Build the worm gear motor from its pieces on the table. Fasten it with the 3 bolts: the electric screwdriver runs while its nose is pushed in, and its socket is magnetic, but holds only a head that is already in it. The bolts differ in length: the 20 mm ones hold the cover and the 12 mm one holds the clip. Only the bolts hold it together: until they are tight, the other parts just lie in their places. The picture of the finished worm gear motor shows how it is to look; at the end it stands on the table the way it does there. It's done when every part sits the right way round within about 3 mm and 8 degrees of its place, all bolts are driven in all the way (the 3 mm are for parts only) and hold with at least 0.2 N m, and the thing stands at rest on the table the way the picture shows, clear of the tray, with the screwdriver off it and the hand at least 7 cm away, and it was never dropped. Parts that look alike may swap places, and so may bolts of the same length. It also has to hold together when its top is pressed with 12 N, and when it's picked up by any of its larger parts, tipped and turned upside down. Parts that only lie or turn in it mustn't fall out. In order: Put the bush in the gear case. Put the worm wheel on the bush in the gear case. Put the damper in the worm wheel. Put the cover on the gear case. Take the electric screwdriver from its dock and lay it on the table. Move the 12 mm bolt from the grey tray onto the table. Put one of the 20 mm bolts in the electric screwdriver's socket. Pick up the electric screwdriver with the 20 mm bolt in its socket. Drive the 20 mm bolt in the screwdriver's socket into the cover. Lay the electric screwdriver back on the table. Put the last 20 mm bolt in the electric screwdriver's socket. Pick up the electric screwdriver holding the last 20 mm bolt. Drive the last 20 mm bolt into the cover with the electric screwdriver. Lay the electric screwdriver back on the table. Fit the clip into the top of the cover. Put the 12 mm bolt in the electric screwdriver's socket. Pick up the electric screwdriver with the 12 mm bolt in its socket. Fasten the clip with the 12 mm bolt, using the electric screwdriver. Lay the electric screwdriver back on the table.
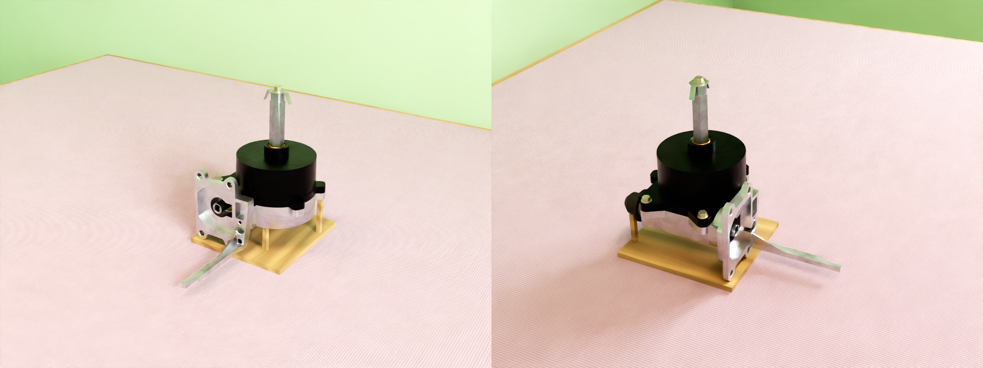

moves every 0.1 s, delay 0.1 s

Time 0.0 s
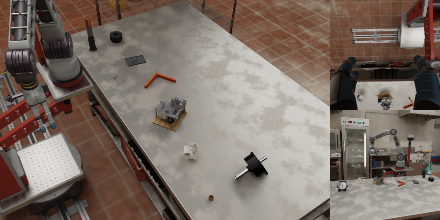C546 R381725463499600500447500585126t518426647i518574647m482574647r482426647e370630551

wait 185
B500496500
B500487500
B500476500
B500465500
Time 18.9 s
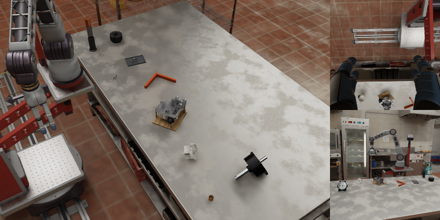C546 R384725459499600500447500585126t518426647i518574647m482574647r482426647e373630547

B500455500
B499446500
B499439500
B500435500
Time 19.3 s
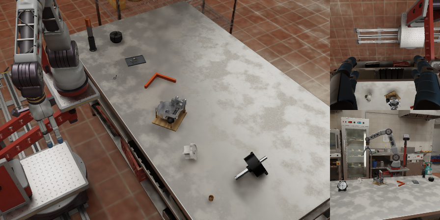C546 R395725440499600500447500585126t518426647i518574647m482574647r482426647e384630528

B500434500
B500434500
B500436500
B499439500
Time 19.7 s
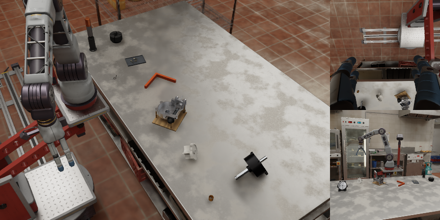C546 R410725415499600500447500585126t518426647i518574647m482574647r482426647e399630504

B499445500
B500453500
B500463500
B500474500
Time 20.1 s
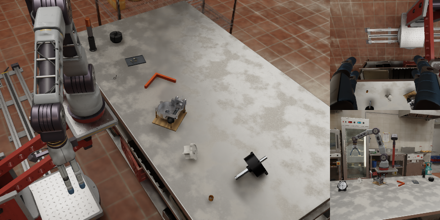C546 R420725399499600500447499585126t518426647i518574647m482574647r482426647e408630489

B500485500
hold
hold
hold
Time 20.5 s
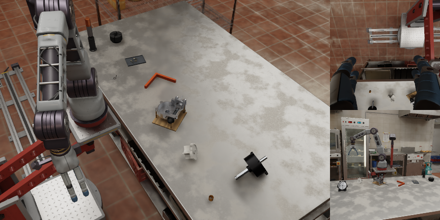C546 R423725394499600500447499585126t518426647i518574647m482574647r482426647e412630482

hold
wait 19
Rt500501500i500499500m500499500r500501500
R504502501500497501500t500505500i500495500m500495500r500505500
R509505502500494501500t500508500i500492500m500492500r500508500
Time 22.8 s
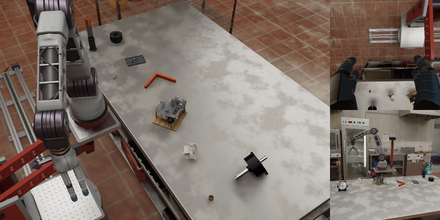C546 R423725394499600500446499584126t518428647i518572647m482572647r482428647e412630482

R517509503500488502500t500510500i500490500m500490500r500510500
R525514504499482504500t500510500i500490500m500490500r500510500
R534520506500476506500t500508500i500490500m500490500r500510500
R541523508500471507500t500506500i500490500m500490500r500510500
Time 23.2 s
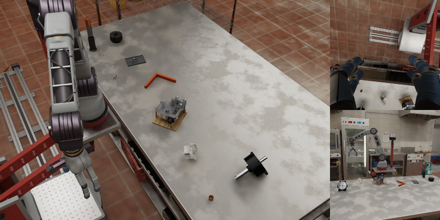C546 R433731396493600499427496568102t518441647i518559647m482559647r482441647e417631481

R546525510501468507500t500505500i500489500m500489500r500511500
R547525511502466507500t500506500i500489500m500489500r500511500
R547527510503466508500t500507500i500489500m500489500r500511500
R548527510503467508500t500508500i500489500m500489500r500511500
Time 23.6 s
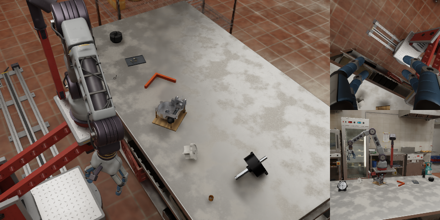C546 R453742401483598496404484525081t518449647i518546647m482546647r482454647e427634477

R548527510504467508500t500508500i500489500m500489500r500511500
R547527510505467508500t500508500i500495500m500495500r500505500
R547527509507467509500t500508500i500495500m500495500r500505500
R547526509507467509500t500508500i500496500m500496500r500504500
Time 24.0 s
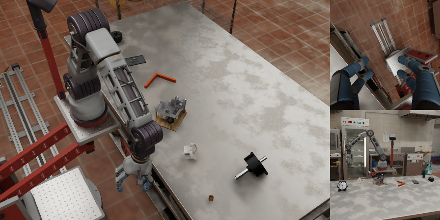C546 R473753405472596492408471475062t518459647i518537647m482537647r482463647e442641472

R547526509508468509500t500505500
R547526509509468509500t500505500
R547527509510468510500t500503499i500495499m500495499r500505499
R547527509510469510500t500508498i500488497m500488497r500512497
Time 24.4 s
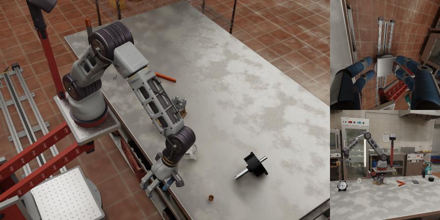C546 R493764409463592489436466432051t518466647i518533647m482533647r482467647e460652468

R547528510511470510500t500501500i500501500m500501500r500499500
R547528509512469511500i500504501m500504501r500496501
R547528509513469511500t500498501
R547528510514471511500
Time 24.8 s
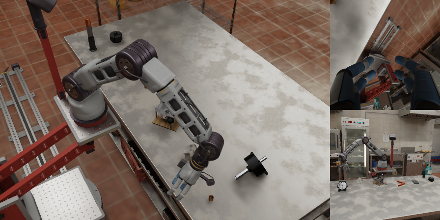C546 R513776413453587486479473406049t518467647i518532647m482532647r482468647e478668467

R545527509514472511500i500501500m500501500r500499500
R542528508513474510500
R534526507511479508500
R527525506509484507500
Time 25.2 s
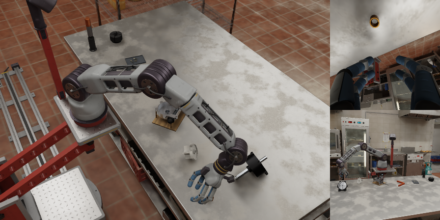C546 R530788417446582483518492402050t518467647i518533647m482533647r482467647e493689468

R518522504506489505500
R510520502504494502500
R504513500
R501508499500499500500
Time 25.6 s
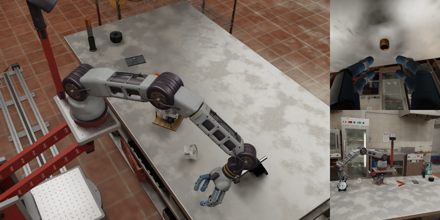C546 R536796418444581483529500404050t518467647i518533647m482533647r482467647e498700468

R500504500
hold
hold
hold
hold
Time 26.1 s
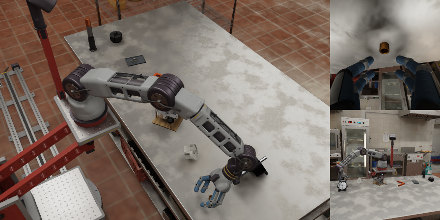C546 R536797418444581482529499404050t518467647i518533647m482533647r482467647e498701468

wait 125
Rt500502500i500498500m500498500r500502500
R501499500501500497500t500505500i500495500m500495500r500505500
R501496500503500494500t500505500i500495500m500495500r500505500
R501492500505499489500t500502500i500498500m500498500r500502500
R502491500508498484500t500508498i500488497m500488497r500512497
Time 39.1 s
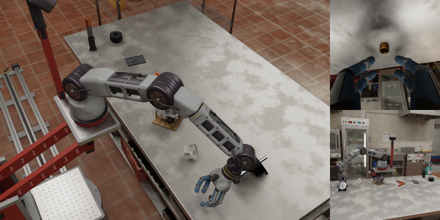C546 R536796418449584484530500404041t518472647i518529647m482529647r482471647e495695467

R502489500511497477500t500516495i500477492m500477492r500523492
R503490501513497472500t500521493i500471489m500471489r500529489
R503491500513496469500t500494502i500508503m500508503r500492503
R504494500513496468500
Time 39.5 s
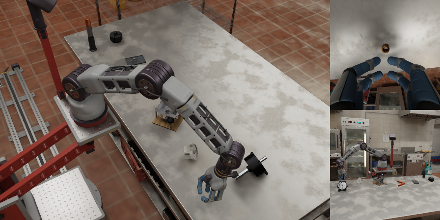C546 R538792419481598498535505406000t518489641i518505639m482506640r482494640e483677463

R503497501513496467500m500518506r500482506
R504500501512496468500t500496501
R504503500509497472500
R505506501507498477500
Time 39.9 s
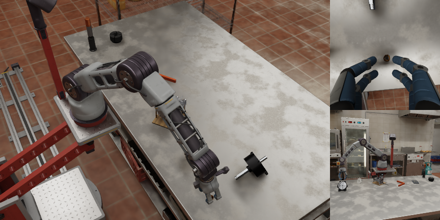C546 R541791420526595516543503410036t518474647i518526647m482525647r482475647e472670457

R506509502506498483500
R506510502504499489500
R505508502502500494500
R503505501
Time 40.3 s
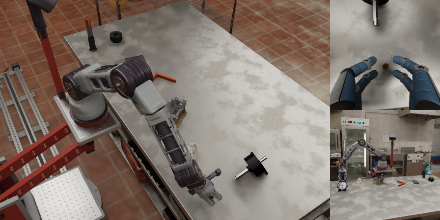C546 R544795421545586523545500411036t518474647i518526647m482526647r482474647e470673453

R502504501
hold
hold
hold
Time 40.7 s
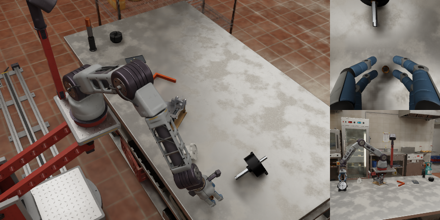C546 R545796421546586523545500411036t518474647i518526647m482526647r482474647e471673452

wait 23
R501501500
R501502500
R502503500
R503503501
R503504501
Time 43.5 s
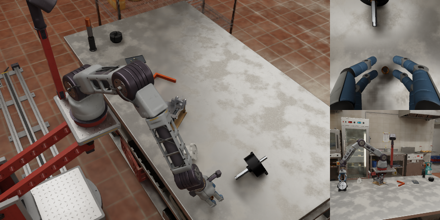C546 R546797421546586523545500411036t518474647i518526647m482526647r482474647e472674452

R502505501500500499500
R502505501
R502505501
R502504501
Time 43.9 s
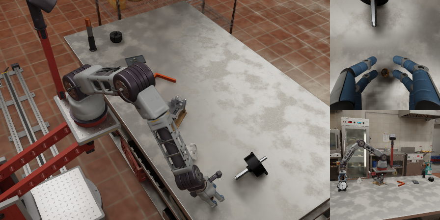C546 R547799422547585523545500411036t518474647i518526647m482526647r482474647e472676452

R501503501
R500502500
R500502500
R500502500
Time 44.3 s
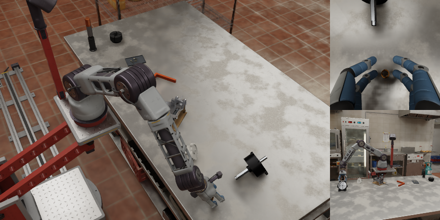C546 R547800422547585523545500411036t518474647i518526647m482526647r482474647e473676452

R500500500
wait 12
Rm500501500
hold
hold
hold
hold
hold
hold
hold
hold
hold
R500498500
R500497500t500503500i500497500m500497500r500503500
Rt500505500i500494500m500495500r500505500
Rt500505500m500495500r500505500
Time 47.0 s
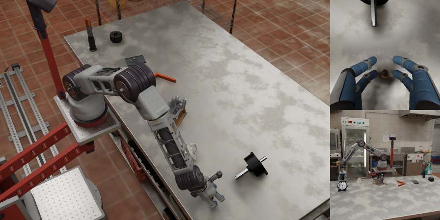C546 R547799422547585523545500411033t518476647i518525647m482525647r482475647e473676452

Rt500505500i500494500m500495500r500505500
Rt500505500i500494500m500495500r500505500
Rt500505500i500494500m500495500r500505500
Rt500505500i500494500m500495500r500505500
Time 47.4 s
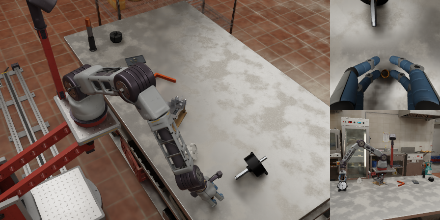C546 R547799422547585523545500411017t518483647i518516647m482518647r482482647e473676452

Rt500505500i500494500m500495500r500505500
Rt500505500i500494500m500499500r500501500
Rt500505500i500494499
Rt500505500i500494499m500500499
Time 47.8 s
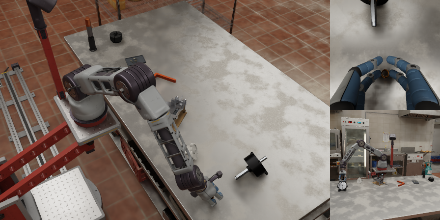C546 R547799422547585523545500411004t518490647i518510647m482517647r482483647e473676452

Rt500505500i500494500
Rt500503500i500498500m500498499r500502499
Rt500503498i500496497m500493498r500508497
Rt500506496i500490494m500487496r500513495
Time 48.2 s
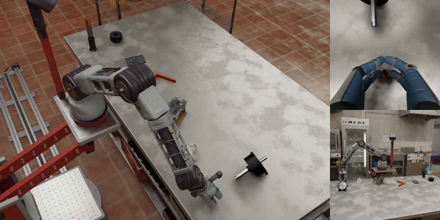C546 R547799422547585523545500411000t518493647i518506647m482517647r482484647e473676452

Rt500510495i500485492m500482493r500518493
Rt500510495
Rm500483493
Rr500517493
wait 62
R500499500
R500497500
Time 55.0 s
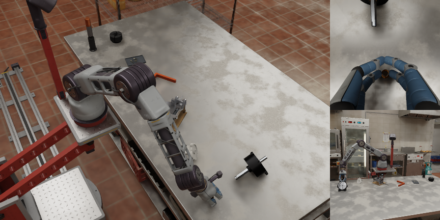C546 R547799422547585523545500411000t518494646i518505645m482516646r482485646e473676452

R499493501499499500500
R498489504499497501500
R496483511498495501500
R494477519497492502500
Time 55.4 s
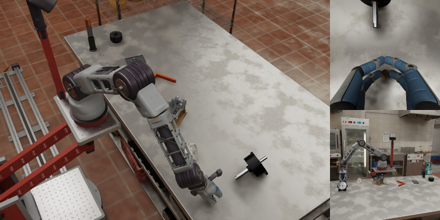C546 R546796423545586524547499412000t518494646i518505645m482516646r482485646e471672454

R490474527496488503500
R487473535496483504500
R484472540495481504500
R484473542495480504500
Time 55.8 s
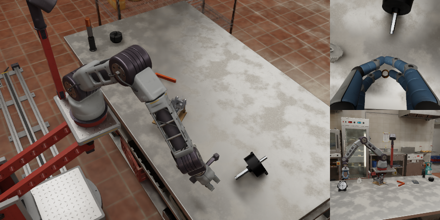C546 R541784436537589526564496423000t518494646i518505645m482516646r482485646e468660465

R483473543496479504500
R483474544496478504500
R482477545497478504500
R482482546498477505500
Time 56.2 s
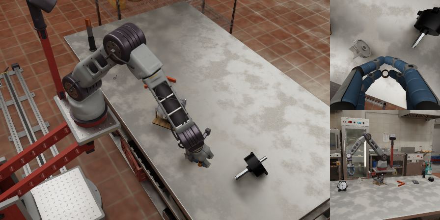C546 R533773454524593529584495447000t518494646i518505645m482516646r482485646e463648478

R482487547499476504500
R481491548499476504500
R480495548500476504500
R480498548501475504500
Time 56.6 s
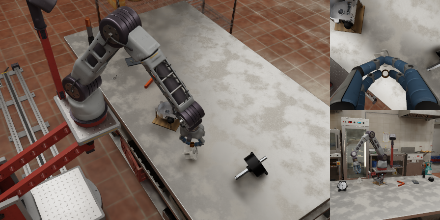C546 R524768474508594532598499479000t518494646i518505645m482516646r482485646e460643489

R480500549502475503500
R480502550503475503500
R481504550504476503500
R482506549505476503500
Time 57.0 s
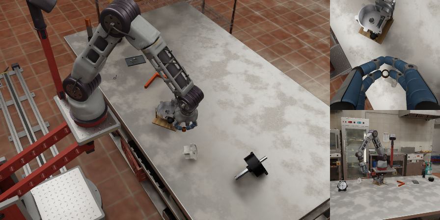C546 R515768496491594534599504516000t518494646i518505645m482516646r482485646e461640498

R481507549506476503500
R481508549506476503500
R481509549507477503500
R481510547508478503500
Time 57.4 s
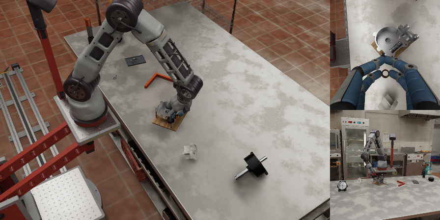C546 R506772517474590535586505550000t518494646i518505645m482516646r482485646e465642507

R483511542508480503500
R486512535507484502500
R490512526505488501500
R493511517504492501500
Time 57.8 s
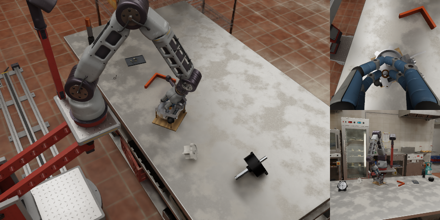C546 R499776534461585535570502572000t518494646i518505645m482516646r482485646e471645514

R496509509
R499506503501499500500
R500503500
hold
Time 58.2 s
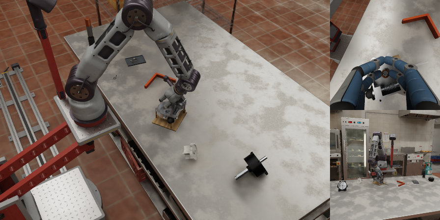C546 R498780537459584535565500576000t518494646i518505645m482516646r482485646e473647516

hold
hold
R500500500
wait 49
R500501500
R500503500
R500506500500498500500
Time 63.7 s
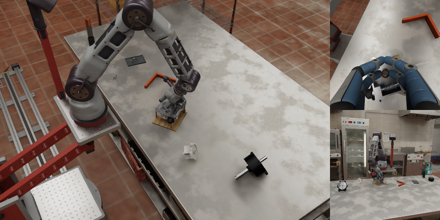C546 R498780537459584535566500576000t518494646i518505645m482516646r482485646e473647516

R499509500500494499500
R499511500501489499500
R499511500500486500500
R500509500500485500500
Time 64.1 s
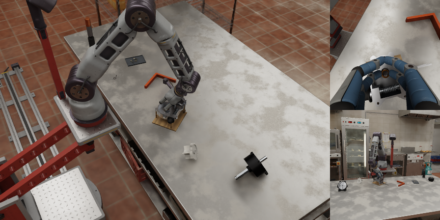C546 R497784537456584531556499583000t518494646i518505645m482516646r482485646e477650517

R500506500500487499500
R500503499500491499500
hold
hold
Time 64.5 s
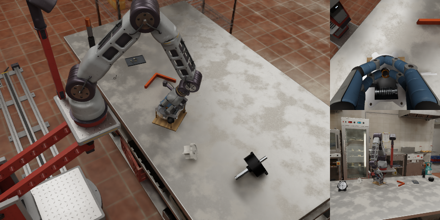C546 R497786537452585523542499591000t518494646i518505645m482516646r482485646e479652520

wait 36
R500501500
R500502500
R500502501
R500502501
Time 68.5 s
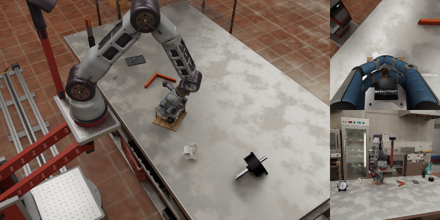C546 R497787537452585523542499591000t518494646i518505645m482516646r482485646e479652520

R500502501500502500500
R500502500500504501500
R499501500500505501500
R500501500500505500500
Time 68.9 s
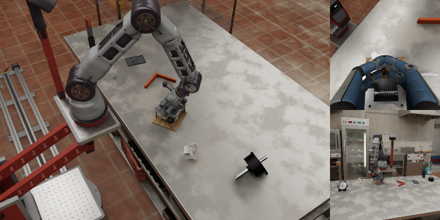C546 R497788537452584525546499589000t518494646i518505645m482516646r482485646e480653519

R500501500500506500500
R500501500500506500500
R500500500500506500500
R500501501500506500500
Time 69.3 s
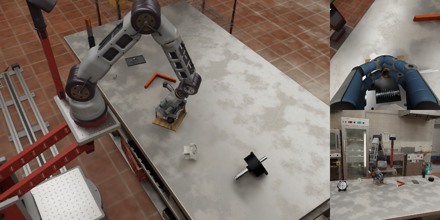C546 R497788537455584529553499585000t518494646i518505645m482516646r482485646e480652518

R500501500500506500500
R500501500500505500500
R500501500500505500500
R500502500500506500500
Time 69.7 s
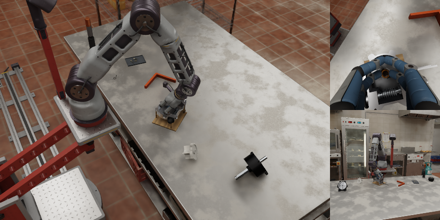C546 R497788537457584533560499580000t518494646i518505645m482516646r482485646e479652517

R500501500500506500500
R501501500500506500500
R501502500500506500500
R500502500500506500500
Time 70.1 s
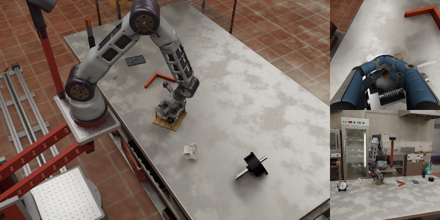C546 R497789538460584536567499574000t518494646i518505645m482516646r482485646e479652515

R500500500500498500500
hold
hold
hold
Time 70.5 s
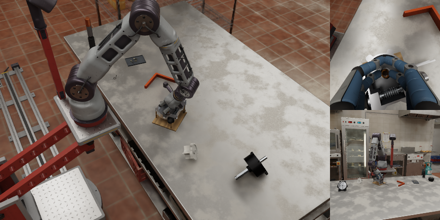C546 R497789537460584536566499575000t518494646i518505645m482515646r482485646e479652515

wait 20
Rt500509496
Rt500504498i500492496m500488496r500513495
Rt500494500i500505500m500497499r500503499
Rt500486501i500514501m500504500r500495500
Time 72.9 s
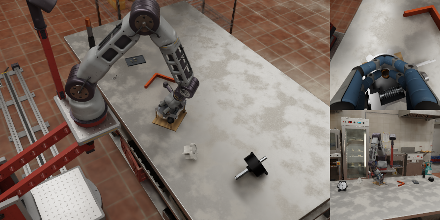C546 R497789537460584536566499575000t518493646i518505645m482515646r482485647e479652515

Rt500487501i500515502m500506501r500494500
Rm500506501r500495500
Rm500503500
Rm500501500
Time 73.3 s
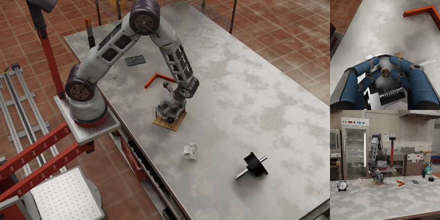C546 R497789538460584536566499575024t518480647i518519647m482521647r482481646e479652515

Ri500501500r500496501
hold
Rr500495501
R500498500
R500496500
R500493499498500498500r500496500
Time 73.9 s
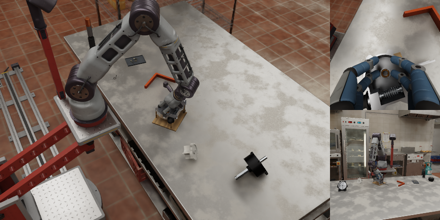C546 R497788538460584536566499575025t518479647i518521647m482521647r482478647e478651516

R501490499495500495500r500497500
R502487499490500490500r500500499
R503485498486500487500r500502500
R502485498485500486500
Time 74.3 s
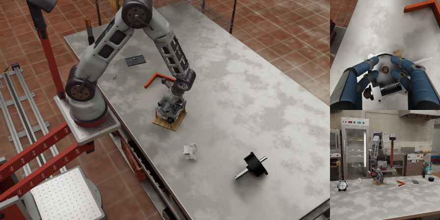C546 R499783537472593524566501575025t518479647i518521647m482521647r482477646e468643519

R502488498486500486500r500502500
R502491499489500489500
R502494500493500493500
R501498500496500497500
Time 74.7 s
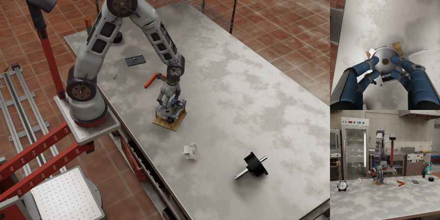C546 R500779536487599509566502575025t518479647i518521647m482521647r482479647e458637523

hold
hold
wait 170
R500498500
R500496500
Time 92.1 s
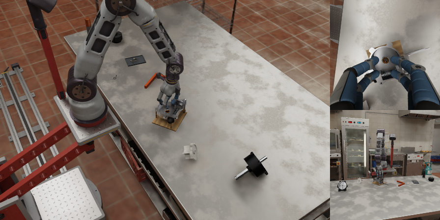C546 R500779536488599508566502575025t518479647i518521647m482521647r482479647e457637523

R500494500
R500493500
R500493500
R500494500
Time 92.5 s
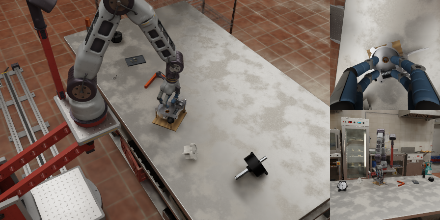C546 R500776536488599508566502575025t518479647i518521647m482521647r482479647e455636523

hold
hold
hold
hold
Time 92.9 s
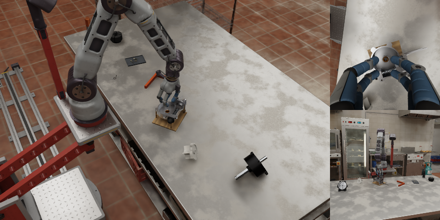C546 R500775536488599508566502575025t518479647i518521647m482521647r482479647e454635523

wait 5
B500504500
B500515500
B500531500
B501544500
B501549500
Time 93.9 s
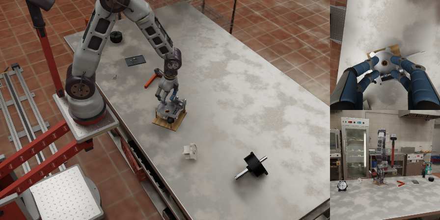C546 R495775543488599508566502575025t518479647i518521647m482521647r482479647e448635533

B500544500
B500531500
B500514500
hold
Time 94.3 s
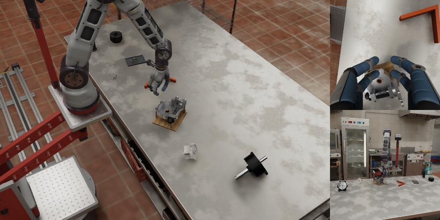C546 R487775557488599508566502575025t518479647i518521647m482521647r482479647e441635545

hold
hold
hold
hold
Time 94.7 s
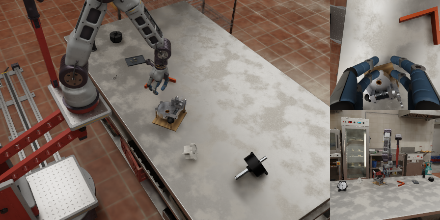C546 R487775557488599508566502575025t518479647i518521647m482521647r482479647e441635544

hold
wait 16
R501500499500502499500t500496500i500504500m500503500r500497500
R502500496500504498500m500504500r500496500
R504500491501509497500
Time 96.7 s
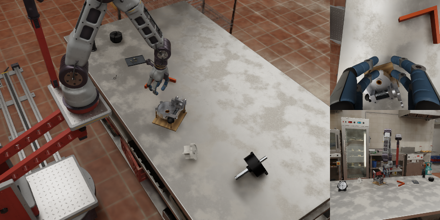C546 R487775556489599508569501573031t518476647i518523647m482523647r482477647e441635544

R507500487502514495500
R510500481503520492500
R512500476504525491500
R513500472506529490500
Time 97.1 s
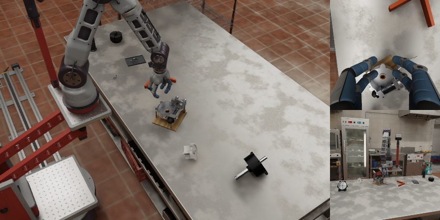C546 R492775549503599514586491550033t518475647i518524647m482525647r482475647e439634539

R513501471507530490500
R511500471508528490500
R509500471509526491500
R507500471510525492500
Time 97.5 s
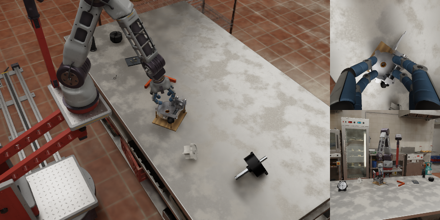C546 R497775537523595521596474509033t518475647i518525647m482525647r482475647e437633531

R507501471511525492500
R507500470512525492500
R507500467514525492500
R507500465516526492500
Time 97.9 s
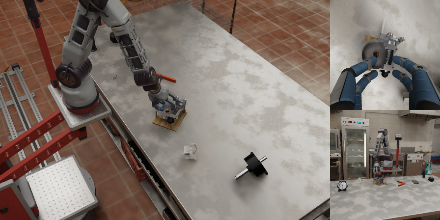C546 R500775524542587526589467469033t518475647i518525647m482525647r482475647e437635522

R506500463518526492500
R504501463520525492500
R502503462522524492500
R501504462522523493500
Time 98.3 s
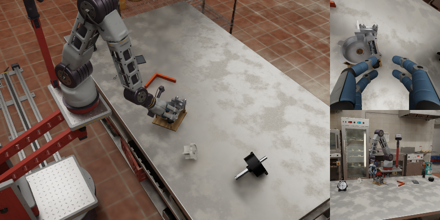C546 R503776508561573530566474430033t518475647i518525647m482525647r482475647e440640506

R500506462523521493500
R499508463525520493500
R497512462526519493500
R495513461527518493500
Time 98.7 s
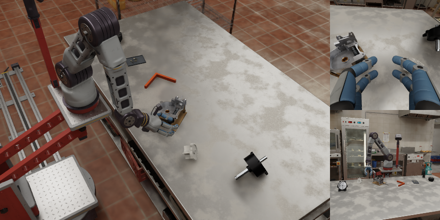C546 R503779492577555533540499408033t518475647i518525647m482525647r482475647e442651485

R493515461528516493500
R492516462528515493500
R492517463528513494500
R493516464528511494500
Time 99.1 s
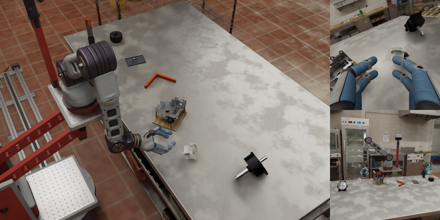C546 R500785475588533533520536409033t518475647i518525647m482525647r482475647e440670463

R496514470524509495500
R499512477519506496500
R503509486513504497500
R506506492508503498500
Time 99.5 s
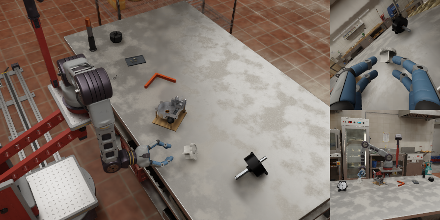C546 R500789465593518532515561422033t518475647i518525647m482525647r482475647e438684452

R507503498504502499500
R505502500
hold
R501500500
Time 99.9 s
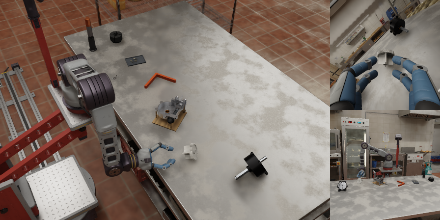C546 R502790465594516531514563424033t518475647i518525647m482525647r482475647e439686452

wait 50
R501500500
R503500501
R506501502
R511502503
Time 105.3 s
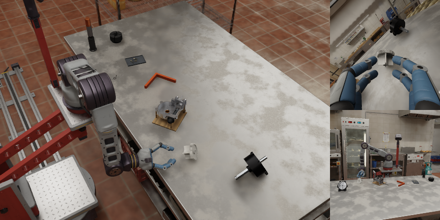C546 R503790465594517531514563424033t518475647i518525647m482525647r482475647e441686453

R516503503
R520504505501500500500
R522504506
R521504505
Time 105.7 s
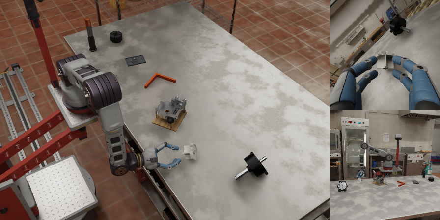C546 R510792467594516531514564424033t518475647i518525647m482525647r482475647e447688456

R518503505
R514502505
R510501503
R506501502
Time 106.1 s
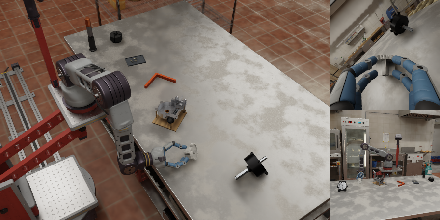C546 R518793469594516531514564424033t518475647i518525647m482525647r482475647e452689459

R503501501
hold
hold
Rt500502500i500497500m500498500r500502500
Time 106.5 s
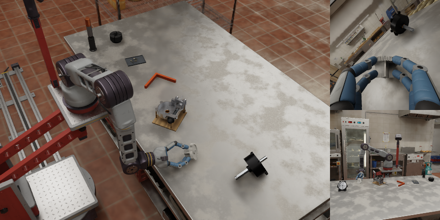C546 R519793469594516531514564424032t518476647i518524647m482525647r482475647e453689459

Rt500505500i500494500m500495500r500505500
Rt500505500m500495500
Rt500505500i500494500m500495500r500505500
Rt500505500i500494500m500495500r500505500
Rt500505500i500494500m500495500r500505500
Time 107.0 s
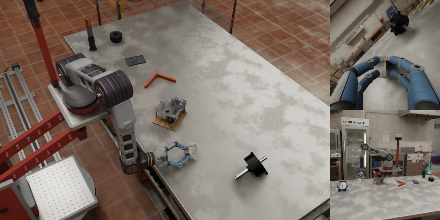C546 R519793469594516531514564424018t518482647i518517647m482519647r482481647e453689459

Rt500505500i500494500m500495500r500505500
Rt500505500i500494500m500495500r500505500
Rt500505500i500494500m500495500r500505500
Rt500505500i500494499m500495500r500505500
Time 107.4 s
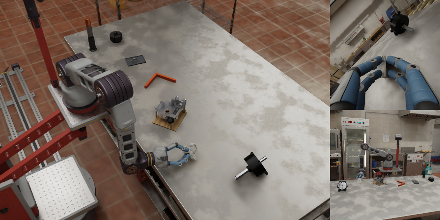C546 R519793469594516531514564424005t518489647i518510647m482513647r482487647e453689459

Rt500505500i500494499m500495500r500505500
Rt500505500m500495500r500505500
Rt500504500m500494500r500505500
Rt500502499m500498499r500502499
Rt500510495i500485493m500486493r500514493
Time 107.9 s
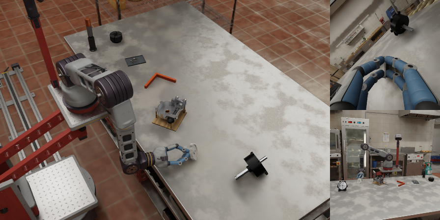C546 R519793469594516531514564424000t518494647i518507647m482508648r482491647e453689459

R501500500t500520488i500470481m500472482r500529482
Rt500530479i500459467m500460469r500540469
Rt500530479i500458466m500459468r500541468
hold
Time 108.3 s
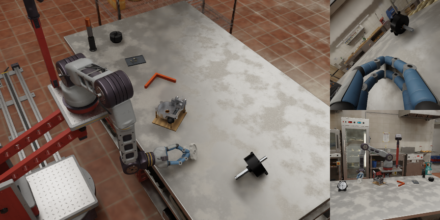C546 R519793469594516531514564424000t518496646i518505646m482506645r482494645e453689459

Rr500540469
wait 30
R500498500
R500495500500499500500
R500490502500498500500
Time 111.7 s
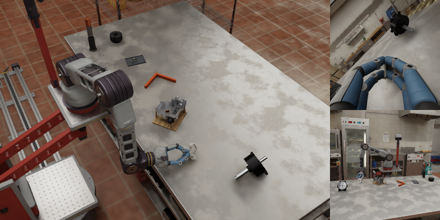C546 R519792469593516532514564424000t518496646i518505646m482506645r482494645e453688459

R501485506501497501500
R503478513502494501500
R504473519503490501500
R504469527504486502500
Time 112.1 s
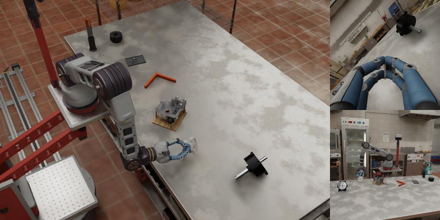C546 R520783475590517540520566427000t518496646i518505646m482506645r482494645e452680464

R504466533504482504500
R503464537504480505500
R501465537504478505500
R498466537504477507500
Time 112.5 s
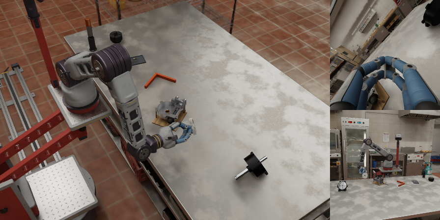C546 R520769490574519564534572439000t518496646i518505646m482506645r482494645e452668474

R496468537503476509500
R492473536501475510500
R489480534500474512500
R485489530498473514500
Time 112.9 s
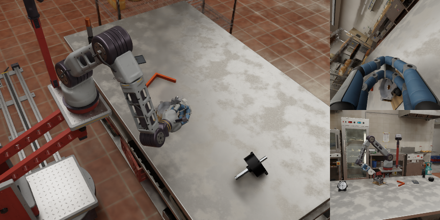C546 R516757506543527586542579454000t518496646i518505646m482506645r482494645e453659485

R483498526495472515500
R482505520492472516500
R482510514490472517500
R483512506486473517500
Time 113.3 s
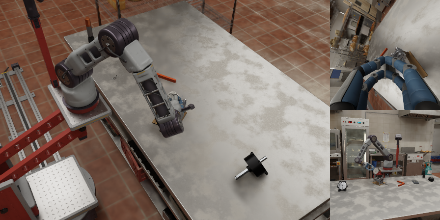C546 R507759515498542591539584462000t518496646i518505646m482506645r482494645e459659492

R485513499483474516500
R489512493481476515500
R493511488479477513500
R498509482476478511500
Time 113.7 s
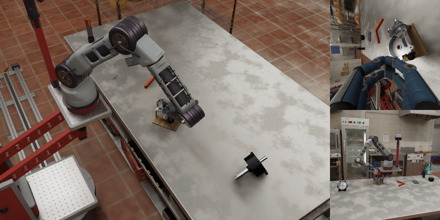C546 R500764512458560568537580452000t518496646i518505646m482506645r482494645e466661500

R504509477474480510500
R511512475473481507500
R516516474473482505500
R522521474473484503500
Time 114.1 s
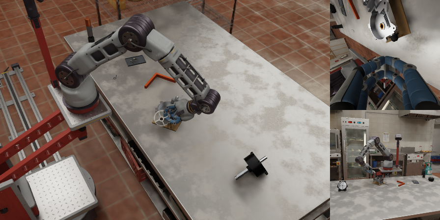C546 R504769500437573526545562435000t518496646i518505646m482506645r482494645e474665509

R526526475473485500500
R530529477474486498500
R534530479474487496500
R536529482475487494500
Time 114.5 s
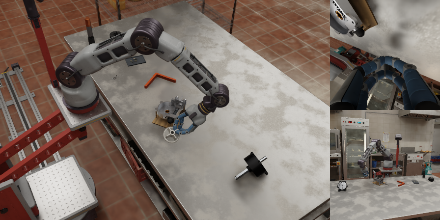C546 R517780488438577484559533427000t518496646i518505646m482506645r482494645e483675516

R536526485478488493500
R531525488482491494500
R524524492486493495500
R515520495491495497500
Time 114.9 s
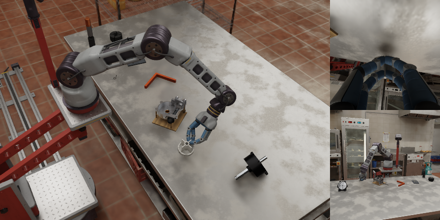C546 R530790482448573456571508430000t518496646i518505646m482506645r482494645e490686522

R507516498496497498500
R502512498
R500508499
R500504500
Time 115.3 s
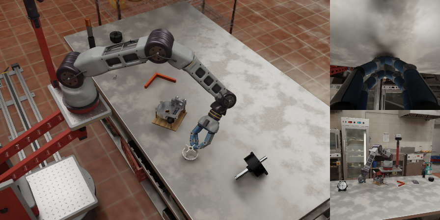C546 R532796481451573452573504431000t518496646i518505646m482506645r482494645e492689522

hold
hold
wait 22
R500500500499500500500
R500501500498500501500
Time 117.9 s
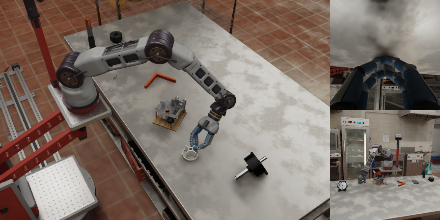C546 R532796481451573452573504431000t518496646i518505646m482506645r482494645e492689523

R500503500498500502500
R500504500497500502500
R499505500497499502500
R500505500
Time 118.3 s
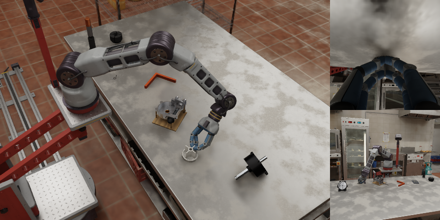C546 R532797481449569449573503432000t518496646i518505646m482506645r482494645e493692523

R500505500499500501500
R500500500500500500500
hold
hold
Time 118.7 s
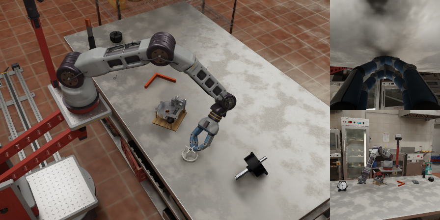C546 R532798481449569448573503432000t518496646i518505646m482505645r482493645e493693524

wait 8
Rt500525482i500463471m500464473r500536473
Rt500508493i500483488m500484489r500517489
Rt500487500i500510499m500509500r500492500
Rt500480501i500521501m500519501r500482501
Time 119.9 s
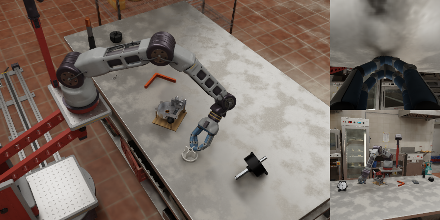C546 R532798481449569448573503432000t518494645i518504645m482506645r482493645e493693524

Rt500483502m500521502r500479502
Rm500515502r500486502
Rm500505501r500495501
hold
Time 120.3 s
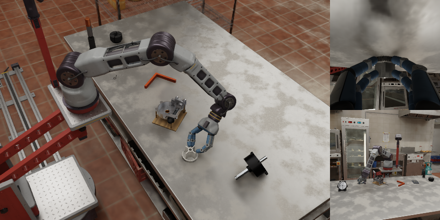C546 R532798481449569448573503432032t518476646i518524646m482526647r482474647e493693524

Rm500499500r500501500
hold
R501499501
R502497502
R504494505
R508489508
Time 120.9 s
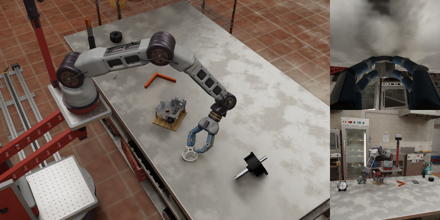C546 R533797482449569448573503432034t518475646i518525646m482526647r482474647e493692524

R511485511
R513483513
R511485512
R508489508
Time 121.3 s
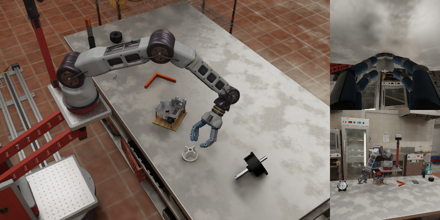C546 R537790487449569448573503432034t518475646i518525646m482526647r482474647e493692528

R505494504
R502498502
hold
hold
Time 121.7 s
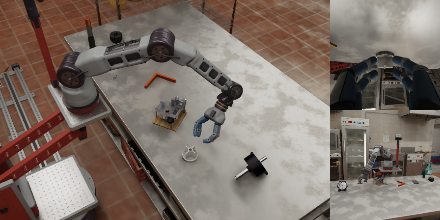C546 R539788489449569448573503432034t518475646i518525646m482526647r482474647e494692528

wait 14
R499499499501500499500t500498500i500502500m500501500r500499500
R497498497502500497500
R494495494506500494500
R491493490510500490500r500499500
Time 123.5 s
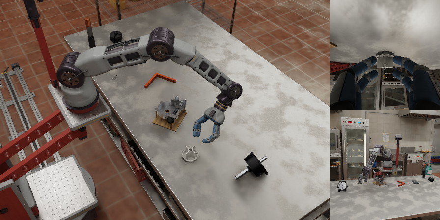C546 R538788488451572450573503432037t518474646i518526646m482526647r482474647e491687527

R486489486515500486500
R482487482519500482500
R480485480521500479500
R480486480521501478500
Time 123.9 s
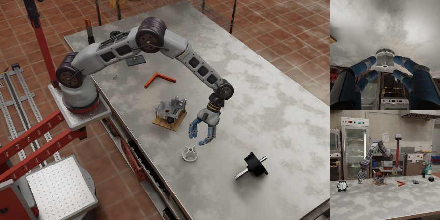C546 R532784482469590469574502433038t518473646i518527646m482527647r482473647e477666516

R482490482520501481500
R485496485517500484500
R490502489512500488500
R493504492507500493500
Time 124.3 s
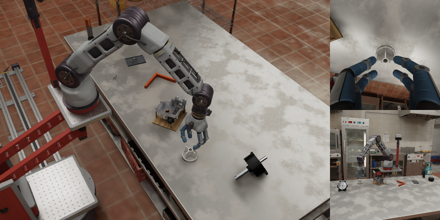C546 R526781476495600495574501433038t518473646i518527646m482527647r482473647e464656506

R497506496504500497500
R499506498
R500505500
hold
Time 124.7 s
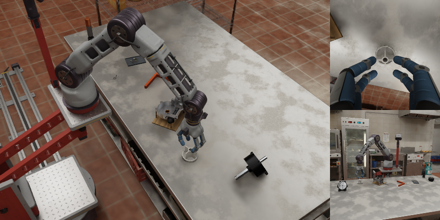C546 R525784474499600500574501433038t518473646i518527646m482527647r482473647e463657504

hold
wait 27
R500501500
R500503500
R500506501500500499500
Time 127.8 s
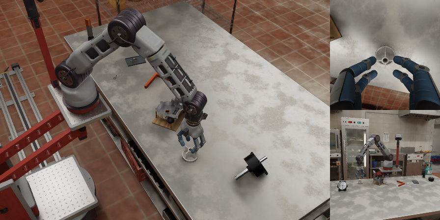C546 R525784474499600500574501433038t518473646i518527646m482527647r482473647e464657504

R500512501
R500516501
R500518500500501500500
R500516500
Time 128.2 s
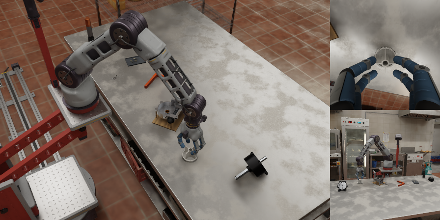C546 R525789474500600500574500433038t518473646i518527646m482527647r482473647e466660503

R500513500
R501508500
R500505500
R500503500
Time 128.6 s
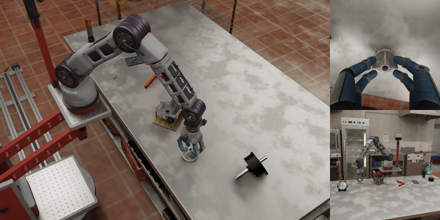C546 R525794474500600500573500432038t518473646i518527646m482527647r482473647e468662502

hold
Rm500499500r500501500
R500500500t500504500i500496500m500495500r500505500
Ri500495500m500494500r500506500
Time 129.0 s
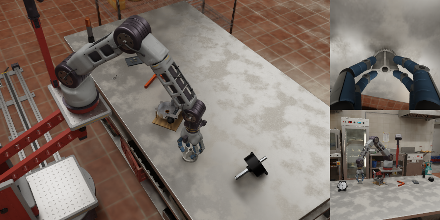C546 R525795474500600500573500432036t518474646i518526646m482525647r482474647e468662502

Rt500504500m500494500r500506500
Rt500504500i500495500m500494500r500506500
Rt500504500i500495500m500494499r500506499
Rt500504500i500495500m500494499r500506499
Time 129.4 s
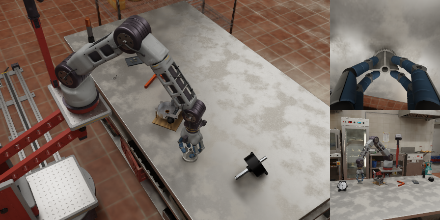C546 R525795474500600500573500432024t518480646i518520646m482518647r482482647e468662502

Rt500504500i500495500m500495500r500505500
Rt500504500i500495500m500496500r500504500
Rt500504500i500495500m500496500r500504500
Rt500504500i500495500m500495500r500505500
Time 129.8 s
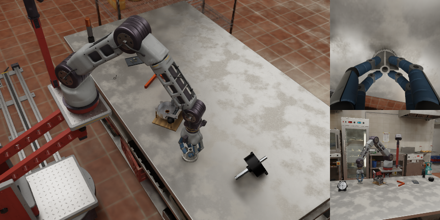C546 R525795474500600500573500432013t518485646i518514646m482512646r482487646e468662502

Rt500504500i500495500m500495500r500505500
Rt500504500i500495500m500495500r500505500
Rt500504500i500495500m500495500r500505500
Rt500504500i500495500m500500499r500501500
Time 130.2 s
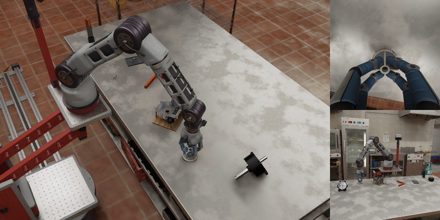C546 R525795474500600500573500432003t518490646i518509647m482508647r482492647e468662502

Rt500504500i500495500m500500499r500500499
Rt500501499i500497498m500495498r500504498
Rt500507496i500488494m500485494r500514494
Rt500513493i500480488m500477489r500522489
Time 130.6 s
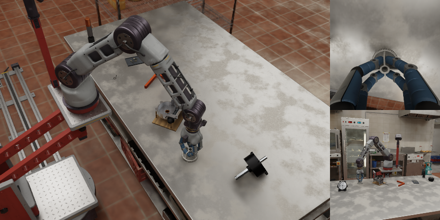C546 R525795474500600500573500432000t518491647i518507647m482508646r482492647e468662502

Rt500516492i500477487m500475487r500526486
hold
hold
hold
hold
hold
hold
hold
hold
hold
hold
hold
hold
hold
hold
hold
Rt500515492
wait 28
Ri500478488
hold
hold
hold
hold
hold
hold
hold
hold
hold
hold
hold
hold
hold
hold
hold
hold
hold
hold
hold
hold
hold
hold
hold
hold
hold
R500498500
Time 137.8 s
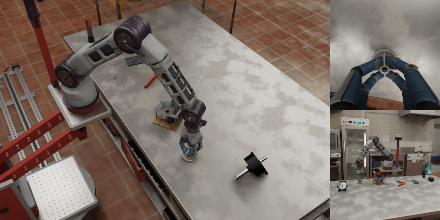C546 R525795474500600500573500432000t518493646i518506646m482506646r482493646e468662502

R499494501r500524487
R498488503
R497481507500502500500
R495474513500503500500
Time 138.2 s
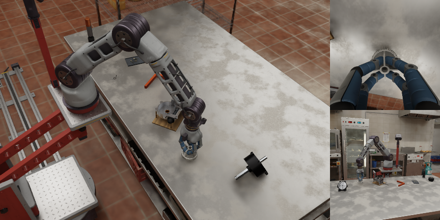C546 R524790476500600500573500431000t518493646i518506646m482506646r482493646e466659504

R492469520500505500500
R489466527500506501500
R487465533500508501500
R485467538500509500500
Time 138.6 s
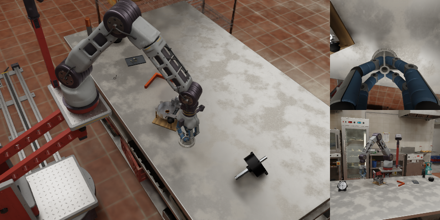C546 R520776487500600500566500425000t518493646i518506646m482506646r482493646e457648513

R483472542501509500500
R482481545501510501500t500516492
R481490546500511501500
R480498547500511501500
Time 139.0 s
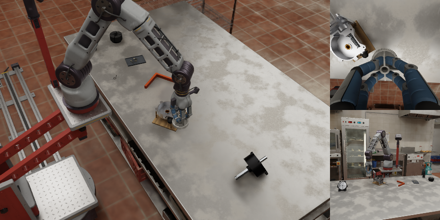C546 R512767506500600500554500416000t518493646i518506646m482506646r482493646e447639524

R480503548501511501500
R481509548501511501500
R482513545500510500500
R484516538500509500500
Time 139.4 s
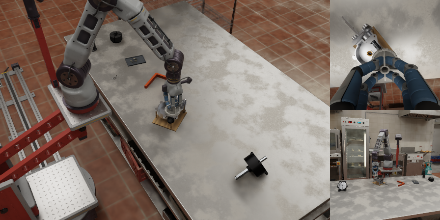C546 R504771526499600500540500408000t518493646i518506646m482506646r482493646e443636532

R488516529500507500500
R492514519501504501500
R495511511501503501500
R498508505
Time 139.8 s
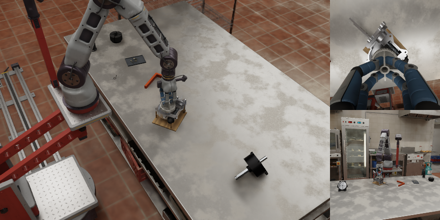C546 R499777535498600500533501406000t518493646i518506646m482506646r482493646e445637536

R500505502
hold
hold
hold
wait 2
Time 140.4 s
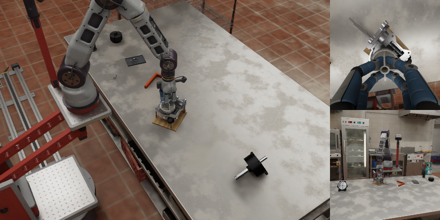C546 R499778536498600500533501405000t518493646i518506646m482506646r482493646e446638536

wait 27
Ri500479489
hold
hold
hold
Ri500478488
hold
hold
hold
hold
hold
hold
hold
hold
hold
hold
hold
hold
hold
hold
hold
R500501500
R500503500
R500505500499499500500
R500505499
R500504500
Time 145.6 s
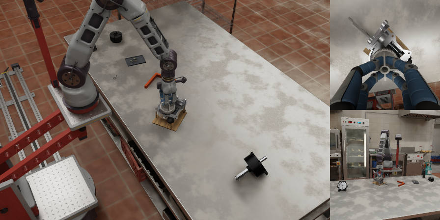C546 R499779535498600500534500406000t518493646i518506646m482506646r482493646e448639537

R500503500500498500500
R500502500500499500500
R500502500500503500500
R500502500500504500500
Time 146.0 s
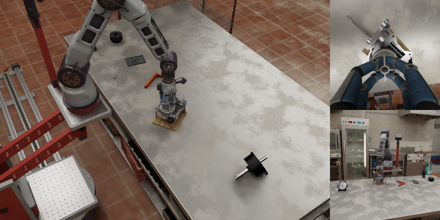C546 R499781535498600499534500406000t518493646i518506646m482506646r482493646e449639537

R500503500500501500500
R500504500500498500500t500516491m500476486
R500504500
R500504500
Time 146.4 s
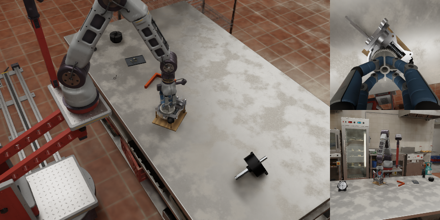C546 R499782536498600500533500406000t518493645i518506646m482506646r482493646e450640537

R500505499
R501499500i500479489m500476487
hold
hold
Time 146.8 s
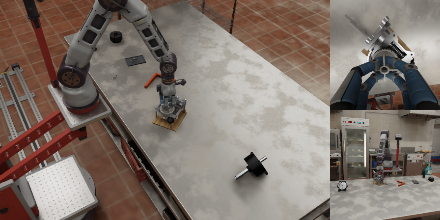C546 R499782536498600500533500406000t518492645i518506646m482506646r482493646e450640537

hold
R500500499
hold
hold
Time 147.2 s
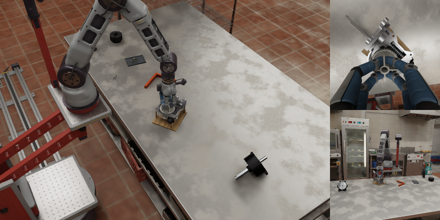C546 R499782535498600500533500406000t518492645i518506646m482506646r482493646e450640536

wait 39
R500498500
R500496500
R500494500
R500494500500499500500
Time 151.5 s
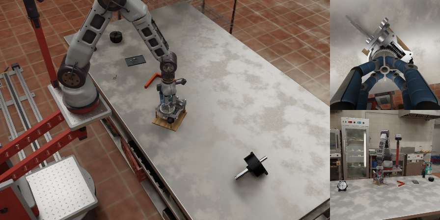C546 R499781535498600500533500406000t518493645i518506646m482506646r482493646e448639536

R500496500500485500500
R501499500500469500500
R501500500500461500500
R500500500500459500500
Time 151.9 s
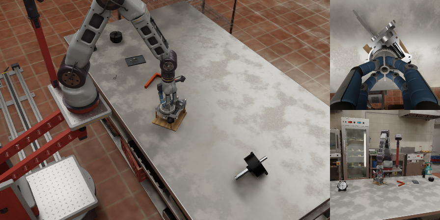C546 R500780535499600499560500420000t518493645i518506646m482506646r482493646e448639537

R500500500500459500500
R500500500500459500500
R500500501500459501500
R500500501500459501500
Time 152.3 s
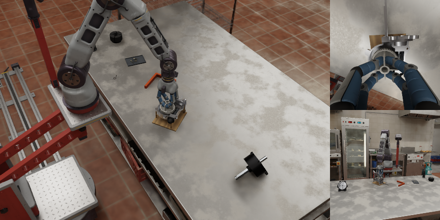C546 R500780535499600498595500469000t518493645i518506646m482506646r482493646e448639537

R500500500500457500500
R499500500500457499500
R499501500500471499500
R500502500500488500500
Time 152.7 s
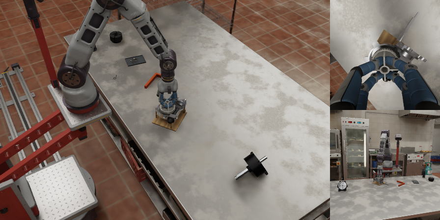C546 R500780536500600498596500528000t518493645i518506646m482506646r482493646e447638537

R501502500500496500500
R501501500500498500500
R500501500500501500500
R499502500500505500500
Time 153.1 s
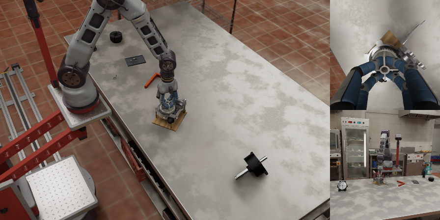C546 R500780536501600498594500535000t518493645i518506646m482506646r482493646e448639537

R499503500500503500500r500525486
R500503500500499500500
R500504500
R500505499
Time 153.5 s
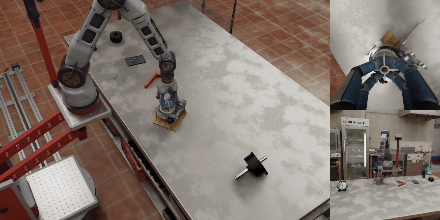C546 R500782536501600498594500533000t518493645i518506646m482506646r482493646e449639537

R500505499
R501504500
R501504500
R501504500
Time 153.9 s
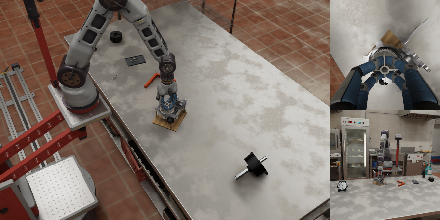C546 R500784535500600498594500533000t518493645i518506646m482506646r482493646e450640537

R500500500r500525487
hold
Rr500525486
hold
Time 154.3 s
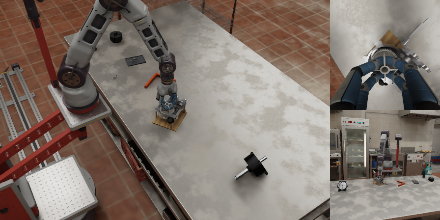C546 R500784535501600498594500533000t518493645i518506646m482506646r482493647e450640537

hold
hold
hold
hold
hold
hold
hold
hold
hold
hold
hold
hold
hold
hold
hold
hold
hold
hold
hold
Rt500515492
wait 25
R501499500
R501497500
R500495500
R500494500
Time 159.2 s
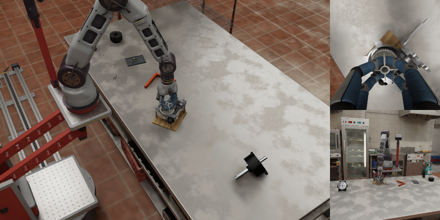C546 R500783535500600498595500533000t518493645i518506646m482506646r482493646e450640537

R500493500r500526485
R501493500
R500494500500498500500
R500497500500483500500
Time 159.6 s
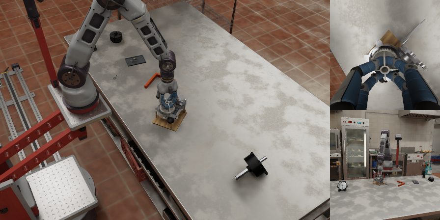C546 R500780535501600498594500533000t518493645i518506646m482506646r482493646e447638537

R500499500500466500500
R500500500500458500500
R499500500500456500500
R500500500500456500500
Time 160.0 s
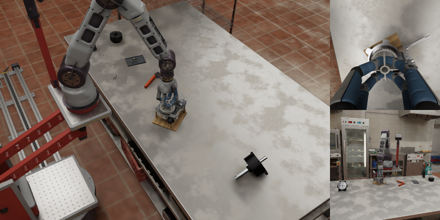C546 R500780536501600499568500574000t518493645i518506646m482506646r482493646e447638537

R500500500500456500500
R500500500500456500500
R500500500499456500500
R500500500499459499500
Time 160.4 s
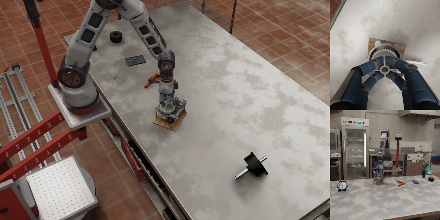C546 R500780536502600500509500600000t518493645i518506646m482506646r482493646e447638537

R500499500500465499500
R500500500500478499500
R500502500
R500502500500497500500
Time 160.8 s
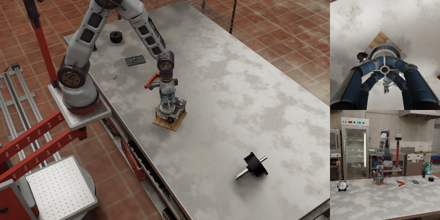C546 R500780536503600500467501594000t518493645i518506646m482506646r482493646e446638537

R500502500500498500500
R500502500500501500500
R500502500500504500500
R500502500
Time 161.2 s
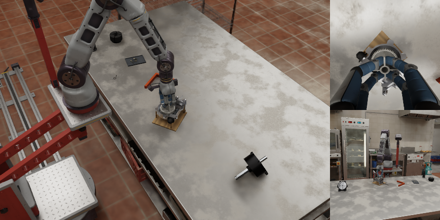C546 R500781536503600500467501594000t518493645i518506646m482506646r482493646e447638537

R500503500500499500500
R500505500
R500505500
R500505500m500475486
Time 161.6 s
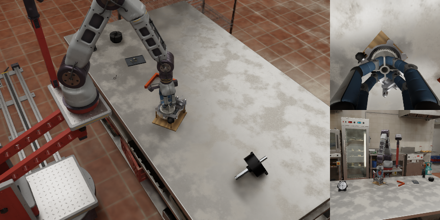C546 R500782536503600500467501594000t518493645i518506646m482506646r482493646e448639537

R500504500
R500504500
R500503500t500515493
R500500500r500525486
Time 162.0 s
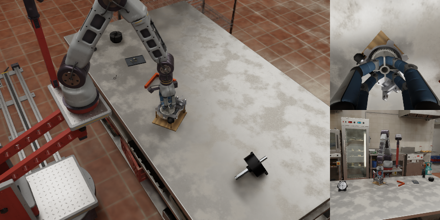C546 R500784536503600500467501594000t518493645i518506646m482506646r482493646e450640537

hold
hold
Rt500515492
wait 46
Rt500514493i500480490m500476487
Rt500507497i500490496m500488495r500512495
Rt500499500i500499500m500499500r500501500
Ri500501500m500501500r500499500
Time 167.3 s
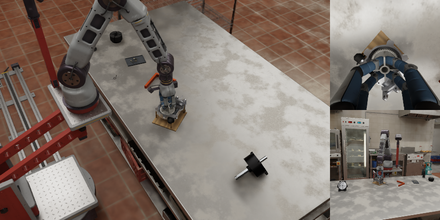C546 R500784536503600500467501594000t518492646i518507646m482507647r482493647e449639537

hold
Rt500500499i500501499m500500499r500500499
Rt500499499i500501499m500501499r500499499
Rt500494500i500506500m500506500r500494500
Rt500489501i500510501m500512500r500489500
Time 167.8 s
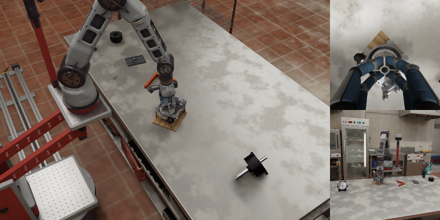C546 R500784536503600500467501594005t518489645i518510646m482510646r482489646e449640537

Rt500489501i500511501m500512500r500489500
Rt500494501m500508500r500493500
Rm500503500
hold
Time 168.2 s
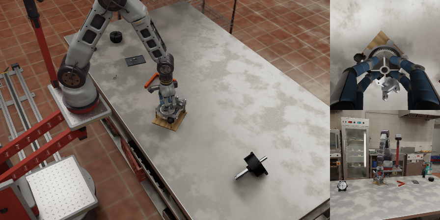C546 R500784536503600500467501594026t518479647i518521647m482521647r482479647e449640537

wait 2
R500499500
R500497500
R500492500
R501487500
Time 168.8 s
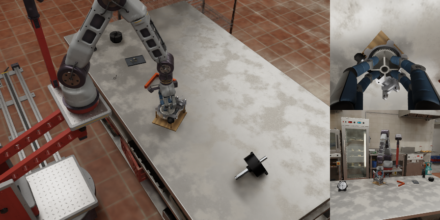C546 R500783536503600500467501594026t518479647i518521647m482521647r482479647e449639537

R500483499
R500482500
R500484500
R501489500
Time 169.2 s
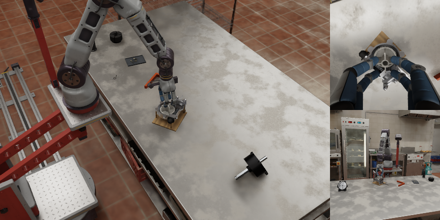C546 R500775536503600500467501594026t518479647i518521647m482521647r482479647e442636537

R500493500
hold
hold
hold
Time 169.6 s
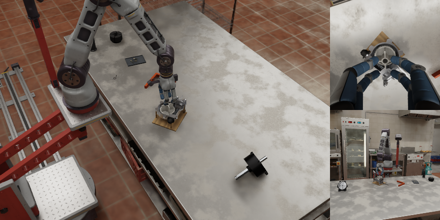C546 R500773536503600500467501594026t518479647i518521647m482521647r482479647e441635537

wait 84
Rt500499500i500501500m500501500r500499500
R498500504t500496500i500505500m500505500r500495500
R496499509500502500500t500492500i500508500m500508500r500492500
R492498517500504500500t500490500i500511500m500510500r500490500
R488497526500505501500t500489500i500511500m500511500r500489500
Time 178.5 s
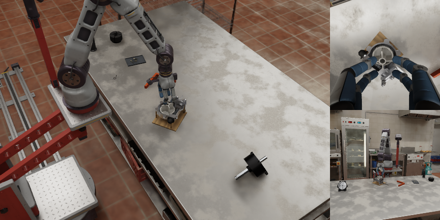C546 R498773540503600500470501595041t518471647i518528647m482528647r482472647e439634538

R484496536500507501500t500489500i500512500m500512500r500488500
R481494543500508500500t500489500i500512500m500512500r500488500
R478493547501509500500t500489500i500512500m500512500r500488500
R476494549501510501500t500489500i500511500m500512500r500488500
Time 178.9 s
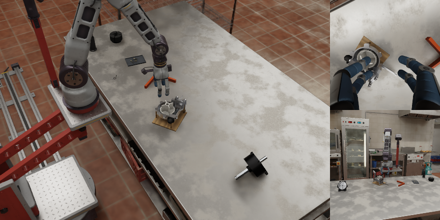C546 R491771555503600499479501598066t518459647i518540647m482540647r482460647e435632544

R476495549501510501500t500489500i500511500m500512500r500488500
R476494549501510500500t500490500i500510500m500510500r500490500
R476494549501510500500
R477494549501509501500
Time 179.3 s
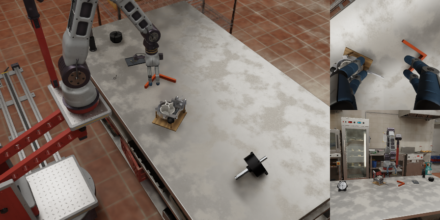C546 R481768575503600499494501600092t518445647i518553647m482554647r482446647e427631551

R477495549501509501500
R477495549501510501500
R478497550501510501500
R478498549501510501500
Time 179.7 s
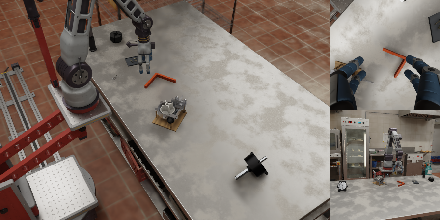C546 R469766599502600499510501599096t518444647i518555647m482555647r482445647e422631560

R478499549501510501500
R477500549501510501500
R477501550501510501500
R477500550501509500500
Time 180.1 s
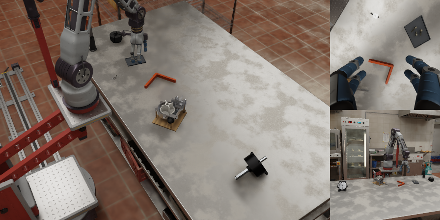C546 R459766620502600499525501597096t518444647i518555647m482555647r482445647e420633570

R477499549501509500500
R478499549502510501500
R478501549501510501500
R477502549501510501500
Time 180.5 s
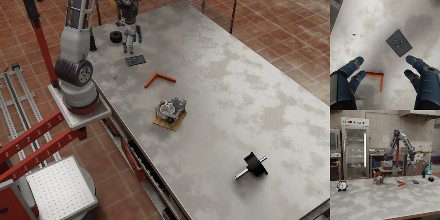C546 R449766641502600500539500592096t518444647i518555647m482555647r482445647e417637581

R476503549501510501500
R477503549501510500500
R477505549500509500500
R477506549501509501500
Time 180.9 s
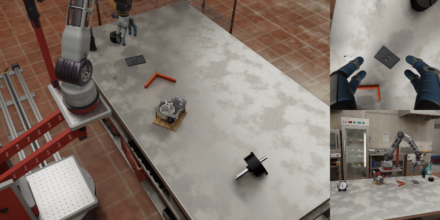C546 R439767662501600499552500585096t518444647i518555647m482555647r482445647e415643594

R477508549501510501500
R477507548501510500500
R478507549501509500500
R478507549501509501500
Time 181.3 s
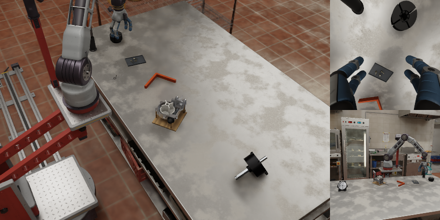C546 R429770683501600500564499577096t518444647i518555647m482555647r482445647e411653608

R478508548500510501500
R479507546500509500500
R482509540501508500500
R484512533501506500500
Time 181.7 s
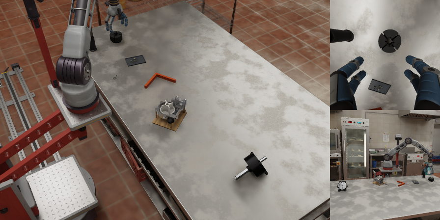C546 R420773702500600499574500568096t518444647i518555647m482555647r482445647e407666621

R489513523501504500500
R493512514501503500500
R498509506
R500507502
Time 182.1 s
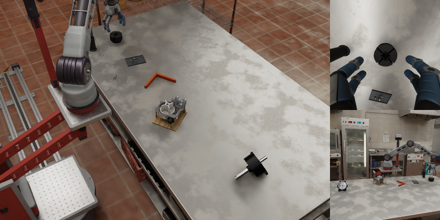C546 R416778709501600500577500564096t518444647i518555647m482555647r482445647e406673626

hold
R500501500
hold
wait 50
R500502500
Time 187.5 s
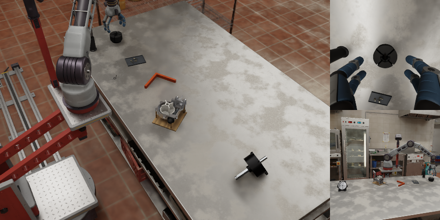C546 R416779709500600500577499564096t518444647i518555647m482555647r482445647e406673626

R500505500
R500510501500501500500
R499515501500502500500
R499520501
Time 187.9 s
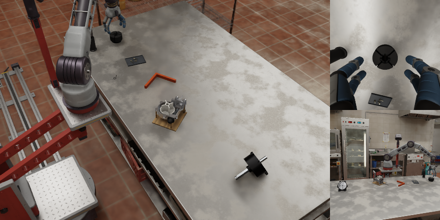C546 R416783710500600500578499563096t518444647i518555647m482555647r482445647e406675627

R500523501500501500500
R500523501
R500520501
R500517501
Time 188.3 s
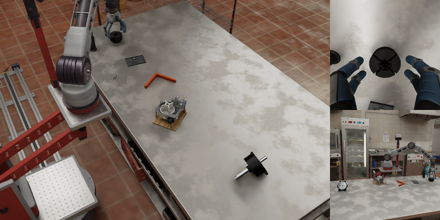C546 R416793710500600500578500562096t518444647i518555647m482555647r482445647e406680630

R500513500
R500508500
R500504500
R500501500
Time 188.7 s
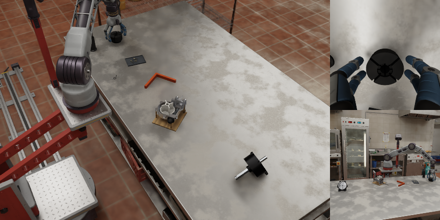C546 R416797710500600500578500562096t518444647i518555647m482555647r482445647e406682632

hold
R500500500t500504500i500499500m500498500r500501500
Rt500507500i500496500m500495500r500505500
Rt500510500i500493500m500492500r500508500
Rt500510500i500490500m500490500r500511500
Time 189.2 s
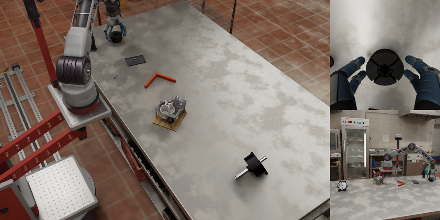C546 R416797710500600500578499562085t518451647i518552647m482551647r482449647e406682631

Ri500490500m500489500r500511500
Rt500504500i500490500m500488500r500511500
Rt500495500i500490500m500495500r500505500
Rt500499500i500493499m500492499r500508499
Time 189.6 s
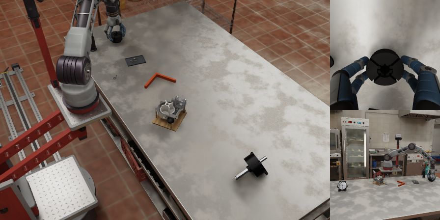C546 R416797710500600500578499562072t518454647i518542647m482542647r482457647e406682631

Rt500510499i500480496m500478496r500522496
Rt500521497i500468492m500466492r500535492
Rt500520497i500467492m500466492r500537491
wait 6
R500499500
hold
hold
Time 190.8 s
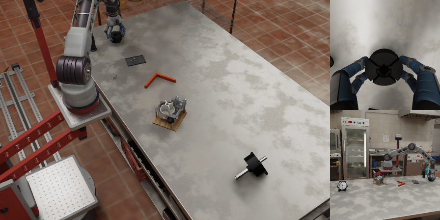C546 R416797710500600500578499562067t519457647i518539646m482539646r482457647e406682632

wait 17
Rm501468492r501537491
Rm501468492r501537491
Ri501468492m501468492r501537491
Ri501468492m501468492r501537491
Ri501468492m501468492r501537491
Ri501468492m501468492r501537491
Ri501468492m501468492r501537491
Ri501468492m501468492r501537491
Ri501468492m501468492r501537491
Ri501468492m501468492r501537491
Ri501468492m501468492r501537491
Ri501468492m501468492r501537491
Ri501468492m501468492r501537491
Ri501468492m501468492r501537491
Ri501468492m501468492r501537491
Ri501468492m501468492r501537491
Ri501468492m501468491r501537490
Ri501468492m501468491r501537490
Ri501468492m501468492r501537491
Ri501468492m501468492r501537491
Ri501468492m501468492r501537491
Ri501468492m501468492r501537491
Ri501468492m501468492r501537491
Ri501468492m501468492r501537491
Ri501468492m501468492r501537491
Ri501468492m501468492r501537491
Ri501468492m501468492r501537491
Rt499519497i501468492m501468492r501537491
Ri501468492m501468492r501537491
Ri501468492m501468492r501537491
Ri501468492m501468492r501537491
Ri501468492m501468492r501537491
Ri501468492m501468491r501537490
Ri501468492m501468491r501537490
Ri501468492m501468492r501537491
Ri501468492m501468491r501536491
Ri501468492m501468491r501537491
Ri501468492m501468492r501537491
Ri501468492m501468492r501537491
Ri501468492m501468491r501537491
Ri501468492m501468491r501537491
Ri501468492m501468491r501537491
Ri501468492m501468492r501537491
Ri501468492m501468492r501537491
R500498500i501468492m501468491r501537491
R500497500i501468492m501468491r501537491
R501493498501501500500i501468492m501468491r501537491
R502490494500502500500i501468493m501468492r501537491
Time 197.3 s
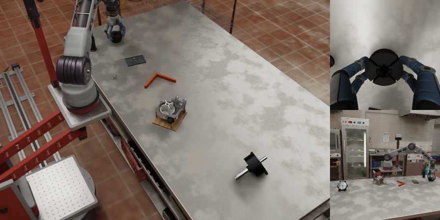C546 R416796710500600501579499562067t519457647i518540646m482539646r482457647e406681631

R505486486500504501500i501468493m501468492r501537491
R509486478500507501500i501468492m501468491r501537491
R514486468500510500500i502468492m501468492r501537491
R516489459500512500500i502468492m501468492r501537491
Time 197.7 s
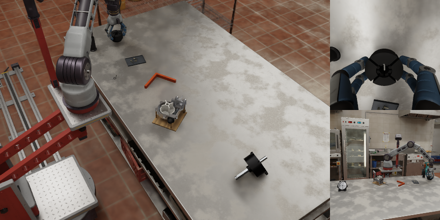C546 R420790701500600501584500554067t519457647i518540647m482539646r482457647e409672625

R519490453500514500500i502468492m501468492r501537491
R520491450499515500500i502468492m502468491r502537491
R520492450499515500500i502468492m502468491r502537491
R521492450499515500500i502468492m502468492r502537491
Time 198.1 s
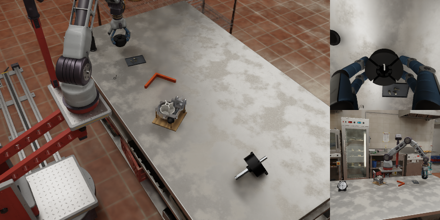C546 R428786680500600501594500535067t519457647i518540647m482539646r482457647e413658613

R521492450499515500500i502468492m502468492r502537491
R521492450500515500500i502468492m502468491r502537490
R520492450500515500500i502468492m502468491r502537491
R520492450499515500500i502468492m502468491r502537491
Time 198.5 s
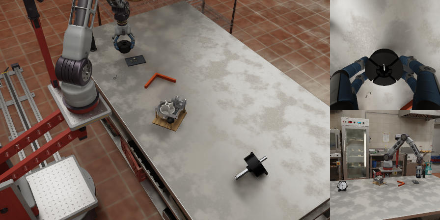C546 R438783658500600502599500513067t519457647i518539647m482539646r482457646e418648600

R519492451499515500500i502468492m502468492r502537491
R519492451499515500500i502468492m502468492r502537491
R520492450499516500500i502468492m502468491r502537490
R520492450499516500500i502468492m502468491r502537491
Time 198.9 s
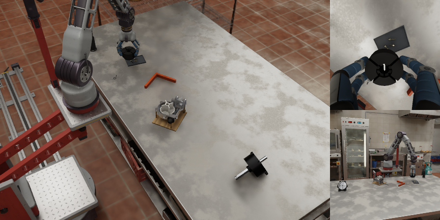C546 R446780637500600501599500489067t519457647i518539647m482539646r482457646e421641587

R520492450500515500500i502468492m502468491r502536491
R519492450500515500500i502468492m502468491r502536491
R520493449499515500500i502468492m502468492r502536491
R520493450499515500500i502468492m502468492r502536491
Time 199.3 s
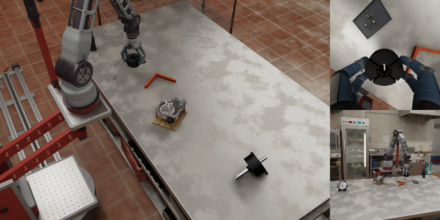C546 R454777618500600501595501470067t519457647i518539647m482539646r482457646e423636577

R520493450499515500500i502468492m502468492r502536491
R520492450499515500500i502468492m502468491r502536491
R521492450499515500500i502468492m502468491r502536491
R521492450499515500500i502468492m502468492r502536491
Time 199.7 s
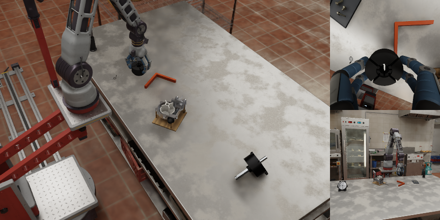C546 R464774594499600501585501447067t519457647i518539647m482539646r482457646e425632561

R520492450499515499500i502469492m502468492r502536491
R520492450499515499500i502469492m502468492r502536491
R520492450499515500500i502468492m502468491r502536491
R521493450499515500500i502469492m502468491r502536491
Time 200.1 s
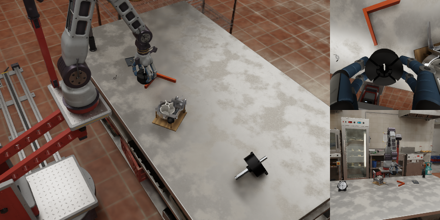C546 R472771572499600501570501429067t519457647i518539647m482539646r482458646e425630550

R521493450499515500500i502469492m502468492r502536491
R521493450499515500500i502469492m502468492r502536491
R521493450499515500500i502469493m502468492r502536491
R521493450499515500500i502469493m502468492r502536491
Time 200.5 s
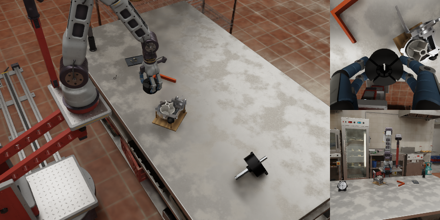C546 R481768551499600502552502415067t519457647i518539647m482539646r482458646e426629542

R520495455499513500500i502469492m502468492r502536491
R517498462498511500500i502469492m502468492r502536491
R513502472498509500500i502469492m502468491r502536491
R509504481499506500500i502469493m502468492r502536491
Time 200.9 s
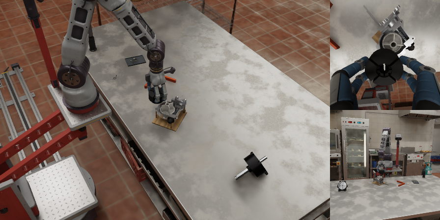C546 R488767534499600501537501407067t519457647i518539646m482539646r482458646e430631536

R506505489i502469493m502468492r502536491
R503505495500501499500i502469492m502468492r502536491
R501504499i502469492m502468491r502536491
R500501500499500500500i502469492m502468491r502536491
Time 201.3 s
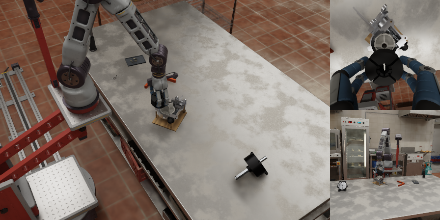C546 R490770531500600501534501406067t519457647i518539646m482539646r482458646e433632535

Ri502469493m502468492r502536491
Ri502469493m502468492r502536491
Ri502469493m502468492r502536491
Ri502469492m502468492r502536491
Ri502469492m502468492r502536491
Ri502469493m502468492r502536491
Ri502469493m502468492r502536491
Ri502469493m502468492r502536491
Ri502469492m502468492r502536491
Ri502469492m502468492r502536491
Ri502469493m502468492r502536491
Ri502469493m502468492r502536491
Ri502469493m502468492r502536491
Ri502469493m502468492r502536491
Ri502469492m502468491r502536491
Ri502469492m502468491r502536491
Ri502469493m502468492r502536491
Ri502469493m502468492r502536491
Ri502469493m502468492r502536491
Ri502469493m502468492r502536491
Ri502469493m502468492r502536491
Ri502469493m502468492r502536491
Ri502469493m502468492r502536491
Ri502469493m502468492r502536491
Ri502469493m502468492r502536491
Ri502469493m502468492r502536491
Ri502469493m502468492r502536491
Ri502469493m502468492r502536491
Ri502469493m502468492r502536491
Ri502469493m502468492r502536491
Ri502469493m502468492r502536491
Ri502469493m502468492r502536491
Ri502469493m502468492r502536491
Ri502469493m502468492r502536491
Ri502469493m502468492r502536491
Ri502469493m502468492r502536491
Ri502469493m502468492r502536491
Ri502469493m502468492r502536491
Ri502469493m502468492r502536491
Ri502469493m502468492r502536491
Ri502469493m502468492r502536491
Ri502469493m502468492r502536491
Ri502469493m502468492r502536491
Ri502469493m502468492r502536491
Ri502469493m502468492r502536491
Ri502469493m502468492r502536491
Ri502469493m502468492r502536491
Ri502469493m502468492r502536491
Ri502469493m502468492r502536491
Ri502469493m502468492r502536491
Ri502469493m502468492r502536491
Ri502469493m502468492r502536491
Ri502469493m502468492r502536491
R502500501i502469493m502468492r502536491
R505500502i502469493m502468492r502536491
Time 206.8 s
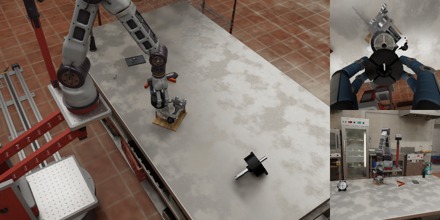C546 R490770531500600500534500406067t519457647i518539647m482539646r482458646e433632535

R509501504i502469493m502468492r502536491
R514501505i502469493m502468492r502536491
R517502506i502469493m502468492r502536491
R516503506i502469493m502468492r502536491
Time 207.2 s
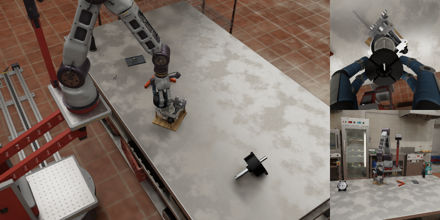C546 R494770533500600500534500406067t519457647i518539647m482539646r482458646e437633536

R513503505501500499500i502469493m502468492r502536491
R509503503i502469493m502468492r502536491
R504503501i502469493m502468492r502536491
R501502500i502469493m502468492r502536491
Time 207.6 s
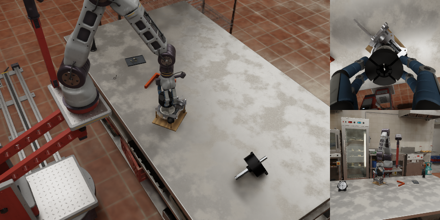C546 R499772535500600501534500406067t519457647i518539647m482539646r482458646e441635536

Ri502469493m502468492r502536491
R500500500i502469493m502468492r502536491
Ri502469493m502468492r502536491
Ri502469493m502468492r502536491
Ri502469493m502468492r502536491
Ri502469493m502468492r502536491
Ri502469493m502468492r502536491
Ri503469493m502468492r502536491
Ri503469493m502468492r502536491
Ri503469493m502468492r502536491
Ri503469493m502468492r502536491
Ri503469493m502468492r502536491
Ri503469493m503468492r502536491
Ri503469493m503468492r503536491
Ri503469493m503468492r503536491
Ri503469493m503468492r503536491
Ri503469493m503468492r503536491
Ri503469493m503468492r503536491
Ri503469493m503468492r503536491
Ri503469493m503468492r503536491
Ri503469493m503468492r503536491
Ri503469493m503468492r503536491
Ri503469493m503468492r503536491
Ri503469493m503468492r503536491
Ri503469493m503468492r503536491
Ri503469493m503468492r503536491
Ri503469493m503468492r503536491
R500500500i503469493m503468492r503536491
R500501500499500500500i503469493m503468492r503536491
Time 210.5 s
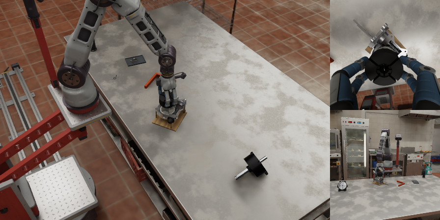C546 R499773535501600501534500406067t519457647i518539647m482539646r482458646e441635536

Ri503469493m503468492r503536491
R500501500i503469493m503468492r503536491
R500502499i503469493m503468492r503536491
R500503500i503469493m503468492r503536491
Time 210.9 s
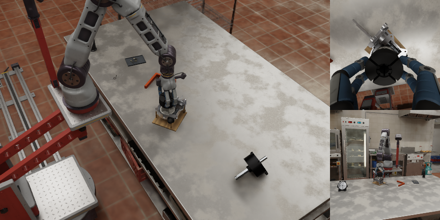C546 R499773535500600500534500406067t519457647i518539647m482539646r482458646e442636536

R500504500i503469493m503468492r503536491
R500505500i503469493m503468492r503536491
R500505500i503469493m503468492r503536491
R500505500i503469493m503468492r503536491
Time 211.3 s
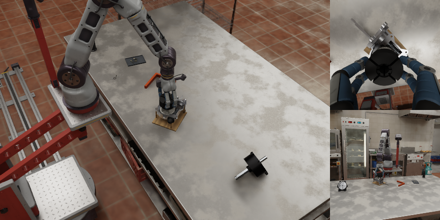C546 R499776535500600500534500406067t519457647i518539647m482539646r482458646e444636536

R500505500i503469493m503468492r503536491
R500505499i503469493m503468492r503536491
R500505500i503469493m503468492r503536491
R500505500i503469493m503468492r503536491
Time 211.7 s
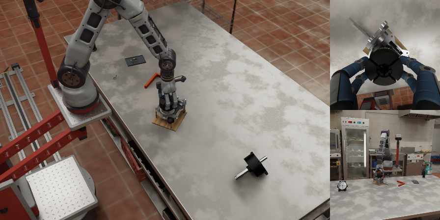C546 R499778535500600500534500406067t519457647i518539647m482539646r482458646e446638536

R500505501i503469493m503468492r503536491
R500505500i503469493m503468492r503536491
R500505500i503469493m503468492r503536491
R500505500i503469493m503468492r503536491
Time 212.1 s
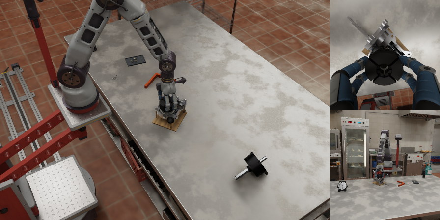C546 R499780535501600500534500406067t519457647i518539647m482539646r482458646e448639536

R500506500500501500500i503469493m503468492r503536491
R500506500i503469493m503468492r503536491
R500505500i503469493m503468492r503536491
R500504500i503469492m503468491r503536490
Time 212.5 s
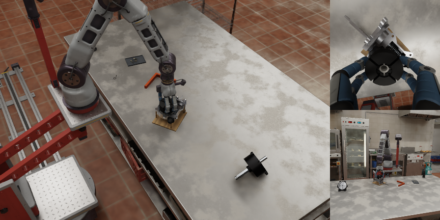C546 R499783535500600500534500406067t519457647i518539647m482539646r482458646e450640536

R500504500i503469492m503468491r503536490
R500499500i503469492m503468491r503536491
Ri503468492m503468491r503535491
Ri503468492m503468491r503535491
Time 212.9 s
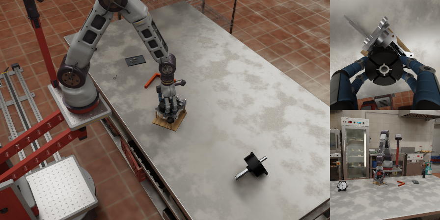C546 R499783535501600500534500406067t519457647i518539646m482539646r482458646e450640536

R500500500i503468492m503468491r503535491
Ri503469492m503468491r503535491
Ri503469492m503468491r503535491
Ri503468492m503468491r503535491
Ri503468492m503468491r503535491
Ri503468492m503468491r503535491
Ri503469492m503468491r503535491
Ri503469492m503468491r503535491
Ri503468492m503468491r503535491
Ri503468492m503468491r503535491
Ri503468492m503468491r503535491
Ri503469492m503468491r503535491
Ri503469492m503468491r503535491
Ri503468492m503468491r503535491
Ri503468492m503468491r503535491
Ri503468492m503468491r503535491
Ri503469492m503468491r503535491
Ri503469492m503468491r503535491
Ri503468492m503468491r503535491
Ri503468492m503468491r503535491
Ri503468492m503468491r503535491
Rt499519497i503469492m503468491r503535491
Ri503469492m503468491r503535491
Ri503468492m503468491r503535491
Ri503468492m503468491r503535491
R500500500t499515498i503474495m503474494r503529494
Rt500506500i501490499m501490499r501511499
Rt500499500i500501500m500500501r500500501
Rm500501500r500499500
hold
Rt500499500i500501500m500500499
Rt500498500i500502500m500502500r500498500
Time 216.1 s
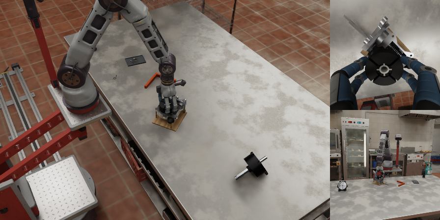C546 R499784535501600500534500406072t519454647i518542647m482541646r482455646e450640536

Rt500494500i500508500m500508500r500494500
Rt500492500i500512500m500513500r500490500
Rt500495500i500508500m500509500r500494500
Rt500499500m500504500r500498500
hold
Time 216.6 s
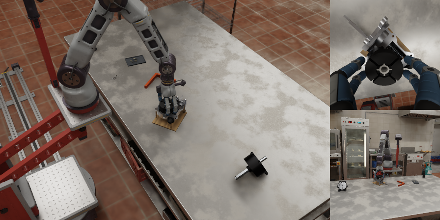C546 R499784535501600500534500406088t519448647i518552647m482552646r482448646e450640536

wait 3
R500498500
R500495500
R500490500
R500485500
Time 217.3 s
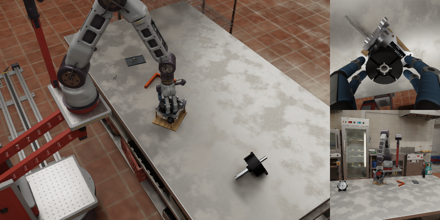C546 R499781535500600500534500406088t519448647i518552647m482552646r482448646e448639536

R500481500
R500480500
R500484500
R500490500
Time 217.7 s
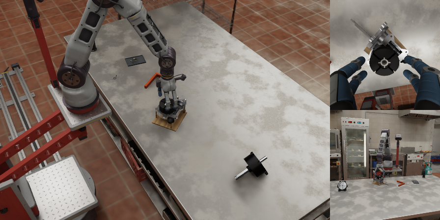C546 R499774535501600500534499406088t519448647i518552647m482552646r482448646e442636536

R500495500
hold
hold
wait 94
R502500497500497500500t500496500i500504500m500504500r500496500
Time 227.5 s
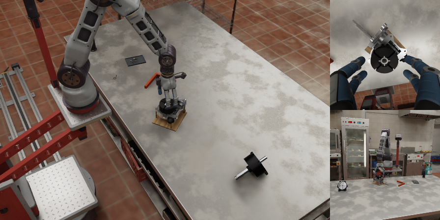C546 R499772535501600500534500406088t519448647i518552647m482552646r482448646e441635536

R505499494500494499500t500493500i500507500m500507500r500493500
R510497489500488498500t500490500i500510500m500510500r500490500
R514496484499482497500t500491500i500510500m500509500r500491500
R519494478498476496500m500506500r500494500
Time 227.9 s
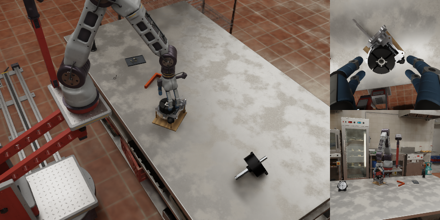C546 R503771532503600500546499411105t519439647i518560647m482560647r482439647e442636535

R523493473498471495500
R526492471497467494500
R526492470496466494500
R527492469495466494500
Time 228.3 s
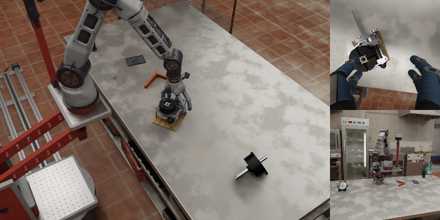C546 R513768520510599499579491440114t519435647i518565647m482565647r482435647e444637530

R527493468494466495500
R527494469493466495500
R527495469493466494500
R527497469493466494500
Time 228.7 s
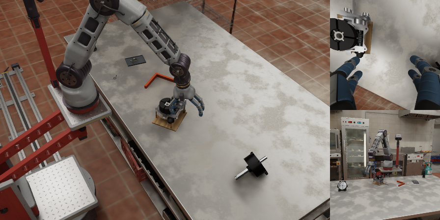C546 R525765507519598498597481486114t519435647i518565647m482565647r482435647e447639524

R527499469492467495500
R527500469490467495500
R528500469490467494500
R527500469489467494500
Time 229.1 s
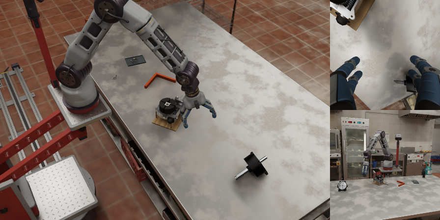C546 R536765495526597498592476531114t519435647i518565647m482565647r482435647e451643519

R526502469488467495500
R526503469488468495500
R527505469488468495500
R527506469486468495500
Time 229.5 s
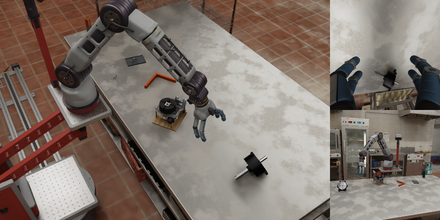C546 R549766480535594497560480577114t519435647i518565647m482565647r482435647e459650510

R527508469485468495500
R527509469485469495500
R527510469485469495500
R527510470484470495500
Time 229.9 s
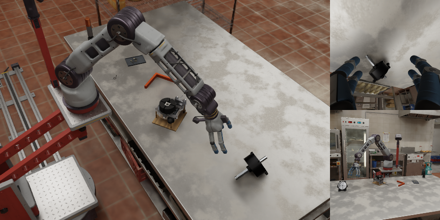C546 R561769467543590496516496599114t519435647i518565647m482565647r482435647e466660502

R526510472484472495500
R524511476486476496500
R522512480488480496500
R517512485491486497500
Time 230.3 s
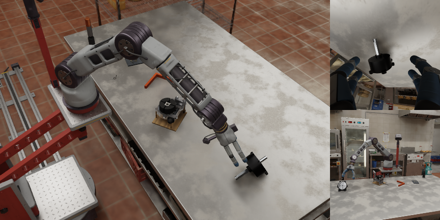C546 R573774456550587496478517596114t519435647i518565647m482565647r482435647e472670496

R512510490495492498500
R508508495497496499500
R504506498
hold
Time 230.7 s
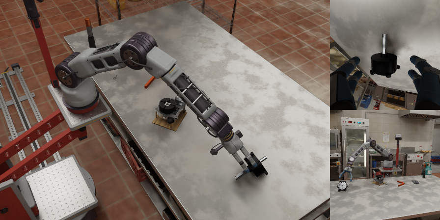C546 R577778452552585496467525591114t519435647i518565647m482565647r482435647e474675494

hold
hold
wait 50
R501501500
R502503500
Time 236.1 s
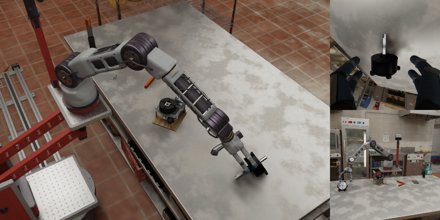C546 R578778452552585495468525591114t519435647i518565647m482565647r482435647e474675494

R503505500501501500500
R506510500501502500500
R509515499500503500500
R512519499500503500500
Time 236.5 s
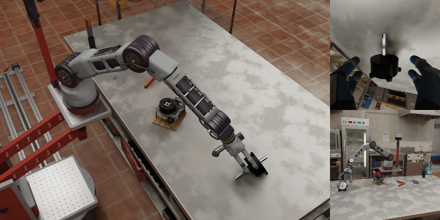C546 R580782452552585495469524592114t519435647i518565647m482565647r482435647e476677493

R513520498
R513521498500501500500
R511519498
R509515499
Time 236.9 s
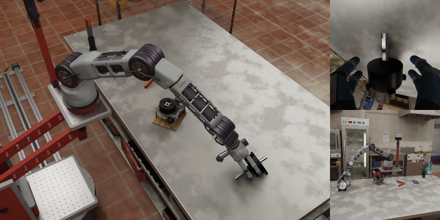C546 R585791451552585494472524593114t519435647i518565647m482565647r482435647e481688492

R506510499
R504505500
R502503500
hold
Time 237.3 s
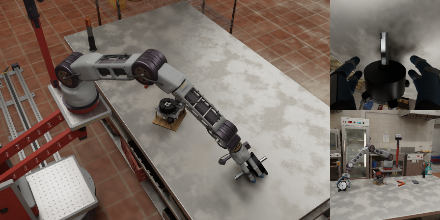C546 R587794451552585494472524593114t519435647i518565647m482565647r482435647e483691492

hold
Rt500504500i500499500m500498500r500502500
Rt500507500i500496500m500495500r500505500
Rm500495500
Rt500503500i500496500m500495500r500505500
Ri500496500m500495500r500505500
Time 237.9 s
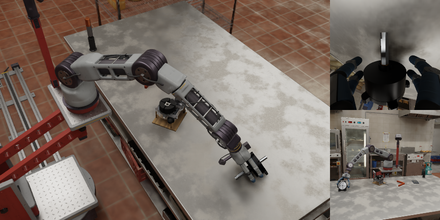C546 R587794451552585494472524593103t519442647i518561647m482559647r482440647e483692492

Ri500496500m500495500r500505500
Rt500501500i500496500m500495500r500505500
Rt500503500i500496500m500495500r500505500
Ri500496500m500499500r500501500
Rt500503500i500496500r500499500
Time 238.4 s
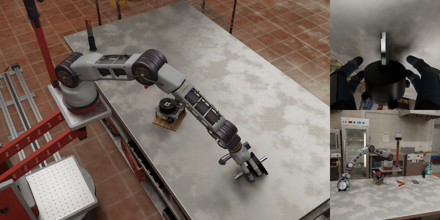C546 R587794451552585494472524593096t519444647i518556647m482555646r482444646e483692492

Rt500503500i500496500
Rt500503500i500496500
Rt500503500i500496500r500501500
Rt500503500i500496500
Ri500495500
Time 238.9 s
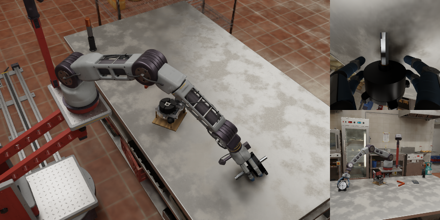C546 R587794451552585494472524593085t519449647i518550647m482555646r482443646e483692492

Rt500502500i500495500
Ri500495500
Rt500502500i500495500
Ri500495500
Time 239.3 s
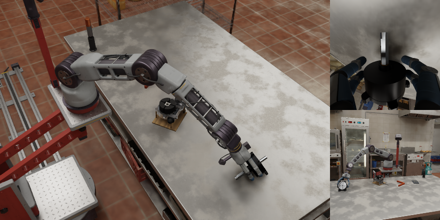C546 R587794451552585494472524593077t519451647i518544647m482555646r482444646e483692492

Rt500502500i500495500
Ri500495500
Rt500502500i500495500
Ri500495500
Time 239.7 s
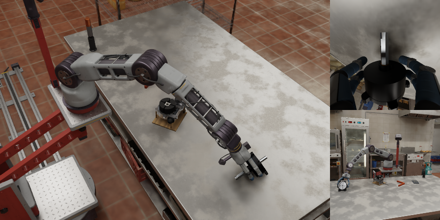C546 R587794451552585494472524593069t519453647i518538647m482555646r482444646e483692492

Rt500502500i500495500
Ri500495500
Rt500502500i500495500
Ri500495500
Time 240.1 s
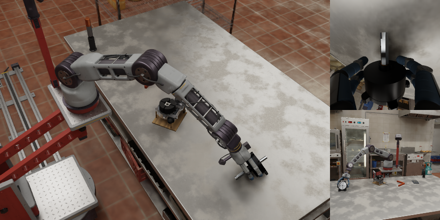C546 R587794451552585494472524593062t519455647i518532647m482555646r482444646e483692492

Rt500502500i500495500
Rt500503500i500495500
Rt500504500i500494500
Rt500504500i500494500
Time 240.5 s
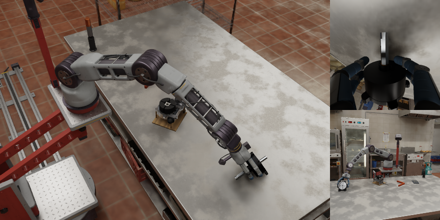C546 R587794451552585494472524593052t519458647i518526647m482555646r482444646e483692492

Rt500504500i500494500
Rt500505500i500494500
Rt500505500i500494500
Rt500505500i500494500
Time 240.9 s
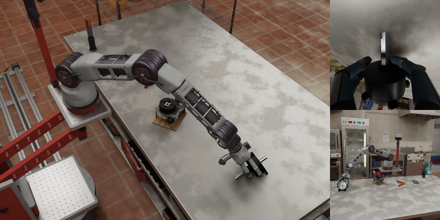C546 R587794451552585494472524593039t519464647i518519647m482555646r482444646e483692492

Rt500505500i500494500
Rt500505500i500494500
Rt500505500i500494500
Rt500505500i500499499
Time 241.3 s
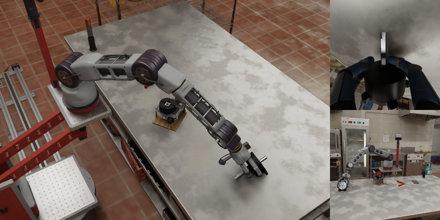C546 R587794451552585494472524593028t519470647i518514648m482555646r482443646e483692492

Rt500505500i500500499
Rt500505500
Rt500505500
Rt500505500
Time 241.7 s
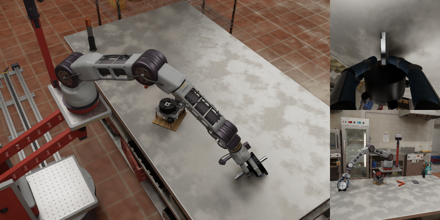C546 R587794451552585494472524593023t519477647i518515647m482555646r482443646e483692492

Rt500505500
Rt500505500
Rt500505500
Rt500505500
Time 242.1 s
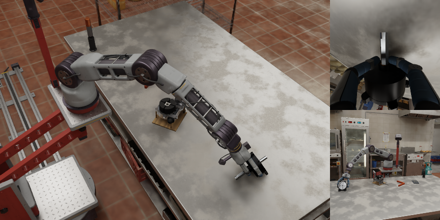C546 R587794451552585494472524593016t519483647i518515647m482555646r482443646e483692492

Rt500505500
Rt500501499i500498499m500498500r500502500
Rt500512494i500480491m500477500r500522500
Rt500523487i500465479m500457494r500543495
Rt500531481i500456469m500444487r500556488
Rt500530482
hold
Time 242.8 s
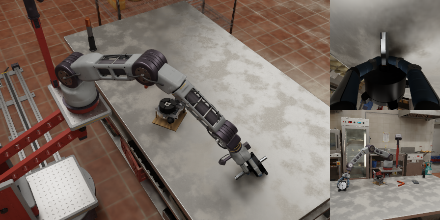C546 R587794451552585494472524593009t519488645i518513646m482553646r482447646e483692492

Ri500458470
Rt499529483r500554488
hold
hold
Rt500528483
hold
hold
Rt500528484
hold
hold
hold
hold
hold
hold
hold
hold
hold
Ri500458471
hold
hold
hold
hold
hold
Rt500527485
Rm500446487
hold
hold
Rr500553488
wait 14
Rt500527486
hold
hold
hold
hold
hold
R500498500
R498494500
R495488501498500501500
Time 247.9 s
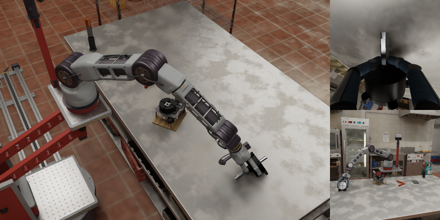C546 R587794451552585494472524593009t519488645i518513646m482553646r482447646e483691492

R490483503495499503500i500458472
R483477507491498506500t500526486
R474476510487498510500
R468477513484497513500
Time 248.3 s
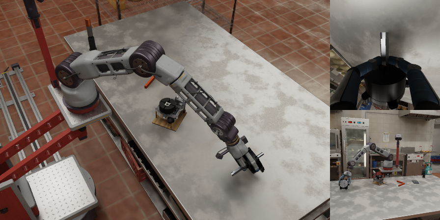C546 R580786453545588484467533589009t519488645i518513646m482553646r482447646e479680497

R464481515482496515500
R459483517480495517500
R454485519479495520500
R452488519480496522500
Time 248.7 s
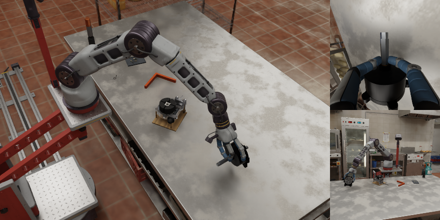C546 R562780460524589461451546574009t519488645i518513646m482553646r482447646e475667509

R452492518480496523500r500552488
R452496518481496525500
R451498519482496526500
R450499519484497527500i500459472
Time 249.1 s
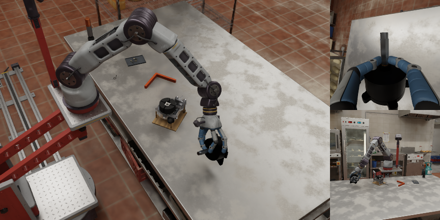C546 R541778466498578438431544557009t519488645i518512646m482553646r482447646e475663520

R450501519485498528500
R453503518487500528500
R456504516489500526500
R463507512491501522500
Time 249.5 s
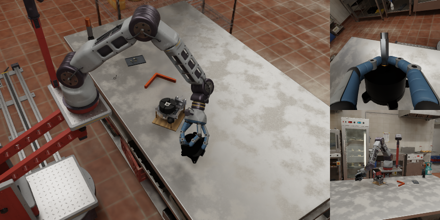C546 R520779473473559424416525548009t519488645i518512646m482553646r482447646e479667527

R472510509493501517500
R483512506496501511500
R490511504498501506500
R495508502
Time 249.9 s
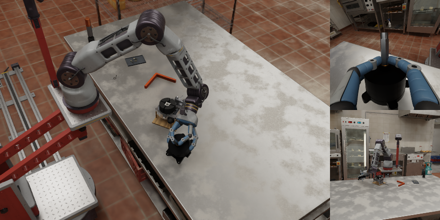C546 R511783475463547420413514548009t519488645i518512646m482553646r482447646e484673530

R498505501
R500501500
Rt500525487
Rm500447487
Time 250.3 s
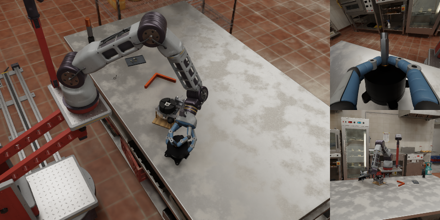C546 R511785475463547420413513548009t519488645i518512646m482553646r482447646e485674530

R500499501
hold
hold
hold
hold
hold
hold
hold
hold
hold
hold
Ri500459473
hold
hold
hold
hold
hold
hold
hold
hold
Rt500524488
Rr500551488
hold
Ri500460473
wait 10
R500499500
R500500500
R500501500501499499500
R501501501
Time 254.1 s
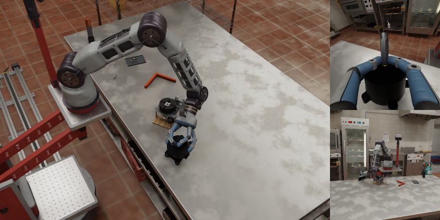C546 R511785475463547420413513548009t519487646i518512646m482552646r482447646e485674530

R500501501
R500503501
R500503500
R500499500
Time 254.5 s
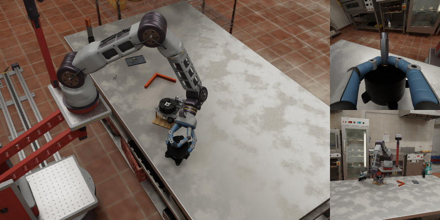C546 R511786475464548420413514548009t519487646i518512646m482552646r482447646e485675530

hold
hold
hold
Rm500448487
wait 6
R500500500t500512495i500478489m500472498r500527498
Rt501500500i500499500m500500501r500500501
Rt500499500i500501500m500501500r500499500
hold
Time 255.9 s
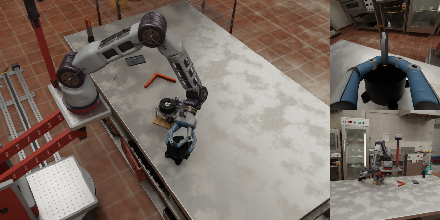C546 R511786476464548420413513547013t519485646i518515647m482555646r482444647e485675530

Rt500500499m500499500
Rt500499499i500500499m500500501r500499500
Rt500495500i500504499m500504500r500496500
Rt500485500i500513499m500508500r500492500
Rt499480501i500519500m500509500r500490500
Rt499479501i500521500m500510500r500490500
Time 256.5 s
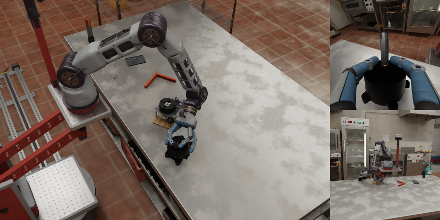C546 R511786475464548420413513548039t519471646i518526646m482562647r482437647e485675530

Rt500482501i500522501m500510500r500490500
Rt500485500i500519500m500508500r500493500
Rt500487500i500516500m500505500
Rt500488499i500513499
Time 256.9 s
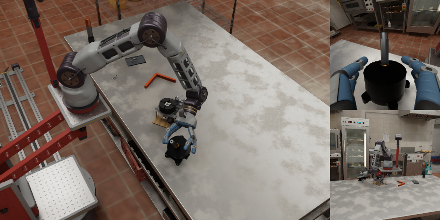C546 R511786475464548420413513548084t518450647i518550647m482574646r482426646e485675530

Rt500489500i500512500
Rt500489500i500511500
Ri500508500
hold
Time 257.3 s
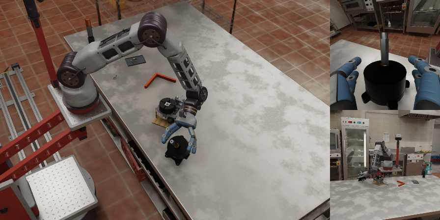C546 R511786475464548420413513548112t518436647i518563647m482574646r482426646e485675530

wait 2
R500499501
R501498503
R503496507
R507492513
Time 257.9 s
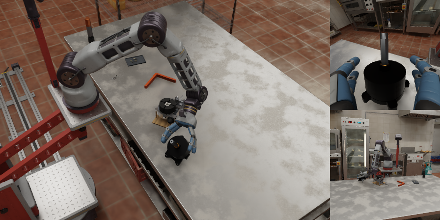C546 R511786476464548420413513548114t518435647i518565647m482574646r482426646e485674531

R509489517
R509488519
R508490517
R506493513
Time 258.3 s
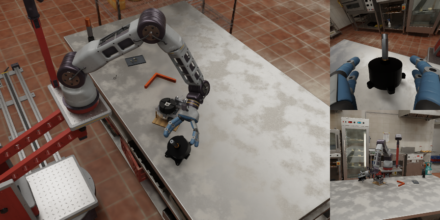C546 R515781484464548420413514547114t518435647i518565647m482574646r482426646e484672536

R503496507
R501498503
hold
hold
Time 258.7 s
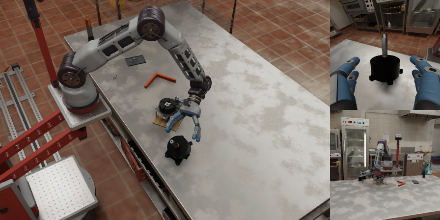C546 R516779486464548420413513548114t518435647i518565647m482573647r482426646e484672537

hold
hold
Rm500499500
Rm500498500
Rm500497500r500501500
Rm500497500r500502500
Rr500503500
Rm500498500r500503500
Rm500498500r500503500
Rm500497500
Rm500497500r500502500
Rm500497500r500502500
Rr500503500
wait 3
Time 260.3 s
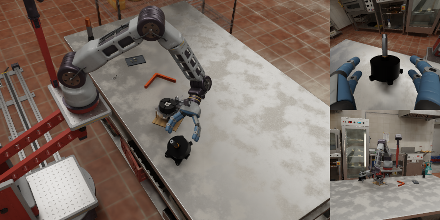C546 R516779486464548420413513548114t518435647i518565647m482565647r482435647e484672537

R501498501500501499500
R501496502501501496500
R500493501502503491500
R498490499503506487500
R497488496504510481500
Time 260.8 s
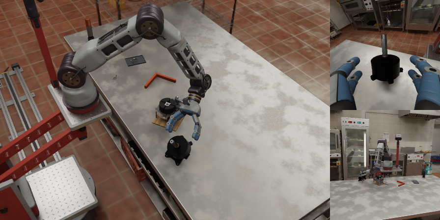C546 R516777487466553422416520551114t518435647i518565647m482565647r482435647e480667536

R495485493506513476500
R494483491507515473500
R493484490508517472500
R493485490509519472500
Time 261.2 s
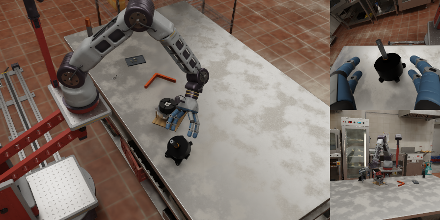C546 R514771484474570434440541568114t518435647i518565647m482565647r482435647e467653530

R493485489511521473500
R493488489512522475500
R492491488512522477500
R493495489513523479500
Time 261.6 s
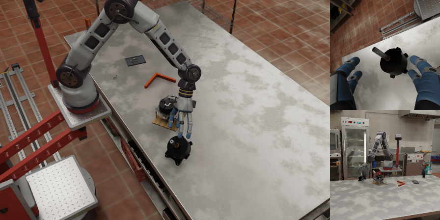C546 R512766480487588454482544588114t518435647i518565647m482565647r482435647e453643523

R492497489515524480500
R493499489516525482500
R492498488516526483500
R493500489517526485500
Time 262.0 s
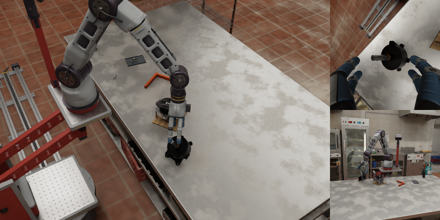C546 R509766476501597477526523594114t518435647i518565647m482565647r482435647e444639516

R493499489519526487500
R493501489520526489500
R493500488520526490500
R493500489522526492500
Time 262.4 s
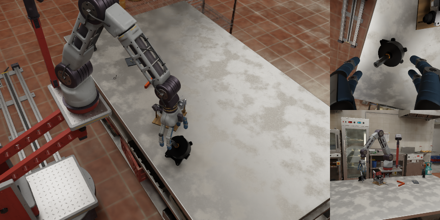C546 R506765471514599501562490578114t518435647i518565647m482565647r482435647e439639508

R493500489523526494500
R494502490522524495500
R495504492520521497500
R498508495517517498500
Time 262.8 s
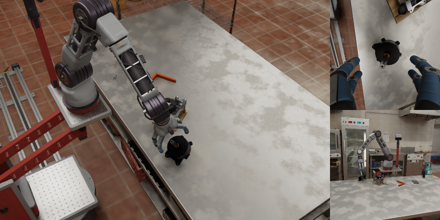C546 R503766468527593525583464543114t518435647i518565647m482565647r482435647e437642497

R501511499513513499500
R503516503509507500500
R505519506505503500500
R507521508
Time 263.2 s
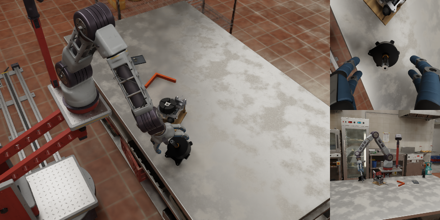C546 R504771468533588536588458522114t518435647i518565647m482565647r482435647e440647491

R508521509500501500500
R507518507
R506515505
R504510504
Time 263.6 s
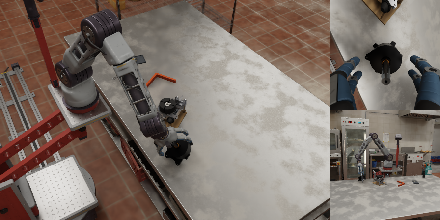C546 R507779471533587536588458521114t518435647i518565647m482565647r482435647e445650489

R503507503
hold
hold
R500500500
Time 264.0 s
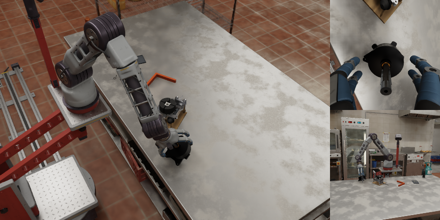C546 R508782472533587536588458521114t518435647i518565647m482565647r482435647e446651489

hold
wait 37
R501502501
R502504502500499499500
R504509503
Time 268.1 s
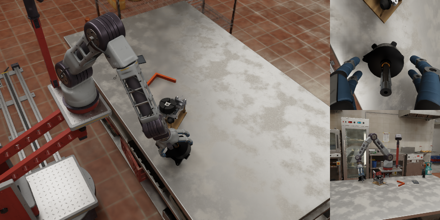C546 R509783473533587536588458521114t518435647i518565647m482565647r482435647e447652489

R505513504
R506513505
R505511504500500499500
R504508503
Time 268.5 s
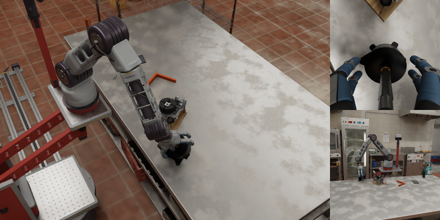C546 R511788474534587536588457522114t518435647i518565647m482565647r482435647e450655488

R502505502
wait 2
Ri500499500r500501500
Rt500504500i500495500m500496500r500504500
Rt500507500i500492500m500493500r500508500
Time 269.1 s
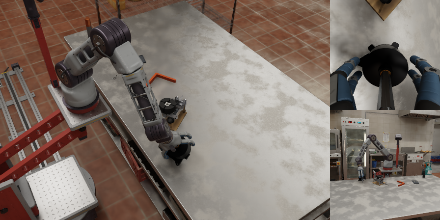C546 R511789475534587536587457522111t518436647i518563647m482564647r482436647e451656487

Rt500510500i500490500m500490500r500510500
Rt500509500i500489500m500489500r500511500
Rt500507500i500489500m500489500r500511500
Rt500505500i500489500m500489500r500511500
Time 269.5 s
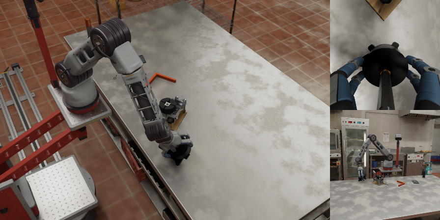C546 R511789475534587536587457522089t518447647i518553646m482552647r482448647e451656487

Ri500501500m500501500r500499500
Rt500501500i500488500m500489500r500512500
R500500500t500511500i500474498m500474498r500526498
Rt500521499i500460494m500461494r500538494
Ri500462495m500463495
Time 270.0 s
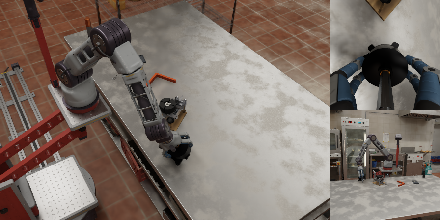C546 R512789475534587536587457522086t518449647i518550646m482550647r482449647e451656487

Rm500465495r500538494
Ri500464495
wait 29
Ri501464495m501465495r501538494
Ri501464495m501465495r501538494
Ri501464495m501465495r501538494
Ri501464495m501465495r501538494
Ri501464495m501465495r501538494
Ri501464495m501465495r501538494
Ri501464495m501465495r501538494
Ri501464495m501465495r501538494
Ri501464495m501465495r501538494
Ri501464495m501465495r501538494
Ri501464495m501465495r501538494
Ri501464495m501465495r501538494
Ri501464495m501465495r501538494
Ri501464495m501465495r501538494
Ri501464495m501465495r501538494
Ri501464495m501465495r501538494
Ri501464495m501465495r501538494
Ri501464495m501465495r501538494
Ri501464495m501465495r501538494
Ri501464495m501465495r501538494
Ri501464495m501465495r501538494
Ri501464495m501465495r501538494
Ri501464495m501465495r501538494
Ri501464495m501465495r501538494
Ri501464495m501465495r501538494
Ri501464495m501465495r501538494
Ri501464495m501465495r501538494
Ri501464495m501465495r501538494
Ri501464495m501465495r501538494
Ri501464495m501465495r501538494
Ri501464495m501465495r501538494
Ri501464495m501465495r501538494
Ri501464495m501465495r501538494
Ri501464495m501465495r501538494
Ri501464495m501465495r501538494
Ri501464495m501465495r501538494
Ri501464495m501465495r501538494
R500498500i501464495m501465495r501538494
R500495502500499500500i501464495m501465495r501538494
R500490504499497499500i501464495m501465495r501538494
R500484508497494499500t499521499i501465495m501466495r501538494
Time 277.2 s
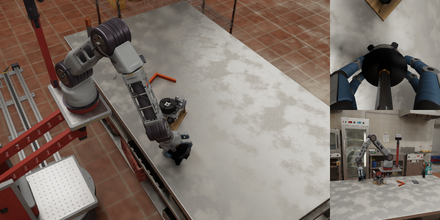C546 R512788476534587536587457523085t519448647i518549647m482549647r482449646e451655488

R499478515493489498500i501465495m501466495r501538494
R500476524490484497500i501465495m501466495r501538494
R500477532488478497500i501465495m501466495r501538494
R501479538486473497500i501465495m501466495r501538494
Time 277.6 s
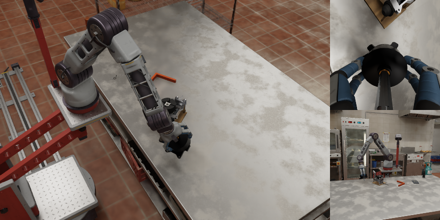C546 R512780483530590532579457544085t518448647i518549647m482549647r482449646e447647499

R501479542485470497500i501465495m501466495r501538494
R501480544485469498500i501465495m501466495r501538494
R501480544486469499500i501465495m501466495r501538494
R501480543487468499500i501465495m502466495r501538494
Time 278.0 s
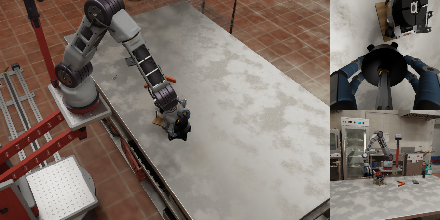C546 R512772501521595523549469581085t518448647i518549647m482549647r482449646e444639515

R501480543488467500500i501465495m502466495r501538494
R501480544488467501500i502465495m502466495r501538494
R502480544489468501500i502465495m502466495r501538494
R502480544490468502500i502465495m502466495r502538494
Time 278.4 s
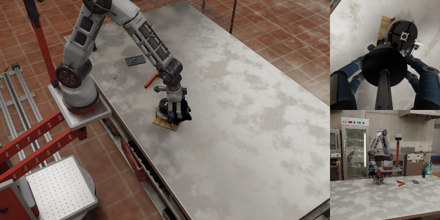C546 R512764520512598513504486599085t518448647i518549647m482549647r482449646e439635528

R501481543491468503500i502465495m502466495r502538494
R500483540492470504500i502465495m502466495r502538494
R501488534494474504500i502465495m502466495r502538494
R501494526496480503500i502465495m502466495r502538494
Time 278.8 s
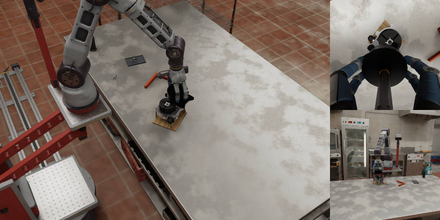C546 R512758538504600503459498591085t518449647i518549647m482549647r482449646e438633538

R500499517497487502500i502465495m502466495r502538494
R499502510499492501500i502465495m502466495r502538494
R500503504i502465495m502466495r502538494
R500502501i502465495m502466495r502538494
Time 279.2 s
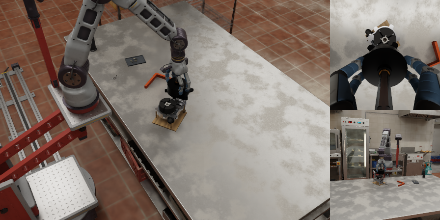C546 R512758544501600500443500582085t518449647i518549647m482549647r482449646e439634540

Ri502465495m502466495r502538494
Ri502465495m502466495r502538494
Ri502465495m502466495r502538494
Ri502465495m502466495r502538494
Ri502465495m502466495r502538494
R500498500499500500500i502465495m502466495r502538494
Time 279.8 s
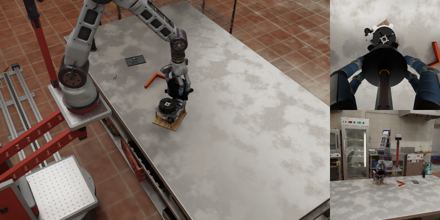C546 R512759544501600500444500583085t518449647i518549647m482549647r482449646e439634540

Ri502465495m502466495r502538494
Ri502465495m502466495r502538494
Ri502465495m502466495r502538494
Ri502465495m502466495r502538494
Ri502465495m502466495r502538494
Ri502465495m502466495r502538494
Ri502465495m502466495r502538494
Ri502465495m502466495r502538494
Ri502465495m502466495r502538494
Ri502465495m502466495r502538494
Ri502465495m502466495r502538494
Ri502465495m502466495r502538494
Ri502465495m502466495r502538494
Ri502465495m502466495r502538494
Ri502465495m502466495r502538494
Ri502465495m502466495r502538494
Ri502465495m502466495r502538494
Ri502465495m502466495r502538494
Ri502465495m502466495r502538494
Ri502465495m502466495r502538494
Ri502465495m502466495r502538494
Ri502465495m502466495r502538494
Ri502465495m502466495r502538494
Ri502465495m502466495r502538494
Ri502465495m502466495r502538494
Ri502465495m502466495r502538494
Ri502465495m502466495r502538494
Ri502465495m502466495r502538494
Ri502465495m502466495r502538494
Ri502465495m502466495r502538494
Ri502465495m502466495r502538494
Ri502465495m502466495r502538494
Ri502465495m502466495r502538494
Ri502465495m502466495r502538494
Ri502465495m502466495r502538494
Ri502465495m502466495r502538494
Ri502465495m502466495r502538494
Ri502465494m502466495r502538494
Ri502465494m502466495r502538494
Ri502465495m502466495r502538494
Ri502465495m502466495r502538494
Ri502465495m502466495r502538494
Ri502465494m502466495r502538494
Ri502465494m502466495r502538494
Ri502465495m502466495r502538494
Ri502465495m502466495r502538494
R499498499i502465495m502466495r502538494
R497498498i502465494m502466495r502538494
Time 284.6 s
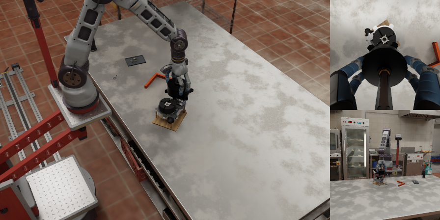C546 R512759544500600500444501583085t518449647i518549647m482549647r482449646e439634540

R494498496i502465494m502466495r502538494
R491499494i502465495m502466495r502538494
R487500491i502465495m502466495r502538494
R483500489500500501500i502465494m502466495r502538494
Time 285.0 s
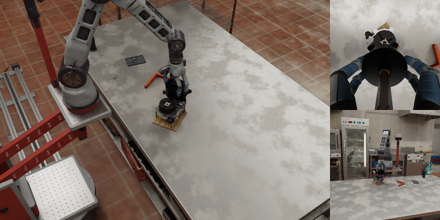C546 R508760542500600500444500583085t518449647i518549647m482549647r482449646e437633539

R482500488i502465494m502466495r502538494
R484501489i502465495m502466495r502538494
R487501492i502465495m502466495r502538494
R492502495i502465494m502466495r502538494
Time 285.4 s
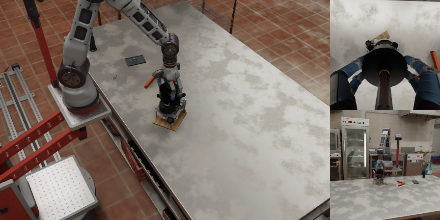C546 R501761537500600500444500583085t518449647i518549647m482549647r482449646e433632537

R495503497i502465494m502466495r502538494
R499502499i502465494m502466495r502538494
R500500500i502465495m502466495r502538494
R500499500500499500500i502465495m502466495r502538494
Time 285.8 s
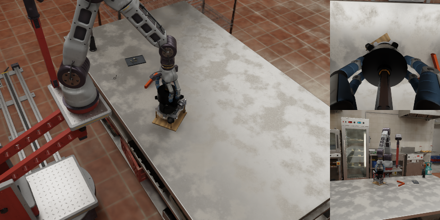C546 R500762536499600500444500583085t518449647i518549646m482549647r482449646e434632537

Ri502465494m502466495r502538494
R500498500500500500500i502465494m502466495r502538494
Ri502465494m502466495r502538494
Ri502465495m502466495r502538494
Ri502465495m502466495r502538494
Ri502465494m502466495r502538494
Ri502465494m502466495r502538494
Ri502465494m502466495r502538494
Ri502465495m502466495r502538495
Ri502465495m502466495r502538495
Ri502465494m502466495r502538494
Ri502465495m502466495r502539494
Ri502465495m502466495r502539494
Ri502465495m502466495r502539494
Ri502465495m502466495r502539494
Ri502465495m502466495r502539494
Ri502465495m502466495r502539494
Ri502465495m502466495r502539494
Ri502465495m502466495r502539494
Ri502465495m502466495r502539494
Ri502465495m502466495r502539494
Ri502465495m502466495r502539494
Ri502465495m502466495r502539494
Ri502465495m502466495r502539494
Ri502465495m502466495r502539494
Ri502465495m502466495r502539494
Ri502465495m502466495r502539494
Ri502465495m502466495r502539494
Ri502465495m502466495r502539494
Ri502465495m502466495r502539494
Ri502465495m502466495r502539494
Ri502465495m502466495r502539494
Ri502465495m502466495r502539494
Ri502465495m502466495r502539494
Ri502465495m502466495r502539494
Ri502465495m502466495r502539494
Ri502465495m502466495r502539494
Ri502465495m502466495r502539494
Ri502465495m502466495r502539494
R500499500i502465495m502466495r502539494
Ri502465495m502466495r502539494
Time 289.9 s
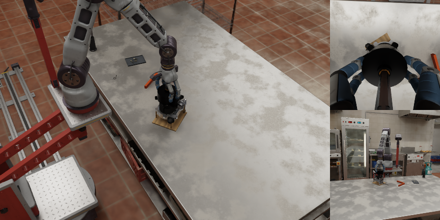C546 R500762536499600500443500582085t518448647i518549647m482549647r482449647e434632537

R500500500i502465495m502466495r502539494
R499500500i502465495m502466495r502539494
R499501500i502465495m502466495r502539494
R500501500i502465495m502466495r502539494
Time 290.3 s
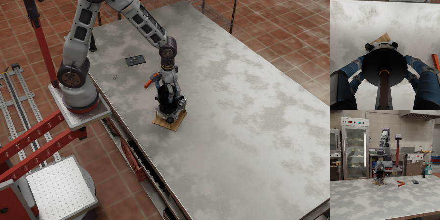C546 R500763536499600500443500582085t518448647i518549647m482549647r482449647e435632537

R500502500i502465495m502466495r502539494
R500502500i502465495m502466495r502539494
R500503500i502465495m502466495r502539494
R500503500i502465495m502466495r502539494
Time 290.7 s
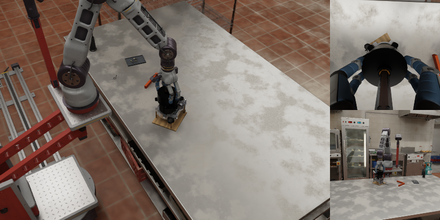C546 R500765536499600500443500582085t518448647i518549647m482549647r482449647e436633537

R499504500i502465495m502466495r502539494
R499504500i502465495m502466495r502539494
R500503500i502465494m502466495r502539494
R500503500i502465494m502466495r502539494
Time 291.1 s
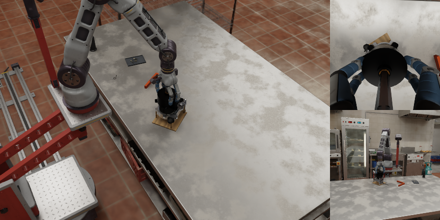C546 R500768536499600500443500582085t518448647i518549647m482549647r482449647e438634537

R500504500i502465494m502466495r502539494
R500504500i502465494m502466495r502539494
R500503500i502465494m502466495r502539494
R500503500i502465495m502466495r502539494
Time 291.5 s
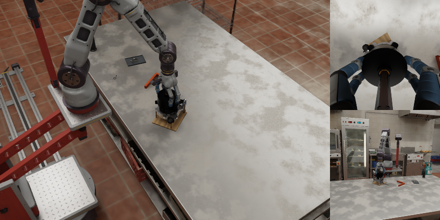C546 R500770536499600500443500582085t518448647i518549646m482549647r482449647e440634537

R500503500i502465495m502466495r502539494
R500502501i502465494m502466495r502539494
R500502501i502465494m502466495r502539494
R500503500i502465494m502466495r502539494
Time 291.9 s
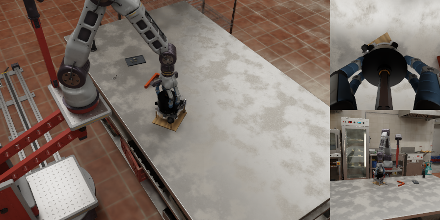C546 R500772536499600500443500582085t518448647i518549646m482549647r482449647e441635537

R500504500i502465494m502466495r502539494
R499504500i502465495m502466495r502539494
R499503500i502465495m502466495r502539494
R500503500i502465494m502466495r502539494
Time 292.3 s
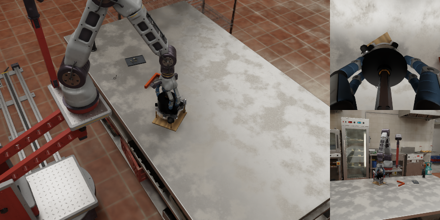C546 R500775536499600500443500582085t518448647i518549647m482549647r482449647e443636537

R500502500i502465494m502466495r502539494
R500501500i502465494m502466495r502539494
R500501500i502465494m502466495r502539494
R500501500i502465494m502466495r502539494
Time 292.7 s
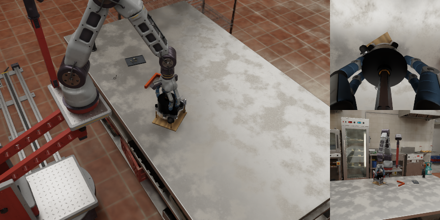C546 R500776536499600500443500582085t518448647i518549646m482549647r482449647e444637537

R499501500i502465495m502466495r502539494
R499502500i502465495m502466495r502539494
R500503500i502465494m502466495r502539494
R500504500i502465494m502466495r502539494
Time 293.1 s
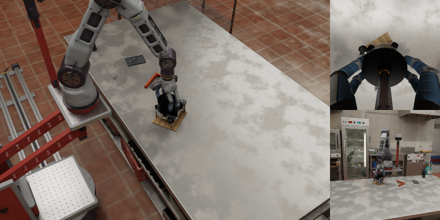C546 R500778536499600500443500582085t518448647i518549647m482549647r482449647e446637537

R500504500i502465494m502466495r502539494
R500503500i502465494m502466495r502539494
R500502500i502465494m502466495r502539494
R500502500i502465494m502466495r502539494
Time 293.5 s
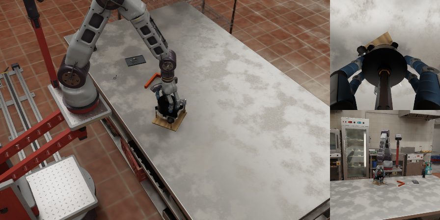C546 R500780536499600500443500582083t518449647i518548646m482547647r482450647e447638537

Rt500526497i500461492m500462491r500541491
R500497500i500461492
hold
hold
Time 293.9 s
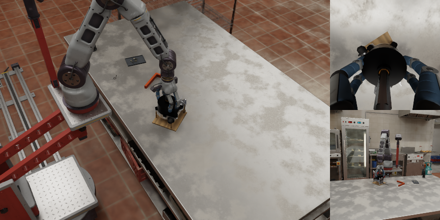C546 R500779536500600500443500582078t519452647i518545646m482544647r482452646e447638537

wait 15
Ri501461492r501542491
Ri501461492r501542491
Ri501461492m501463492r501542491
Ri501461492m501463492r501541491
Ri501461491m501463491r501541491
Ri501461491m501463491r501541491
Ri501461491m501463491r501542491
Ri501461491m501463491r501542491
Ri501461491m501463491r501542491
Ri501461491m501463491r501541491
Ri501461491m501463491r501541491
Ri501461491m501463491r501542491
Ri501461491m501463491r501542491
Ri501461491m501463491r501542491
Ri501461491m501463491r501542491
Ri501461491m501463491r501542491
Ri501461491m501463491r501542491
Ri501461491m501463491r501542491
Ri501461491m501463491r501542491
Ri501461491m501463491r501542491
Ri501461491m501463491r501542491
Ri501461491m502463491r501542491
Ri502461491m502463491r502542491
Ri502461491m502463491r502542491
Ri502461491m502463491r502542491
Ri502461491m502463491r502542491
Ri502461491m502463491r502542491
Ri502461491m502463491r502542491
Ri502461491m502463491r502542491
Ri502461491m502463491r502542491
Ri502461491m502463491r502542491
Rt498525496i502461491m502463491r502542491
Ri502461491m502463491r502542491
Ri502461492m502463492r502541491
Rt499525497i502461491m502463491r502541491
Ri502461491m502463491r502541491
Ri502461491m502463491r502541491
Ri502461491m502463491r502541491
R500498500500501500500i502461491m502463491r502541491
Ri502461491m502463491r502541491
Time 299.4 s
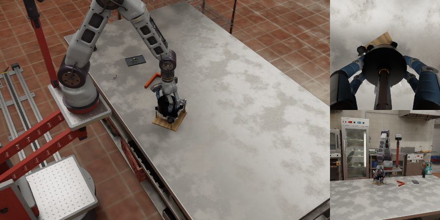C546 R500780536499600500444500583078t519452647i518545646m482544647r482452646e447638537

R500498500500502500500i502461491m502463491r502541491
Ri502461491m502463491r502541491
Ri502461491m502463491r502541491
R500499501i502461491m502463491r502541491
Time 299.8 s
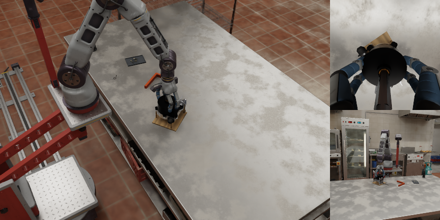C546 R500780536499600500445500584078t519452647i518545646m482544647r482452646e447638537

R500500501i502461491m502463491r502541491
Ri502461491m502463491r502541491
R500498500t500526497m500462491r500542491
hold
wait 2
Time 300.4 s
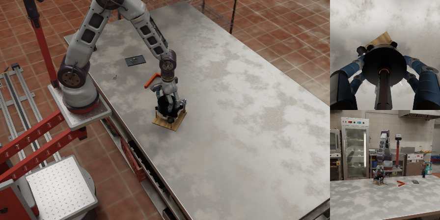C546 R500779536499600500445500584078t520452647i518545646m482544647r482452646e447638537

hold
Ri500460491
hold
hold
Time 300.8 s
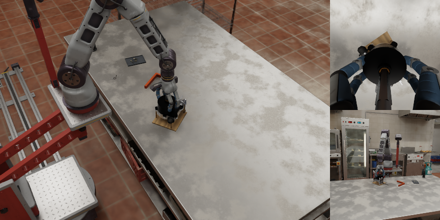C546 R500779536500600499445500584077t520453646i518546646m482545647r482453646e446638537

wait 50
R500504500t499518499i500471496m500472496r500530496
Rt500505500i500491500m500492500r500509500
Rt500501500i500500501m500500501r500499500
Rt499500500i500501500m500501500
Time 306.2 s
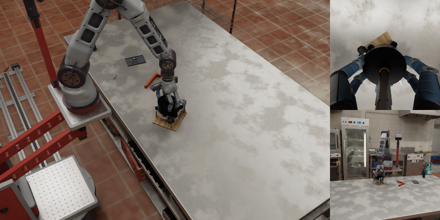C546 R500779536500600500445500584081t521451646i518547646m482546647r482451646e447638537

R499503500t499500500
Rt499500500i500499500m500500499r500500501
Rt500498500i500502500m500502500r500498500
Rt500494500i500507500m500507500r500494500
Rt500491500i500510500m500512500r500490500
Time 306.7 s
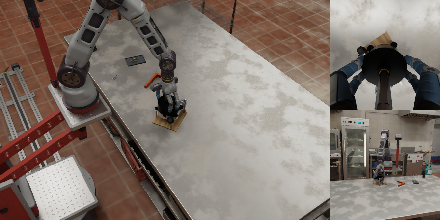C546 R500780536499600500445500584086t520448646i518550646m482549646r482448647e447638537

Rt499491500i500510500m500511500r500489500
Rt499495500r500495500
hold
hold
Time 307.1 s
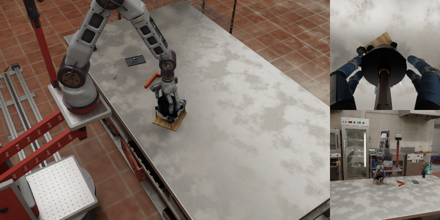C546 R500780536499600500445500584106t519439646i518560647m482561647r482438647e447638537

hold
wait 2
R500499500
R500497500
R500493500
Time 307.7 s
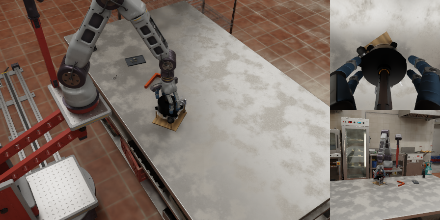C546 R500779536499600500445500584106t519439646i518561647m482561647r482439647e447638537

R500486500
R500478500
R500470500
R500465500
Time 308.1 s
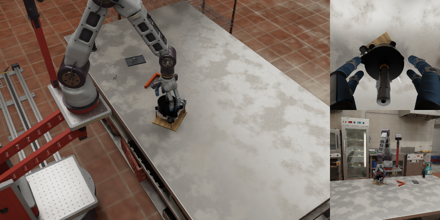C546 R500772536500600500445500584106t519439646i518561647m482561647r482439647e440634537

R501466500
R501471500
R500479500
R500487500
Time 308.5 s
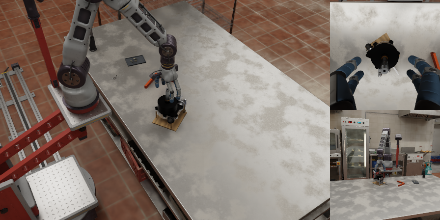C546 R500758536500600500445500584106t519439646i518561647m482561647r482439647e430631537

R500494500
hold
hold
hold
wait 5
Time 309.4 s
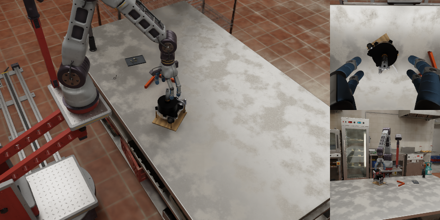C546 R500756536499600500445500584106t519439646i518561647m482561647r482439647e429630537

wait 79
Rt500503500i500499500m500499500
R499498503500500501500t500506500i500496500m500496500r500504500
R497496506500501502500t500509500i500492500m500493500r500507500
R492491512500502504500t500510500i500490500m500490500r500510500
R488486518501503506500t500508500i500489500m500489500r500511500
R484481527501503508500t500505500i500489500m500489500r500511500
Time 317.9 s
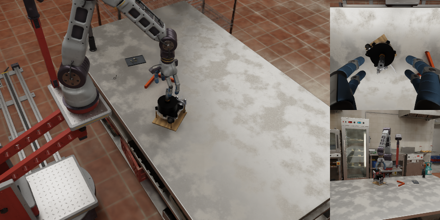C546 R497753540495600500447497585087t519449646i518552646m482552647r482447647e427630539

R482478534501504510500t500504500i500488500m500489500r500511500
R478479539501505512500t500505500i500488500m500489500r500512500
R475481540501506513500t500507500i500490500m500489500r500512500
R473486542500506514500t500508500i500495500m500495500r500505500
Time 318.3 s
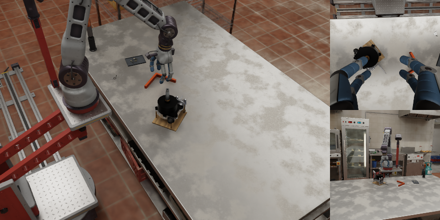C546 R488744555481598502454489588066t519456646i518538646m482539647r482461647e423629542

R473491543500506514500t500508500i500496500m500495500r500504500
R473496544500505515500t500505500i500498500
R472499545500505515500t500505500m500498500
R472501546500506515500t500504500i500493499m500493499r500508499
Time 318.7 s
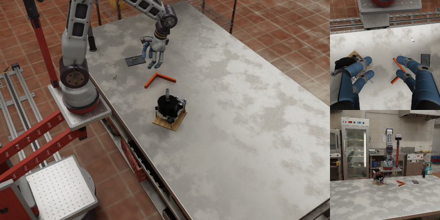C546 R476741573461592503464482592053t519464646i518534647m482533647r482466647e426630548

R472501545500506515500t500511498i500483496m500483496r500518496
R472501545499506515500t500501500i500501500m500501500r500499500
R472501545499505515500
R472502546499505515500t500495501
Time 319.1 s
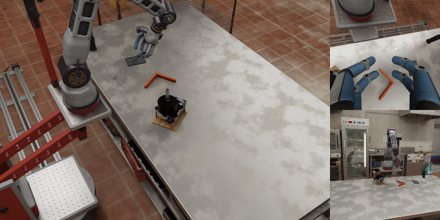C546 R463741592443582505476478595040t519470646i518526645m482526645r482474646e431633557

R473502546499505515500
R473502546498505515500
R473501547498505515500
R472502547498505515500
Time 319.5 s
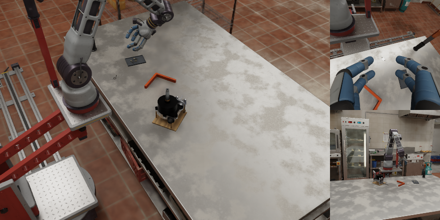C546 R450741612428569506487478597050t519467646i518533646m482533646r482467646e437638568

R472502546498505515500
R472503545497504515500
R473503545497504515500
R472503545497504516500
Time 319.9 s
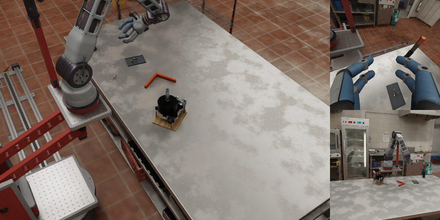C546 R438741631415552507497481598050t519467646i518533646m482533646r482467646e440645581

R472503545497504515500
R472505545497503515500
R473508543496503515500
R475515541496503514500
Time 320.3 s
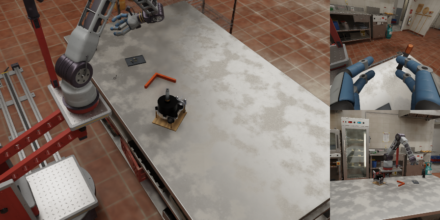C546 R425742650406533508504487599050t519467646i518533646m482533646r482467646e442655596

R476522539497502513500
R478530536497502512500
R480536533497502511500
R481539531497502510500
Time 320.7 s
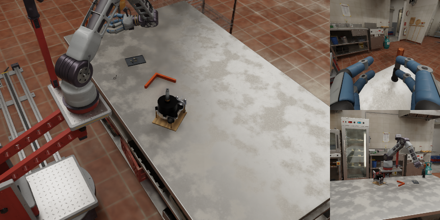C546 R416750665402518509508493599050t519467646i518533646m482533646r482467646e442666608

R481541529498501509500
R480536525498501508500
R480530521498501507500
R482521515499501504500
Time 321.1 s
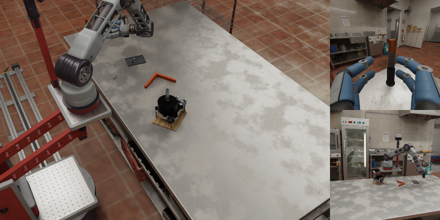C546 R406767678400504509509499600050t519467646i518533646m482533646r482467646e441690624

R485514511499501502500
R489507506
R493503502500501501500
R496500500
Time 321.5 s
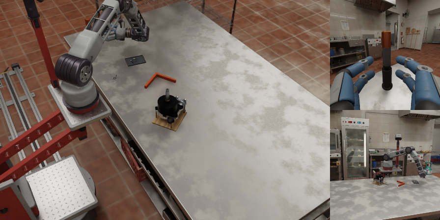C546 R400772682400501510510500600050t519467646i518533646m482533646r482467646e439694627

R499500501500500500500
hold
R500500500
hold
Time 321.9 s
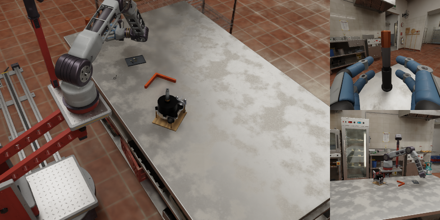C546 R399772682401500510510500599050t519467646i518533646m482533646r482467646e438694627

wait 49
R499500500
R496499501500501500500
R491499502500502500500
R486498503500503501500
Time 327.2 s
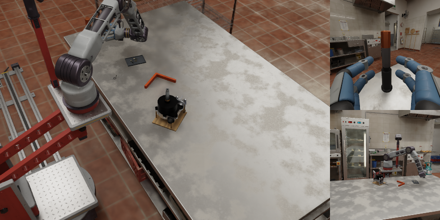C546 R397772682401500511511500599050t519467646i518533646m482533646r482467646e437693627

R481498503500503501500
R478498504500503501500
R478498504
R481499503
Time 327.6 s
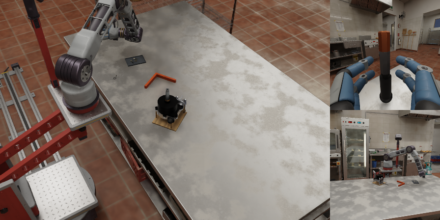C546 R389771684401499515515500599050t519467646i518533646m482533646r482467646e432691629

R484500502
R488500502
R492500502
R496500501
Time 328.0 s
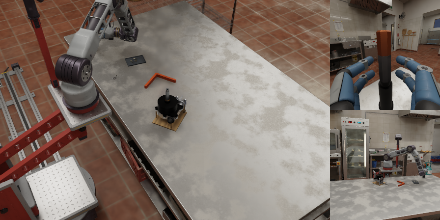C546 R383771685401499515515500599050t519467646i518533646m482533646r482467646e429690630

hold
R499500500r500501500
Rt500504500i500496500m500496500r500504500
R500500500t500505500m500495500r500505500
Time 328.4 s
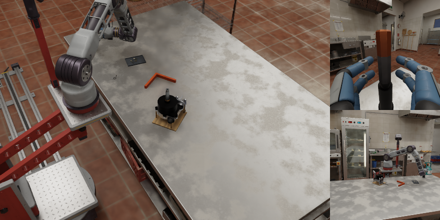C546 R383771685401499515515501599048t519468646i518532646m482532646r482468646e428690630

Rt500505500i500495500r500505500
Rt500505500i500495500m500495500r500505500
Rt500505500i500496500m500495500r500505500
Rt500505500i500496500m500495500r500505500
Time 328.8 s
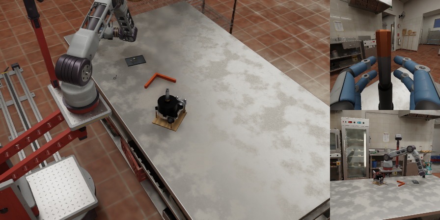C546 R383771685401499515515501599037t519474646i518527646m482527646r482473646e428690630

Rt500505500i500496500m500495500r500505500
Rt500505500i500496500m500495500r500505500
Rt500505500i500496500m500495500r500505500
Rt499500500i500496500m500500501r500501500
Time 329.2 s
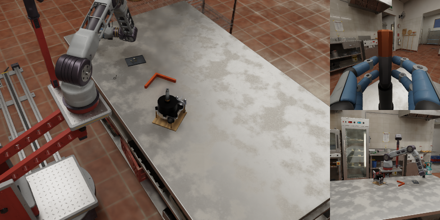C546 R383771685401499515515501599027t519480647i518523646m482522647r482479647e428690630

Rt500508497i500488496m500488496r500512496
Rt500521491i500471487m500470486r500529486
Rt500532483i500459476m500457474r500543474
Rt500532482i500458474m500456472r500544472
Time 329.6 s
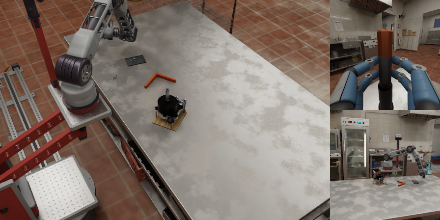C546 R383771685401499515515501599023t518482646i518520646m482519646r482481646e428690630

Rm500457473r500543473
Rt500530483
Ri500457475
hold
hold
hold
Rt500530484
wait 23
Rm500456472
hold
hold
hold
hold
hold
hold
hold
hold
hold
hold
hold
hold
hold
hold
Ri500457474
hold
hold
hold
hold
hold
R501498500r500542474
R501495500
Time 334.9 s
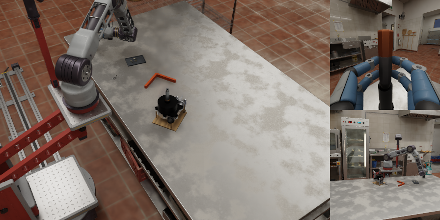C546 R383771685401499515515501599022t519482645i518520645m482519646r482481646e428690630

R500491500
R500484500
R500476499
R500470499
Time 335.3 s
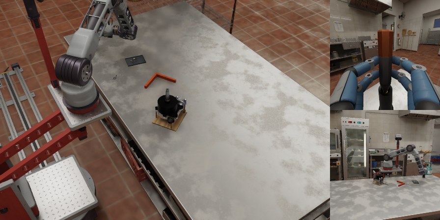C546 R383764685401499515515501599022t519482645i518520645m482519646r482481646e428685628

R500464500501500500500
R502463499501500499500
R507467497502500497500
R514475495503500494500
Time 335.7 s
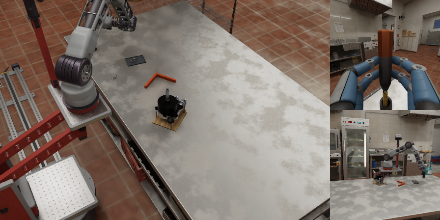C546 R384750684401501516516499599022t519482645i518520645m482519646r482481646e426673621

R522485492505499491500
R530496488508499487500
R538507485510498484500
R542512483510497482500
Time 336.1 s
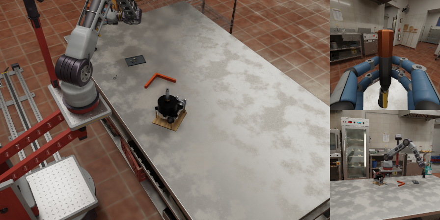C546 R397748679403517515513485598022t519482645i518520645m482519646r482481646e431666614

R545515482510497481500
R544516481510496480500
R544518482510495480500
R544517483510494480500
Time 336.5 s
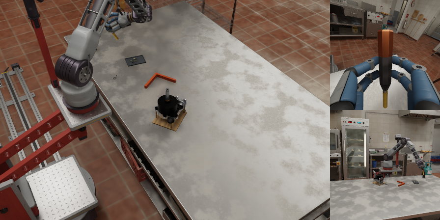C546 R416756672410541514500468595022t519482645i518520645m482519646r482481646e438662607

R544517482509493480500
R543517482509492480500
R543516482508492480500
R543516483507491480500
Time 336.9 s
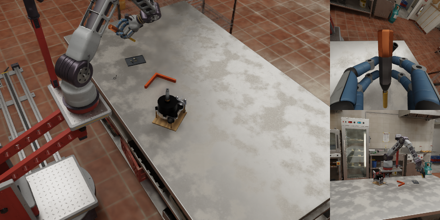C546 R436764664424564513480458589022t519482645i518520645m482519646r482481646e442659601

R544517483507490480500
R544517483507489480500
R544517482506489481500
R544517483505489481500
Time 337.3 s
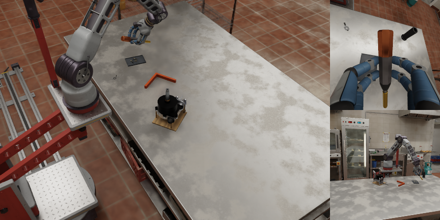C546 R455772657443581510455458579022t519482645i518520645m482519646r482481646e445658597

R544518483504488480500
R544517483503487480500
R544517482502487481500
R543518483502487481500
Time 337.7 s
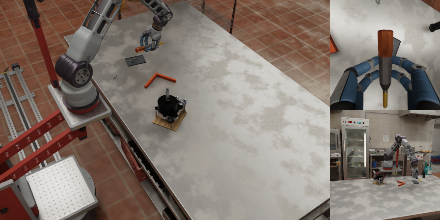C546 R475780649465594506431470566022t519482645i518520645m482519646r482481646e448658594

R542518483501487481500
R540518484500487482500
R535518485499488484500
R529520486499490487500
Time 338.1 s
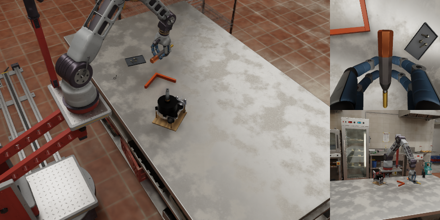C546 R493788642489599503415489551022t519482645i518520645m482519646r482481646e451660593

R521521489499493490500
R513520493499496494500
R505517497500498497500m500456471
R501514498
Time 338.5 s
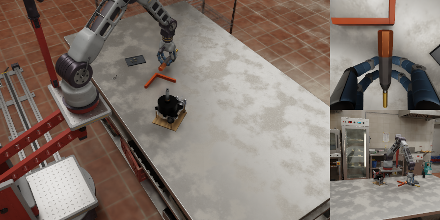C546 R500797639498600502411498545022t519482645i518520645m482519646r482481646e455664594

R499508499500500499500
R499505499t500529485
hold
R500500500
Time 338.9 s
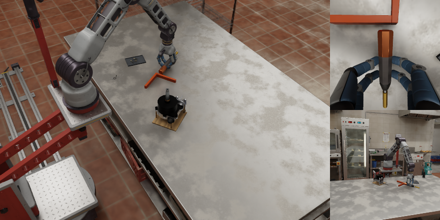C546 R499800639499600502410499545022t519482645i518520645m482519646r482481646e455665595

hold
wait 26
R499499499
R498499497
R498499496
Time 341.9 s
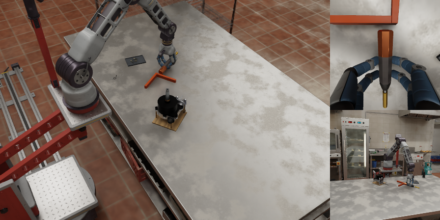C546 R499800638499600502411498545022t519482645i518520645m482519646r482481646e455665595

R498500496499500499500
R498500496
R497499495500500500500
R497499495
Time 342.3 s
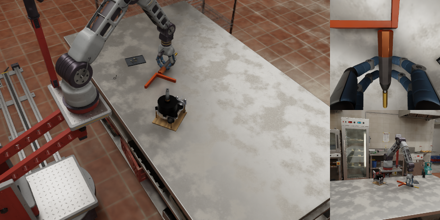C546 R498800636500600501411499545022t519482645i518520645m482519646r482481646e455664594

R498499495
R500499500
hold
hold
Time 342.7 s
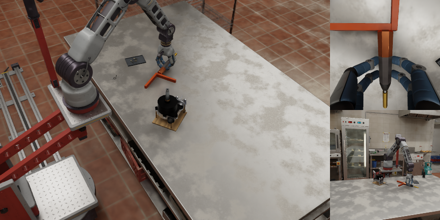C546 R498800636499600501411499545022t519482645i518520645m482519646r482481646e455664594

hold
hold
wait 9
R500500500
hold
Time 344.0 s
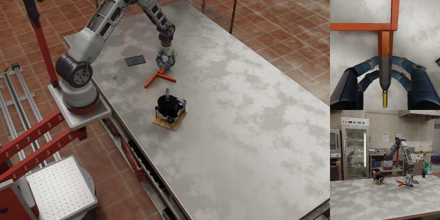C546 R498800636500600501411499545022t519482645i518520645m482519646r482481646e455664594

R500502500
R501503500
R501503500
R500503500
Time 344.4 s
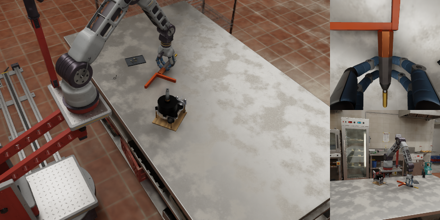C546 R498801636499600501411499545022t519482645i518520645m482519646r482481646e455664595

R500499500
hold
hold
hold
hold
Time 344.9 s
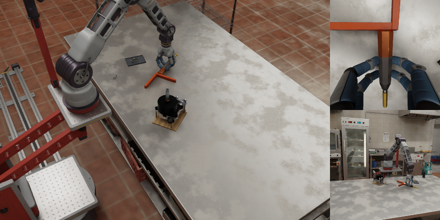C546 R498801636499600501411499545022t519482645i518520645m482519646r482481646e455664595

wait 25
R500500500t500515494i500476490m500475489r500524490
Rt500499500i500499500m500499500r500501500
Ri500500501m500501500r500499500
Ri500501500
Rt500500499
Rm500500499r500500499
Rt500495500i500504500m500504500r500496500
Rt500490501i500509500m500509500r500490500
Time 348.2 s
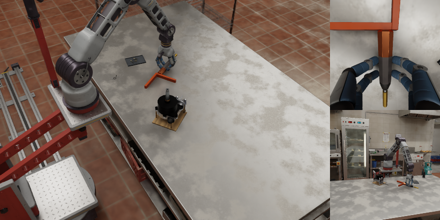C546 R498801636500600501411499545029t519478645i518524646m482523646r482478646e455664594

Rt500490501i500510500m500509500
Rt500494501i500505501
Rm500502500r500498500
hold
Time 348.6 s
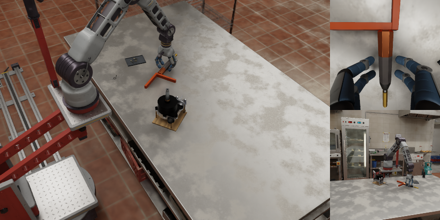C546 R498801636500600501411499545047t519469647i518531647m482531647r482469646e455664594

Ri500499500m500500501
hold
R500499500
R500498500
R500494500
R500488500
R500484500
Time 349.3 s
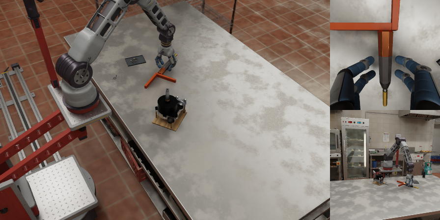C546 R498799636499600501411499545047t519469647i518531647m482531647r482469646e454663594

R501482500
R501484500
R500488500
R500494500
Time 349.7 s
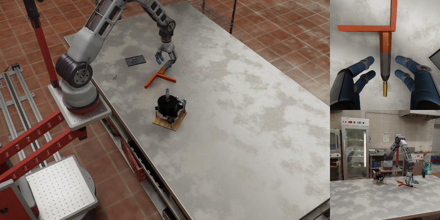C546 R498792636500600501411499545047t519469647i518531647m482531647r482469646e452659591

R500497500
hold
hold
hold
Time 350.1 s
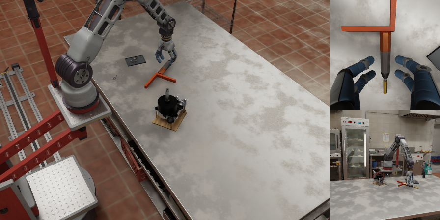C546 R498791636500600501411499545047t519469647i518531647m482531647r482469646e452659591

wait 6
Rt500497501i500503501m500503501r500497502
Rt500485504i500515503m500515503r500485504
Rt500470503i500530503m500530503r500470503
Rt500465499i500536499m500536499r500464499
Ri500528496m500528496r500472496
Rt500485496
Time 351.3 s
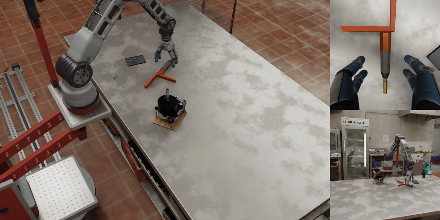C546 R498791636500600501411499545114t519435649i518564649m482564650r482436649e452659591

Ri500506498
hold
Rt499500500
hold
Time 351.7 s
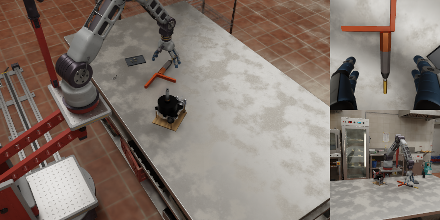C546 R498791636500600501411499545126t519425646i518574647m482574647r482426646e452659591

Rt500501500
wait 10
Rt500502500i500498500m500498500r500502500
R498500501500501500500t500505500i500495500m500495500r500505500
R495500502500502500500t500508500i500492500m500492500r500508500
R491499504500503500500t500510500i500490500m500490500r500510500
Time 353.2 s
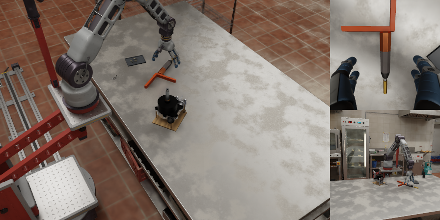C546 R498791636500600501411499545126t519428647i518571647m482571647r482429647e452659591

R487498506500504500500t500510500i500490500m500490500r500510500
R481498507500506500500t500508500i500490500m500490500r500511500
R477498508500508500500t500506500i500490500m500490500r500511500
R476497510500508500500t500505500i500489500m500489500r500511500
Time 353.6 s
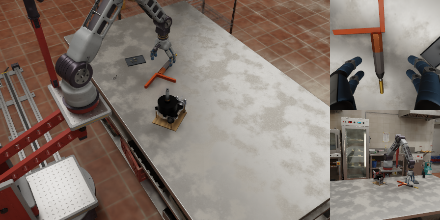C546 R491790639500600501415499552099t519442647i518557647m482557647r482443647e447656593

R475497510499508500500t500506500i500489500m500489500r500511500
R475497510500509500500t500507500i500494500m500495500r500505500
R474497510500509501500t500508500i500496500m500495500r500505499
R474497511500509501500t500508499i500496499m500496499
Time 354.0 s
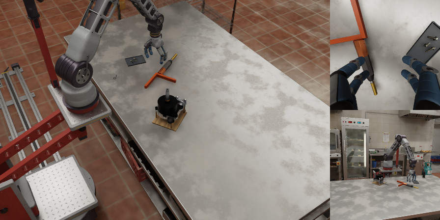C546 R480789643500600501422500563081t519450647i518546647m482547647r482454647e441654595

R474497511500508500500t500504500i500488499m500488499r500512499
R474497510500508500500t500516499i500470493m500470493r500529494
R475498510500509500500t500530494i500457485m500457485r500543485
R475498510500509500500t500498498i500510500m500510500r500490500
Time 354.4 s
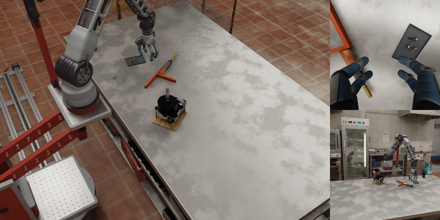C546 R469788647500600501431500572045t519464646i518525643m482525643r482475643e434652597

R474497510500508501500t500487500
R475497510500508501500
R476497510500508500500
R479498508500507500500
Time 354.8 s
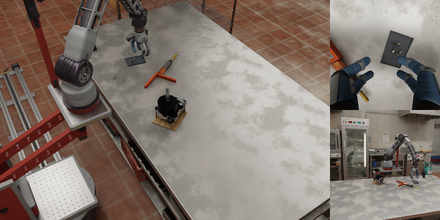C546 R458787651500600500440500580066t519458645i518540645m482540645r482460645e428650599

R483498506500506500500t500499500
R489499505500504500500
R493499503500502500500
R497500501500501501500
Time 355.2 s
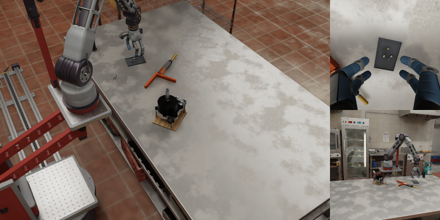C546 R452786654501600500447500585069t519457645i518542645m482542645r482458645e425650600

R499500500
hold
hold
hold
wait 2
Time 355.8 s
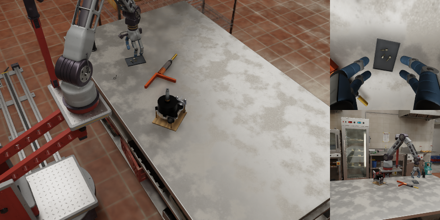C546 R451786654500600500447500585069t519457645i518542645m482542645r482458645e425650600

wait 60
Rt500502498i500499498m500499498r500501498
R500501500500501500500t500505493i500495493m500495493r500505493
R500501501500502500500t500508489i500492489m500492489r500508489
R501502501500504499500t500510488i500490488m500490488r500509488
R502502501500505499500t500509492i500490492m500490492r500510492
R502503501500507500500i500490496m500490496r500510496
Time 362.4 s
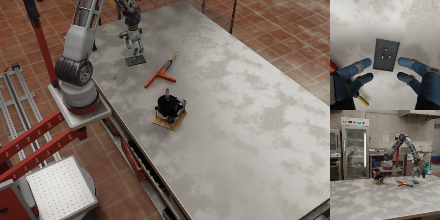C546 R452787654501600500451500587048t519468632i518532633m482532633r482468632e425650600

R502504502500508500500i500490499m500490499r500510499
R502505502500509499500t500503500i500490500m500490500r500511500
R502504502500510499500t500506500i500490500m500490500r500510500
R503504502500510500500t500508500i500495500m500495500r500505500
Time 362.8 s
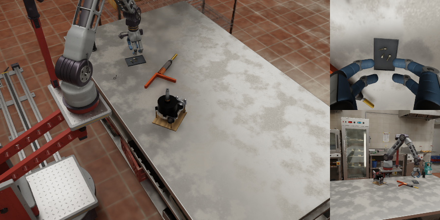C546 R453788655501600500462500592031t519473631i518520631m482520631r482480631e426652602

R503504502500510500500t500509500i500496500m500496500r500504500
R503505501500509499500t500501500i500499500m500499500r500501500
R502504501500509499500t500502498i500490496m500490496r500510496
R502505502500510499500t500509494i500481489m500481489r500519489
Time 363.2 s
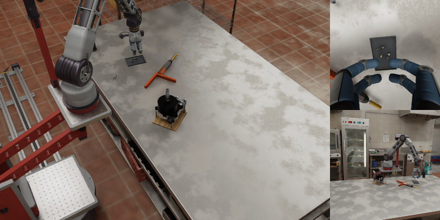C546 R454790656502600500476500597019t519480631i518515631m482515631r482485630e427653603

R503505502500510499500t500517490i500475482m500475482r500525482
R503505502500509500500t500514493i500484489m500484489r500516489
R503504502501509500500t500498504i500513508m500508505r500492505
R502505502501510499500t500497505
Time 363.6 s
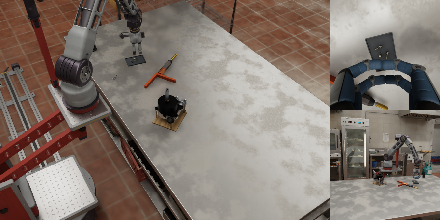C546 R455792656502600500490500599000t519489626i518501623m482506626r482494626e428655604

R502506501500509499500
R502508501500507500500
R502510501500506500500r500498501
R501511501500504499500
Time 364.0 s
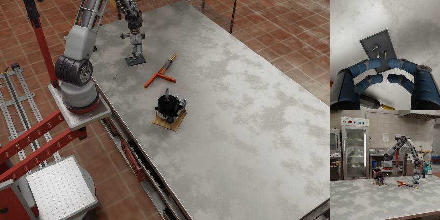C546 R456795657503600500502500600011t519486630i518513630m482513630r482487630e429657606

R501511500500502499500
R500508500500501500500
R500506500
hold
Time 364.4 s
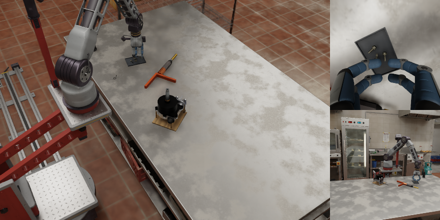C546 R456799657504600500505500600012t519486630i518514631m482514631r482486631e430659608

hold
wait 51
Rt500502500i500499500m500499500r500501500
R500500500500500499500i500499499m500499499r500502499
R500500500500501498500t500506497i500491495m500491495r500509495
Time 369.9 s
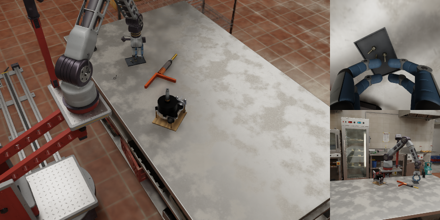C546 R456800657504600500505500600011t519486630i518514631m482513631r482486631e430660608

R500500500500501496500t500511493i500484490m500484490r500516490
R500500500500502495500t500513491i500480487m500480487r500519487
R500501500500502493500t500509496i500487494m500487493r500513493
R500501499499502493500t500496505i500505505m500505505r500495505
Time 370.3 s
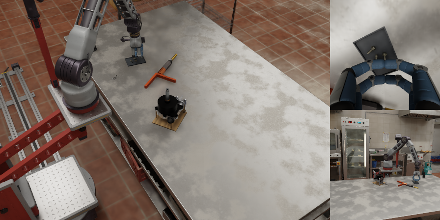C546 R456800657510600500508500600000t519494626i518505626m482505626r482494626e427659609

R499501499499501494500t500496504r500495504
R499502500500501495500
R500504501500501497500
R500506500
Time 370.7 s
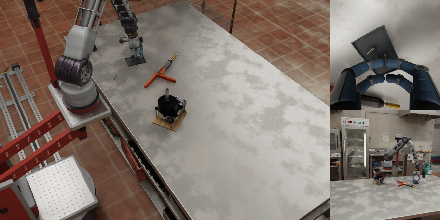C546 R456800657518598499509499600003t519490631i518510630m482510631r482490630e425660610

R500506499500500499500
R499504498
R499503498
R499502497
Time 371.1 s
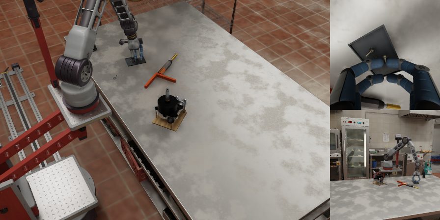C546 R456803656519598499509499600004t519490631i518510631m482510631r482489630e425661611

R498501496
R498500496
R498500496
R498500496
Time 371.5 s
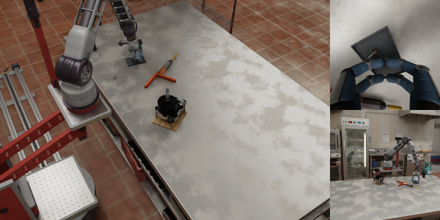C546 R456803655519598499509499600004t519490631i518510631m482510631r482489630e425660611

R498500495
R498500495
R499500495
R499500496t500499500i500501500m500501500
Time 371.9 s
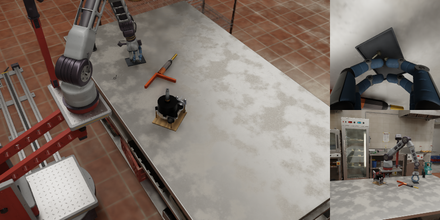C546 R455803653519598499509499600004t519490631i518510631m482510631r482489630e425659610

R499499497500500501500t500496500i500504500m500504500r500497500
R499498498500500502500
R500494498500500506500
R501490499501500510500
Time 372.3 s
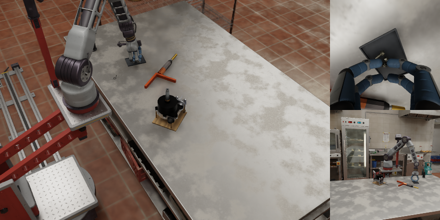C546 R454802652517599499509500600011t519486631i518513631m482514631r482487630e426658609

R501490500501500510500
R500493500501500508500
R500497500
hold
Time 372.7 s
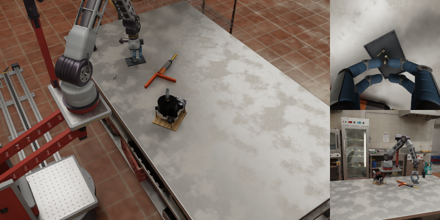C546 R454799651504600500510500600012t519486631i518514631m482514631r482487630e429656606

hold
hold
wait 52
R500501500500501500500
R501502500500502499500
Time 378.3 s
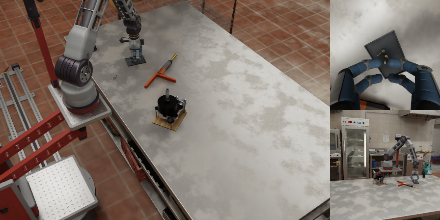C546 R454799651504600500510500600012t519486631i518514631m482514631r482487630e429657606

R502503500500503498500
R502504499500503498500
R502505499500504498500
R501505500499504498500
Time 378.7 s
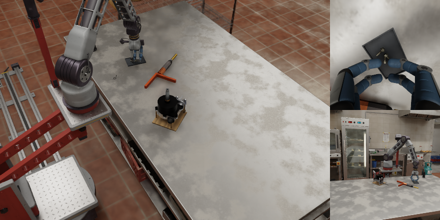C546 R455801651507600500515499599012t519486631i518514631m482514631r482487630e429658607

R501505500499504497500
R502504500500503497500
R502504499500502498500
R501505499
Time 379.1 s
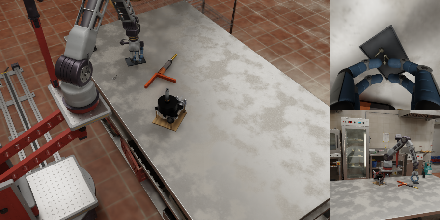C546 R456802651510599499519499598012t519486631i518514631m482514631r482487630e429659608

R500506500500501500500
R500506500
R500504500
R500499500
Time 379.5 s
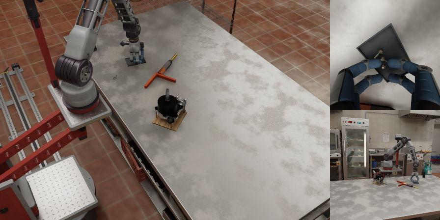C546 R456804651510599499520499598011t519486631i518513630m482514631r482487630e429660609

hold
hold
hold
hold
hold
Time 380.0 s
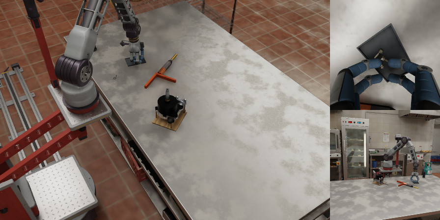C546 R456804651510599499520499598012t519486631i518514630m482514631r482487630e429660609

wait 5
R500501500
hold
R500502500
R500503499
R500500500
hold
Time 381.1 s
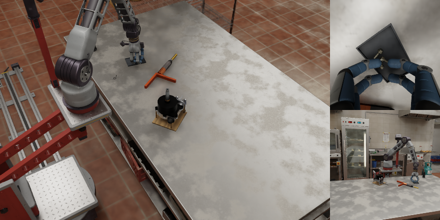C546 R456804651510599499520499598012t519486631i518514630m482514631r482487630e429660609

hold
hold
hold
hold
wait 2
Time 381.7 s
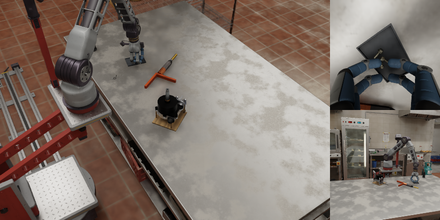C546 R456804651510599499520499598012t519486631i518514630m482514631r482487630e429660609

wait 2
Ri500501501
R500500499
R500501499
R500502500
R500503500i500500501
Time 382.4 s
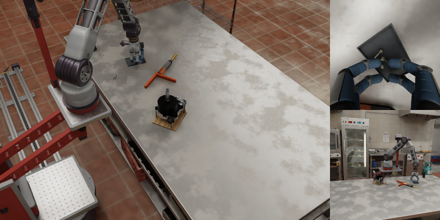C546 R456804651510599499520499598012t519486631i518514630m482514631r482487630e429660609

R500500500
hold
hold
hold
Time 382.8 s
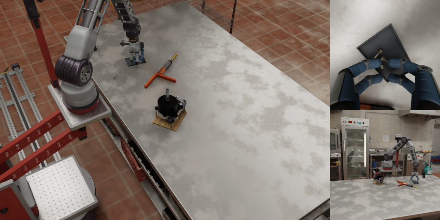C546 R456804651510599499520499598012t519486631i518514631m482514631r482487630e429660609

hold
hold
hold
hold
hold
hold
hold
Ri500501501
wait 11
R499500499
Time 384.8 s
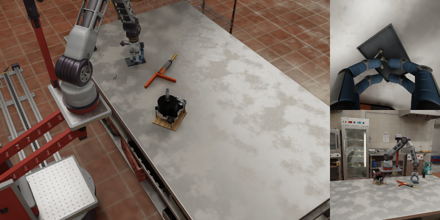C546 R456804651510599499520499598012t519486631i518514631m482514631r482487630e429660609

Rt500504500i500497500m500496500r500503500
R499501500t500505500i500495500m500495500r500505500
Ri500494500m500495500
Rt500499499i500495500m500495499r500505500
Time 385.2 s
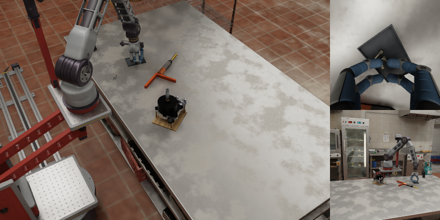C546 R455804651510599499520499598006t519489631i518511630m482510631r482490630e429660609

Ri500495500m500495499r500505500
Ri500496501m500495500
Rt500501500i500501501m500499500r500501500
Rt500504499i500499500m500497498r500503498
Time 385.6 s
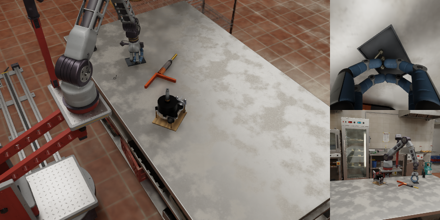C546 R456804651510599499520499598003t519487631i518506629m482507631r482493631e429660609

Rt500506498i500497498m500494496r500506496
R500501500t500506497i500495497m500493495r500507495
Rt500505498i500495498m500492496r500508496
Rr500508496
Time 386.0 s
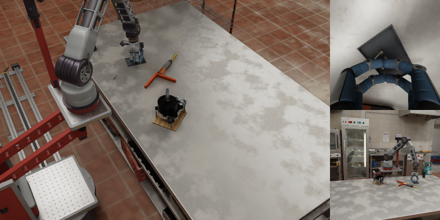C546 R455804651510599499520499598000t519491629i518504628m482506630r482494630e429660609

hold
Rt499504498i500495498
Rr500509495
Rt500504498i500495498m500492495
hold
hold
Rm500491496
hold
hold
Rr500509495
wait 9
R500499500
R500498500
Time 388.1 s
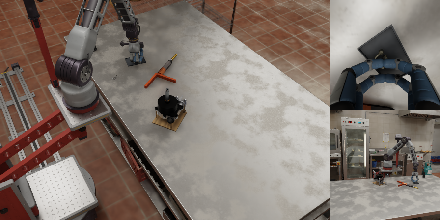C546 R455804651510599499520499598000t519492630i518504628m482505631r482494631e429660609

R502493501500499500500i500494498
R505486502500497500500
R511478504499494501500m500491495
R517472506499491501500r500510495
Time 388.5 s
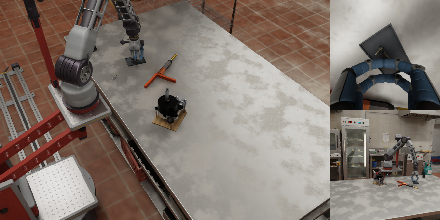C546 R458798652510600498515500599000t519492630i518503629m482505631r482494631e429657606

R524470509499487501500
R530472512499483501500
R536479514499480502500t500505498
R540487515498478502500
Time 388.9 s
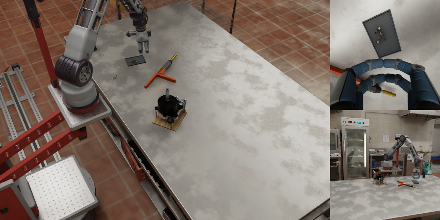C546 R468788656509600499496501600000t519492630i518503629m482506631r482494631e431654602

R544494517498475502500i500494497
R547497519499474502500t500505497
R548499519499473502500
R548500519499473502500
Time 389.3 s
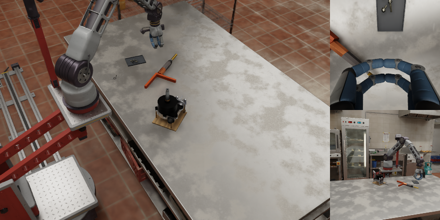C546 R490785665505600499455503589000t519492631i518504630m482506631r482494631e443664605

R548502519500473502500
R547506518500473502500
R543510516500475502500
R539515515500478502500
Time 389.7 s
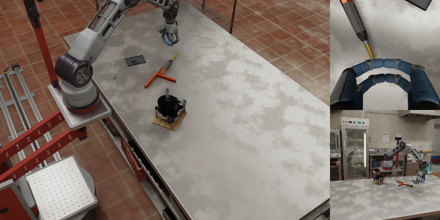C546 R509787673501600499425501566000t519492631i518504630m482506631r482494631e455679609

R532518512501482501500
R523521510501487500500
R514518507501492500500
R508516504500496500500
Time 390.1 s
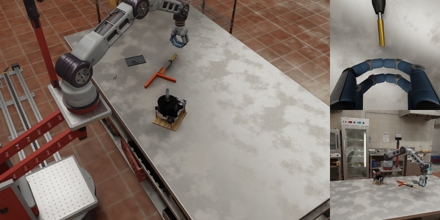C546 R520795677499600500413500549000t519492631i518504630m482506631r482494631e462695612

R503510501
R500507500
R500503500
hold
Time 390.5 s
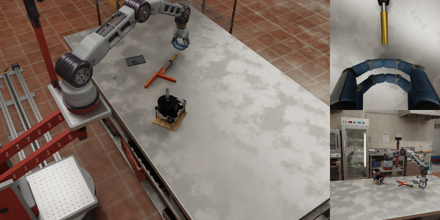C546 R520799677500600499412500548000t519492631i518504630m482506631r482494631e463698613

hold
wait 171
R499500500t500504497i500494497m500491495r500509495
R495499499500502500500t500497504i500505505m500501503r500498503
R491498497500506500500t500478512i500522511m500521511r500479511
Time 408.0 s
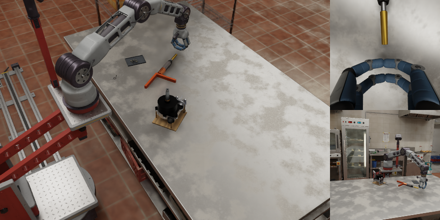C546 R520799677500600500412500548000t519492631i518504630m482506631r482494631e463698613

R483497495500511500500t500468514i500538515m500534513r500466513
R476496492500515500500t500473509i500533511m500533510r500467510
R467494490500521500500r500480504
R462494488500525500500
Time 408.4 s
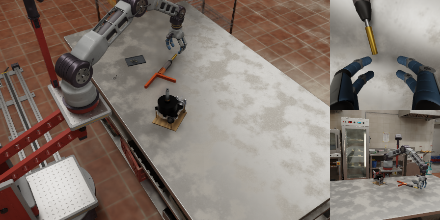C546 R510797674500600500426500567064t519460646i518540646m482540645r482460645e457686611

R458492487500527500500
R458492486500527500500t500498500
R457491486500528501500
R457492486500528501500
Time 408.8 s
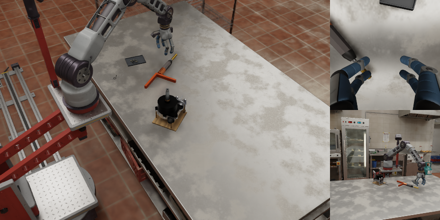C546 R492793668500600501458500591069t519458646i518542646m482543646r482457646e447671608

R457492486500528501500
R457493485499528500500
R457493486499528500500
R456493487500528501500
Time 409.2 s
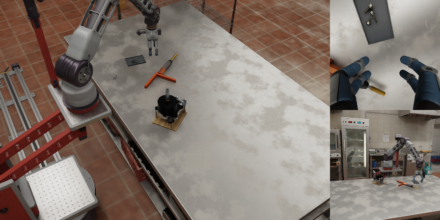C546 R473790662501600500499500600069t519457646i518542646m482543646r482457646e437660605

R458493486500527501500
R460493487500525501500
R466494489500522500500
R473495491500518500500
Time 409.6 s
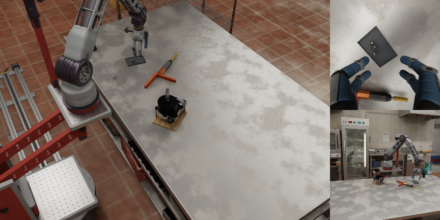C546 R457787656501600501536499593069t519457646i518542646m482543646r482457646e428652601

R482496494499512501500
R490498497499507501500
R496499499500503500500
hold
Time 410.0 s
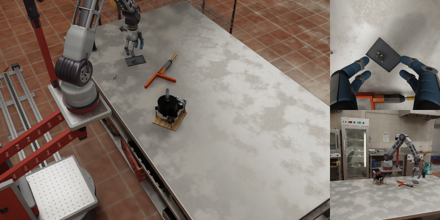C546 R451786654501600500547499588069t519457646i518542646m482543646r482457646e425650600

R500500500
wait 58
Rt500503495i500497495m500497495r500503495
R500501500t500506491i500494491m500493491r500506491
R501502499500501500500t500509487i500492487m500491487r500509487
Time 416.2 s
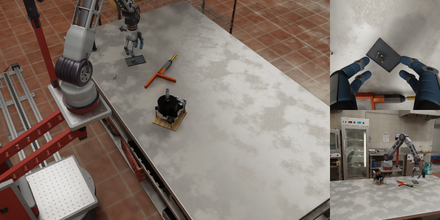C546 R451786654501600500547499588061t519461641i518538641m482539641r482461641e425650600

R502503498499501499500t500510490i500491490m500491490r500509490
R502504497499501499500t499508494i500491494m500491494r500510494
R502504497499501499500i500490498m500490498r500510498
R502504496499501499500t500503499i500491499m500490499r500510499
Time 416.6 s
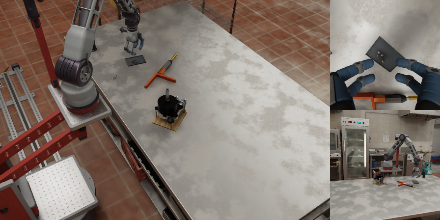C546 R452788653502600499548500587039t518472631i518527631m482527631r482473631e425651601

R502504497499501498500t500503499i500490499m500490499r500510499
R503505497499501498500t500506500i500494500m500495500r500505500
R503505497499502498500t500508500i500495500m500495500r500505500
R503505496t500510500i500495500m500495500r500505500
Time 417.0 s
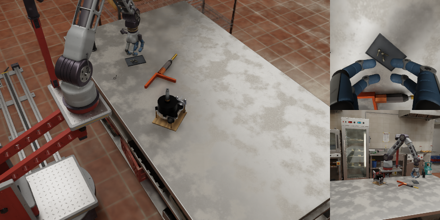C546 R453790652504600498550500586024t518478631i518518631m482518631r482482631e426652602

R502504496499501499500t500500499i500496498m500496498r500504498
R503505496499501498500t500505496i500486493m500486493r500513493
R503505496499501498500t500512492i500477485m500478486r500522486
R502505496499501499500t500517490i500475483m500475483r500525483
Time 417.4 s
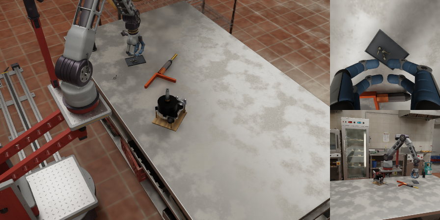C546 R454792650507600496552500586002t518487626i518504624m482506625r482494625e426653602

R502505497499501499500t500512495i500487492m500485491r500515491
R502506497499502498500t500497506i500512508m500508506r500492506
R502507497t500496505i500512507m500508505
R502509497m500508504
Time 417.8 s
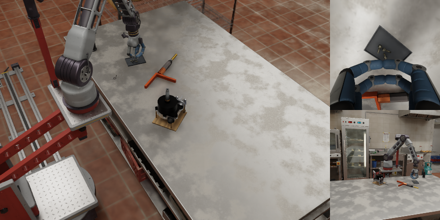C546 R455794649508600495553500585000t518489628i518505627m482508628r482492628e427654603

R501512498
R500512499500500499500
R500510500
R500506500
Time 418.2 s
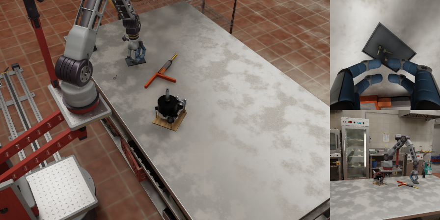C546 R456799648509599495553499585012t518486630i518513630m482514630r482487631e428657606

hold
R500500500
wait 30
R500501500
R501503500500499500500
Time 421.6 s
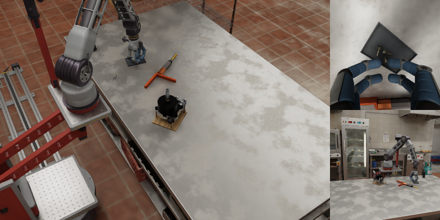C546 R456800648509599495553499585012t518486630i518514630m482514630r482487631e428657606

R501505500500498500500
R500505500500497500500
R500505501
R500506501500498500500
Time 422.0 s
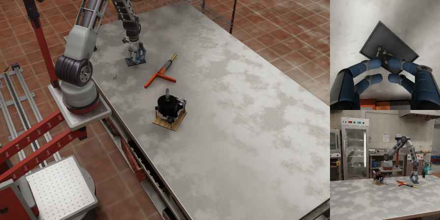C546 R456802648509599495551499586012t518486630i518514630m482514630r482487631e429658608

R500506500
R500506500
R500505500
R500505500
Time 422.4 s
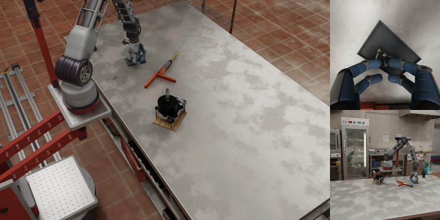C546 R456804648509599495550499587012t518486630i518514630m482514630r482487631e430660609

R500503500
R500503500
R500502500
R500500500
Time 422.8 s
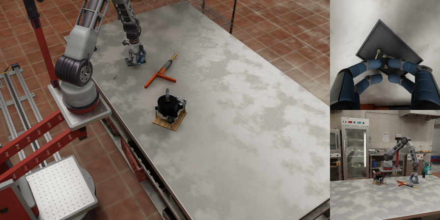C546 R456805648509599495550499587012t518486630i518514630m482514630r482487631e430661610

hold
hold
hold
hold
hold
Ri500501500
hold
hold
hold
hold
hold
Rt501500501
hold
hold
Rt500500501
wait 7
Rt499500500
Rr500501500
Rt500504500i500496500m500496500r500504500
Rt500505500i500495500m500495500r500505500
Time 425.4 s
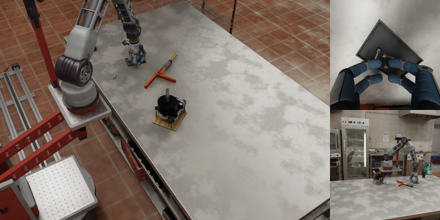C546 R456805648509599495550499587010t518487630i518514630m482513631r482488631e430661609

Rm500495500r500505500
Rt500504500i500495500m500495500r500505500
Rt500503500i500495500m500495500r500505500
Rt500501500i500498500
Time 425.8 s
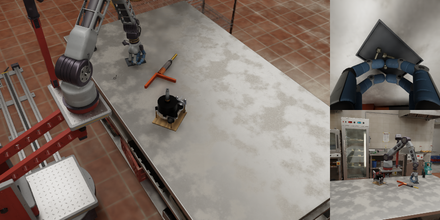C546 R456805648509599495550499587001t518492631i518509631m482508631r482493631e430661609

Rt500500499i500498498m500498498r500503498
Rt500502498i500495497m500496497r500505496
hold
Rt500503498i500495498m500495497r500505497
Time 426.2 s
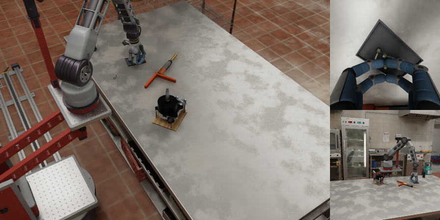C546 R456805648509599495550499587000t518492630i518508630m482507630r482494630e430661609

Rr500505497
Rt500504498i500494497m500494497r500506497
Ri500493497m500493497r500507496
Rt500505498i500493496m500493496r500508496
hold
Rm500493496
hold
Ri500492496
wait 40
Ri500492495
hold
hold
hold
hold
hold
hold
hold
hold
R500499500
R500497500
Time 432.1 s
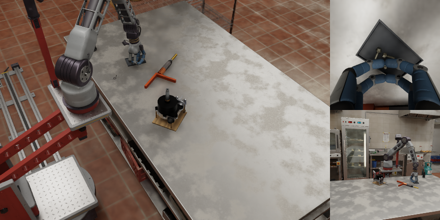C546 R456805648509599495550499587000t518493630i518508630m482506630r482495630e430660609

R500495498500501500500
R501492495500504500500
R502491490500508501500
R504492485500512501500
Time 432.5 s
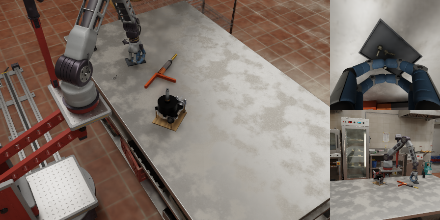C546 R456802646509600495555500584000t518493630i518508630m482506630r482495630e430658607

R505495480501517501500
R505498476501520501500
R506501475501520501500
R506502475501520501500
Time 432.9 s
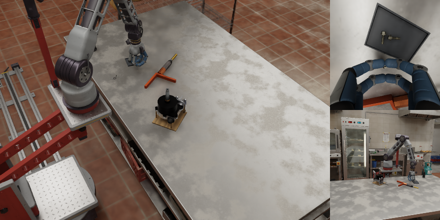C546 R459801636506600495575499566000t518493630i518508630m482506630r482495630e433655602

R505504479500517501500
R503505485500512500500
R502505491500507500500
R501503496
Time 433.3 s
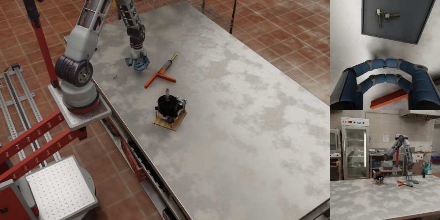C546 R460803629504600494587499550000t518493630i518508630m482506630r482495630e436655600

R500502499
hold
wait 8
R500501500
R500502500
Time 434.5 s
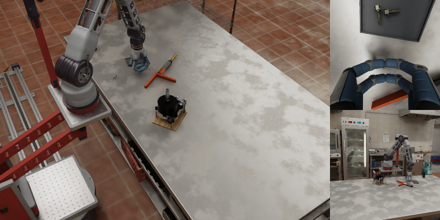C546 R460803629504600494587500550000t518493630i518508630m482506630r482495630e436655600

R500503500
R500504500
R500505500
R500505501
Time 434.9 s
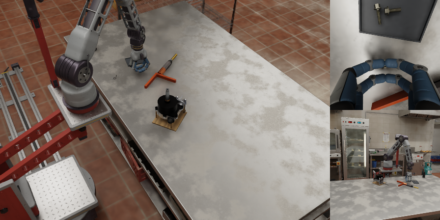C546 R460805629504600494587500550000t518493630i518508630m482506630r482495630e437656601

R500504501
R500503500
R500500500
hold
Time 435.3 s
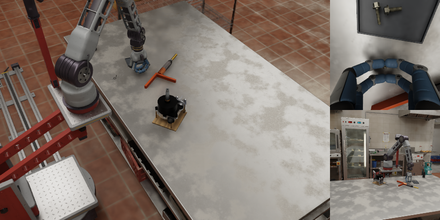C546 R460806629504600494587500550000t518493630i518508630m482506630r482495630e437657601

hold
hold
hold
hold
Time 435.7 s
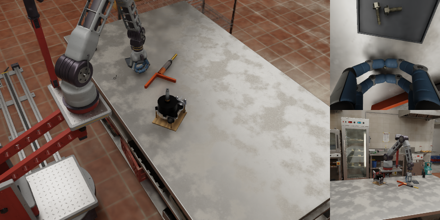C546 R460806629504600494587500550000t518493630i518508630m482506630r482495630e437657601

hold
hold
R500500500
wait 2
Rt500504498i500493496m500494497r500506496
Rt500501499i500497499m500497499r500503499
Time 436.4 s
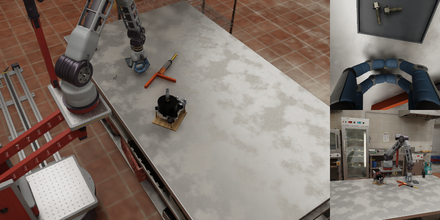C546 R460806629504600494587500550000t518493630i518508630m482506630r482495630e437657601

Rt500499500i500501500m500500501r500500501
Rm500501500r500499500
Rt500499500
Rt500498500i500502500m500502499r500498499
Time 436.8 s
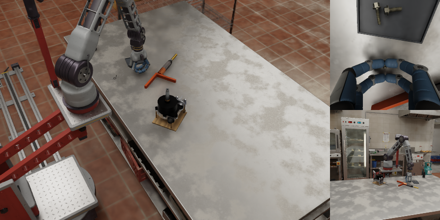C546 R460806629504600494587500550000t518492630i518508630m482508631r482493631e437657601

Rt500495500i500505500m500505499r500494499
Rt500495500i500505500m500506500r500493500
hold
hold
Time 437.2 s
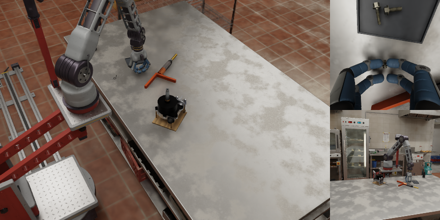C546 R460806629504600494587500550010t518487631i518513630m482512630r482488631e437657601

hold
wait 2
R500499500
hold
R500497499
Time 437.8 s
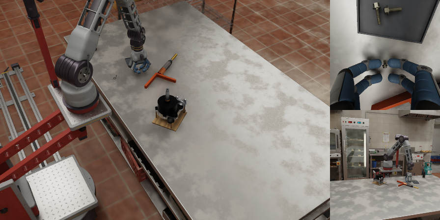C546 R460806629504600494587500550011t518486630i518514631m482514630r482486631e437657601

R500494499
R500489500
R500486500
R500483500
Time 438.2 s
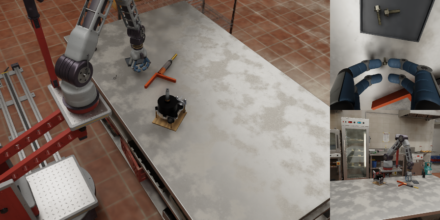C546 R460801629504600494587500550011t518486630i518514631m482514630r482486631e435654599

R500483500
R500487500
R500492500
R501496500
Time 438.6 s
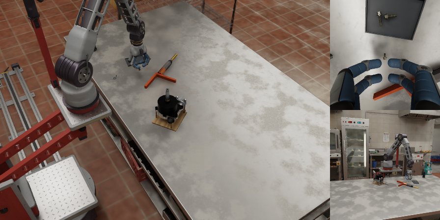C546 R460796629504600494587500550011t518486630i518514631m482514630r482486631e433650595

hold
R500500500
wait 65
R500500500500499500500
R499500502500496500500
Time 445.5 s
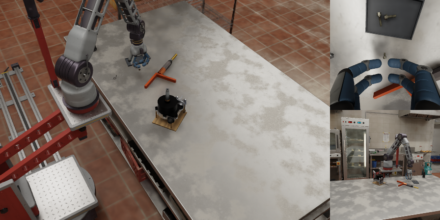C546 R460795629504600494587500550011t518486630i518514631m482514630r482486631e433650595

R499500505500491500500
R498500509500485501500
R498500512501479502500
R497499515501473502500
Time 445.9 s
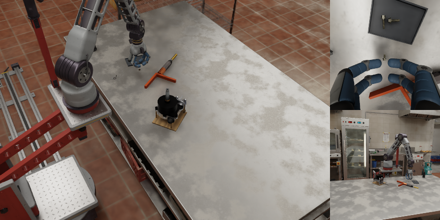C546 R459795632504600495577500564011t518486630i518514631m482514630r482486631e432650596

R496499517500469501500
R496499519500467501500
R496499520501466501500
R496500519501466501500
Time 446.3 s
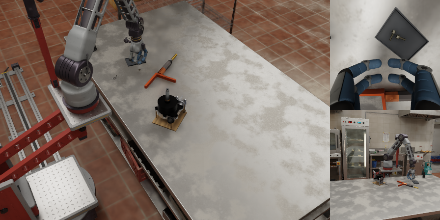C546 R458795640504600497540501592011t518486630i518514631m482514630r482486631e430652599

R496500520501466501500
R496500519501466501500
R496499519501466500500
R496500519501467500500
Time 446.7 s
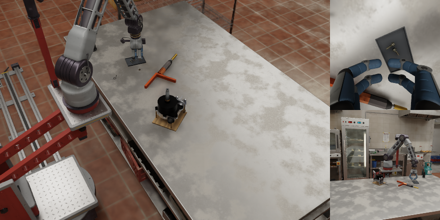C546 R456795648503600500490500600011t518486630i518514631m482514630r482486631e429654602

R497502518500470500500
R498505514500475500500
R498508511501481500500
R498509507501488500500
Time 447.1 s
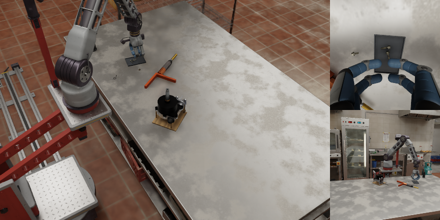C546 R455796655503600501451500587011t518486630i518514631m482514630r482486631e429656606

R499509504500493500500
R500507501
R500504500
hold
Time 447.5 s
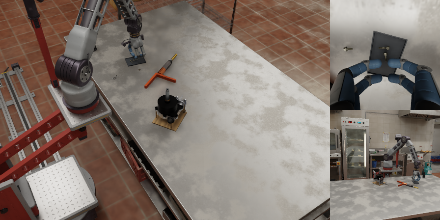C546 R454800657503600502443500582011t518486630i518514631m482514630r482486631e429659608

R500501500
hold
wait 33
R500502500
R500503500
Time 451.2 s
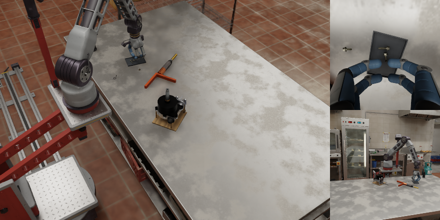C546 R454800657503600502443500582011t518486630i518514631m482514630r482486631e429659608

R499505501500499500500
R499505501
R499505501500499500500
R499505501
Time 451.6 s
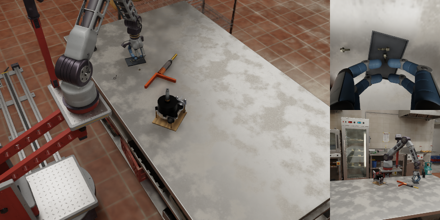C546 R454802657503600502443500582011t518486630i518514631m482514630r482486631e430660609

R499506501
R500505500
R500505500
R500505500
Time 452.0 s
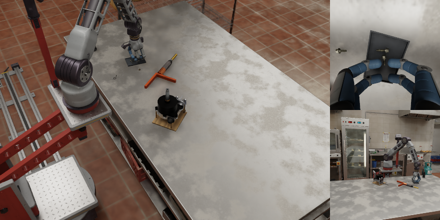C546 R454804657503600502442500582011t518486630i518514631m482514630r482486631e430662610

R500504500
R500503500
hold
R500502500
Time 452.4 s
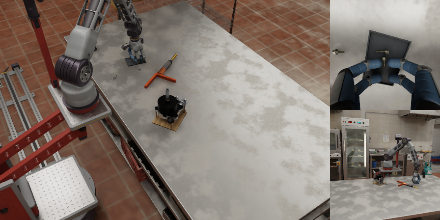C546 R454806657503600502442500582011t518486630i518514630m482514630r482486631e430663611

R500500500
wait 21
R500500499
Rt500504500i500497500m500497500r500504499
R500497500t500505500i500495500m500495500r500505499
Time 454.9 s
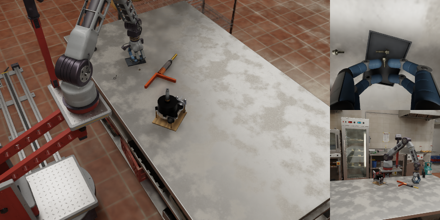C546 R454806657503600502442500582011t518486630i518513630m482514630r482486631e430663611

R500500500t500505500r500505500
Rt500504500i500495500m500495500r500505500
Rt500503500i500495500m500495500r500505500
Rt500498500i500501500m500495500r500505500
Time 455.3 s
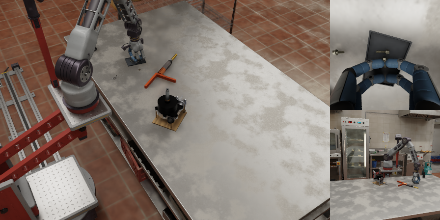C546 R454806657503600502442500582001t518492631i518509631m482508630r482492631e430662611

Rt500500499i500498498m500498499r500502499
Rt500503497i500495496m500496496r500504496
Rt500505497i500492496m500494495r500506495
Ri500493497
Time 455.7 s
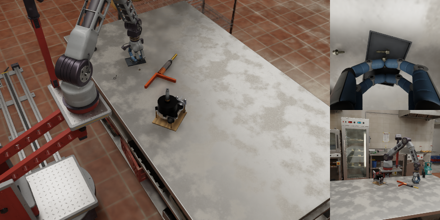C546 R454806657503600502442500582000t518492630i518508630m482506629r482494629e430662611

Rm500494497r500506497
Rt500505498
hold
hold
Ri500493496
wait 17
R501499500
R503495501500499500500
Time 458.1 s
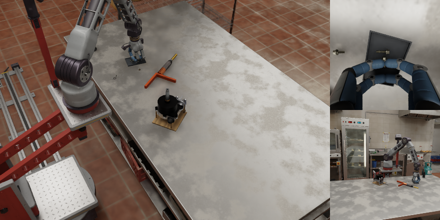C546 R454806657503600502442500582000t518492630i518507630m482506630r482494630e430662611

R506490502500498500500
R512485504500497500500
R520480506500496500500
R529478509500495500500
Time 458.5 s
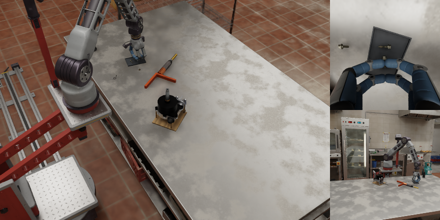C546 R458801658503600502439500579000t518493630i518507630m482506630r482494630e432660608

R538481512500493500500
R544486513499491500500
R548492514499491501500
R550496515499491501500
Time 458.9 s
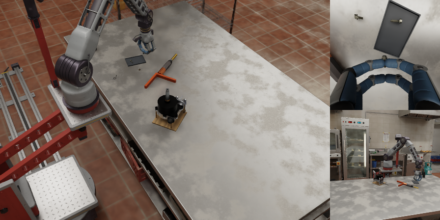C546 R474793663502600501431500572000t518493630i518507630m482506630r482494630e440663607

R551500515500490500500
R551500515500490500500
R551500515500490500500
R550501515500490500500
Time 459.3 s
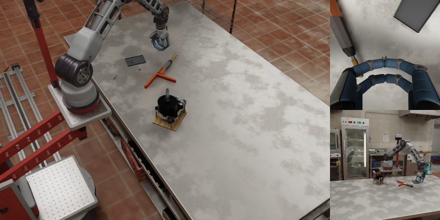C546 R496793670500600501421500561000t518493630i518507630m482506630r482494630e451675609

R547502514500491500500
R542504513500492500500
R533506510500493500500
R524509507500495499500
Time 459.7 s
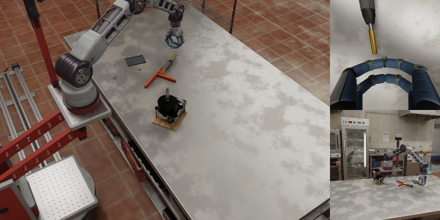C546 R515794676499600500414499551000t518493630i518507630m482506630r482494630e460691612

R514510504
R507510503500499500500
R502507501
R500505500
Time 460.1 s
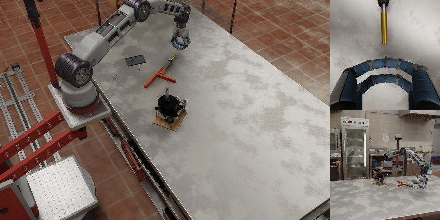C546 R521798678499600500412500547000t518493630i518507630m482506630r482494630e463698613

hold
hold
hold
R500500500
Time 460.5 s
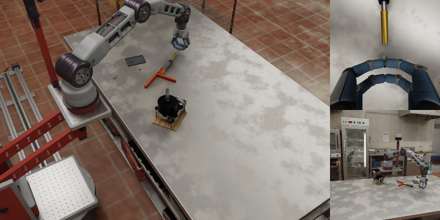C546 R521799678500600500412500547000t518493630i518507630m482506630r482494630e463698613

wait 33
Rt500504498
hold
hold
hold
hold
hold
hold
hold
hold
hold
hold
hold
hold
hold
hold
Rt500506496i500489493m500491494r500509494
R499502499t501512492i500481486m500483488r500518488
R498505498t501517487i500474478m500476480r500525480
R497508497m500475479r500525479
R497510495t499518487i500472477m500474479r500525479
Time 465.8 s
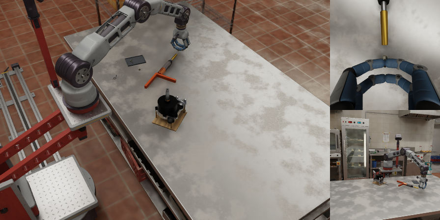C546 R520800677500600500412500547000t519493630i518508630m482505629r482496629e463698613

R496509494
R497506494
R497503496t500517486i500472476
R498502497
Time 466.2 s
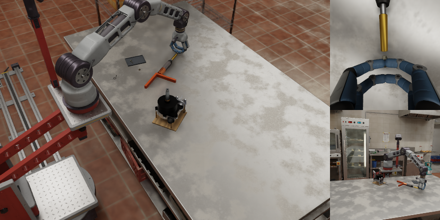C546 R519803675500600500412500547000t518493631i518508631m482505629r482495629e462696612

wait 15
Ri499472475
hold
hold
Ri499472475
Ri499472475
Ri499472475
Ri499472475
Ri499472475
Ri499472475
Ri499472475
Ri499472475
Ri499472475
Ri499472475
Ri499472475
Ri499472475
Ri499472475
Ri499472475
Ri499472475
Ri499472475
Ri499472475
Ri499472475
Ri499472475
Ri499472475
Ri499472475
Ri499472475
Ri499472475
Rt501517486i499472475
Ri499472475
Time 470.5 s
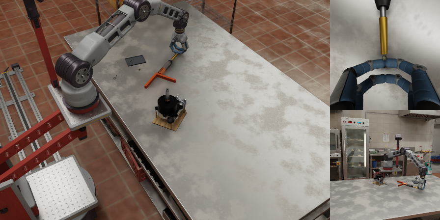C546 R518804674500600500412500547000t518493631i518507631m482505629r482495629e462696612

Ri499472475
Ri499472475
R500500499i499472475
R499500498i499472475
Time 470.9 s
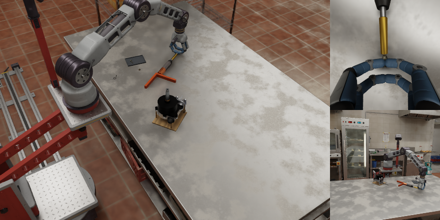C546 R518804674500600500412500547000t519493631i518507631m482505629r482495629e462696612

R499499498i499472475
R499499498i499472474
R499500498i499472474
R499500498i499472474
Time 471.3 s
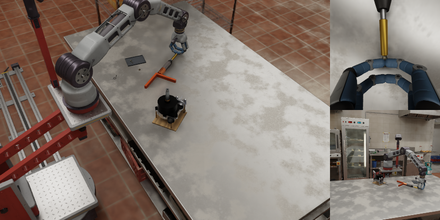C546 R518803673500600500412500547000t519493631i518507631m482505629r482495629e462695612

R499500498i499472474
R498500498i499472474
R498500497i499472474
Ri499472474
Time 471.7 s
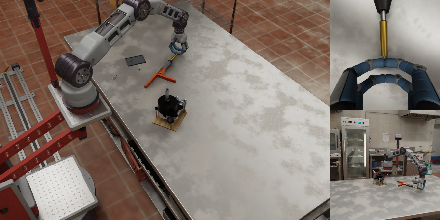C546 R517803673500600500412500547000t519493631i518507631m482505629r482495629e462694611

R499501497i499472474
R498501496i499472474
Ri499472474
hold
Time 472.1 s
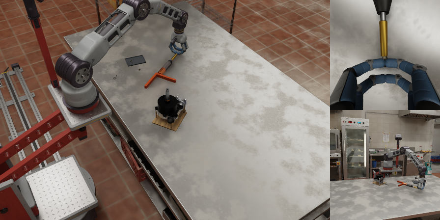C546 R517803672500600500412500547000t519493631i518507631m482505629r482495629e462693611

hold
hold
hold
hold
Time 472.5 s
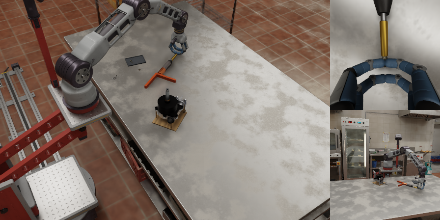C546 R517803672500600500412500547000t519493631i518507631m482505629r482495629e462693611

R499501499
hold
R499501500
hold
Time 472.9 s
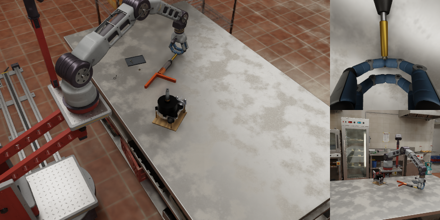C546 R517803673500600500412500547000t519493631i518507631m482505629r482495629e462694611

hold
hold
hold
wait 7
Rt499517487
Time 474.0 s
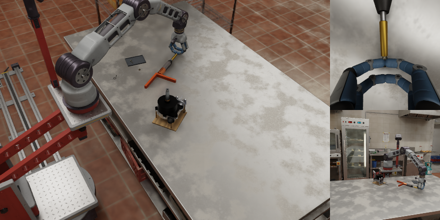C546 R517803673500600500412500547000t519493631i518507631m482505629r482495629e462694611

R499501499
R500501499
R501501500
R501501501t501517487
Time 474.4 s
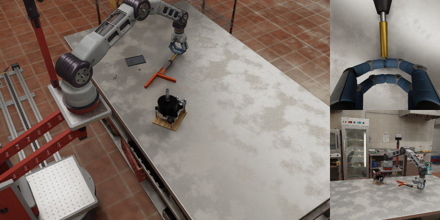C546 R518803673500600500412500547000t517493631i518507631m482505629r482495629e462694611

R501500503
R501500503
R501499502500500499500
hold
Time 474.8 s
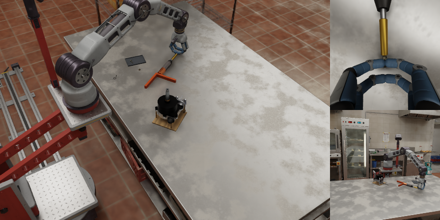C546 R518803674500600500412500547000t518493631i518508631m482505629r482495629e462695612

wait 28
Ri501472473
Ri501472473
Ri501472473
Ri501472473
Ri501472473
Ri501472473
Ri501472473
Ri501472473
Ri501472473
Ri501472473
Ri501472473
Ri501472473
Ri501472473
Ri501472473
R500501500i501472473
R500501499i501472473
R499501498i501472473
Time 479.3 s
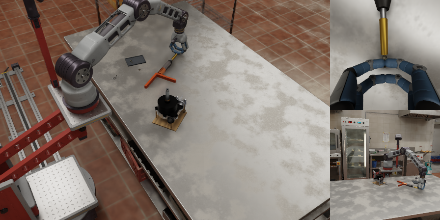C546 R518804674500600500412500547000t518493631i518508631m482505629r482495629e462695612

R499500498i501472473
R499500498i501472473
R499500498i501472473
R499500498i501472473
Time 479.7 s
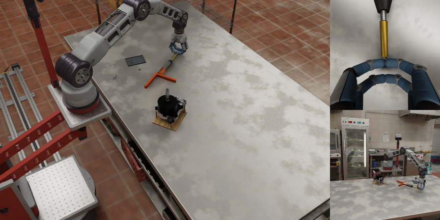C546 R518804673500600500412500547000t518493631i518508631m482505629r482495629e462694612

R499501498i501472473
R498501497i501472473
R498501496i501472473
R498501497i501472473
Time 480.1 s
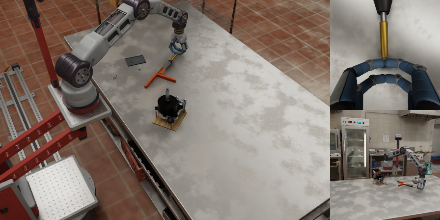C546 R517803672501600500412501547000t518493631i518508631m482505629r482495629e462693611

R498501497i501472473
Ri501472473
Ri501472473
Ri501472473
R500500498i501472473
R499500499i501472473
Ri501472473
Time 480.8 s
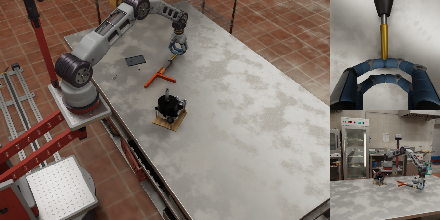C546 R517804672500600500412500547000t518493631i518507631m482505629r482495629e462693611

Ri501472473
Ri501472473
R500500499i501472473
R501500500i501472473
R501500501i501472473
R501501502i501472473
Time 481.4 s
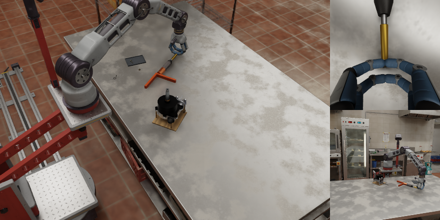C546 R517804672500600500412500547000t519493631i518507631m482505629r482495629e462693611

Ri501472473
Ri501472473
Ri501472473
Ri501472473
Ri501472473
Ri501472473
Ri501472473
Ri501472473
Ri502472473
Ri502472473
Ri502472473
Rt500512492i501478482m500481487r500519487
Rt500504498i500492496m500494497r500506497
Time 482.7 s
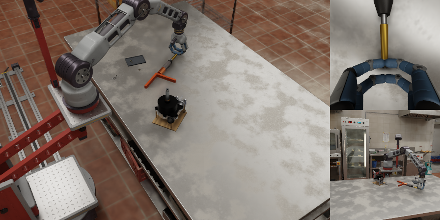C546 R517804672500600500412500547000t519493631i518507631m482505629r482495629e462693611

Rt500499500i500500501m500499500r500501500
Ri500501500m500500499r500500499
Rt500499499m500500499r500500499
Rt500499500i500502500m500500499r500500499
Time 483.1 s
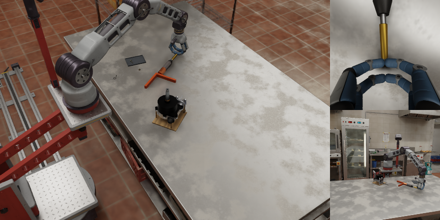C546 R517804672500600500412500547000t519492631i518508631m482507630r482494630e462694611

Rt500496500i500504500m500502500r500498500
Rt500493500i500507499m500505500r500494500
Ri500505500m500506501r500494501
Rt500498500i500503500r500495501
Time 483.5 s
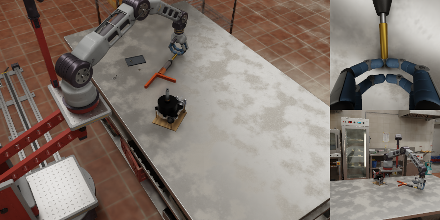C546 R517804672500600500412500547010t519487631i518513631m482510629r482490630e462694611

hold
hold
Rr500499500
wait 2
R500499500
R501498501
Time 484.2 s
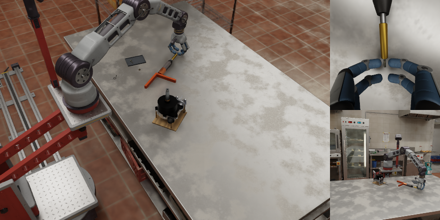C546 R517804672500600500412500547012t519486631i518514631m482513630r482486630e462694611

R501494502
R501490502
R501484501
R500481500
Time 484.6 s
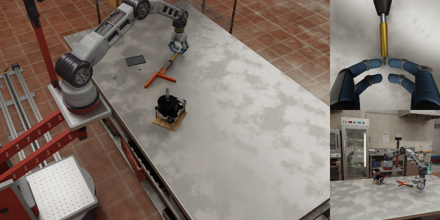C546 R518800673500600500412500547012t519486631i518514631m482513630r482486630e461692611

R500482500
R500487501
R500494501
hold
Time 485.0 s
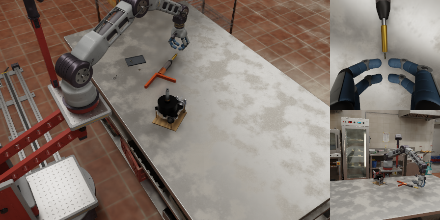C546 R518794673500600500412500547012t519486631i518514631m482513630r482486630e461689610

hold
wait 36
Rt500495505i500504505m500505505r500495505
Rt500479514i500520514m500521514r500479514
Rt500461517i500542517m500543518r500457518
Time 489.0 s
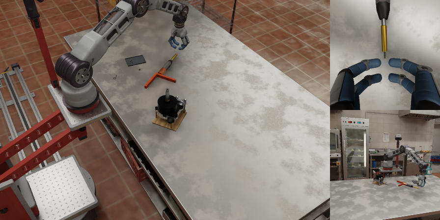C546 R518794673500600500412500547026t519479638i518521637m482520637r482480637e461689610

Rt500451510i500550510m500550511r500450511
Rt500463502i500535502m500535502r500465502
Rt500479498i500521497m500521497r500480497
Rt500492498
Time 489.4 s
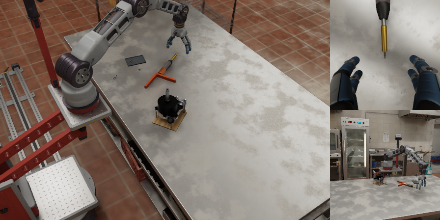C546 R518794673500600500412500547125t519429648i518569648m482569648r482431648e461689610

Rr500495499
hold
hold
hold
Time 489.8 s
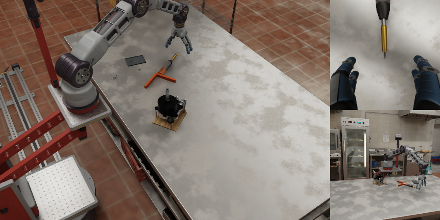C546 R518794673500600500412500547126t519426646i518574647m482574647r482426647e461689610

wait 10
R500500499t500503500i500498500m500498500r500502500
R499500498t500506500i500494500m500495500r500505500
R499499497t500509500i500491500m500492500r500508500
R497499494t500510500i500490500m500490500r500510500
R495499491t500510500i500490500m500490500r500510500
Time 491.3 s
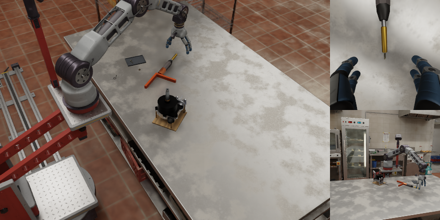C546 R517794672500600500412500547116t519434647i518566647m482567647r482433647e460687609

R493499489t500507500i500490500m500490500r500510500
R493498487t500505500i500490500m500490500r500510500
R492498485t500505500i500489500m500489500r500510500
R492499484t500506500i500489500m500489500r500510500
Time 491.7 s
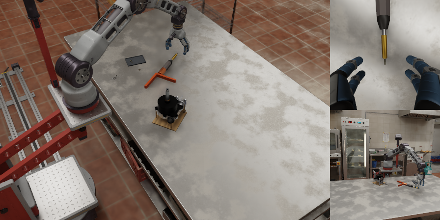C546 R515793667500600500412500547094t519444647i518553647m482554647r482446647e459681607

R492499484t500507500i500489500m500489500r500510500
R492499484t500508500i500489500m500489500r500511500
R491499484t500508500i500488500m500489500r500511500
R492498484t500508500i500495500m500495500r500510500
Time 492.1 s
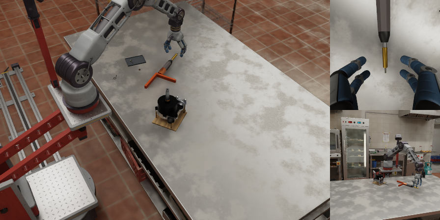C546 R511793660501600500412500547071t519453647i518540647m482541647r482458647e457675603

R492498484t500508500i500495500m500495500r500505500
R492498485t500509500m500496500r500504500
R491499485500499501500t500505500
R491499485t500505500
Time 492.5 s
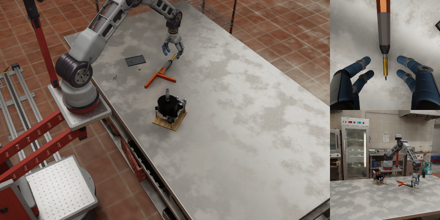C546 R507792653500600500412500547055t519463647i518534647m482534647r482466647e456669600

R491500485t500503499i500495499m500494499r500506499
R492499485t500508498i500488497m500488497r500512497
R492499484t500501500i500501500m500501500r500499500
R492498484i500504501
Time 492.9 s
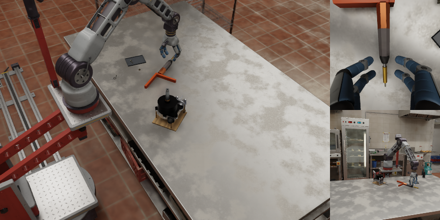C546 R504792647500600500411500546041t519470645i518527645m482526645r482474645e454665596

R491498484
R491499485
R492501486m500501500
R493502488
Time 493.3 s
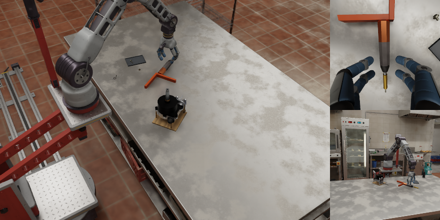C546 R500791640500600500411500546049t519467647i518532647m482533647r482467647e452661593

R495503491
R497504493
R498505496
R499504498
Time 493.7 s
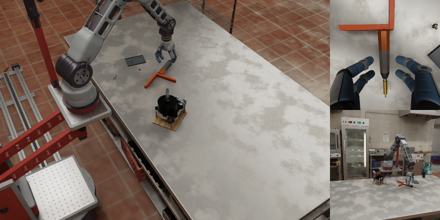C546 R498793636500600500411500546049t519467647i518532647m482533647r482467647e452660592

hold
R500501500
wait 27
R500501500
R500504500
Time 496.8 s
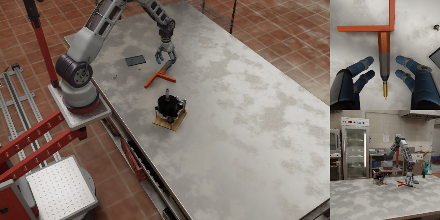C546 R498794636500600500411500546049t519467647i518532647m482533647r482467647e453660592

R500508500
R501512499499500500500
R501513499
R500512499
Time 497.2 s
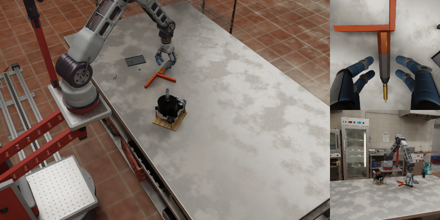C546 R498797636500600499411500546049t519467647i518532647m482533647r482467647e454663594

R499509499500500501500
R500506500
R500503500
hold
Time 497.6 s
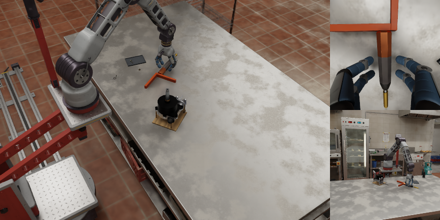C546 R498801636499600499411499546049t519467647i518532647m482533647r482467647e455665595

Rt500502500i500498500m500498500r500502500
Rt500505500i500495500m500495500r500505500
Ri500495500m500495500r500505500
Rt500505500i500495500m500495500r500506500
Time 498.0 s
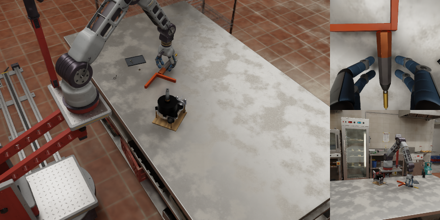C546 R498801636499600499411499546042t519471647i518529647m482530647r482471647e455665595

Rt500505500i500495500m500494500r500506500
Rt500505500i500495500m500494500r500506500
Rt500505500i500495500m500494500r500506500
Rt500505500i500495500m500494500r500506500
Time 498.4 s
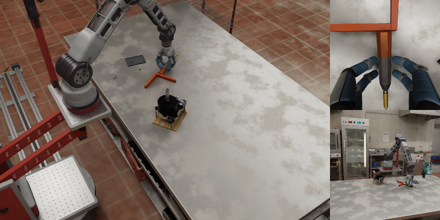C546 R498801636499600499411499546031t519477647i518524647m482524647r482477647e455665595

Rt500505500i500495500m500494500r500506500
Rt500499500i500498500m500499500r500501500
Rt500512495i500482493m500482492r500519492
Rt500525489i500466483m500465482r500535482
Rt500533482i500456472m500455471r500546470
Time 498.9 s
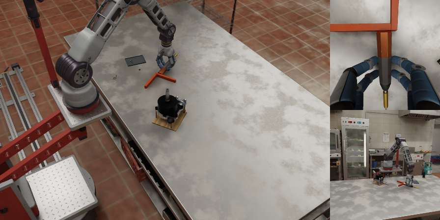C546 R498801636499600499411499546024t519480646i518520646m482520646r482480647e455665595

Rm500456472r500545471
Rt500531483
Rr500544472
hold
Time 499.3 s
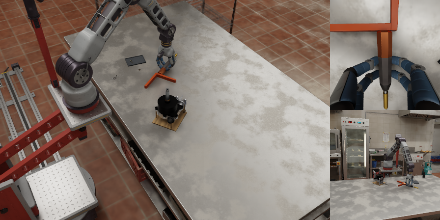C546 R498801636499600499411499546022t519481645i518520646m482519646r482481646e456665595

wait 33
Rt500530484
hold
hold
hold
hold
hold
hold
hold
hold
hold
Ri500456472
hold
hold
hold
hold
hold
hold
hold
hold
hold
hold
hold
hold
hold
hold
hold
hold
hold
hold
hold
hold
R500497500
R501495501
R501490502
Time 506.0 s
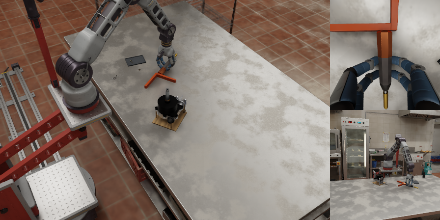C546 R498800636499600499411499546022t519481646i518519646m482519646r482481646e455664595

R502483502
R502473502499500499500
R503465500
R503457498498499500500
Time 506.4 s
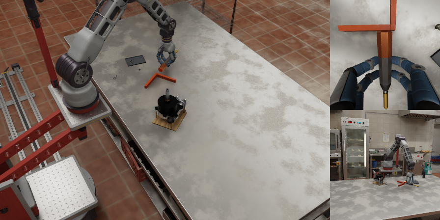C546 R499790636499600498411500546022t519481646i518519646m482519646r482481646e452659592

R504452495496498500500
R503449493495498500500
R502448491495498500500
R502446489495498500500
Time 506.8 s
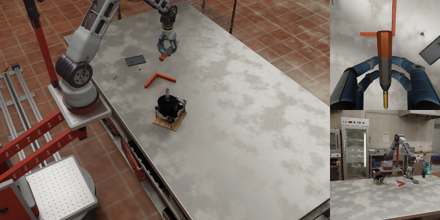C546 R500769633500600492410503544022t519481646i518519646m482519646r482481646e445650585

R502446488494498500500
R502446488494498500500
R502447487494498500500
R502448485493498500500
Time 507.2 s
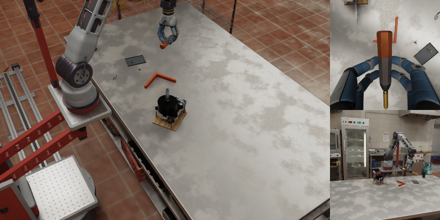C546 R501746628500599483409507541022t519481646i518519646m482519646r482481646e439643579

R503451483492497500500
R504458478489496501500
R505466472486496501500
R507476465482495501500
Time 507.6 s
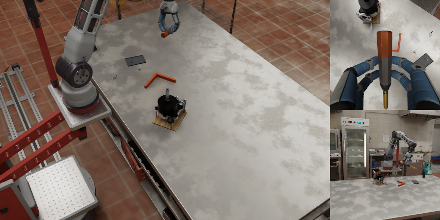C546 R503728618501595469407512535022t519481646i518519646m482519646r482481646e436640575

R508484458479493502500
R509494454477493503500
R509499450476493503500
R509502448475492503500
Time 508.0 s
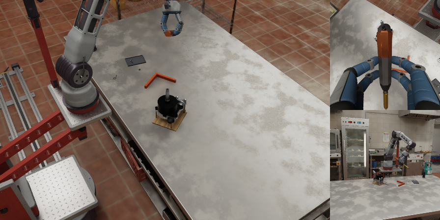C546 R507723597503580440404518520022t519481646i518520646m482519646r482481646e438641575

R509502447475493504500
R510502448475494505500
R510502447475494506500
R509504447475495506500
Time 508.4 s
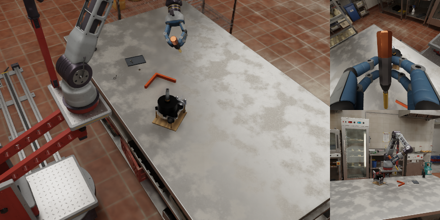C546 R510723577505558419402517506022t519481646i518519646m482519646r482481646e441643575

R509507449475496506500
R509514451476496506500
R509519453477497506500
R508526457479498506500r501544473
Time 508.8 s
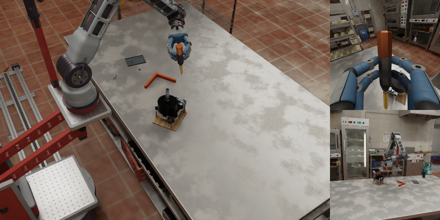C546 R515727552506523403400508495022t519481646i518519646m482519646r482481646e452649575

R507531462482498505500
R505533471486498504500
R503531479490499503500
R501524488494500502500
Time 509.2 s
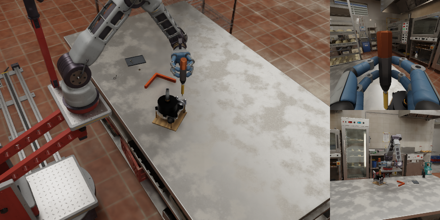C546 R518739539507502400400501493022t519481646i518519646m482519646r482481646e465660576

R501518493
R500512498
R500507500
hold
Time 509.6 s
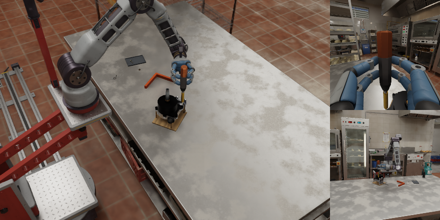C546 R518745538507500400400500493022t519481646i518519646m482519646r482481646e469665577

R500501500
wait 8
Rr501544473
Rr501544473
Rr501544473
Rr501544473
Rr501544473
Rr501544473
Rr501544473
Rr501544473
Rr501544473
Rr501544473
Rr501544473
Rr501544473
Rr501544473
Rr501544473
Rt499530485r501544473
Rr501544473
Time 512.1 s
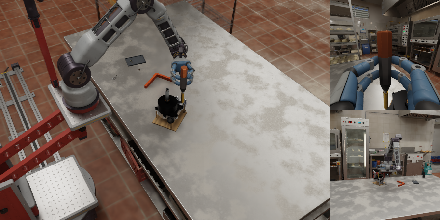C546 R518745538507500400400500493022t518481646i518519646m482519646r482481646e469665577

Rr501543473
Ri501456471m501456472r501543473
Ri501456471m501456472r501543473
Ri501456472r501543473
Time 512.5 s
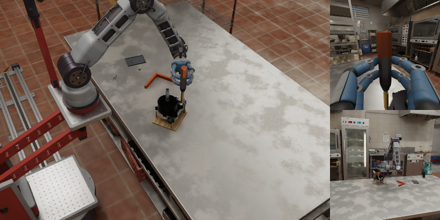C546 R518745538507500400400500493022t518481646i518519646m482519646r482481646e469665577

Ri501456472m501456473r501543473
Rt500530484m501456473r501543473
Rr501543473
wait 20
R500500500499500500500
R500501499
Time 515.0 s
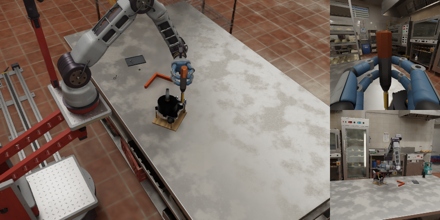C546 R518745538507500400400500493022t518481646i518519646m482519646r482481646e469665577

R500503499
R500503499
R500502500
R500501500
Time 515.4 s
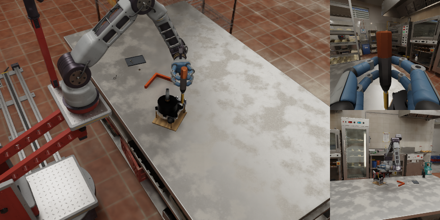C546 R518747537507499400400500493022t518481646i518519646m482519646r482481646e470666577

R500500500500500501500
hold
hold
hold
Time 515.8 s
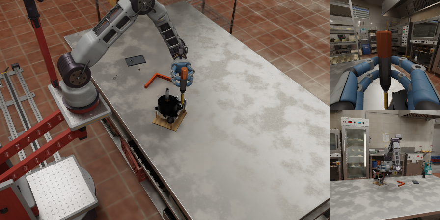C546 R518747537507500400400499493022t518481646i518519646m482519646r482481646e470666577

hold
Rt501530484
hold
hold
hold
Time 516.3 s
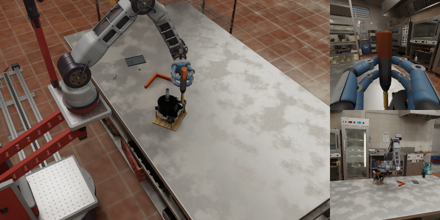C546 R518747537507500400400499493022t519481646i518519646m482519646r482481646e470666577

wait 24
R500500500
R500501500
hold
R499501500
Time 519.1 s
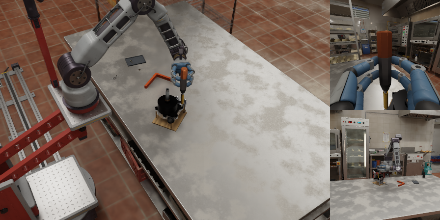C546 R518747537507500400400499493022t519481646i518519646m482519646r482481646e470666577

R499502500
R500502500
R500502500
R500502500
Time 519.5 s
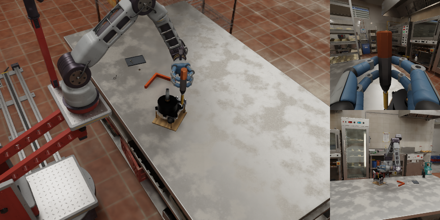C546 R518748537507500400400499493022t519481646i518519646m482519646r482481646e470667577

R500503500
R500503500
R500503500
R500502500
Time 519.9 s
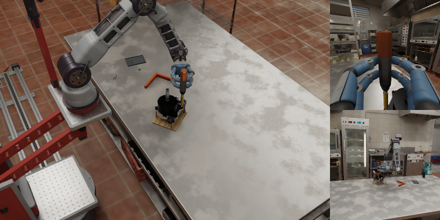C546 R518750537507500400400499493022t519481646i518519646m482519646r482481646e471668578

R500502500
R500503500
R500504500
R500504500
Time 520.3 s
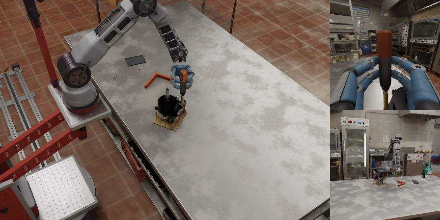C546 R518751537507499400400499493022t519481646i518519646m482519646r482481646e472669578

R500499500
hold
hold
hold
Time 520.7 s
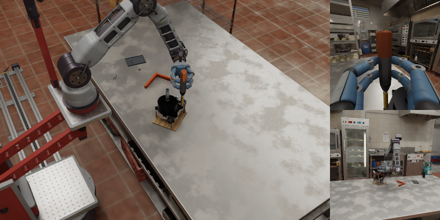C546 R518751537507500400400499493022t519481646i518519646m482519646r482481646e471669578

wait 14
Rt499530485
hold
hold
Rt500530484
hold
hold
hold
hold
hold
hold
hold
hold
hold
hold
hold
R500501500
R500502500
hold
R500502500
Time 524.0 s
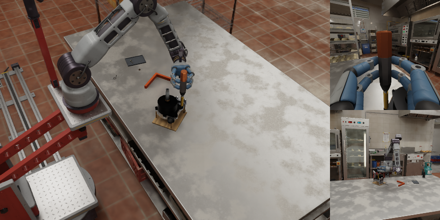C546 R518751537507499400400499493022t518481646i518519646m482519646r482481646e472669578

R500503500
hold
hold
hold
hold
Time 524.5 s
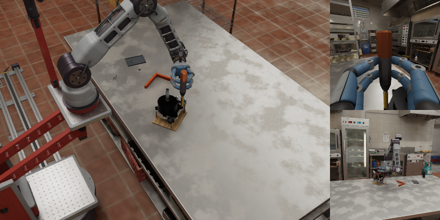C546 R518751537507499400400499493022t518481646i518519646m482519646r482481646e472669578

R500502500
R500503500
hold
hold
hold
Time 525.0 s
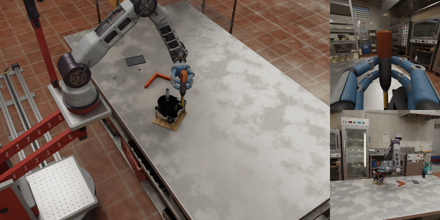C546 R518752537507499400400499493022t518481646i518519646m482519646r482481646e472669578

hold
R500503500
hold
hold
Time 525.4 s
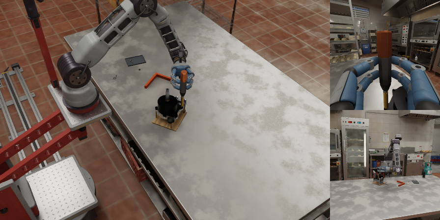C546 R518752537507499400400499493022t518481646i518519646m482519646r482481646e472670578

hold
hold
R500503500
hold
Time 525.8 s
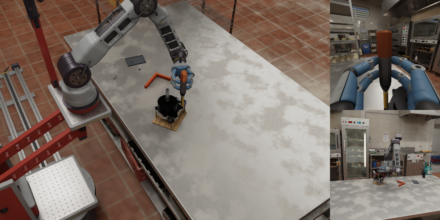C546 R518752537507499400400499493022t518481646i518519646m482519646r482481646e472670578

hold
hold
hold
R499503500
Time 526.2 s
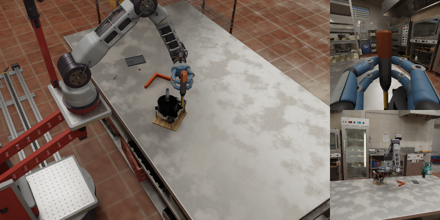C546 R518752537507499400400499493022t518481646i518519646m482519646r482481646e472670578

hold
hold
hold
R500503500
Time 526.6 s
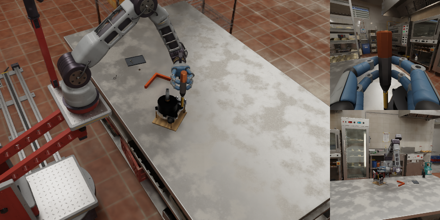C546 R518752537507499400400499493022t518481646i518519646m482519646r482481646e472670578

hold
hold
hold
hold
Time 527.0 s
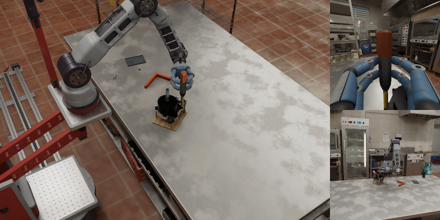C546 R518753537507499400400499493022t518481646i518519646m482519646r482481646e472670578

R500503500
hold
hold
hold
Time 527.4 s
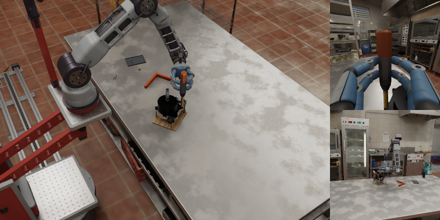C546 R518753537507499400400499493022t518481646i518519646m482519646r482481646e472670578

hold
R500503500
hold
hold
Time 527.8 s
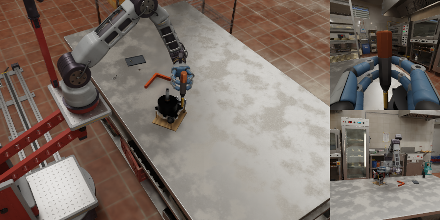C546 R518753537507499400400499493022t518481646i518519646m482519646r482481646e473671578

hold
hold
hold
R500503500
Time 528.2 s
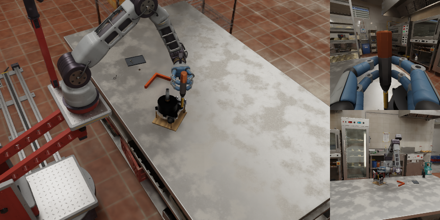C546 R518753538508499400400499492022t518483645i518521647m482521647r482482645e473671579

R499503499500501500500t500528487i500454470m500454470r500541476
Ri500453469
Rt500528486i500454469r500542475
R500502500t500530485i500456471m500456472r500543474
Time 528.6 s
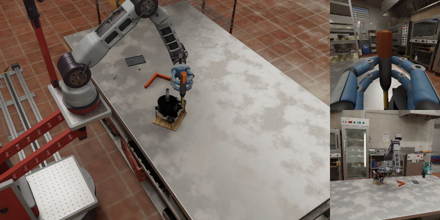C546 R518753537507499400400499493022t519481646i518519646m482519646r482481646e473671578

Rt500530484
hold
hold
hold
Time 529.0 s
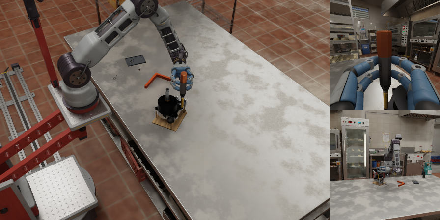C546 R518753537507499400400499493022t519481646i518519646m482519646r482481646e473671578

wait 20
Rm500457473
hold
hold
hold
hold
hold
hold
hold
hold
hold
hold
hold
hold
hold
hold
hold
hold
hold
hold
R500501500
R500500500
R500499500
R500497500
R500495500
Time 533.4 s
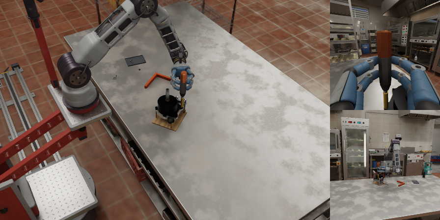C546 R518753537507499400400499493022t519481646i518519646m482519646r482481646e472670578

R500489501
R499484503502500500500
R498481510505500499500
R497480519508500497500
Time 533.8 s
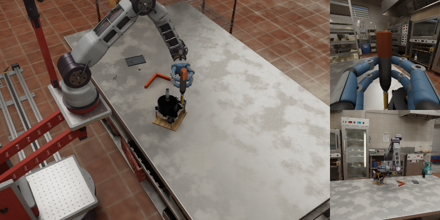C546 R517747539507503400400500493022t519481646i518519646m482519646r482481646e468665577

R495481530513501496500
R494482538517501495500
R493484544521502494500
R492486549523503494500
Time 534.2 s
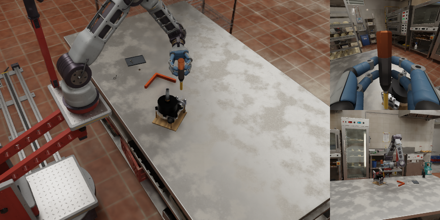C546 R515740555506526404400508496022t519481646i518519646m482519646r482481646e457655579

R491488551524503494500
R491490552524504494500
R492491552524505494500
R492493551524505494500
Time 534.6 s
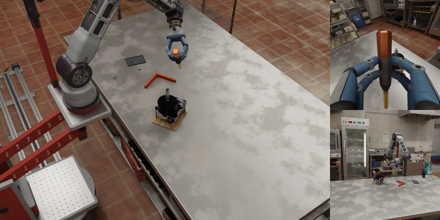C546 R511737578505557418402517506022t519481646i518519646m482519646r482481646e446648579

R492497550524506495500
R492502548523506496500
R492510546522506497500
R493518542520506497500
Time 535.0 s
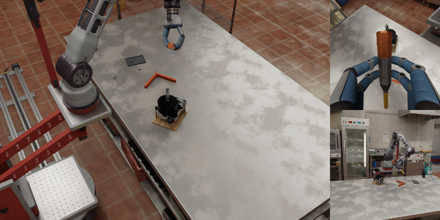C546 R507738599503581441404518520022t519481646i518519646m482519646r482481646e441645579

R495528537518506498500
R495536533517506498500
R495541530516505499500
R494543528514505499500
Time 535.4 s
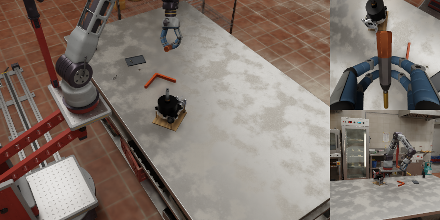C546 R504753615502593463406514531022t519481646i518519646m482519646r482481646e443647582

R494545528514505499500
R494546528514505499500
R495545527514505500500
R495545526513504500500
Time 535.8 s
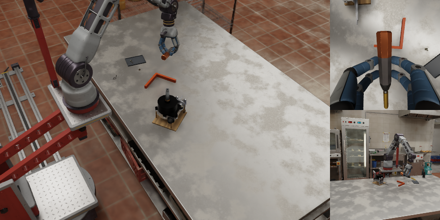C546 R501772628500598481409508540022t519481646i518519646m482519646r482481646e447652587

R496543523512504500500
R496542520511504500500
R497538514509503500500
R498534510506502500500
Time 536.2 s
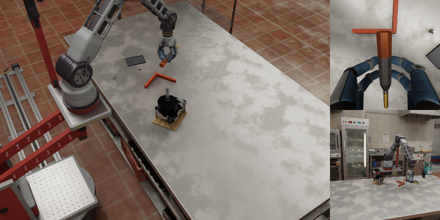C546 R500790637500600497411501545022t519481646i518519646m482519646r482481646e452660592

R498526505504501500500
R499519501
R499512498
R500508499
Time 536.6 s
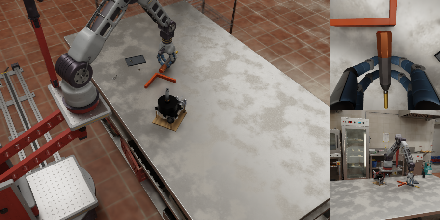C546 R499799638500600500411500546022t519481646i518519646m482519646r482481646e455664595

R500503499
hold
Rt500531484
Rr500543473
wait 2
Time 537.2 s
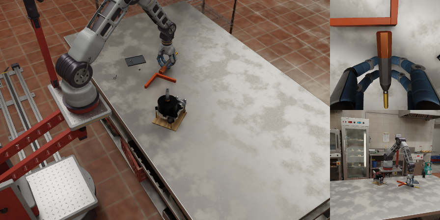C546 R499800638500600500411500546022t519481646i518519646m482519646r482481646e455665595

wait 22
Ri500457472
R499499500
R498499499
R498500497500501500500
R498500496
R497499495
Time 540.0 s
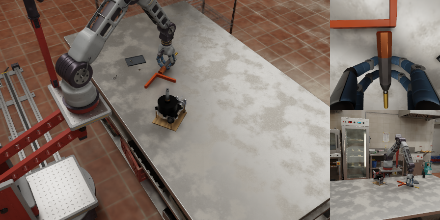C546 R498800637499600500412500547022t519481646i518519646m482519646r482481646e455664595

R497499495500500499500
R497499496
R498499496
R497499495t500531483
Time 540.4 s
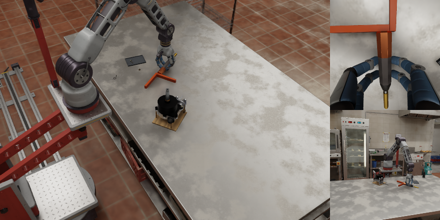C546 R498800635501600500412500547022t519481646i518519646m482519646r482481646e454663594

R500499500
hold
hold
hold
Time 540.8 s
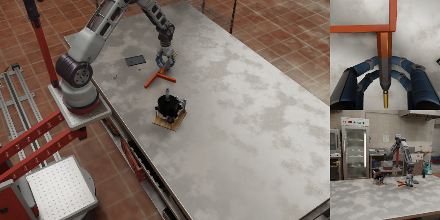C546 R498800635500600500412500547022t519481646i518519646m482519646r482481646e454663594

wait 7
R500499500
R500499501
R500500501
hold
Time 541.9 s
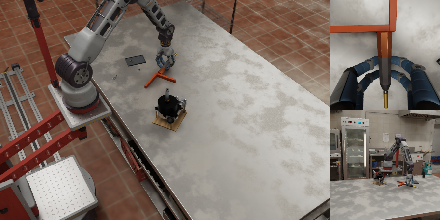C546 R498800636500600500412500547022t519481646i518519646m482519646r482481646e454664595

R500502500
R500502500
R500503500
R500503500
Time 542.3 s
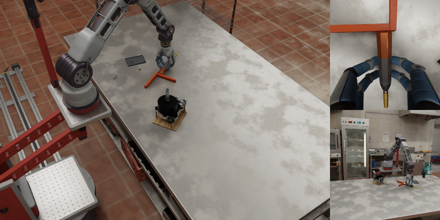C546 R498801636500600500412500547022t519481646i518519645m482519646r482481646e455664595

R500499500m500457474
hold
hold
hold
hold
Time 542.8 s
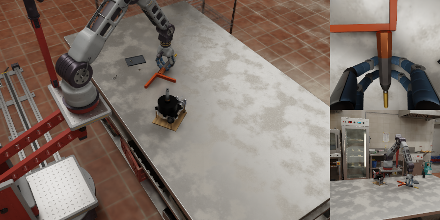C546 R498801636500600500412500547023t519481646i518520646m482520646r482481646e455664595

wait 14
Ri500457473
hold
hold
hold
hold
hold
hold
hold
hold
hold
R500500500t500525488i500464480m500463481r500537480
Rt500510497i500485495m500485495r500515495
Rt500499500i500500501m500500501r500500501
Rm500500499r500499500
Ri500500499m500500499
Rt500500499i500500499m500500499r500500499
Rt500498499i500502499m500502500r500499499
Rt500493500i500506500m500507500r500493499
Rt500490501i500510501m500510501r500489500
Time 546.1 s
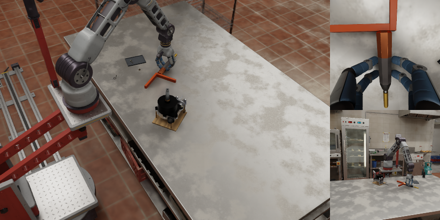C546 R498801636500600500412500547029t519477645i518523646m482523646r482478646e455664595

Rt500493501i500508501m500507500r500492500
Ri500504500
Ri500501500m500501500
hold
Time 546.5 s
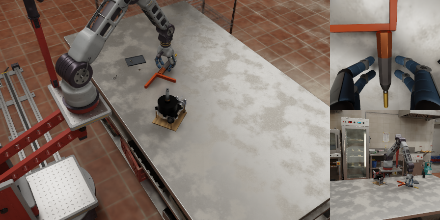C546 R498801636500600500412500547046t519469646i518531646m482531647r482469646e455664595

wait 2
R500499500
R500497500
R500491500
R500486500
R500483500
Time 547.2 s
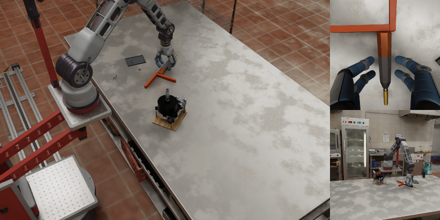C546 R498798636500600500412500547046t519469646i518531646m482531647r482469646e454662594

R500483500
R499485500
R500490500
R500496500
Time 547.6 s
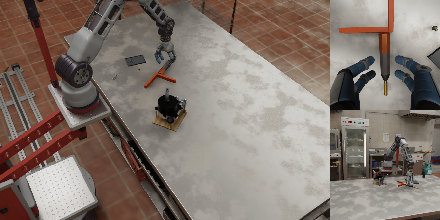C546 R497792636500600500412500547046t519469646i518531646m482531647r482469646e451658592

hold
R500499500
hold
hold
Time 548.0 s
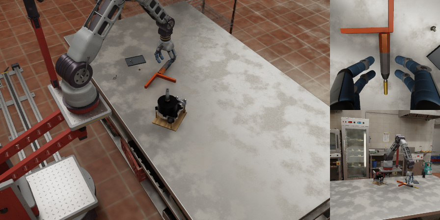C546 R498791636500600500412500547046t519469646i518531646m482531647r482469646e451658591

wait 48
Rt500498501i500502501m500502501r500498501
Rt500487503i500512503m500512503r500488503
Rt500473503i500528503m500527503r500473503
Rt500466500i500536499m500536499r500464500
Rt500472497i500530497m500531497r500470497
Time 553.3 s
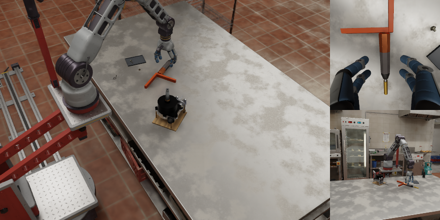C546 R498791636500600500412500547098t519443650i518556650m482556650r482444650e451658591

Rt500484497
Rt500492498m500507498r500493498
hold
Rt500499500
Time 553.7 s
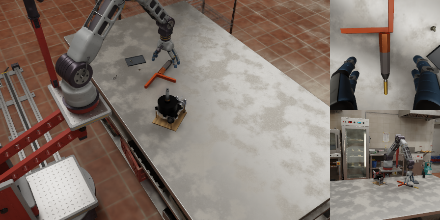C546 R498791636500600500412500547126t519426647i518573647m482574647r482427647e451658591

hold
hold
Ri500501500
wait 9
Rt500502500i500498500m500499500r500501500
R499500500500502500500t500505500i500495500m500495500r500505500
R497500501500504500500t500508500i500492500m500492500r500508500
R494500502500506500500t500510500i500491500m500490500r500510500
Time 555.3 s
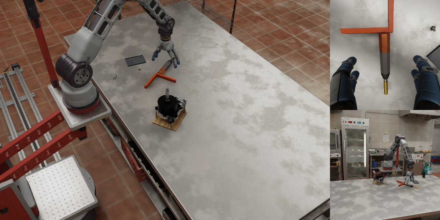C546 R497791636500600500412500548126t519428647i518572647m482572647r482428647e451658591

R492500502500509500500t500510500i500490500m500490500r500510500
R489500502500513500500t500507500i500490500m500490500r500510500
R486500503500516500500t500506500i500490500m500490500r500511500
R485500504500518500500t500505500i500490500m500489500r500511500
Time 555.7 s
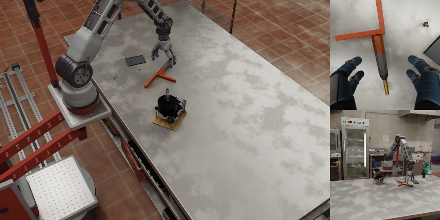C546 R493791637500600500421500562100t519441647i518558647m482557647r482443647e448657592

R484501504500519500500t500506500i500490500m500489500r500511500
R484501504500519500500t500507499i500490498m500489496r500511495
R485500503500518500500t500508500i500490494m500489492r500511491
R485500503500518500500t500508499i500489489m500489487r500511487
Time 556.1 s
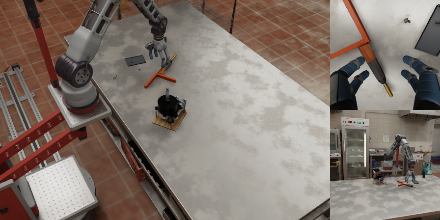C546 R487791638501600500439501579083t519448647i518547647m482545646r482455646e446656593

R485500503500519500500t500508495i500490486m500490487r500510488
R485500503500519500500t500508492i500490490m500490492r500510493
R484500504500518500500t500509489i500491494m500490496r500510496
R484500504500518500500t500509488i500490498m500490499r500510499
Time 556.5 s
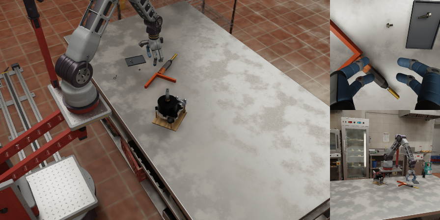C546 R480791639501600500466501594054t519461640i518531632m482529631r482471631e441654595

R485500503500519500500t500510492i500490499m500489500r500510500
R485500504500519499500t500508496i500490500m500489500r500510500
R485500504500518499500t500507499i500495500m500495500r500505500
R484500504500518500500t500506500i500495500m500496500r500505500
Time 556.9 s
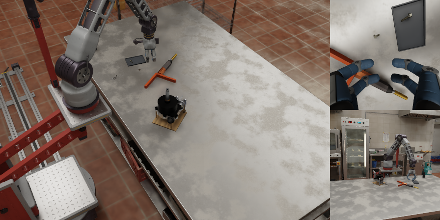C546 R473791641502600499494501600031t519473631i518519631m482517631r482483631e438653596

R484500503500519500500t500506500i500495500
R484500503500519500500t500506500i500496500r500502500
R485501503500518500500t500506500
R485502503500518500500t500506500
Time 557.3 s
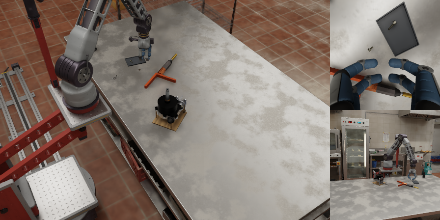C546 R467791642502600499522501598018t519480631i518514631m482514631r482486631e434652597

R485502503500518500500t500501500m500499500
R485502504500519499500t500502499i500495498m500495498r500505498
R485503504500519499500t500505497i500491495m500491495r500509495
R484503504500518500500t500503500i500501500m500501500r500499500
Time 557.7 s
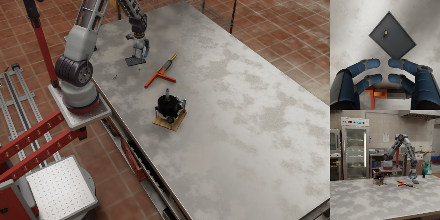C546 R460792644503600498548500588012t519484630i518512630m482512630r482488630e431652599

R484503503500518500500t500501501i500504502
R484503503500518500500
R485504503500518499500
R488507503500515499500
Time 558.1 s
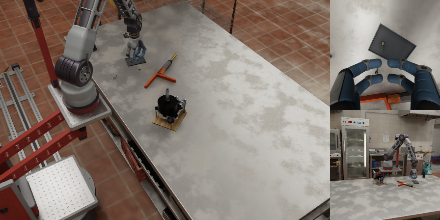C546 R453794645502600498569500572011t519486630i518513630m482513630r482487630e427652601

R490509503500512500500
R493511502500509500500
R495510501500505500500
R498508500500502500500
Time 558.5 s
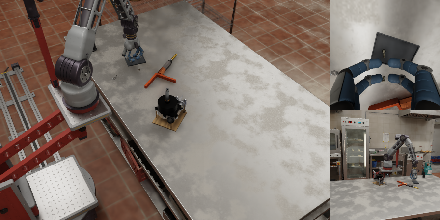C546 R449798646503600497580500559011t519486631i518514631m482514630r482486630e427654604

R499506500
R500504500
hold
hold
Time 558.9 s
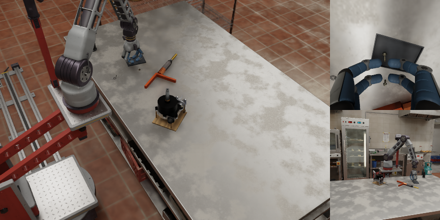C546 R449800646503600497581500559011t519486631i518514631m482514630r482486630e427655605

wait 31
R500501501
R500502501499500499500
R500504501498499498500
R500505501497498498500
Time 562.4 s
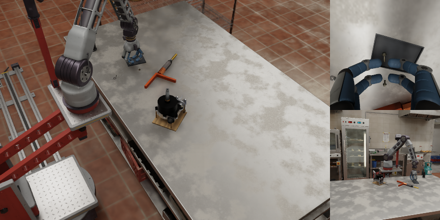C546 R449800646503600496581499559011t519486631i518514631m482514630r482486630e427656606

R500506501497498498500
R499506500498498498500
R499506500498499499500
R500505500
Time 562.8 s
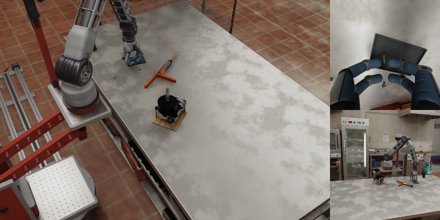C546 R449803646507599492579499561011t519486631i518514631m482514630r482486630e426658609

R500505500
R500504500
R500504500
R500503500
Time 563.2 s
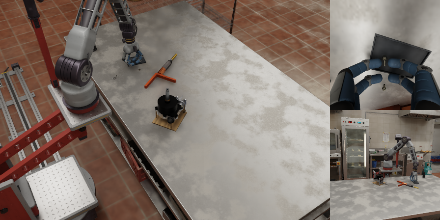C546 R449805646507599492579500561011t519486631i518514631m482514630r482486630e427660610

R500503500
R500502500
R500500500
Rt500499501
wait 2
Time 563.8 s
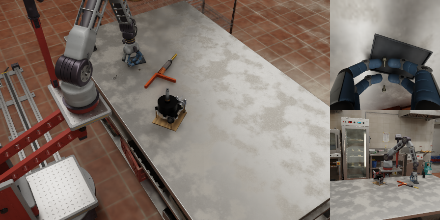C546 R449805646507599492579500561012t518486630i518514630m482514630r482486630e427660610

hold
hold
hold
hold
hold
Rt499499500
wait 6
Rt500500501
hold
hold
Rt501500501
hold
hold
hold
R501500500
Rt500503500i500497500m500498500r500502500
Rt500505500i500495500m500495500r500505500
Ri500495500
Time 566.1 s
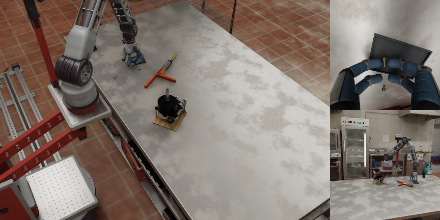C546 R449805646507599492579500561007t519489631i518512631m482512630r482488630e427660610

Rt500504500i500495500m500495500r500505500
Rt500504500i500495500m500495500r500505500
Rt500499500i500499500m500495500r500505500
Rt500500499i500498498m500499499r500501499
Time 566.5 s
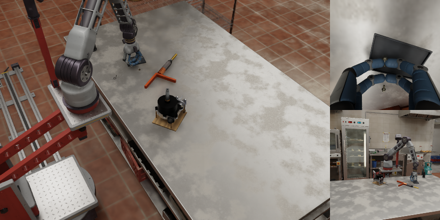C546 R449805646507599492579500561000t519492631i518508631m482507631r482493631e427660610

Rt500502497i500495496m500497497r500503497
Rt500505496i500492495m500494495r500506495
hold
Rt500505498i500493497m500494497r500506497
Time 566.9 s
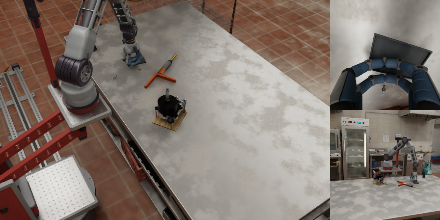C546 R449805646507599492579500561000t519492630i518507630m482506629r482494629e427660610

hold
hold
hold
Rt500505497
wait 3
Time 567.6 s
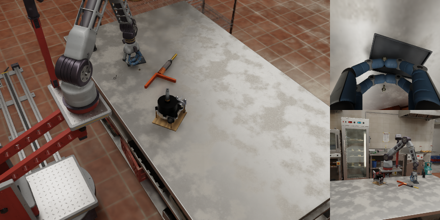C546 R449805646507599492579500561000t519492630i518507630m482506629r482494629e427660610

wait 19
R500498500
R502493500500499500500
R505487502500496500500
R510480504500492500500
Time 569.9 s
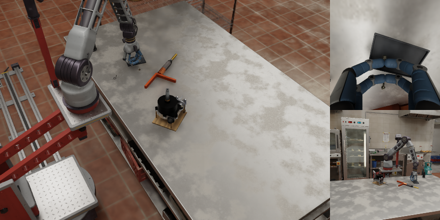C546 R450802646507599492578500563000t519492630i518507630m482506629r482494629e427658608

R515472506500488501500
R521468509500483502500
R528470512499478503500
R533476514499473503500
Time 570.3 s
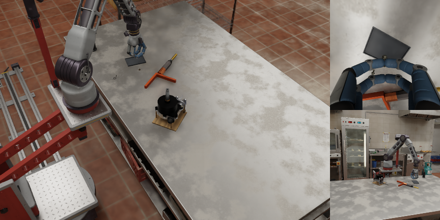C546 R459790650506600493560502580000t519492630i518507630m482506629r482494629e428653602

R538484516500470503500
R540491517500468503500
R542497518500467502500
R543499518500466502500
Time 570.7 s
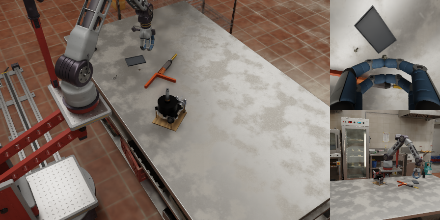C546 R476785658504600495517504598000t519492630i518507630m482506629r482494629e436658603

R543500518500465502500
R542500518501465502500
R543500519501466502500
R543501519501466502500
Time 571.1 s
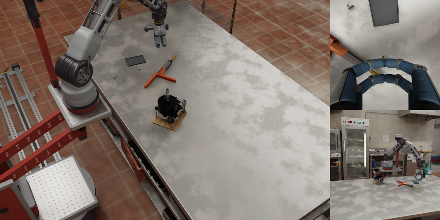C546 R492785665503600497473504596000t519492630i518507630m482506629r482494629e444664605

R543504518501465502500
R541508518501466501500
R539513517501469501500
R534516514501473501500
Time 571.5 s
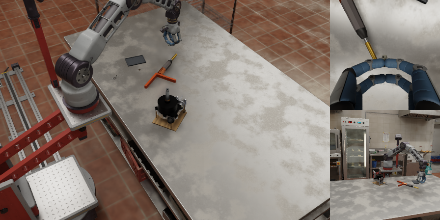C546 R510787673501600498430501571000t519492630i518507630m482506629r482494629e454678609

R527520511501479500500
R518520508501485500500
R510518504501492500500
R505513501501497500500
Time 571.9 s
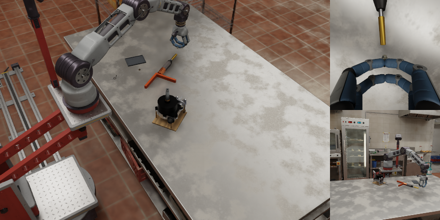C546 R520796678499600499412500548000t519492630i518507630m482506629r482494629e462696613

R501508501501499499500
R500505500
hold
Ri501494497
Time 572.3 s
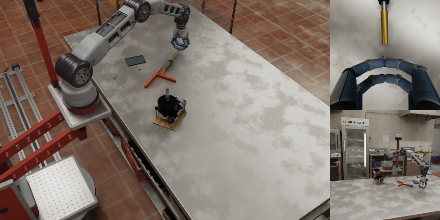C546 R520799678500600500412500547000t519492630i518507630m482506629r482494629e462697613

R500500500i501494497
hold
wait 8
Ri501493497
Ri501493497
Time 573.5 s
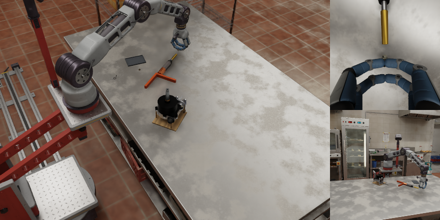C546 R520799678500600500412500547000t519492630i518507630m482506629r482494629e462697613

hold
Ri501494496
Ri501494496
Ri501494496
Ri501494496
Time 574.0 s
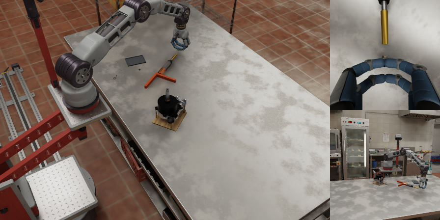C546 R520799678500600500412500547000t519492630i518507630m482506629r482494629e462697613

Ri501494496
Ri501494496
Ri501494496
Ri501494496
hold
Ri501494497
Ri501494497
Ri501494497
Ri501494496
Ri501494496
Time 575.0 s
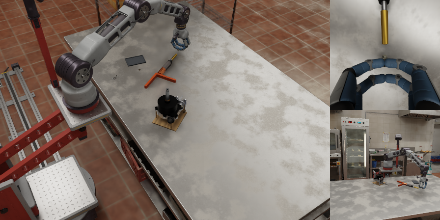C546 R520799678500600500412500547000t519492630i518507631m482506629r482494629e462697613

Ri501494496
Ri501494497
Ri501494497
Ri501494496
Ri501493496
Ri501493496
Ri501494496
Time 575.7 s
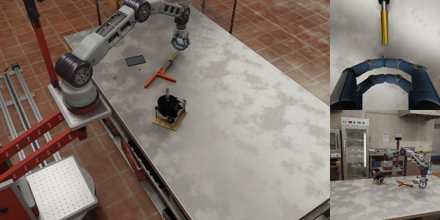C546 R520799678500600500412500547000t519492630i518507630m482506629r482494629e462697613

Ri501494496
Ri501494496
Ri501494496
Ri501493496
Ri501493496
Ri501493496
Ri501494496
Ri501494496
Ri501493496
Ri501493496
Ri501493496
Ri501494496
Ri501494496
Ri501493496
Ri501493496
Ri501493496
Rt499506496i501491495m500492496r500508496
R499502500t499511491i501483488m500484489r500516489
R499505499t500517486i501475480m500476481r500523481
R498508497t500518485i501474478m500475479r500524479
R497510495t500519485i501473478r500525480
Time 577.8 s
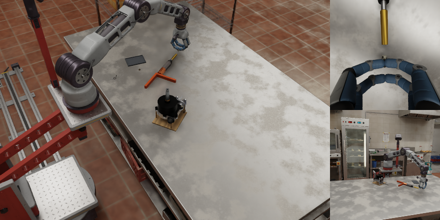C546 R520800677500600500412500547000t518493630i518507630m482505629r482495629e462698613

R497508495i501473478
R497506495t501518486i501473478
R497503496i501473478
R498502497
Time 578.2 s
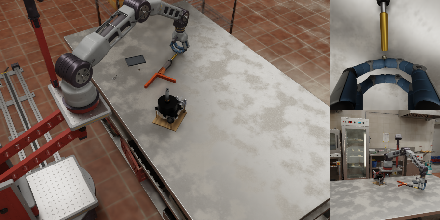C546 R519803675500600500412500547000t518493630i518507630m482505629r482495629e462697612

Ri501473477
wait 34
Ri500472476
hold
hold
hold
hold
hold
hold
hold
R499500499
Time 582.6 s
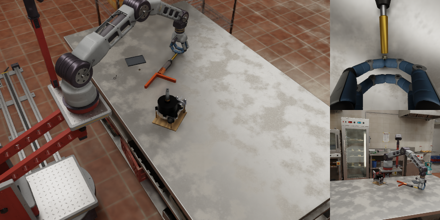C546 R518804675500600500412500547000t518493630i518507631m482505629r482495629e462696612

hold
R499500498
R499501497
R498500497
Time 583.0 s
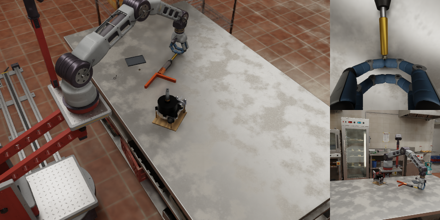C546 R518804674500600500412500547000t518493630i518507631m482505629r482495629e462695612

R499500498
R499500498
R499500498
R498500497499500501500
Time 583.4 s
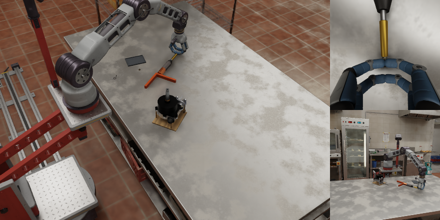C546 R518804673500600500412500547000t518493630i518507631m482505629r482495629e462694612

hold
R498501497
hold
hold
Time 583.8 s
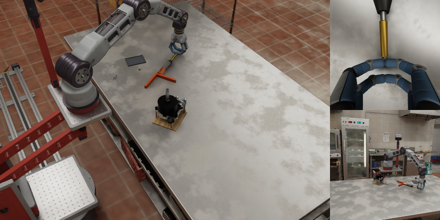C546 R517804672499600500412500547000t519493630i518507631m482505629r482495629e462694612

R500500499
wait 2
R500500500
R501500501
R501500502t500518486
R501500502
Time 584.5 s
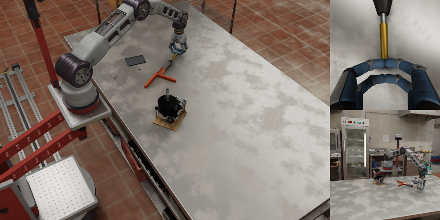C546 R517804672499600499412500547000t519493630i518507631m482505629r482495629e462694612

hold
hold
hold
hold
hold
Ri500472475
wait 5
Rt500516488i500474478m500477482r500523482
Rt500508495i500487491m500489493r500512493
Rt500499500i500499500m500499500r500501500
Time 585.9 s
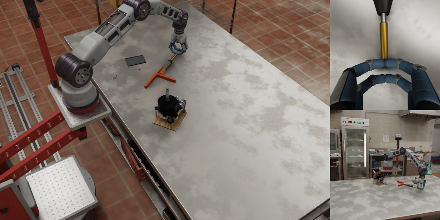C546 R517804673499600500412500547000t519493631i518507631m482505629r482495629e462694612

Ri500501500m500501500r500499500
hold
Rt500499500i500501500m500500499r500500499
Rt500498500i500502500m500501499r500499499
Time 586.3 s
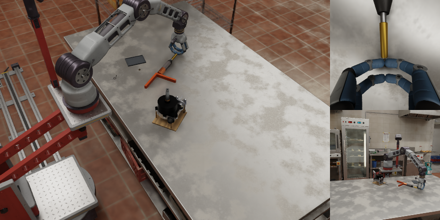C546 R517804673499600500412500547000t519492630i518508631m482507630r482493630e462694612

Rt500493500i500507500m500505500r500495500
Rt500493500i500508500m500506501r500494501
Rt500496500i500505500
Ri500501500m500503501r500497501
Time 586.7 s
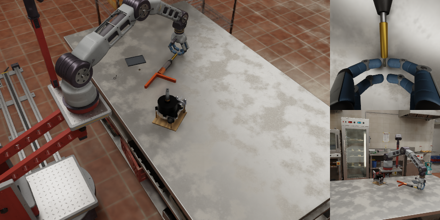C546 R517804673499600500412500547014t519485631i518515631m482512630r482488630e462694612

Rt500501500
hold
R501499501
hold
R501496501
R500491501
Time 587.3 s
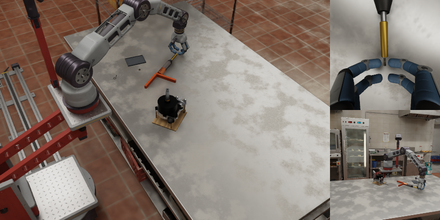C546 R518803673499600500412500547012t519486631i518514631m482513630r482487630e462695612

R500485501
R500482501
R501482500
R500485500
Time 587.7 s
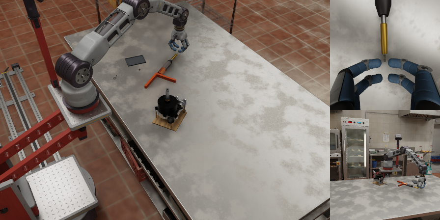C546 R518797674500600500412500547012t519486631i518514631m482513630r482487630e461691611

R500491500
hold
hold
hold
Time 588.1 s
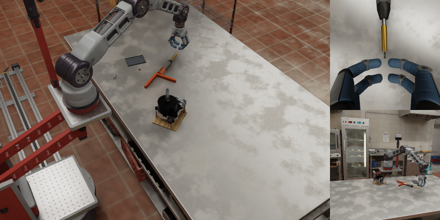C546 R518794674499600500412500547012t519486631i518514631m482513630r482487630e461690610

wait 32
Rt500500501m500501501r500499501
Rt500492507i500508507m500509507r500491507
Rt500473516i500527516m500528516r500472516
Rt500458516i500544516m500544516r500456516
Rt500454508i500549508m500549508r500451508
hold
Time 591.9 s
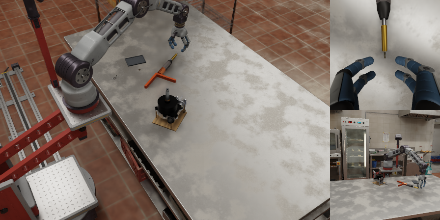C546 R518794674499600500412500547081t519451649i518548648m482548648r482452648e461690610

Rt500482497i500518497m500517497r500483497
Ri500506498
hold
Ri500501500r500499500
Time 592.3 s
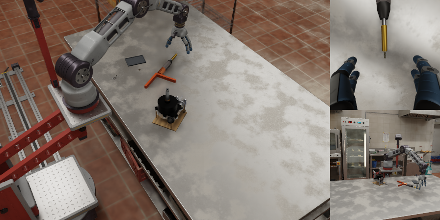C546 R518794674499600500412500547126t519427647i518573647m482573647r482427647e461690610

Rm500501500
hold
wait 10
R499500499t500504500i500497500m500496500r500503500
R499500498t500508500i500493500m500493500r500507500
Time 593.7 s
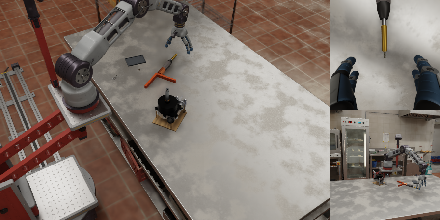C546 R518794674499600500412500547126t519426646i518574647m482574646r482426647e461689610

R498499496t500510500i500491500m500490500r500509500
R496499493t500510500i500490500m500490500r500510500
R494499490t500509500i500490500m500490500r500510500
R493500487t500507500i500489500m500490500r500511500
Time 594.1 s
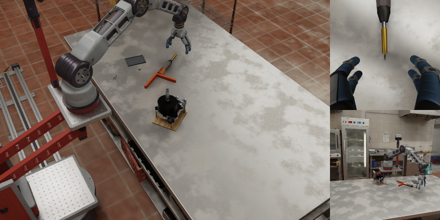C546 R516793671500600500412500547108t519438646i518562647m482562647r482438647e460686609

R492499486t500505500i500489500m500489500r500511500
R492498485t500505500i500489500m500489500r500511500
R492499485t500506500i500489500m500489500r500511500
R492499484t500507500i500489500m500489500r500511500
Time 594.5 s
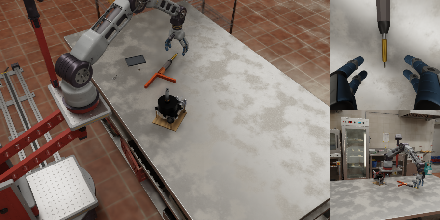C546 R513793665500600500412500547087t519446647i518549647m482549647r482451647e458679606

R491498484500500500500t500508500i500489500m500488500r500512500
R491498484t500509500i500489500m500489500r500511500
R491498484t500509500i500495500m500495500r500505500
R491499484t500508500i500496500m500496500r500504500
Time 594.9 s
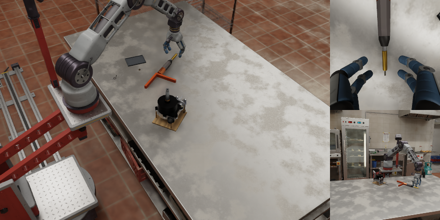C546 R509793658500600500412500547064t519457647i518536647m482535647r482465647e457673602

R492498484r500502500
R492499485t500505500
R491498485t500501500
R491499484t500506499i500490498m500491498r500509498
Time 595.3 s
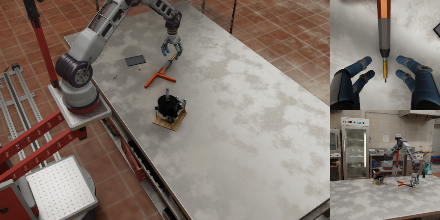C546 R506792652500600500412500547054t519464647i518534647m482533647r482467647e455668599

R492498484t500512498i500481496m500482496r500518496
R491499484t500502500i500501500m500502500r500498500
R491498485
R491499484
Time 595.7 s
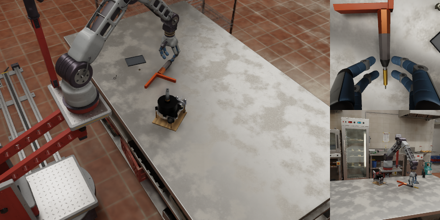C546 R502791645500600500412500547039t519470646i518525646m482526645r482474646e453663595

R492499485
R493501487
R494503489
R495505492
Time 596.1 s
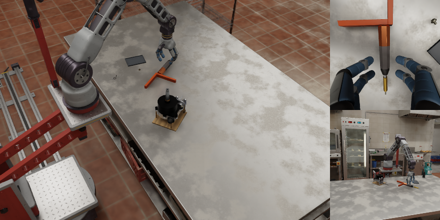C546 R499791639500600500412500547049t519467646i518532647m482533646r482467646e452660593

R496505495
R498505497
R500503498
hold
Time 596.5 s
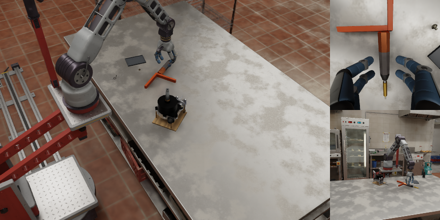C546 R498793636500600500412500547049t519467646i518532647m482533646r482467646e452660592

hold
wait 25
R500501500
R500504500
R499508500
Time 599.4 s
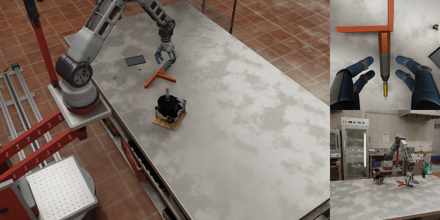C546 R498794636500600500412500547049t519467646i518532647m482533646r482467646e452660593

R499511500499500500500
R500513500
R501513500
R500510499
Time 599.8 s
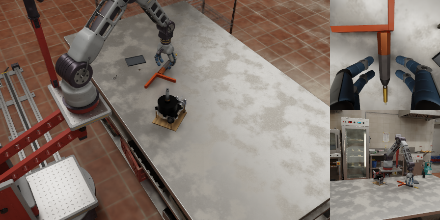C546 R498799636499600499412500547049t519467646i518532647m482533646r482467646e454664595

R500505500
R500503500
R500501500
hold
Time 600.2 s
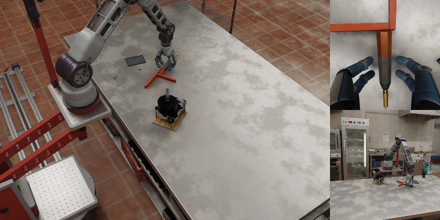C546 R498801636499600499412500547049t519467646i518532647m482533646r482467646e455665595

Rt500501500i500499500m500499500r500501500
Rt500504500i500495500m500496500r500505500
hold
Rt500505500i500495500m500495500r500505500
Rt500504500i500495500m500496500r500505500
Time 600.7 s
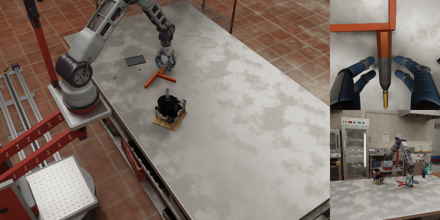C546 R498801636499600499412500547043t519470646i518529647m482530646r482470646e455664595

Rt500504500i500495500m500496500r500505500
Rt500504500i500495500m500496500r500505500
Rt500504500i500495500m500496500r500505500
Rt500504500i500495500m500496500r500505500
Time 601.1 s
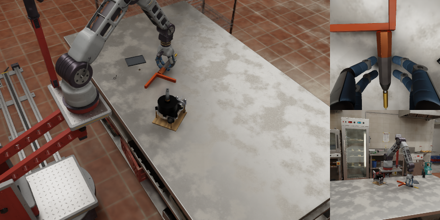C546 R498801636499600499412500547031t519476646i518523647m482525646r482477646e455664595

Rt500504500i500495500m500496500r500505500
Rt500504500i500500499m500496500r500499500
Rt500499500i500500499m500496500
Rt500505498i500491497m500494498r500508497
Rt500518493i500472489m500476490r500527489
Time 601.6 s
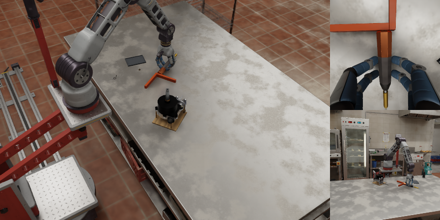C546 R498801636499600499412500547027t519478646i518521646m482521646r482478647e455664595

Rt500529486i500459478m500462479r500541478
Rt500533482i500455472m500458474r500545472
Rm500458474
Rt500531483r500544473
hold
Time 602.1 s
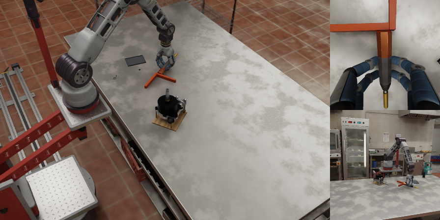C546 R498801636499600499412500547022t519481645i518519646m482519646r482481646e455665595

hold
hold
hold
hold
hold
hold
hold
hold
hold
hold
hold
hold
hold
hold
hold
hold
hold
hold
Rm500458473
hold
hold
hold
hold
hold
Ri500456473
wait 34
Ri500456474m500457473
hold
hold
hold
R500498500
R500495501
R501490502
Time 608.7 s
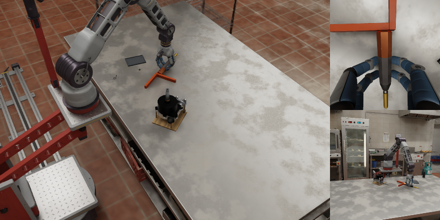C546 R498801636499600499412500547022t519481645i518519646m482519646r482481646e455664595

R502485503
R502479503
R502476504
R501477503
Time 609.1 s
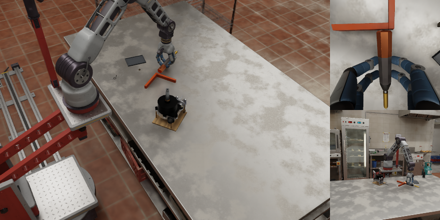C546 R498794637499600499412500547022t519481645i518519646m482519646r482481646e452660593

R501481502
R501486501
R501492501
hold
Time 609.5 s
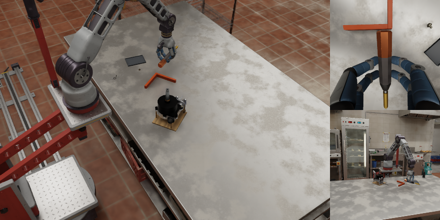C546 R499787638499600499412500547022t519481645i518519646m482519646r482481646e450658591

hold
R500499500m500457472
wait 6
B500498500
B500489500
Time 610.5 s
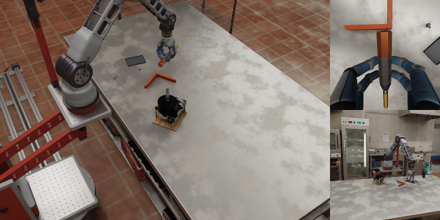C546 R499787638499600499412500547022t519481645i518519646m482519645r482481646e450658591

B500476500
B500463500
B500453500
B499444500
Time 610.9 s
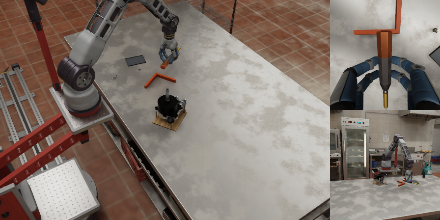C546 R505787629500600499412500547022t519481645i518519646m482519645r482481646e458658579

B499439499
B500436499
B500437500
B500441500
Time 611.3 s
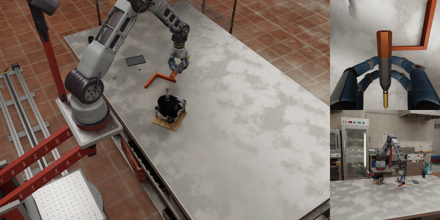C546 R519787606499600499412500547022t519481645i518519646m482519645r482481646e472658556

B500448500
B500456500
B500467500
B500480500
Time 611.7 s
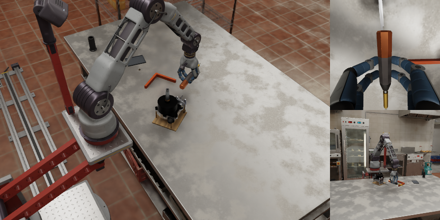C546 R530787587499600499412500547022t519481645i518519646m482519645r482481646e482658539

hold
hold
hold
hold
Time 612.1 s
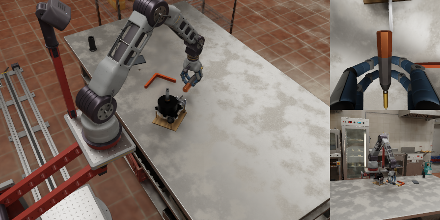C546 R532787585499600499412500547022t519481645i518519646m482519645r482481646e483658538

hold
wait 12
Rt499530484
hold
hold
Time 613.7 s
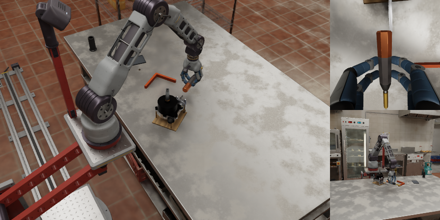C546 R532787585499600499412500547022t518481646i518519646m482519645r482481646e483658538

Rt500531484i500457475
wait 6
R501495499499499499500
R502490499498498499500
R505481498496497498500
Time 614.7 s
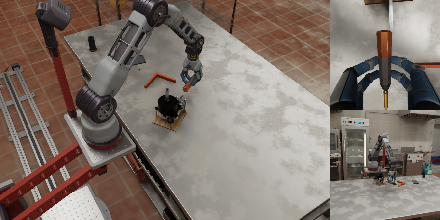C546 R532785584500600497411502546022t518481646i518519646m482519646r482481646e483657538

R507473497494495496500m500457471
R509462495491493495500
R511455493489491494500
R512451492488490494500
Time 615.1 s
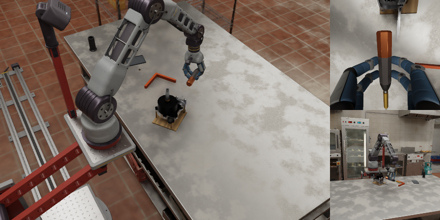C546 R536770582508599486408513536022t518481646i518519646m482519645r482481646e478652536

R511449492487490494500
R510449491486491494500
R509450489485491495500
R507453486484490495500
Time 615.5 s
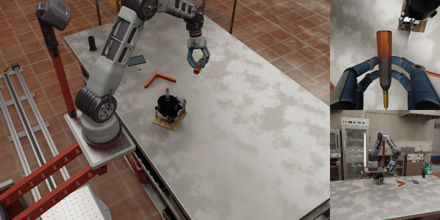C546 R541749577519593469405526519022t518481646i518519646m482519645r482481646e472648534

R506458483482489495500
R503465478479488495500
R499474474476487495500
R493485468474487496500
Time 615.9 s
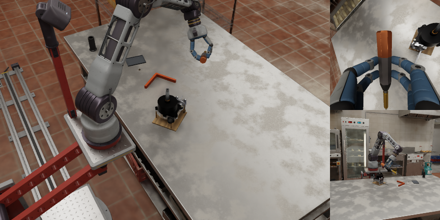C546 R543733568533579448407535493022t518481646i518519646m482519645r482481646e467645533

R488495464472487497500
R481502461470488498500
R476506459470489498500
R471508459472491499500
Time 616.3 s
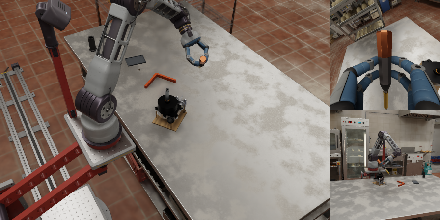C546 R536732551547550428412530463022t518481646i518519646m482519645r482481646e463644534

R467510460473493500500
R464511462474495500500
R463511463476496500500
R464512466478498501500
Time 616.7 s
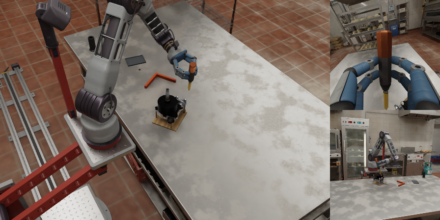C546 R522736534555521419416513447022t518481646i518519646m482519645r482481646e460645538

R468514471481499501500
R474515478485499500500
R481515484489500500500m500457472
R489514490494501501500
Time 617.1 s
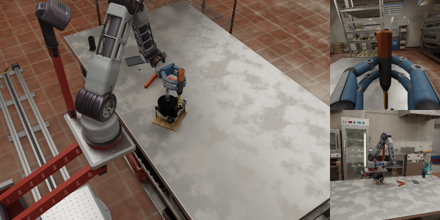C546 R511741524557502418418501443022t518481646i518519646m482519645r482481646e460651546

R495512495497501501500
R498509498
R500506500
R500502500
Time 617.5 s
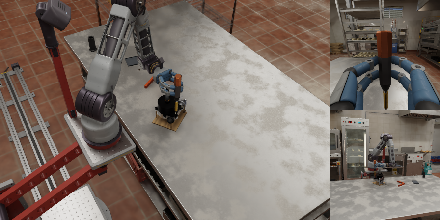C546 R510745522556501417417499444022t518481646i518519646m482519645r482481646e462654550

hold
hold
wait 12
Rm499457472
Rt501531484m499457472
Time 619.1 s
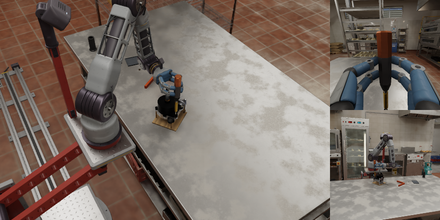C546 R510746523556501417417499444022t518481646i518519646m482519645r482481646e462654550

Rm499457472
Rm499457472
Ri499457475m499457472r499544472
Ri499457475m499457472r499544472
Ri499457475m499457472r499544472
Ri499457475m499457472r499544472
Ri499457475m499457472r499544472
Ri499457475m499457472r499544472
Rm499457472
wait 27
Ri500457476
hold
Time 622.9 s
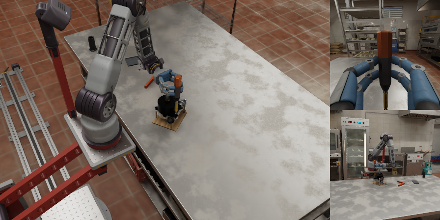C546 R510746523556501417417499444022t519481645i518519646m482519645r482481646e462654550

hold
R500500499500499499500i500456475
R500502498t499530484
R500503499499500499500
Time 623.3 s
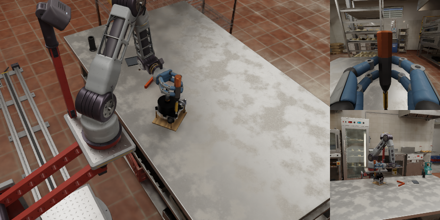C546 R510746522557500418418499443022t519481645i518519646m482519645r482481646e462655550

R501502499
R501501500i500457475
R500500500
hold
hold
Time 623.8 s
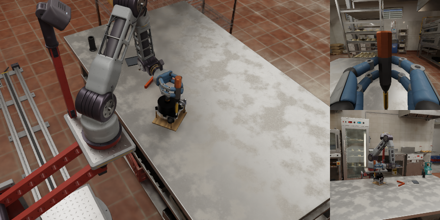C546 R510747522556499417417499444022t518481646i518519646m482519645r482481646e463656551

hold
Rt501531484
hold
hold
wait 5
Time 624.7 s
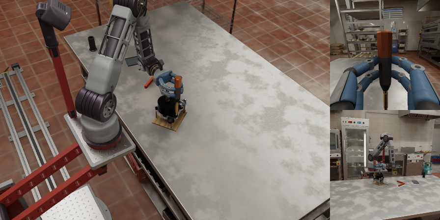C546 R510747522556499417417499444022t519481646i518519646m482519645r482481646e463656551

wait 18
R500500500
R500501500
hold
R500501500
R499502500
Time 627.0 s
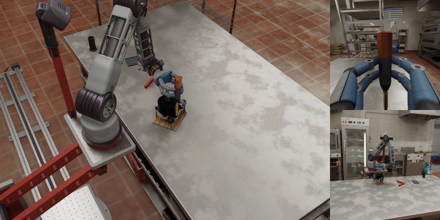C546 R510747522556499417417499444022t519481646i518519646m482519645r482481646e463656551

hold
R500502500
R500502500
R500503500
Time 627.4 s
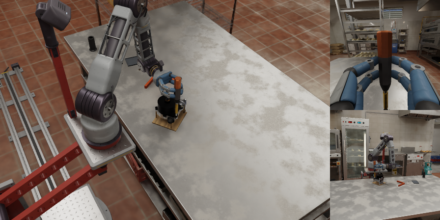C546 R510749522556499417417499444022t519481646i518519646m482519645r482481646e463657552

R500503500
R500503500
R500502500
R500502500
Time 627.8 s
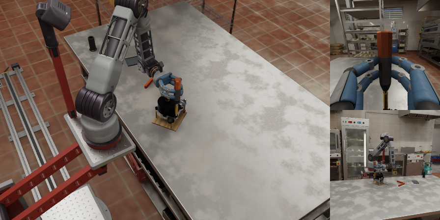C546 R510750522556499417417499444022t519481646i518519646m482519645r482481646e464658553

R500502500
R500503499
R500504500
R500505500
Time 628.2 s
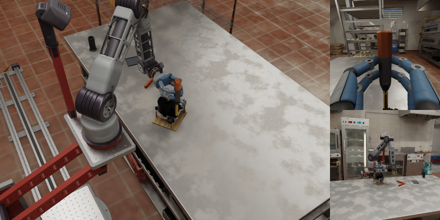C546 R510751522556499417417500444022t519481646i518519646m482519645r482481646e464659554

R500499500t499530484
hold
hold
hold
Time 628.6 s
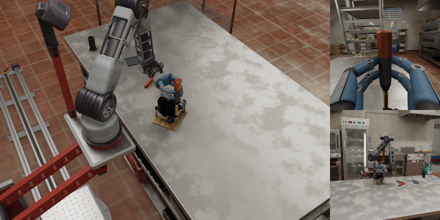C546 R510751522556499417417499444022t518481646i518519646m482519645r482481646e464659554

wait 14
Rt501530484i500456474
hold
hold
hold
hold
hold
hold
hold
hold
Rr500544473
hold
hold
hold
hold
hold
R500500500
R500502500
R500503500
R500503500t499530484
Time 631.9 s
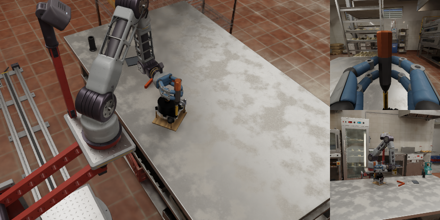C546 R510751522556499417417499444022t519481645i518519646m482519645r482481646e464660554

hold
R500502500
hold
hold
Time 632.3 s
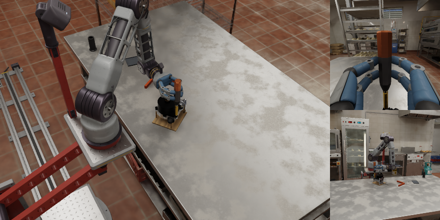C546 R510752522556499417417500444022t518481645i518519646m482519645r482481646e464660554

R500502500
hold
R500503500
hold
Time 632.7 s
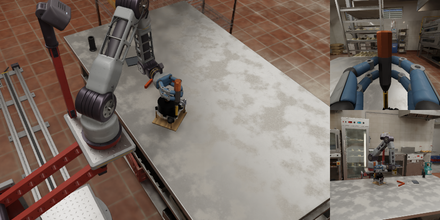C546 R510752522556499417417500444022t518481645i518519646m482519645r482481646e464660555

Rt500530484
R500501500
hold
R500502500
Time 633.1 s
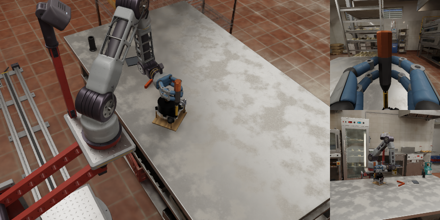C546 R510752522556499417417500444022t518481645i518519646m482519645r482481646e464660555

hold
hold
R500502500
hold
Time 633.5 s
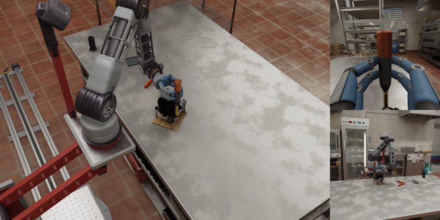C546 R510752522556499417417500444022t518481645i518519646m482519645r482481646e465660555

hold
R500502500
hold
R500502500
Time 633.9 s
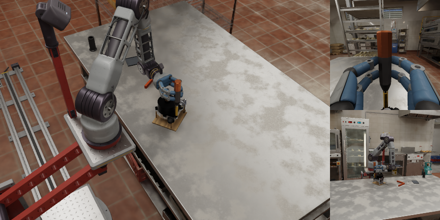C546 R510752522556499417417500444022t518481645i518519646m482519645r482481646e465660555

hold
R500502500
hold
R500502500i499456474
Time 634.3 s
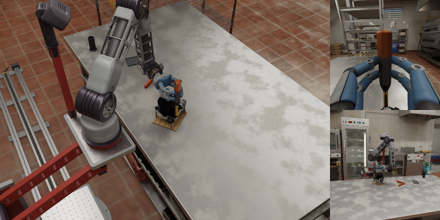C546 R510753522556499417417499444022t518481645i518519646m482519645r482481646e465661555

Ri499456474
R500502500i499456474
Ri499456474m499457472r499544473
R500502500i499456474m499457472r499544473
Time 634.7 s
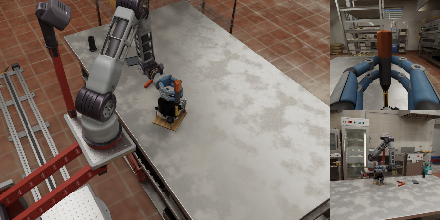C546 R510753522556499417417499444022t518481645i518519646m482519645r482481646e465661555

Ri499456474m499457472r499544473
R500502500i499456474m499457472r499544473
Ri499456474m499457472r499544473
R500502499i499456474m499457472r499544473
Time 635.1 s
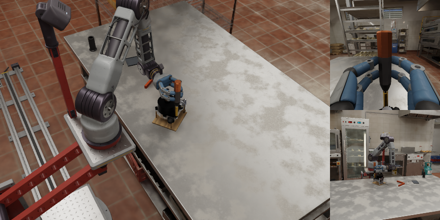C546 R510753522556499417417499444022t518481645i518519646m482519645r482481646e465661555

Ri499456474m499457472r499544473
R500502500i499456474m499457472r499544473
Ri499456474m499457472r499544473
Rt500529485i499454471m499456470r499542474
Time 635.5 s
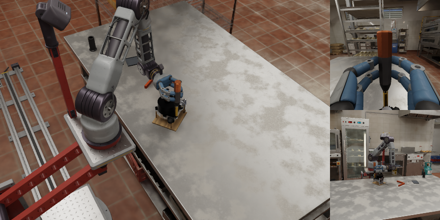C546 R510753522557499418418500443022t518483645i518521647m482520646r482482645e465661556

R499502499t500527486i499453470m499454469r499541475
Rt500528486i499453471m499455470r499542475
R500502500i499454471m499456470
Ri499454471m499456470r499542474
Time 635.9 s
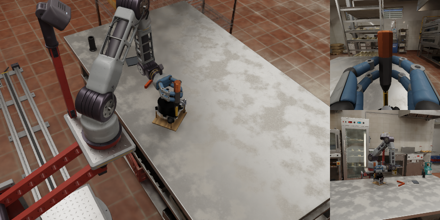C546 R510753522557499418418500443022t519482645i518520647m482519646r482481645e465661556

Ri499455472m499456471r499543474
R500503499i499455472m499456471r499543474
Ri499455472m499456471r499543474
R500502500i499455472m499456471r499543474
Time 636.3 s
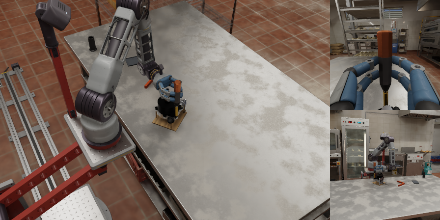C546 R510754522556499417417500444022t519482645i518520647m482519646r482481645e465662556

Ri499455472m499456471r499543474
Ri499455472m499456471r499543474
Ri499455472m499456471r499543474
Ri499455472m499456471r499543474
Ri499455472m499456471r499543474
Ri499455472m499456471r499543474
Ri499455472m499456471r499543474
Ri499455472m499456471r499543474
Ri499455472m499456471r499543474
Rr499543474
Ri499455471r499543474
Ri499455471r499543474
Rr499543474
Ri499455472m499456471r499543474
Ri499455472m499456471r499543474
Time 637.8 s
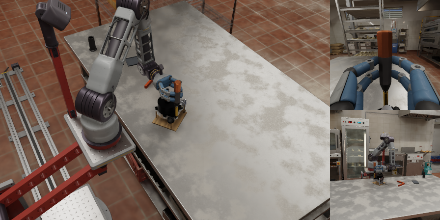C546 R510754522556499417417500444022t519482645i518520647m482519646r482481645e465661556

Rr499543474
Rr499543474
Rr499543474
Rr499543474
Rr499543474
Ri499455471r499543474
Ri499455471m499456470r499543474
Ri499455471m499456470r499543474
Ri499455471r499543474
Ri499455472m499457471r499543474
Ri499455472m499457471r499543474
Ri499455472m499457471r499543474
Ri499455472m499457471r499543474
Ri499455472m499457471r499543474
Ri499455472m499457471r499543475
Ri499455472m499457471r499543475
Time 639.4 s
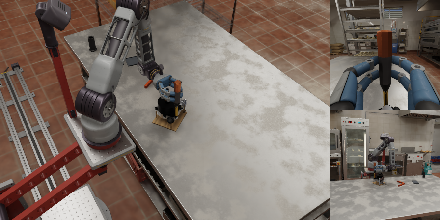C546 R510754522556499417417500444022t519481645i518519646m482519645r482481646e465661556

Ri499455472m499457471r499543474
Ri499455472m499457471r499543474
Ri499455472m499457471r499543474
Ri499455472m499457471r499543474
Ri499455472m499457471r499543474
Ri499455472m499457471r499543474
Ri499455472m499457471r499543474
R500501500m499457471r499543474
R500500500i499455471m499457471r499543474
R500500499i499455471m499457471r499543474
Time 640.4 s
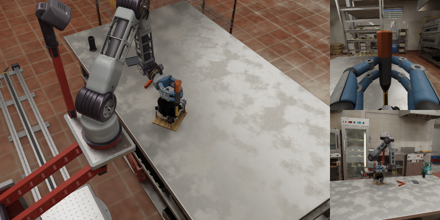C546 R510753522556499417417499444022t519481645i518519646m482519645r482481646e465661555

R500499499m499457471r499543474
R500497500i499455472m499457471r499543474
R500494500i499455472m499457471r499543474
R500490500i499455472m499457471r499543474
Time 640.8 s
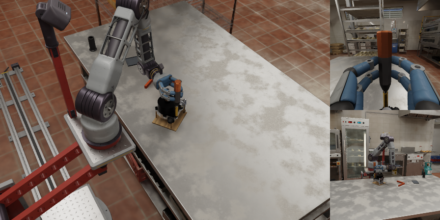C546 R510752522556499417417499444022t518481646i518519646m482519645r482481646e464660555

R497485498i499455472m499457471r499543474
R492484497i499455472m499457471r499543474
R485484494i499455472m499457471r499543474
R477485490i499455472m499457471r499543474
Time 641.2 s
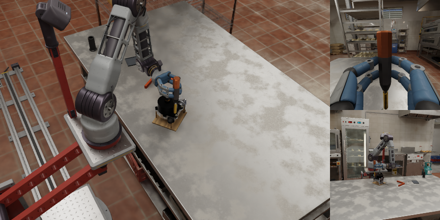C546 R506746521556500417417499444022t518481646i518519646m482519645r482481646e460654550

R470487486i499455472m499457471r499543474
R464490484i499455471m499457471r499543474
R464493484i499455471m499457471r499543474
R468494486i499455471m499457471r499543474
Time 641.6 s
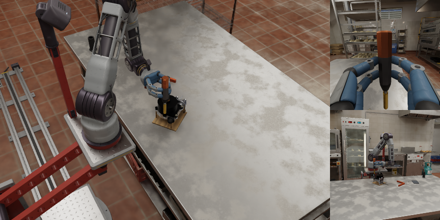C546 R492741514557500418418499443022t518481646i518519646m482519645r482481646e450649548

R477496490i499455472m499457472r499543474
R485498493i499455472m499457472r499543474
R492499496i499455472m499457472r499543474
Ri499455472m499457472r499543474
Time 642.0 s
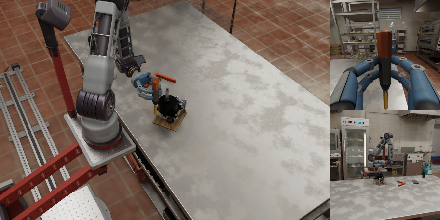C546 R485740511557499418418499443022t518481646i518519646m482519645r482481646e445647547

Ri499455472m499457472r499543474
Ri499455472m499457472r499543474
Ri499455472m499457472r499543474
Ri499455472m499457472r499543474
Ri499455472m499457472r499543474
Ri499455472m499457472r499543474
Ri499455472m499457472r499543474
Ri499455472m499457472r499543474 B500501500
Ri499455472m499457472r499543474 B500508500
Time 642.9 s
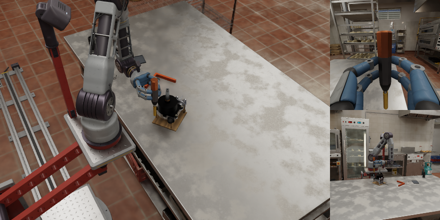C546 R485740511556499417417499444022t518481646i518519646m482519645r482481646e445647547

Ri499455472m499457472r499543474 B500520500
Ri499455472m499457472r499543474 B500535500
Ri499455472m499457472r499543474 B500547500
Ri499455472m499457472r499543475 B500556500
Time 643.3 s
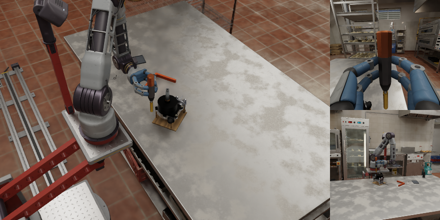C546 R478740522556499417417499444022t518481646i518519646m482519645r482481646e438647558

Ri499455472m499457472r499543475 B500560500
Ri499455472m499457472r499543474 B500560500
Ri499455472m499457472r499543474 B500556500
Ri499455472m499457472r499543474 B500549500
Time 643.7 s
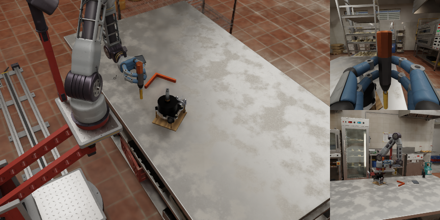C546 R464740544556499417417499444022t518481646i518519646m482519645r482481646e425647580

Ri499455472m499457472r499543474 B500538500
Ri499455472m499457472r499543474 B500524500
Ri499455472m499457472r499543474 B500509500
Ri499455472m499457472r499543474
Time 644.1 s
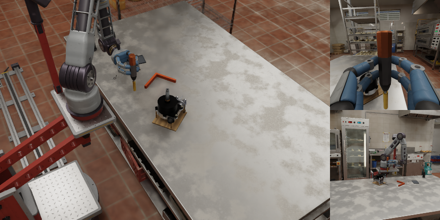C546 R458740554556499417417499444022t518481646i518519646m482519645r482481646e419647590

Ri499455472m499457472r499543474
Ri499455472m499457472r499543474
Ri499455472m499457472r499543474
Ri499455472m499457472r499543474
Ri499455472m499457472r499543474
Ri499455472m499457472r499543474
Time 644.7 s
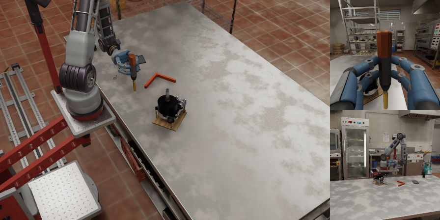C546 R459740553556499417417499444022t518481646i518519646m482519645r482481646e419647590

Ri499455472m499457472r499543474
Ri499455472m499457472r499543474
Ri499455472m499457472r499543474
Ri499455471m499457472r499543474
Ri499455471m499457472r499543474
Ri499455472m499457472r499543474
Ri499455472m499458472r499543474
Ri499455472m499458472r499543474
Ri499455471m499458472r499543474
Ri499455471m499458472r499543474
Ri499455471m499458472r499543474
Ri499455472m499458473r499543474
Ri499455472m499458473r499543474
Ri499455472m499458473r499543474
Ri499455472m499458473r499543474
Ri499455472m499458473r499543474
R500500501501500500500i499455472m499458473r499543474
R502502504503500500500i499455472m499458473r499543474
R505504509506500500500i499455472m499458473r499543474
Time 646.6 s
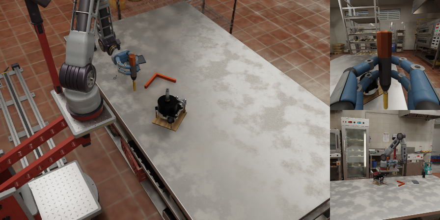C546 R459741554556501417417500444022t518481646i518519646m482519645r482481646e419647589

R508508517510501500500i499455472m499458473r499543474
R511512524515501500500i499455472m499458473r499543474
R516517531520502500500i499455472m499458473r499543474
R519519536523503499500i499455472m499458473r499543474
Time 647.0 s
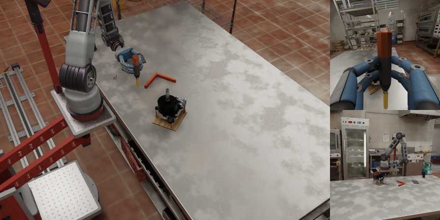C546 R464747564555519418416512447022t518481646i518519646m482519645r482481646e420645586

R520520540525504500500i499455472m499458473r499543474
R520520540526505500500i499455472m499458473r499543474
R521521540526506500500i499455472m499458473r499543474
R521522540525507501500i499455472m499458473r499543474
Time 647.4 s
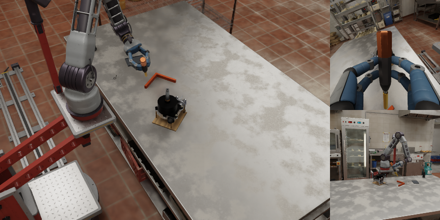C546 R472757581548548427413529462022t518481646i518519646m482519645r482481646e424644583

R520521540525508502500i499455472m499458473r499543474
R520521540525509502500i499455472m499458473r499543474
R521522539524510503500i499455472m499458473r499543474
R521523539524511504500i499455472m499458473r499543474
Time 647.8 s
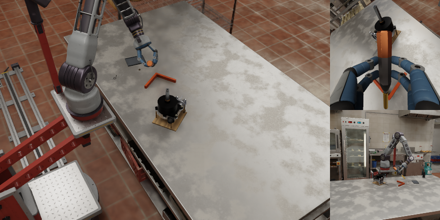C546 R479765597539570440408536483022t518481646i518519646m482519645r482481646e429645583

R521523539524511504500i499455472m499458473r499543474
R520523540523512505500i499455472m499458473r499543474
R521522540522513506500i499455472m499458473r499543474
R521522540522514507500i499456472m499458473r499543474
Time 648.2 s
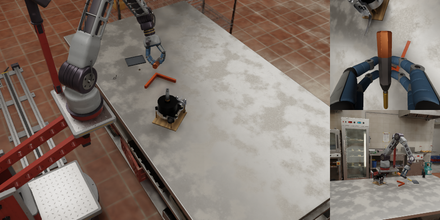C546 R489777617522591465405529514022t518481646i518519646m482519645r482481646e440651585

R521523539521514508500i499456472m499458473r499543474
R520523537520513508500i499456472m499458473r499543474
R517523532518512508500i499456472m499458473r499543474
R513522526515511507500i499456472m499458473r499543474
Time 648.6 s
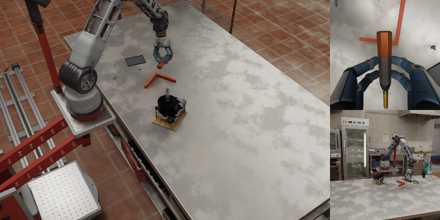C546 R497788633506599489408510538022t519481646i518519646m482519645r482481646e450659587

R510523518510508505500i499456472m499458473r499543474
R506521510507505503500i499456472m499458473r499543474
R502519504504502502500i499456472m499458473r498543474
R499514501i499456472m499458473r498543474
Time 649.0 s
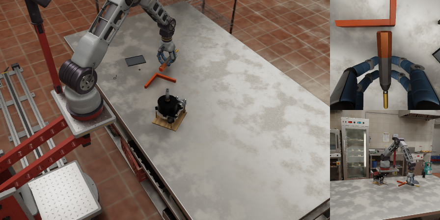C546 R500797639500600499412500547022t519481646i518519646m482518645r482481646e457665590

R499509499i499456472m499458473r498543474
R499504499i499456472m499458473r498543474
Ri499456472m499458473r498543474
R500500500i498456472m499458473r498543474
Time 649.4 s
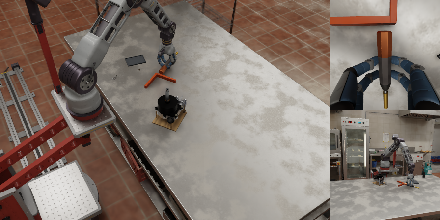C546 R499800639500600500411500546022t519481646i518519646m482518645r482481646e457667591

Ri498456472m499458473r498543474
Ri498456472m498458473r498543474
Ri498456472m498458473r498543474
Ri498456472m498458473r498543474
Ri498456472m498458473r498543474
Ri498456472m498458473r498543474
Ri498456472m498458473r498543474
Ri498456472m498458473r498543474
Ri498456471m498458473r498543473
Ri498456471m498458473r498543473
Ri498456472m498458473r498543474
Ri498456471m498458473r498543473
Ri498456471m498458473r498543473
Ri498456471m498458473r498543473
Ri498456471m498458473r498543473
Ri498456471m498458473r498543473
Ri498456471m498458473r498543473
Ri498456471m498458473r498543473
Ri498456471m498458473r498543473
Ri498456471m498458473r498543473
Ri498456471m498458473r498543473
Ri498456471m498458473r498543473
Ri498456471m498458473r498543473
Ri498456471m498458473r498543473
Ri498456471m498458473r498543473
Ri498456471m498458473r498543473
R499499499i498456471m498458473r498543473
R499499498i498456471m498458473r498543473
R498500497i498456471m498458473r498543473
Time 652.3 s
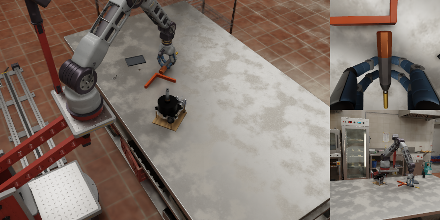C546 R499800638500600500411500546022t519481646i518519646m482518645r482481646e457667591

R497500496i498456471m498458473r498543473
R497499495i498456471m498458473r498543473
R498498495i498456471m498458473r498543473
R498499495i498456471m498458473r498543473
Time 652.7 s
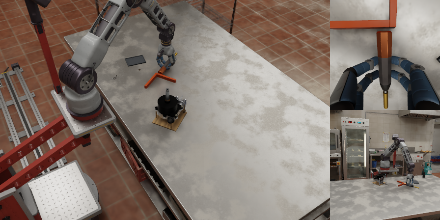C546 R498800637500600500411500546022t519481646i518519646m482518645r482481646e457666590

R497499496i498456471m498458473r498543473
R497499496i498456471m498458473r498543473
R497499495i498456471m498458473r498543473
R500499500t501530484i498456471m498458473r498543473
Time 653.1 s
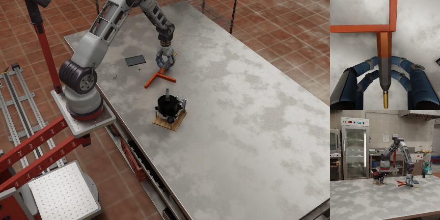C546 R497800636500600500411500546022t518481646i518519646m482518645r482481646e457665589

Ri498456471m498458473r498544473
R500500500i498456472m498458474r498543474
Ri498456472m498458474r498544473
Ri498456472m498458474r498544473
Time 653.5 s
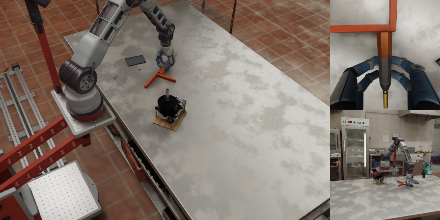C546 R498800636500600500411500546022t519481646i518519646m482518645r482481646e457665589

Rt500530485i498456472m498458474r498544473
Ri498456472m498458474r498544473
Ri498456472m498458474r498544473
Ri498456472m498458474r498544473
Ri498456472m498458474r498544473
Ri498456472m498458474r498544473
Ri498456472m498458474r498544473
R500499500i498456472m498458474r498544473
R500500500i498456472m498458474r498544473
Ri498456472m498458474r498544473
R500501500i498456472m498458474r498544473
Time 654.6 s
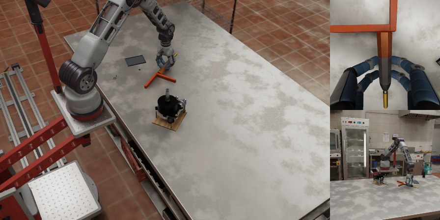C546 R498800636500600499411500546022t519481646i518519646m482518645r482481646e457665590

R500502500i498456472m498458474r498544473
R500503500i499456472m499458474r498544473
R500503500i499456472m499458474r499544473
R500499500i499456472m499458474r499544473
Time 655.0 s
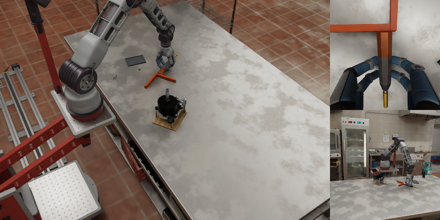C546 R498801636500600499411500546022t519481646i518519646m482518645r482481646e457666590

Ri499456472m499458474r499544473
Ri499456472m499458474r499544473
Ri499456472m499458474r499544473
Ri499456472m499458474r499544473
Ri499456472m499458474r499544473
Ri499456472m499458474r499544473
Ri499456472m499458474r499544473
Ri499456472m499458474r499544473
Ri499456472m499458474r499544473
Ri499456472m499458474r499544473
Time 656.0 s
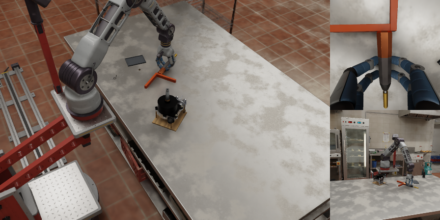C546 R498801636500600499411500546022t519481646i518519646m482519645r482481646e457666590

Ri499456472m499458474r499544473
Ri499456472m499459474r499544473
Ri499456472m499459474r499544473
Ri499456472m499459474r499544473
Ri499456472m499459474r499544473
Ri499456472m499459474r499544473
Ri499456472m499459474r499544473
Ri499456472m499459474r499544473
Ri499456472m499459474r499544473
Ri499456472m499459474r499544473
Ri499456472m499459474r499544473
Ri499456472m499459474r499544473
Ri499456472m499459474r499544473
Ri499456472m499459474r499544472
Ri499456472m499459474r499544472
Ri499456472m499459474r499544472
Ri499456472m499459474r499544472
Ri499456472m499459474r499544472
R500500500t500526487i499461477m499463479r499539478
Rt500511496i500482494m500483494r500518494
Rt500499500i500500501m500500501r500501500
Rm500501500r500499500
Ri500500499
R500501500t500500499i500500499m500500499r500500499
Rt500499499i500501499m500501499r500499499
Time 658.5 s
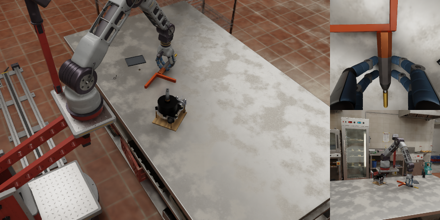C546 R498801636500600500411500546027t519478646i518522647m482521646r482478646e457666590

Rt500494500i500507500m500506500r500494500
Rt500489501i500511500m500511501r500490500
Rt499492501i500509500m500508501r500492500
Ri500504500r500496500
hold
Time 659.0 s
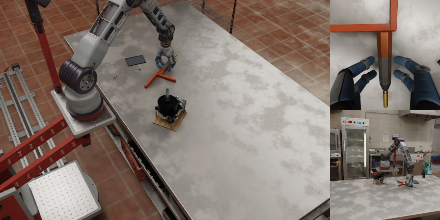C546 R498801636500600500411500546046t519469646i518531647m482530646r482469646e457666590

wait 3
R500499500
R500497500
R500492500
R500487500
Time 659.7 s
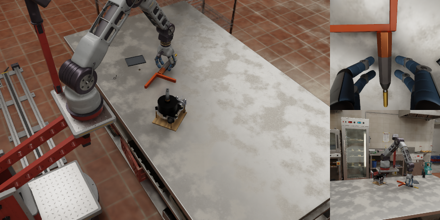C546 R498799636500600500411500546046t518469646i518531647m482530646r482469646e457665589

R500483500
R500482500
R500484500
R500490500
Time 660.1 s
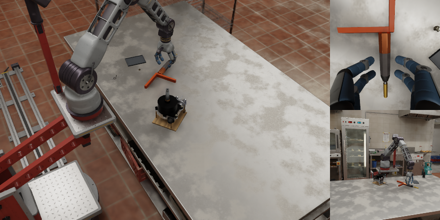C546 R498792636500600500411500546046t518469646i518531647m482530646r482469646e454661587

R500495500
hold
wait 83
R501500501
R503499504
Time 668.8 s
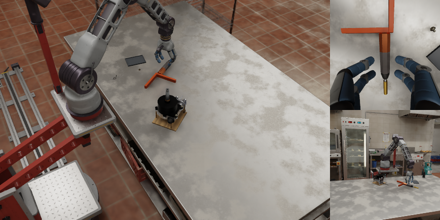C546 R498791636500600500411500546046t518469646i518531647m482530646r482469646e454660586

R506497507
R510495511
R513494514
R514494516
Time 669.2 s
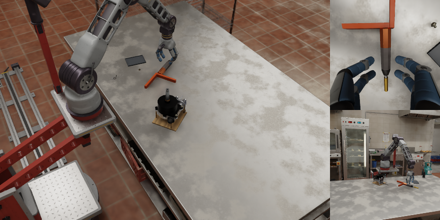C546 R501789639500600500411500546046t518469646i518531647m482530646r482469646e455662588

R512495514
R509496511
R506498507
R503499503
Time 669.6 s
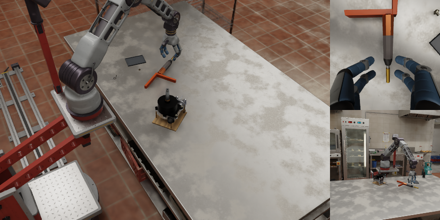C546 R505787645500600500411500546046t518469646i518531647m482530646r482469646e457665590

hold
hold
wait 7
B500499500
B500491500
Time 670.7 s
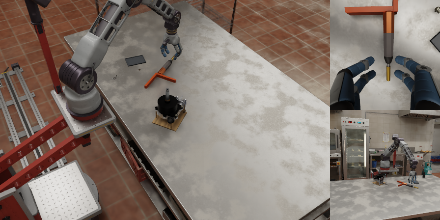C546 R506787645500600500411500546046t518469646i518531647m482530646r482469646e457665590

B500478500
B500464500
B500452500
B500444500
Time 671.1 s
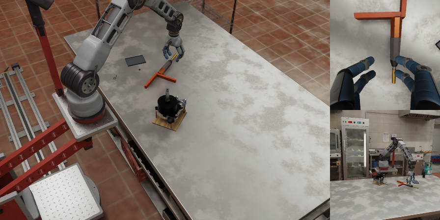C546 R510787638500600500411500546046t518469646i518531647m482530646r482469646e461665583

B500440500
B500440500
B500444500
B500452500
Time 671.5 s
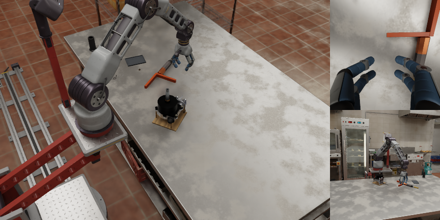C546 R525787614500600500411500546046t518469646i518531647m482530646r482469646e478665556

B500464500
B500478500
B500492500
hold
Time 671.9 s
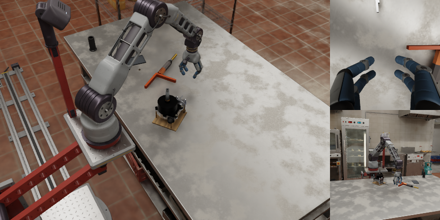C546 R532787602500600500411500546046t518469646i518531647m482530646r482469646e483665547

hold
hold
hold
hold
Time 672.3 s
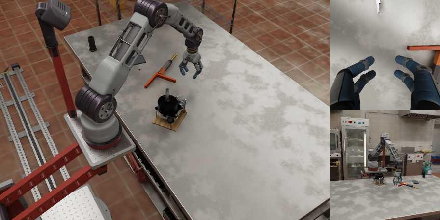C546 R532787603500600500411500546046t518469646i518531647m482530646r482469646e483665547

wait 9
Rt500498501i500501501m500502501r500498501
Rt500489503i500511503m500512503r500489503
Rt500475503i500526503m500527503r500474503
Rt500465500i500536500m500536500r500464500
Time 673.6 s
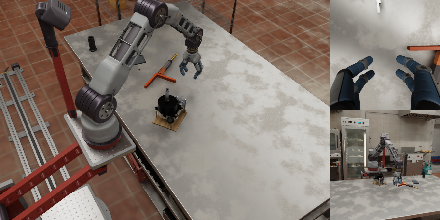C546 R532787603500600500411500546070t518457649i518543650m482543649r482458649e483665547

Rt500470497i500531497m500531497r500468497
hold
Rt500493498m500508498
Ri500503499
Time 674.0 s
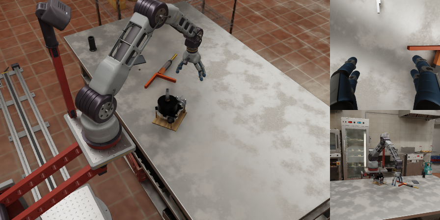C546 R532787603500600500411500546126t518427647i518573647m482573647r482427647e483665547

hold
hold
hold
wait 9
R498500500t500504500i500497500m500497500r500503500
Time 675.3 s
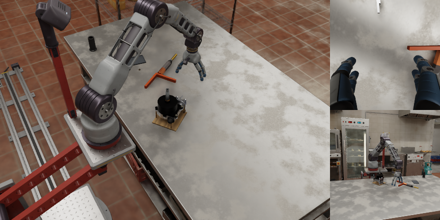C546 R532787603500600500411500546126t518426646i518574647m482574647r482426646e483665547

R495500500500498500500t500508500i500494500m500493500r500507500
R489500501500496500500t500510500i500491500m500491500r500510500
R482501502500494500500t500510500i500490500m500490500r500510500
R473501502500492500500t500508500i500490500m500490500r500510500
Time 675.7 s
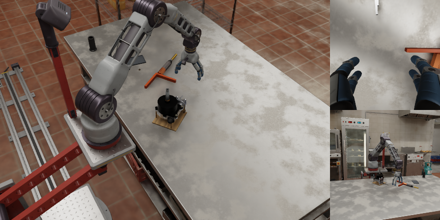C546 R527787603500600500409500542111t518437647i518564647m482564647r482437647e481664547

R466501503500489500500t500507500i500490500m500489500r500510500
R461500503500487500500t500505500i500490500m500489500r500511500
R459501503500487500500t500505500i500489500m500489500r500511500
R458501503500487501500t500506500i500489499m500489498r500511498
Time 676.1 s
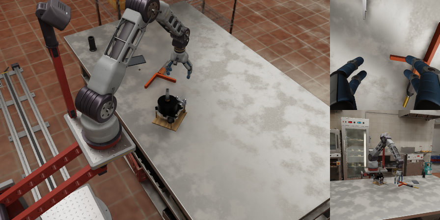C546 R511788604501600500403501525090t518445647i518551647m482551647r482450647e472659548

R458501503500487501500t500507500i500489495m500489493r500511493
R458501503500487500500t500508500i500489490m500489489r500511489
R457501502500486500500t500508497i500490487m500490486r500511486
R458501503500486501500t500509493i500491488m500490490r500510490
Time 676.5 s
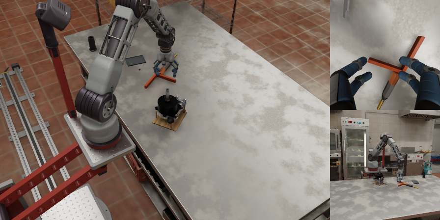C546 R493788605500600500400500505065t518455646i518536637m482535636r482465636e463655550

R458500503500487501500t500509490i500496493m500496495r500504495
R458501504500487500500t500509488i500496497m500496498r500504498
R458501503500486500500t500509491i500497500r500502500
R458502503500486501500t500507497i500497499m500497499r500503499
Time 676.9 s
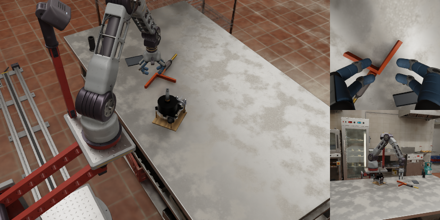C546 R475789606500600500401500485046t518468633i518530631m482529630r482471630e453652551

R457501502500487501500t500505503i500487495m500487495r500513495
R457500503500487500500t500512499i500477489m500477489r500523489
R458500503500487500500t500518492i500472485m500473485r500527485
R458501503500486501500t500501497i500507505m500507505r500493505
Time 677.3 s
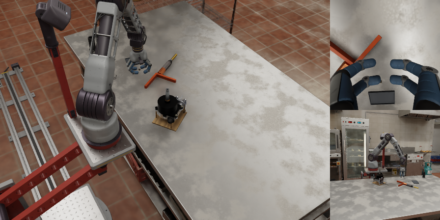C546 R456789607500600500406500466011t518481631i518508621m482508621r482492621e443650552

R458501503500486501500t500491500i500519510m500520510r500480510
R458501503500487501500
R459502503500487500500
R463504502500488500500t500498501i500504500
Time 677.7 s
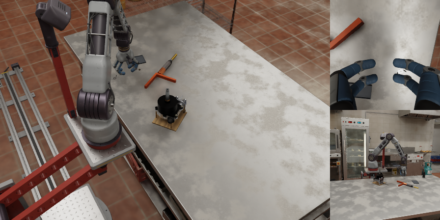C546 R441789608500600500414500450036t518473631i518525631m482526630r482474630e436650553

R468506502500490501500
R476508502500492501500t500500499
R483510502500494500500t500500499
R490510501
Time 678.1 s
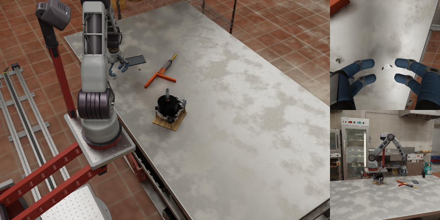C546 R427793609500600500422500437040t518472630i518528630m482528630r482472631e428652556

R496508500
R499505500
hold
hold
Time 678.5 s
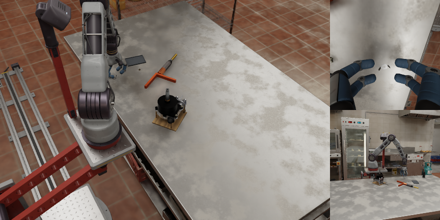C546 R426795609500600500423500437040t518472630i518528630m482528630r482472631e427653557

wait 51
R500502500500498500500
R500504501500496500500
R501507502500492500500
R502511503500488500500
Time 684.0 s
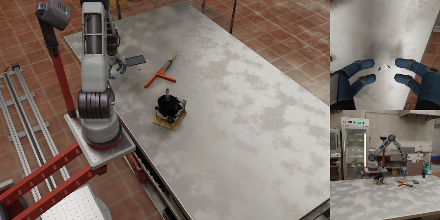C546 R426796609500600500425500433040t518472630i518528630m482528630r482472631e427654558

R502513503500488500500
R501512502500489501500
R501510501501492500500
R501509501
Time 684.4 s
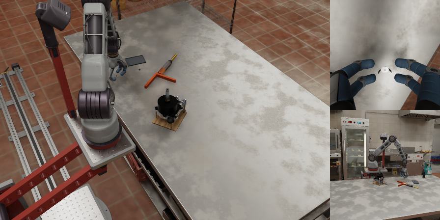C546 R427801610500600499437499423040t518472630i518528630m482528630r482472631e427657561

R500506500500499500500
R500504500
hold
hold
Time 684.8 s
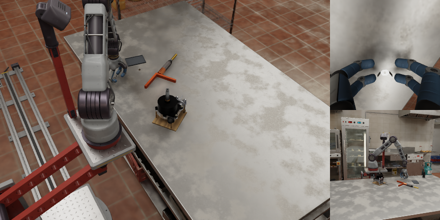C546 R427804611500600500439500421040t518472630i518528630m482528630r482472631e427659563

Rt500503500i500498500m500498500r500502500
Rt500505500i500495500m500495500r500505500
Rt500505500
Ri500495500m500495500r500505500
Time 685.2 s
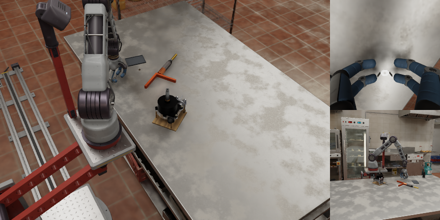C546 R427804610500600500439500421032t518476630i518524630m482524630r482476631e427659563

Rt500502500i500495500m500495500r500505500
Rt500502500i500495500m500495500r500505500
Rt500502500m500499500r500501500
Rt500503500m500500499r500500499
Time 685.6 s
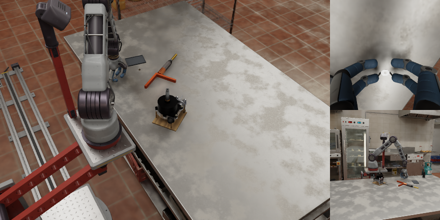C546 R427804611500600500439500421023t518479630i518518630m482522631r482478631e427659563

Rt500499500m500497499r500503499
Rt500501499i500496499m500494498r500506498
Rt500502498i500493497m500491496r500509496
Ri500494497m500491496r500509496
hold
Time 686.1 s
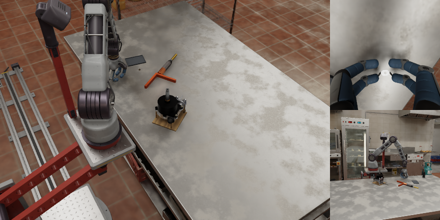C546 R427804610500600500439500421016t518481629i518513628m482522631r482478631e427659563

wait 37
R500499500
R500497500
R500495500499499499500
R499494501499499497500
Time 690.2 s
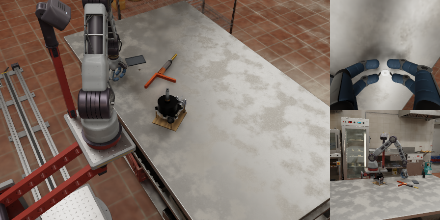C546 R427803610500600500439500421014t518482629i518512627m482522631r482478631e427659562

R498493501498498494500
R498493501498497491500
R498494501497496488500
R498496501496495486500
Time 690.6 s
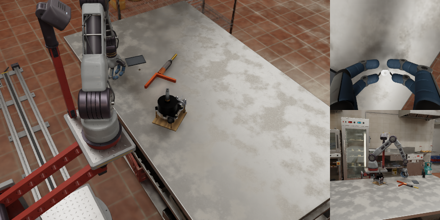C546 R427800611510599497442504418014t518482629i518512627m482522631r482478631e422658561

R498497502495494485500
R498498502495495485500
R498498501494495485500
R498499501494495485500
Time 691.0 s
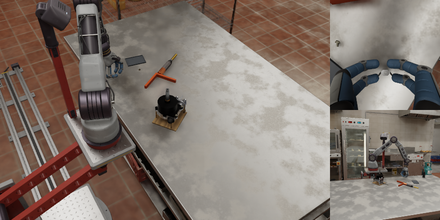C546 R426799611532595492450509414014t518482629i518512627m482522631r482479631e414662564

R497499501494495485500
R497499502494495485500
R498498502494495485500
R498499501493495485500
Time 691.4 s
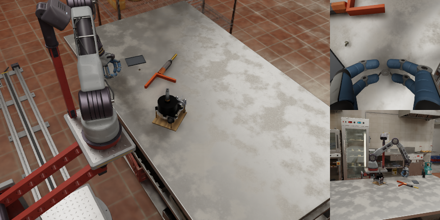C546 R426798612552584487459511409014t518482629i518512627m482522631r482479631e406668567

R498499501493496485500
R498499501493496485500
R498499501492496485500
R498499501492496485500
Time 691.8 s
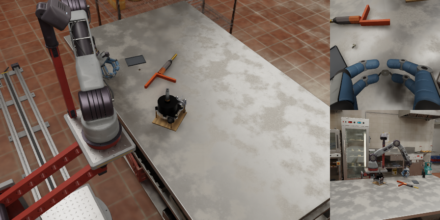C546 R426797612570569483468510406014t518482629i518512627m482522631r482479631e398677571

R498499502492497486500
R498499501492497486500
R499501501492497486500
R498501501492497487500
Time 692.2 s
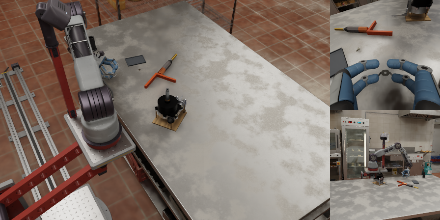C546 R426796612584551480474505404014t518482629i518512627m482522631r482479631e392688575

R499503501494498489500
R499505500495499492500
R500507500497499495500
R500508500498499497500
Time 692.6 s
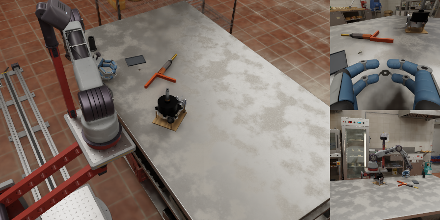C546 R425797613591536478477500403014t518482629i518512627m482522631r482479631e389696577

R500507500
R500507500
R500504500
R500504500
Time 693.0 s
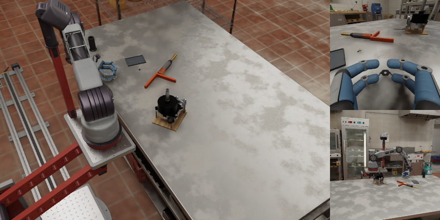C546 R425799613591534479477499403014t518482629i518512627m482522631r482479631e388699578

hold
R501503500
hold
hold
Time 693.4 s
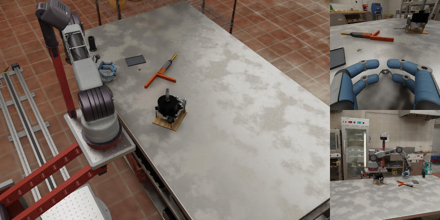C546 R425800613591535479477499403014t518482629i518512627m482522631r482479631e388699578

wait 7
Ri500501500
Rt500497501i500505502m500495498r500504498
Rt500492502i500512503m500502500r500497500
Rt500490502i500516503m500507500r500493500
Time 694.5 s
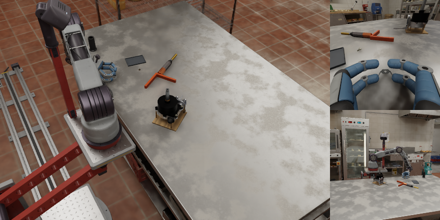C546 R425800613591535479477499403022t518478630i518516629m482522631r482478630e388699578

Rm500508500r500492500
Rm500505500
Rr500498500
hold
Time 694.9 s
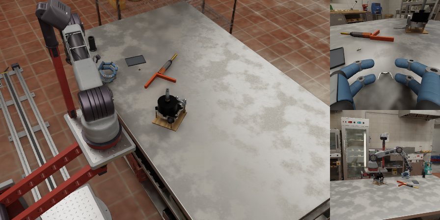C546 R425801613591535479477499403042t518471631i518529631m482529631r482471631e388700578

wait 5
R500499500
R500498500
R500495500
R500492500
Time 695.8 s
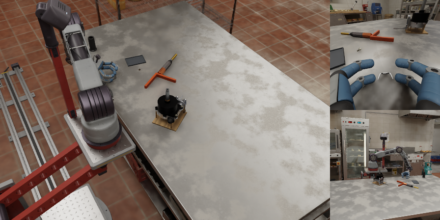C546 R425800613591535479477499403042t518471631i518529631m482529631r482471631e388699578

R500489500
R500489500
R500491500
R500495500
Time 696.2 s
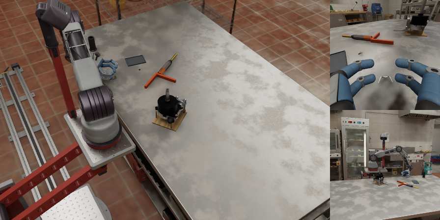C546 R425795613591535479477499403042t518471631i518529631m482529631r482471631e389695577

R500497500
R500499500
hold
hold
hold
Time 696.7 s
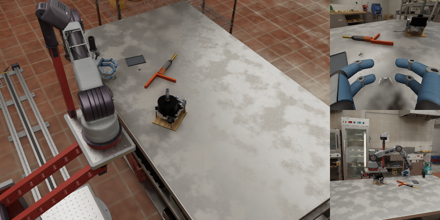C546 R425795613591535479477499403042t518471631i518529631m482529631r482471631e389695576

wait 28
R500500500501500502500
R500499500502500505500
R501498500503500511500
R502498499504500517500
R503497499505500523500
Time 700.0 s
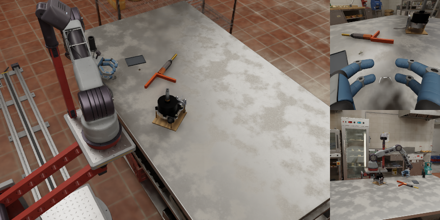C546 R425795613588542480477500403042t518471631i518529631m482529631r482471631e391690575

R504497499506500527500
R505497499507501530500
R505497499508501532500
R505498499508500531500
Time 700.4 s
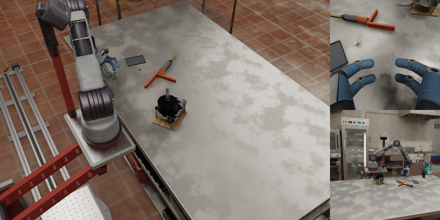C546 R426794612562577485477499403042t518471631i518529631m482529631r482471631e406667566

R505499499507500530500
R504503499506500526500
R504506499505500521500
R503508500504500514500
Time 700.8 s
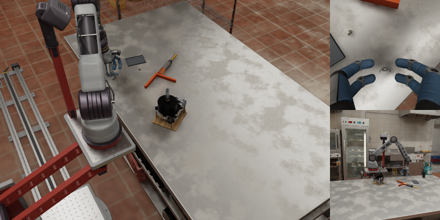C546 R427795612526596493478499402042t518471631i518529631m482529631r482471631e419658561

R502508501502500508500
R500508500501500504500
R500506500
R500503499
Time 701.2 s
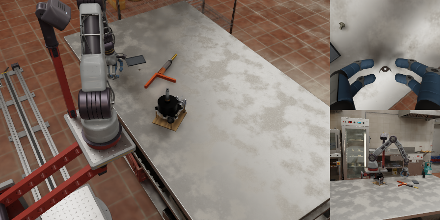C546 R427799612515599496478500402042t518471631i518529631m482529631r482471631e422658562

hold
hold
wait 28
R500501500
R500502500
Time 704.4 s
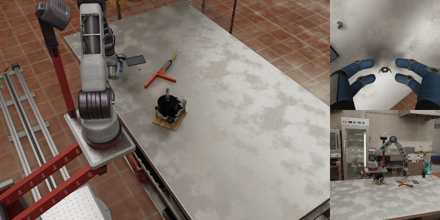C546 R427799612515599496478500402042t518471631i518529631m482529631r482471631e422659562

R500504501500499500500
R500505501
R500506500500499500500
R499506500
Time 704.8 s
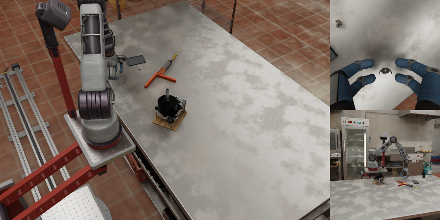C546 R427801612515599497479500402042t518471631i518529631m482529631r482471631e422660563

R499506500500499499500
R500505500
R500505500500500500500
R500505500
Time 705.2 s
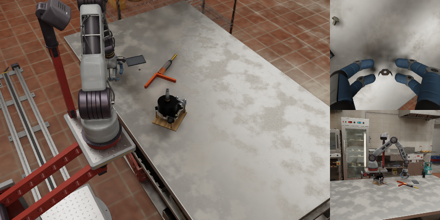C546 R427804612516599497480500402042t518471631i518529631m482529631r482471631e422661564

R500504500
R500503500
R500502500
R500502500
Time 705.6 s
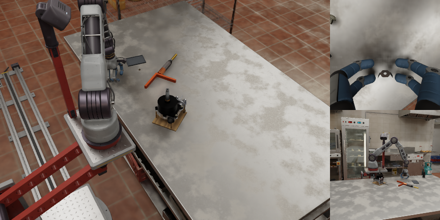C546 R427805612516599497480500402042t518471631i518529631m482529631r482471631e422662565

R500502500
R500502500
R500502500
hold
R500500500
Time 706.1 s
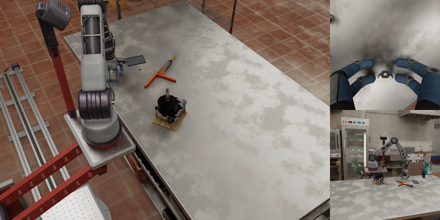C546 R427806612515599497480500402042t518471631i518529631m482529630r482471630e422663566

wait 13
Rr500499501
hold
hold
hold
hold
Rr500499500
Rt500501500i500499500m500499500r500501500
hold
hold
Rt500504500i500496500m500496500r500504500
Rt500507500i500493500m500493500r500507500
Rt500510500i500490500m500490500r500510500
Rt500499500i500499500m500499500r500501500
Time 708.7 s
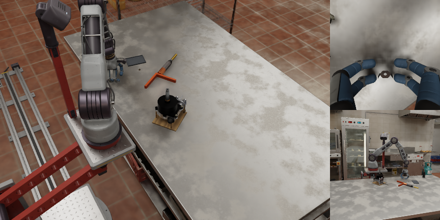C546 R427806612516599497480500402030t518477631i518523631m482524630r482476631e421663566

R499500499t500498498i500497498m500497498r500503498
Rt500499498i500496497m500494497r500506497
R500500500i500496498m500495498r500505498
Rt500504500i500495499m500493498r500507498
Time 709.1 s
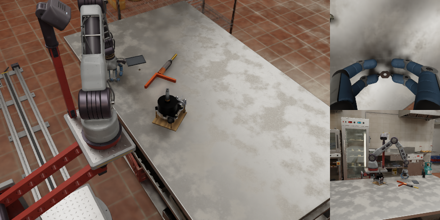C546 R427806612516599497480500402025t518478629i518518629m482522630r482478630e421663566

Rt500503499i500496499m500492497r500508497
Rt500503499i500496499m500491497r500509497
Rt500502499i500497499m500490496r500510496
Rt500502500i500497499m500489496r500511496
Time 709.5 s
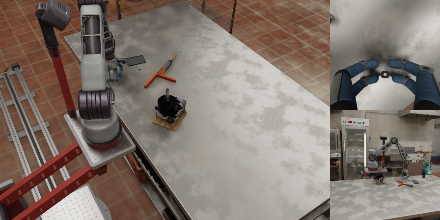C546 R427806612516599497480500402014t518483628i518512627m482522630r482478630e421663566

Rt500502499m500488495r500512495
Ri500497499
Rt500502499i500497498m500487494r500513494
Ri500498499
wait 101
R500500500
R500498500
R501495499499501500500
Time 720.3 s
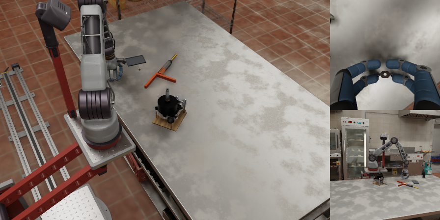C546 R427805612516599497480500402009t518485627i518510626m482522630r482478630e421662565

R503492496499503501500
R506489493498505501500
R511486489496507502500
R514485486495510503500
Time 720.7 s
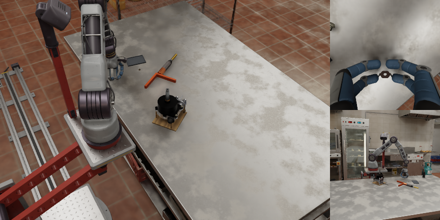C546 R430801609514599492473496404009t518485627i518509626m482522630r482478630e424659563

R517485483494512503500
R519484481493514502500
R519485480492514502500
R519485479492514502500
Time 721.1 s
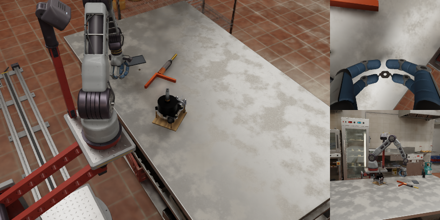C546 R436795602508598482457487411009t518485627i518509626m482522630r482478630e429656560

R520486479492514502500
R520486479492514502500
R519485480491514501500
R519485480491514500500
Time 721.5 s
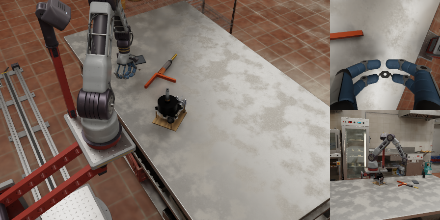C546 R445789593500596470440476423009t518485627i518509626m482522630r482478630e436653556

R519485480491514500500
R519485479490514500500
R519485479490513500500
R519486480490513499500
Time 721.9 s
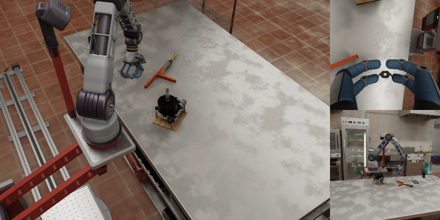C546 R453782584493591458426467441009t518485627i518509626m482522630r482478630e443651553

R519486480490513498500
R520486480489512498500
R520485479489512498500
R520486480489512498500
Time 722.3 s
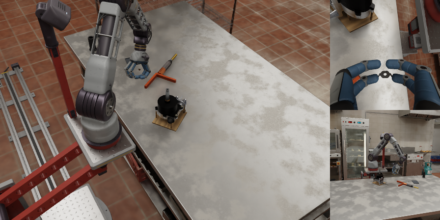C546 R462775574485583446415462465009t518485627i518509626m482522630r482478630e451650549

R520486480489512498500
R519486480489511497500
R519485479488511496500
R519485479488511496500
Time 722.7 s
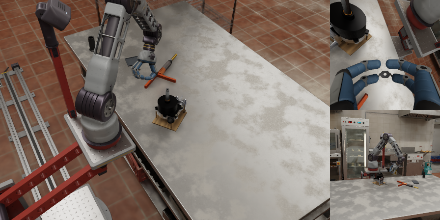C546 R470768565478574437409462486009t518485627i518509626m482522630r482478630e457650547

R519486479488510497500
R519485479488510496500
R520486479487510496500
R520486479487510495500
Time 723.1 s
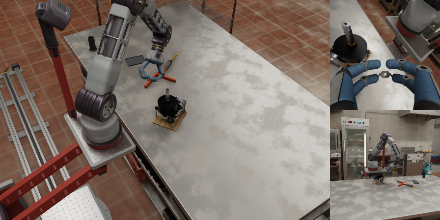C546 R479761555472564429406467508009t518485627i518509626m482522630r482478630e464651545

R519486479487509495500
R519486479487508495500
R519487479487508495500
R519486479487508495500
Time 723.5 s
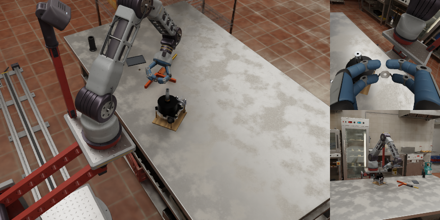C546 R487755546466552422406477526009t518485627i518509626m482522630r482478630e470653543

R519485479486508494500
R519487480486507494500
R517489482488506495500
R514493484489505496500
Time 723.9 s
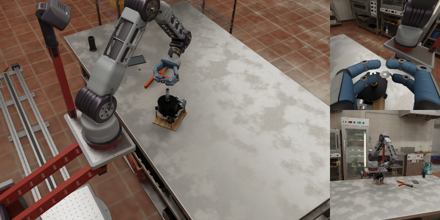C546 R495749537461540417408491539009t518485627i518509626m482522630r482478630e477655540

R511499487491503497500
R508504491494502498500
R504506495
R502507498499500499500
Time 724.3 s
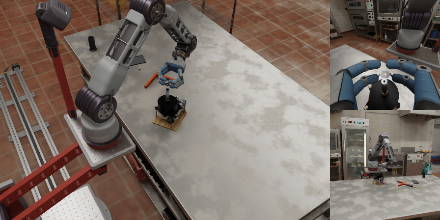C546 R498750533459534415410498543009t518485627i518509626m482522630r482478630e481658540

R501506500
R500504500
hold
hold
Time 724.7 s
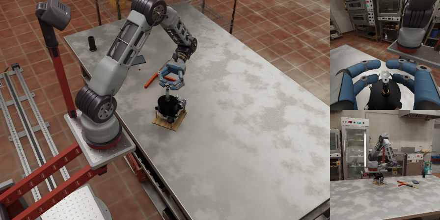C546 R499751533459534415410499543009t518485627i518509626m482522630r482478630e481659541

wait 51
R500502500
R500504500
R500506501
R499507501501499500500
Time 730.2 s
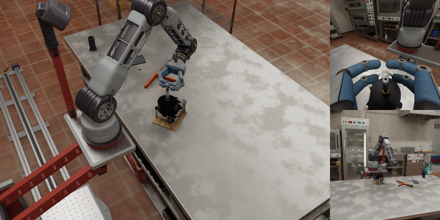C546 R499753533459534415410499543009t518485627i518509626m482522630r482478630e482659541

R499507501
R500505500
R501503500
R500501500
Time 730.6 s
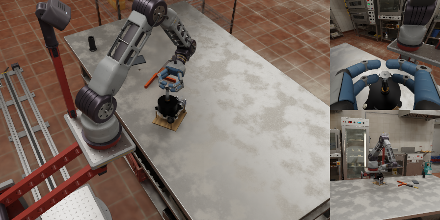C546 R499755533460535415409499542009t518485627i518509626m482522630r482478630e482660542

hold
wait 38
R500501500
hold
R501501500
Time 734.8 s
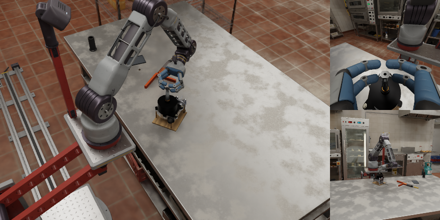C546 R498756533460535415409499542009t518485627i518509626m482522630r482478630e482660542

R501502500
hold
R500502500499499500500
hold
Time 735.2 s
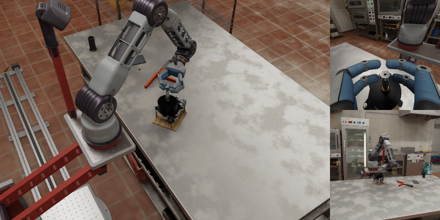C546 R499756533460535415409499542009t518485627i518509626m482522630r482478630e483661543

hold
R499501500
hold
hold
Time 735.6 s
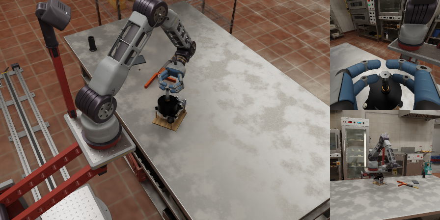C546 R499757533461534414409499541009t518485627i518509626m482521630r482479630e483661543

Rt500504500i500496499m500484494r500516494
hold
hold
Ri500499500
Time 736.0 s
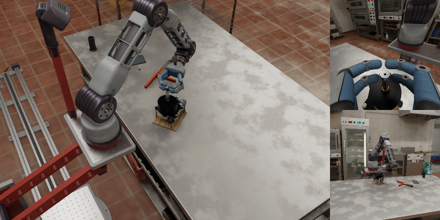C546 R499757533461534415409499541002t518488627i518506625m482520631r482479631e483661543

Rt500495504i500510506m500495500r500506500
Rm500494500r500506499
Rm500493499r500507498
R500500500
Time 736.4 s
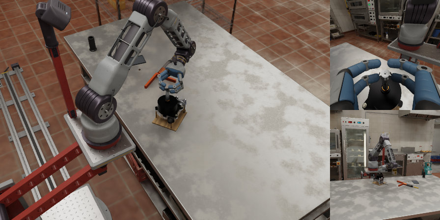C546 R499757533461534415409499541015t518484631i518515630m482520633r482480632e483661543

Rm500492497r500508497
Rr500509497
Rm500491496r500510496
Rm500490495
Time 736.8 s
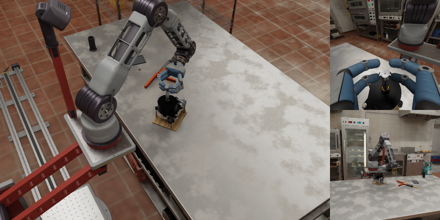C546 R499757533461534414409499541016t518484631i518516631m482520633r482480633e483661543

Rm500489495r500511495
Rr500512494
Rm500488494r500513494
Rm500487493r500513493
Rr500514493
Rm500486493r500515492
Rt500496500i500504500m500490493r500511492
Rt500493500i500508500m500493493r500507492
Rt500490500i500511500m500497493r500503493
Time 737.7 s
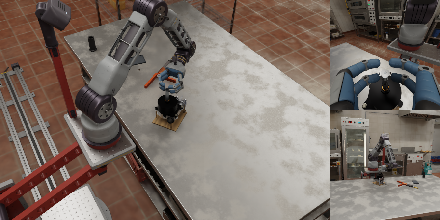C546 R499757533461534414409499541020t518481631i518518631m482521632r482480632e483661543

Rt500490500i500511500m500501494r500498495
Rm500503496r500497497
Rm500504499r500496499
Rm500506502r500494502
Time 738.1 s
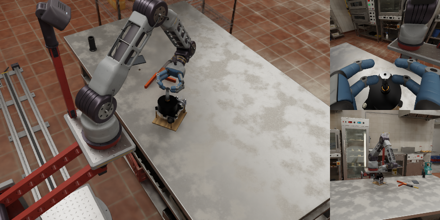C546 R499757533461534414409499541042t518471631i518529631m482522626r482478626e483661543

Rm500506504r500494504
Rm500505504r500495504
R500499500
R500497500
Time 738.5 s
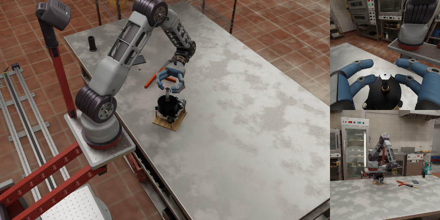C546 R499757533461534414409499541044t518470631i518530631m482529630r482471630e482661543

R500493500
R501490500
R501488500
R500489500
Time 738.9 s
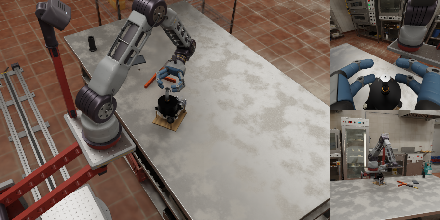C546 R499753533461534415409499541044t518470631i518530631m482530631r482471631e481659542

R500492500
R500495500
hold
hold
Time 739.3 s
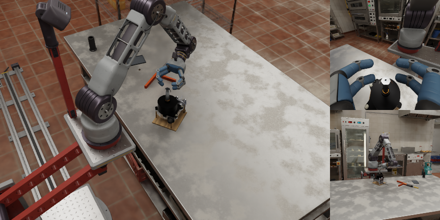C546 R499750533461534415409499541044t518470631i518530631m482530631r482471631e480658541

hold
hold
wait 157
R497499498
R494499496
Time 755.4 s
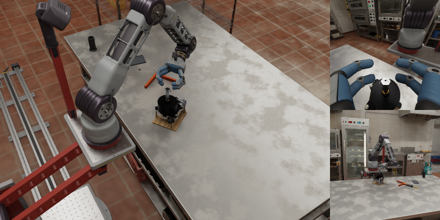C546 R498750533461534414409499541044t518470631i518530631m482530631r482471631e480658541

R487498491
R479497486
R472495481
R467495478
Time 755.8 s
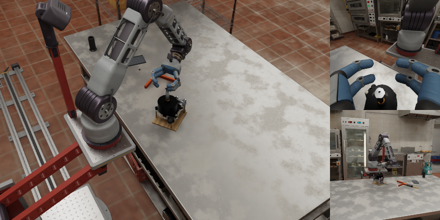C546 R490749527461534414409499541044t518470631i518530631m482530631r482471631e476652538

R467494478
R471495481
R479496486
R487497491
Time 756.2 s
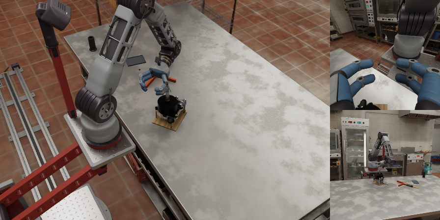C546 R478747519461534414409499541044t518470631i518530631m482530631r482471631e469646533

R494499495
hold
R499500500
hold
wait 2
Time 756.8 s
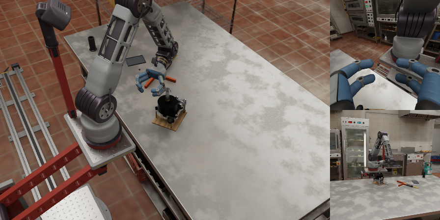C546 R476746518461534414409499541044t518470631i518530631m482530631r482471631e468645532

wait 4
B500507500
B500519500
B500534500
B500546500
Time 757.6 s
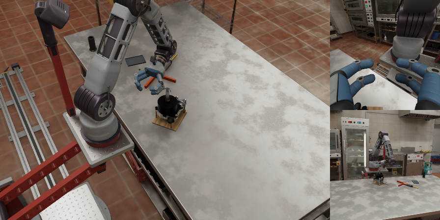C546 R472746524461534415409499541044t518470631i518530631m482530631r482471631e464645539

B500555500
B500560500
B500560500
B500557500
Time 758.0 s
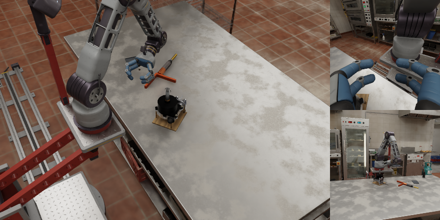C546 R459746545461534414409499541044t518470631i518530631m482530631r482471631e451645560

B500549500
B500539500
B500525500
B500511500
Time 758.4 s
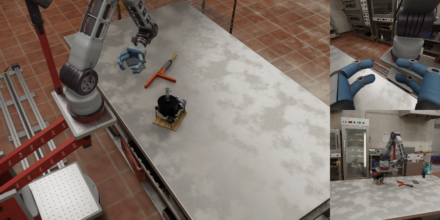C546 R450746560461534414409499541044t518470631i518530631m482530631r482471631e442645575

hold
hold
hold
hold
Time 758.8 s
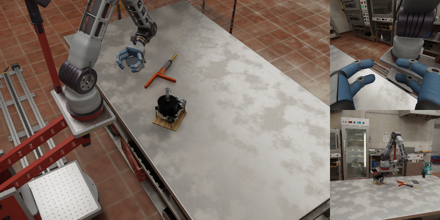C546 R450746560461534414409499541044t518470631i518530631m482530631r482471631e442645575

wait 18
R501500499500500499500t500505500i500497500m500497500r500503500
R503500498501501497500t500507500i500495500m500495500r500505500
R507500497502503493500i500495500m500495500r500505500
R511500494504506487500t500500499i500498499m500498499r500502499
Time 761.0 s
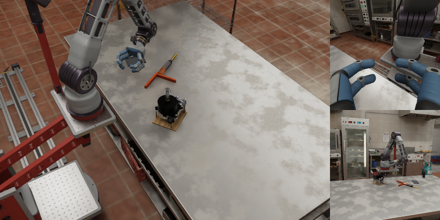C546 R451747560461536415409501542036t518475631i518527631m482526631r482474631e442644573

R516500492505508482500t500505497i500489496m500489496r500511496
R520498489506510478500t500512494i500480490m500480490r500520490
R523499488507513475500t500515493i500477488m500478488r500522488
R524499486509515474500t500495503i500507504m500508504r500492504
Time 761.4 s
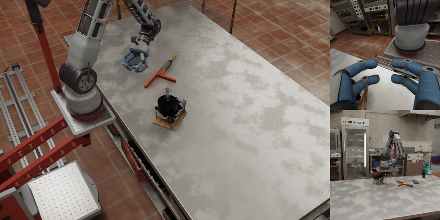C546 R458747556463554424419522555012t518484627i518512624m482512624r482489624e439638561

R526499486509517474500
R525499486509518475500m500515508
R525500486510519477500
R525499486510520478500
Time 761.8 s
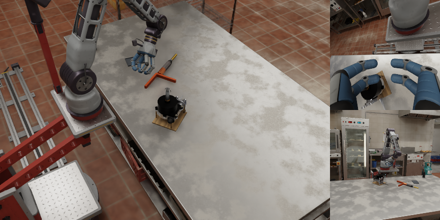C546 R470747551470576442448538577029t518477631i518522630m482522630r482478630e433632548

R525499486511522479500
R525500486512522481500
R525500485512523482500
R524500486512524484500
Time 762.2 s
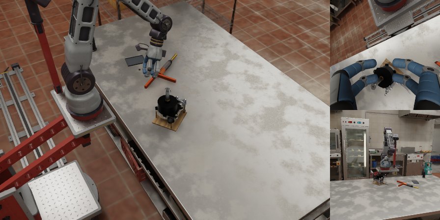C546 R481748546479591466488533594031t518476631i518523631m482523631r482477630e427628537

R523500486513524486500
R523502486514524487500
R520504487512522489500
R517507489510517492500
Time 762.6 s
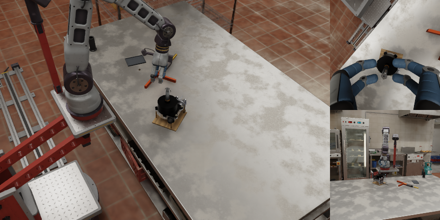C546 R491748540490599490527512595031t518476631i518523631m482523631r482477630e425627531

R512510492508512495500
R507511495505508497500
R503510498502504498500
R501507500
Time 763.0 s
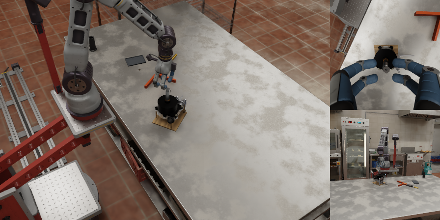C546 R496752538496600501543501590031t518476631i518523631m482523631r482477630e428628529

R500504501
R500502501
hold
hold
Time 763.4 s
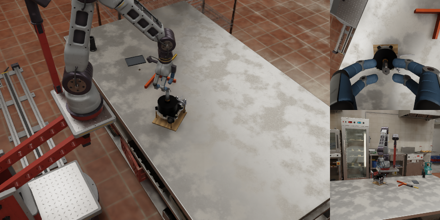C546 R496754538496600502544500590031t518476631i518523631m482523631r482477630e428628530

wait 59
R500501500
R500503500500499500500
R499506500
R499508500500499500500
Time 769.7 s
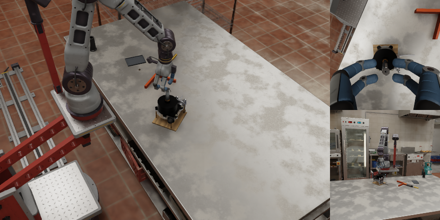C546 R496755538496600501543500590031t518476631i518523631m482523631r482477630e429628530

R499508500500499500500
R499507500
R500506500
R500504500
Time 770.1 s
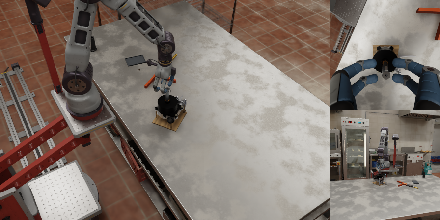C546 R496758538496600501542500591031t518476631i518523631m482523631r482477630e431629530

hold
hold
Rt500503500i500498500m500498500r500501500
Rt500507500i500495500m500495500r500505500
Rt500510500i500492500m500491500r500508500
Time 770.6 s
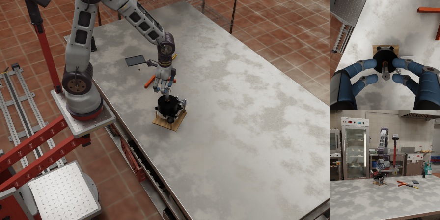C546 R496759538496600501542500591026t518479631i518521631m482521631r482478630e432629530

Rt500509500i500493500m500493500r500511500
Rt500501500i500495500m500495500r500505500
Rt501500500i500495500m500495500r500505500
Rt500501500
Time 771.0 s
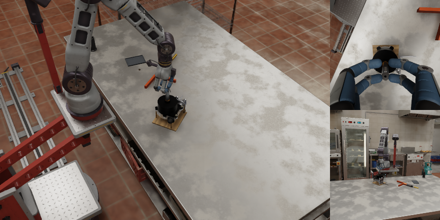C546 R496759538496600501542500591013t518485631i518514631m482514631r482486630e431629530

Rt500503500m500500499r500501500
Rt500500499i500498499m500498499r500502499
R500501500m500497498r500503498
Rt500501499i500497499m500495499r500505499
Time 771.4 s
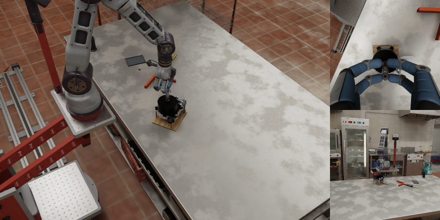C546 R496759538496600501542500591008t518487630i518511630m482513630r482487631e431629530

Ri500497499r500505498
hold
Rm500495498r500505498
Rt500500501i500503502m500498500r500502500
hold
Ri500503501r500502499
Rm500498499
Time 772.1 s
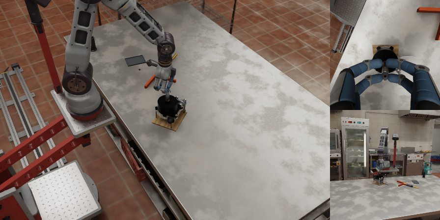C546 R496759538497600501542500591006t518488631i518510631m482513631r482487631e431629530

hold
Rm500498499r500502499
Rr500503499
Rm500497499
hold
hold
Rr500504499
hold
Rm500496498
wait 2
Rm500495498r500504498
R500501500501499500500r500505498
hold
R500501501500500500500
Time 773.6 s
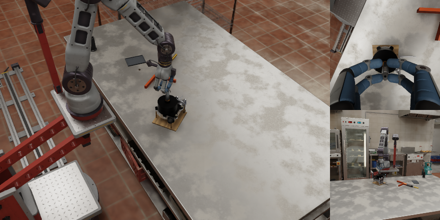C546 R496759538497600502541500591008t518488631i518512631m482513631r482487631e431629530

Rm500495497
Rm500494497
Rr500506498
hold
hold
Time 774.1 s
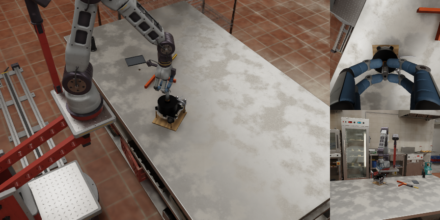C546 R496759538497600502542500591008t518488631i518512631m482512631r482487631e431629530

R500501500m500495498r500505498
hold
hold
hold
Rr500506498
hold
hold
Rr500506497
hold
Rm500494497
hold
Rr500507497
hold
hold
hold
hold
Rr500507496
hold
Rm500493497
Rr500508496
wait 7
Rm500492496r500509495
hold
hold
hold
hold
hold
hold
Rr500510495
hold
Rt500497500i500503500m500495496r500506495
Rt500493500i500507500m500500497r500502496
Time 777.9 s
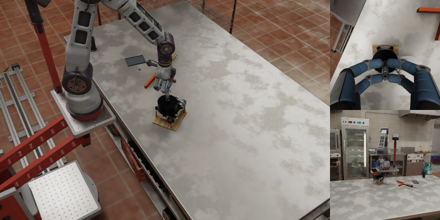C546 R496759538497600502541500591009t518487631i518512631m482512631r482488631e431629530

Rt500492500i500509500m500504497r500498496
Rt500494500m500505498r500496497
Rm500506500r500494499
Rm500505502r500494500
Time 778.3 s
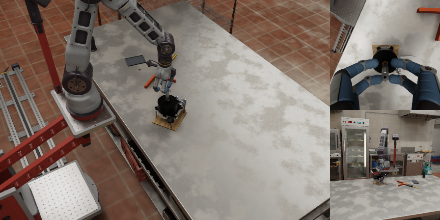C546 R496759538496600502541500591025t518480631i518520631m482516628r482485627e432629530

Rm500504502r500495502
Rm500503502r500497503
Rr500498503
hold
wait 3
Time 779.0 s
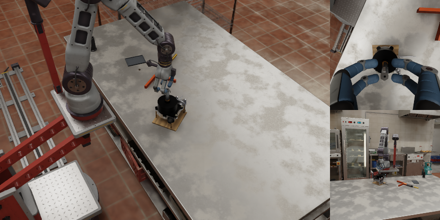C546 R496759538496600502541500591026t518479631i518521631m482521630r482479630e432629530

R500499500
R500496500
R500493500
R499490500
R499489500
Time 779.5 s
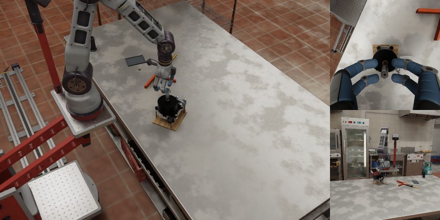C546 R496756538497600502541500591026t518479631i518521631m482521630r482479630e429628530

R500489500
R500492500
R500495500
hold
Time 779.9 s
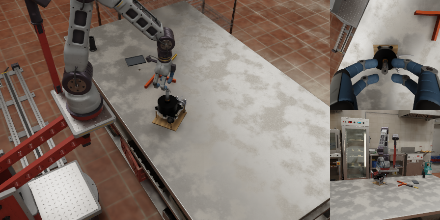C546 R495753538497600502541500591026t518479631i518521631m482521630r482479630e427628529

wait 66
Rt500501500i500499500
R499499503500498500500t500505500i500496500m500496500r500504500
R498498507500495500500t500505500i500495500m500495500r500505500
R495497514500489500500t500504500i500495500m500495500r500505500
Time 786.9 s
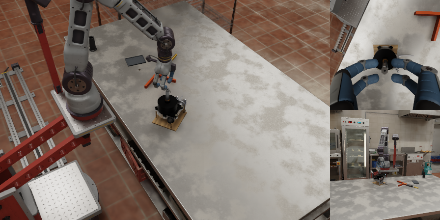C546 R495752539496600502540500592021t518482631i518519631m482519630r482481631e426628530

R492495521501484500500t500503500i500496500m500496500r500504500
R488493529501478499500t500501498i500495498m500496498r500505498
R485492536501472499500t500508495i500486493m500486493r500514493
R483492541502468499500t500513492i500479487m500479487r500521487
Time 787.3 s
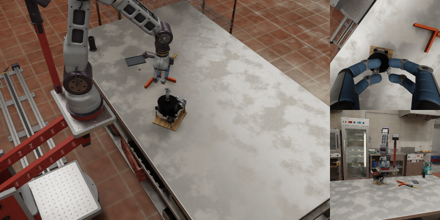C546 R491750549497600501513499599011t518486630i518513630m482514629r482487629e421627532

R483492543502467500500t500499502i500504502m500503502r500496502
R483492544502467500500i500510506r500492505
R483493544502467500500
R483494543502467499500m500504502
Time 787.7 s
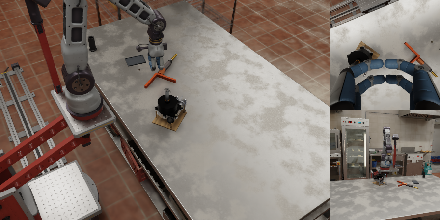C546 R484746568497600502465497594008t518487630i518511630m482512629r482488630e417626535

R483496543502467499500
R483498544502467499500
R483500544501467500500
R483504543501468500500
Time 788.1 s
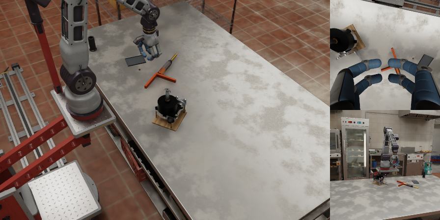C546 R476745587498600502424497565012t518486631i518514631m482514630r482486631e417627539

R484508541502469500500
R485516538502471500500
R487523536502473499500
R487531533502475499500
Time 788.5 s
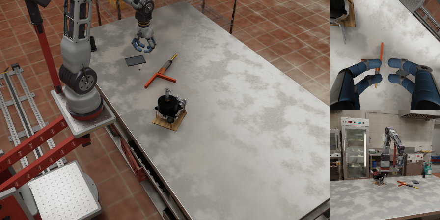C546 R469750604497600502403497525012t518486631i518514631m482514630r482486631e421629549

R487536531501476499500
R488540530501477500500
R489540529501478500500
R489541528501479499500
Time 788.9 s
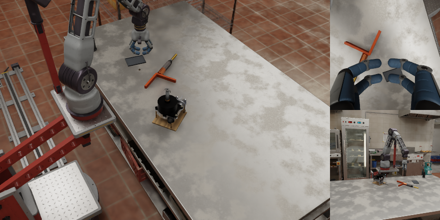C546 R463766617497600502401497490012t518486631i518514631m482514630r482486631e428635565

R488541529502478499500
R488541528502479499500
R490540526501480499500
R491538523501482500500
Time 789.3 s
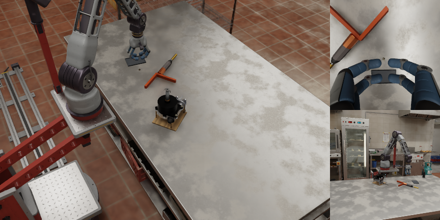C546 R459781628498600502407499462012t518486631i518514631m482514630r482486631e431643578

R492534519501485500500
R494527514501489500500
R496521509501493500500
R499515504
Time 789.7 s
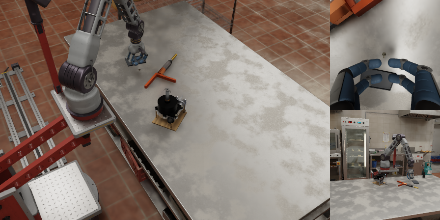C546 R455797637498600502419499441012t518486631i518514631m482514630r482486631e435654592

R500509502
R500504500
hold
R500500500
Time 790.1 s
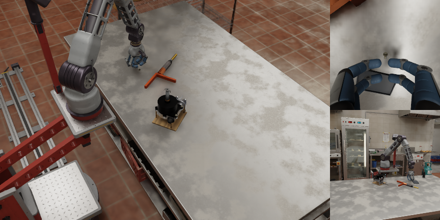C546 R455801638498600502420499440012t518486631i518514631m482514630r482486631e435656594

hold
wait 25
R500502500500501499500
R500503500500503499500
R500505500500505500500
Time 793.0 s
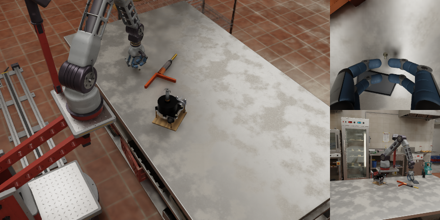C546 R455801638498600503419500442012t518486631i518514631m482514630r482486631e435656594

R501505501500506500500
R501506501500505500500
R500506500500504500500
R500506500
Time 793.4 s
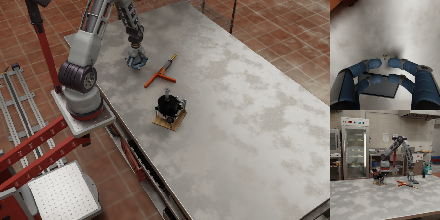C546 R455804638498600503414500448012t518486631i518514631m482514630r482486631e436658596

R500505500500501500500
R500505500
R500504500
R500504500
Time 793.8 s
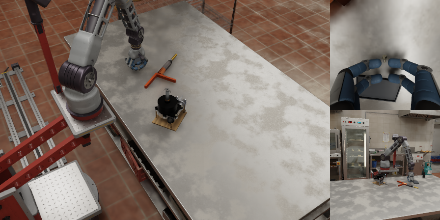C546 R455806638498600503414500449012t518486631i518514631m482514630r482486631e437659597

R500503500
R500502500
R500502500
hold
R500500500
hold
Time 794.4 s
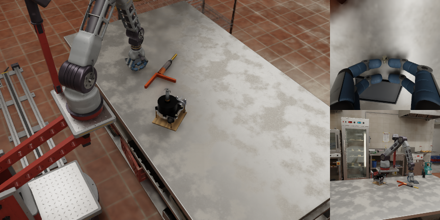C546 R455807638498600503414500449012t518486631i518514631m482514630r482486631e437660597

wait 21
R501500499t500504500i500497500m500497500r500503500
Rt500505500i500495500m500495500r500505500
R500500500t500505500i500495500r500505500
Rt500504500i500495500m500495500r500505500
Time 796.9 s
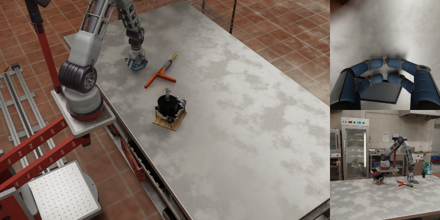C546 R455806638498600503414500449004t518491631i518510631m482510630r482490631e437659597

Rt500503500i500495500m500495500r500505500
Rt500499500i500499500m500495500r500505500
Rt500500499i500498499m500499499r500501499
Rt500503498i500495497m500497497r500504497
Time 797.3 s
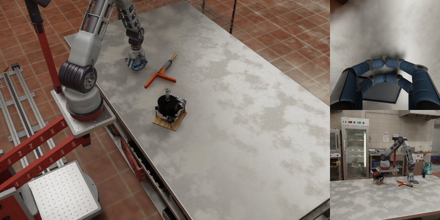C546 R455806638498600503414500449001t518491631i518508631m482507631r482493631e437659597

Rr500504496
Ri500495497m500496497r500505497
Rt500504498i500494497m500496498
Rm500495498r500505498
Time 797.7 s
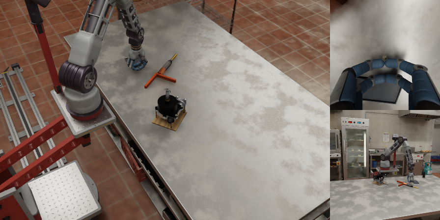C546 R455806638498600503414500449000t518492630i518507630m482506629r482494630e437659597

Rt500505497i500493496m500494497r500506497
Ri500492495r500507496
hold
hold
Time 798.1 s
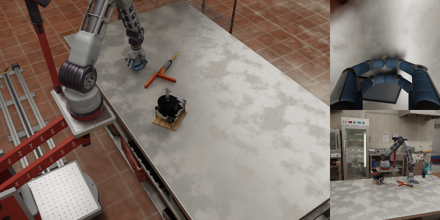C546 R455806638498600503414500449000t518492630i518508630m482506629r482494630e437659597

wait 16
R500499500
R501498500
R504494503500502500500
R509490506500504500500
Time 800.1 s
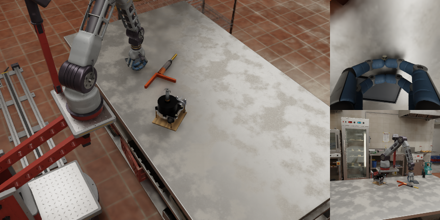C546 R455806638498600503414500449000t518493630i518507630m482506629r482494630e437659597

R517486510500507500500t500504498
R524484514499511500500
R530483518499514500500
R536484522499516500500
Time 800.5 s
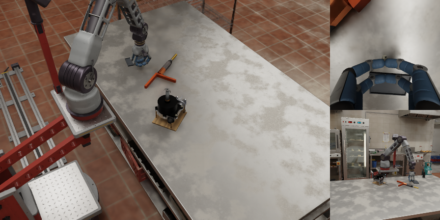C546 R463800643499600502408500461000t518493630i518507630m482506629r482494630e439659595

R540486524499518500500
R541488525499518500500
R541491525500519500500
R541495525500519500500
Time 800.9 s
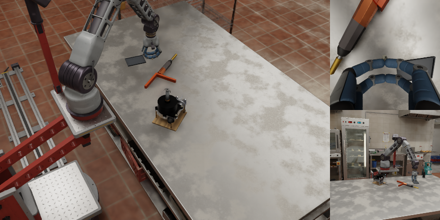C546 R480794653499600501401499486000t518493630i518507630m482506629r482494630e447665597

R543498525500519500500
R543500526499519499500
R543500526499519499500i500492495
R543500526500519499500
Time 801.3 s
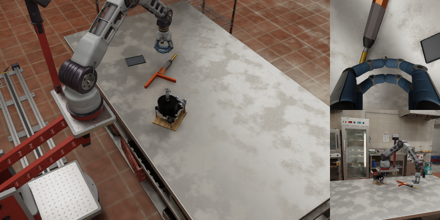C546 R499793664499600500401499515000t518493630i518507630m482506629r482494630e455678602

R541502523500519499500
R537504521500517500500
R529506518500513500500
R521508514500510499500
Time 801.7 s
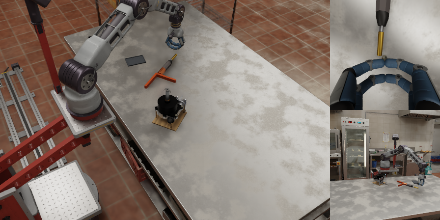C546 R515794674499600499408499540000t518493630i518507630m482506629r482494630e463695606

R513509508500506499500
R507510504
R503508502501501500500
R501506501
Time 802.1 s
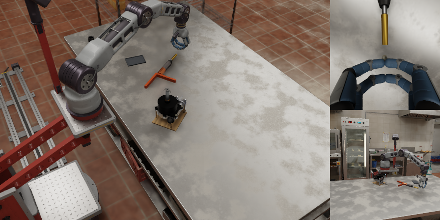C546 R520798677500600499412500547000t518493630i518507630m482506629r482494630e465703607

hold
hold
hold
hold
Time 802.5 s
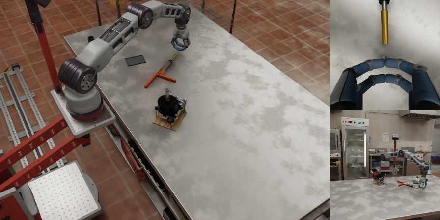C546 R521799677500600500412500547000t518493630i518507630m482506629r482494630e465703607

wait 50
R499502500t500509494i500484489m500486491r500514490
R499504499t500515489i500476480m500478483r500522482
R498506497t500518487i500473477m500475480r500525479
R497509495
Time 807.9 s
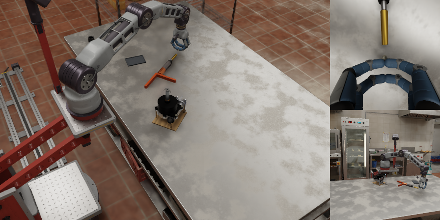C546 R520800677500600500412500547000t518493630i518507630m482505629r482495629e465703607

R496509495i500472476
R496508494
R496504495
R498502497
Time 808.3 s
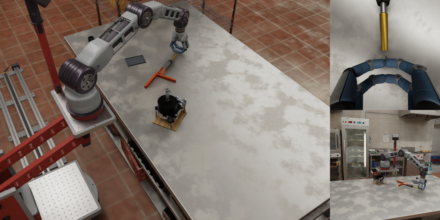C546 R519803675500600500412500547000t518493630i518507631m482505629r482495629e465702607

R499501498
hold
hold
hold
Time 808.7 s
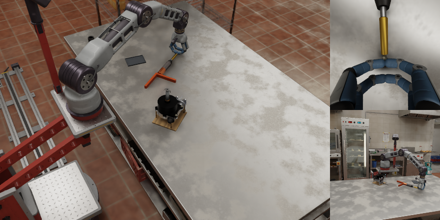C546 R518804674500600500412500547000t518493630i518507631m482505629r482495629e465701607

hold
hold
hold
hold
hold
Ri500472475
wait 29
Ri500472474
hold
hold
hold
hold
R499500499
R499500498500499500500
R499500498
R499500498
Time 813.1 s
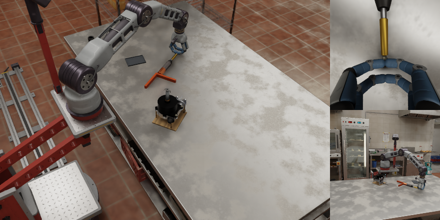C546 R518804673500600500412500547000t518493630i518507631m482505629r482495629e465700606

R498500498t500517488
R498500498
R499500498
R499500497
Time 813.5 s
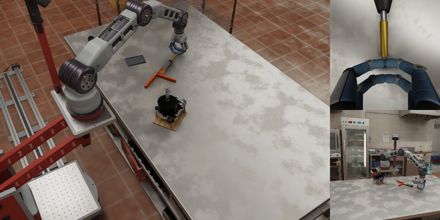C546 R517804673500600500412500547000t518493630i518507631m482505629r482495629e465699606

R498500497
R498500497
R498500497499500500500
hold
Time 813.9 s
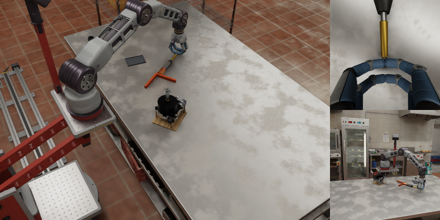C546 R517804673500600500412500547000t518493630i518507631m482505629r482495629e464698606

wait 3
R500500499
R500500500
R501500500
R501500501
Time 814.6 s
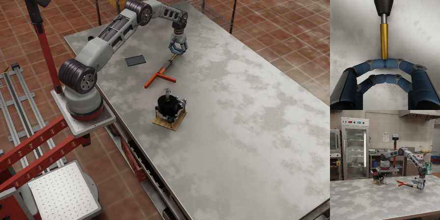C546 R517804672500600499412500547000t518494630i518507631m482505629r482495629e464698606

hold
hold
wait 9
Rt500510493i500481486m500484489r500517489
Rt500502499i500496498m500496499r500504499
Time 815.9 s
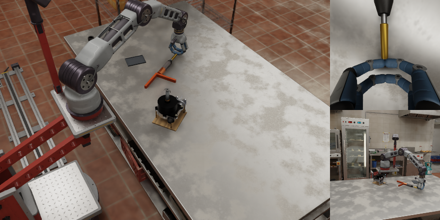C546 R517804672500600499412500547000t518493630i518507631m482505629r482495629e464698606

Rt500499500i500500501m500499500r500501500
Ri500501500m500501500r500499500
Rt500499500
Rt500499500i500502500m500501499r500500499
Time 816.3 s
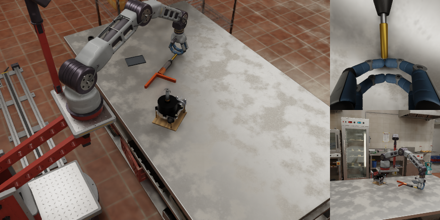C546 R517804672500600499412500547000t518492631i518508631m482507630r482493630e464698606

Rt500495500i500505500m500503499r500497499
Rt500493500i500507500m500506500r500494500
Rt500495500
Rt500498500i500502500m500504501r500496501
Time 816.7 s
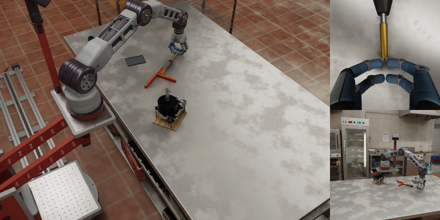C546 R517804672500600499412500547011t518486631i518513631m482511629r482489630e464698606

hold
hold
Rr500499500
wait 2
R501499501
R501497502
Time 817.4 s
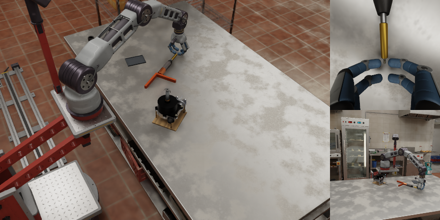C546 R517803673500600499412500547013t518486631i518514631m482513630r482486630e465699606

R501493502
R500488501
R500483501
R500481501
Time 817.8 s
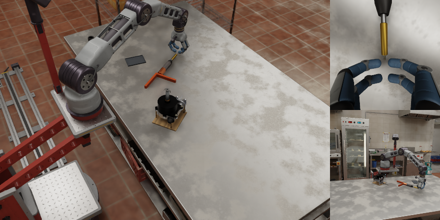C546 R517799673500600499412500547013t518486631i518514631m482513630r482486630e464696606

R500483500
R500488500
hold
R500499500
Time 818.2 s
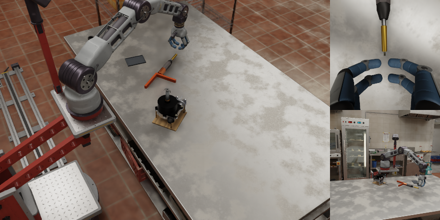C546 R517794673500600499412500547013t518486631i518514631m482513630r482486630e463693605

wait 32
Rt500498503i500503503m500504504r500497503
Rt500485512i500516512m500517513r500483513
Rt500464517i500538517m500539518r500461518
Rt500449512i500551512m500551512r500449512
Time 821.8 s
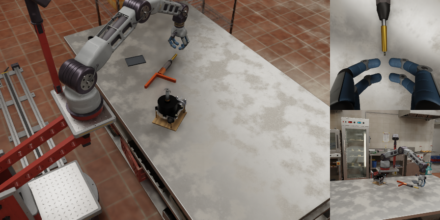C546 R517793673500600499412500547032t518476639i518524640m482524640r482476640e463694605

Rt500459504m500538504
Rt500476498i500525498m500524498r500476498
Rm500510498
hold
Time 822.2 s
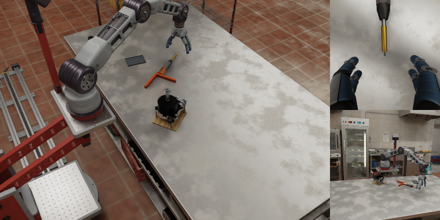C546 R517793673500600499412500547126t518427647i518572648m482571648r482429648e463694605

Ri500501499
hold
hold
hold
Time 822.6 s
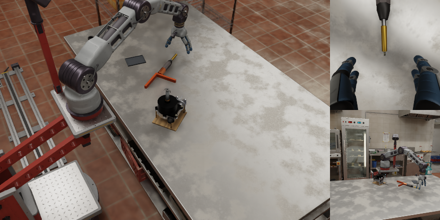C546 R517793673500600499412500547126t518426647i518574646m482573647r482426647e463694605

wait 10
R500500499t500504500i500496500m500497499r500503499
R499500498t500507500i500492500m500494499r500507499
R498500496t500510500i500490500m500491500r500509500
R496500493t500510500i500490500m500490500r500510500
R494499490t500509500i500490500m500490500r500510500
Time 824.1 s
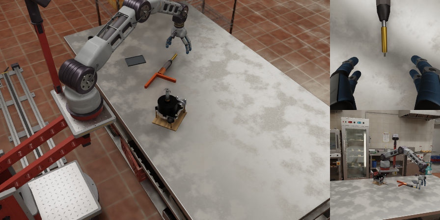C546 R517794672500600499412500547113t518435647i518564647m482565647r482435647e463691604

R493498487t500507500i500490500m500489500r500511500
R493499485t500505500i500489500m500489500r500511500
R492499485t500505500i500489500m500489500r500511500
R491499485t500506500i500489500m500489500r500511500
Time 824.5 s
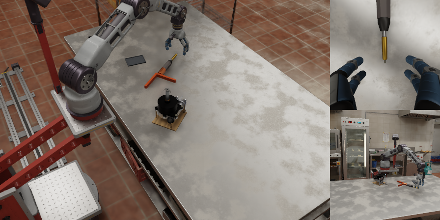C546 R514793666500600500412500547091t518444647i518552647m482552647r482448647e461684601

R491498485t500507500i500489500m500489500r500511500
R492498484t500508500i500488500m500489500r500512500
R492499484t500509500i500490500m500489500r500511500
R492499484t500509500i500495500m500495500r500505500
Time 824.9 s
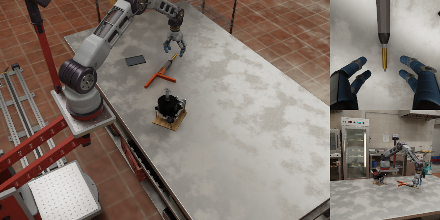C546 R510792660500600500411500547069t518453647i518538647m482539647r482462647e460677598

R492499484t500508500i500496500m500496500r500504500
R492498484i500498500r500502500
R491499484500500500500t500505500
R491499484t500501500i500499500
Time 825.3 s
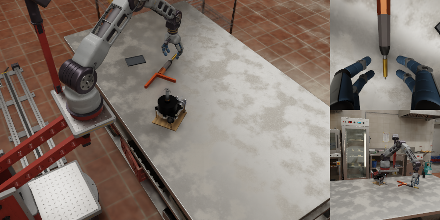C546 R507792653500600500412500547055t518463647i518534647m482534647r482466647e458671594

R492499484t500507498i500490498m500490498r500510498
R492498484t500513497i500481496m500481496r500518496
R491499484t500502500i500502500m500502500r500498500
R491499485
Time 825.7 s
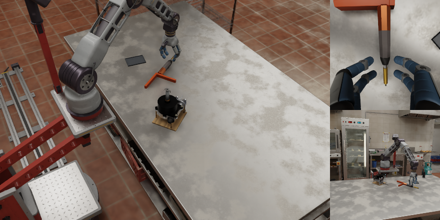C546 R503791646500600500411500547033t518473645i518522644m482522644r482478645e456666591

R491499485m500511502
R492499485
R493502486
R494503489
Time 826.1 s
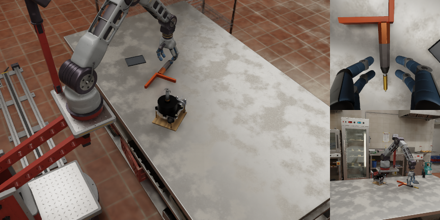C546 R500791639500600500411500546049t518468647i518533646m482533647r482467646e455662588

R495504492
R497504495
R499504497
R500504499
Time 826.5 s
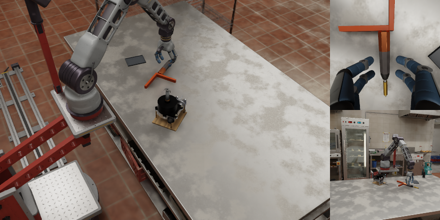C546 R498793636500600500411500546049t518468647i518533646m482533647r482467646e455661587

R500502500
hold
hold
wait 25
R500502500
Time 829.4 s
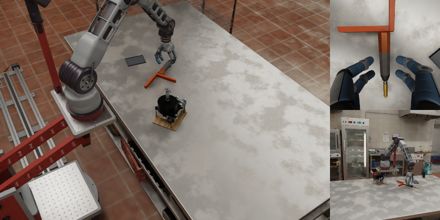C546 R498794636500600500411500546049t518468647i518533646m482533647r482467646e455662587

R500505500
R500509499
R500513499499500501500
R500513499
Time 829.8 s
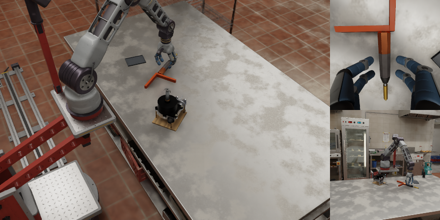C546 R498797636499600499411500546049t518468647i518533646m482533647r482467646e456664589

R500511500
R500508500
R500505500
hold
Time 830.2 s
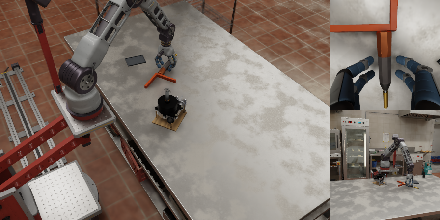C546 R498801636499600499411500546049t518468647i518533646m482533647r482467646e457666590

Rt500501500i500499500m500499500r500501500
Rt500504500i500496500m500495500r500504500
Rt500505500r500505500
Rt500505500i500495500m500495500r500505500
Rt500505500i500495500m500495500r500505500
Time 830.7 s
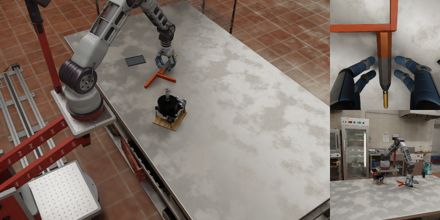C546 R498801636499600499411500546041t518472647i518529646m482528647r482471646e457666590

Rt500505500m500495500r500505500
Rt500505500i500496500m500495500r500505500
Rt500505500i500496500m500495500r500505500
Rt500505500i500496500m500495500r500505500
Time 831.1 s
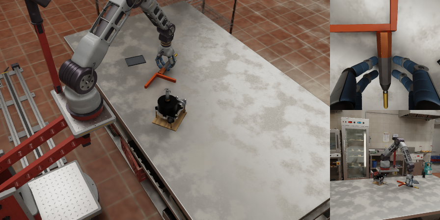C546 R498801636499600499411500546030t518478647i518524646m482522647r482477646e457666590

Rt501500500i500496500m500495500r500504500
Rt500499500i500496500m500499500r500499500
Rt500504499m500495499r500504499
Rt500518493i500479492m500477490r500523491
Rt500530486i500464481m500462479r500539479
Rt500534481i500457473m500455471r500545472
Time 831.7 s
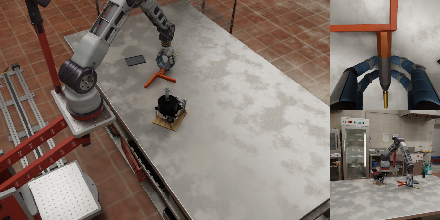C546 R498801636499600499411500546024t519481646i518520646m482520646r482480646e457666590

Rt500532482
hold
Rt500531483r500542474
hold
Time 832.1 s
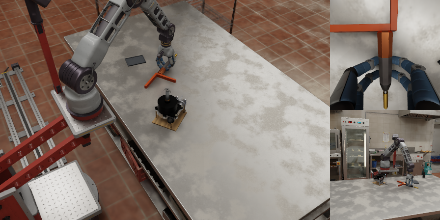C546 R498801636499600499411500546022t519482646i518520646m482520646r482481646e457666590

hold
Ri500457473
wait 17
Rt500530484
hold
hold
hold
hold
hold
hold
hold
hold
Ri500456472
hold
hold
hold
hold
hold
hold
hold
hold
hold
Rm501455472r501542474
Ri501456472m501455472r501542474
Ri501456472m501455472r501542474
Ri501456472m501455472r501542474
Rt499530484i501456472m501455472r501542474
Ri501456472m501455472r501542474
Ri501456472m501455472r501542474
Rr501542474
Rr501542474
Rr501542474
Rr501542474
Rr501542474
Rr501542474
Rr501542474
hold
hold
hold
hold
hold
hold
hold
R500499501
R501497501
R501494501
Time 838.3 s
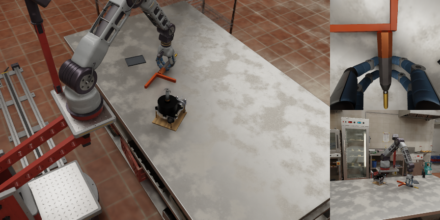C546 R498801636499600499411500546022t518482646i518520646m482520646r482481646e457666590

R502487501i500456471
R502480500499499500500
R502473496496498499500m500455471
R502469489493496498500t500530485
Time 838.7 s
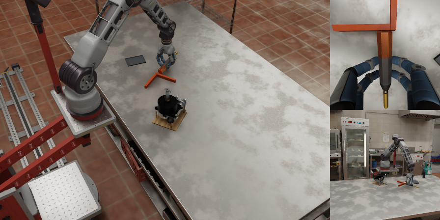C546 R499795636499600497411500546022t518482646i518520646m482520646r482481646e455663588

R502465481489494497500
R501464473485492497500i500457472
R501463467482491496500
R501464462481490496500
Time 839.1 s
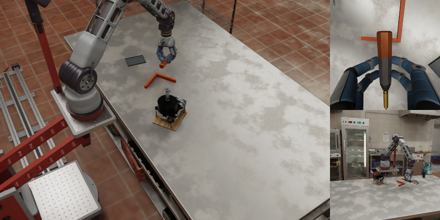C546 R500780626505598480407512536022t518481646i518520645m482519646r482481646e450655584

R500464461480490497500
R500464461479490498500
R500464461478490498500
R501464461478491499500
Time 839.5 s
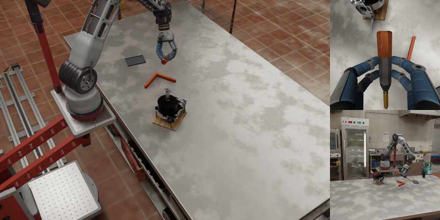C546 R500765609514588454404524516022t518481646i518520645m482519646r482481646e444649580

R500464461478491500500
R500465460478492500500
R500465460478492501500
R501466460478493502500
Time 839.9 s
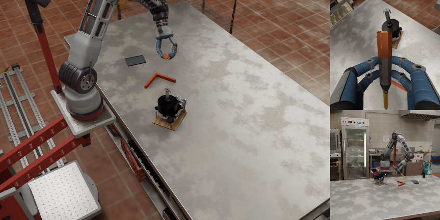C546 R501749591522570432404527496022t518481646i518520645m482519646r482481646e441645575

R501466460477493502500m500456472
R501466460477494502500
R501466460477495502500
R501467459477496503500
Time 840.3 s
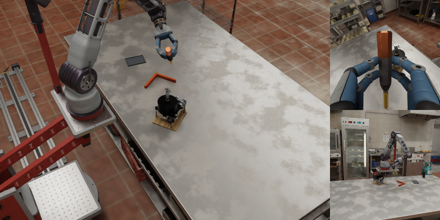C546 R502734573528546415404520479022t518481646i518519645m482519646r482481646e439642571

R501467460477496504500
R501468461477497504500
R501472463479498503500
R501479468482498503500
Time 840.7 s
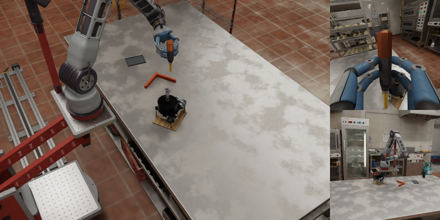C546 R503719556531518406405507470022t518481646i518519645m482519646r482481646e439639566

R500487475486499502500
R500496484490499501500
R500504491494500501500
R500507497
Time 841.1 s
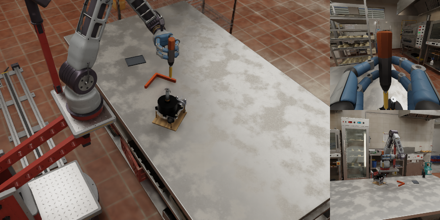C546 R503715546532501405405499468022t518481646i518519645m482519646r482481646e441640565

R500506499499500500500
R500504500
R500502500
hold
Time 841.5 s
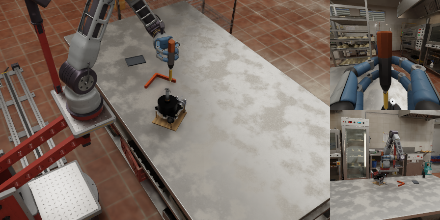C546 R503717546532500405405498468022t518481646i518519645m482519646r482481646e442641566

hold
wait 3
Rt501531484
hold
hold
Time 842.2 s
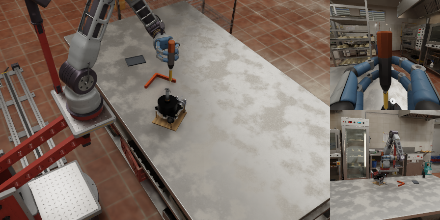C546 R503717546532500405405499468022t518481646i518519645m482519646r482481646e442641566

hold
hold
hold
hold
hold
hold
hold
hold
hold
hold
hold
hold
hold
hold
hold
hold
hold
Rt500530484
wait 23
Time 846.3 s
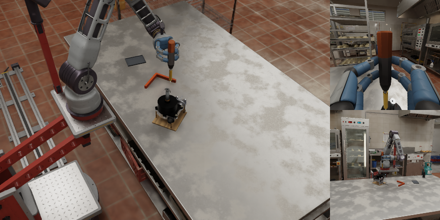C546 R503717546532500405405499468022t519481646i518519645m482519646r482481646e442641566

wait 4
R499500498
R498500496
R496500491
R494501488
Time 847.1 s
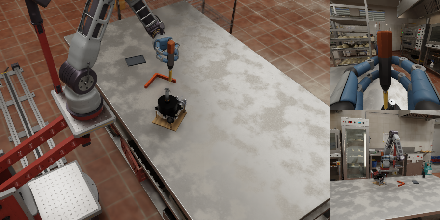C546 R502717544532500405405499468022t519481646i518519645m482519646r482481646e442640565

R493501486
R494501486499500500500
R495502488
R497503492
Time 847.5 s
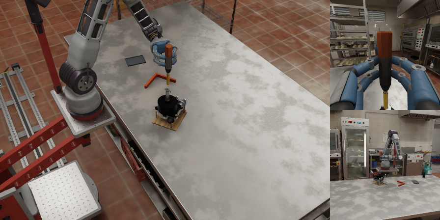C546 R500718538532499405405498468022t519481646i518519645m482519646r482481646e441639563

R498502496
R499501499
hold
R500500500
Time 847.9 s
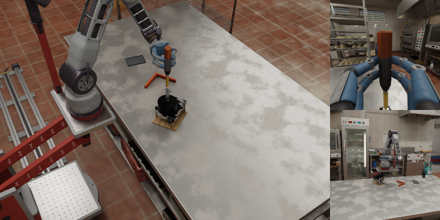C546 R499719537532499405405498468022t519481646i518519645m482519646r482481646e441639563

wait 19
Rm501456473
Rm501456473
Ri501457472m501456473
Ri501457472m501456473
Ri501457472m501456473
Ri501457472m501456473
Ri501457472m501456473
Ri501457472m501456473
Ri501457472m501456473
Ri501457472m501456473
Ri501457472m501456473
R500500500i501457472m501456473
R500501500i501457472m501456473
R500502500i501457472m501456473
Ri501457472m501456473
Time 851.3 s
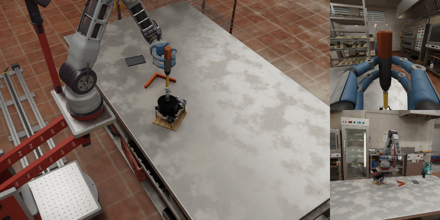C546 R499720537532499405405498468022t519481646i518519645m482519646r482481646e442640563

R500501500i501457472m501456473
R500502500i501457472m501456473
R501502501i501457472m501456473
R501502501i501457472m501456473
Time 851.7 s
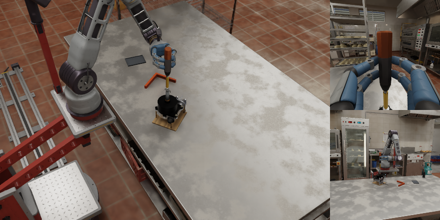C546 R499720537532499405405498468022t519481646i518519645m482519646r482481646e442640564

R500499500i501457472m501456473r501543474
Ri501457472m501456473r501543474
Ri501457472m501456473
R500500500i501457472m501456473
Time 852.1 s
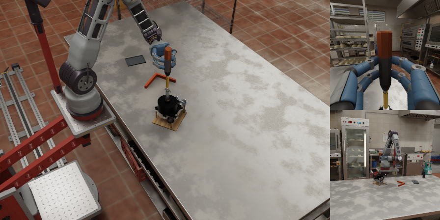C546 R500720537532499405405498468022t519481646i518519645m482519646r482481646e442640563

Ri501457472m501456473
Ri501457472m501456473
Ri501457472m501456473
Ri501457472m501456473
Ri501457472m501456473
Ri501457472m501456473
Ri501457472m501456473
Rt499530485i501457472m501456473
Ri501457472m501456473
Ri501457472m501456473
Ri501457472m501456473r501543474
Ri501457472m501456473r501543473
Ri501457472m501456473r501543473
Ri501457472m501456473r501543473
Ri501457472m501456473r501543473
Ri501457472m501456473r501543473
Rt501531484i501457472m501456473r501543473
Ri501457472m501456473r501543473
Ri501457472m501456473
Ri501457472m501456473
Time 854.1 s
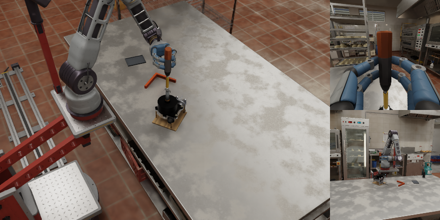C546 R500720537532499405405498468022t518481646i518519645m482519646r482481646e442640563

Ri501457472m501456473
Ri501457472m501456473
Ri501457472m501456473
Ri501457472m501456473r501543473
Ri501457472m501456473r501543473
Ri501457472m501456473r501543473
Ri501457472m501456473r501543473
Ri501457472m501456473r501543473
Ri501457472m501456473r501543473
R500498500i501457472m501456473r501543473
Ri501457472m501456473r501543473
Ri501457472m501456473r501543473
Ri501457472m501456473r501543473
R500500500i501457472m501456473r501543473
R500501500i501457472m501456473r501543473
R500502500i501457472m501456473r501543473
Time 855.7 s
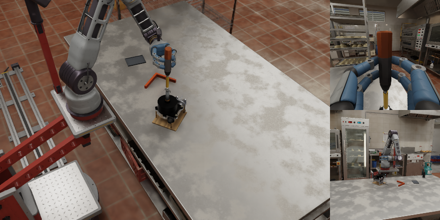C546 R500720537532499405405498468022t518481646i518519645m482519646r482481646e442640563

R500502500i501457472m501456473r501543473
R500499500i501457472m501456473r501543473
Rm501456473r501543473
Ri501457472m501456473r501543473
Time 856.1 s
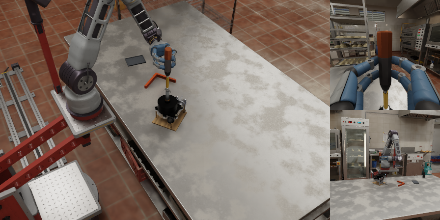C546 R500720537532499405405498468022t519481646i518519645m482519646r482481646e442640563

R500500500i501457472m501456473r501543473
Rm501456473r501543473
Rm501456473r501543473
Rm501456473r501543473
Rm501456473r501543473
Rm501456473r501543473
Rm501456473r501543473
Rm501456473r501543473
Rm501456473r501543473
Rm501456473r501543473
Rm501456473r501543473
Rm501456473r501543473
Rm501456473r501543473
Rm501456473r501543473
Rm501456473r501543473
Rm501456473r501543473
Rm501456473r501543473
Rm501456473r501543473
Rm501456473r501543473
Ri501457471m501456473r501543473
Ri501457471m501456473r501543473
Rm501456473r501543473
Ri501457472m501456473r501543473
Rt499530484i501457472m501456473r501543473
Ri501457472m501456473r501543473
Ri501457472m501456473r501543473
Ri501457472m501456473r501543473
Ri501457472m501456473r501543473
Ri501457472m501456473r501543473
Rt501531484i501457472m501456473r501543473
Ri501457472m501456473r501543473
R500499500i501457472m501456473r501543473
R500498499i501457472m501456473r501543473
Ri501457472m501456473r501543473
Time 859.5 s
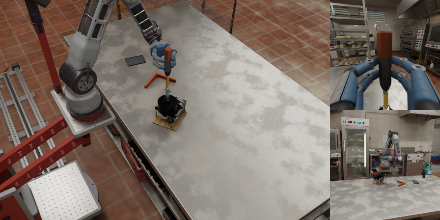C546 R500720537532499405405498468022t518481646i518519645m482519646r482481646e442640563

Ri501457472m501456473r501543473
R499500500i501457472m501456473r501543473
R499501500i501457472m501456473r501543473
R500501500i501457472m501456473r501543473
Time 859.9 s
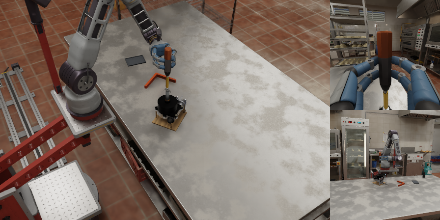C546 R499720537532499405405498468022t518481646i518519645m482519646r482481646e442640563

R501502501i501457472m501456473r501543473
R501502501i501457472m501456473r501543473
R500499500i501457472m501456473r501543473
Ri501457472m501456473r501543473
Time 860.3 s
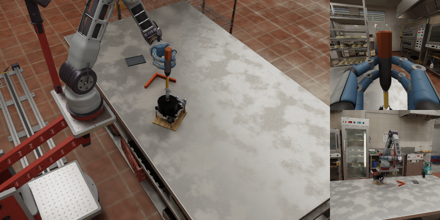C546 R500720537532499405405498468022t518481646i518519645m482519646r482481646e442640563

R500500500i501457472m501456473r501543473
Ri501457472m501456473r501543473
Ri501457472m501456473r501543473
Ri501457472m501456473r501543473
Ri501457472m501456473r501543473
Ri501457472m501456473r501543473
Ri501457472m501456473r501543473
Ri501457472m501456473r501543473
Ri501457472m501456473r501543473
Ri501457472m501456473r501543473
Ri501457472m501456473r501543473
Ri501457472m501456473r501543473
Ri501457472m501456473r501543473
Ri501457472m501456473r501543473
Ri501457472m501456473r501543473
Ri501457472m501456473r501543473
Ri501457472m501456473r501543473
Ri501457472m501456473r501543473
Ri501457472m501456473r501543473
Ri501457472m501456473r501543473
Ri501457472m501456473r501543473
Ri501457472m501456473r501543473
Ri501457472m501456473r501543473
Ri501457472m501456473r501543473
Ri501457472m501456473r501543473
Ri501457472m501456473r501543473
Ri501457472m501456473r501543473
Ri501457472m501456473r501543473
Ri501457472m501456473r501543473
Ri501457472m501456473r501543473
Ri501457472m501456473r501543473
Ri501457472m501456473r501543473
Ri501457472m501456473r501543473
R500499500i501457472m501456473r501543473
Ri501457472m501456473r501543473
R500498500i501457472m501457473r501543473
Ri501457472m501457473r501543473
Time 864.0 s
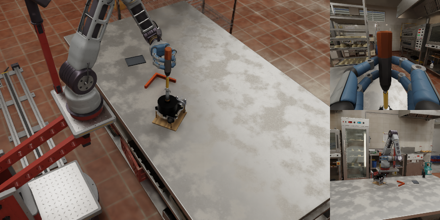C546 R500720537532499405405498468022t518481646i518519645m482519646r482481646e442640563

Ri501457472m501456473r501543473
R500500500i501457472m501456473r501543473
R500501500i501457472m501457473r501543473
R500502500i501457472m501457473r501543473
R500502500i501457472m501457473r501543473
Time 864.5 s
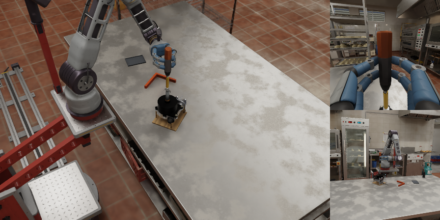C546 R500720537532499405405498468022t518481646i518519645m482519646r482481646e442640563

R500499500i501457472m501457473r501543473
R500499500i501457472m501457474r501543473
Rt499531484i501457472m501457474r501543473
Ri501457472m501456473r501543473
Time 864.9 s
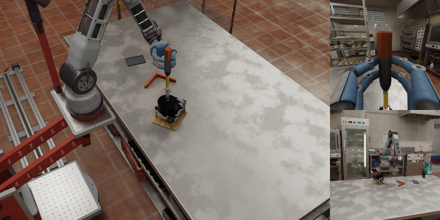C546 R500720537532499405405498468022t518481646i518519645m482519646r482481646e442640563

Ri501457472m501456473r501543473
Rt500531484i501457472m501456473r501543473
Ri501457472m501456473r501543473
Ri501457472m501456473r501543473
Ri501457472m501456473r501543473
Ri501457472m501456473r501543473
Ri501457472m501456474r501543473
Ri501457472m501456474r501543473
Ri501457472m501456473r501543473
Ri501457472m501456473r501543473
Ri501457472m501456473r501543473
Ri501457472m501456474r501543473
Ri501457472m501456474r501543473
Ri501457472m501456474r501543473
Ri501457472r501543473
Ri501457472r501543473
Rr501543473
hold
hold
Rt501531484
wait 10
R501499500
hold
hold
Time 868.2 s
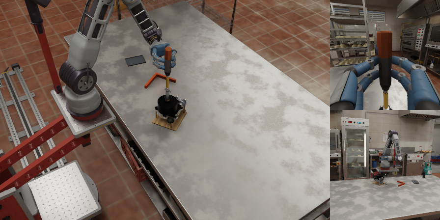C546 R500720537532499405405498468022t518481646i518519645m482519646r482481646e442640563

hold
R500500500
R500502500
R500502500
R500499500
R500499500
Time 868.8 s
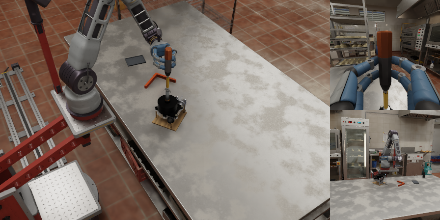C546 R500720537532499405405498468022t519481646i518519645m482519646r482481646e443640563

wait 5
Rr501543473
Ri501457472m501457474r501543473
Ri501457472m501457474r501543473
Ri501457472m501457474r501543473
Ri501457472m501457474r501543473
Ri501457472m501457474r501543473
Ri501457472m501457474r501543473
Ri501457472m501457474r501543473
Ri501457472m501457474r501543473
Ri501457472m501457474r501543473
Ri501457472m501457474r501543473
Ri501457472m501457474r501543473
Ri501457472m501457474r501543473
Ri501457472m501457474r501543473
Ri501457472m501457474r501543473
Ri501457472m501457474r501543473
Ri501457472m501457474r501543473
Ri501457472m501457474r501543473
Ri501457472m501457474r501543473
Ri501457472m501457474r501543473
Ri501457472m501457474r501543473
Ri501457472m501457474r501543473
Ri501457472m501457474r501543473
Ri501457472m501457474r501543473
Ri501457472m501457474r501543473
Ri501457472m501457474r501543473
Ri501457472m501457474r501543473
R500499500i501457472m501457474r501543473
R500498500i501457472m501457474r501543473
Ri501457472m501457474r501543473
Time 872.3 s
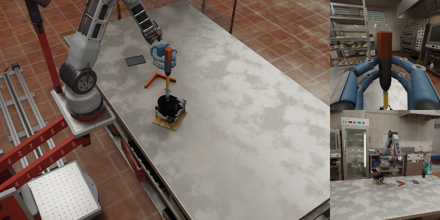C546 R500720537532499405405498468022t519481646i518519645m482519646r482481646e442640563

R499499499i501457472m501457474r501543472
R499500499i501457472m501457474r501543472
R500501500i501457472m501457474r501543473
Ri501457472m501457474r501543473
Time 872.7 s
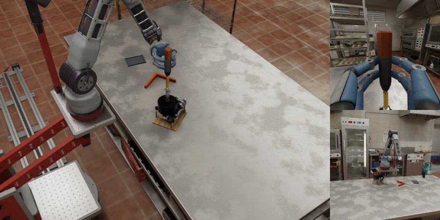C546 R500720537532499405405498468022t519481646i518519645m482519646r482481646e442640563

R500501500i501457472m501457474r501543473
R500502500i501457472m501457474r501543472
R500499500t499531484i501457472m501457474r501543472
R500499500i501457472m501457474r501543473
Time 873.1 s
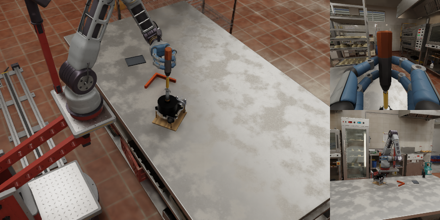C546 R500720537532499405405498468022t518481646i518519645m482519646r482481646e442640563

Ri501457472m501457474r501543473
Ri501457473m501456474r501543473
Ri501457473m501456474r501543473
Rt501531484m501456474r501543473
Rm501456474r501543473
Rm501457474r501543473
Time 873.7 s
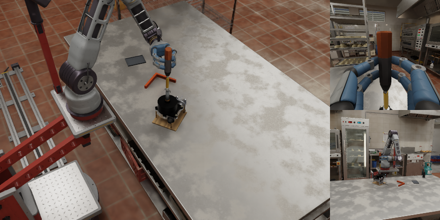C546 R500720537532499405405498468022t518481646i518519645m482519646r482481646e442640563

Rt500531484i501457472m501457474r501543472
Ri501457472m501457474r501543472
Ri501457472m501457474r501543472
Rm501457474r501543473
Rm501457474r501543473
Rm501457474r501543473
Rm501457474r501543473
Rm501457474r501543473
Rm501457474r501543473
Rm501457474r501543473
Rm501457474r501543473
Rm501457474r501543473
Rm501457474r501543473
Rm501457474
Rm501457474
Rm501457474
Rm501457474
Ri501457472m501457474r501543472
Ri501457472m501457474r501543472
Rm501457474
Rm501457474r501543473
Rm501457474
Rm501457474
Ri501457472m501457474r501543472
Ri501457472m501457474r501543472
Rm501457474
R500499501m501457474
Rm501457474
R500498500m501457474
R499498500m501457474
Rm501457474
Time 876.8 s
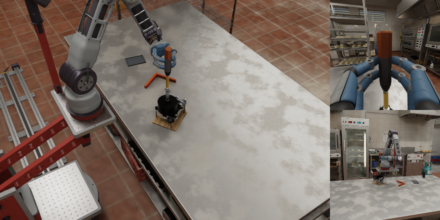C546 R500720537532499405405498468022t518481646i518519645m482519646r482481646e442640563

R500500500m501457474
R500501500m501457474
R500502500m501457474
R500502500m501457474
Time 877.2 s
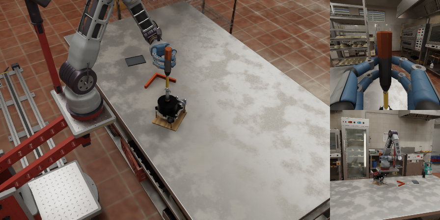C546 R500720537532499405405498468022t518481646i518519645m482519646r482481646e442640564

R500499500m501457474
Rm501457474
Rm501457474
R500500500
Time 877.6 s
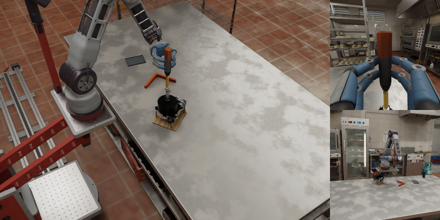C546 R500720537532499405405498468022t518481646i518519645m482519646r482481646e442640563

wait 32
R500498500
hold
hold
hold
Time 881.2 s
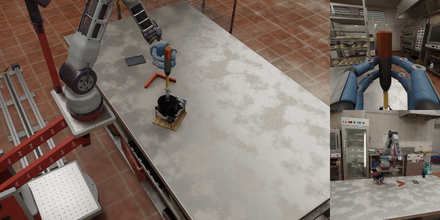C546 R500720537532499405405498468022t518481646i518519645m482519646r482481646e442640563

R500501500
hold
R501502500
R501502500
R500500500
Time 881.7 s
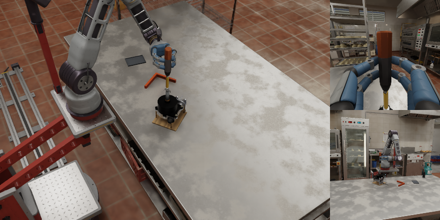C546 R500720537532499405405498468022t518481646i518519645m482519646r482481646e443640564

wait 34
R500499500
hold
R500498499
hold
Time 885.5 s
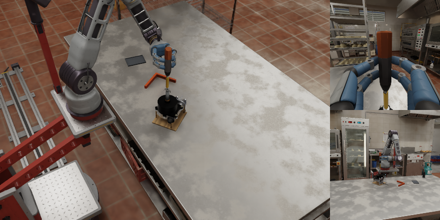C546 R500720537532499405405498468022t518481646i518519645m482519646r482481646e442640563

R500499499
hold
R500501500i500457473
R500502500
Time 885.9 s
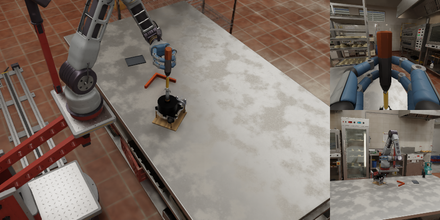C546 R500720537532499405405498468022t518481646i518519645m482519646r482481646e442640563

R501502501
R501502501
R500502501
R500502500
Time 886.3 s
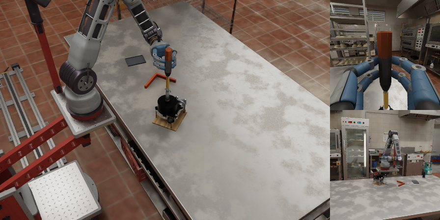C546 R500721537532499405405498468022t518481646i518519645m482519646r482481646e443640564

R500502500
R500502500
R500502500
R500500500
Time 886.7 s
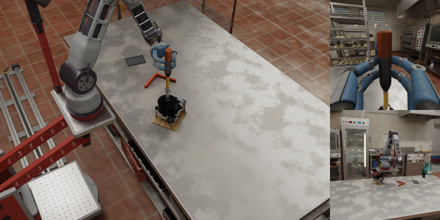C546 R500722537532499405405498468022t518481646i518519645m482519646r482481646e444641565

R500499500
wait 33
R500499501
hold
R500499500
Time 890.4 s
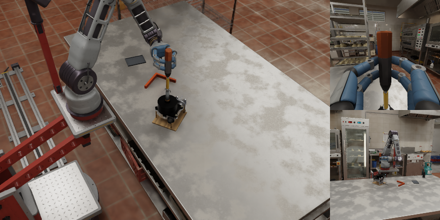C546 R500722538532499405405498468022t518481646i518519645m482519646r482481646e444641564

hold
R499501499
R499502500
R500499500
hold
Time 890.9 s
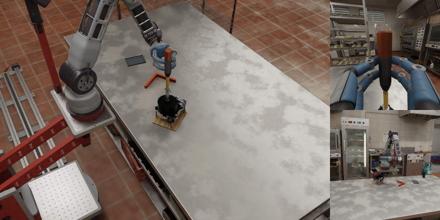C546 R500722537532499405405498468022t518481646i518519645m482519646r482481646e443641564

hold
R500500500
hold
hold
hold
hold
hold
hold
hold
hold
hold
hold
hold
hold
hold
hold
hold
hold
hold
hold
hold
hold
hold
hold
hold
hold
hold
hold
hold
hold
hold
hold
hold
hold
Rm500457475
hold
Rt500531483
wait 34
Rr499543473
Rr499543473
hold
hold
hold
hold
hold
hold
Rm499457474
Ri499457472m499457474
Rm499457475r499543473
Ri499457473m499457475r499543473
Ri499457473m499457475r499543473
Ri499457473m499457475r499543473
R500499500i499457472m499457474r499543472
R500498500i499457472m499457474r499543472
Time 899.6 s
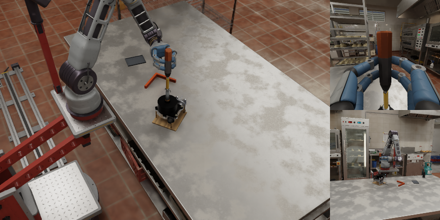C546 R500722537532499405405498468022t518481646i518519645m482519646r482481646e443641564

Ri499457473m499457475r499543473
R500500499i499457473m499457475r499543473
R500502499i499457473m499457475r499543473
R500502500i499457472m499457474r499543472
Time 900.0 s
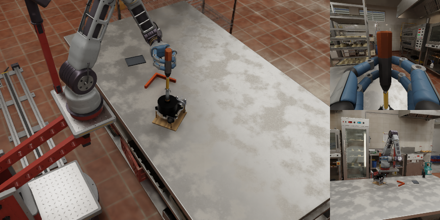C546 R500722537532499405405498468022t518481646i518519645m482519646r482481646e444641564

Ri499457472m499457474r499543472
Ri499457473m499457475r499543473
Ri499457473m499457475r499543473
Ri499457473m499457475r499543473
Ri499457472m499457474r499543472
Ri499457472m499457474r499543472
Ri499457473m499457475r499543473
Ri499457473m499457475r499543473
Ri499457473m499457475r499543473
Ri499457472m499457474r499543472
Ri499457472m499457474r499543472
Ri499457473m499457475r499543473
Ri499457473m499457475r499543473
Ri499457473m499457475r499543473
Ri499457472m499457474r499543472
Ri499457472m499457474r499543472
Ri499457473m499457475r499543473
Ri499457473m499457475r499543473
Ri499457473m499457475r499543473
Ri499457472m499457474r499543472
Ri499457472m499457474r499543472
Ri499457473m499457475r499543473
Ri499457473m499457475r499543473
Ri499457473m499457475r499543473
Ri499457472m499457474r499543472
Ri499457472m499457474r499543472
Rt501531484i499457473m499457475r499543473
Ri499457473m499457475r499543473
Ri499457472m499457474r499543472
Ri499457472m499457474r499543472
R500499500i499457472m499457474r499543472
Ri499457473m499457475r499543473
Ri499457473m499457475r499543473
Ri499457472m499457474r499543472
Ri499457472m499457474r499543472
Ri499457472m499457474r499543472
Ri499457473m499457475r499543473
Ri499457473m499457475r499543473
Ri499457472m499457474r499543472
Ri499457472m499457474r499543472
Ri499457472m499457474r499543472
Ri499457473m499457475
Ri499457473m499457475
Ri499457472r499543472
Ri499457472r499543472
Rr499543472
Rr499543472
Rr499543472
Rr499543472
Rr499543472
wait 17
R500500500
R500501500
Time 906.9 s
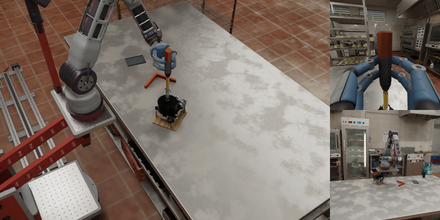C546 R500722537532499405405498468022t519481646i518519645m482519646r482481646e444641564

R500502500
R500503500
hold
hold
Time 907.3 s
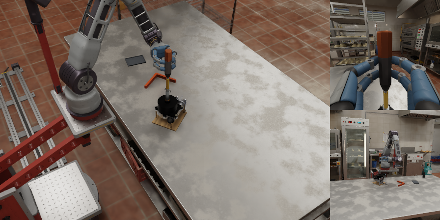C546 R500723537532499405405498468022t519481646i518519645m482519646r482481646e444641565

hold
R500502500
hold
hold
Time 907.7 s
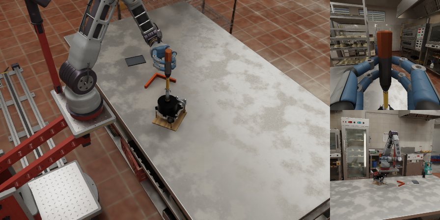C546 R500723537532499405405498468022t519481646i518519645m482519646r482481646e444641565

R500502500
hold
Rt499531484
R500502500
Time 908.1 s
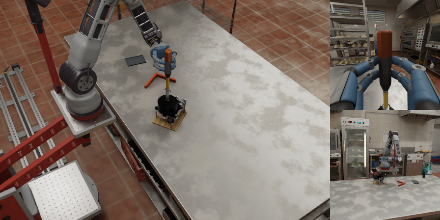C546 R500723537532499405405498468022t519481646i518519645m482519646r482481646e444641565

R500503500t500531483
Ri500457473
hold
hold
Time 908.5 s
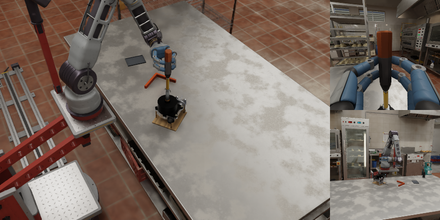C546 R500723537532499405405498468022t519481646i518519645m482519646r482481646e444642565

hold
hold
R500502500
hold
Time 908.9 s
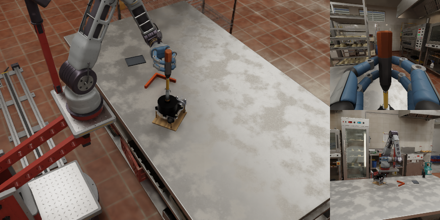C546 R500723537532499405405498468022t519481646i518519645m482519646r482481646e444642565

R500503500
hold
R500502500
hold
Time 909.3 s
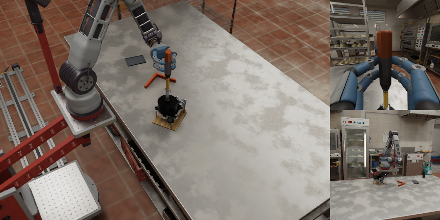C546 R500724537532499405405498468022t519481646i518519645m482519646r482481646e445642565

R500502500
hold
hold
R500502500
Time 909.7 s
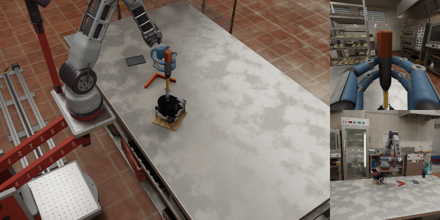C546 R500724537532499405405498468022t519482646i518520645m482519646r482481646e445642565

R500503500
hold
Rt500530484i500456471m500456473r500542473
R499501500500501500500t499527487m500452469r500539477
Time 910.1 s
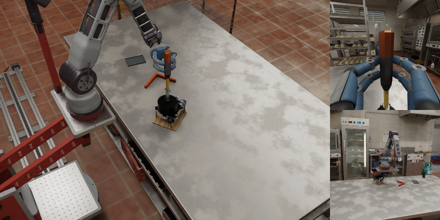C546 R500724537533499406406499467022t519484644i518523647m482522648r482484643e445642566

Ri500454469
R500502500i500454469m500454471r500540476
Rt500530484i500455470m500455472r500542474
Ri500456471m500456473
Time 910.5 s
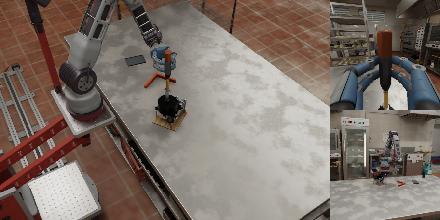C546 R500724537532499405405499468022t518482646i518520645m482520646r482482645e445642566

hold
Rt500530484
hold
hold
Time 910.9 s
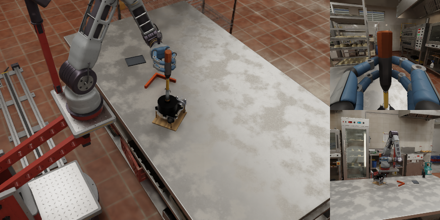C546 R500724537532499405405499468022t518482646i518520645m482520646r482481645e445642566

hold
hold
hold
hold
hold
hold
hold
hold
hold
hold
hold
hold
hold
hold
hold
hold
hold
hold
hold
Rr500542474
hold
hold
hold
hold
Rm500456472
hold
hold
hold
hold
hold
hold
hold
hold
hold
Rt500530485r500542475
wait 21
R500501500
R500500500
R500499500
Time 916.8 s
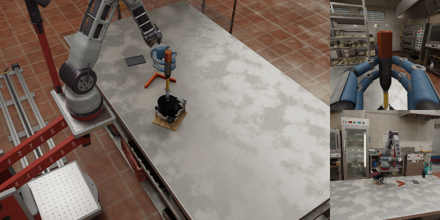C546 R500724537532499405405499468022t518482646i518520645m482519646r482481645e445642565

R500497500
R500494500
R500490501501500500500
R500487503502500499500
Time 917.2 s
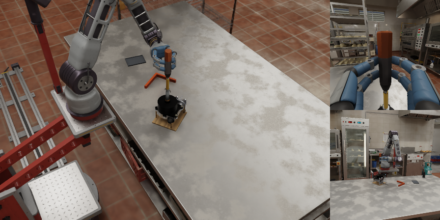C546 R500721537532500405405499468022t518481646i518519645m482519646r482481646e443640564

R499491508504500498500
R499496515508501497500
R498504524513501495500
R498513531516502493500
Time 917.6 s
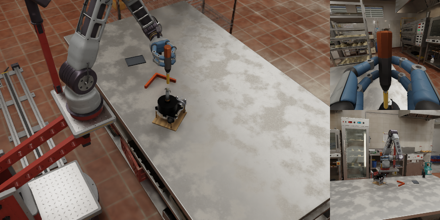C546 R499720544531510406405507469022t518481646i518519645m482519646r482481646e439638563

R497521537519503492500
R498526540521504492500
R497528542522504492500
R497529542523505492500
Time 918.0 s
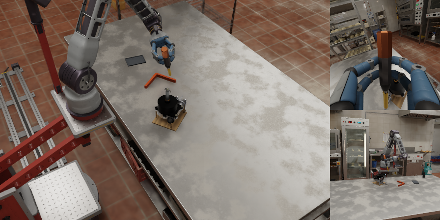C546 R498732561529534410406526479022t518481646i518519645m482519646r482481646e438640569

R497529542523507492500
R498530542522508492500
R498529541522509493500
R498529541522509494500
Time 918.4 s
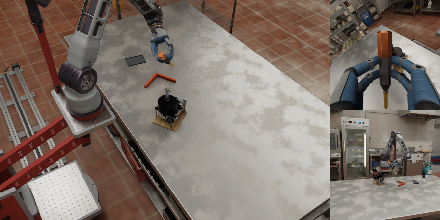C546 R496745579525558423408540501022t518481646i518519645m482519646r482481646e438643574

R498529541522510494500
R498529541522511495500
R499529541522512496500
R499529541522513497500
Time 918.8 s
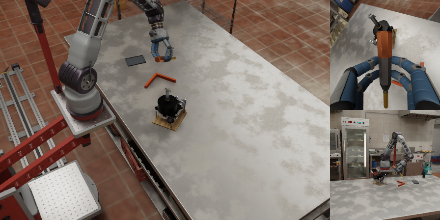C546 R495758598519578441414542528022t518481646i518519645m482519646r482481646e440646578

R499530541521513497500
R499530541521514498500
R499530541521514499500
R499530540520515500500
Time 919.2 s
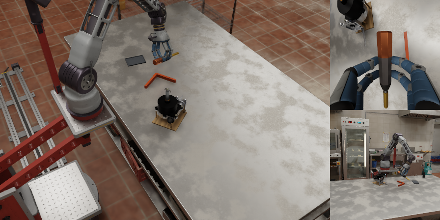C546 R494772616511593464424531556022t518481646i518519645m482519646r482481646e444651582

R498531539520515502500
R499531539520515502500
R499529535517514502500
R499529531515512503500r501543474
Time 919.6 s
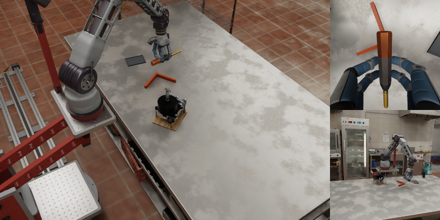C546 R493785633503599488438512577022t518481646i518519645m482519646r482481646e449657587

R499527523512509503500
R500525516508507502500t500531484
R500521508505504501500i501457472
R500516503
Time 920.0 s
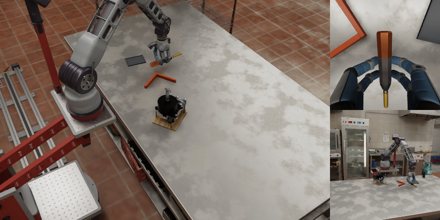C546 R492795641500600500446500584022t518481646i518519645m482519646r482481646e452662591

R500510500
R499506500
R500502500
R500500500
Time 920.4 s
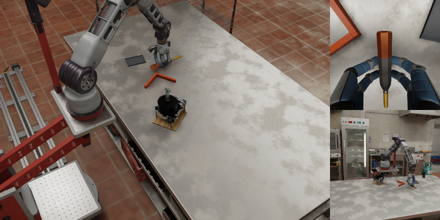C546 R492800642499600501446499584022t518481646i518519645m482519646r482481646e454666592

hold
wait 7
R500500500
hold
R500501500
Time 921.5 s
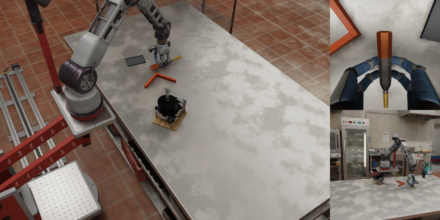C546 R492800641499600501446499584022t518481646i518519645m482519646r482481646e454666593

R500502500
R500503500
R500503500
R500499500
hold
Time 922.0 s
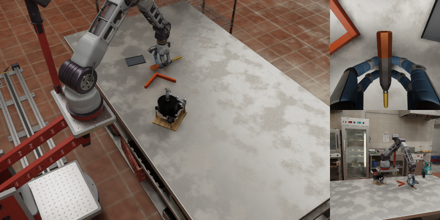C546 R492801642499600501446499584022t518481646i518519645m482519646r482481646e454666593

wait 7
Ri501457473
hold
R500500500t500522490i500468483m500467483r500532484
Rt500507498i500490497m500489497r500510497
Rt500499500i500500501m500500501r500500501
Ri500501500m500501500r500499500
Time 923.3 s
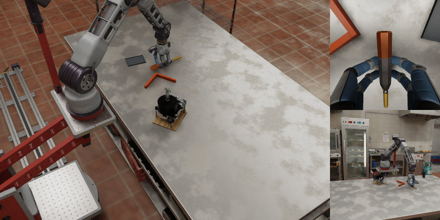C546 R492801642499600501446499584025t518480646i518521646m482521647r482480646e454666593

hold
Rt500500499i500500499m500500499r500500499
Rt500497499i500502499m500502499r500498499
Rt500492500i500507500m500507499r500493500
Rt500490501i500511501m500510500r500490501
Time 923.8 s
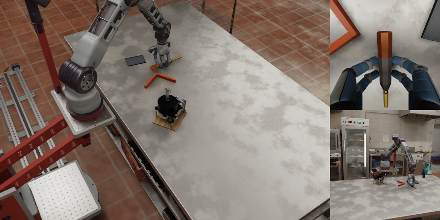C546 R492801642499600501446499584033t518476646i518524645m482524646r482476646e454666593

Rt500493501i500508502m500507501r500492501
Ri500503501
Rr500499500
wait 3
R500498500
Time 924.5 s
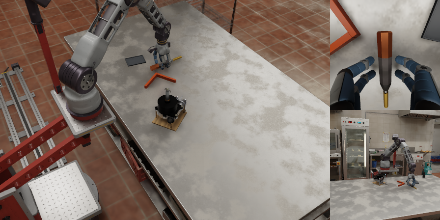C546 R492801642499600501446499584047t518469647i518531647m482531647r482469647e454666593

R500494500
R500487500
R500479500
R499471500
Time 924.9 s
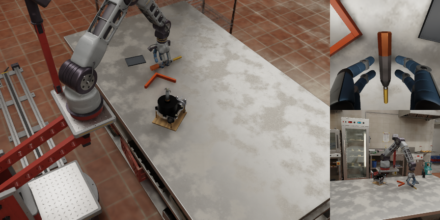C546 R492796642500600501446499584047t518469647i518531647m482531647r482469647e453663591

R499467500
R500467500
R500471500
R500479500
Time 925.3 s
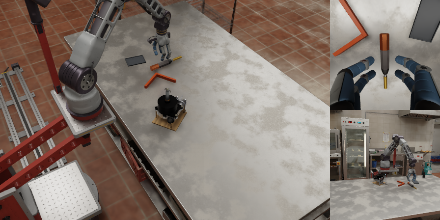C546 R492782641500600501446499584047t518469647i518531647m482531647r482469647e448656586

R500488500
R501495500
hold
R500500500
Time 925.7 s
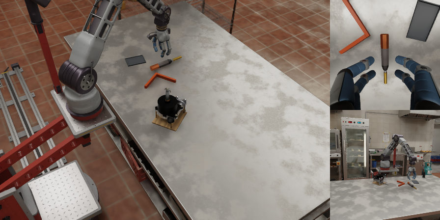C546 R492779641500600501446499584047t518469647i518531647m482531647r482469647e447654584

hold
hold
hold
hold
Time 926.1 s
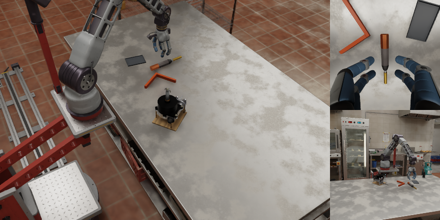C546 R492779641499600501446499584047t518469647i518531647m482531647r482469647e447654584

hold
hold
hold
hold
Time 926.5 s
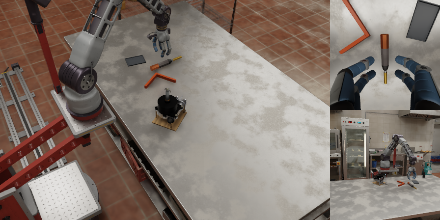C546 R492779641499600501446499584047t518469647i518531647m482531647r482469647e447654584

done
